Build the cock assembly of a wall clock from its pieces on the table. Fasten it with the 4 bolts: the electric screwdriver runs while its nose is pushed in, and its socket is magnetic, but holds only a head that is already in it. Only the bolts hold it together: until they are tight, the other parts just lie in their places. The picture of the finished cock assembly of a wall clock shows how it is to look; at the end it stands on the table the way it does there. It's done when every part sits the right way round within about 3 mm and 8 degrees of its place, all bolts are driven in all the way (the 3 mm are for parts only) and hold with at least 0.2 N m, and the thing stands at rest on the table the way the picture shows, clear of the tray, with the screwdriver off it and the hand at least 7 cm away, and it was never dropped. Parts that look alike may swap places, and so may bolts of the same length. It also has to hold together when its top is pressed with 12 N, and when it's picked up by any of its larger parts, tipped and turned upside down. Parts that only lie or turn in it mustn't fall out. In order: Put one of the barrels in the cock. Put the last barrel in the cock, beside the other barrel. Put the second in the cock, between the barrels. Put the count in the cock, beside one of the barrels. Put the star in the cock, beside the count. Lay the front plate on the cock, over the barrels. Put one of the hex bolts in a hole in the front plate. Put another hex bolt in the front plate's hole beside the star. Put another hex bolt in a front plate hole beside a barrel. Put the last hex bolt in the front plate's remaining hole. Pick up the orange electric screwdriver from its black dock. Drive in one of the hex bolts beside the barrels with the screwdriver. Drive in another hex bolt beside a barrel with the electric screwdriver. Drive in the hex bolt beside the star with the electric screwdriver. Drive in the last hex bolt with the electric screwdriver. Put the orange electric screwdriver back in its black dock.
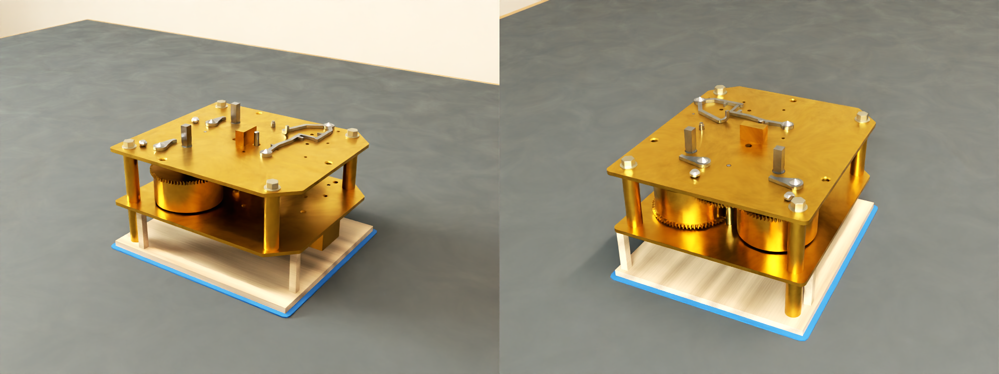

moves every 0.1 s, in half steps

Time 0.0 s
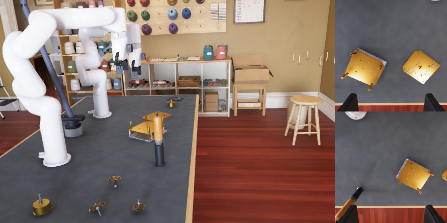C518 R444563602500600500512500599089e357520547 L454582669500600500512500599089e377519743

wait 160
R500500500500500500471
R501504491500510500500
R504508478502522499500
R506518454503542497500
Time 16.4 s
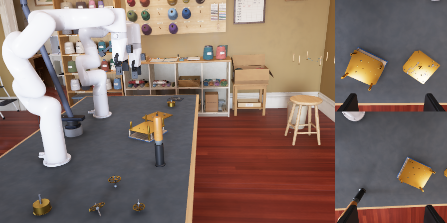C518 R445564600500600500520500598089e356520546 L454582669500600500512500599089e377519743

R508528432503560497500
R511532421504568499500
R511532417506572498500
R510536419506574498500
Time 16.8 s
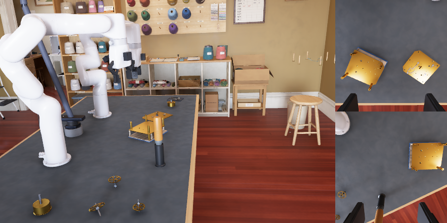C518 R447571585502600503563496577070e348522543 L454583669500600500512500599089e376519743

R510538419506574498500
R508538420504574501500
R506534418506574500500
R501534424506574500500
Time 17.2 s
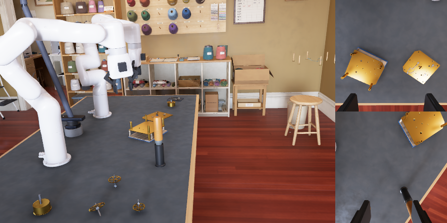C518 R449579567504600505595494532060e342523544 L454582669500600500512500599089e377519743

R495536424506574500500
R490534430506572500500
R485536427508574499500
R480534431509574501500
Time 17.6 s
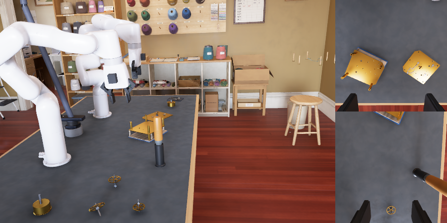C518 R447586552508599508597494477060e336525548 L454582669500600500512500599089e377519743

R477532434509574503500
R475532434509572503500e476506518
R471534429509574503500
R470534432509572503500
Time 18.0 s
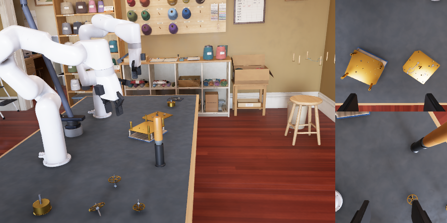C518 R442593537510599510570501429060e331526552 L454582669500600500512500599089e377519743

R471534436511572503500
R471534434512574505500
R469534434513572507500
R470534432513574507500
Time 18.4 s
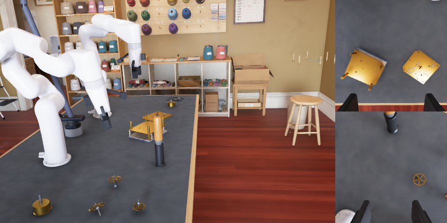C518 R436600523513598513523510403060e331525558 L454582669500600500512500599089e377519743

R471536434513574507500
R472536438513572507500
R471538434513572508500
R473538433513572508500
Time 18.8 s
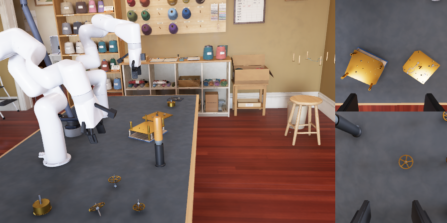C518 R429608508515598516469520407060e337522561 L454582669500600500512500599089e376519743

R471536434513572508500
R469534436515572508500
R466534439515570508500
R457536438516570510500
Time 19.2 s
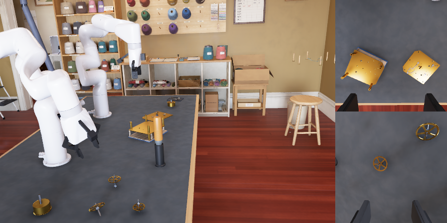C518 R423616494518597518425525439060e347519560 L454582669500600500512500599089e376519743

R449536438516572510500
R445532444516570510500
R436532449516570512500
R432532450518570511500
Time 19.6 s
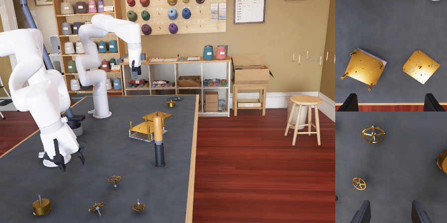C518 R410624482520596520403523491060e357518557 L454582669500600500512500599089e376519743

R433532448518570511500
R432536450519570513500
R434534450519568513500
R437532455519564513500
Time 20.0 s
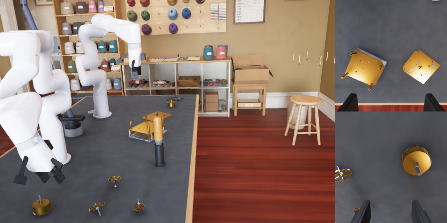C518 R395631471523595523411511544060e371519549 L454582669500600500512500599089e376519743

R450526461516556512500
R464520472511542509500
R478512482506526505500e529512480
R491504492503512501500
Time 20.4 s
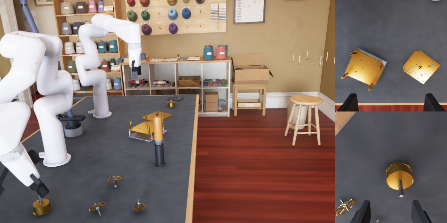C518 R387635465525594524429501571060e380523542 L454582669500600500512500599089e376519743

R497500499
hold
hold
hold
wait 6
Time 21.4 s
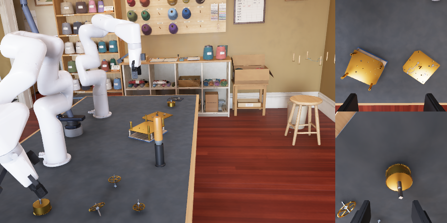C518 R387635464525594524430501572060e381523542 L454582669500600500512500599089e377519743

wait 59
L501500502500498500471
L507506510499490498500
L515514522499478498500
L523524541501458496500
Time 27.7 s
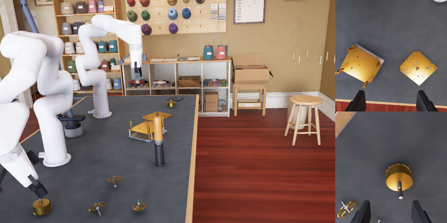C518 R387635464525594524430501571060e381523542 L456585672501600500500500600068e376519743

L529530558500442494500
L536536568502432493500
L541540571502428493500
L543542568504430492500
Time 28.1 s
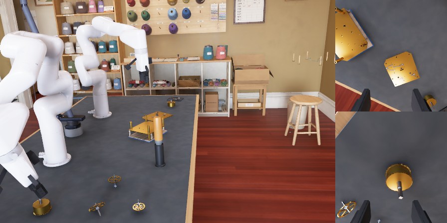C518 R387635464525594524430501572060e381523542 L464592687505600503451500587060e372520743

L546542572504430492500
L542542573506428494500
L539540571506428494500
L539544571507428496500
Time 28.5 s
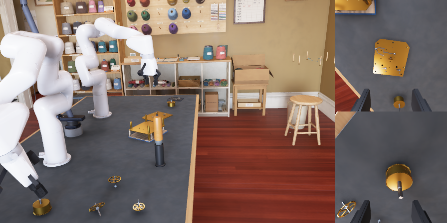C518 R387635464525594524430501572060e381523542 L473601702505599510413500549060e373519739

L542544573507428496500
L541542571510430497500
L541538571510430497500
L539538571508430499500
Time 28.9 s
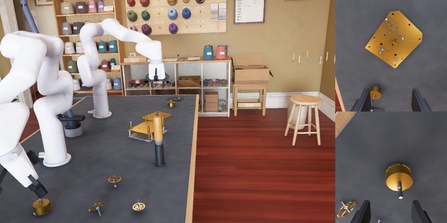C518 R387635464525594524430501571060e381523542 L482610718499598518400499498060e382517732

L543536570506428500500
L542540573507426502500
L540540573509428501500
L537538572507430502500
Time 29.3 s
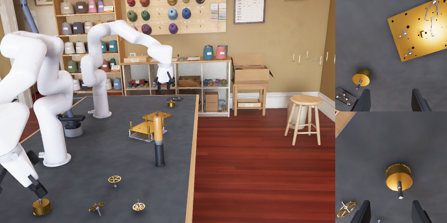C518 R387635464525594524430501571060e381523542 L491619733487597520416500446060e397519727

L537540570506430505500
L539540571506428505500
L541542569506428506500
L541540569504430507500
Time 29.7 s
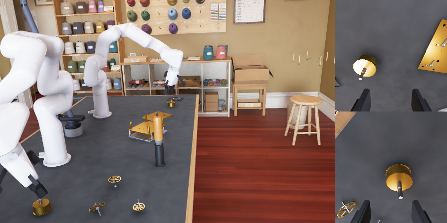C518 R387635464525594524430501571060e381523542 L499627748473595513455500411060e416525724

L541540571502430506500
L536536568502434506500
L530530556501444504500
L520520536499462503500e543538510
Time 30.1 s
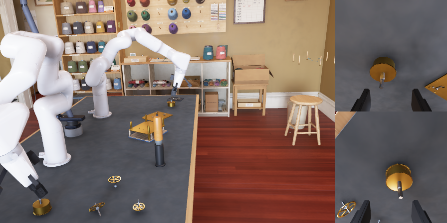C518 R387635464525594524430500571060e381523542 L506634761466594501499500400060e432536726

L515514527499476503500
L509506510500490500500
L503502503500496500500
hold
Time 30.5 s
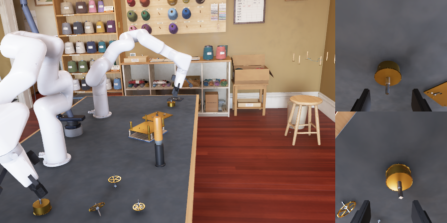C518 R387635464525594524430501571060e381523542 L508636763465594497507500400060e436540727

hold
hold
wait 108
L500500500500500500466
L498500501499508496500
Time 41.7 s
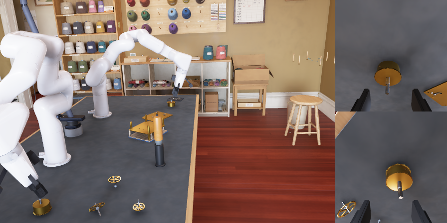C518 R387635464525594524430501571060e381523542 L508636763465594497507500400060e436540727

L496500499496516493500
L492500500491532486500
L486500502489548478500
L482500504490556474500
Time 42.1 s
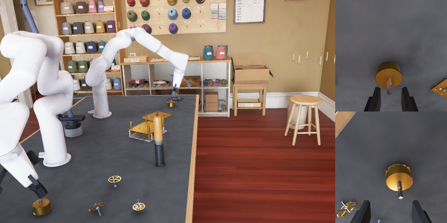C518 R387635464525594524430501571060e381523542 L506636764474597499484494401026e430534728

L482500502489560472500
L484502501492560473500
L485504505496558474500
L488518502499548477500
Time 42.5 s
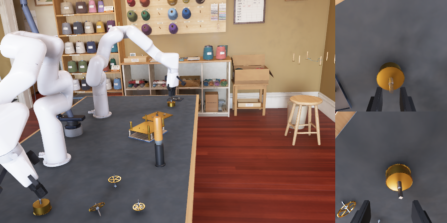C518 R387635464525594524430501572060e381523542 L503636764494600500442496419026e418526730

L490532501500534485500
L492534502499518492500
L498526501501506496474
L500516500
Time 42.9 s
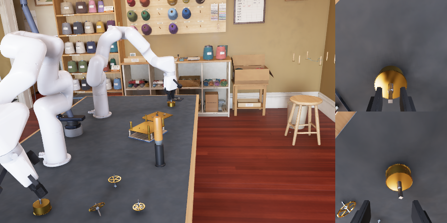C518 R387635464525594524430501571060e381523542 L501643764501600500429501429026e417526731

hold
hold
hold
hold
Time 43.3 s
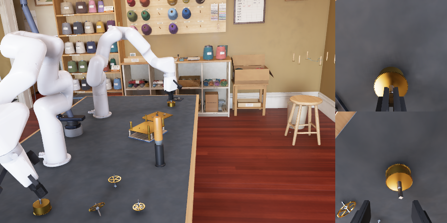C518 R387635464525594524430501571060e381523542 L501643764501600500429501429005e418526731

hold
hold
hold
hold
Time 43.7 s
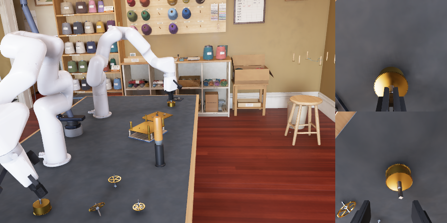C518 R387635464525594524430501571060e381523542 L501643764501600501429501429005e418526731

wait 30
L500496500
L501482502
L503462501
L501436491499496498500
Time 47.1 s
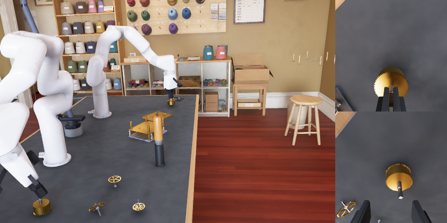C518 R387635464525594524430501572060e381523542 L501638764501600500430501429005e416525731

L493422473500490500500
L489424453500482500500
L485428433499474503500
L482438417499470503500
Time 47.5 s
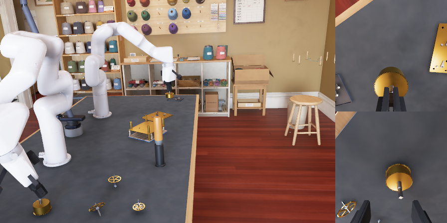C518 R387635464525594524430501572060e381523542 L499623753501600500441501419005e404520730

L482440409500468500500
L481444405500466500500
L479450406498466501500
L476456398498466501500
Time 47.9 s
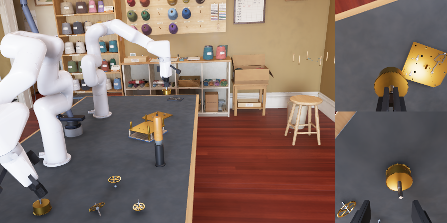C518 R387635464525594524430501572060e381523542 L494611733501600500464500407005e392518730

L476462390501464502500
L478478391501462502500
L482490390498462501500
L481498395498462501500
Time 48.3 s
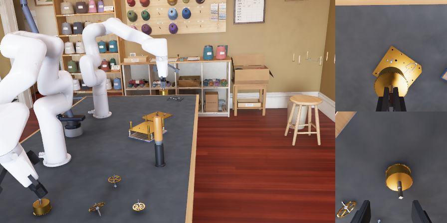C518 R387635464525594524430501571060e381523542 L490607710500600500491500400005e388517729

L480498391498462501500
L478498391500462500500
L478502391500462500500
L478502391500464500500
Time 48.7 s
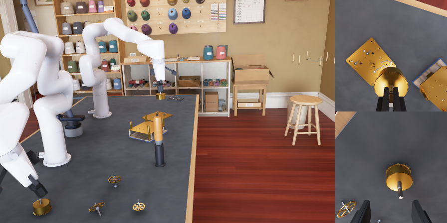C518 R387635464525594524430501571060e381523542 L485608686500600501519501402005e389518726

L478500390498462501500
L476500390498462501500
L474504397500462500500
L476504398500464500500
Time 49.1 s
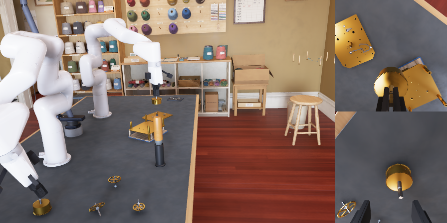C518 R387635464525594524430501571060e381523542 L479608663500600501546501411005e393518721

L478504396499462498500
L475506393500462500500
L472508391498464501500
L473512395498462501500
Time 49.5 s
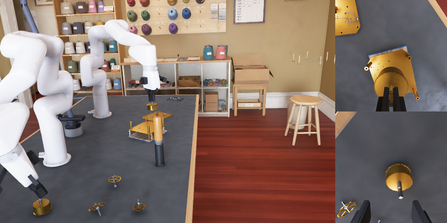C518 R387635464525594524430501572060e381523542 L474610640499600500569501428005e400521714

L477518400500462500500
L482528422500470500500
L486536442499478498500
L492534469
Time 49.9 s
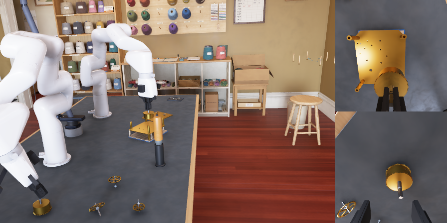C518 R387635464525594524430501571060e381523542 L470617625499600501582501443005e406525705

L499524490
L504512501498498501500
hold
hold
hold
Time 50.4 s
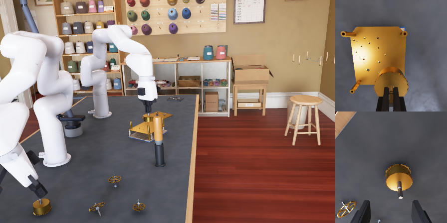C518 R387635464525594524430501572060e381523542 L470619624499600500583501444005e407526704

hold
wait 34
L499502498
L497512497
L496526495502502499500
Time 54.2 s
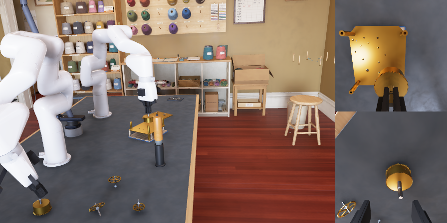C518 R387635464525594524430501571060e381523542 L470621624499600500583501444005e408526704

L496538493
L498540494
L499534498
L501524502
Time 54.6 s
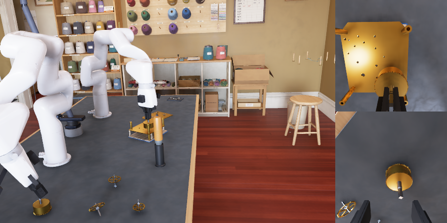C518 R387635464525594524430501571060e381523542 L469629623500600501582501443005e410528701

L498516501
L498512501
L500506500
L502504499
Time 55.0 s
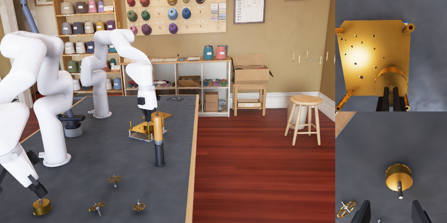C518 R387635464525594524430501572060e381523542 L469632623500600501582501443005e410528701

L502506499
L502504499
L500502500
L501504502
hold
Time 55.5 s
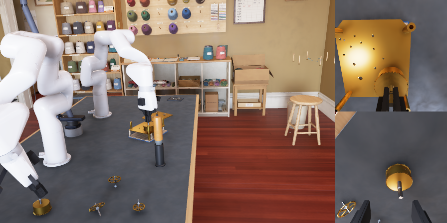C518 R387635464525594524430501571060e381523542 L469633623499600501582501443005e411529700

hold
hold
hold
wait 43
L500498500499500498514
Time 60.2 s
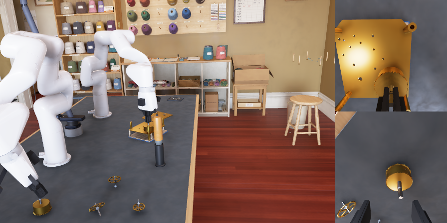C518 R387635464525594524430501571060e381523542 L469633623499600500582501443005e411529700

L500500500499500498509
hold
hold
hold
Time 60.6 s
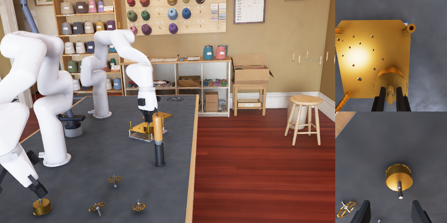C518 R387635464525594524430501571060e381523542 L469633623500600500582500443015e411529701

hold
hold
L500490500
L499474498
L500450500500500500500
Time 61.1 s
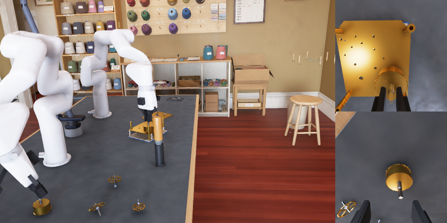C518 R387635464525594524430501571060e381523542 L469631623500600500582500443015e410528701

L497434505501500502535
L502432525
L506438551500502500500
L511454581500504500500
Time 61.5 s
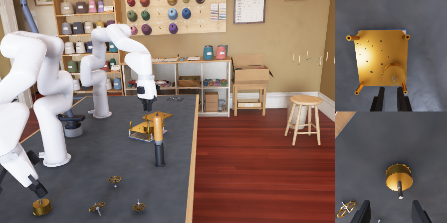C518 R387635464525594524430501571060e381523542 L470617629500600500582500443022e405524707

L513468601500504500500
L512484612503504501500
L512494612501506502500
L508502606
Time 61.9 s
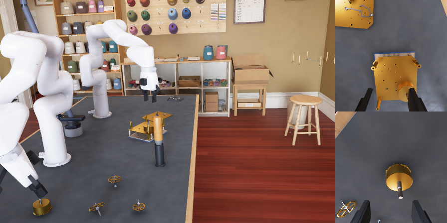C518 R387635464525594524430501572060e381523542 L472612651500600500580500440050e395519718

L509500608500504500500
L508500606500506500500
L513510607
L514522611501504502500
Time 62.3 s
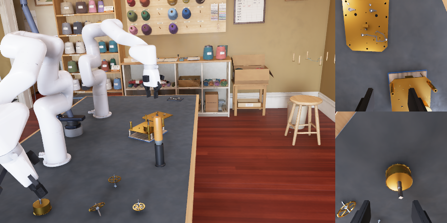C518 R387635464525594524430501571060e381523542 L474613674500600500578500437050e387517725

L512532605500504500500
L509550600502504499500
L506562586502504499500
L503566577500504500500
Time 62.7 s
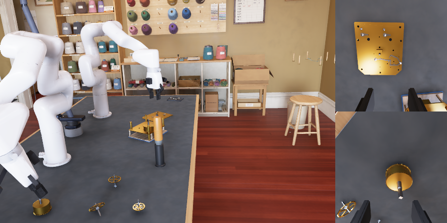C518 R387635464525594524430501572060e381523542 L476623695499600500576501435050e386517728

L506564572500502500500
L504550553
L500536534
L501518516
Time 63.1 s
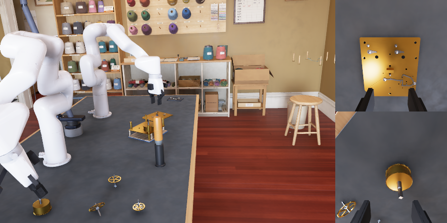C518 R387635464525594524430501571060e381523542 L477634706499600500575501434050e390518727

hold
hold
L499500498500502500500
hold
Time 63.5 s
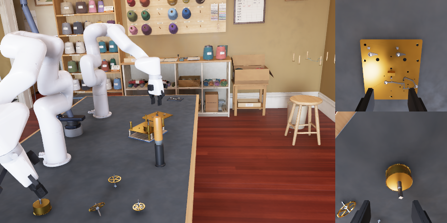C518 R387635464525594524430501571060e381523542 L477635707499600500575501433050e390518727

L500500500
hold
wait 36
R493500498498496501466
R480502496496486499500
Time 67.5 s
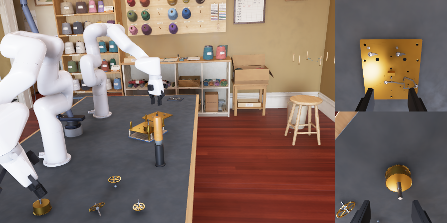C518 R386635464524594523428501570060e381523542 L477635707499600500574501433050e390518727

R460502492491470497500
R437502486485452492500
R426498484481438491500
R431498486479434492500
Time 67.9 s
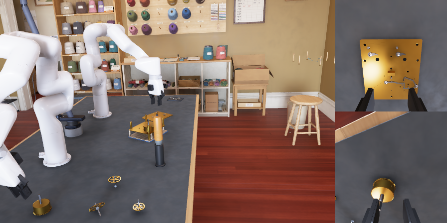C518 R373635462521596521408512538031e378523540 L477635707499600500574501433050e390518727

R448498487479432492500
R460502494479432494500
R475502500480428496500
R484502503482430495500
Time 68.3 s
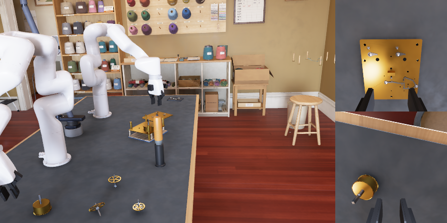C518 R365636461516597516403518485026e374522541 L477635707499600500574501433050e390518727

R490500503482430495500
R494500502482430497500
R499500503483428499500
R504500507485428500500
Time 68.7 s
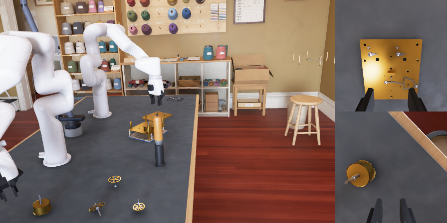C518 R364636461511599511425515436026e370520545 L477635707499600500574501433050e390518727

R509500508487428500500
R517500507487428500500
R526500511488428502500
R538498513488428502500
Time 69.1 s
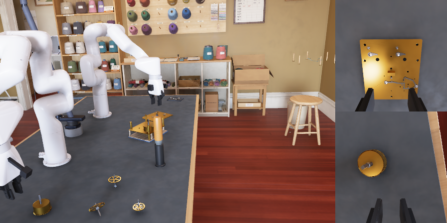C518 R368635463506600506468508406026e366519549 L477635707499600500574501433050e390518727

R556502518490428503500
R570504524491430505500
R572510523493438504500
R557524520495450504500
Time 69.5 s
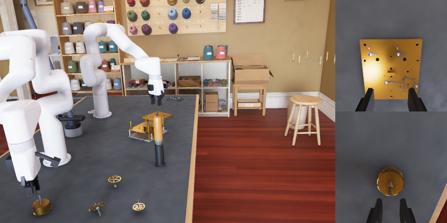C518 R383637468501600502517502401026e363518553 L477635707499600500574501433050e390518727

R536534514497468503500
R517534507498486501500
R502522499497498499474
R497510499
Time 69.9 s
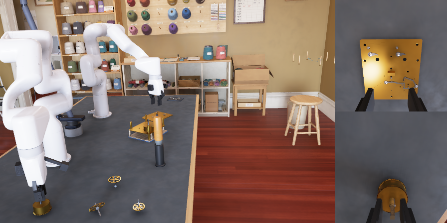C518 R386643469500600500527500404026e368519551 L477635707499600500574501433050e390518727

hold
hold
hold
hold
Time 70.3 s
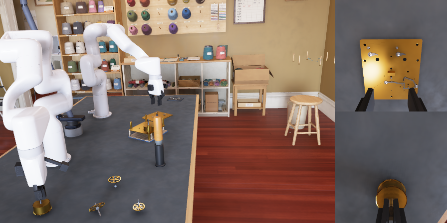C518 R386643469500600500527500404005e368519551 L477635707499600500574501433050e390518727

hold
hold
hold
hold
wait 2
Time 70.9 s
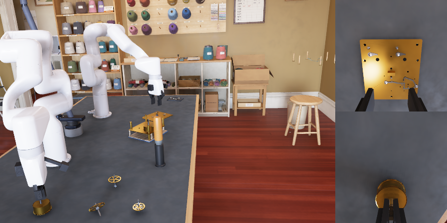C518 R386643469500600500527500404005e368519551 L477635707499600500574501433050e390518727

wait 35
R500498500
R498484501
R499464498
R503440501
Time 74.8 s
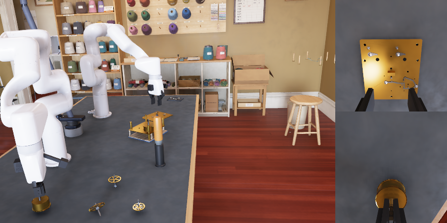C518 R386639469500600500526500404005e365518553 L477635707499600500574501433050e390518727

R506422513502502499500
R511414528502506499500
R518412545502508499500
R527418561501508502500
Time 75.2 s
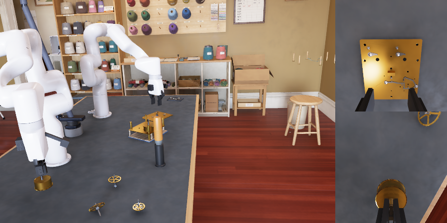C518 R389621477501600500522500402005e350518565 L477635707499600500574501433050e390518727

R533418565501510502500
R532418569503510501500
R529410573502510499500
R528410569502510499500
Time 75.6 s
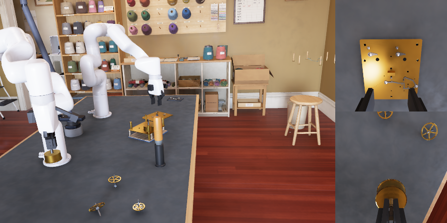C518 R395603492501600500514500401005e337524578 L477635707499600500574501433050e390518727

R529412566502510499500
R533414571503510501500
R537418578503510501500
R540434586503510501500
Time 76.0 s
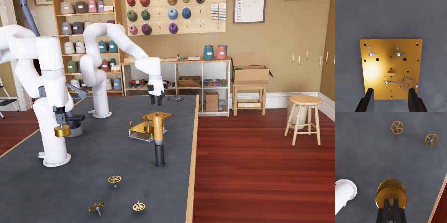C518 R402586507500600500507500400005e330528585 L477635707499600500574501433050e390518727

R538450589502512499500
R543466596502514499500
R546480601502516499500
R546496605503514501500
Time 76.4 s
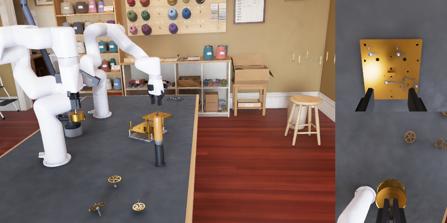C518 R410580527500600501495501400005e326532590 L477635707499600500574501433050e390518727

R548500611503514501500
R551502608502516499500
R551500601502516499500e502504512
R547500603502514499500
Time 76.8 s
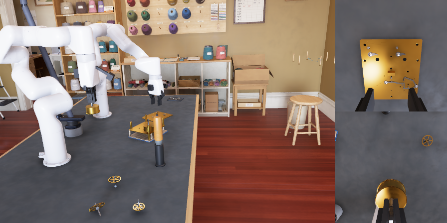C518 R421580550500600501484501401005e325534592 L477635707499600500574501433050e390518727

R544500606502514499500
R544500608500514500500
R547500609500516500500
R548500605502516499500e521490506
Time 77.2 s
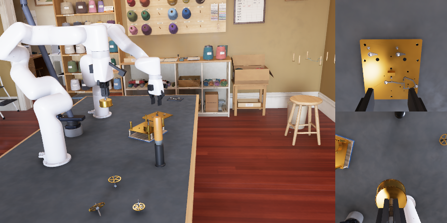C518 R430580572500600500472500404005e326534593 L477635707499600500574501433050e390518727

R546502599502514499500
R543510597500514500500
R542520600500514500500
R538534593502514499500e528490508
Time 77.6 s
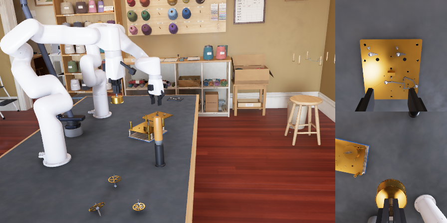C518 R439584593499600500462500407005e332531594 L477635707499600500574501433050e390518727

R538546593502514499500
R538556593502514499500
R538560589502514499500
R536564581499512498500e543490511
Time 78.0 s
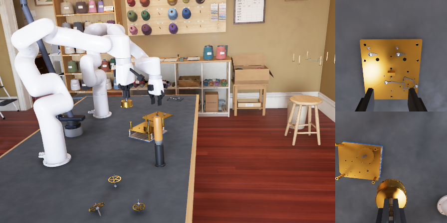C518 R447596612499600501453500412005e340528595 L477635707499600500574501433050e390518727

R535568579499512498500
R538564580501512497500
R540562580501512497500e561494514
R531562564501510497500
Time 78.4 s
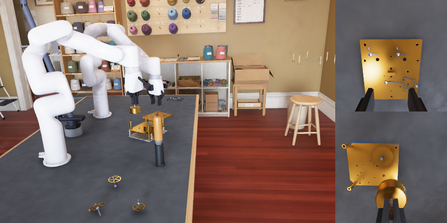C518 R454610628499600500446499416005e353526598 L477635707499600500574500433050e390518727

R517562541501506497500
R509550516
R504532505
R501514497
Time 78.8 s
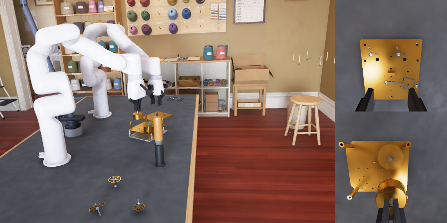C518 R456619632500600500444500417005e358527601 L477635707499600500574501433050e390518727

hold
R500498500
hold
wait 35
R502506499
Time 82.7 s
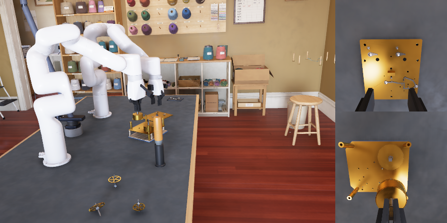C518 R456620632500600500444500417005e358527601 L477635707499600500574501433050e390518727

R506518498500502500500
R506530498
R504540501
R504542501
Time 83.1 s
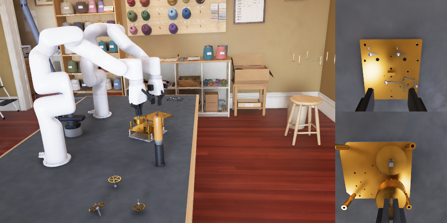C518 R457627632500600500443500418005e360528604 L477635707499600500574501433050e390518727

R502534499
R502522499
R500516500
R500510500
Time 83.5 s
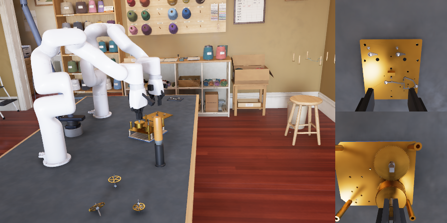C518 R457632632500600500443500418005e362530606 L477635707499600500574501433050e390518727

R498508501
R500504500
R497506499
R499508498
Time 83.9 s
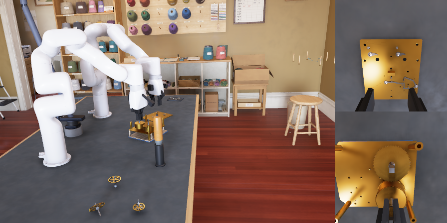C518 R457633632500600500443501418005e362530606 L477635707499600500574501433050e390518727

R499510498
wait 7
R500506500
R502500499
R502498499
R500498500
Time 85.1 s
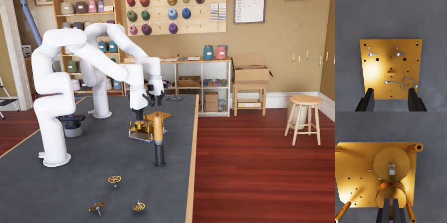C518 R458633631500600500443500418005e362530606 L477635707499600500574501433050e390518727

R498498501
hold
R500500500
R500502500
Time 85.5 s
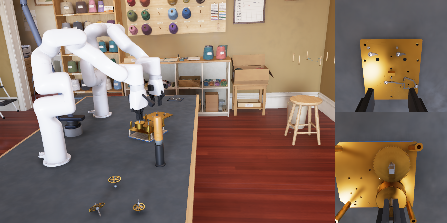C518 R457633632500600500443500418005e362530606 L477635707499600500574501433050e390518727

R500506500
R500508500
hold
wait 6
R502502499
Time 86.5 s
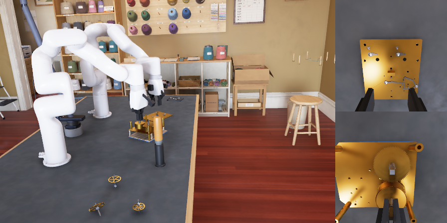C518 R458633632500600500443500418005e363530606 L477635707499600500574501433050e390518727

R504498499
R502498499
R496498499
hold
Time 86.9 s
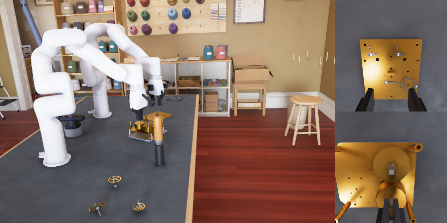C518 R457633631500600500443500418005e362530606 L477635707499600500574501433050e390518727

R498502501
hold
R498504501
R497506499
R497508499
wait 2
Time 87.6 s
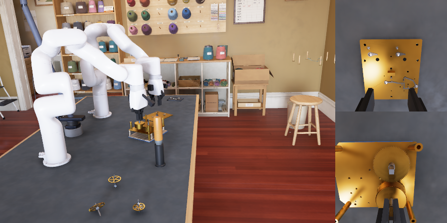C518 R457633631500600500443501418005e362530606 L477635707499600500574501433050e390518727

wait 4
R497506499
R502502499
R506498498
R502496499
R496496501
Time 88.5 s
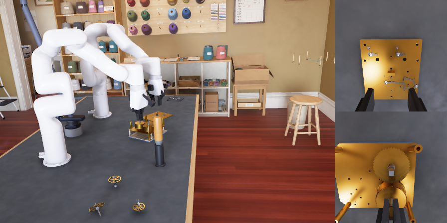C518 R458632631500600500443500418005e362530606 L477635707499600500574501433050e390518727

hold
R500500500
R500502500
R500504500
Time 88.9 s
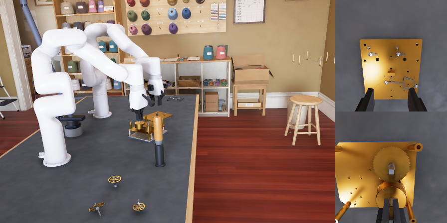C518 R457633631500600500443500418005e362530606 L477635707499600500574501433050e390518727

R498504501
R500506500
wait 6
R498506501500498500500
R498508501500490500500
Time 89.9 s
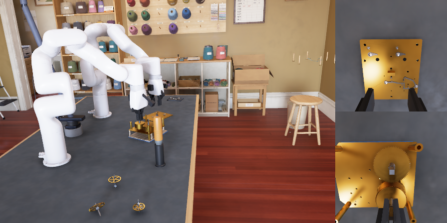C518 R458633632500600500443500418005e362530606 L477635707499600500574501433050e390518727

R498508501500486500500
R497510499500506500500
R497510497500526500500
R497510497500516500500
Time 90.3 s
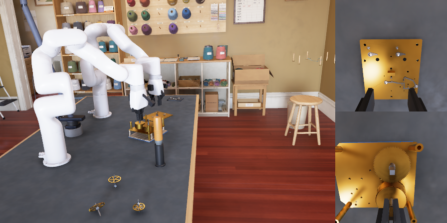C518 R458633632500600500440501420005e362530607 L477635707499600500574501433050e390518727

R497510499500494500500
R497510499498488501500
hold
hold
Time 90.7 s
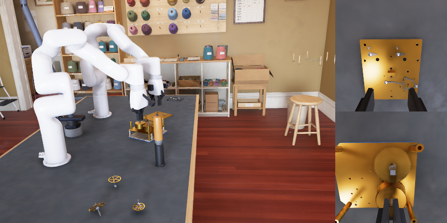C518 R458633632500600500443500418005e363530607 L477635707499600500574501433050e390518727

R497510497500500500500
hold
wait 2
R499504498
R504498499
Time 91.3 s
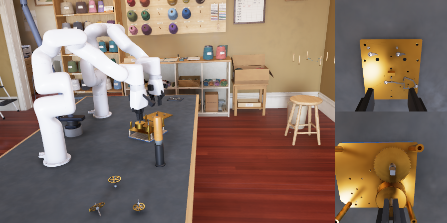C518 R458633632500600500443500418005e363530606 L477635707499600500574501433050e390518727

R501496497
R495496497
R494498500
hold
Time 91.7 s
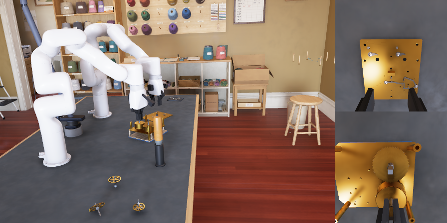C518 R457632631500600500443500418005e362530606 L477635707499600500574501433050e390518727

R500502500
R502504499
hold
R500506500
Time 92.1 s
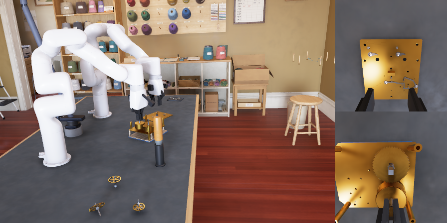C518 R458633631500600500443500418005e362530606 L477635707499600500574501433050e390518727

hold
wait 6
R501502497
R505496496
R505494496
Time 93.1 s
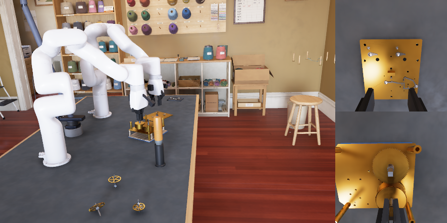C518 R458632631500600500443500418005e363530606 L477635707499600500574501433050e390518727

R504492501
hold
hold
R496498499
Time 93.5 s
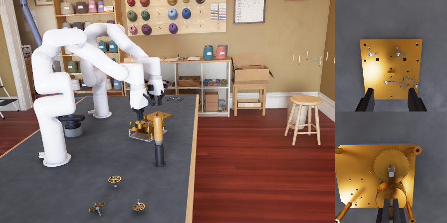C518 R458632631500600500443500418005e363530606 L477635707499600500574501433050e390518727

R489498499
R491500499
R497502499
R500502500
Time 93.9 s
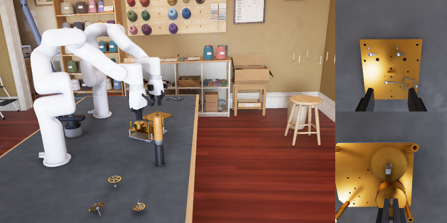C518 R457632631500600500443500418005e362530606 L477635707499600500574501433050e390518727

R501502502
R500502500
R500502500
hold
hold
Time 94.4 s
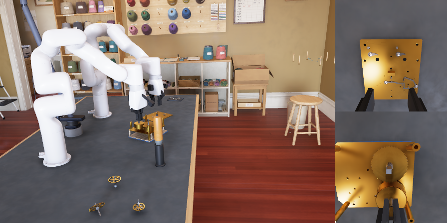C518 R457633631500600500443500418005e362530606 L477635707499600500574501433050e390518727

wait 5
R503498497
R504498499
R503498501
R500498506
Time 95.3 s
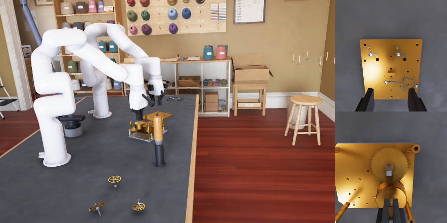C518 R457633631500600500443500418005e362530606 L477635707499600500574501433050e390518727

hold
R501500502
R500502500
R500506500
R498508501
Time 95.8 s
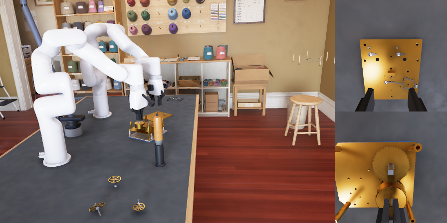C518 R457633631500600500443500418005e362530606 L477635707499600500574501433050e390518727

hold
R498510501
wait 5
R499508498
R501502497
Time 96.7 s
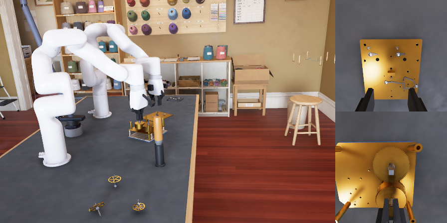C518 R458633631500600500443500418005e362530607 L477635707499600500574501433050e390518727

R501498497
R500498500
R497498503
hold
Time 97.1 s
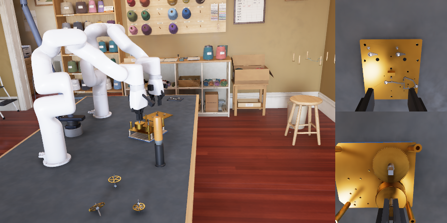C518 R457633631500600500443500418005e362530606 L477635707499600500574501433050e390518727

hold
R502500499
R500504500
R500506500
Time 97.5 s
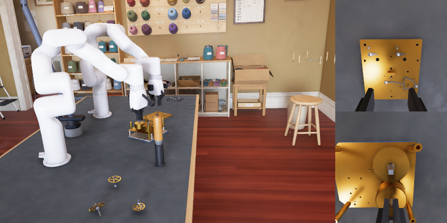C518 R458633631500600500443500418005e362530606 L477635707499600500574501433050e390518727

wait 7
R500504500
R504500499
R501498497
R497496499
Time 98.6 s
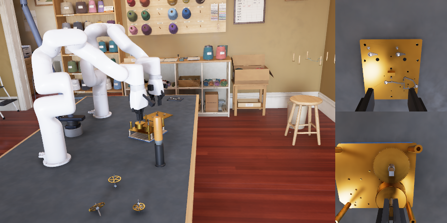C518 R458633631500600500443500418005e362530607 L477635707499600500574501433050e390518727

R494498502
hold
R498502501
R500502500
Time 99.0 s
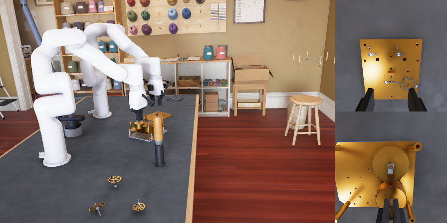C518 R457633631500600500443500418005e362530606 L477635707499600500574501433050e390518727

R500504500
R500508500
hold
hold
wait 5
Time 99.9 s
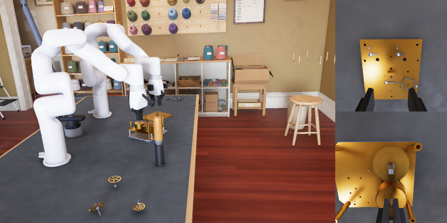C518 R457633631500600500443500418005e362530606 L477635707499600500574501433050e390518727

R497508499500496500500
R498510501500488500500
hold
R497510499500512500500
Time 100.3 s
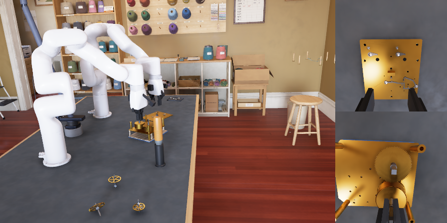C518 R457633631500600500446500416005e363530606 L477635707499600500574501433050e390518727

R497510499500526500500
R497510499500510500500
R497510499499490498500
hold
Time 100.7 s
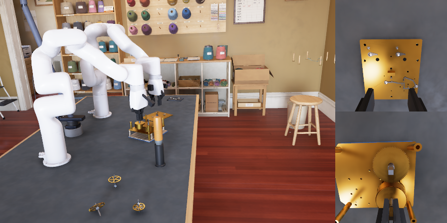C518 R458633631500600500443501418005e362530607 L477635707499600500574501433050e390518727

R497510499500496500500
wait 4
R497508499
R501502497
R503498497
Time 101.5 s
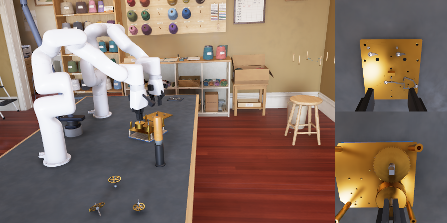C518 R458633631500600501443501418005e362530606 L477635707499600500574501433050e390518727

R499496498
R496496501
R497498503
R498502501
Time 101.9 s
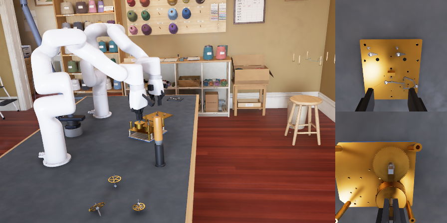C518 R457632631500600500443500418005e362530606 L477635707499600500574501433050e390518727

R500504500
R499504498
R499506498
R497508499
hold
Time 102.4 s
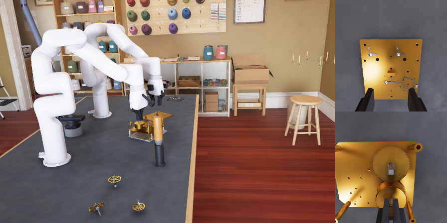C518 R457633631500600501443501418005e362530606 L477635707499600500574501433050e390518727

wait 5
R499504498
R502500499
R502496499
R498496501
hold
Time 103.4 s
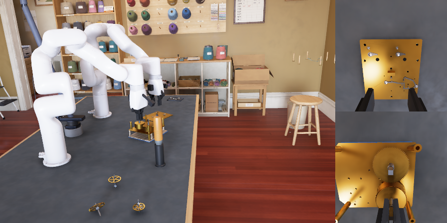C518 R457632631500600500443500418005e362530606 L477635707499600500574501433050e390518727

R498500501
R501502497
R499504498
R500504500
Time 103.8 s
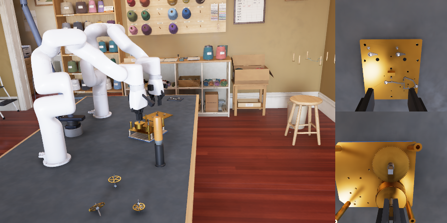C518 R457633631500600501443501418005e362530606 L477635707499600500574501433050e390518727

R500508500
hold
R500508500
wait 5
R502504499
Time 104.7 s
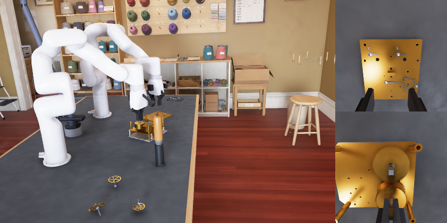C518 R458633631500600500443500418005e362530606 L477635707499600500574501433050e390518727

R504500499
R502498499
R498498501
R496498501
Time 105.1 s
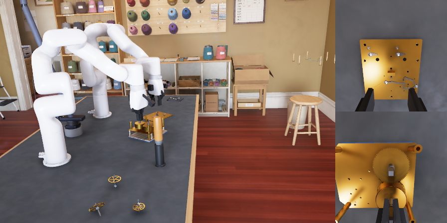C518 R458633631500600500443500418005e362530606 L477635707499600500574501433050e390518727

hold
R500502500
R500504500
R500506500
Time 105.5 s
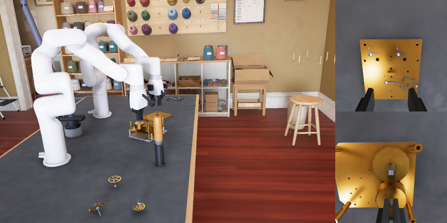C518 R458633631500600501443501418005e362530606 L477635707499600500574501433050e390518727

R499508498
hold
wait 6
R502506499
R504500499
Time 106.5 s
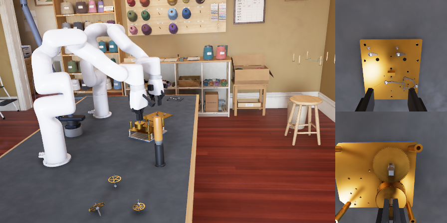C518 R458633631500600501443500418005e363530606 L477635707499600500574501433050e390518727

R504498499
R498498501
R494498502
R495500504
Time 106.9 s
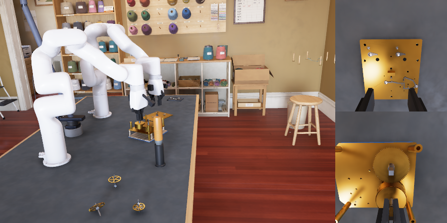C518 R457633631500600500443500418005e362530606 L477635707499600500574501433050e390518727

R498500501
R498502501
R497504499
R497508499
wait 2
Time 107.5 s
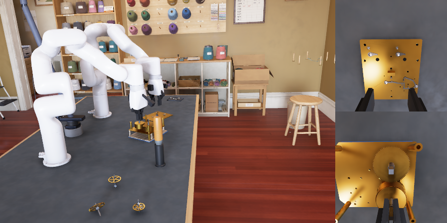C518 R457633631500600501443501418005e362530606 L477635707499600500574501433050e390518727

hold
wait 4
R497508499500494500500
R497510499500484500500
R497510499498498501500
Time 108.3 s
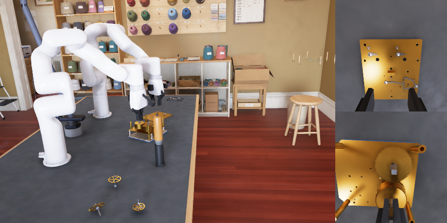C518 R458633631500600501448501414005e362530606 L477635707499600500574501433050e390518727

R497510499498524501500
hold
R497510499500498500500
R497510499500490500500
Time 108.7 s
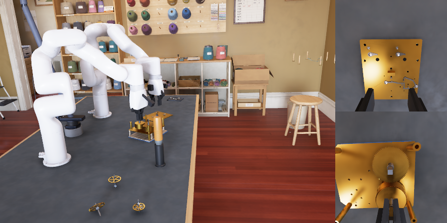C518 R458633631500600500442500419005e362531607 L477635707499600500574501433050e390518727

R497510499500492500500
hold
hold
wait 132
R496504499
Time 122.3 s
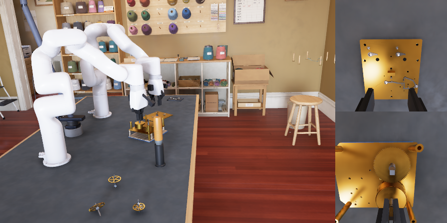C518 R458633631501600500443501418005e362530607 L477635707499600500574501433050e390518727

R496500499
R494498502
R494498502
hold
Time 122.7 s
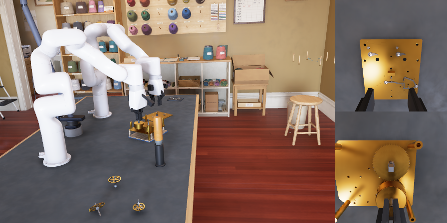C518 R457633632500600500444500417005e361530606 L477635707499600500574501433050e390518727

hold
hold
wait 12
R499498498
R499500498
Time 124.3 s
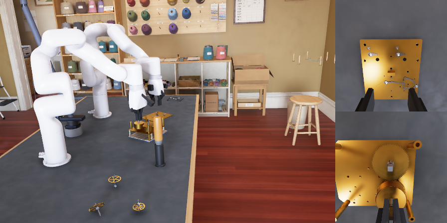C518 R457632631500600500444500417005e361530606 L477635707499600500574501433050e390518727

R500502500
R500502500
R500502500
hold
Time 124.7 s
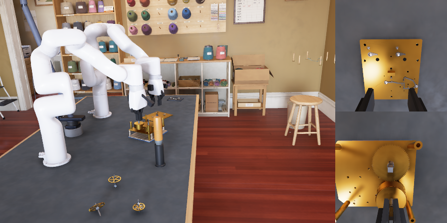C518 R457633632501600500444501417005e361530606 L477635707499600500574501433050e390518727

hold
R500500500
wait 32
R500502500
hold
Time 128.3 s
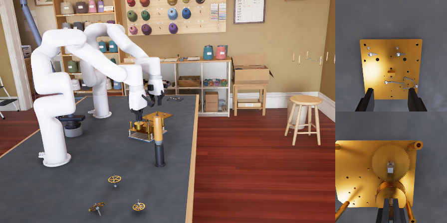C518 R457633632500600500443500417005e362530607 L477635707499600500574501433050e390518727

hold
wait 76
R500504500500500500514
R500504500500500500509
hold
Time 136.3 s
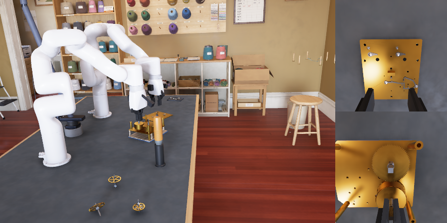C518 R457633632500600500444500417009e362530607 L477635707499600500574501433050e390518727

hold
hold
R500498500500500500500
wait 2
R501496502
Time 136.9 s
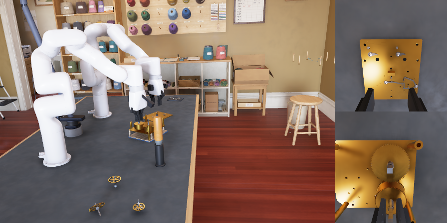C518 R457634631500600500444500417015e362530607 L477635707499600500574501433050e390518727

R501486502
R500472500
R502454499
R503444503
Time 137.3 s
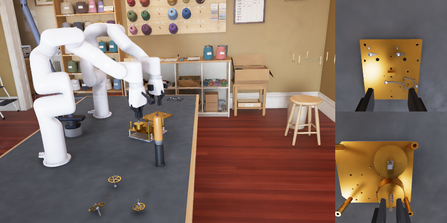C518 R457628631500600500443500418015e360529605 L477635707499600500574501433050e390518727

R503442503
R501448502
R500464500
R498480501
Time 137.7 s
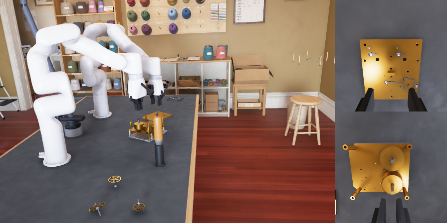C518 R457617632501600500444501417015e358527602 L477635707499600500574501433050e390518727

hold
hold
hold
hold
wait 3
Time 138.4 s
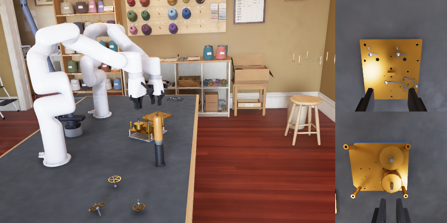C518 R457617632500600500444500417015e358527601 L477635707499600500574501433050e390518727

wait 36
R500498500
R499484498
R499468490499500498519
R494452462494502495500
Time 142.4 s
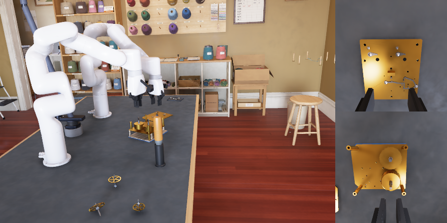C518 R456612630501600499443500418015e357527600 L477635707499600500574501433050e390518727

R488444428492504494500
R485440412489504493500
R481438407489504493500
R479438412489504493500
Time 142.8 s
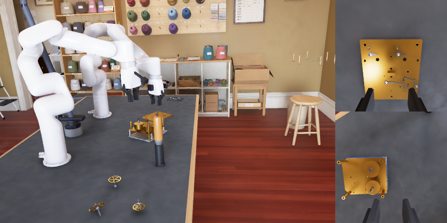C518 R453599612508599493441499419034e345528598 L477635707499600500574501433050e390518727

R481440407487506492500e450524514
R483444405487506492500
R483452405487506492500
R481460399486506490500
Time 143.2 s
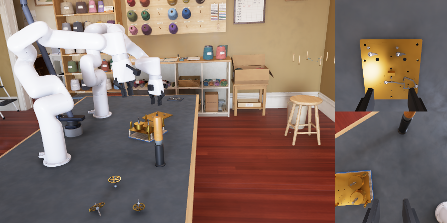C518 R449587592514598484437496422034e334533600 L477635707499600500574501433050e390518727

R478470398486504490500e463532516
R481484393486506490500
R483492392486506488500
R480500391486506488500
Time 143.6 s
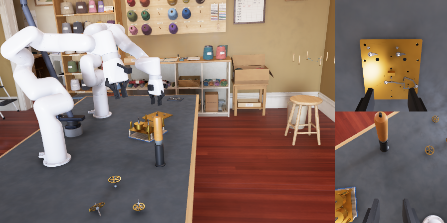C518 R445584569522594474434495425034e327539603 L477635707499600500574501433050e390518727

R478504391488504487500
R483502392488504487500e488526521
R487496391485506486500
R485494392485506486500
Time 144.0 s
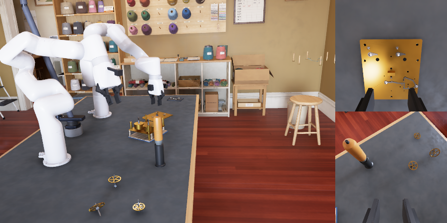C518 R441584546530589465431494428034e325544606 L477635707499600500574501433050e390518727

R478494391488506487500
R476498392487506485500
R479502393485504486500
R481518395486504488500
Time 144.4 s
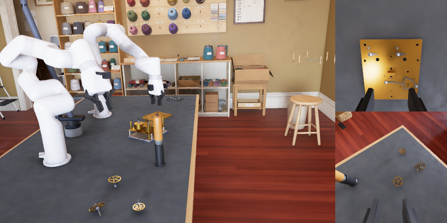C518 R437584523536582456428495431034e326545608 L477635707499600500574501433050e390518727

R483530400488506487500
R481550407489504487500
R482562416489504487500
R485578425490504488500
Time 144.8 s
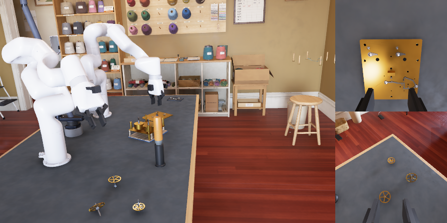C518 R433595504542576450426497433034e332538606 L477635707499600500574501433050e390518727

R491586432491502490500
R490600436491502492500
R491598440491504490500
R488600443493504490500
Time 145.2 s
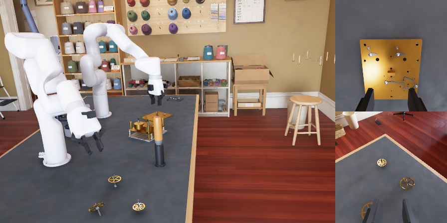C518 R431615490545571446424498435034e349522587 L477635707499600500574501433050e390518727

R488594443491502490500
R488592443491502490500
R490590442493502490500
R491584446493502492500
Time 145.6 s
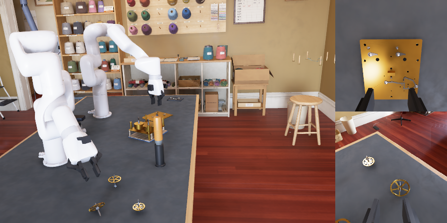C518 R429633478548565442423499436034e374520549 L477635707499600500574501433050e390518727

R491572451494502494500
R493554464496502493500
R495534478
R499518490
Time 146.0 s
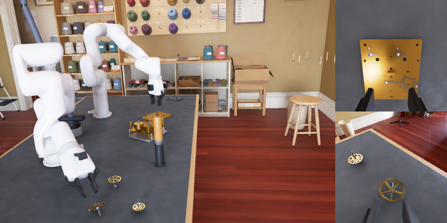C518 R427643472550562440423500437034e385530529 L477635707499600500574501433050e390518727

hold
hold
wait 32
R501502497498502501478
R506508494497506503500
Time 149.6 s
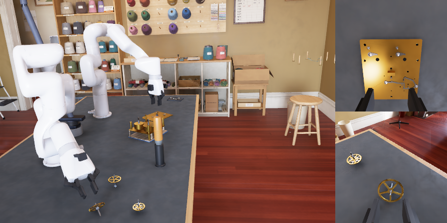C518 R427644471549562439422500437034e386531528 L477635707499600500574501433050e390518727

R513514489495508504500
R518518484495508504500
R519520479495508504500
R521522479
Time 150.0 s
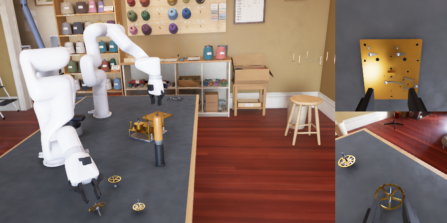C518 R430647468544561434419496441032e393535526 L477635707499600500574501433050e390518727

R517520482
R508514485
R505510490
hold
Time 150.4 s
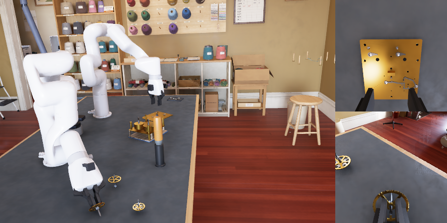C518 R433651465544561434419495442012e396539523 L477635707499600500574501433050e390518727

hold
R500500500
R500500500500500500488
hold
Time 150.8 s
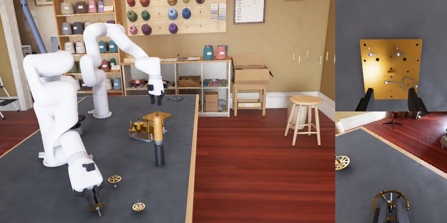C518 R433651465544561434419495442009e396539523 L477635707499600500574501433050e390518727

hold
hold
hold
hold
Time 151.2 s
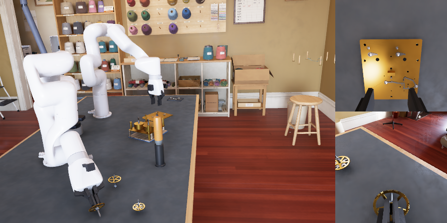C518 R433651465544561434419495442003e396539523 L477635707499600500574501433050e390518727

hold
hold
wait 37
R502490499
R502474499
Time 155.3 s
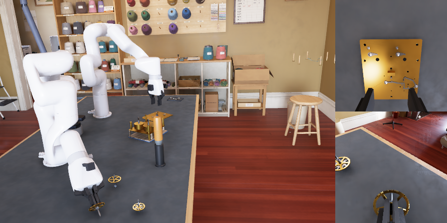C518 R433649465544561434419495442003e396538524 L477635707499600500574501433050e390518727

R503450503
R501432510502500499500
R504422526508498498500
R508420544511496496500
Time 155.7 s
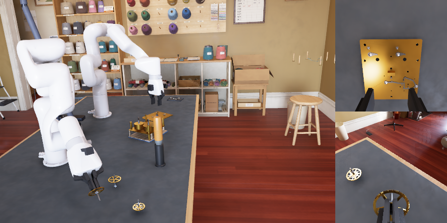C518 R434634468545562436419498441003e386527536 L477635707499600500574501433050e390518727

R511418555515494495500
R514418563517494495500
R512414565520494496500
R511416568520494498500
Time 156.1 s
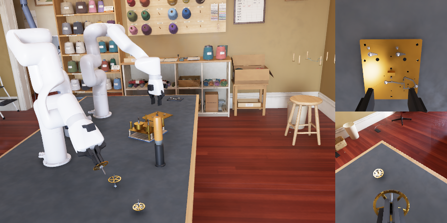C518 R437617482550567446422509438003e365517562 L477635707499600500574501433050e390518727

R510414564520496498500
R510418564520494498500
R512416563518494498500
R514416571520494498500
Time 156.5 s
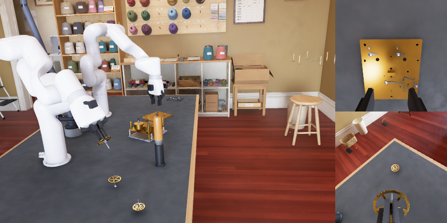C518 R439600496553573457424518437003e337525582 L477635707499600500574501433050e390518727

R516428583521494500500
R517446593524494503500
R517464600525494505500
R519474605526496504500
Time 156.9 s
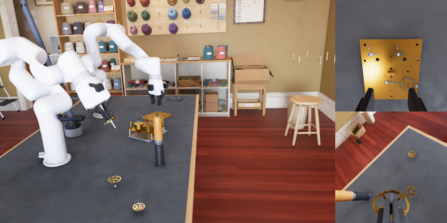C518 R442589516553580472426528439003e321535587 L477635707499600500574501433050e390518727

R519488605525496507500
R521492607524494509500
R521498607522494510500
R522498610521496512500
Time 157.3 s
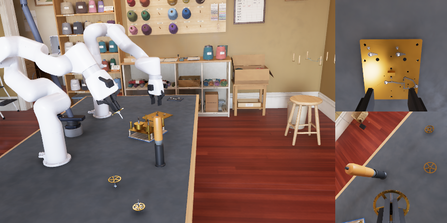C518 R446588539548587487426532441003e316537584 L477635707499600500574501433050e390518727

R520500609519498513500
R520500611519498515500
R520502611517498515500
R522502610516498516500
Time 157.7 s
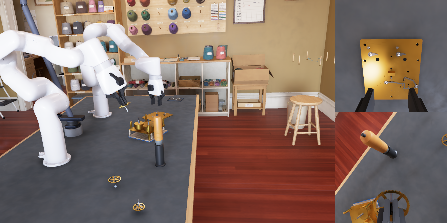C518 R450589563539592498423531445003e319534579 L477635707499600500574501433050e390518727

R522506610511498515500
R520512611509498516500
R517522606507500517500
R517530606507500517500
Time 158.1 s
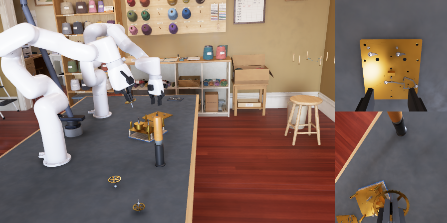C518 R453592585527596504419525446003e329527577 L477635707499600500574501433050e390518727

R515542600505500515500
R513548594502500514500
R512556591500500515500
R514554586499502511500
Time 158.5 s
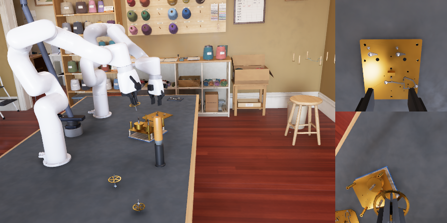C518 R456603606516599504417516447003e343521576 L477635707499600500574501433050e390518727

R516556585499502511500
R517560587497502511500
R515562573497502509500
R507560548
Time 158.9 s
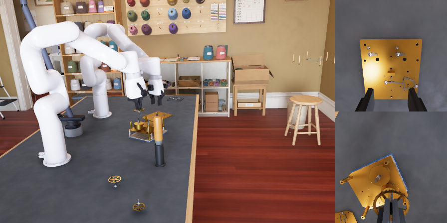C518 R459616622508600502415508448003e364518574 L477635707499600500574501433050e390518727

R503554529499500503500
R501538508500500500500
R501520497
hold
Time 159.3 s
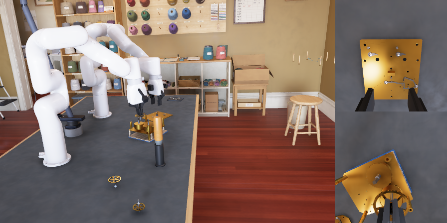C518 R459623624508600502415507448003e372518572 L477635707499600500574501433050e390518727

hold
hold
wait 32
R500504500
R500518500500498500500
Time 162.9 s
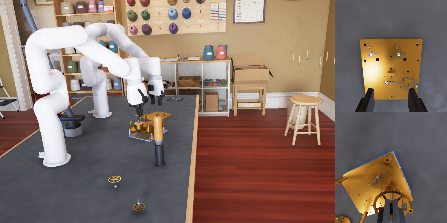C518 R459623624508600502415508448003e372518572 L477635707499600500574501433050e390518727

R500534500
R502548499500498500500
R504550501
R501542497
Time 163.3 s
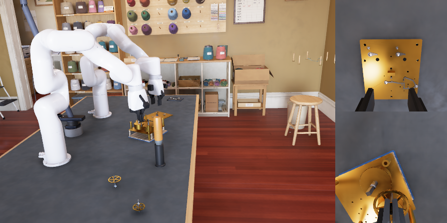C518 R460632624507600502416507447003e380519570 L477635707499600500574501433050e390518727

R500526500
R498516501
R498508501
hold
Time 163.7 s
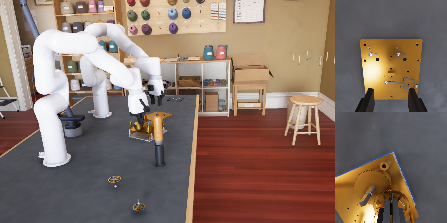C518 R460636624508600502416508447003e383520569 L477635707499600500574501433050e390518727

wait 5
R500502500
R500496500
R503496503
R506496506
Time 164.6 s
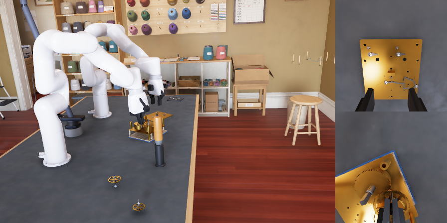C518 R460635624508600502416508447003e383520569 L477635707499600500574501433050e390518727

R506500506
R506500506
hold
R503500501
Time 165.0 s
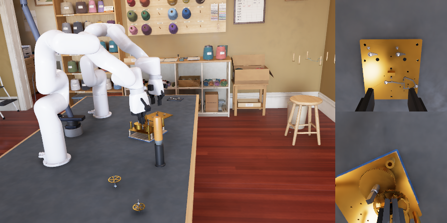C518 R461636625508600502416507447003e385521569 L477635707499600500574501433050e390518727

hold
hold
hold
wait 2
R498500501
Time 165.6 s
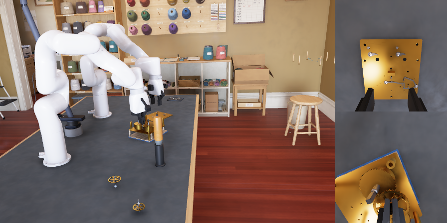C518 R461636625508600502416507447003e385521569 L477635707499600500574501433050e390518727

hold
hold
R498502501
hold
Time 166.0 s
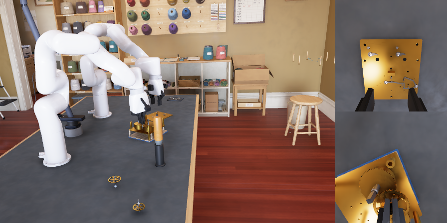C518 R461636626508600502416508447003e385521569 L477635707499600500574501433050e390518727

R498504501
hold
hold
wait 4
R500502500500496500500
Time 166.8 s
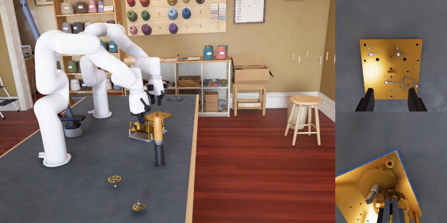C518 R461636626508600502416508447003e385521569 L477635707499600500574501433050e390518727

R499504498498488501500
R499506498498488501500
R499506498500510500500
R499506498503526501500
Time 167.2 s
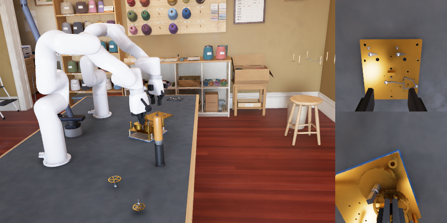C518 R461636625508600501417507445003e386521569 L477635707499600500574501433050e390518727

R499502498500512500500
R500500500500492500500
hold
hold
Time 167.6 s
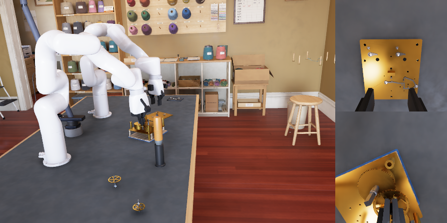C518 R461637625508600502416508447003e385521569 L477635707499600500574501433050e390518727

hold
hold
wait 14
R500500500499500503500
R502500499
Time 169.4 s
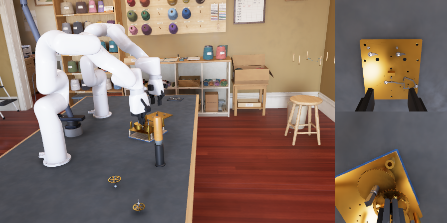C518 R461637626507600502416507447003e386521569 L477635707499600500574501433050e390518727

R502500499497500505500
R503500501498500507500
R503500501498500507500
R503500501500500506500
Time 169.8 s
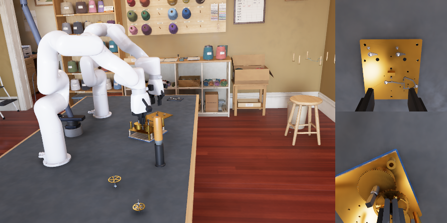C518 R461637626503600500416502446003e389522569 L477635707499600500574501433050e390518727

R502500499500500506500
R504500499499500504500
hold
hold
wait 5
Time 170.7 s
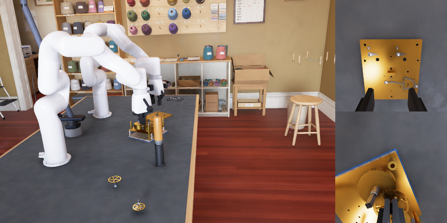C518 R462637626500600500416500446003e390522568 L477635707499600500574501433050e390518727

hold
R503500501
hold
hold
R503500501500500500500
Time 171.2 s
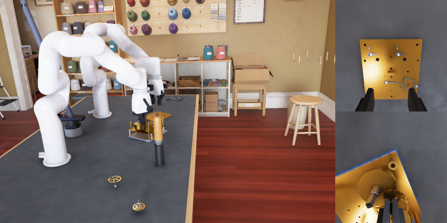C518 R462637626500600500416500446003e391522568 L477635707499600500574501433050e390518727

hold
hold
hold
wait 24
R500500500501500497500
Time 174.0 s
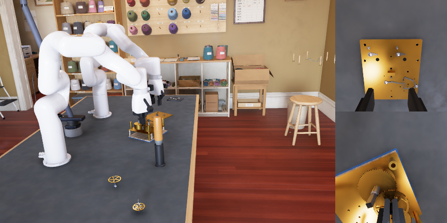C518 R462637626500600500416500446003e391523568 L477635707499600500574501433050e390518727

R495500497503500491500
R492500496503494484500
R493500498500474487500
R496500501496454495500
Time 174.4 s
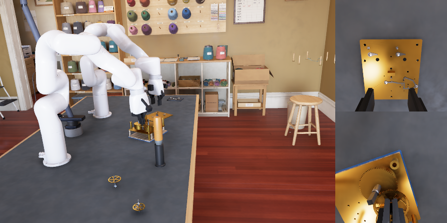C518 R461637625508600502423507436003e386521569 L477635707499600500574501433050e390518727

R498498501496444499500
R498498501496444501500e505502490
R498500501496444501500
R498502501496446499500
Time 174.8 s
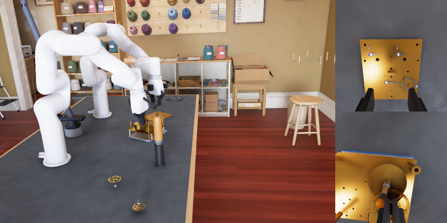C518 R461636626508600502457505410003e386521568 L477635707499600500574501433050e390518727

R500502500496446499500
R500500500496444499500
R500500500496444499500
R498500501494444500500
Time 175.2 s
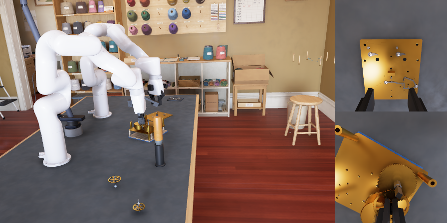C518 R461636626508600502497502400003e387521567 L477635707499600500574501433050e390518727

R498500501496446499500
R498500501496450501500
R497500499498470501500
hold
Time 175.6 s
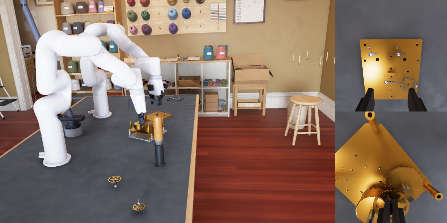C518 R461636626508600502526500403003e387521566 L477635707499600500574501433050e390518727

R500500500
hold
R500500500
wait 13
R500500500498500501500
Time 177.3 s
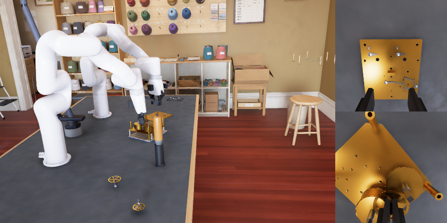C518 R461636626508600502525500403003e387521566 L477635707499600500574501433050e390518727

R500500500499500503500
R502500499499500504500
R502502499498500507500
R503502501498500507500
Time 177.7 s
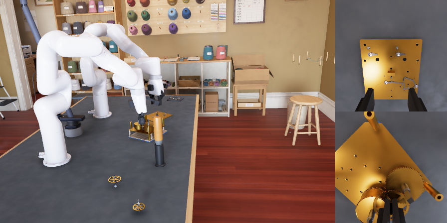C518 R461636626505600501525500403003e390522565 L477635707499600500574501433050e390518727

R503500501498500507500
R504500501500500506500
R504502499499500504500
R504502499
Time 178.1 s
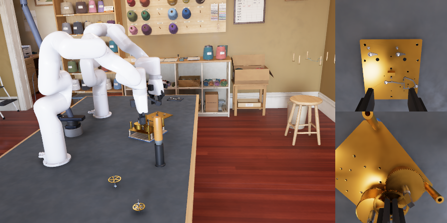C518 R461637626500600500525500403003e393523564 L477635707499600500574501433050e390518727

hold
R502502499500500500500
hold
hold
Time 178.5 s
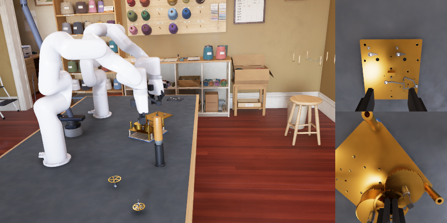C518 R462637626500600500525500403003e393523564 L477635707499600500574501433050e390518727

hold
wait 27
R497502499501500497500
R494500500501500489500
R493500498502510485500
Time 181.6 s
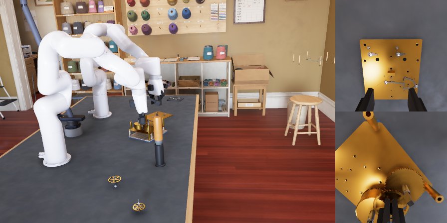C518 R461637626505600500525499403003e391522565 L477635707499600500574501433050e390518727

R496500499503530491500
R499500498506548498500
R500500500504556501500
R498500501504556501500
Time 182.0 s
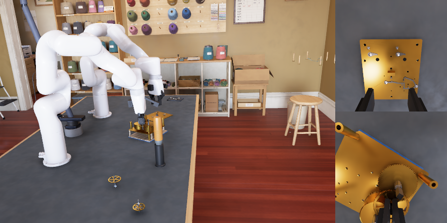C518 R461637626507600501490502401003e387521567 L477635707499600500574501433050e390518727

R498500501504556501500
R497502499504556501500
R498502501503554501500
R500502500503554501500
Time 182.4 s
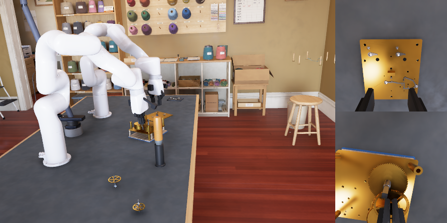C518 R461637626507600501450505413003e386521568 L477635707499600500574501433050e390518727

R500502500504556501500
R500502500504556501500
R500502500504556501500
R500502500503546501500
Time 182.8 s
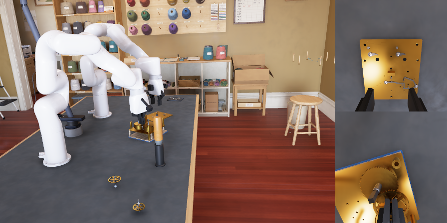C518 R461637626507600501420507441003e386521569 L477635707499600500574501433050e390518727

R500502500503526501500
hold
hold
hold
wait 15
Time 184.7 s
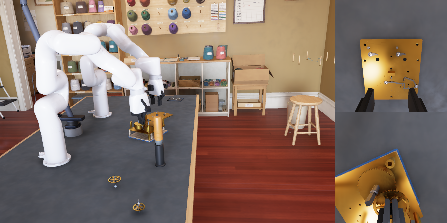C518 R461637626507600502416507447003e386521569 L477635707499600500574501433050e390518727

Re508502493
R500502500499498503500
R502502499498498507500
R503502501498500507500
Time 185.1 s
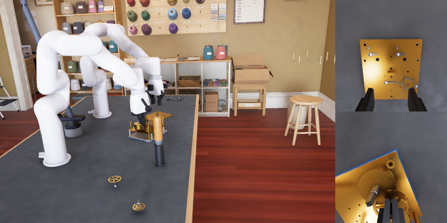C518 R461637626504600501416504446003e388521568 L477635707499600500574501433050e390518727

R503502501500500506500
R503502501500500506500
R504502499500498506500
R502502499499498504500
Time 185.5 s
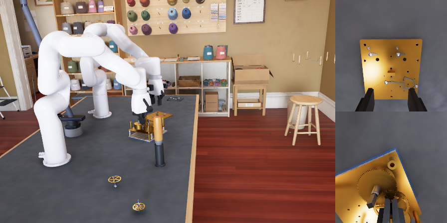C518 R462637626500600501416500446003e391522568 L477635707499600500574501433050e390518727

hold
hold
hold
hold
hold
hold
hold
hold
hold
R502502499
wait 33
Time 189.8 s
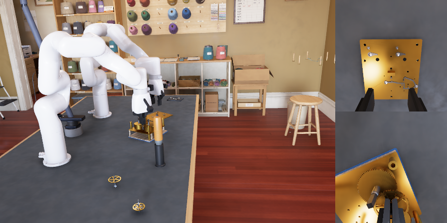C518 R462637626499600500416500446003e391523567 L477635707499600500574501433050e390518727

R497502499502500493500
R493502498502498485500
R493502498502480485500
R496502499498458494500
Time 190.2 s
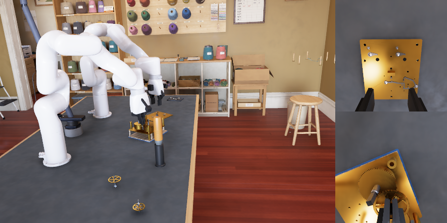C518 R461637626507600502419507442003e387521568 L477635707499600500574501433050e390518727

R497502499496446499500
R500502500496444499500
R500502500496444499500
R499502498496444499500
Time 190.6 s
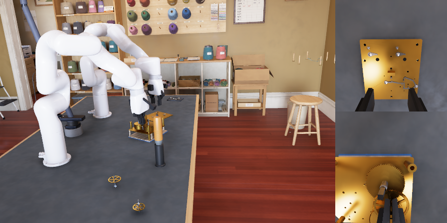C518 R461637626507600501448505415003e387521568 L477635707499600500574501433050e390518727

R500502500496442499500
R500502500496444499500
R500502500496444499500
R500502500496444499500
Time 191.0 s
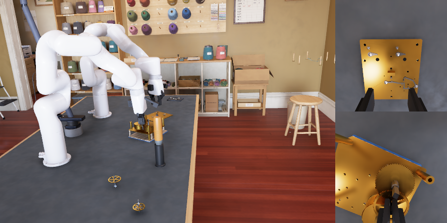C518 R461637626508600501487502401003e387521567 L477635707499600500574501433050e390518727

R500502500496442499500
R500502500496446499500e511504488
R500502500498462501500
hold
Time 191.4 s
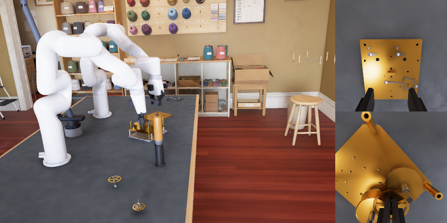C518 R461637626508600501524500403003e389522565 L477635707499600500574501433050e390518727

hold
hold
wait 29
R500504500500504500500
R500504500499508503500
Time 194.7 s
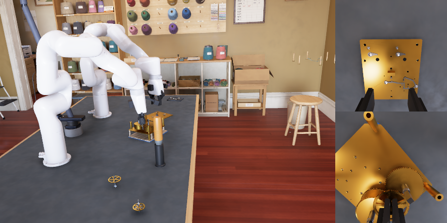C518 R461637626507600501523500403003e389522565 L477635707499600500574501433050e390518727

R502504499499516504500
R502504499500524506500
R501504497500528506500
R501504497500526506500
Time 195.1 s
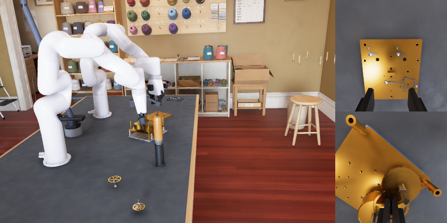C518 R461637626503600500507500400003e391522565 L477635707499600500574501433050e390518727

R502504499500528506500
R502504499500528506500
R500504500500524506500
R500504500502520506500
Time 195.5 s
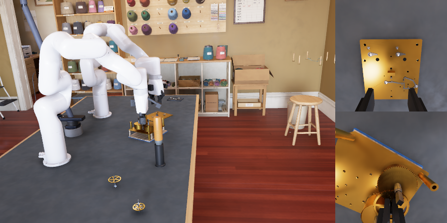C518 R462637626499600500489500401003e393523565 L477635707499600500574501433050e390518727

R500504500501516504500
R498504501499512503500
hold
hold
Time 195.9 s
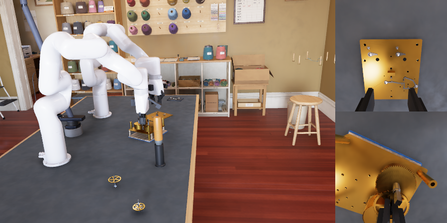C518 R462637626497600500483500401003e394524565 L477635707499600500574501433050e390518727

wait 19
R499504498500502500500
R499504498501506502500
R499502498501512502500
R499502498501518502500
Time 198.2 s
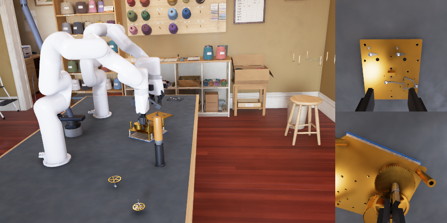C518 R462637626497600501477500403003e394524565 L477635707499600500574501433050e390518727

R500502500501522502500
R500502500501522502500
R500502500501518502500
R499502498503512501500
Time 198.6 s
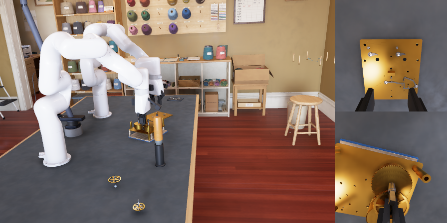C518 R462637626496600502464500407003e394524565 L477635707499600500574501433050e390518727

R497502499502508499500
R497502499500504500500
hold
hold
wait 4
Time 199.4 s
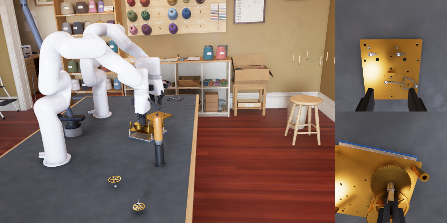C518 R462637626496600503462501408003e393523566 L477635707499600500574501433050e390518727

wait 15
R500502500
R500502500500504500500
R500502500500510500500
R500502500500518500500
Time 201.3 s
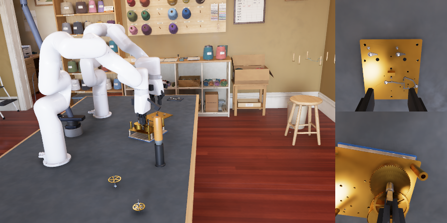C518 R462637626496600503457501410003e393523566 L477635707499600500574501433050e390518727

R500502500500522500500
R500500500500522500500
R500500500500520500500
R500502500500514500500
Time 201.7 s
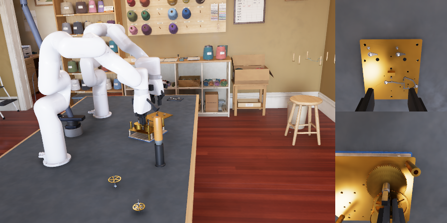C518 R462637626497600503444501417003e392523566 L477635707499600500574501433050e390518727

R500502500500510500500
hold
hold
hold
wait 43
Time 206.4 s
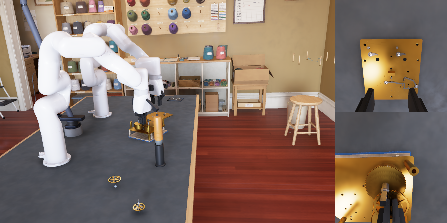C518 R462637626497600503441501419003e392523567 L477635707499600500574501433050e390518727

hold
R500500500501500497500
R496500499503500489500
R494500500502490485500
R496500499499468490500
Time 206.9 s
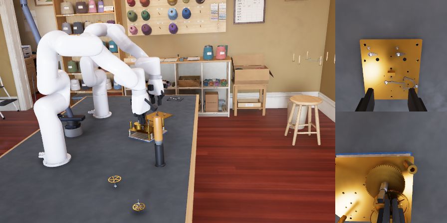C518 R461637626503600504444505418003e388521568 L477635707499600500574501433050e390518727

R499502498497450497500
R500502500496444499500
R500500500496444501500
R499500498496444501500e513504488
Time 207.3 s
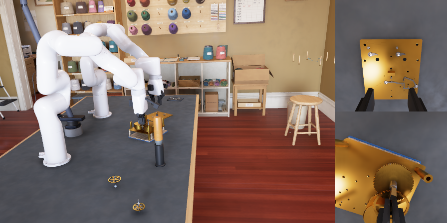C518 R461637626503600503480504402003e388522567 L477635707499600500574501433050e390518727

R499502498496446499500
R500502500496444499500
R500502500494444500500
R499502498496444499500
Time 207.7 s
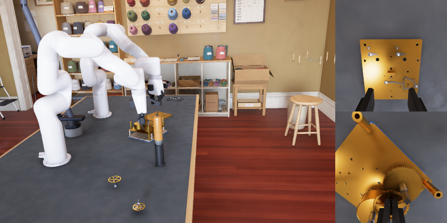C518 R461637626503600501522500402003e390522565 L477635707499600500574501433050e390518727

R499502498496446499500
R499502498496444499500
R499502498496456501500
R499502498496478501500
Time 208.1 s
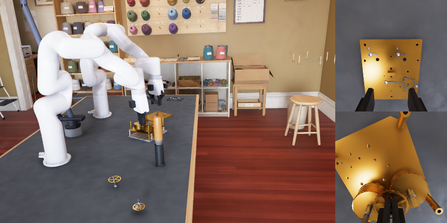C518 R461637626504600500557498418003e391523564 L477635707499600500574501433050e390518727

hold
hold
hold
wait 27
R499502498499502503500
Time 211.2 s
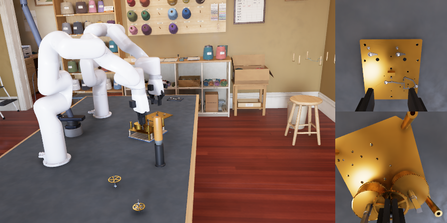C518 R461637626504600499559497419003e392523564 L477635707499600500574501433050e390518727

R502502499499502504500
R502502499498500507500
R502502499498500507500
R502502499498500507500
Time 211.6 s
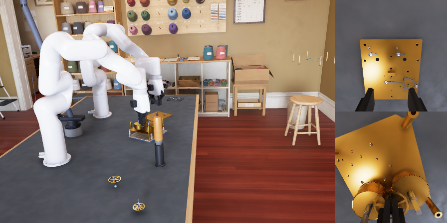C518 R461637626500600498559499419003e394524563 L477635707499600500574501433050e390518727

R503502501498502507500
R502500499499502504500
R502500499499500504500
hold
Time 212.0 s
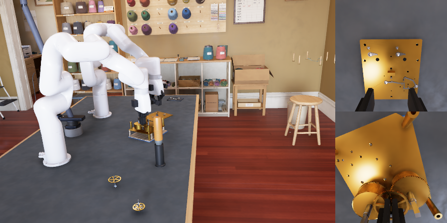C518 R462637626496600498559501419003e397525562 L477635707499600500574501433050e390518727

hold
hold
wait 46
R500500500500500500514
R500500500500500500509
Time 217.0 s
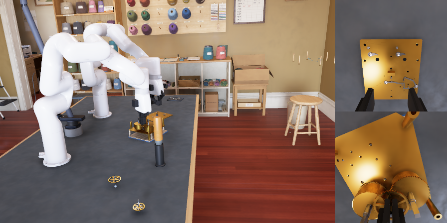C518 R462637626495600498559501419004e397525562 L477635707499600500574501433050e390518727

hold
hold
hold
R500498500
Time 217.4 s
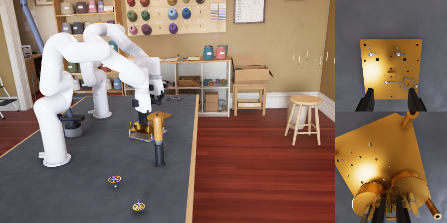C518 R462637626495600498559501419015e397525562 L477635707499600500574501433050e390518727

R500496500
hold
hold
hold
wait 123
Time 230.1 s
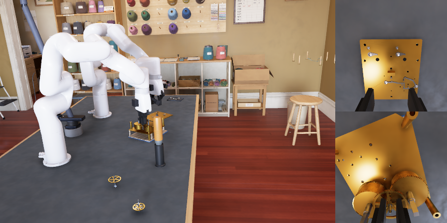C518 R462636626495600498559501419015e397525562 L477635707499600500574501433050e390518727

R500496500
R502482499
R502464499e479490498
R500444494499504498500
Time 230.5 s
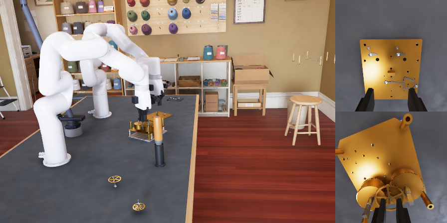C518 R462631626495600498559501419015e394524562 L477635707499600500574501433050e390518727

R495436483500512500519
R492444461500526500500
R488466435498542501500
R487488420497554499500
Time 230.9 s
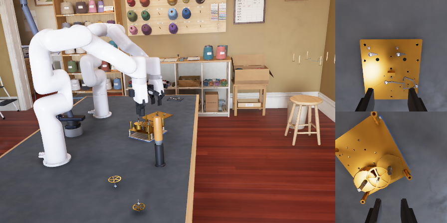C518 R460621616496600498538499408033e378519569 L477635707499600500574501433050e390518727

R487504414497560499500
R489512411497560499500
R490514409499560498500
R488514409499558498500
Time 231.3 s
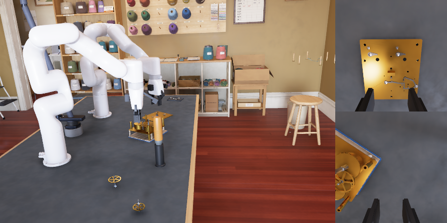C518 R458623597497600499495498400034e365518578 L477635707499600500574501433050e390518727

R486514408497560499500e472506530
R485514412497558499500
R486514408497558499500
R487514412499558498500
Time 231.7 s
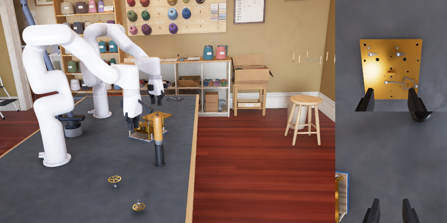C518 R455626577497600499453498412034e360520583 L477635707499600500574501433050e390518727

R487512418499558498500
R486510414497558499500
R486506410497558499500e506504513
R484510409497560499500
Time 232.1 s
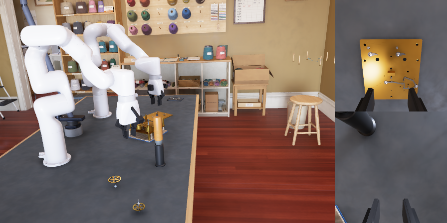C518 R452628558498600499420498441034e361520585 L477635707499600500574501433050e390518727

R482516411499560498500
R485516412499558498500
R484514411497558499500
R487512412497558499500
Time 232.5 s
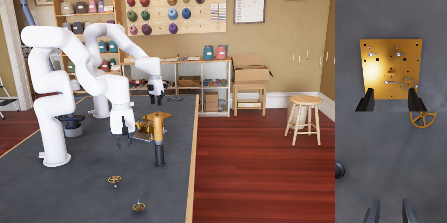C518 R448631539498600499402498481034e365519582 L477635707499600500574501433050e390518727

R486510410499558498500
R487508412499558498500
R484510411497558499500
R487512414497556499500
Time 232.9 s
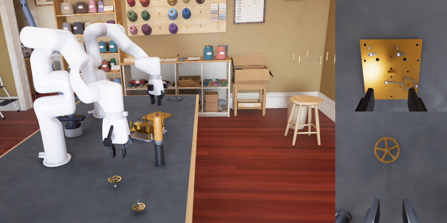C518 R445634520499600500403499524034e371518574 L477635707499600500574501433050e390518727

R489512413499556498500
R492512421500552500500
R495510432500544500500
R497506457500530500500
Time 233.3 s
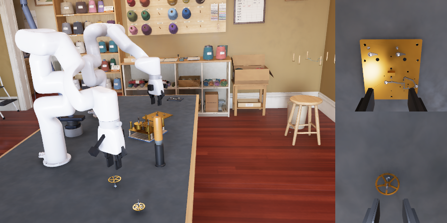C518 R443636504500600501418499557034e374518560 L477635707499600500574501433050e390518727

R497504471497520499500
R500502487497508499500
R499502496
hold
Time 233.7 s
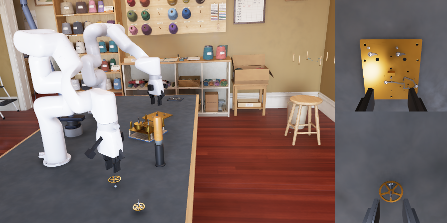C518 R443636501500600500422500562034e374518557 L477635707499600500574501433050e390518727

hold
hold
hold
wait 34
R500500500500500500478
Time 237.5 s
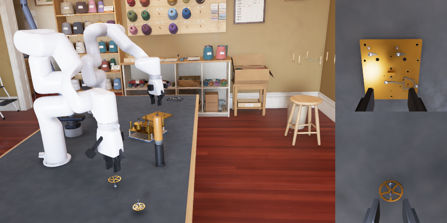C518 R443636502500600500421500562034e374518557 L477635707499600500574501433050e390518727

R500510500
R502522499501500502500
R501532502
R504532499
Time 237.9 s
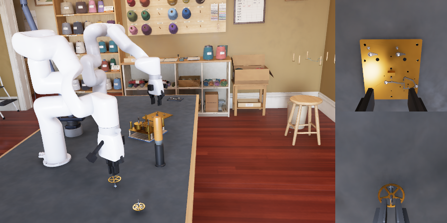C518 R443641502499600500421499562012e374519553 L477635707499600500574501433050e390518727

R503532501
R501530502e499508465
R501522502
R499514498
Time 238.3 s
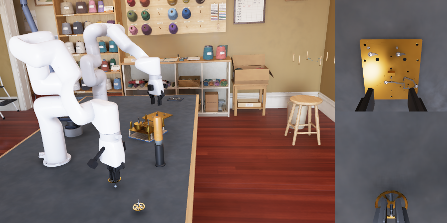C518 R444647502499600500421499562012e374521545 L477635707499600500574501433050e390518727

R502506499
R498506501500500500488
hold
hold
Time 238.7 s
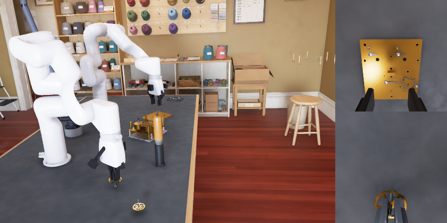C518 R444646502499600500421499562005e375521545 L477635707499600500574501433050e390518727

hold
hold
hold
hold
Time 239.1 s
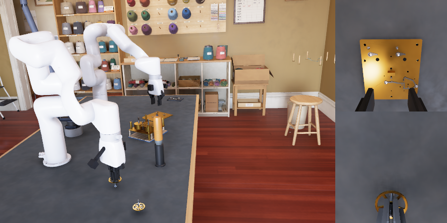C518 R444647502499600500421499562004e375521545 L477635707499600500574501433050e390518727

hold
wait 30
R498506501500500500514
R498506501500500500504
hold
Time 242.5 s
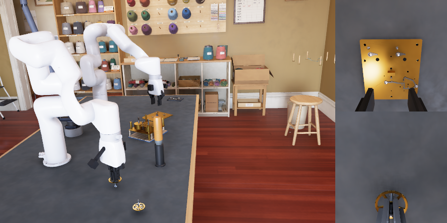C518 R444647501499600500421500562008e375521545 L477635707499600500574501433050e390518727

R500508500505500503500
R502508499508500504500
R501508502505500503495
R499508503503500501495
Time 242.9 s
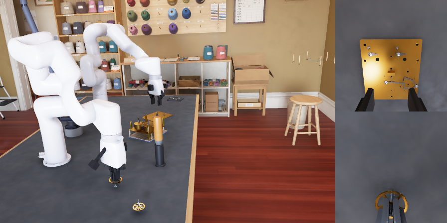C518 R444647501497600503421496562005e375521543 L477635707499600500574501433050e390518727

R499508503
hold
hold
hold
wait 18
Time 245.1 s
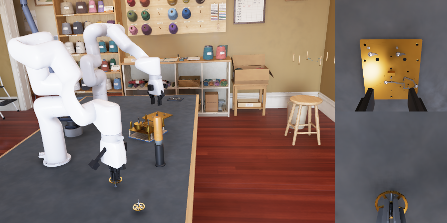C518 R444647501497600503421496562004e375522542 L477635707499600500574501433050e390518727

hold
hold
hold
hold
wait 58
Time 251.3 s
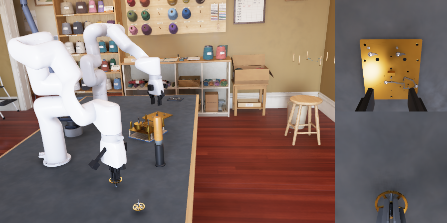C518 R445647501497600503421496562004e375522542 L477635707499600500574501433050e390518727

hold
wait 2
R497502503
R497486503
R501464502
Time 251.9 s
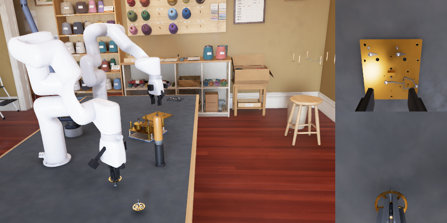C518 R444645502497600503421496562004e375521544 L477635707499600500574501433050e390518727

R511436501
R525428513500498500500
R550434524500494500500
R570446537500492500500
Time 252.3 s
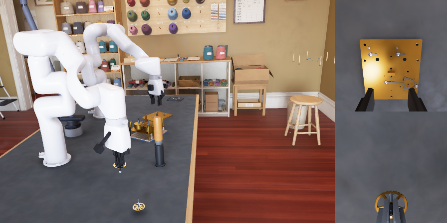C518 R451631505498600503420497560004e375519554 L477635707499600500574501433050e390518727

R587450542500492500500
R589454550500492500500
R588452546500492500500
R587450544502492499500e523516453
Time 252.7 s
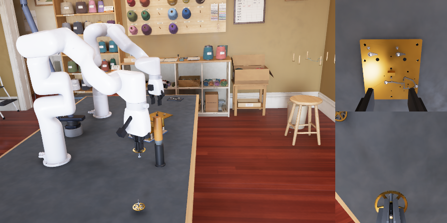C518 R470621515498600502416497555004e378520549 L477635707499600500574501433050e390518727

R587452542502492499500
R590450545500490500500
R587450548500490500500
R586452553500492500500
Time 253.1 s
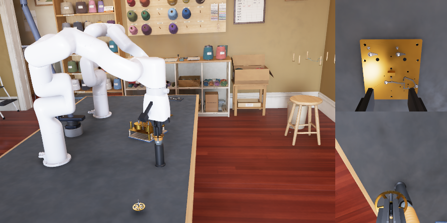C518 R489610524498600503413497549004e386525540 L477635707499600500574501433050e390518727

R576458562499490498500
R568468577499486498500e549526489
R554476586499484498500
R537488591500484500500
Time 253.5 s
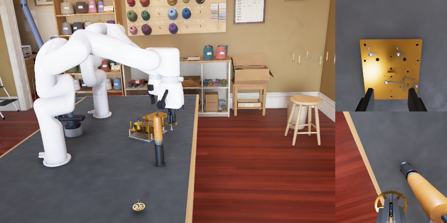C518 R502604541499600502408498540004e396530538 L477635707499600500574501433050e390518727

R523490600499484498500
R512496603499484498500
R512496605499482496500e517502520
R513496607499482498500
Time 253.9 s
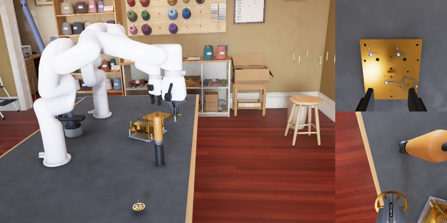C518 R506603563500600502404499528004e400531542 L477635707499600500574501433050e390518727

R511498608499482498500
R511500608499482498500
R510504606499484498500e533516523
R505506608499484498500
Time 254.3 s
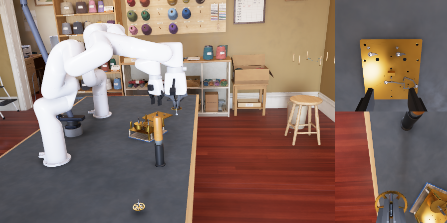C518 R508603586500600501401500516004e407534548 L477635707499600500574501433050e390518727

R490506608499484498500
R472506605499484498500
R451514591499486498500e488488516
R437520581499488498500
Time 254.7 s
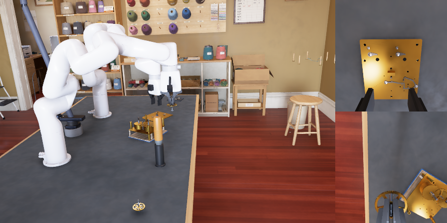C518 R500606607501600501400501505004e409534553 L477635707499600500574501433050e390518727

R426522572499490498500
R422518565499490498500
R415518563500490500500e460474513
R415518564500490500500
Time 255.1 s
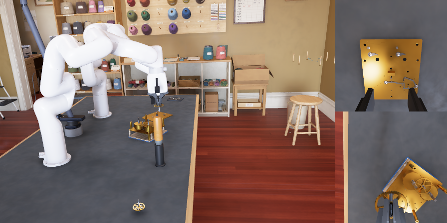C518 R483610622502600500400502497004e401528556 L477635707499600500574501433050e390518727

R421518563499492498500
R419520568500490500500e472484517
R419520568500490500500
R423528562500492500500
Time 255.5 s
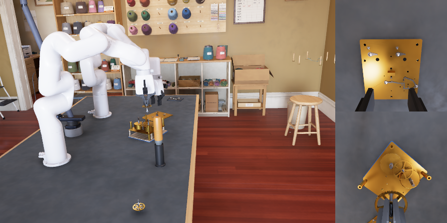C518 R466614636503600500401503490004e395524561 L477635707499600500574501433050e390518727

R441536552502494499500
R463544530
R483538514500498500500e518508498
R493526504
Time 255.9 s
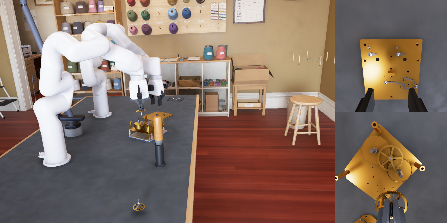C518 R459622642503600500401503488004e396525563 L477635707499600500574501433050e390518727

hold
R500504500
hold
hold
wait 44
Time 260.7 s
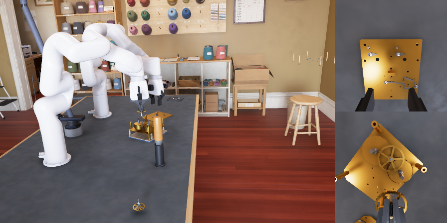C518 R459623642503600500401503488004e397525563 L477635707499600500574501433050e390518727

R499504498
R499516498501502502500
R499528496501506502500
R499532496501516502500
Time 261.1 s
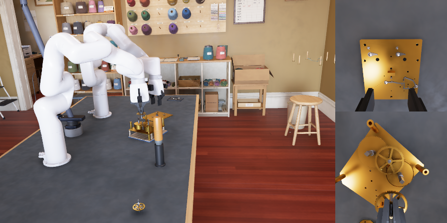C518 R459627641502600500400502491004e398526562 L477635707499600500574501433050e390518727

R498528501500526500500
R500526500502528499500
R497522499502526499500
R500520494500522500500
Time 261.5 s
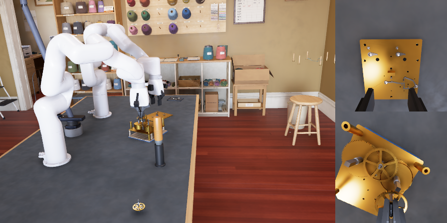C518 R459633641501600500401501511004e400527564 L477635707499600500574501433050e390518727

R497514499500514500500
R499512496
R499510496
R499510498
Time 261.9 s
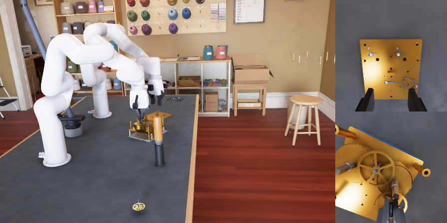C518 R458635640501600500401501516004e400527564 L477635707499600500574501433050e390518727

R499508498
R499506498
R499506498
R499508498
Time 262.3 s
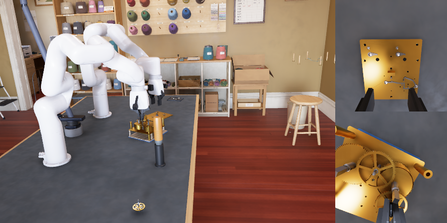C518 R458636640502600500401502515004e400527564 L477635707499600500574501433050e390518727

R499508498500498500500
R497508499500488500500e510506493
R497508497500478500500
R499506496500474500500
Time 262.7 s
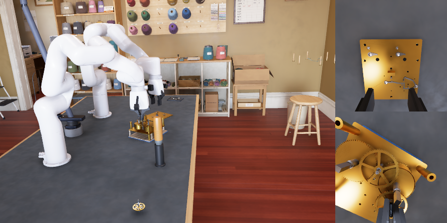C518 R458636640502600501400502505004e401528563 L477635707499600500574501433050e390518727

R499506496500474500500
R499506496498474501500
R500504500500474500500
R500502500500474500500
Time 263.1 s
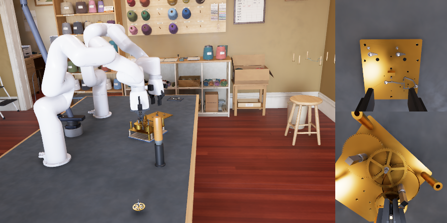C518 R458637640502600501401502486004e402528562 L477635707499600500574501433050e390518727

R499502498500474500500
R499502498500474500500
R500502500498474501500e513508489
R500502500498476501500
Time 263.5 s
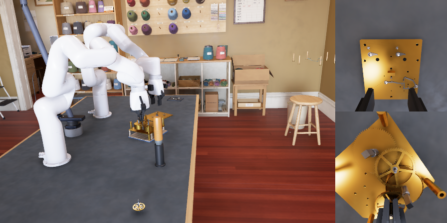C518 R458637640502600501406502467004e404529561 L477635707499600500574501433050e390518727

R499502498500482500500
R499502498500504500500
R499502498500528500500
R499502498500538500500
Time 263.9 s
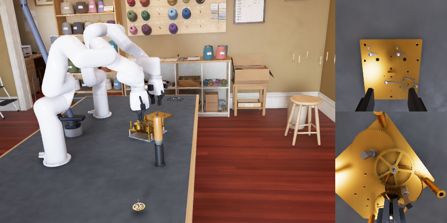C518 R458637640502600501403502475004e404529561 L477635707499600500574501433050e390518727

R499504498501536502500
R499504498500522500500
R499504498500510500500
hold
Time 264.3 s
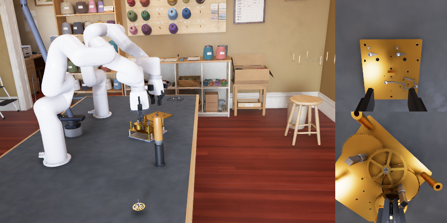C518 R458637640502600501401502488004e402528562 L477635707499600500574501433050e390518727

R499504498498500501500
hold
hold
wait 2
R499504498500500500509
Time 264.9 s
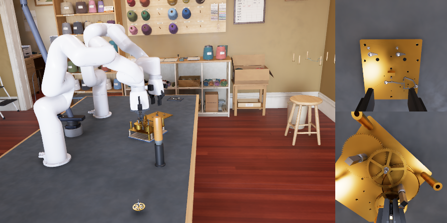C518 R458637640502600501401502488004e402528562 L477635707499600500574501433050e390518727

hold
hold
R499504498
hold
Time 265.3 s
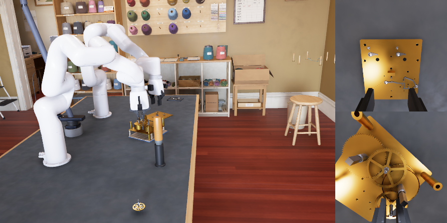C518 R458637640502600501401502488015e402528562 L477635707499600500574501433050e390518727

R499500498
R499498498
R499496498
hold
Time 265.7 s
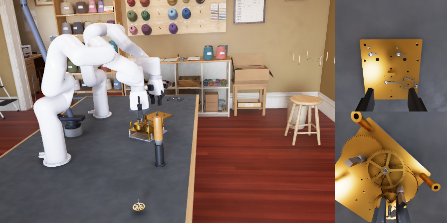C518 R458636639502600501401502488015e402528562 L477635707499600500574501433050e390518727

hold
hold
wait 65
R502490499
R503474501
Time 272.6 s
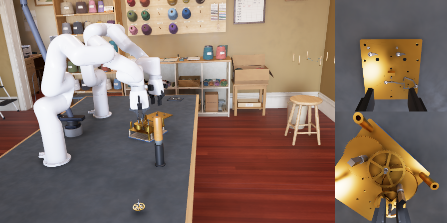C518 R458635639502600501401502488015e401528562 L477635707499600500574501433050e390518727

R504452501e481490493
R505436494501502502500
R525432480501506502500
R545436469501508502519
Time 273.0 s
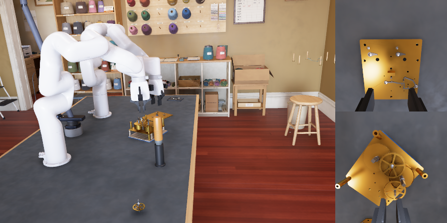C518 R462622637502600501400502491015e395524561 L477635707499600500574501433050e390518727

R567452454499514503500
R583466444498518501500e524514484
R587476437498518501500
R588476432501518502500
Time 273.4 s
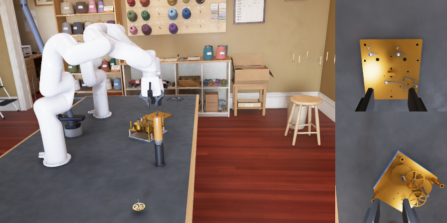C518 R479614625502600500400502503034e398526558 L477635707499600500574501433050e390518727

R588470432500518500500
R585474431500518500500e534524483
R584472440500518500500
R586476439500520500500
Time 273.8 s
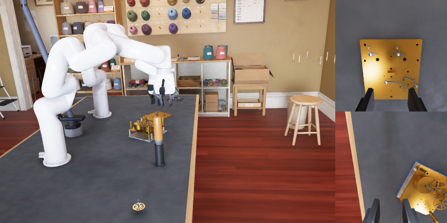C518 R497608611501600501401501517034e406531555 L477635707499600500574501433050e390518727

R581476437500520500500
R574478428500520500500
R566480418500524500500e529528487
R556486411500526500500
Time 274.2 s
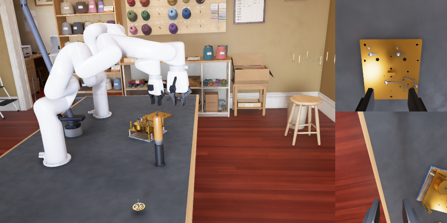C518 R512604595501600501406501533034e413537553 L477635707499600500574501433050e390518727

R543496403500528500500
R531498400500530500500
R519498393500530500500
R509498390500528500500e490500468
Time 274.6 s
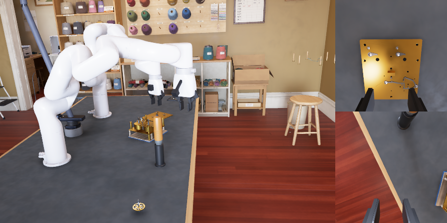C518 R518603573501600501415500552034e414539549 L477635707499600500574501433050e390518727

R506494387500530500500
R506496391500530500500
R507498391500530500500
R509500390500530500500
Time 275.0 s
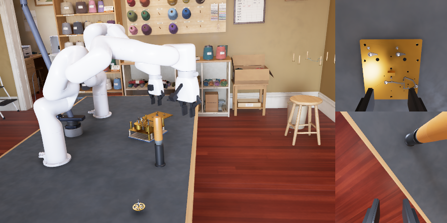C518 R520602549501600501429500570034e413540543 L477635707499600500574501433050e390518727

R509504388500530500500e507522470
R509502388500528500500
R507500389500528500500
R503502390500530500500
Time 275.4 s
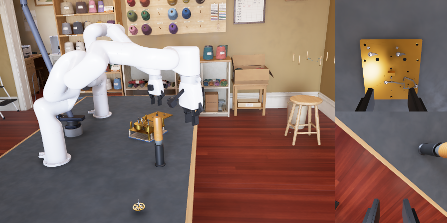C518 R521603525501600501446500584034e415545538 L477635707499600500574501433050e390518727

R489512392499530503500
R475518395499528503500
R460524406500524500500e467492462
R444534417499522498500
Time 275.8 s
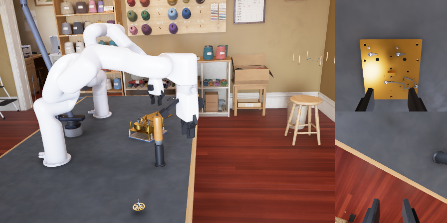C518 R514607503500600500464500593034e413547531 L477635707499600500574501433050e390518727

R435544428500518500500
R428546431500516500500
R419552423500518500500
R423552428500518500500
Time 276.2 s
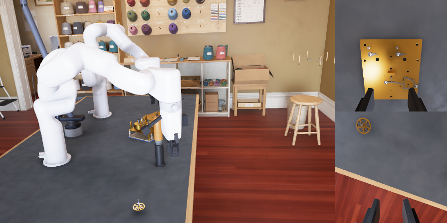C518 R499618488500600500476500597034e401540526 L477635707499600500574501433050e390518727

R429550434500516500500e458486480
R429546434500516500500
R427542429500518500500
R432542431502516499500
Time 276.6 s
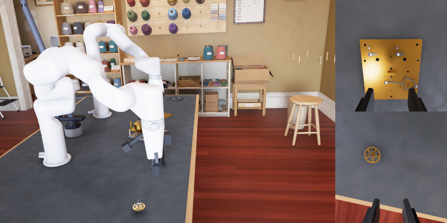C518 R484627474500600500488500599034e393538522 L477635707499600500574501433050e390518727

R432546431500516500500
R439544440500514500500
R463528461499510498500e482506483
R471516469500508500500
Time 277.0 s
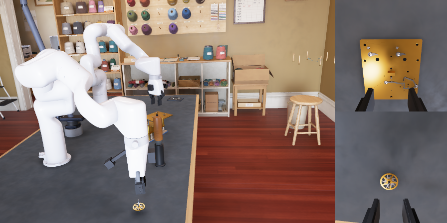C518 R472635462500600500498500600034e389539518 L477635707499600500574501433050e390518727

R486506488
R496500495
hold
hold
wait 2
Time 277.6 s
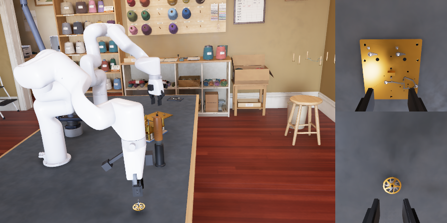C518 R471636461500600500499500600034e388539518 L477635707499600500574501433050e390518727

hold
R500500500
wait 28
R500502500500500500478
R497508503497500499500
R494518508
R492526507497500499500
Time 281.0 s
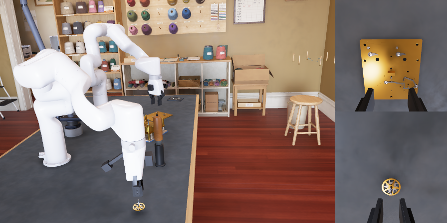C518 R471638462501600500498500600019e388539518 L477635707499600500574501433050e390518727

R492530502497500499500
R496530499497500499500
R500526500
R503518501
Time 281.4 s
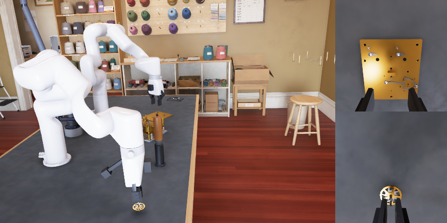C518 R470644462502600498499502600012e388540517 L477635707499600500574501433050e390518727

R500512500
hold
hold
hold
R502500499500500500488
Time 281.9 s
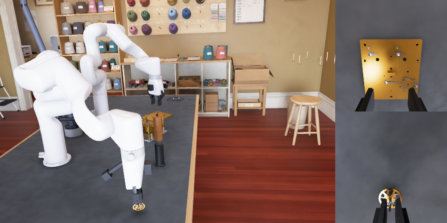C518 R470645462502600498499502600012e389540517 L477635707499600500574501433050e390518727

hold
R500500500
hold
hold
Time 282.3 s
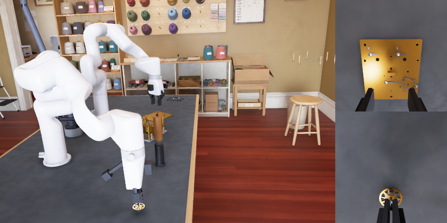C518 R470645462502600498499502600003e389540517 L477635707499600500574501433050e390518727

hold
hold
hold
hold
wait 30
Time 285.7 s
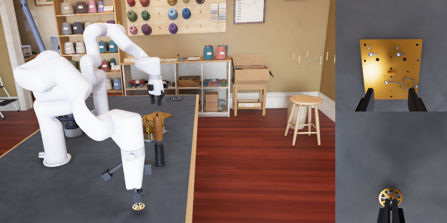C518 R470645462502600498499502600002e389540517 L477635707499600500574501433050e390518727

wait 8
R499486498
R497468497
R497444503500494500500
R495432518501484502500
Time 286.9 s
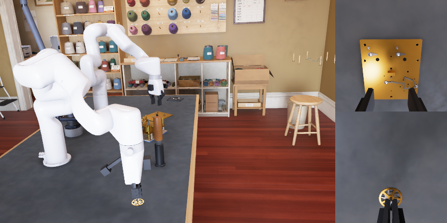C518 R469639462502600498497502600002e387538519 L477635707499600500574501433050e390518727

R495432545499466503500e475464535
R493442571499448504500
R488454590500436506500
R491450591499432504500
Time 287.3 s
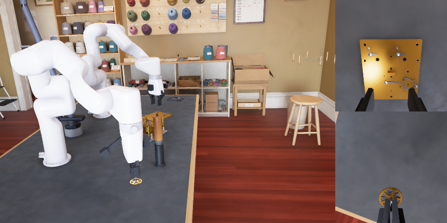C518 R468626475500600497463503593002e382529529 L477635707499600500574501433050e390518727

R492452593499432504500
R492456595500432506500
R497456595500432506500
R495464596500434506500
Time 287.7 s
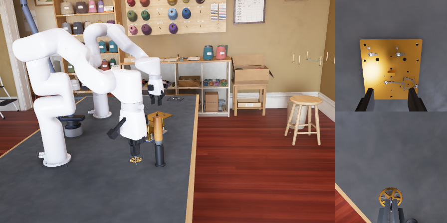C518 R466616495498600495422502563002e377521544 L477635707499600500574501433050e390518727

R493470597499432504500
R495474598499430504500
R493482592500432506500
R494486594502432506500e488498588
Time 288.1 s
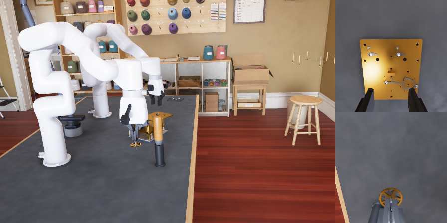C518 R465611516497600493401499517002e374518564 L477635707499600500574501433050e390518727

R493492592501432504500
R492498595501432504500
R491500597500432506500
R493500597500432506500
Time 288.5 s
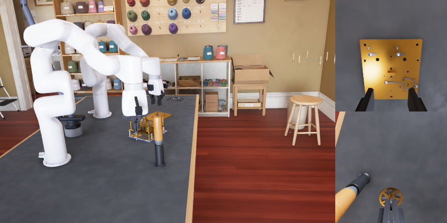C518 R464610536497600492406495467002e370519580 L477635707499600500574501433050e390518727

R497500595501432504500
R498500595501432504500
R498498593499432504500
R495500592500432506500
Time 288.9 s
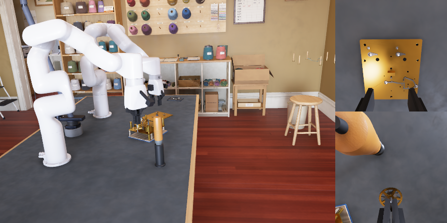C518 R463610557499600490435492425002e363520585 L477635707499600500574501433050e390518727

R496498594502432506500e478504509
R495496596502434506500
R495496596501434504500
R491498591499434504500
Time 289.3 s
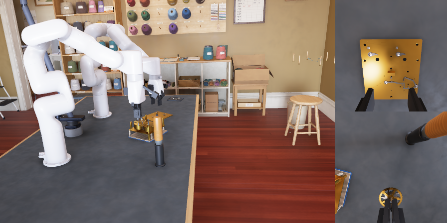C518 R462609577500600490479490403002e358521586 L477635707499600500574501433050e390518727

R490500595502430506500
R492502593502432506500
R493506590501434504500
R494504594499432504500
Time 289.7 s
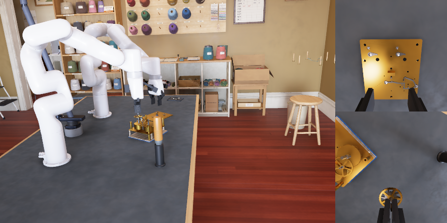C518 R460610598501600491531491405002e358520583 L477635707499600500574501433050e390518727

R497504595499432504500e526494481
R496506594501434504500
R497506595501434504500
R495508598501432504500
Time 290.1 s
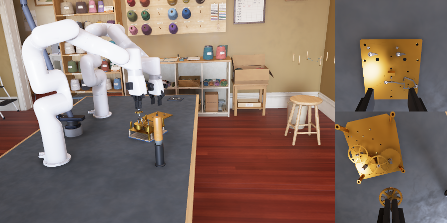C518 R459611618503600491573492432002e366518577 L477635707499600500574501433050e390518727

R493510599501432504500
R493510599501432504500
R493506599501432504500
R492508595501432504500
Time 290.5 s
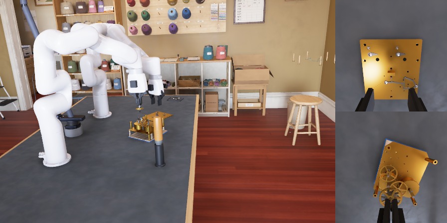C518 R457613639503600494597495477002e387521567 L477635707499600500574501433050e390518727

R492518582501442502500
R495532563501456502500
R496536541503472501500
R498530515
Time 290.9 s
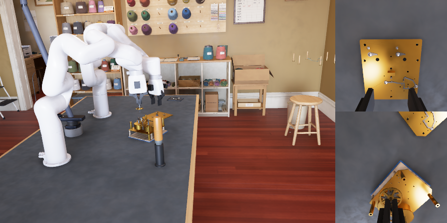C518 R456618653503600495599498511002e401528568 L477635707499600500574501433050e390518727

R501520502
hold
hold
R500500500500500500500
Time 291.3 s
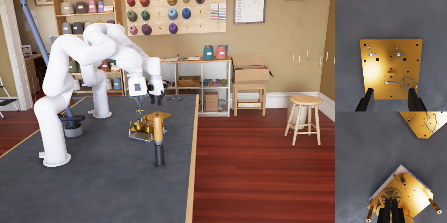C518 R456621654503600496599497511002e402528568 L477635707499600500574501433050e390518727

hold
hold
hold
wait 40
R500502500
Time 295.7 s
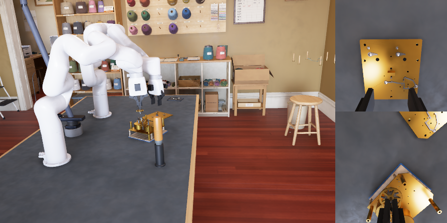C518 R456621654503600496599497512002e402528568 L477635707499600500574501433050e390518727

R503512501
R503526501497500499500
R502542499497502499500
R500546500
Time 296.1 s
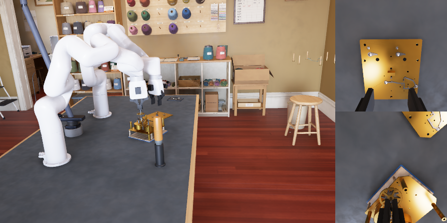C518 R456627654503600494599497511002e405530569 L477635707499600500574501433050e390518727

R499546498
R499534498e516512497
R500520494
R503506489
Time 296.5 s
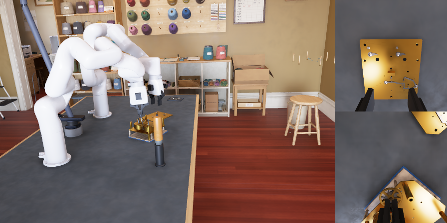C518 R456634653504600495599497511002e408532569 L477635707499600500574501433050e390518727

R502500487
R502502485
R505500484
R503500484
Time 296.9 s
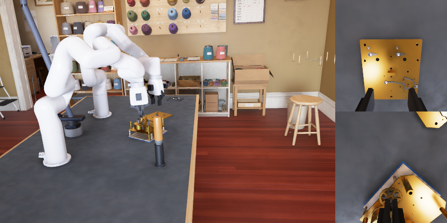C518 R457634650504600495599497511002e407531567 L477635707499600500574501433050e390518727

R500498487
R501498489
R500498494
hold
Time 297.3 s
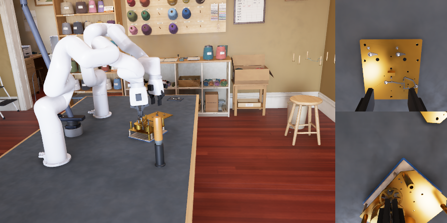C518 R457634648504600495599497511002e406530566 L477635707499600500574501433050e390518727

hold
hold
hold
hold
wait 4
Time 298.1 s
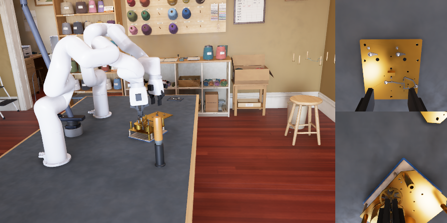C518 R457634648504600495599497511003e406530566 L477635707499600500574501433050e390518727

hold
hold
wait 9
R500502500501502502500
R500504500500506506500
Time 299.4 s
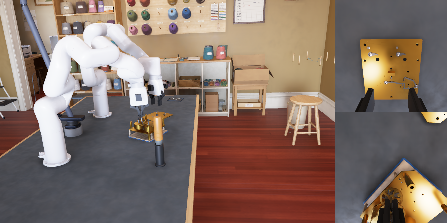C518 R457634648503600495599497510003e406530566 L477635707499600500574501433050e390518727

R500504500
R500504500501502502500
R499506503
R500506500
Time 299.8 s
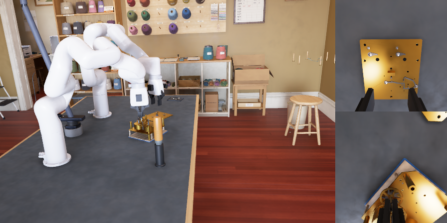C518 R457635648501600495600500508003e407531566 L477635707499600500574501433050e390518727

hold
R500500500
hold
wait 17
R500500500503500501500
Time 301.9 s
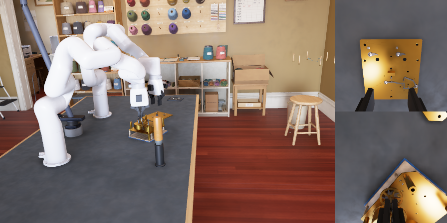C518 R457635648501600495600500508003e407532566 L477635707499600500574501433050e390518727

R502500499505502503500
R502500499507504502500
R500500500507504502500
hold
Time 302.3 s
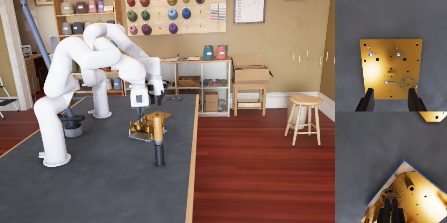C518 R457635648499600499600501506003e407531565 L477635707499600500574501433050e390518727

hold
hold
hold
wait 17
R500500500500502500500
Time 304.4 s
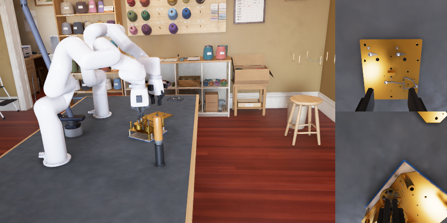C518 R457635648499600499600501506002e407531564 L477635707499600500574501433050e390518727

R500502500500504500500
R500500500502506499500
R500500500502508499500
R500500500500508500500
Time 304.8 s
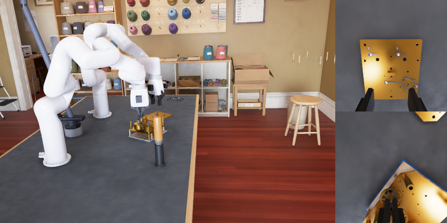C518 R457635648499600500600501501002e407531564 L477635707499600500574501433050e390518727

R499500498500508500500
hold
hold
hold
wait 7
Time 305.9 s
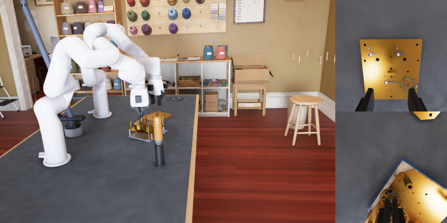C518 R457635648499600500600501498002e406531565 L477635707499600500574501433050e390518727

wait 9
R500500500500500500514
R500500500500500500509
hold
hold
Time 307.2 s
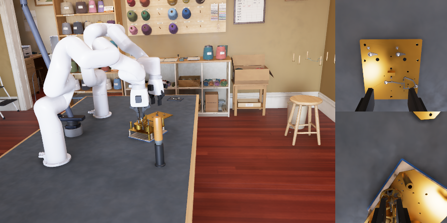C518 R457635648499600500600501498015e406531565 L477635707499600500574501433050e390518727

hold
R500496500
R500494500
hold
hold
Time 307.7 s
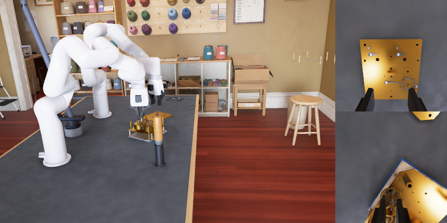C518 R457635648499600500600501498015e406530564 L477635707499600500574501433050e390518727

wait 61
R500498500
R501484502
R501468502
R506446498500504500500
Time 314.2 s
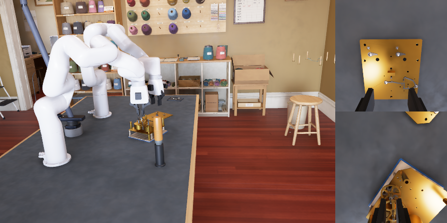C518 R457630648499600501600501498015e404529564 L477635707499600500574501433050e390518727

R510434491499508503500
R529428480500520500500
R546432467500534500540
R565452452499548503540
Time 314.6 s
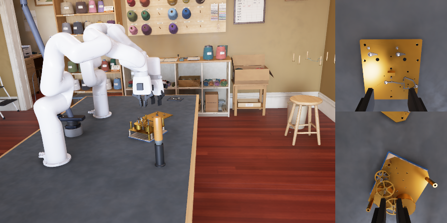C518 R464616643500600501598500479015e398526564 L477635707499600500574501433050e390518727

R575466447499558503540
R577478444498562501540e520510491
R571478446500560500536
R564478438500562500500
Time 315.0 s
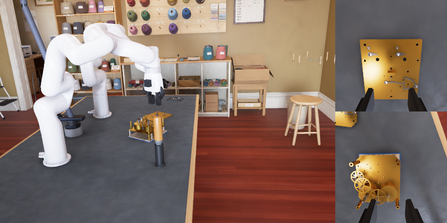C518 R480610630499600501579501438047e401527562 L477635707499600500574501433050e390518727

R554478433500562500500
R543476432498560501500
R537478430498560501500
R529480426500562500500
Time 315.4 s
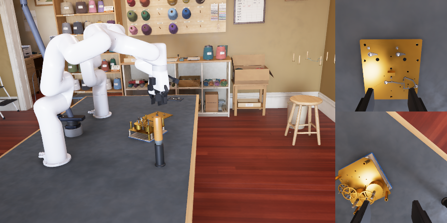C518 R489606616499600500543501410060e400527561 L477635707499600500574501433050e390518727

R524482423499562498500
R521480420499560498500
R518478423500560500500
R519478421500562500500
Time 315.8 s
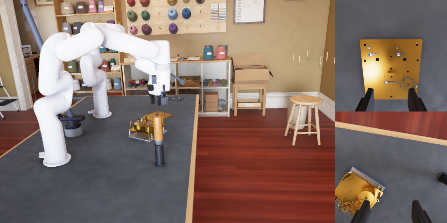C518 R494601599500600501498501400060e395524560 L477635707499600500574501433050e390518727

R520482423500560500500
R520482423500560500500
R516478419498560501500
R507476422498560501500
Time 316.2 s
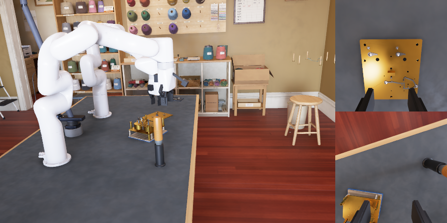C518 R497597582500600500454500411060e394524559 L477635707499600500574501433050e390518727

R499478423500560500500
R489478418500560500500
R477478415500560500500
R468476413500560500500
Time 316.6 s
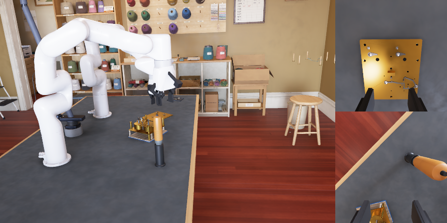C518 R494592564501600500420501440060e388522558 L477635707499600500574501433050e390518727

R463476409500560500500
R463480415501556502500
R469480428500548500500
R477488448500534500500
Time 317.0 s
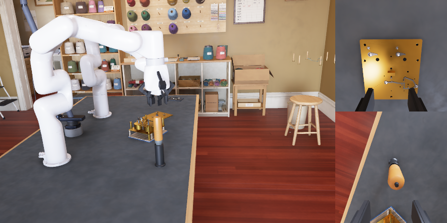C518 R487587547501600500403501475060e381519560 L477635707499600500574501433050e390518727

R485490467500520500500
R492498488501510502500
hold
R500500500
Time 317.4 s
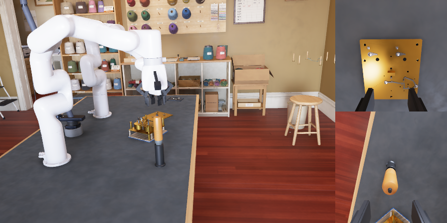C518 R485587544500600501402500482060e380519560 L477635707499600500574501433050e390518727

hold
hold
hold
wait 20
L500506500500500500490
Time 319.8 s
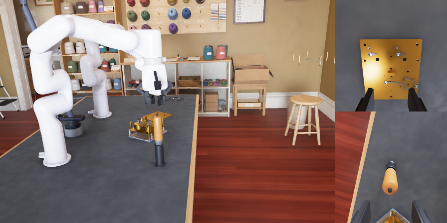C518 R485587544500600500402500482060e380519560 L477635707499600500574501433050e390518727

L499516498
L497534499
L496552499501500497500
L496564501
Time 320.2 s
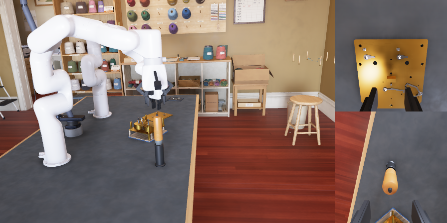C518 R485587544500600500402500482060e380519560 L476644707499600501575501433040e395518726

L500562500
L502550499
L500534500
L500522500
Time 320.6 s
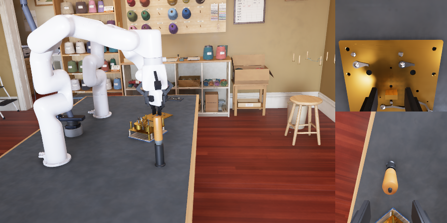C518 R485587544500600500402500482060e380519560 L477653707500600501575500433040e403520723

hold
hold
hold
L500500500500500500460
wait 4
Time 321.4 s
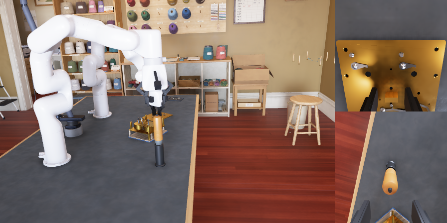C518 R485587544500600500402500482060e380519560 L477654707500600501575500433040e404521722

hold
hold
hold
hold
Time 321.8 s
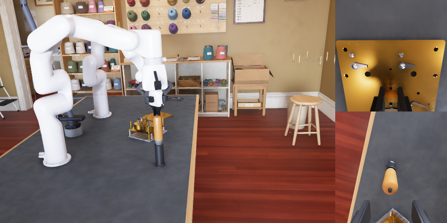C518 R485587544500600500402500482060e380519560 L477654707500600501575500433018e404521722

hold
hold
hold
hold
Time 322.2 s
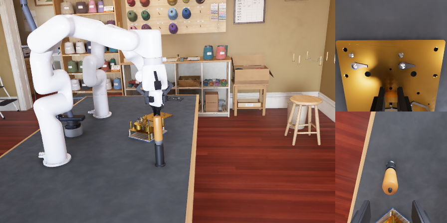C518 R485587544500600500402500482060e380519560 L477654707500600501575500433017e404521722

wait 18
L500494500
L500480500
L504460499
L506432494499504498500
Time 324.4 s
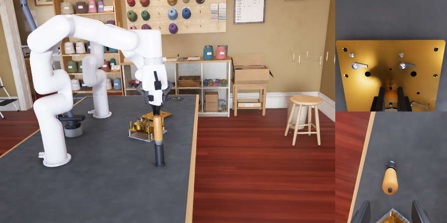C518 R485587544500600500402500482060e380519560 L477650707500600501574500433017e401520723

L500418487500514500500
L498412475500530500500
L496412461500546500500
L496412449500560500500
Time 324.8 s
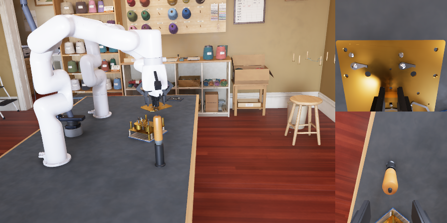C518 R486587544500600501402500482060e380519560 L476633703500600500559500420017e389517727

L496420442500568500500
L497434444501572502500
L498448446500572500500
L498462446500570500500
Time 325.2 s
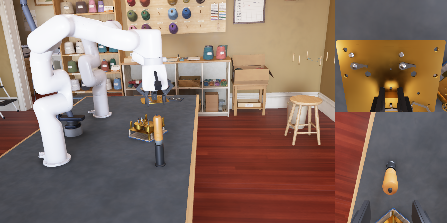C518 R486587544500600500402500482060e380519560 L475620691500600500512500401017e384517728

L498472440500572500500
L495480439500572500500
L496484442500570500500
L497488442500570500500
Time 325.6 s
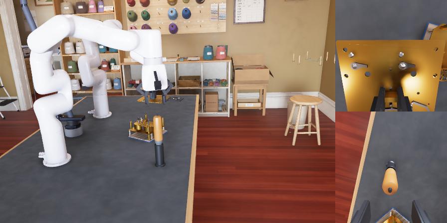C518 R485587544500600500402500482060e380519560 L474616679500600500460500408017e386517727

L496494440500572500500
L492498442500570500500
L493498444499568498500
L495496445499568498500
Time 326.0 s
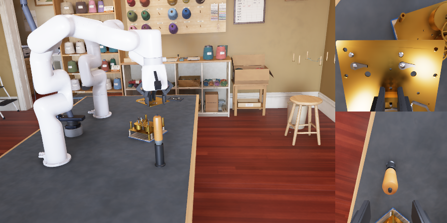C518 R485587544500600500402500482060e380519560 L473616667500600501419500442017e390518723

L494496441500570500500
L491498440500570500500
L488500441498570501500
L488502443498570501500
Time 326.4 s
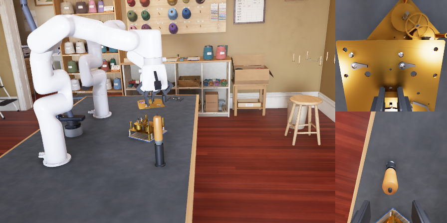C518 R485587544500600500402500482060e380519560 L471616654500600500400500490017e394519719

L492502442500572500500
L493502445500570500500
L494508449500564500500
L497524457499550498500
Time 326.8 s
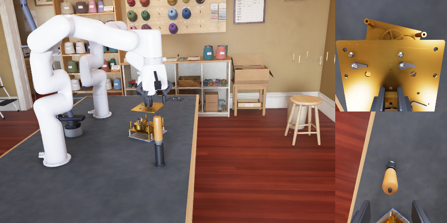C518 R485587544500600500402500482060e380519560 L470618642500600500409499542017e399521714

L496538468500534500500e516510472
L499536484498518501500
L501522496
L501508502
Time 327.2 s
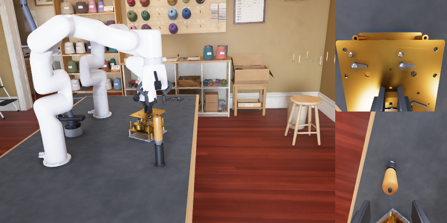C518 R485587544500600500402500482060e380519560 L469625638500600500417500556017e402522709

hold
hold
hold
hold
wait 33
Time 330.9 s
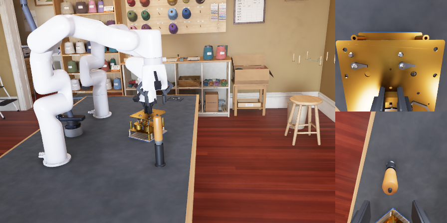C518 R485587544500600500402500482060e380519560 L469626638500600500417500556017e402522709

L498496494
L496498487500502500500
L491498484
L489500487
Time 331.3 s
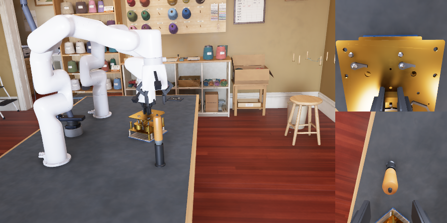C518 R485587544500600500402500482060e380519560 L468626635500600500418500557017e402523708

L495502491
L498504494
L499502498
hold
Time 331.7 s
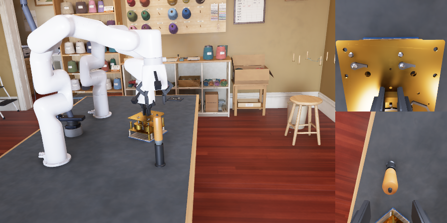C518 R485587544500600500402500482060e380519560 L467627634500600500418500557017e403523708

L500496500
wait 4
L502498499
hold
hold
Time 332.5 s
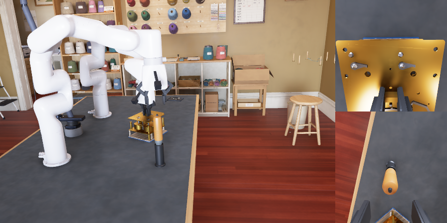C518 R485587544500600500402500482060e380519560 L468627634500600500418500557017e403523707

hold
hold
hold
hold
hold
hold
L498496501
hold
L498496501
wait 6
L500498500
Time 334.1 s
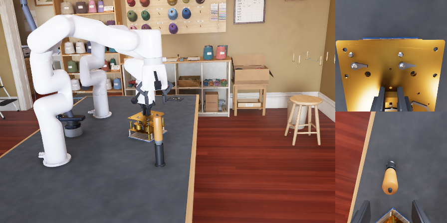C518 R485587544500600500402500482060e380519560 L467627635500600500418500557017e403523708

L501502502
L501504502
L500504500
hold
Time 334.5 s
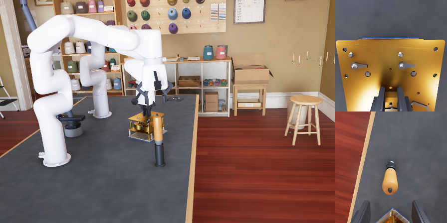C518 R485587544500600500402500482060e380519560 L467629635499600500418500557017e403523707

hold
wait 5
L500498500
L500500500
L500504500
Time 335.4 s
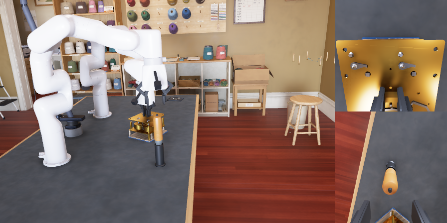C518 R485587544500600500402500482060e380519560 L467629635500600500418500557017e403523707

L500504500
L500502500
L500500500
L500502500
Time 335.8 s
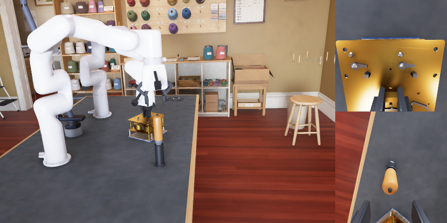C518 R485587544500600500402500482060e380519560 L467630635500600500418500557017e403524707

L500502500
L500502500
L499500498
hold
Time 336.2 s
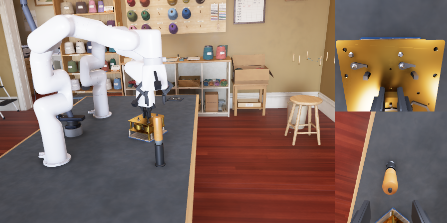C518 R485587544500600500402500482060e380519560 L467631634500600500418500557017e404524706

hold
hold
hold
hold
hold
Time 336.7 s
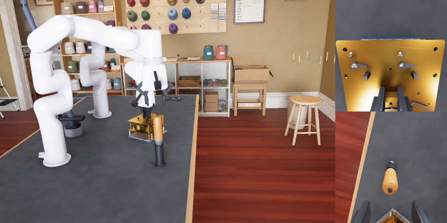C518 R485587544500600500402500482060e380519560 L467631634500600500418500557017e404524706

L502496499
hold
hold
hold
hold
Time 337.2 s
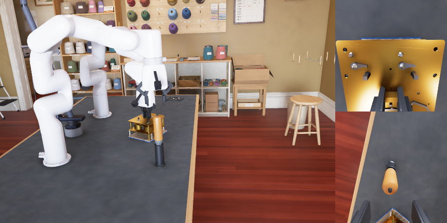C518 R485587544500600500402500482060e380519560 L467631634500600500418500557017e404524706

L501498502
hold
hold
hold
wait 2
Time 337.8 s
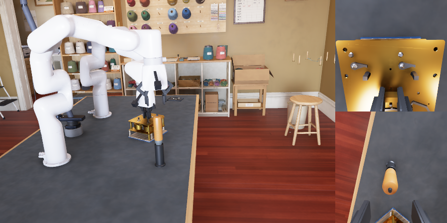C518 R485587544500600500402500482060e380519560 L467631635500600500418500557017e404524706

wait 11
L500498500
L500500500
L498502501
L498502501
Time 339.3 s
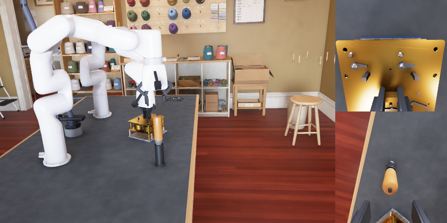C518 R485587544500600500402500482060e380519560 L467632635500600500418500557017e404524706

L499502498
L499502498
hold
L498502501
hold
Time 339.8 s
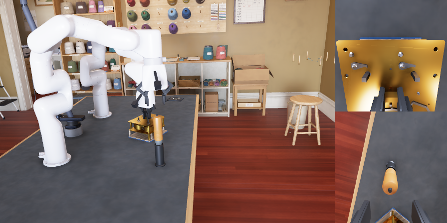C518 R485587544500600500402500482060e380519560 L467632634499600500418499557017e404524706

hold
hold
hold
hold
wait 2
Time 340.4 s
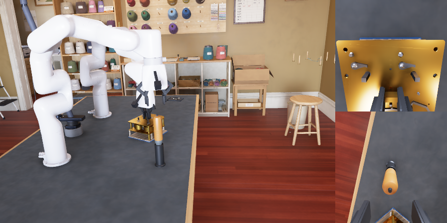C518 R485587544500600500402500482060e380519560 L467632634499600500418499557017e404524706

hold
hold
hold
hold
hold
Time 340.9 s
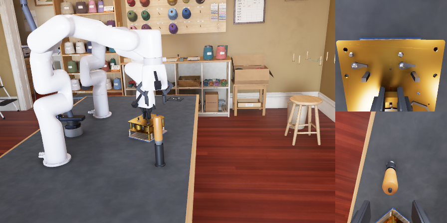C518 R485587544500600500402500482060e380519560 L467632634499600500418499557017e404524706

hold
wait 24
L500504500
L501508502
hold
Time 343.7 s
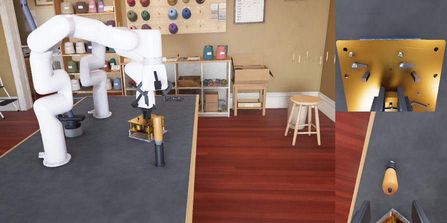C518 R485587544500600500402500482060e380519560 L467632634499600500418499557018e404524706

hold
hold
L499506503
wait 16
L501502502
L500498500
hold
hold
hold
hold
hold
hold
hold
L503498501
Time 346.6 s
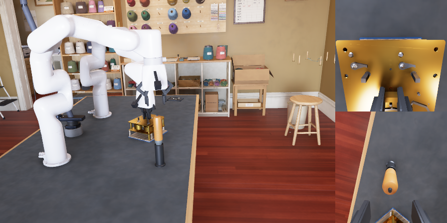C518 R485587544500600500402500482060e380519560 L467633634500600500418500557017e404524706

hold
hold
hold
hold
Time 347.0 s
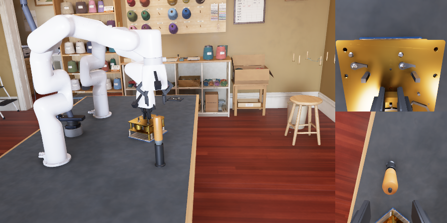C518 R485587544500600500402500482060e380519560 L467633635500600500418500557017e404524706

hold
hold
hold
hold
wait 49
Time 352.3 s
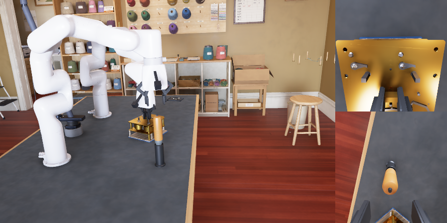C518 R485587544500600500402500482060e380519560 L467633635500600500418500557017e404524706

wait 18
L500502500500500500514
hold
hold
hold
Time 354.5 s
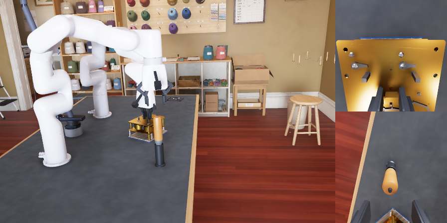C518 R485587544500600500402500482060e380519560 L468633635500600500418500557028e404524706

hold
hold
hold
hold
L500490500
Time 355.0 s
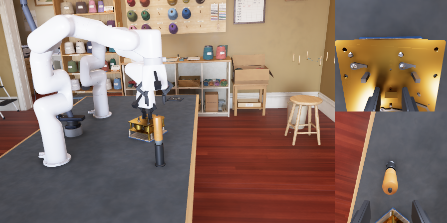C518 R485587544500600500402500482060e380519560 L467633635500600500418500557032e405524706

L500474500
L502452506500496500500
L501436516502490499500
L508442539504476499512
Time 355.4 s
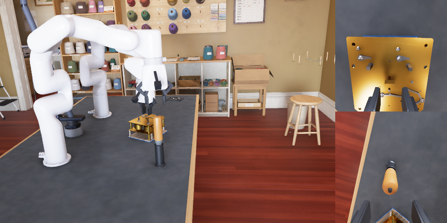C518 R485587544500600500402500482060e380519560 L467624636500600500416500554032e401522709

L519464565506458500500
L524492591509442501500
L524506589508438499500
L526510588510438497500
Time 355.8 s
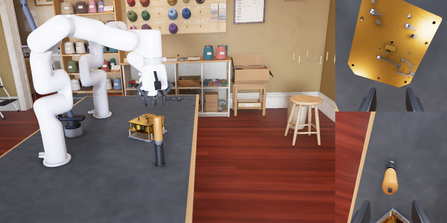C518 R485587544500600501402500482060e380519560 L472620652500600505402499519044e397520715

L528516594510438497500
L528514594509438495500
L521512592508438493500
L519512595508438493500
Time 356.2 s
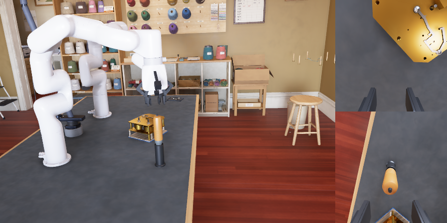C518 R485587544500600500402500482060e380519560 L477623672499599511404503472044e396519720

L521514592508440493500
L523514591510440491500
L526514595509438489500
L528512594509440489500
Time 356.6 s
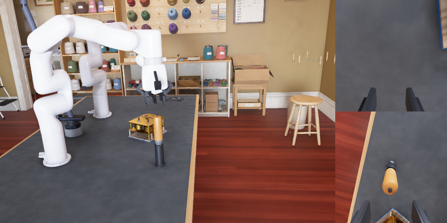C518 R485587544500600500402500482060e380519560 L482626693499598517426511433044e395519722

L526510595509440489500
L525510593509440489500
L523512591508440487500
L525514593510440484500
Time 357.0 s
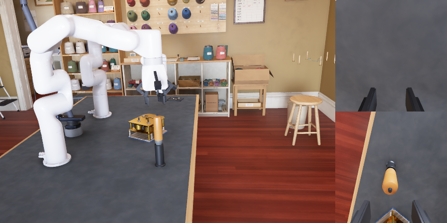C518 R485587544500600500402500482060e380519560 L487628712499597523464521409044e397519724

L525514593510440484500
L525510586510442484500
L527508592509440482500
L526508595509442481500
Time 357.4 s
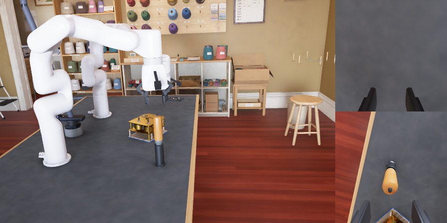C518 R485587544500600500402500482060e380519560 L493630732498596529510529405044e402520725

L525512593509442481500
L524512591509442481500
L523514593510442478500
L522514598510442478500e536514493
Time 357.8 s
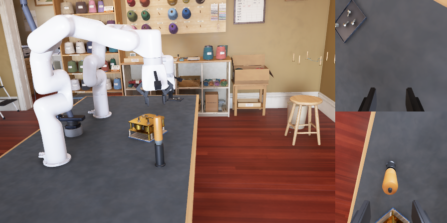C518 R485587544500600500402500482060e380519560 L498633752498594535553530421044e408522725

L526512595509442476500
L526508590509444476500
L524510591509444474500
L521512588509444474500
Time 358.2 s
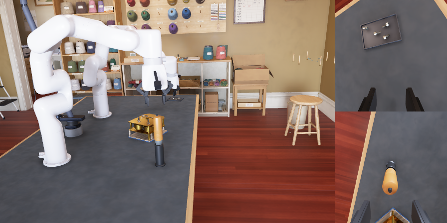C518 R485587544500600500402500482060e380519560 L503636772498592540586522454044e417526724

L521510586509444474500
L521508581509448474500
L518510576509456476500
L514510558507468481500
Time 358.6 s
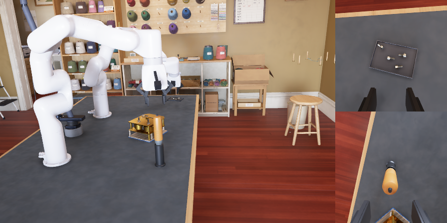C518 R485587544500600500402500482060e380519560 L508638790498589545599506491044e426531724

L510506539505478488500
L507502523502488493500
L502502508501496497500
hold
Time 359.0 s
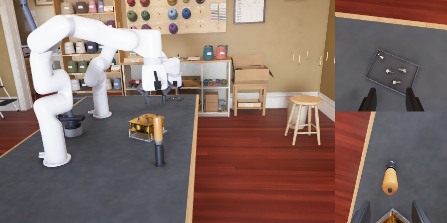C518 R485587544500600500402500482060e380519560 L509639796498589546600501503044e429534724

hold
L500500500
hold
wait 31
L500500500498502501475
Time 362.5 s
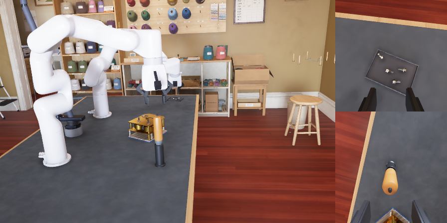C518 R485587544500600500402500482060e380519560 L509639796498588547600501502044e429534724

L501498502492508507500
L499498504483518512500
L497500509472530517500
L495502510462540518500
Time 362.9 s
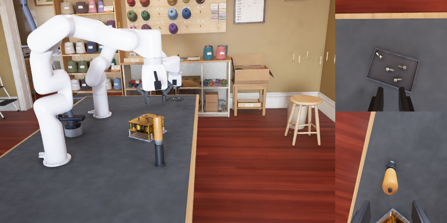C518 R486587544500600500402500482060e380519560 L509639797496593536599508489018e429533730

L496500508458548513500
L496496508458552505500
L497498509457554497500
L497498511458556488500
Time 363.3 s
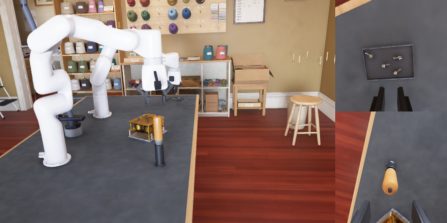C518 R485587544500600500402500482060e380519560 L508639798499600507587504451019e427533742

L495500512462556480500
L497500511468554472500
L499496511473554462500
L499496511480552456500
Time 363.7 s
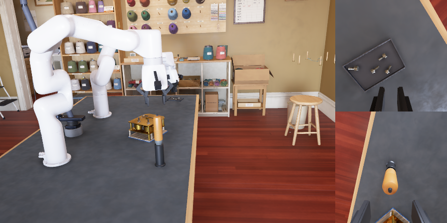C518 R486587544500600500402500482060e380519560 L508638800515597481558476422019e422533753

L497496511487548452500
L497500511494546447500
L496498514501542443500
L497498511507538441500
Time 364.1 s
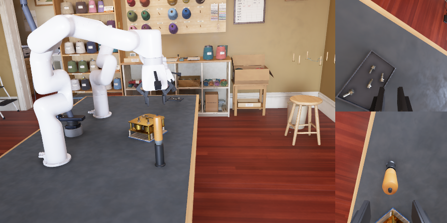C518 R485587544500600500402500482060e380519560 L507638803541585467516458411019e415533760

L499498511515532441500
L498498513522526443500
L497498511530522442500
L497498511533518446500
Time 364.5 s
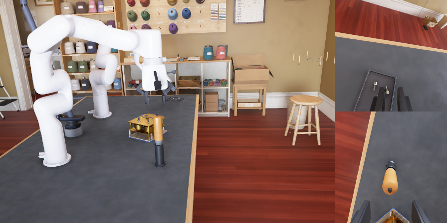C518 R485587544500600501402500482060e380519560 L508636806567567468481474405019e409532765

L497504509532512456500
L499508509527506466500
L500516506517504480500
L499518504506502492500
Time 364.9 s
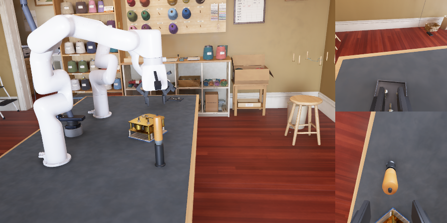C518 R485587544500600501402500482060e380519560 L507638807580554475471499404019e406534769

hold
hold
hold
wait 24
L500504500
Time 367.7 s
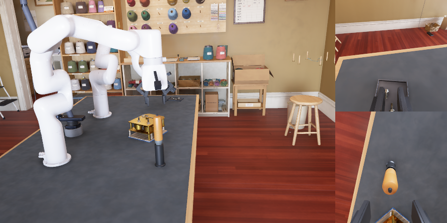C518 R485587544500600500402500482060e380519560 L507639808581553475471500404019e406534770

L497516499
L497530499
L496542499
L496544499502500499500
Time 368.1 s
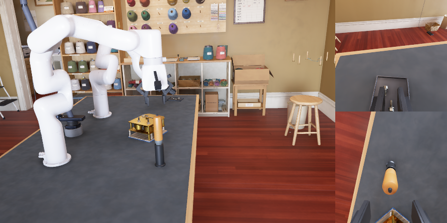C518 R485587544500600500402500482060e380519560 L507645808581553475471500404019e407537772

L497542497
L501528496
L499518498
L498512501
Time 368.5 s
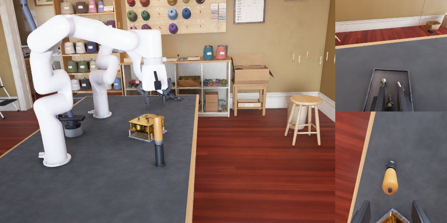C518 R485587544500600500402500482060e380519560 L506652807581553475471500404019e409540775

L499508503
L500506500
hold
hold
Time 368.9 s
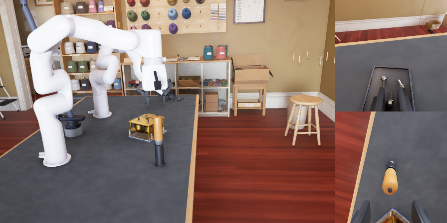C518 R485587544500600500402500482060e380519560 L506653807581553475471500404019e409541776

L500498500500502500481
hold
L498500501500500500500
hold
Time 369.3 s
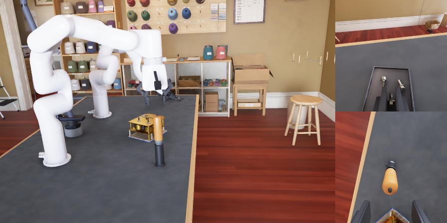C518 R485587544500600500402500482060e380519560 L506653807581553475470500405011e409541776

hold
hold
hold
hold
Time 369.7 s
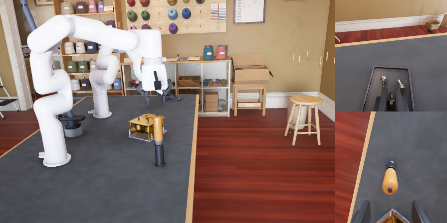C518 R485587544500600500402500482060e380519560 L506653807581553475470500405011e409541776

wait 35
L502498499
L502482499
L505464496
L519448479499500504500
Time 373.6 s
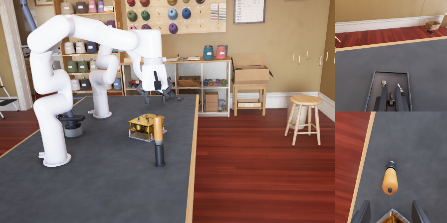C518 R485587544500600500402500482060e380519560 L507648807581553475471500404011e408539774

L534448454497498511500
L554452431498498515500
L562464417500498519500
L568474411500498519500
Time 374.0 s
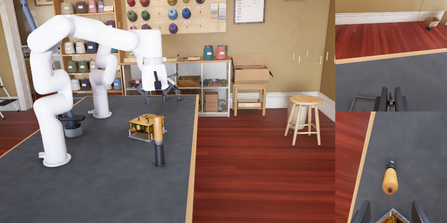C518 R486587544500600500402500482060e380519560 L518639791574562475472495404011e411533764

L568474418500496519500
L568472418500496519500
L567470414500496519500
L562474409500496521500
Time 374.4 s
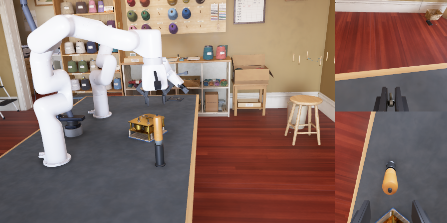C518 R485587544500600500402500482060e380519560 L532634773565572476475490404011e417531755

L553476403498494521500
L538482396498494521500
L523490392499494523500
L511494389500494525500
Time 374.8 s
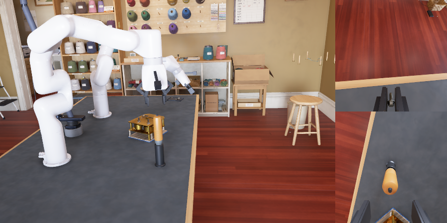C518 R485587544500600500402500482060e380519560 L539630751552582477481486403011e422530743

L502498392500492525500
L493498391502492525500
L487496387500494527500
L486496389500494527500
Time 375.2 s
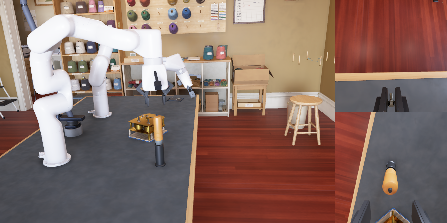C518 R485587544500600500402500482060e380519560 L537630727537591480489483402011e423529731

L489496392502492527500
L490494388502492527500
L487494391502492527500
L491492398502492525500
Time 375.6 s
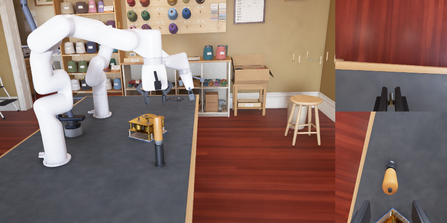C518 R485587544500600500402500482060e380519560 L535628704520597483498483401011e424530723

L492490396502494525500
L481492393502494527500
L471490396503492524500
L457490396503492524500
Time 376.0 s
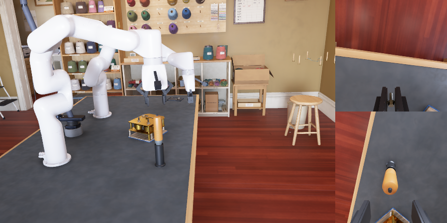C518 R485587544500600500402500482060e380519560 L530627681503599486506486401011e428534715

L446490402503494524500
L437488413503494522500
L427488416504496520500
L422486420504496518500
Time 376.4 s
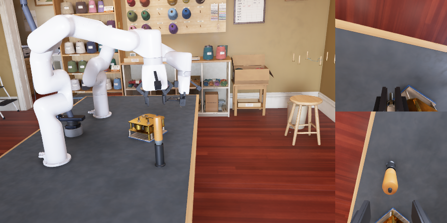C518 R485587544500600500402500482060e380519560 L515624662488599489512490401011e427535709

L422486424504494520500
L425488427504494520500
L425490421504496520500
L430490430504496518500
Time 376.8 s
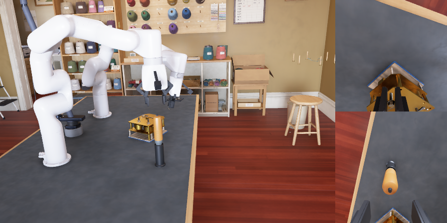C518 R486587544500600500402500482060e380519560 L499621646475596491517495402011e425535705

L437494446503496516500
L463504468
L483516485501498504500
L497516499
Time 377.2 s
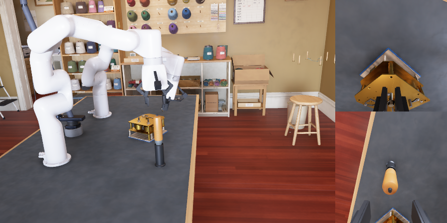C518 R485587544500600500402500482060e380519560 L492623641470595492519498402011e424536702

L499506498
hold
L500500500
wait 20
L500502500
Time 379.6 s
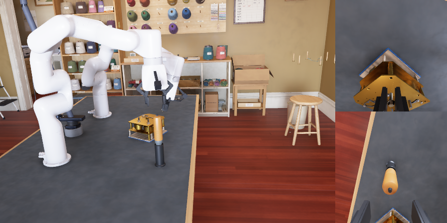C518 R486587544500600500402500482060e380519560 L492623640470595492519498402011e424536702

L499508498
L499518498
L497528499
L497532499
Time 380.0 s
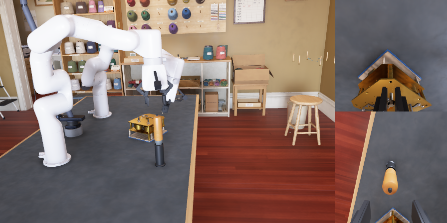C518 R485587544500600500402500482060e380519560 L492627640470595492519498402011e425537702

L499526498
L501516497
L502506499
hold
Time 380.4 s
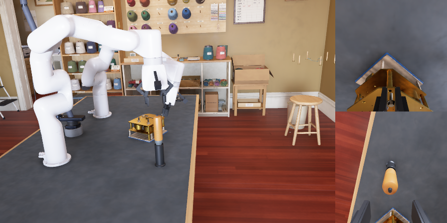C518 R485587544500600500402500482060e380519560 L492630640470595492519498402011e426538701

L501502502498500501500
L500500500
hold
hold
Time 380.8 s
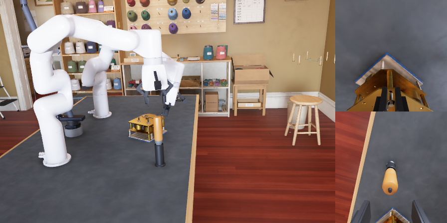C518 R485587544500600500402500482060e380519560 L492631640470595491519497402011e426537701

hold
hold
L501502502
L501504504500498500500
L501506504500490500500
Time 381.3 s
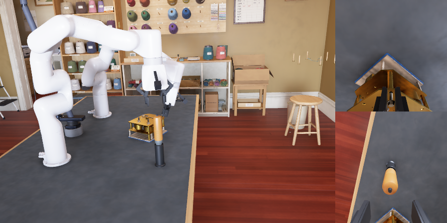C518 R485587544500600500402500482060e380519560 L492631640470595490521497402011e426537701

L499504503500484500500
L499504503502482499500
L499506503502488499500
L498506501500502500500
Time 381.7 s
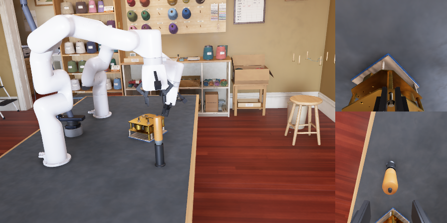C518 R485587544500600500402500482060e380519560 L492631640471595488530497405011e425536702

L497506499500516500500
L499506498500528500500
L499504496501524502500
L499500498500498500500
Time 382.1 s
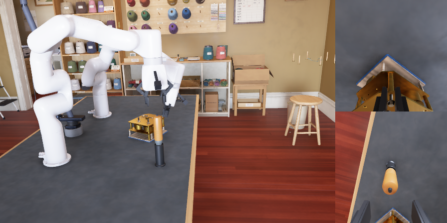C518 R486587544500600500402500482060e380519560 L492632640469595492516497401011e427538701

L498502501500482500500
L498504501500492500500
L499504498500508500500
L499502498
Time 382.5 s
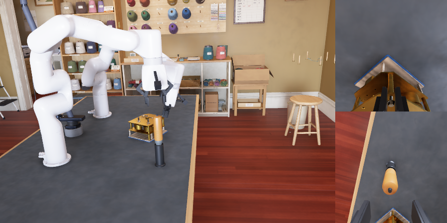C518 R485587544500600500402500482060e380519560 L492633640470595492519497402011e426538701

hold
hold
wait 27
L500500500500500500514
L500500500500500500508
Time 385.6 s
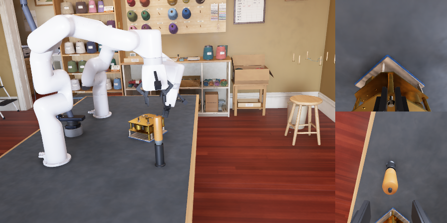C518 R486587544500600500402500482060e380519560 L492633640470595492519497402011e426538701

hold
hold
hold
hold
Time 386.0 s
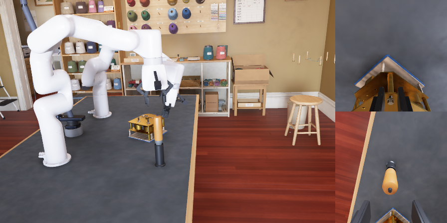C518 R485587544500600500402500482060e380519560 L492633640470595492519497402019e426538701

hold
hold
hold
L501488502
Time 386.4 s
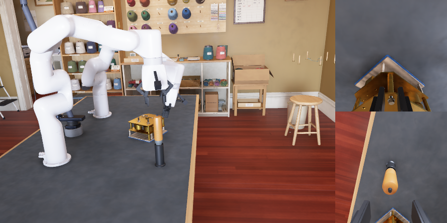C518 R485587544500600500402500482060e380519560 L492633640470595491519497402019e426538701

L499472504
L502452514503496501500
L503440530508490504500
L505436555514482506500
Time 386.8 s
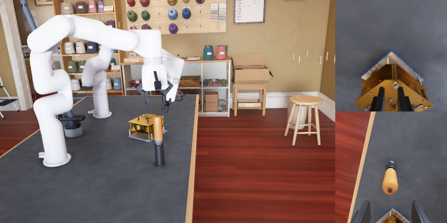C518 R485587544500600500402500482060e380519560 L492624643469595493522500402019e424535703

L503440575519476507500
L505446589523474507500
L507444596523472507500
L509442594523472505500
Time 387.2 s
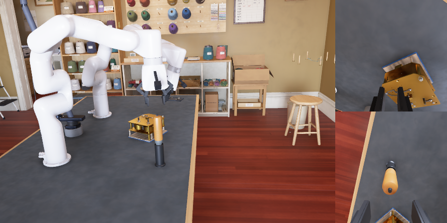C518 R485587544500600501402500482060e380519560 L493611661466594501540515410019e421531707

L510442598525472505500
L507450594525472505500
L506464592525472505500
L504474591526474504500
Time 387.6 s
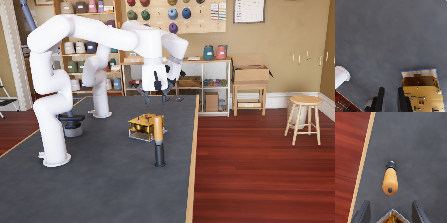C518 R485587544500600500402500482060e380519560 L495601681462592509557531424019e420530711

L504480591526474504500
L506486591526474502500
L508492592527474500500
L507498590527474500500
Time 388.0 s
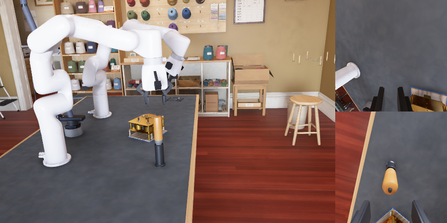C518 R485587544500600500402500482060e380519560 L496597700459589519570544444019e421529713

L508498592527474500500
L506500592527474500500
L503500589527476498500
L500504594527476498500
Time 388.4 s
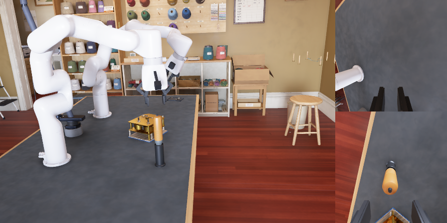C518 R485587544500600500402500482060e380519560 L497597720455585528579553468019e422530715

L503502596528476495500
L505502595528476495500
L507502594528478495500
L508500592527478493500
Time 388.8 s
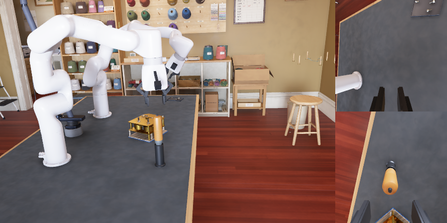C518 R485587544500600500402500482060e380519560 L498598741451580536584554494019e425531717

L510496591529478493500
L510498591529478493500
L509504589529480493500
L507512588529480491500
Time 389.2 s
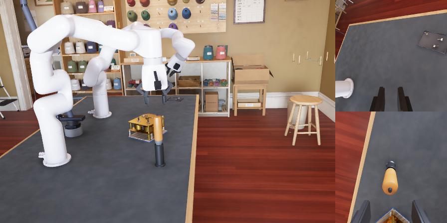C518 R485587544500600500402500482060e380519560 L500598760449574544586548519019e429534719

L506524584529480491500
L502540587531480490500
L502554587529482491500
L504564587528484489500
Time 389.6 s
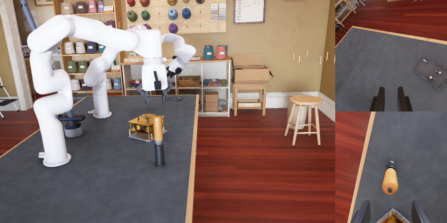C518 R485587544500600500402500482060e380519560 L501606779446567551584536541019e435539720

L502572585526484490500
L503574583526486490500
L506572580526486490500
L510572579525486488500
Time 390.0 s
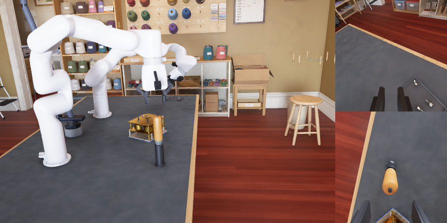C518 R485587544500600500402500482060e380519560 L502621797444560557580520557019e443549723

L511572581525488488500
L510566572524490488500
L507562561520490490500
L501548542514494491500
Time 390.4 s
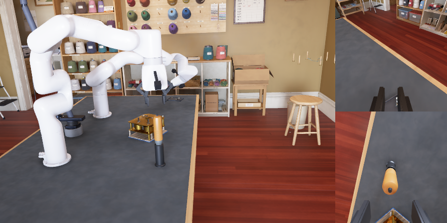C518 R485587544500600500402500482060e380519560 L503635812443555561575504566019e451562728

L498536521507498496500
L501522502
hold
hold
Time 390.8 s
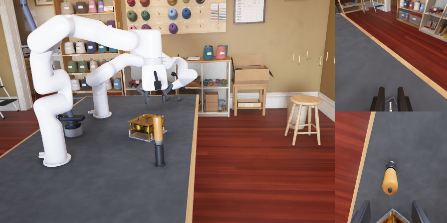C518 R486587544500600500402500482060e380519560 L503640815443553563574501567019e452565729

hold
hold
hold
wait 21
L500504500502500499496
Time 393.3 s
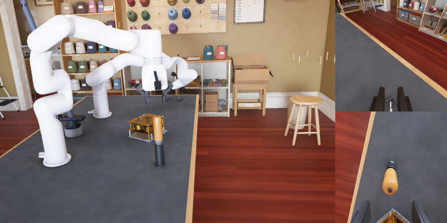C518 R486587544500600500402500482060e380519560 L503640815443554563574501567019e452565729

L499514498502498499500
L499528496500496500500
L499540498500494500506
L500542500501494502500
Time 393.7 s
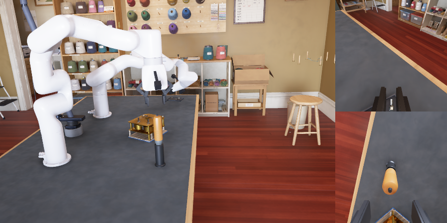C518 R485587544500600500402500482060e380519560 L503646815442553561573500569015e453569730

L500536500501496502500
L500526500
L502514499
L502510499
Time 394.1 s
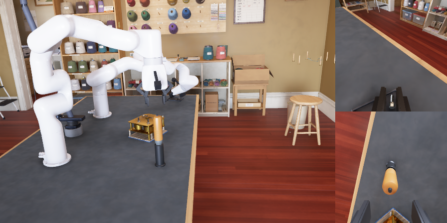C518 R485587544500600500402500482060e380519560 L503652814440553561571500570015e455573731

L502508499
L500508500
hold
hold
L498504501500500500486
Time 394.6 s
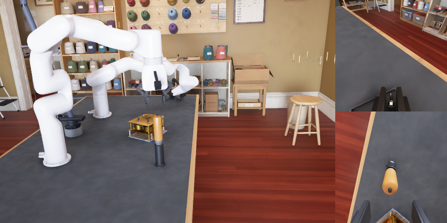C518 R485587544500600500402500482060e380519560 L503652815441553561571500570015e455574731

hold
hold
hold
hold
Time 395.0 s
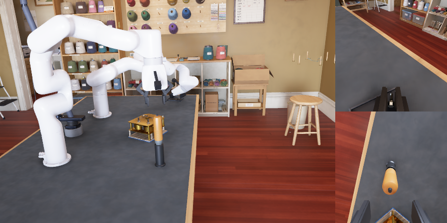C518 R485587544500600500402500482060e380519560 L503652815441553561571500570011e455574731

hold
hold
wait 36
L499498498
L499482498
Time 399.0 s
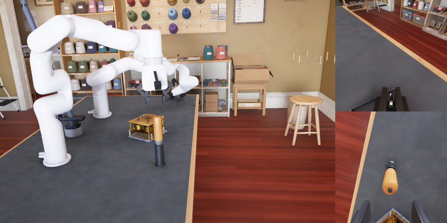C518 R486587544500600500402500482060e380519560 L503652814440553561571500570011e455574731

L498464486496502499500
L492450463487504500500
L485456433478508503500
L479468408470510505500
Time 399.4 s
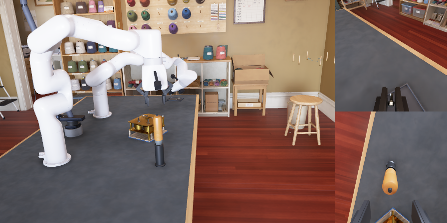C518 R485587544500600501402500482060e380519560 L501643804443559557575509566011e451562727

L477478394466512505500
L477484394466514505500
L476488397465514503500
L476486392465514503500
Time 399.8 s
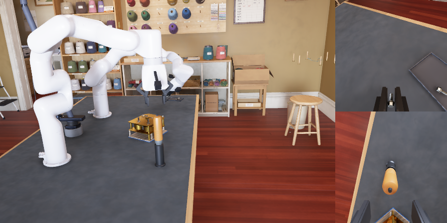C518 R485587544500600501402500482060e380519560 L496640782447571547581525553011e442547721

L476482390465516501500
L476478390465518501500
L476478397466518500500
L473482395468516499500
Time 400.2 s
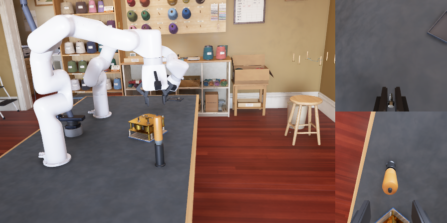C518 R485587544500600501402500482060e380519560 L490635759453581535587536534011e429534720

L473486393468518498500
L471488394468518498500
L471484394467520496500
L473482393469520495500
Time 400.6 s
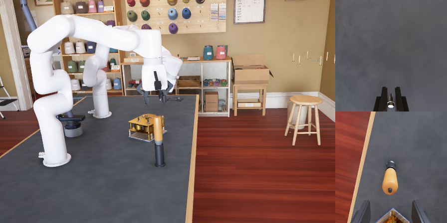C518 R485587544500600501402500482060e380519560 L484632736459589521591539511011e417526720

L473480395471520494500
L475480393469522495500
L479478393468522491500
L480480395470522491500
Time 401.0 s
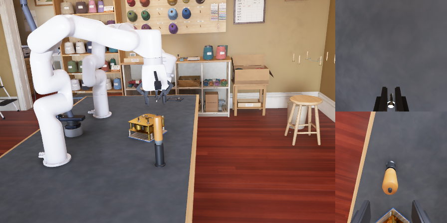C518 R485587544500600501402500482060e380519560 L479628713466594507593535488011e407521722

L476484392472522490500
L474486391472522490500
L474486391471522488500
L472484391473522488500
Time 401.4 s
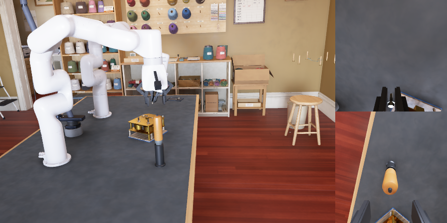C518 R485587544500600501402500482060e380519560 L473624689474596493591522466011e398519723

L473482393475524487500
L478482396474522485500
L480482395474522485500
L481488407477520486500
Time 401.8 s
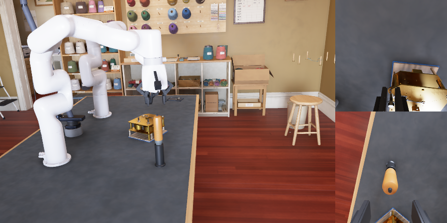C518 R485587544500600500402500482060e380519560 L468621667481596480586506449011e393518723

L485496427481516487500
L492510461489508493500
L498516486
hold
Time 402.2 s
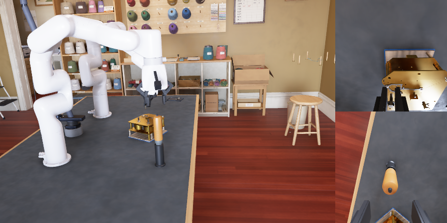C518 R485587544500600500402500482060e380519560 L466623659484595474583499444011e392518722

hold
hold
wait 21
L500504500
L499512503
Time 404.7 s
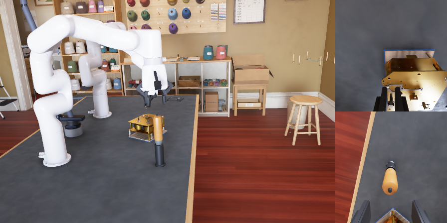C518 R485587544500600500402500482060e380519560 L466623659484595474583498444011e393518722

L497520503
L497528503499500498500
L497530503
L497526503
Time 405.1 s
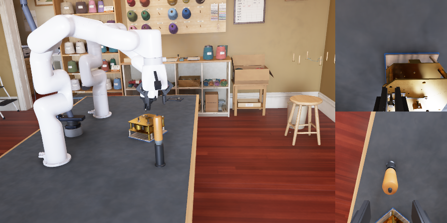C518 R485587544500600500402500482060e380519560 L466628660484595474583498444011e394518721

L500514500
L498508501
hold
hold
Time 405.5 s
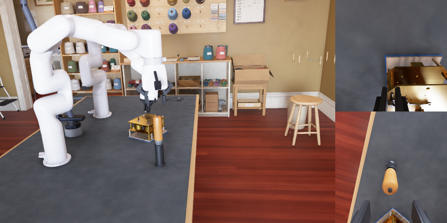C518 R485587544500600500402500482060e380519560 L465631660485595474583498444011e395519721

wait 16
L501502497
L501504497498496501500
L499506498498488501500
L499504503500482500500
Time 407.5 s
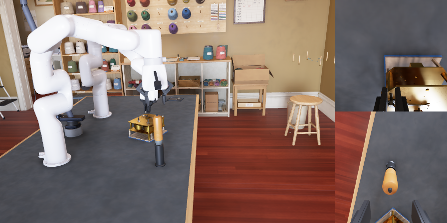C518 R485587544500600500402500482060e380519560 L466631660486595473585498447011e395519721

L496504501500482500500
L498504501
L500506500502506499500
L502506499502520499500
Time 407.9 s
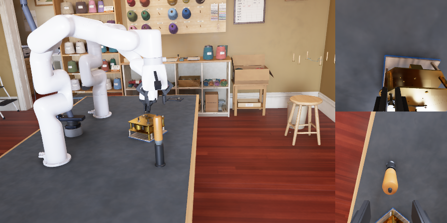C518 R485587544500600500402500482060e380519560 L465631660487595472588498452011e394518721

L502504499500530500500
L502504499
L498504501502492499500
L498504501502482499500
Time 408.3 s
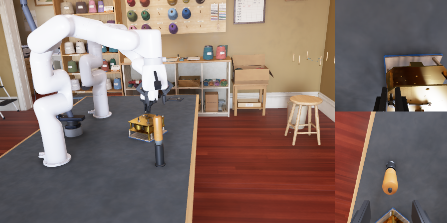C518 R485587544500600500402500482060e380519560 L466631660485595473583498445011e395519720

L498504501500498500500
L500504500500508500500
L500504500500506500500
hold
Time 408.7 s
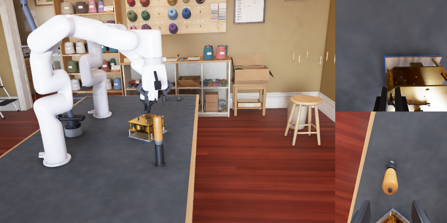C518 R485587544500600500402500482060e380519560 L466631660485595473583497444011e395519720

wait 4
L498502501
hold
L496500501500494500500
L496502501500488500500
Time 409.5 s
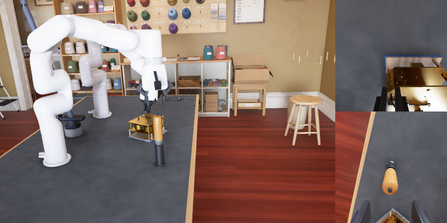C518 R485587544500600500402500482060e380519560 L465631660486595472585497447011e395519721

L498504501500484500500
L498504501502482499500
L498500501502494499500
L502500499500510500500
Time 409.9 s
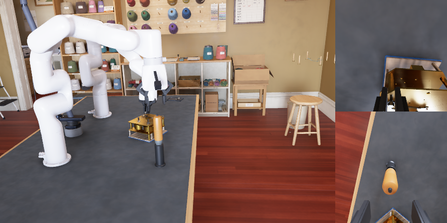C518 R485587544500600500402500482060e380519560 L465632660488595472588497453011e394518721

L504502499500524500500
L504504499500530500500
L502504499500510500500
L499506503500484500500
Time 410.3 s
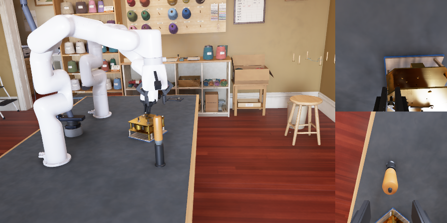C518 R485587544500600500402500482060e380519560 L465633660485595473583498444011e396519720

L499504503500486500500
L500504500500504500500
L502504499500508500500
hold
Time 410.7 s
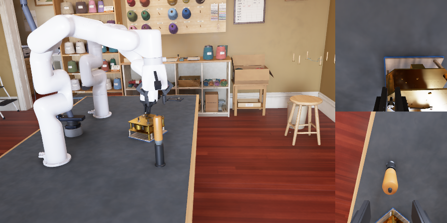C518 R485587544500600500402500482060e380519560 L465633660485595473583497444011e396519720

hold
hold
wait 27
L500504500500500500514
L500502500500500500508
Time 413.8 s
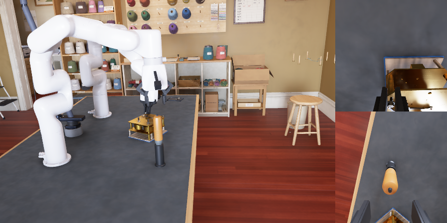C518 R485587544500600500402500482060e380519560 L465633660485595473583497444013e396519720

hold
hold
hold
hold
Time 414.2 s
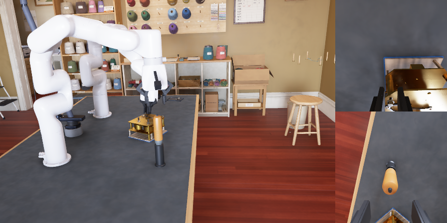C518 R485587544500600500402500482060e380519560 L466633660485595473583497444019e396519720

hold
hold
hold
L498488501
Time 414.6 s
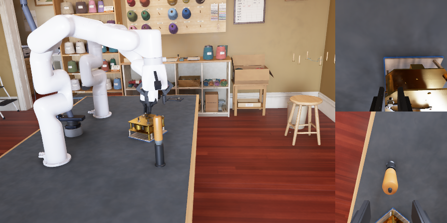C518 R485587544500600500402500482060e380519560 L466633660485595473583497444019e396519720

L501472504500502500500
L512460524494506495500
L518462551487510492500
L524480576481514487500
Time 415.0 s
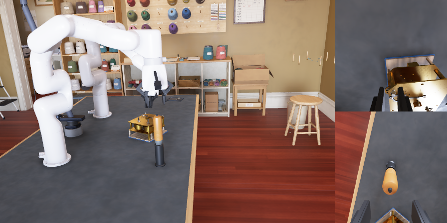C518 R485587544500600500402500482060e380519560 L468625667488594468579489440019e391518724

L525498586479518481500
L526512597478518478500
L530508595480516475500
L531512597485514471500
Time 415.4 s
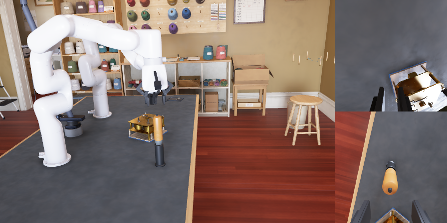C518 R485587544500600501402500482060e380519560 L474627687499589454568467434019e387517729

L535510592488514468500
L533510592490514469500
L534506594492512467500
L528506588495510466500
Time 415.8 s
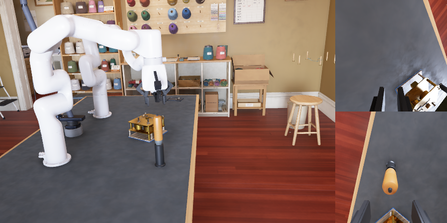C518 R485587544500600500402500482060e380519560 L481629707515584447551448431019e386517732

L528506590499508465500
L529504592504508465500
L528504594506506467500
L530504595508506466500
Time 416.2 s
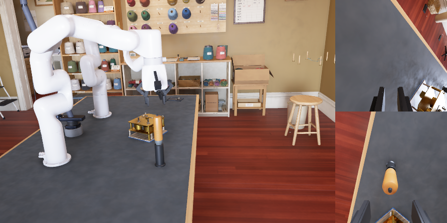C518 R485587544500600500402500482060e380519560 L488630727533579448532439428019e388518733

L528506590510506465500
L526506588514504466500
L521506588518502469500
L526506588520502471500
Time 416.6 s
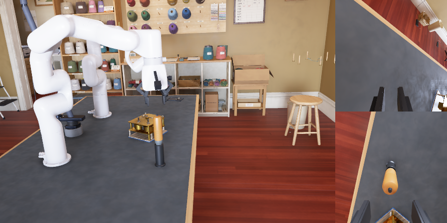C518 R485587544500600500402500482060e380519560 L493631746551574455515441420019e394518733

L526508588522502470500
L526510584525502473500
L526512588528500475500
L528512588528498476500
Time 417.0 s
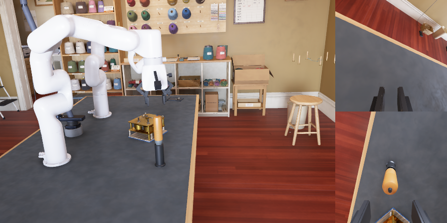C518 R485587544500600500402500482060e380519560 L499633765564570468504455411019e403520733

L530512589529498480500e545514509
L535508585532498482500
L535510583533496485500
L530510583534496487500
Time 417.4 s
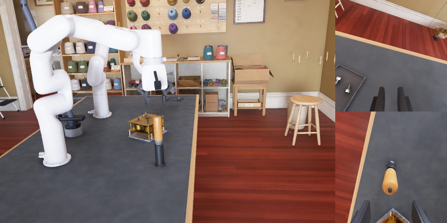C518 R485587544500600500402500482060e380519560 L507636784573566485501477403019e413524735

L527508586534496489500
L521506579532496494500
L519506567528498495500
L511512543518498496500
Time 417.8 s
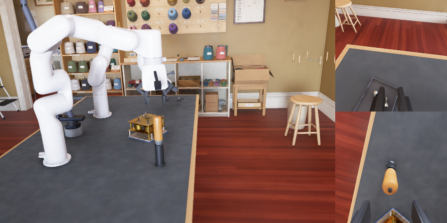C518 R485587544500600500402500482060e380519560 L511637800577564501502499400019e422529737

L504520518
L503516501
hold
hold
hold
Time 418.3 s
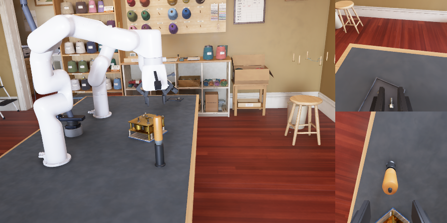C518 R486587544500600500402500482060e380519560 L511640801577564502502500400019e424531737

hold
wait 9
L500500500502500499496
L500510500
L500524500
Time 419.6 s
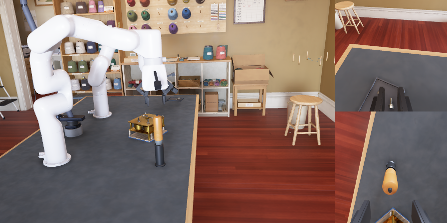C518 R485587544500600500402500482060e380519560 L511640801577564502502501400019e425531737

L498538501499500503506
L499544503
L499542503500500500500
L498534501
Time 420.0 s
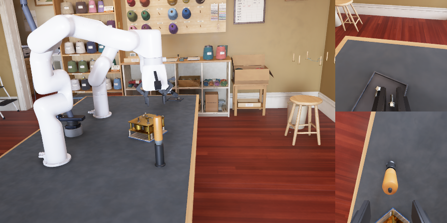C518 R485587544500600500402500482060e380519560 L511649801576565502502500400015e430535738

L500520500
L497514499
L500510500
L498508501
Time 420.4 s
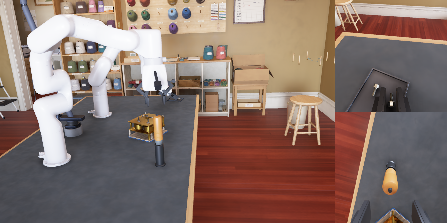C518 R485587544500600500402500482060e380519560 L511652801577564502502500400015e432537739

hold
hold
L498506501501500502485
hold
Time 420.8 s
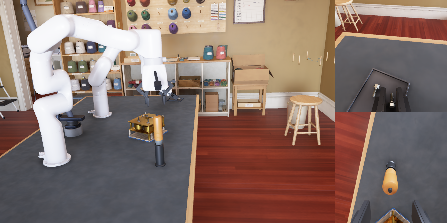C518 R485587544500600500402500482060e380519560 L511652801577564502502500400012e432537739

hold
hold
hold
hold
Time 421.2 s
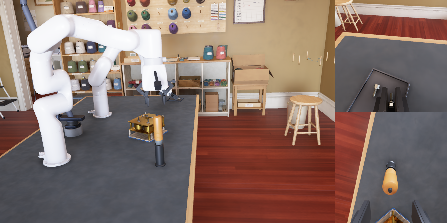C518 R485587544500600500402500482060e380519560 L511652801577564502502501400011e433537739

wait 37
L497504499
L497492499
L497476499
L493452483499508503500
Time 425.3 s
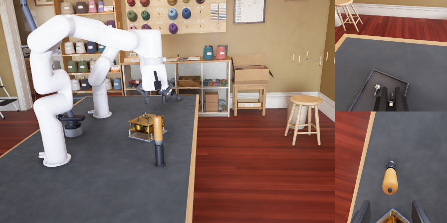C518 R486587544500600500402500482060e380519560 L511649801576565502502501400011e431536738

L484438461501520508500
L474438437502530514500
L468446418502538518500
L464454406504544520500
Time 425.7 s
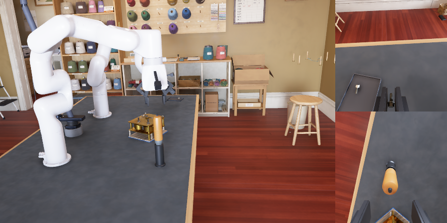C518 R486587544500600501402500482060e380519560 L505637786568572486479501402011e417526735

L465458404506546519500
L464460406506546519500
L463458415508544518500
L461458416510544518500
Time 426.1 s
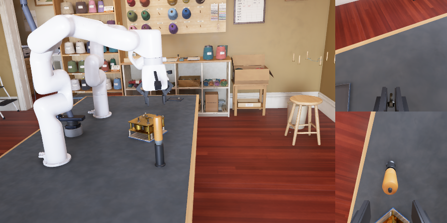C518 R485587544500600501402500482060e380519560 L497628767551581471448502415011e400519734

L459464410512544517500
L459476410512544517500
L461484410513544515500
L463490409515544514500
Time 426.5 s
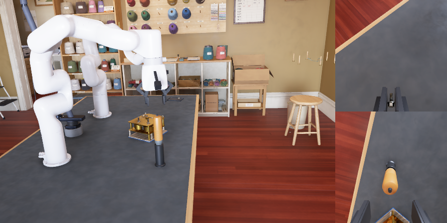C518 R485587544500600501402500482060e380519560 L488623748531589467424502435011e385518735

L466494412516544512500
L466498412516544512500
L465500410516544510500
L465502410517544507500
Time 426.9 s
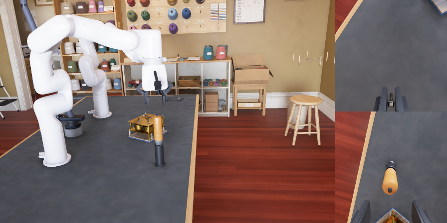C518 R485587544500600500402500482060e380519560 L481622729514595471407503464011e379518735

L468502412519542507500
L465500410518542505500
L467498414520542502500
L465496417519542500500
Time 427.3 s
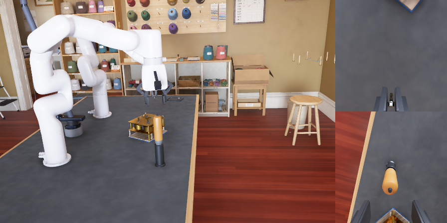C518 R485587544500600500402500482060e380519560 L474622710504598482400503495011e376518734

L465494415519544500500
L465496415518544498500
L466500412518544496500
L468502412517542495500
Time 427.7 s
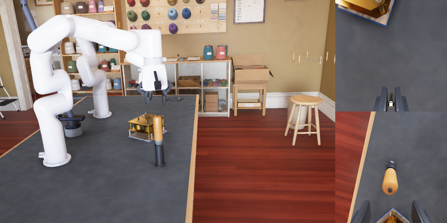C518 R485587544500600500402500482060e380519560 L466622692502600495404504528011e375518733

L468502412517542495500
L465502410518542492500
L463502409518542490500
L465502410515542489500
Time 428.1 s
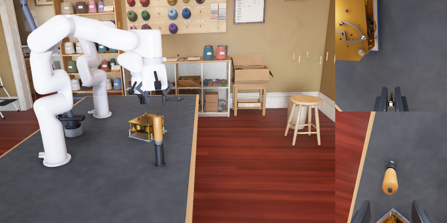C518 R485587544500600500402500482060e380519560 L459622673509599507418503557011e377517730

L468502412513544488500
L466502412512544486500
L467498416512542484500
L465496415512544484500
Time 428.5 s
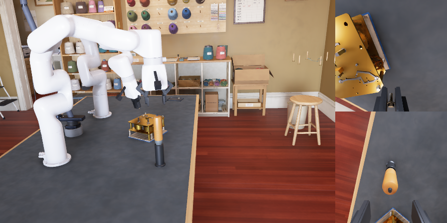C518 R485587544500600500402500482060e380519560 L452622654523597511441505580011e381517725

L465494415510542484500
L465494415509542482500
L467496414507542481500
L468498418505540484500
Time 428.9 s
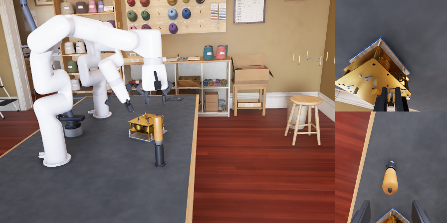C518 R485587544500600500402500482060e380519560 L444621636538592508469505595011e385518720

L474500431504534486500
L483508453501522489500
L491518480498510494500
L499518496
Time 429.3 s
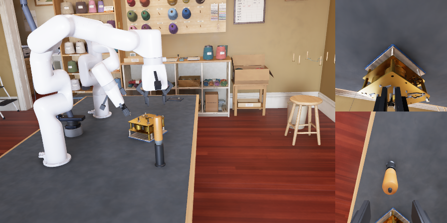C518 R485587544500600500402500482060e380519560 L441624628544590503483505598011e388519715

hold
L500500500
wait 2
L500500500502500499500
hold
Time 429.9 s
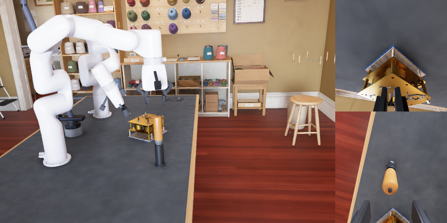C518 R485587544500600500402500482060e380519560 L441624628544590503483505598011e389519715

L500500500
hold
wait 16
L500502500
L501508502
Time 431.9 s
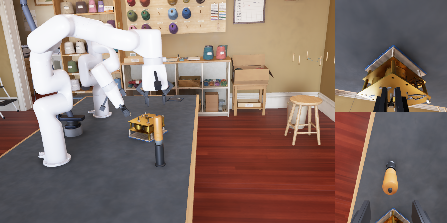C518 R485587544500600500402500482060e380519560 L441624627544589503483505598011e389519715

L501518504501500502500
L503526503
L503530503
L501524502
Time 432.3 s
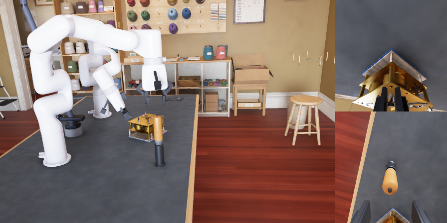C518 R485587544500600500402500482060e380519560 L441630628544590504483504598011e391519713

L501516502
L500508500498500501500
hold
hold
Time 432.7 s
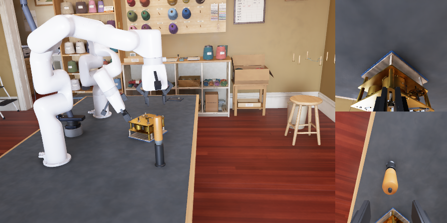C518 R485587544500600500402500482060e380519560 L441631628544590503483505598011e392520712

hold
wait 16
L501502497
L501504496500494500500
L499504496500486500500
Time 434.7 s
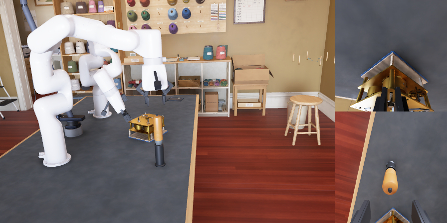C518 R485587544500600500402500482060e380519560 L442632628543590504480505598011e393520711

L499504496500484500500
L499504498500482500500
L500504500502492499500
L499504503501508502500
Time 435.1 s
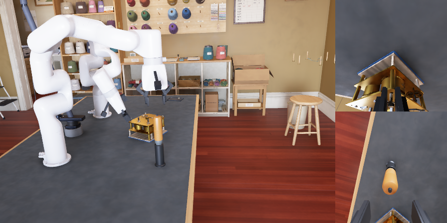C518 R485587544500600500402500482060e380519560 L442632627543590508472505596011e394521709

L499504504501522502500
L500504506500532500500
L499506504500514500500
L500504500501486502500
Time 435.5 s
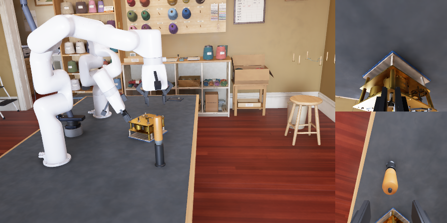C518 R485587544500600500402500482060e380519560 L442632628544590503483505598011e392520712

hold
L501504502501502502500
L501504504500510500500
hold
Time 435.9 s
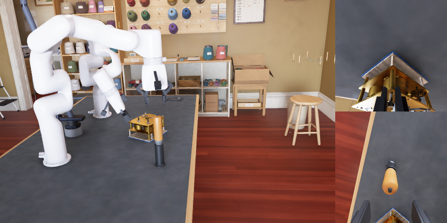C518 R485587544500600500402500482060e380519560 L441632628544590503483505598011e393520711

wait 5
L499502503
L499500503501498502500
L499502503501492502500
L500502500500486500500
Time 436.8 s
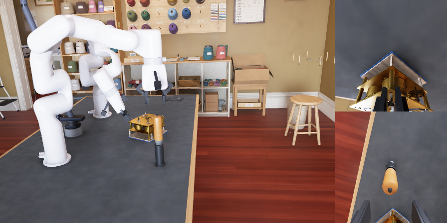C518 R485587544500600500402500482060e380519560 L441632628543590505479505598011e393520711

L499504498500482500500
L501504497500484500500
L500504500500498500500
L499502503500514500500
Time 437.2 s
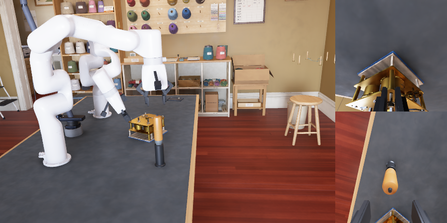C518 R485587544500600500402500482060e380519560 L441632628544590508473505596011e394521709

L499502504501526502500
L499502504501528502500
L503502501500504500500
L502502499500482500500
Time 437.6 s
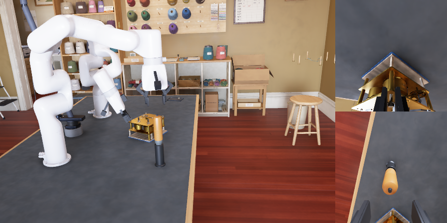C518 R485587544500600500402500482060e380519560 L441632628543590504482505598011e392520712

L502502499500490500500
L501500502500506500500
L501500502500508500500
hold
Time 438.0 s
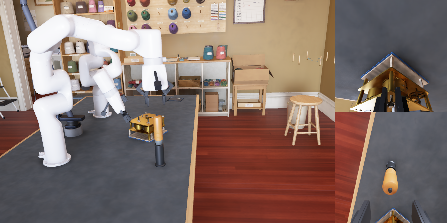C518 R485587544500600500402500482060e380519560 L441633628543590503483505598011e393520711

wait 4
L500500500500498500500
L499502498500490500500
L499504498
L500506500500512500500
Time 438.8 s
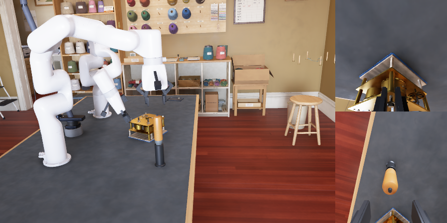C518 R485587544500600500402500482060e380519560 L441633628543590505478504598011e394520710

L501504502499518498500
L502502499499496498500
L501502497500484500500
L501502502501504502500
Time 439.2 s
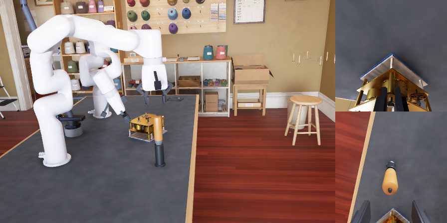C518 R485587544500600500402500482060e380519560 L441634628543590505479505598011e394520710

L499504504500518500500
L501504502500506500500
L500504500500492500500
hold
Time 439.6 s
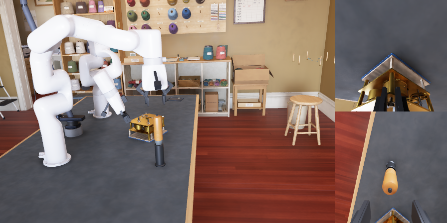C518 R485587544500600500402500482060e380519560 L441634628544590503484505599011e393520711

hold
hold
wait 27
L501504502500500500514
L500504500500500500508
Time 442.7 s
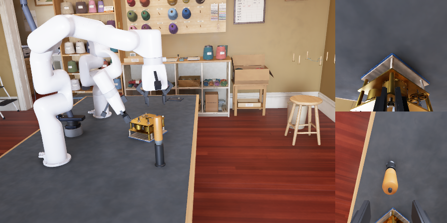C518 R485587544500600500402500482060e380519560 L441634628544590503483505598015e393520711

hold
hold
hold
hold
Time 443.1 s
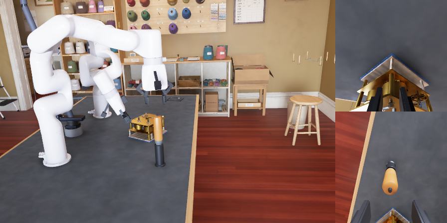C518 R485587544500600500402500482060e380519560 L441634628544590503483505598023e394520711

hold
hold
hold
hold
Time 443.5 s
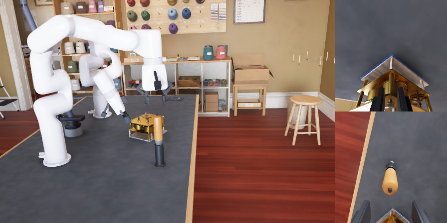C518 R485587544500600500402500482060e380519560 L441634628544590503483505598019e394520711

L500498500
L500488500
L501472502500498500500
L508458518494486502500
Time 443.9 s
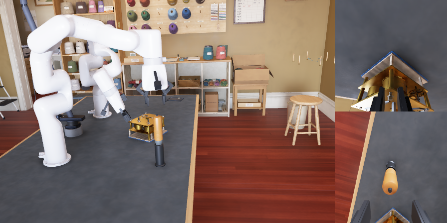C518 R486587544500600500402500482060e380519560 L441630629544590503481506598019e392520712

L519448540484468503500
L527458561478450505500
L529472571475440506500
L531482578473432507500
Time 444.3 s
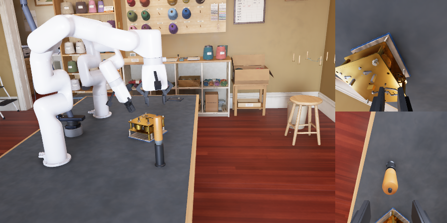C518 R485587544500600500402500482060e380519560 L447622642539592504446520582019e382517722

L532486576473432507500
L530486576473434507500
L531482578475434506500
L532480580475432506500
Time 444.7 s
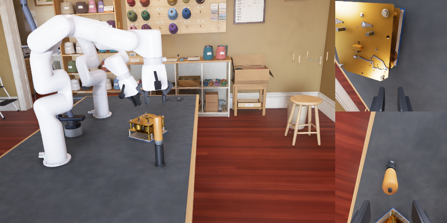C518 R485587544500600501402500482060e380519560 L454618658534594503413530540019e373518730

L530482576477432505500
L534486580479430507500
L535488577481432506500e471506503
L538492580480432504500
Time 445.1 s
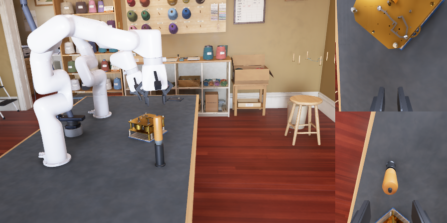C518 R485587544500600501402500482060e380519560 L461616675528596504405528487019e366519734

L535494577480432504500
L535498577481430506500
L535502579483430505500
L534502580485430505500
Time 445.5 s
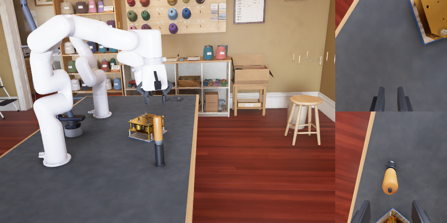C518 R485587544500600500402500482060e380519560 L468615692522597503424519438019e364520732

L528500577485430505500
L528498581487428504500
L530502581487430506500
L532502582489428504500
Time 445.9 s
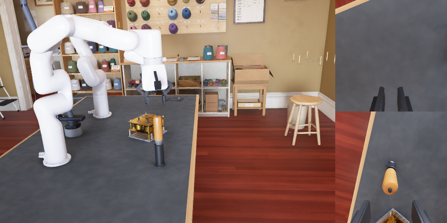C518 R485587544500600500402500482060e380519560 L474616709517599503466509406019e366519730

L530502581489428506500
L531498578491430505500
L531498578491428505500
L532502576493428504500
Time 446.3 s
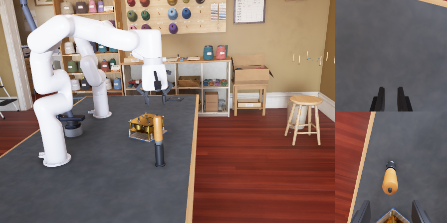C518 R485587544500600500402500482060e380519560 L481615726511599503519501402019e373518727

L532502576493430504500
L530504576495430504500
L532498580495428504500
L530498574497430505500
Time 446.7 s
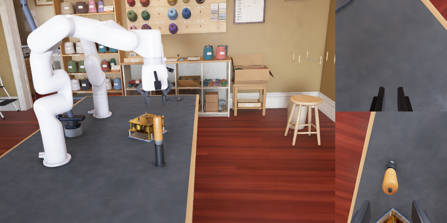C518 R485587544500600500402500482060e380519560 L488616743506600503566499425019e383517728

L530498576497428505500
L532504574497428505500
L534506580499428504500
L533512578501428504500
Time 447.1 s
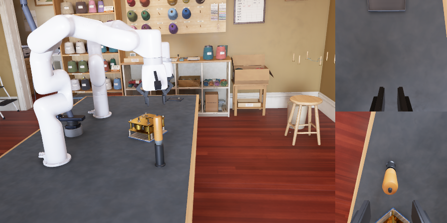C518 R485587544500600500402500482060e380519560 L495617759500600504595501470019e395518731

L531518578503428503500
L530526576503428503500
L530532581504428505500
L530536581504428505500
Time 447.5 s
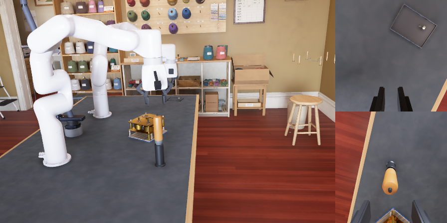C518 R485587544500600500402500482060e380519560 L501622776494600505597505524019e409523737

L531540578505428503500
L530540576507430502500
L535538577508430504500
L537538576508428504500
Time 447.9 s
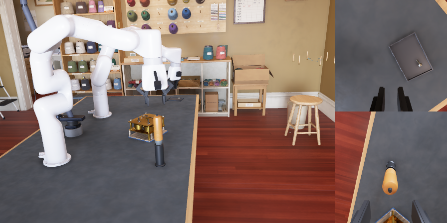C518 R485587544500600500402500482060e380519560 L508631793488599504571505570019e424532743

L537538578509428503500
L533536571511434503500
L524534555509446503500
L516530537507464502500
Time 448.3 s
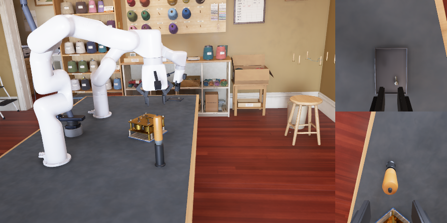C518 R485587544500600500402500482060e380519560 L515639806483598505533501594019e437545748

L505526522504482501500
L502516508
hold
hold
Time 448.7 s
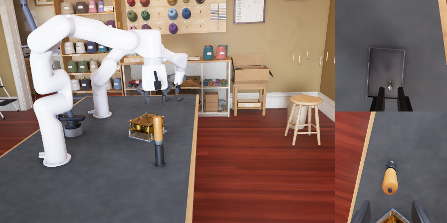C518 R486587544500600500402500482060e380519560 L515642808483598505529500596019e440549749

hold
hold
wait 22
L500508500
L497522499
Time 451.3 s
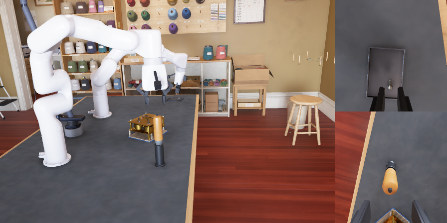C518 R485587544500600500402500482060e380519560 L515642808483598506529499596019e439548749

L496538499498498501500
L498544501
L499538503
L499530498499500498500
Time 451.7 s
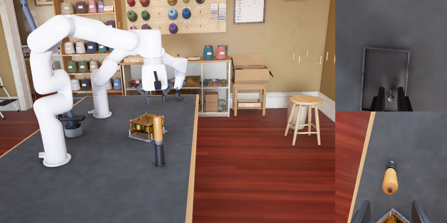C518 R485587544500600500402500482060e380519560 L514651808483598504528501596019e441551750

L499520498
L499514498
L499510498
L502506499
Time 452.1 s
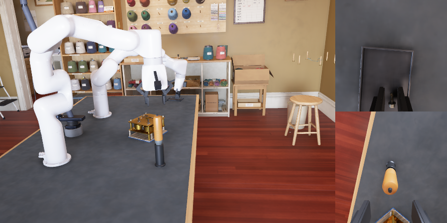C518 R485587544500600500402500482060e380519560 L514654808483599504528501596019e442552750

L502504499
hold
hold
L500500500500500500481
hold
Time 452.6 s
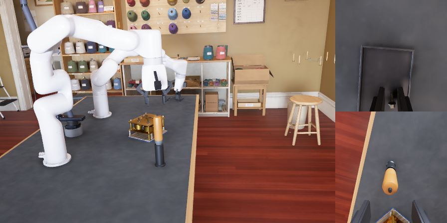C518 R485587544500600500402500482060e380519560 L514654808484599504528500596017e442553750

hold
hold
hold
hold
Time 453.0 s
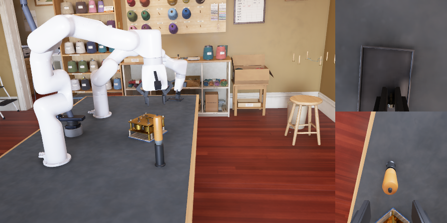C518 R485587544500600500402500482060e380519560 L514654808484599504528501596011e442553750

hold
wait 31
L498498501
L498484501500504500500
L499470498500514500500
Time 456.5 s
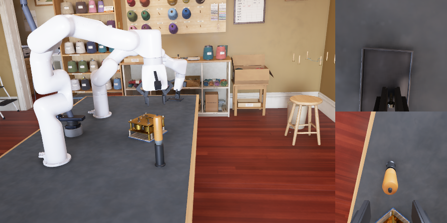C518 R485587544500600500402500482060e380519560 L514652808484599505530500595011e442552750

L500468494499536498500
L494482489497558499500e477468499
L493492490500568500500
L496496493500570500500
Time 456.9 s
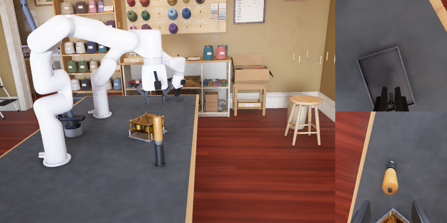C518 R486587544500600501402500482060e380519560 L513648806488599510567501574011e437546750

L501506489500566500500
L496518495503554501500
L498524494503532501500
L500522500
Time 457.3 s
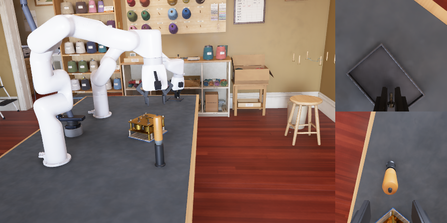C518 R485587544500600500402500482060e380519560 L513652805491598515588501548011e435543749

L500518500
hold
hold
L500500500
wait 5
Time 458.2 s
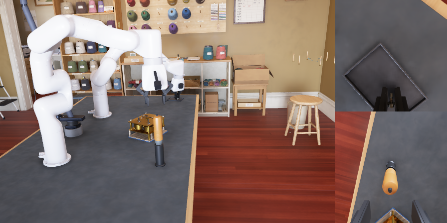C518 R485587544500600500402500482060e380519560 L513654805491598515588501548011e436544749

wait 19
L500500500500500500515
L500500500500500500506
hold
hold
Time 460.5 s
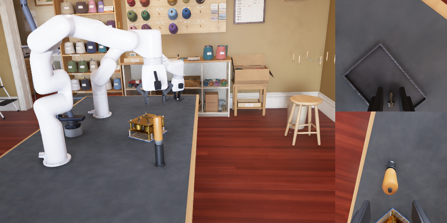C518 R485587544500600500402500482060e380519560 L513654805491598515588501548024e436544749

hold
hold
L498492501
L498478501
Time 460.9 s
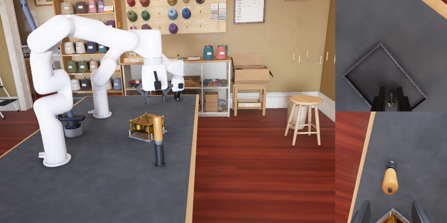C518 R485587544500600500402500482060e380519560 L513653805491598515588501548017e436544749

L498450501504500501500
L500422500508500506505
L502402499513502507500
L500394500513500508500
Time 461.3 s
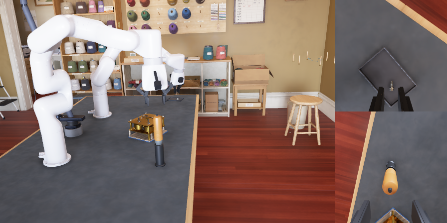C518 R485587544500600500402500482060e380519560 L512638805489597520588500548022e432539746

L502390499513500508497
L502390499514500510500
L503402501518500511500
L504430501523500514500e504500486
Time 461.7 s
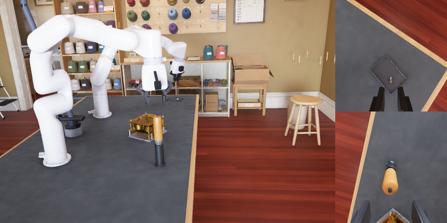C518 R485587544500600500402500482060e380519560 L513615805483594531588500548019e429535741

L503462497529500518500
L503482495533500519500
L504494492533500519500
L503502495533500519500
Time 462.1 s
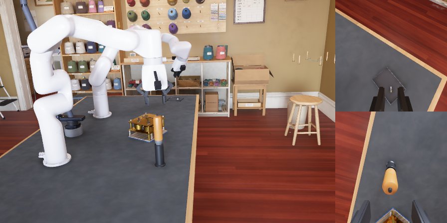C518 R486587544500600500402500482060e380519560 L514610804472582550588500548019e432537736

L503520497533500519500
L505548490531500518500
L500576494528500516500
L501594496525500513500
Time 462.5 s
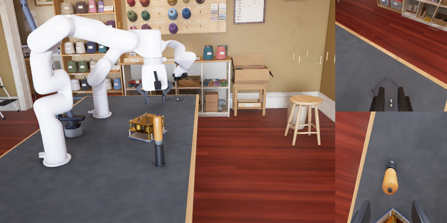C518 R485587544500600500402500482060e380519560 L514618803463565566588501548019e440544731

L504600492520500510500
L505590494516502510500
L508566498512502505500
L500546500
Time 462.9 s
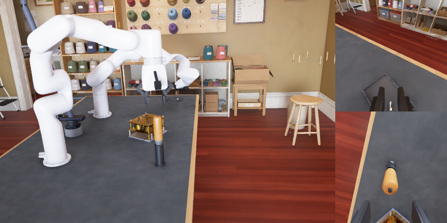C518 R485587544500600500402500482060e380519560 L515638802459554574588501548019e448557728

L501522502
L500510500500500500500
hold
hold
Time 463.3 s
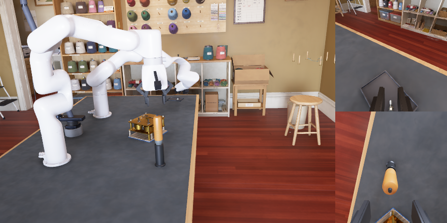C518 R485587544500600500402500482060e380519560 L515641802459553574588500548019e449558728

hold
hold
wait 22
L498506501
L498518501500498500500
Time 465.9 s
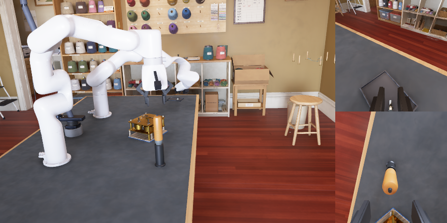C518 R485587544500600500402500482060e380519560 L515641802459553574588500548019e449558728

L497532503501494502500
L499544503501492502500
L499542503500494500500
L499532503
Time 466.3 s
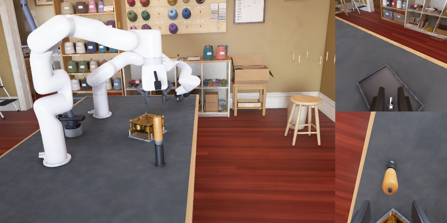C518 R485587544500600500402500482060e380519560 L514649803455553572585501552019e452565729

L501516504
L500512500
L497512499
L497508499
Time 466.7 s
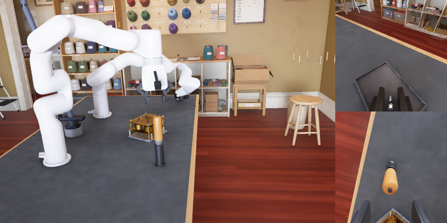C518 R485587544500600500402500482060e380519560 L514652803456553572585501552019e453567730

L500504500
hold
L500500500500500500481
hold
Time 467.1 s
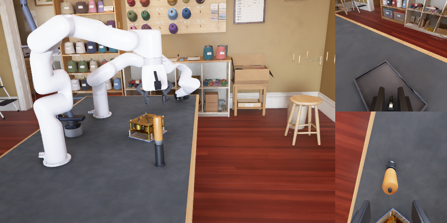C518 R485587544500600500402500482060e380519560 L514653803456553572585501552019e453567730

hold
hold
hold
hold
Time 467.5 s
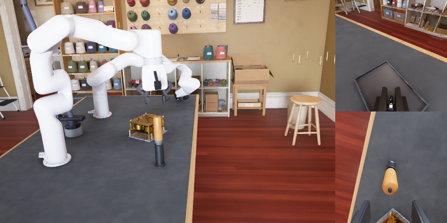C518 R485587544500600500402500482060e380519560 L514653803456553572585501552011e453567730

hold
hold
hold
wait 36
L500488500
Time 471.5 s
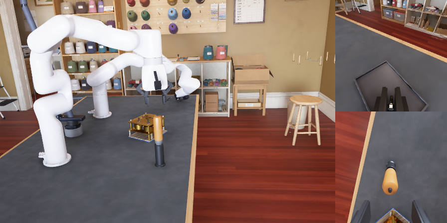C518 R485587544500600500402500482060e380519560 L514653803456553572585501552010e453567730

L498472501
L498450486494506506500
L491438465486512515500
L486440437478522522500e463428489
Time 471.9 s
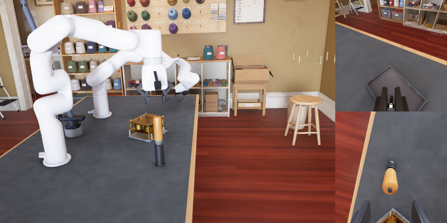C518 R485587544500600501402500482060e380519560 L513641798457555572588510546010e450559728

L479452419471530528500
L476460409468534533500
L480460404467536534500
L483456405468538531500
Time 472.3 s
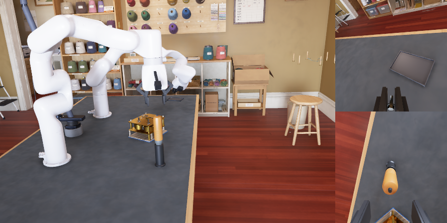C518 R486587544500600501402500482060e380519560 L508632779462562569591538516010e440544725

L482460403470538531500
L479464400470540532500
L480468404472540532500
L479472406472540530500
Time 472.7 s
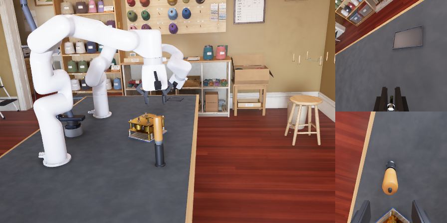C518 R485587544500600501402500482060e380519560 L504625758468568565579558479010e430534722

L479476402472542530500
L479484402474544529500
L478494404473544527500
L478500410475544527500
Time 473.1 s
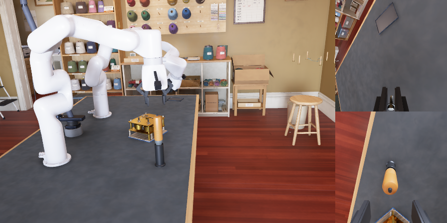C518 R485587544500600501402500482060e380519560 L499622738473575561553564445010e423529720

L477500409475546527500
L476500405477548526500
L475502407478548524500
L474502403478548524500
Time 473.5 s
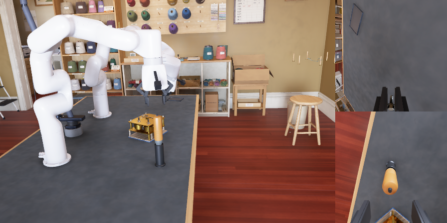C518 R485587544500600500402500482060e380519560 L494622717480580556516559421010e417527718

L475502407480548523500
L478502410482550522500
L479502406481552521500
L478504404483552520500
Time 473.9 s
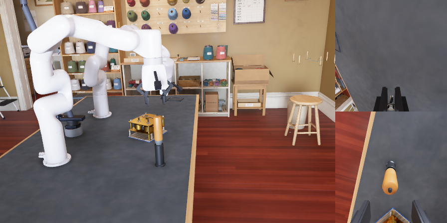C518 R485587544500600500402500482060e380519560 L489623697487585551475547415010e414525716

L483504413485550519500
L484504411485552519500
L482502409485552519500
L479498408486552517500
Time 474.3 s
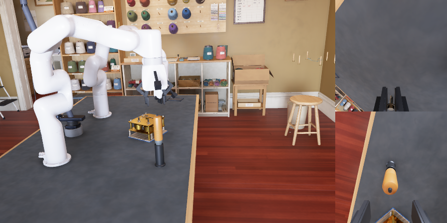C518 R485587544500600500402500482060e380519560 L485623678493589546439532428010e414526713

L476496405488554516500
L474496403488556516500
L474498410490554516500
L475500407492556513500
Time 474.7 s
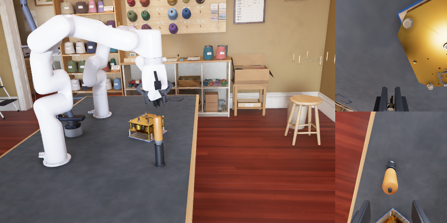C518 R485587544500600500402500482060e380519560 L480623658500592540411519458010e415527710

L474498405492558513500
L477498409493556513500e517514482
L478496410495554510500
L475498407495556510500
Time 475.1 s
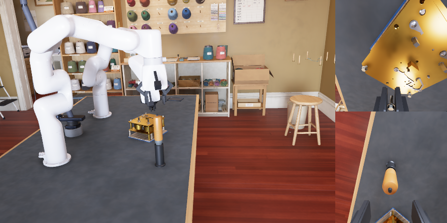C518 R485587544500600500402500482060e380519560 L475622638508594534400509497010e418530705

L477498400497558509500
L479498402498558507500
L483498405498558507500
L486496416499554504500
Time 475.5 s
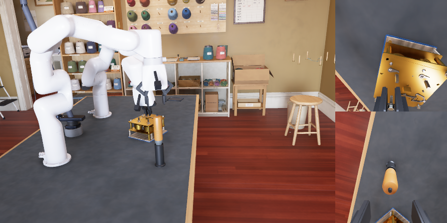C518 R486587544500600500402500482060e380519560 L471621617515595527408503540010e421536697

L484500430501546504500
L486508450501530502500
L494518475501514502500
L502518493
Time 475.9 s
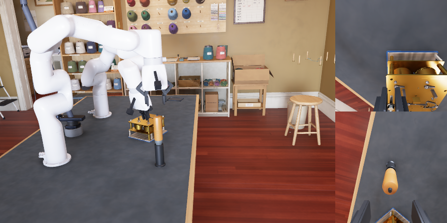C518 R485587544500600500402500482060e380519560 L468624608518595526417501556010e422541691

L501506497
L499500498497500499500
L499502503
hold
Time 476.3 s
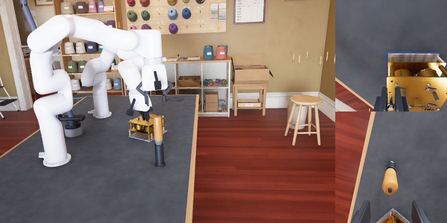C518 R485587544500600500402500482060e380519560 L469624608519595524417502556010e422541691

hold
hold
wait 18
L500508500
L497522499501500502500
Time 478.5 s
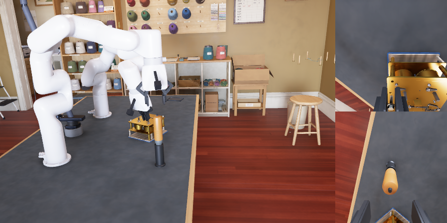C518 R485587544500600500402500482060e380519560 L468625608518595524417502556010e422541691

L497532499
L500532500
L500522500500502500500
hold
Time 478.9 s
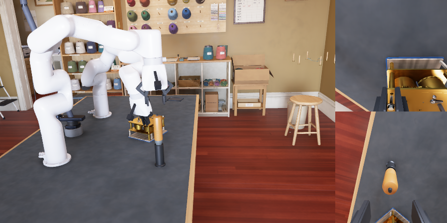C518 R485587544500600500402500482060e380519560 L468631608517595525418500557010e424543690

hold
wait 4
L500502500
L503504501500498500500
L503504501500492500500
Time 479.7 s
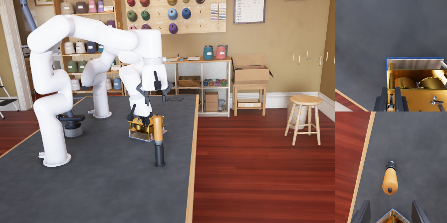C518 R485587544500600500402500482060e380519560 L468632608517595525417500556010e424543690

L502504499500486500500
L501504497500484500500
L502506499500482500500
L503504501500494500500
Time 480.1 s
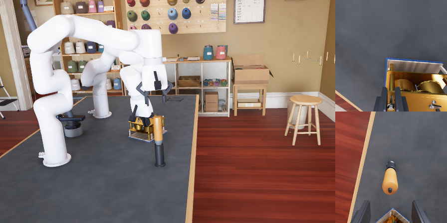C518 R485587544500600500402500482060e380519560 L469632608515595527411501546010e424545688

L499506503500510500500
L497506503500524500500
L497506503501530502500
L499506503501512502500
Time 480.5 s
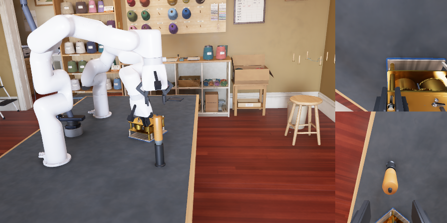C518 R485587544500600500402500482060e380519560 L468632608518595524419501558010e424543690

L500506500500484500500
L500506500500486500500
L498504501500504500500
L499504503501510502500
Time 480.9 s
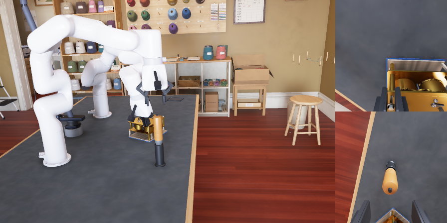C518 R485587544500600500402500482060e380519560 L468632608518595525416501555010e424543689

hold
hold
L500504500500500500500
Le487494493
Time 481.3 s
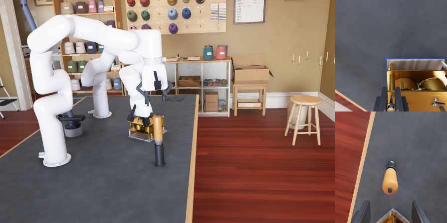C518 R485587544500600500402500482060e380519560 L468632608517595525417500556010e424543690

hold
L499504503
hold
L499502503500498500500
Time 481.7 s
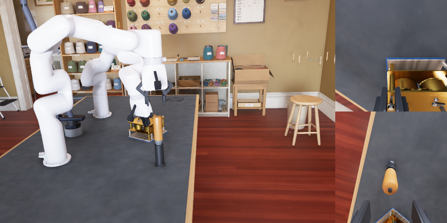C518 R485587544500600500402500482060e380519560 L468632608518595525417501556010e422542689

L499502503500492500500
L501502502500484500500
L502502499500482500500
L502504499500486500500
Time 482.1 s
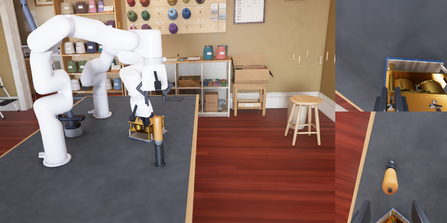C518 R485587544500600500402500482060e380519560 L469632608515595526412501548010e422543688

L500504500500500500500
L498502501500516500500
L496500501500528500500
L497502503500524500500
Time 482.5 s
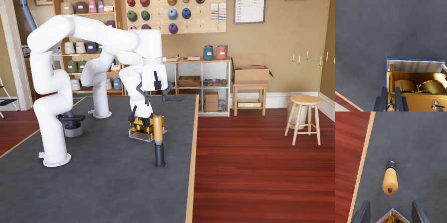C518 R485587544500600500402500482060e380519560 L468633609517595525417501556010e422543689

L500502500500500500500
L502504499500482500500
L502504499501492502500
L500504500500506500500
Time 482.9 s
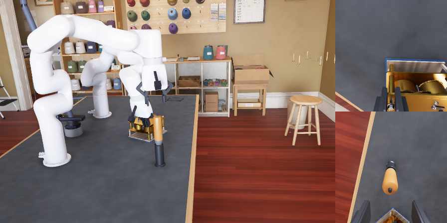C518 R485587544500600500402500482060e380519560 L468633608517595525416500554010e422543688

L499504503500508500500
hold
hold
hold
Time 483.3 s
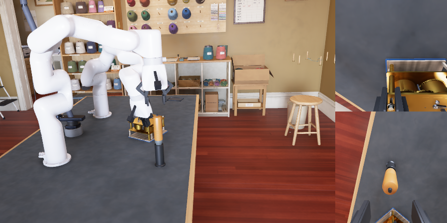C518 R485587544500600500402500482060e380519560 L468633608518595525418501557010e422542689

Le489498493
hold
hold
hold
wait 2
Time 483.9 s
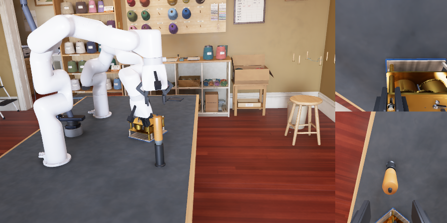C518 R485587544500600500402500482060e380519560 L468633608518595525417501556010e421542688

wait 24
L500504500500500500514
L500504500500500500508
hold
hold
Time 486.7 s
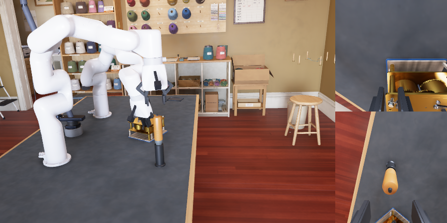C518 R485587544500600500402500482060e380519560 L468633608518595525417501556020e421542688

hold
hold
L499496503
L499478503
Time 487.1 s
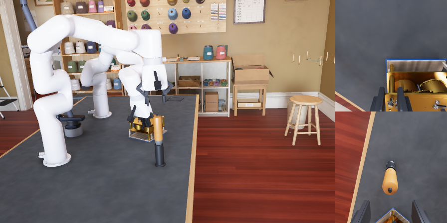C518 R485587544500600500402500482060e380519560 L468633609517595525417500556019e421542688

L499454509500498500500
L499430523498492501500
L500424546497486503500
L502428566495480504500
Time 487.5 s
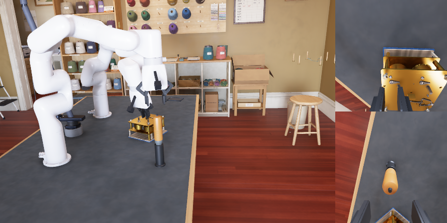C518 R486587544500600500402500482060e380519560 L468621614516596525415501552019e417535694

L501430582495476504500
L501432590493474504500
L501444596493472504500
L503454602493470504500
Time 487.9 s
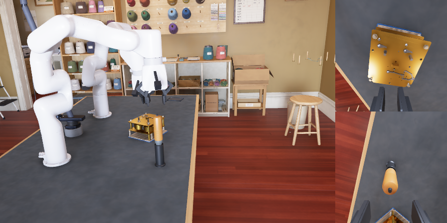C518 R485587544500600501402500482060e380519560 L468606632510597522406501535019e407524708

L500470605493470504500
L501484609491470505500
L498494614491468505500
L494500613492468502500
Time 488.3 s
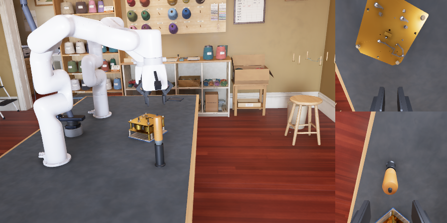C518 R486587544500600501402500482060e380519560 L468602656502599517401500513019e392518719

L491500612492470501500
L494496613490468501500
L498496614490468501500
L501496611492470501500
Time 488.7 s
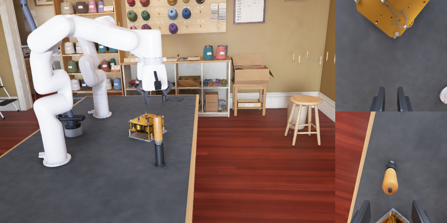C518 R485587544500600501402500482060e380519560 L467602680499600510401500490019e376518726

L501496611492470501500
L499492609491468499500
L500488607493470498500
L499488590493474498500
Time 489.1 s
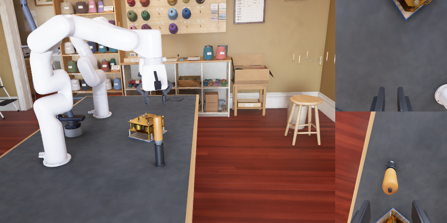C518 R485587544500600501402500482060e380519560 L467600703499600503405500468019e366519729

L498490574495478497500
L501494550497486499500
L500500525500494500500
hold
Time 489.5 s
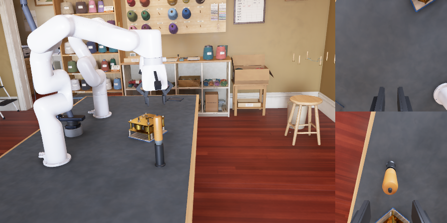C518 R485587544500600500402500482060e380519560 L467599715499600500410500457019e362520729

hold
hold
hold
L500500500
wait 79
R500502500500500500496
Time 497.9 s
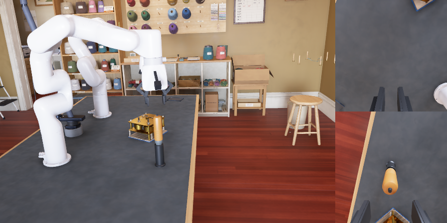C518 R486587544500600500402500482060e380519560 L467599715500600500410500457019e362520729

R500514500
R502528499
R504544499
R506554498
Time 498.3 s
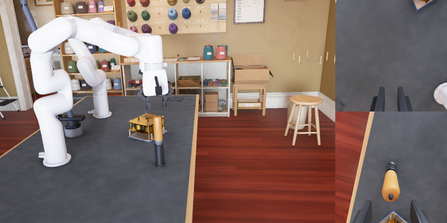C518 R486593544500600500402500482056e381519560 L467599715500600500410500457019e362520729

R504560499
R501556497
R499554498
R497550499
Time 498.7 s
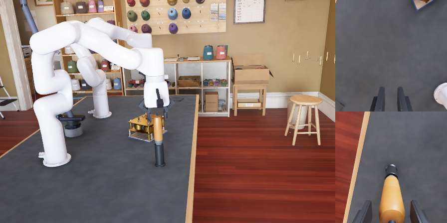C518 R486606543500600501402500482056e383520558 L467599715500600500410500457019e362520729

R499540498
R502524499
R500514500
R501504502
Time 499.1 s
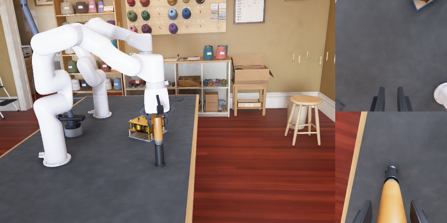C518 R486611543500600501402500482056e384521557 L467599715500600500410500457019e362520729

hold
R500498500500500500460
R500498500500500500460
R500498500500500500460
hold
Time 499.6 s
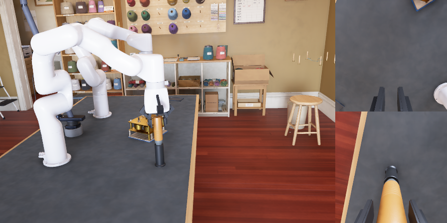C518 R486610543500600500402500482047e384520557 L467599715500600500410500457019e362520729

R500500500500500500460
R500500500500500500462
hold
hold
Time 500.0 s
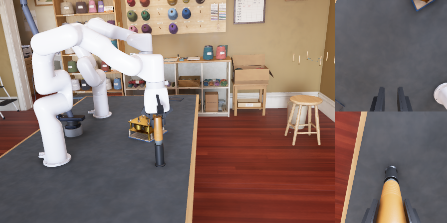C518 R486610543500600500402500482036e384520557 L467599715500600500410500457019e362520729

hold
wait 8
R502498499
R502486499
R502470499
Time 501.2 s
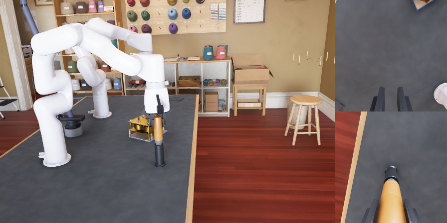C518 R486610543499600501402500482036e384521557 L467599715500600500410500457019e362520729

R502446499
R499428498
R497424499
R497424499
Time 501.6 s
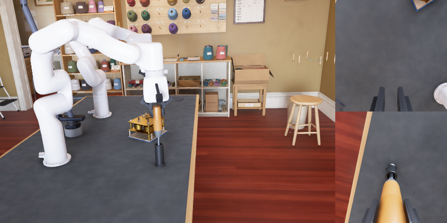C518 R486597543500600500402500482036e381520559 L467599715500600500410500457019e362520729

R501426502
R503426503
R499428511
R496426522
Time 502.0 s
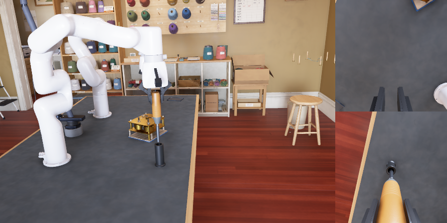C518 R486582544500600501402500482036e380519560 L467599715500600500410500457019e362520729

R491430545
R488446567
R483468585
R478488597
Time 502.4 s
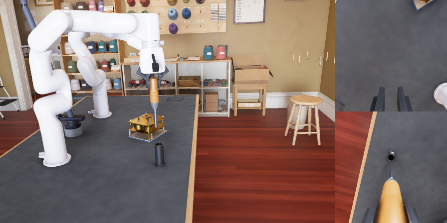C518 R483571557500600500402500482036e377519563 L467599715500600500410500457019e362520729

R476500602499500498500
R474504603
R474504598
R476504596
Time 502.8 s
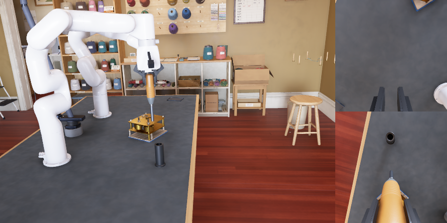C518 R478572579501600500402501482036e372518568 L467599715500600500410500457019e362520729

R477504600e490500520
R478504601
R477508601
R479510593
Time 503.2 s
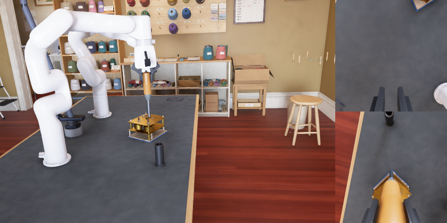C518 R473573600501600500402501482036e370518571 L467599715500600500410500457019e362520729

R483520579
R488528561
R495530531
R497524509
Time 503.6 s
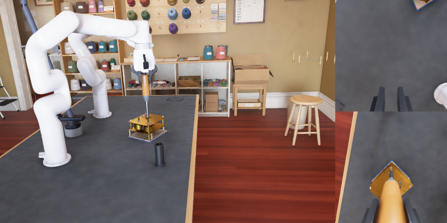C518 R470579613500600500402500482036e372518571 L467599715500600500410500457019e362520729

R502510499
hold
hold
hold
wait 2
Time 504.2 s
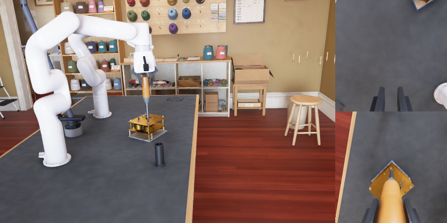C518 R470581613501600500402501482036e372518572 L467599715500600500410500457019e362520729

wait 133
R499504496
R501516491
R502524487
R501524489503500501500
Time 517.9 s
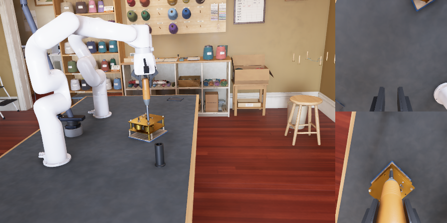C518 R470584612501600500402501482036e371518572 L467599715500600500410500457019e362520729

R501516496
hold
hold
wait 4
R502500499
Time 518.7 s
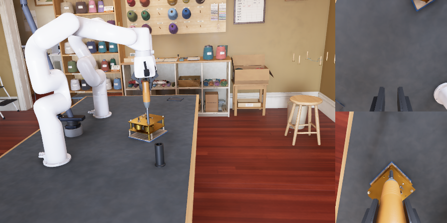C518 R471586611500600501402501482036e371518572 L467599715500600500410500457019e362520729

R501504497
R501506497
R502504499
R498506501
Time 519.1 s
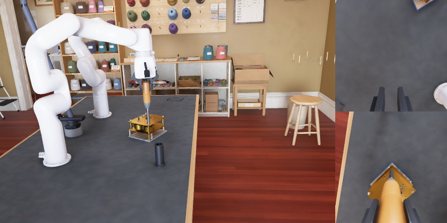C518 R471587611500600501402500482036e372518571 L467599715500600500410500457019e362520729

hold
R496502501
R496502501
hold
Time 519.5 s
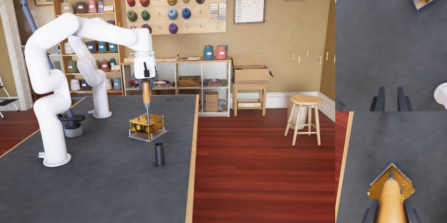C518 R470588611500600501402501482036e371518572 L467599715500600500410500457019e362520729

R500500500
hold
hold
hold
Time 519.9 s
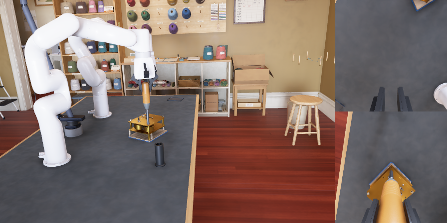C518 R470588611500600501402501482036e371518572 L467599715500600500410500457019e362520729

hold
hold
R500502500
R501508502
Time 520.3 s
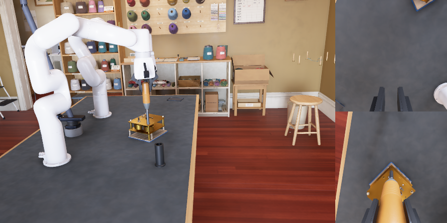C518 R470588611500600501402500482036e371518572 L467599715500600500410500457019e362520729

R500512500
R500514500
hold
hold
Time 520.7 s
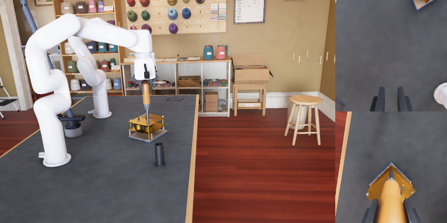C518 R471589611500600501402500482036e371518571 L467599715500600500410500457019e362520729

R498510501
R498512501
hold
R500512500
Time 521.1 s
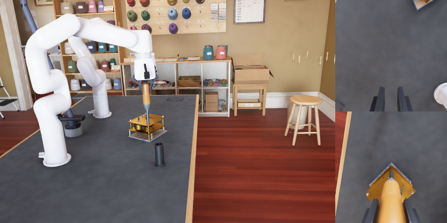C518 R470589611500600501402500482036e371518571 L467599715500600500410500457019e362520729

hold
hold
R498512501
hold
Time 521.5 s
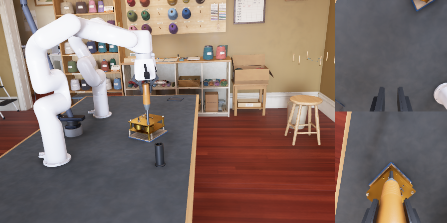C518 R471590611500600501402500482036e372518571 L467599715500600500410500457019e362520729

R498512501
hold
R499512498
R499512498
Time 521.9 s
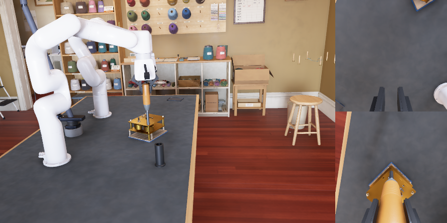C518 R470590611500600501402500482036e372518571 L467599715500600500410500457019e362520729

hold
R498512501
R498514501
hold
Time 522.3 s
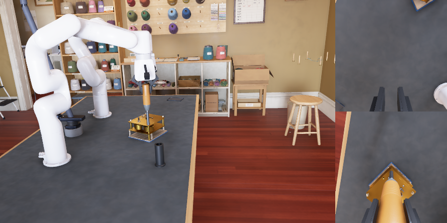C518 R470590611500600501402500482036e372518571 L467599715500600500410500457019e362520729

hold
hold
hold
R499514498
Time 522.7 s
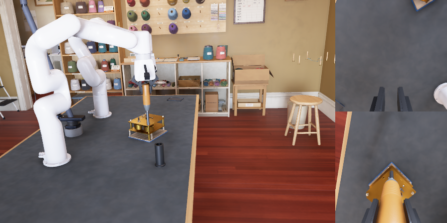C518 R470590611500600501402500481036e371518571 L467599715500600500410500457019e362520729

hold
hold
hold
hold
Re499500492
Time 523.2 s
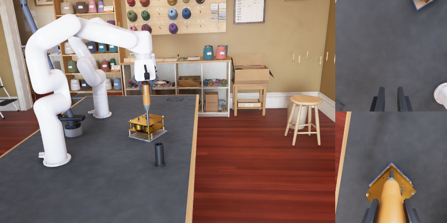C518 R471590611500600501402500482036e372518571 L467599715500600500410500457019e362520729

hold
R499508498
R499494498
R498476501
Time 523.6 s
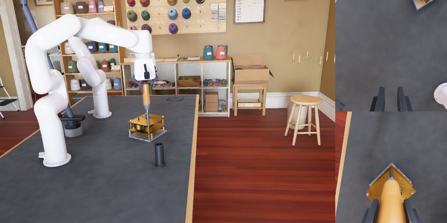C518 R470589611500600501402500482036e372518570 L467599715500600500410500457019e362520729

R495458504
R481440514
R453452536
R428476556
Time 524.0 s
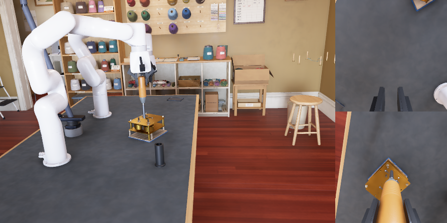C518 R463580616500600502402500482036e367518571 L467599715500600500410500457019e362520729

R415488569
R417494564499500498500
R427506554
R446514540
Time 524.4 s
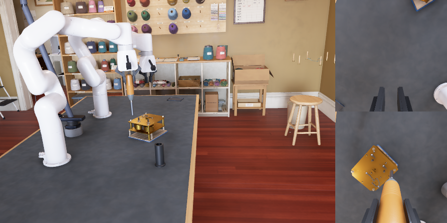C518 R447581629501600501402502481036e355518573 L467599715500600500410500457019e362520729

R472522519
R491522505
hold
R502500499
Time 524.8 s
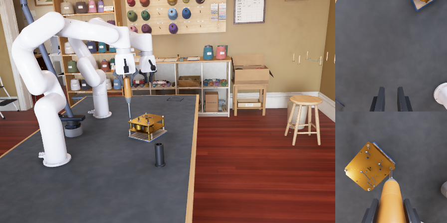C518 R445585631501600501402501482036e353518574 L467599715500600500410500457019e362520729

hold
hold
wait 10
R501498496
R503500489
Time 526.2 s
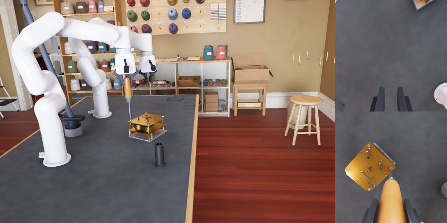C518 R445585630501600501402501481036e353518574 L467599715500600500410500457019e362520729

R504504486
R503510489
R500510494
hold
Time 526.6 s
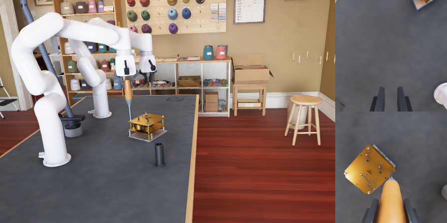C518 R445587628501600501402501482036e353519573 L467599715500600500410500457019e362520729

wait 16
R500498500
R500500500
R500504500
R500504500
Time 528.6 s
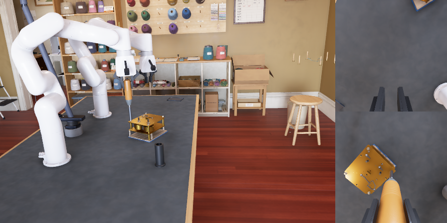C518 R445587628501600501402501482036e353519573 L467599715500600500410500457019e362520729

R500504500
R497506499
R497504499
hold
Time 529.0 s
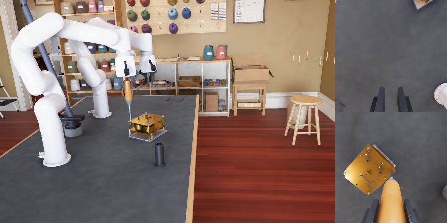C518 R445587628501600502402502482036e352519573 L467599715500600500410500457019e362520729

R497502499
hold
hold
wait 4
R497504499
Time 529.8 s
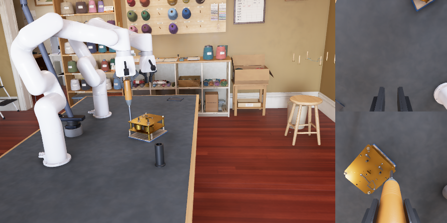C518 R445587628502600502402502482036e352519573 L467599715500600500410500457019e362520729

R497508497
R497510497
hold
R497510499
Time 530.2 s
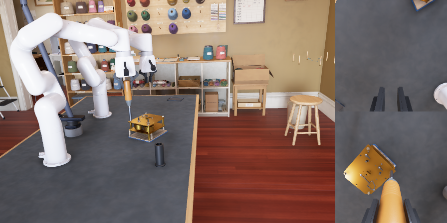C518 R445588628502600502402502481036e351519573 L467599715500600500410500457019e362520729

hold
R499508498
R499508498
R499510498
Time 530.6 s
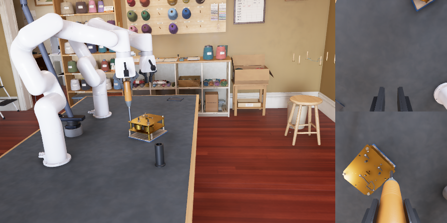C518 R445589628501600502402502482036e351519573 L467599715500600500410500457019e362520729

hold
R499510498
R499510498
hold
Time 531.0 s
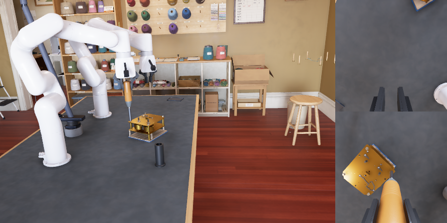C518 R445589628501600502402502481036e352519573 L467599715500600500410500457019e362520729

R497510499
hold
R497510499
R499510498
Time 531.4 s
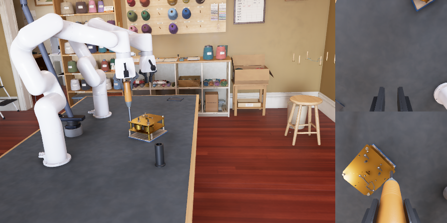C518 R445589628502600502402502482036e351519573 L467599715500600500410500457019e362520729

R499512498
hold
hold
hold
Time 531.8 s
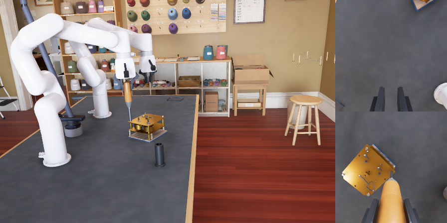C518 R445590628501600502402502481036e352519573 L467599715500600500410500457019e362520729

hold
R499512498
hold
hold
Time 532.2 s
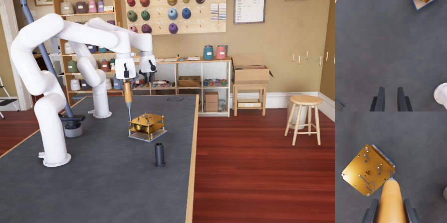C518 R445590628501600502402502481036e352519573 L467599715500600500410500457019e362520729

hold
R497510499
hold
R497510499
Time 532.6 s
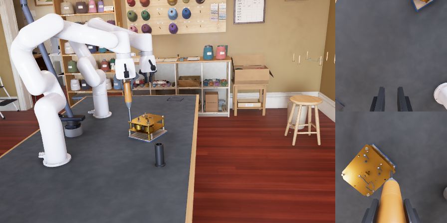C518 R445590628501600502402502481036e352519573 L467599715500600500410500457019e362520729

R499512498
hold
hold
hold
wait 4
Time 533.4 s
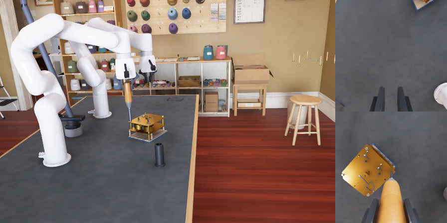C518 R445590628501600502402501481036e352519573 L467599715500600500410500457019e362520729

Re506498492
R497510499
R497500499
R497486499
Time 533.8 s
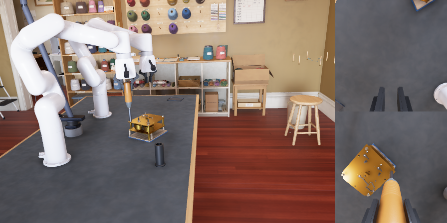C518 R445590628501600502402502482036e352518572 L467599715500600500410500457019e362520729

R498466501
R501448502
R516444524
R530464549
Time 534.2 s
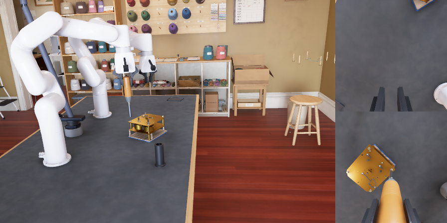C518 R446582629501600501402502482036e354518572 L467599715500600500410500457019e362520729

R542480573
R551490581500500500500
R554496586
R554496584
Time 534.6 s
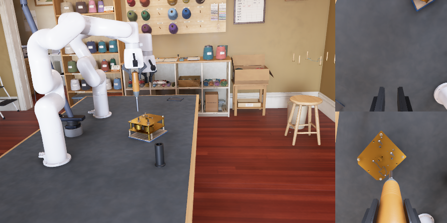C518 R456580646500600500402500482036e378519573 L467599715500600500410500457019e362520729

R544502572
R530516556
R518522532
R508518512
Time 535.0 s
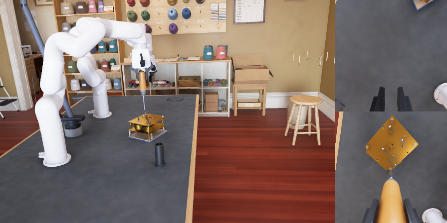C518 R463583658500600500402500482036e393524577 L467599715500600500410500457019e362520729

R502508499
R499502498
hold
hold
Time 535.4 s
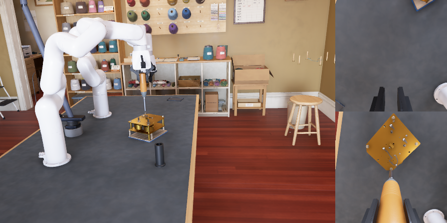C518 R463584658501600501402501482036e393524577 L467599715500600500410500457019e362520729

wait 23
R499498498
R502500493
R503502491
R502506493
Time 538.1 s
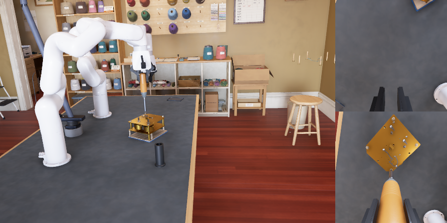C518 R464585656501600501402501482036e392524577 L467599715500600500410500457019e362520729

R499506498
hold
hold
hold
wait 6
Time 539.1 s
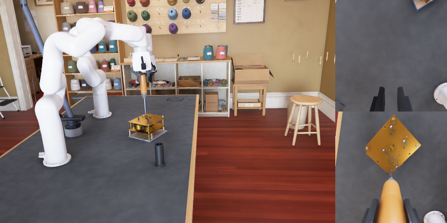C518 R463586656501600501402501482036e392524576 L467599715500600500410500457019e362520729

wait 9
R499500498
R499504496
R501506496
R502504499
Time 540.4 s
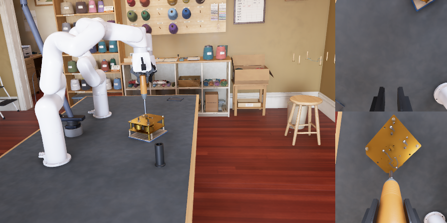C518 R464587656501600501402501482036e391524576 L467599715500600500410500457019e362520729

R500504500
R500506500
hold
hold
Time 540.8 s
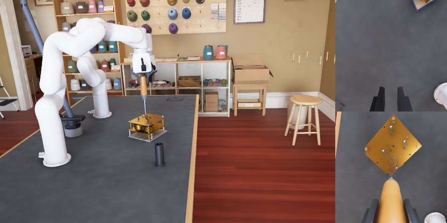C518 R464588656500600501402501482036e392524576 L467599715500600500410500457019e362520729

hold
hold
hold
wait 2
Re492498509
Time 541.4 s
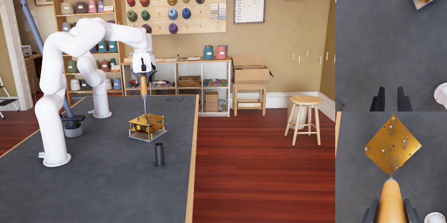C518 R464588656500600501402501482036e392524576 L467599715500600500410500457019e362520729

hold
R500500500
R502506499
R504512499
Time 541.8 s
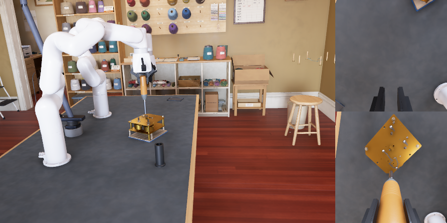C518 R464588656500600501402500482036e391524577 L467599715500600500410500457019e362520729

R502514499
R502512499
R500512500
R500514500
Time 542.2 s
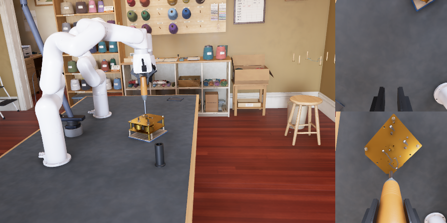C518 R464589656500600501402500482036e391524577 L467599715500600500410500457019e362520729

hold
R501514497
hold
R501514497
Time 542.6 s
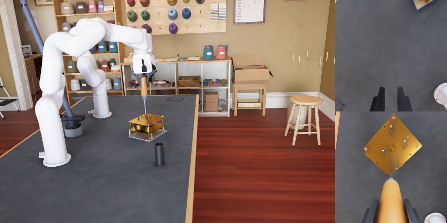C518 R464589656500600501402500482036e391524577 L467599715500600500410500457019e362520729

hold
hold
R500514500
hold
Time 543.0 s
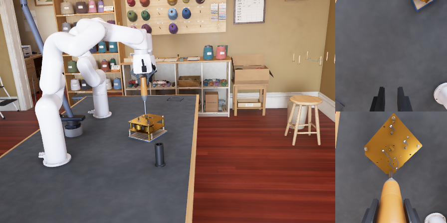C518 R464590656500600501402500482036e391524577 L467599715500600500410500457019e362520729

hold
R501514497
R501514497
hold
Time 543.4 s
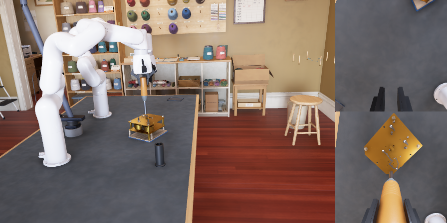C518 R464590656500600501402500482036e391524577 L467599715500600500410500457019e362520729

hold
R502514499
hold
R500514500
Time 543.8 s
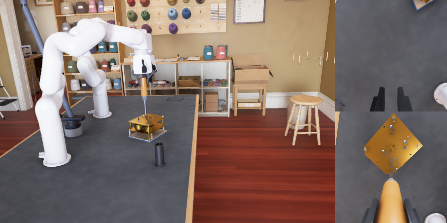C518 R464590656500600501402500482036e392524577 L467599715500600500410500457019e362520729

R499514498
hold
R501514497
hold
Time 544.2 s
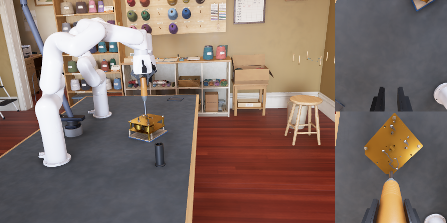C518 R464590656500600501402500481036e391524577 L467599715500600500410500457019e362520729

hold
hold
hold
hold
Re480496517
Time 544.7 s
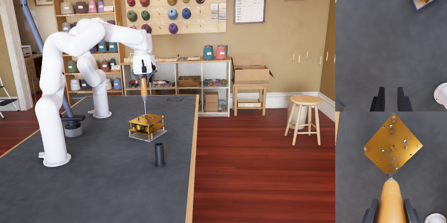C518 R464590656500600501402500482036e391524577 L467599715500600500410500457019e362520729

R502512499
R499500498
R501482497
R503462497
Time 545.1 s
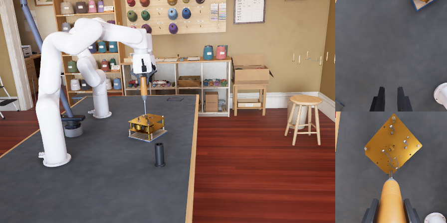C518 R464589656500600501402500481036e389523579 L467599715500600500410500457019e362520729

R511442494
R538442480
R561474462
R584492446
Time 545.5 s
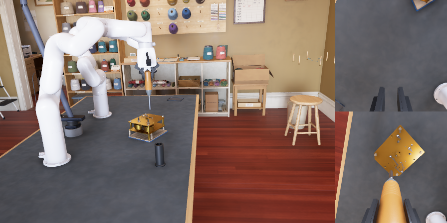C518 R473581650500600500402500482036e392525580 L467599715500600500410500457019e362520729

R587490450
R573500460
R561516466
R536522480
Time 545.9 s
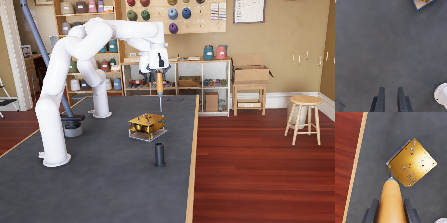C518 R488582641500600501402500482036e401529580 L467599715500600500410500457019e362520729

R513520494
R501512502
hold
hold
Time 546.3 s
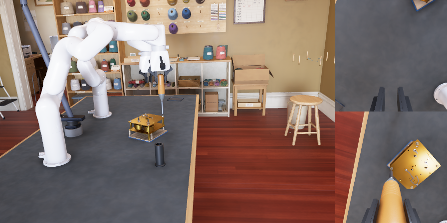C518 R489584641501600501402501482036e401530580 L467599715500600500410500457019e362520729

hold
R498498501
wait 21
R501498497
R503500491
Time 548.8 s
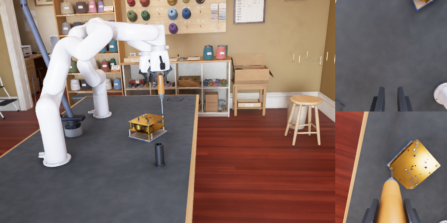C518 R489585641501600501402501482036e401529580 L467599715500600500410500457019e362520729

R504504486
R503506489
R501504496
R499502498
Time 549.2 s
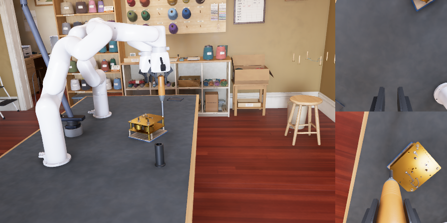C518 R489586639500600501402501482036e401529579 L467599715500600500410500457019e362520729

hold
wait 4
R500498500
R501502502
R501506502
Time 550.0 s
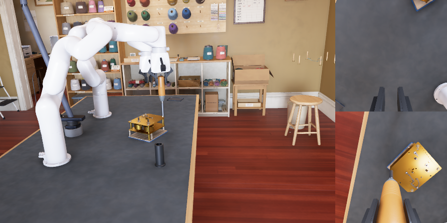C518 R489587639501600501402501482036e401529579 L467599715500600500410500457019e362520729

R500506500
R499506498
hold
hold
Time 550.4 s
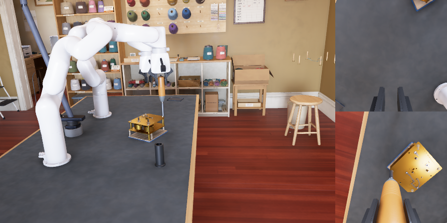C518 R489587639501600501402501482036e401529579 L467599715500600500410500457019e362520729

R498504501
hold
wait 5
R497504499
R497506499
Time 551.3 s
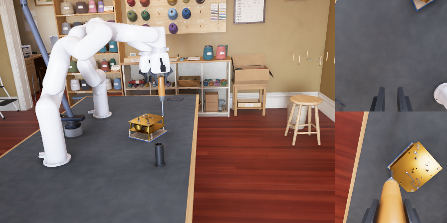C518 R489587639501600501402501482036e400529579 L467599715500600500410500457019e362520729

R495510497
R495512497
R497510499
R500512500
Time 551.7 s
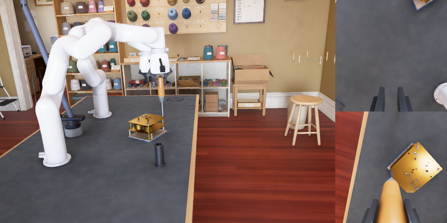C518 R489588639501600501402501482036e400528578 L467599715500600500410500457019e362520729

R498512501
R499512503
hold
hold
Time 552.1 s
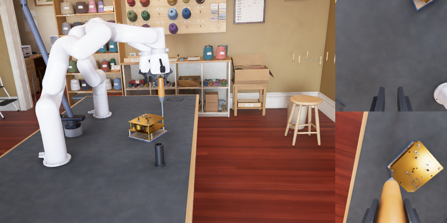C518 R489588639502600501402502482036e399528578 L467599715500600500410500457019e362520729

R496514499
R497514503
R502514499
hold
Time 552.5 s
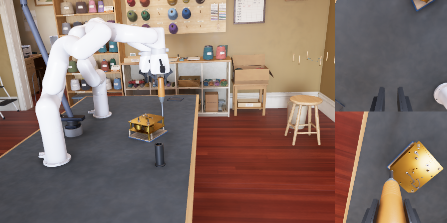C518 R489588639502600501402502482036e399528578 L467599715500600500410500457019e362520729

R496516499
R497516503501500504500
hold
hold
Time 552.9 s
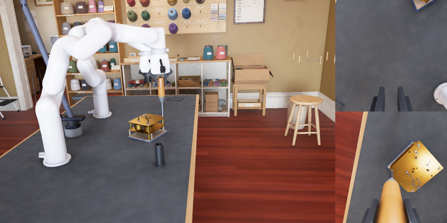C518 R489588639502600502402502482036e400528578 L467599715500600500410500457019e362520729

R495516497
hold
hold
hold
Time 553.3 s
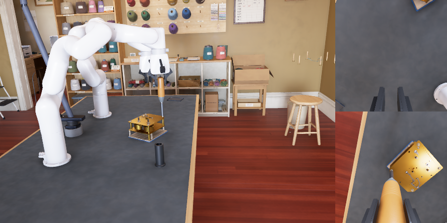C518 R489588639502600502402502482036e400528578 L467599715500600500410500457019e362520729

hold
R496518501
hold
hold
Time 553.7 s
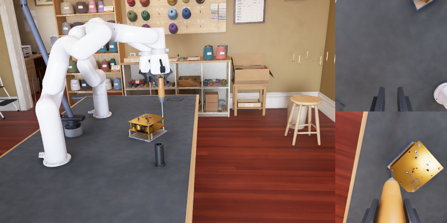C518 R489588639502600502402502482036e400528578 L467599715500600500410500457019e362520729

hold
hold
hold
R498516494
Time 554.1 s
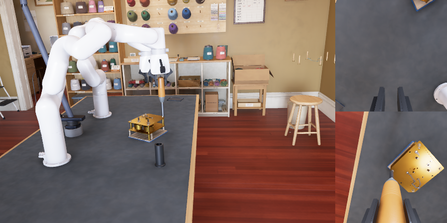C518 R489588639502600501402502482036e399528578 L467599715500600500410500457019e362520729

hold
hold
hold
hold
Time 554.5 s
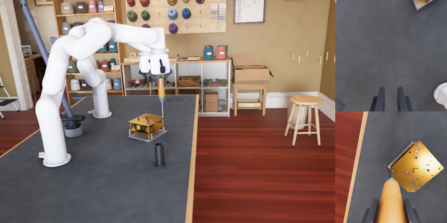C518 R489588639502600502402502482036e399528578 L467599715500600500410500457019e362520729

hold
hold
hold
Re489498524
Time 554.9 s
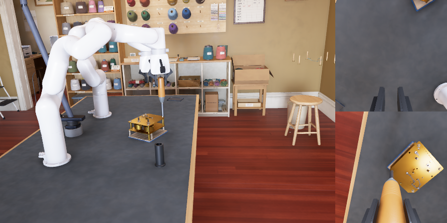C518 R489588639502600501402502482036e400528578 L467599715500600500410500457019e362520729

hold
R498514501
R498500494
R494488502
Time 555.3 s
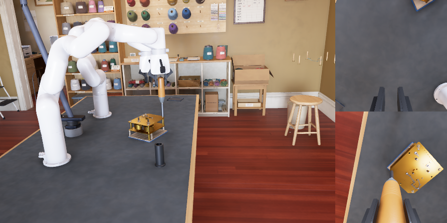C518 R489588639501600501402501482036e398528581 L467599715500600500410500457019e362520729

R495484510499500503500
R500484515
R500486515498500501500
hold
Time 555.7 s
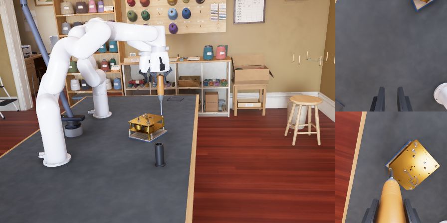C518 R488585641499600500402499482036e400529583 L467599715500600500410500457019e362520729

R500498500
hold
hold
hold
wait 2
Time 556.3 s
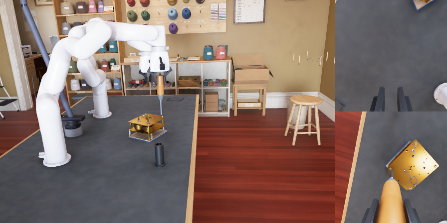C518 R488586641499600500402499482036e400529583 L467599715500600500410500457019e362520729

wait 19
R503496495
R505496488501500497500
R507496483503500497500
R505500490
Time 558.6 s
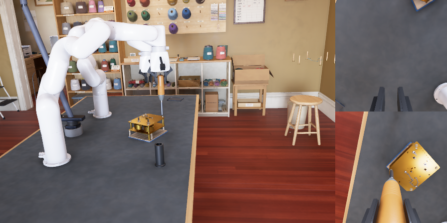C518 R489585639501600501402501482036e399528582 L467599715500600500410500457019e362520729

R503504495
hold
hold
hold
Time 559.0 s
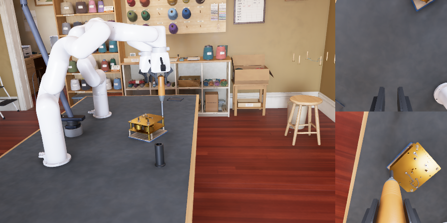C518 R489586638500600501402500482036e399528582 L467599715500600500410500457019e362520729

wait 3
R498500501
R498506501
R498508501
R498504501
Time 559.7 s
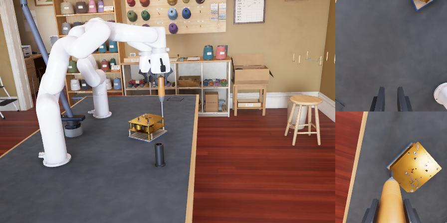C518 R489587639500600501402501482036e399528582 L467599715500600500410500457019e362520729

R498502501
R500504500
R500506500
hold
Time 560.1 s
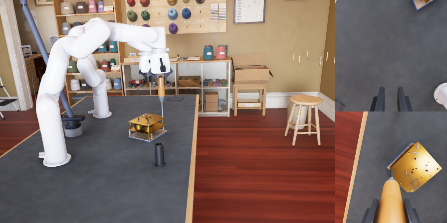C518 R489587639500600501402501482036e399528582 L467599715500600500410500457019e362520729

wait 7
R500508500
R500510500
R499512498
R499514498
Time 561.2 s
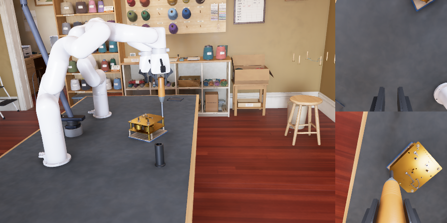C518 R489588639500600501402501482036e398528582 L467599715500600500410500457019e362520729

R499514498
hold
R496516501
hold
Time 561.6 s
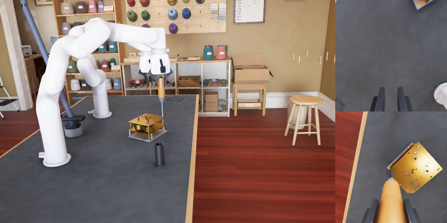C518 R489588639501600501402501482036e398528581 L467599715500600500410500457019e362520729

hold
R497518497
hold
R500518500
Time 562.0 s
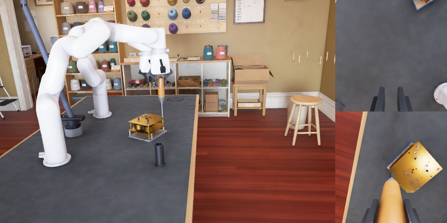C518 R489588639500600502402501482036e398528581 L467599715500600500410500457019e362520729

R501518496
hold
hold
hold
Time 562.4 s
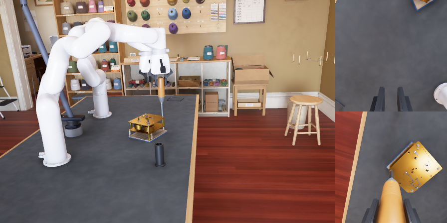C518 R489588639501600502402501482036e398528581 L467599715500600500410500457019e362520729

hold
hold
hold
hold
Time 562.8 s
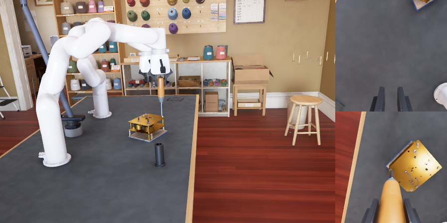C518 R489588640500600502402500481036e398528582 L467599715500600500410500457019e362520729

R501520491
R494518500
hold
R497512505
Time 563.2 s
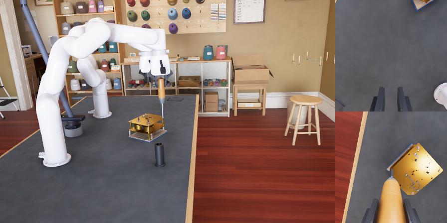C518 R489590638501600499402501482036e398528582 L467599715500600500410500457019e362520729

hold
R501510504
R501510502
R503512501
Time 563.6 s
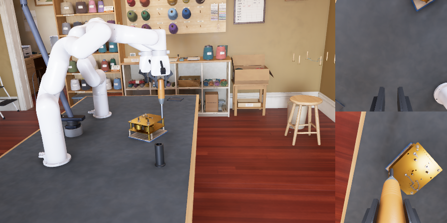C518 R489591638499600500402499482036e399528582 L467599715500600500410500457019e362520729

hold
R501512502
R500512500
R500514500
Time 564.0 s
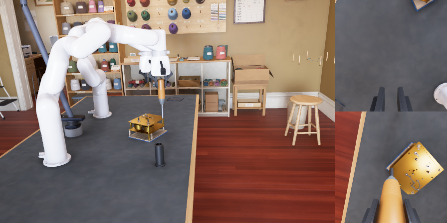C518 R489591639500600501402500482036e399528582 L467599715500600500410500457019e362520729

hold
R502512499
hold
hold
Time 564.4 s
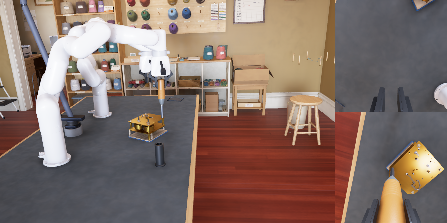C518 R489591639500600501402500482036e399528582 L467599715500600500410500457019e362520729

Re492498507
hold
hold
R504516499
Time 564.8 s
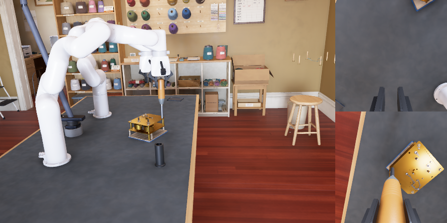C518 R489591639499600501402500482037e398528583 L467599715500600500410500457019e362520729

R503514497
hold
R499514496
hold
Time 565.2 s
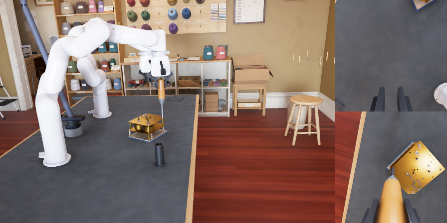C518 R489591639501600502402501482036e398528582 L467599715500600500410500457019e362520729

hold
hold
hold
hold
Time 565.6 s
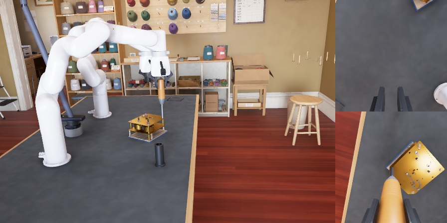C518 R489591639500600502402501482036e398528582 L467599715500600500410500457019e362520729

hold
R499514498
R499516498
hold
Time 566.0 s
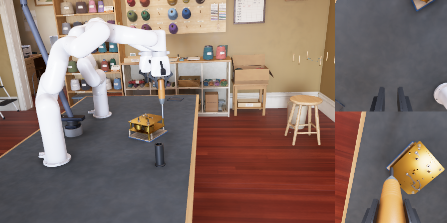C518 R489591639500600501402501482036e398528583 L467599715500600500410500457019e362520729

hold
hold
hold
R499516498
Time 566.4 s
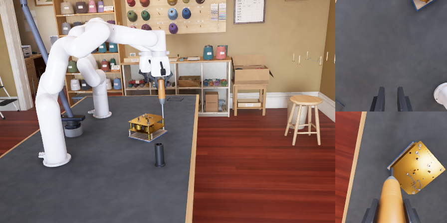C518 R489591639500600501402501482036e398528583 L467599715500600500410500457019e362520729

hold
hold
hold
R501518497
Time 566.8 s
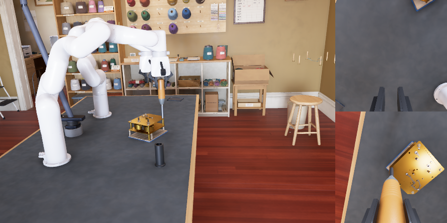C518 R489592639500600502402500482036e398528582 L467599715500600500410500457019e362520729

R499514498
hold
R499516496
hold
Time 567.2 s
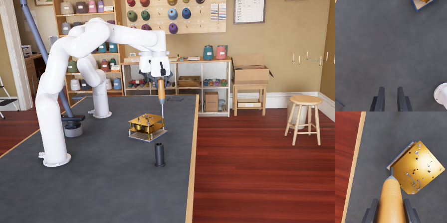C518 R489592639500600502402501482036e398528582 L467599715500600500410500457019e362520729

hold
R499516498
hold
hold
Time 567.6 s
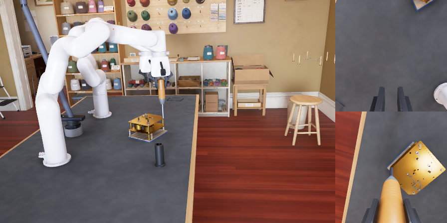C518 R489592639501600502402501482036e398528582 L467599715500600500410500457019e362520729

hold
hold
R499512496
R499498496
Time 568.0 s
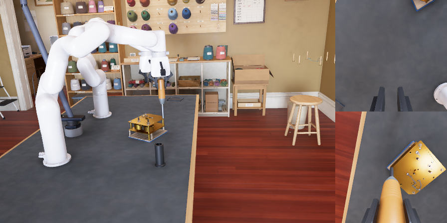C518 R489592639501600502402501482036e397528582 L467599715500600500410500457019e362520729

R501486497
R500468500
R499460504
R498464513
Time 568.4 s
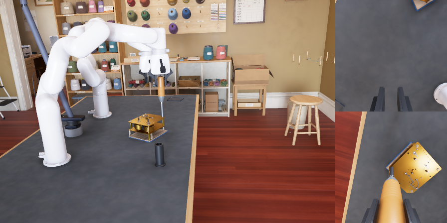C518 R489587639500600501402500482036e398528583 L467599715500600500410500457019e362520729

R497486516
R497500509499500503500
hold
hold
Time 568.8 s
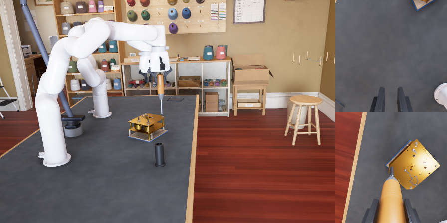C518 R488585641500600501402500482036e399529584 L467599715500600500410500457019e362520729

hold
hold
hold
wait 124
R501498502504500499500
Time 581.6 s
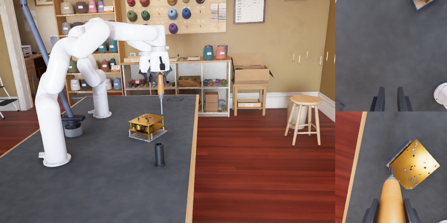C518 R488585641500600501402500482036e399529584 L467599715500600500410500457019e362520729

R501498504508500499500
R501496504510500499500
R501496502510500499500
R501496502
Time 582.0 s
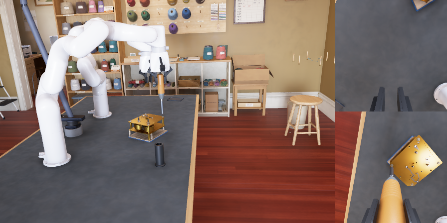C518 R488585642500600507402502482036e397528582 L467599715500600500410500457019e362520729

hold
hold
hold
hold
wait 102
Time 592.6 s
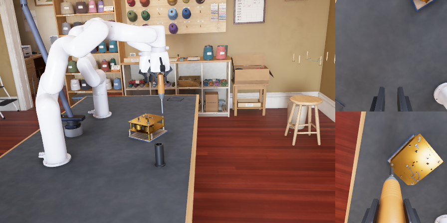C518 R489585642500600508402502482036e397528582 L467599715500600500410500457019e362520729

R500500494
R500502487
R502506485
R499506490
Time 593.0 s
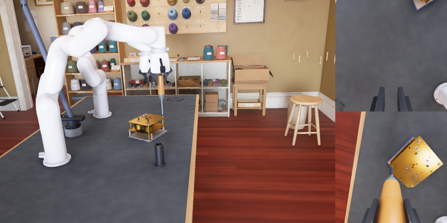C518 R489587640500600508402502482036e396527581 L467599715500600500410500457019e362520729

R499504496
hold
hold
hold
hold
R500498500
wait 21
R500500500
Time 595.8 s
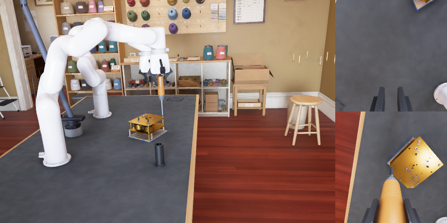C518 R489587639500600508402502482036e396527581 L467599715500600500410500457019e362520729

R500506500
R499510498
R499508498
R502502499
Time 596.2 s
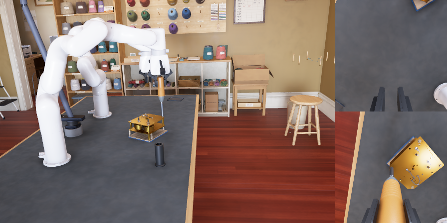C518 R489589639500600508402502482036e396527581 L467599715500600500410500457019e362520729

R500504500
hold
hold
R501504502
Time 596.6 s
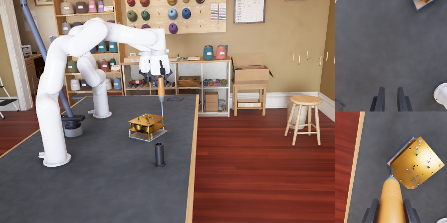C518 R489589639500600508402502482036e396527581 L467599715500600500410500457019e362520729

hold
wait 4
R500504500
R500506500
R500508500
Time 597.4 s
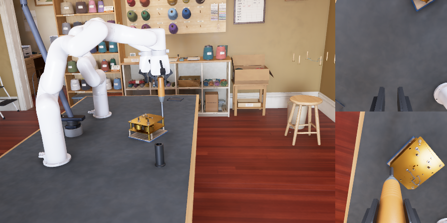C518 R489589639500600508402502482036e396527581 L467599715500600500410500457019e362520729

R500510500
R500512500
hold
R500510500
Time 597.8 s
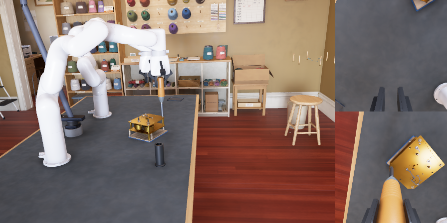C518 R489589640500600509402502482036e396527581 L467599715500600500410500457019e362520729

R501512497
R498514501
R500514506
hold
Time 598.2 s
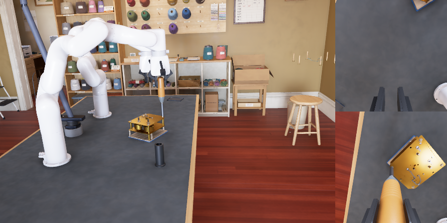C518 R489590639501600508402503482036e396527581 L467599715500600500410500457019e362520729

hold
hold
R499516504
hold
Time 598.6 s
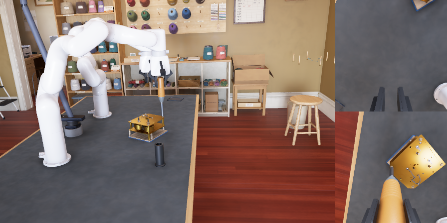C518 R489590640501600509402502482036e396527581 L467599715500600500410500457019e362520729

R502514493
hold
R499516503502500499500
hold
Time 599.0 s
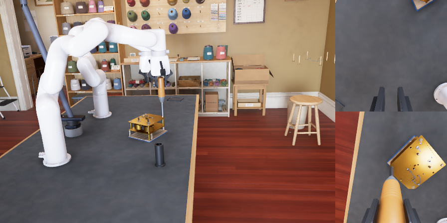C518 R489590639500600508402502482036e396527581 L467599715500600500410500457019e362520729

hold
hold
hold
hold
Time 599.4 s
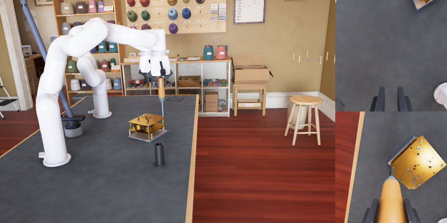C518 R489590639501600508402502483036e396527581 L467599715500600500410500457019e362520729

hold
hold
hold
hold
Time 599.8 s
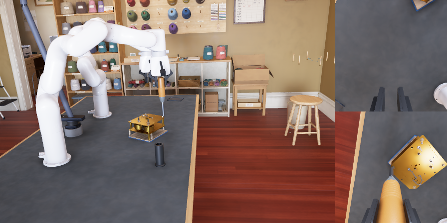C518 R489590639502600509402503483036e396526580 L467599715500600500410500457019e362520729

hold
hold
hold
hold
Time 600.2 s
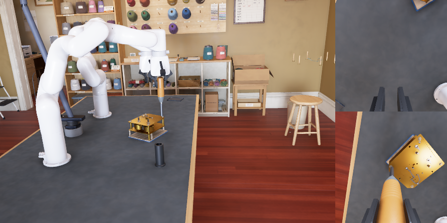C518 R489590640500600510402502482036e397527581 L467599715500600500410500457019e362520729

hold
R499516496
hold
hold
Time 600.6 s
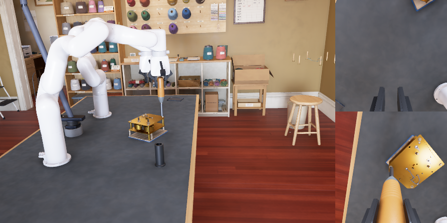C518 R489590640500600510402501482036e397527581 L467599715500600500410500457019e362520729

hold
hold
hold
hold
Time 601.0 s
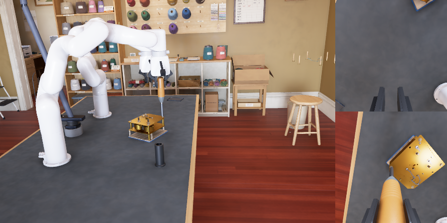C518 R489590640500600509402502482036e397527581 L467599715500600500410500457019e362520729

hold
hold
hold
hold
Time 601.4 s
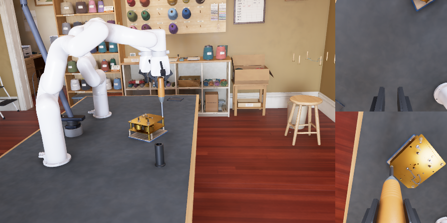C518 R489590640501600509402502482036e397527581 L467599715500600500410500457019e362520729

hold
hold
hold
hold
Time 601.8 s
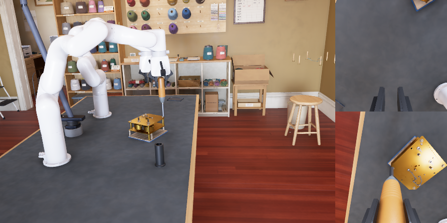C518 R489590639501600508402502483036e396527581 L467599715500600500410500457019e362520729

hold
hold
hold
hold
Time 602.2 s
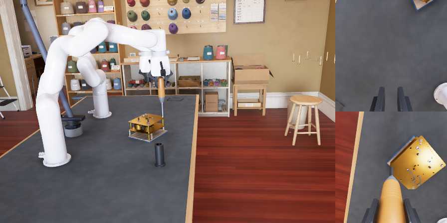C518 R489590639499600509402501482036e396527581 L467599715500600500410500457019e362520729

hold
R501514497
hold
hold
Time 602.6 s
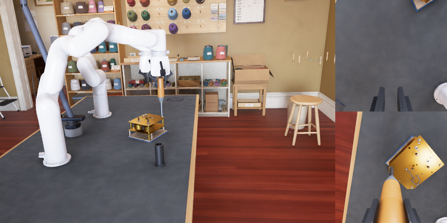C518 R488590640499600509402500482036e397527581 L467599715500600500410500457019e362520729

hold
hold
hold
hold
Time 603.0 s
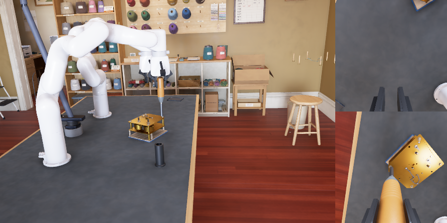C518 R488590641499600510402501482036e397527581 L467599715500600500410500457019e362520729

hold
hold
hold
hold
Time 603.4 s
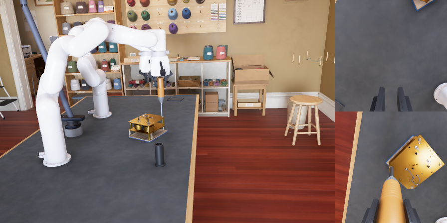C518 R488590640499600509402501482036e397527581 L467599715500600500410500457019e362520729

hold
hold
hold
hold
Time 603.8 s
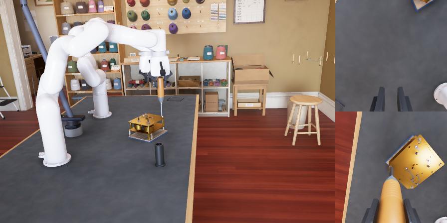C518 R488590640499600510402501482036e397527581 L467599715500600500410500457019e362520729

hold
hold
hold
hold
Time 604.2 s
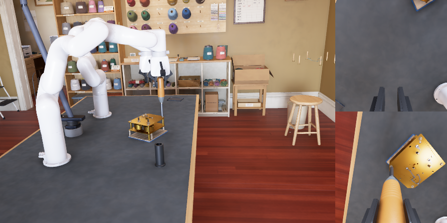C518 R489590640500600509402502482036e397527581 L467599715500600500410500457019e362520729

hold
hold
hold
hold
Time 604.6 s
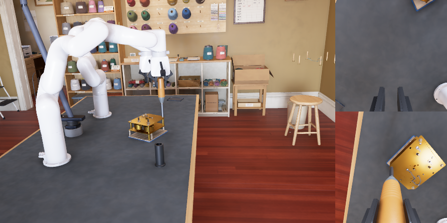C518 R489591640500600509402501482036e396527581 L467599715500600500410500457019e362520729

hold
hold
hold
hold
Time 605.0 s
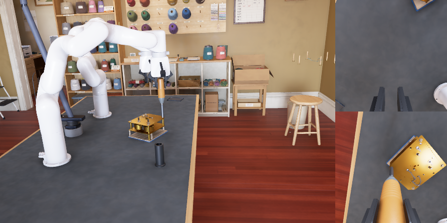C518 R489591640500600509402501482036e396527581 L467599715500600500410500457019e362520729

hold
hold
hold
hold
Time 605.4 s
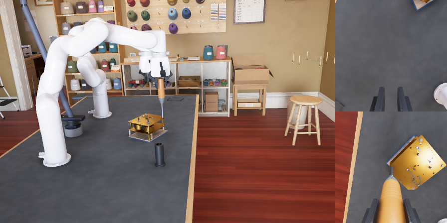C518 R489591640500600509402501482036e396527581 L467599715500600500410500457019e362520729

hold
hold
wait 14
R499496498
R499486498
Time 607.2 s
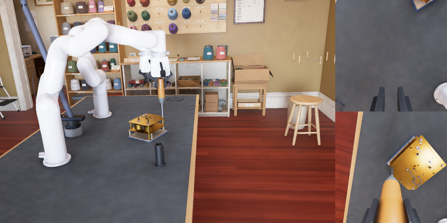C518 R489591640500600509402502482036e396527581 L467599715500600500410500457019e362520729

R499480503
R499472509
R497472516
R497482518
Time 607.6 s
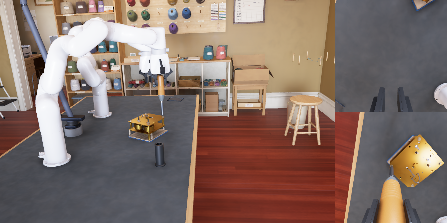C518 R488587641500600508402501482036e397527581 L467599715500600500410500457019e362520729

hold
R499492504
hold
hold
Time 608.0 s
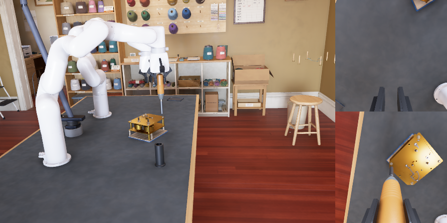C518 R488586643500600508402501482036e397527582 L467599715500600500410500457019e362520729

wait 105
R501498497
R503502491
R507508483501500502500
R507512483
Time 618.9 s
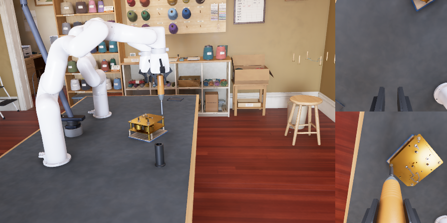C518 R488587641499600508402501482036e397527581 L467599715500600500410500457019e362520729

R505510490
R501504497
hold
hold
hold
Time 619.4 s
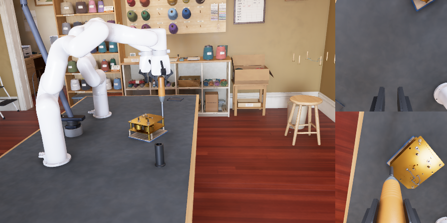C518 R489589639499600508402501482036e397527581 L467599715500600500410500457019e362520729

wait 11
R500498500
R500502500
R498508501
R498508501
R498504501
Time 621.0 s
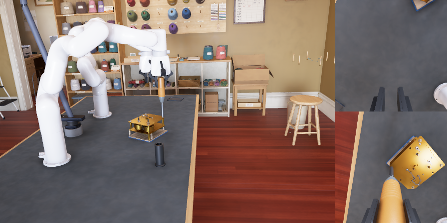C518 R489590640499600509402501482036e397527581 L467599715500600500410500457019e362520729

R500506500
hold
R500502500
R500502500
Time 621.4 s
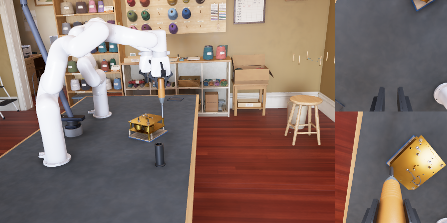C518 R489591640499600509402501482036e397527581 L467599715500600500410500457019e362520729

R500504500
hold
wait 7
R500504500
R499508498
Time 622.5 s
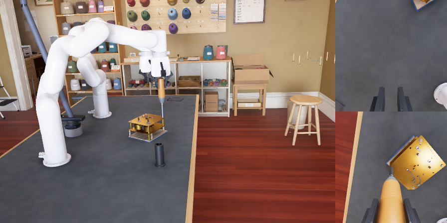C518 R489591640499600509402501482036e397527581 L467599715500600500410500457019e362520729

R499510498
R499510498
R500512500
hold
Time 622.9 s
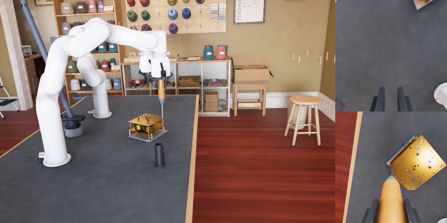C518 R489592640499600509402501482036e397527581 L467599715500600500410500457019e362520729

R500512500
R500512500
R500514500500500500500
R500514500
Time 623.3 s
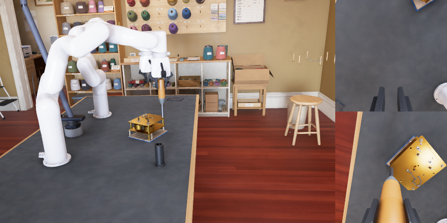C518 R489592640499600509402500482036e397527581 L467599715500600500410500457019e362520729

hold
R500516500
hold
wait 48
R499510498
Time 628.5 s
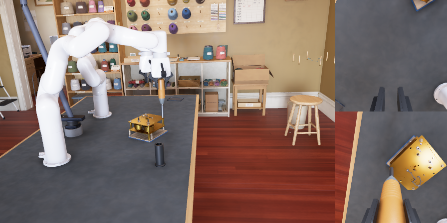C518 R489592640499600509402500482036e397528581 L467599715500600500410500457019e362520729

R499496498
R499474496
R499450492
R497428478
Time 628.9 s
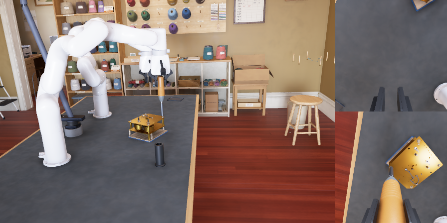C518 R489586638499600509402500482036e397527581 L467599715500600500410500457019e362520729

R498428453
R496456428
R498484408
R498494400
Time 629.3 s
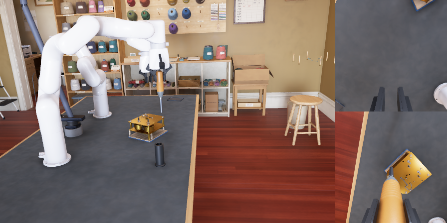C518 R488579622499600509402501482036e392524576 L467599715500600500410500457019e362520729

R499500398
R500498395
R499496396
R496498394
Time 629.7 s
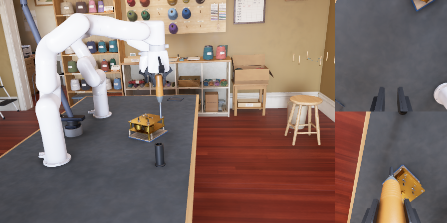C518 R488579600499600509402501481036e385521570 L467599715500600500410500457019e362520729

R495496392
R496496394
R497496396499500498500
R500498395
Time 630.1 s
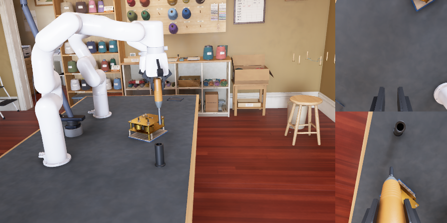C518 R487579577500600509402501481036e381519566 L467599715500600500410500457019e362520729

R497498396
R495498397
R495500392
R497506396
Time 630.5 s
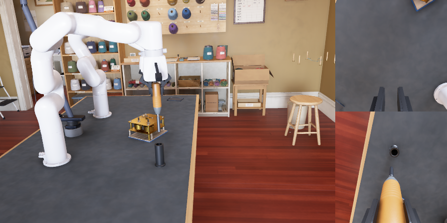C518 R486579554500600509402502482036e380519563 L467599715500600500410500457019e362520729

R498514415
R502518445
R500520475500500500500
R500518492
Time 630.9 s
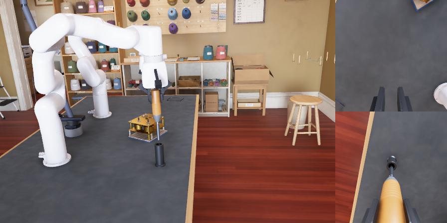C518 R486584544500600509402501482036e382520561 L467599715500600500410500457019e362520729

R500510500
hold
hold
hold
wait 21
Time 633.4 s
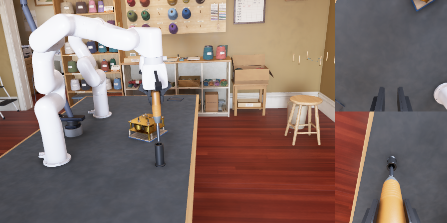C518 R486585544500600509402501482036e382520561 L467599715500600500410500457019e362520729

R501506502
R499516504
R499526504
R498532501
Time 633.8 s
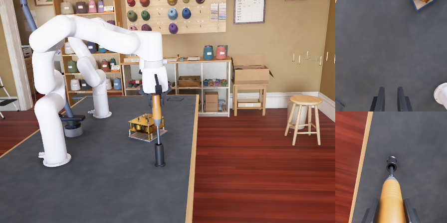C518 R486589544500600509402501482036e382520562 L467599715500600500410500457019e362520729

R497540499
R498550501
R501554502
R501556504
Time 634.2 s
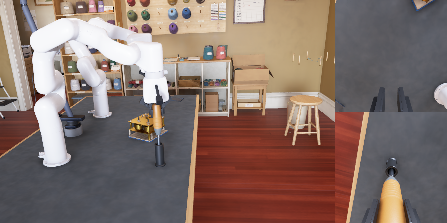C518 R486600544500600509402501482036e383520562 L467599715500600500410500457019e362520729

R501554502
R501546502
R500534500
R497522499
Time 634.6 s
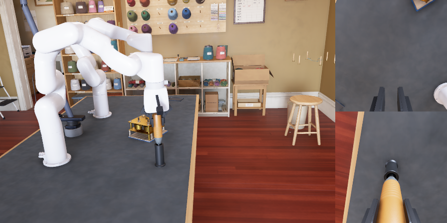C518 R486610545500600509402501482036e385520562 L467599715500600500410500457019e362520729

R499512498
R499512498
R499514498
hold
hold
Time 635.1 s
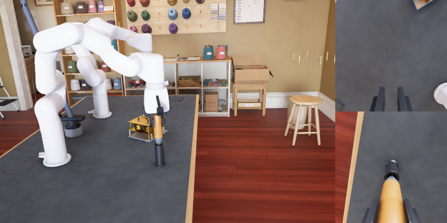C518 R486610544499600510402501482036e386521561 L467599715500600500410500457019e362520729

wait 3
R498516501497500499520
hold
hold
R498514501
R500502500
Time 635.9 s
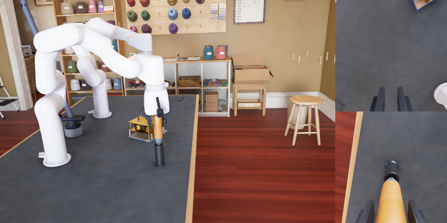C518 R486612544500600509402501482054e386521562 L467599715500600500410500457019e362520729

hold
hold
hold
hold
R499494498
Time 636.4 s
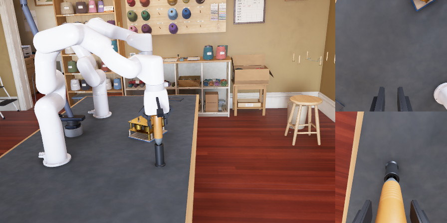C518 R486612544500600509402502482056e386521562 L467599715500600500410500457019e362520729

R499482498
R503456495
R504436492
R503424491
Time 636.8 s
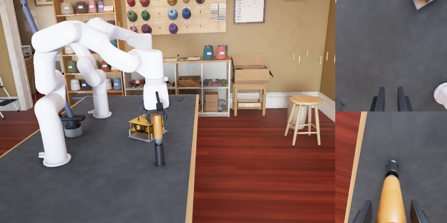C518 R486604543500600509402502482056e384520561 L467599715500600500410500457019e362520729

R505424490
R506430492
R503440495
R499456498
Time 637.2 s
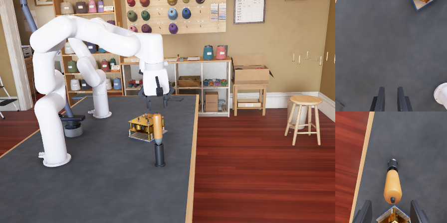C518 R487589542500600509402502482056e383520561 L467599715500600500410500457019e362520729

R497470499
R497486499
hold
hold
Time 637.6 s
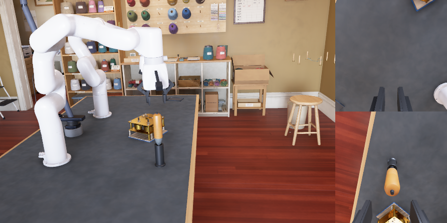C518 R487585542500600509402502482056e383520561 L467599715500600500410500457019e362520729

hold
hold
hold
hold
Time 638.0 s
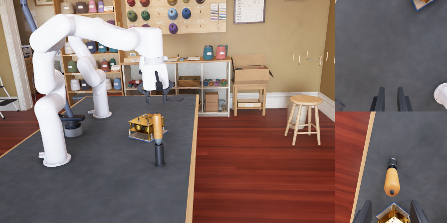C518 R487585542500600509402502482056e383520561 L467599715500600500410500457019e362520729

hold
hold
hold
hold
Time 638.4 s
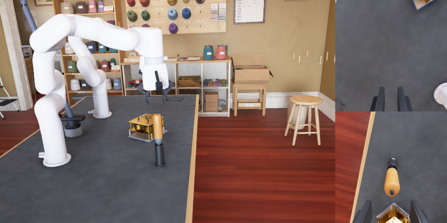C518 R487585542500600509402502482056e383520561 L467599715500600500410500457019e362520729

done
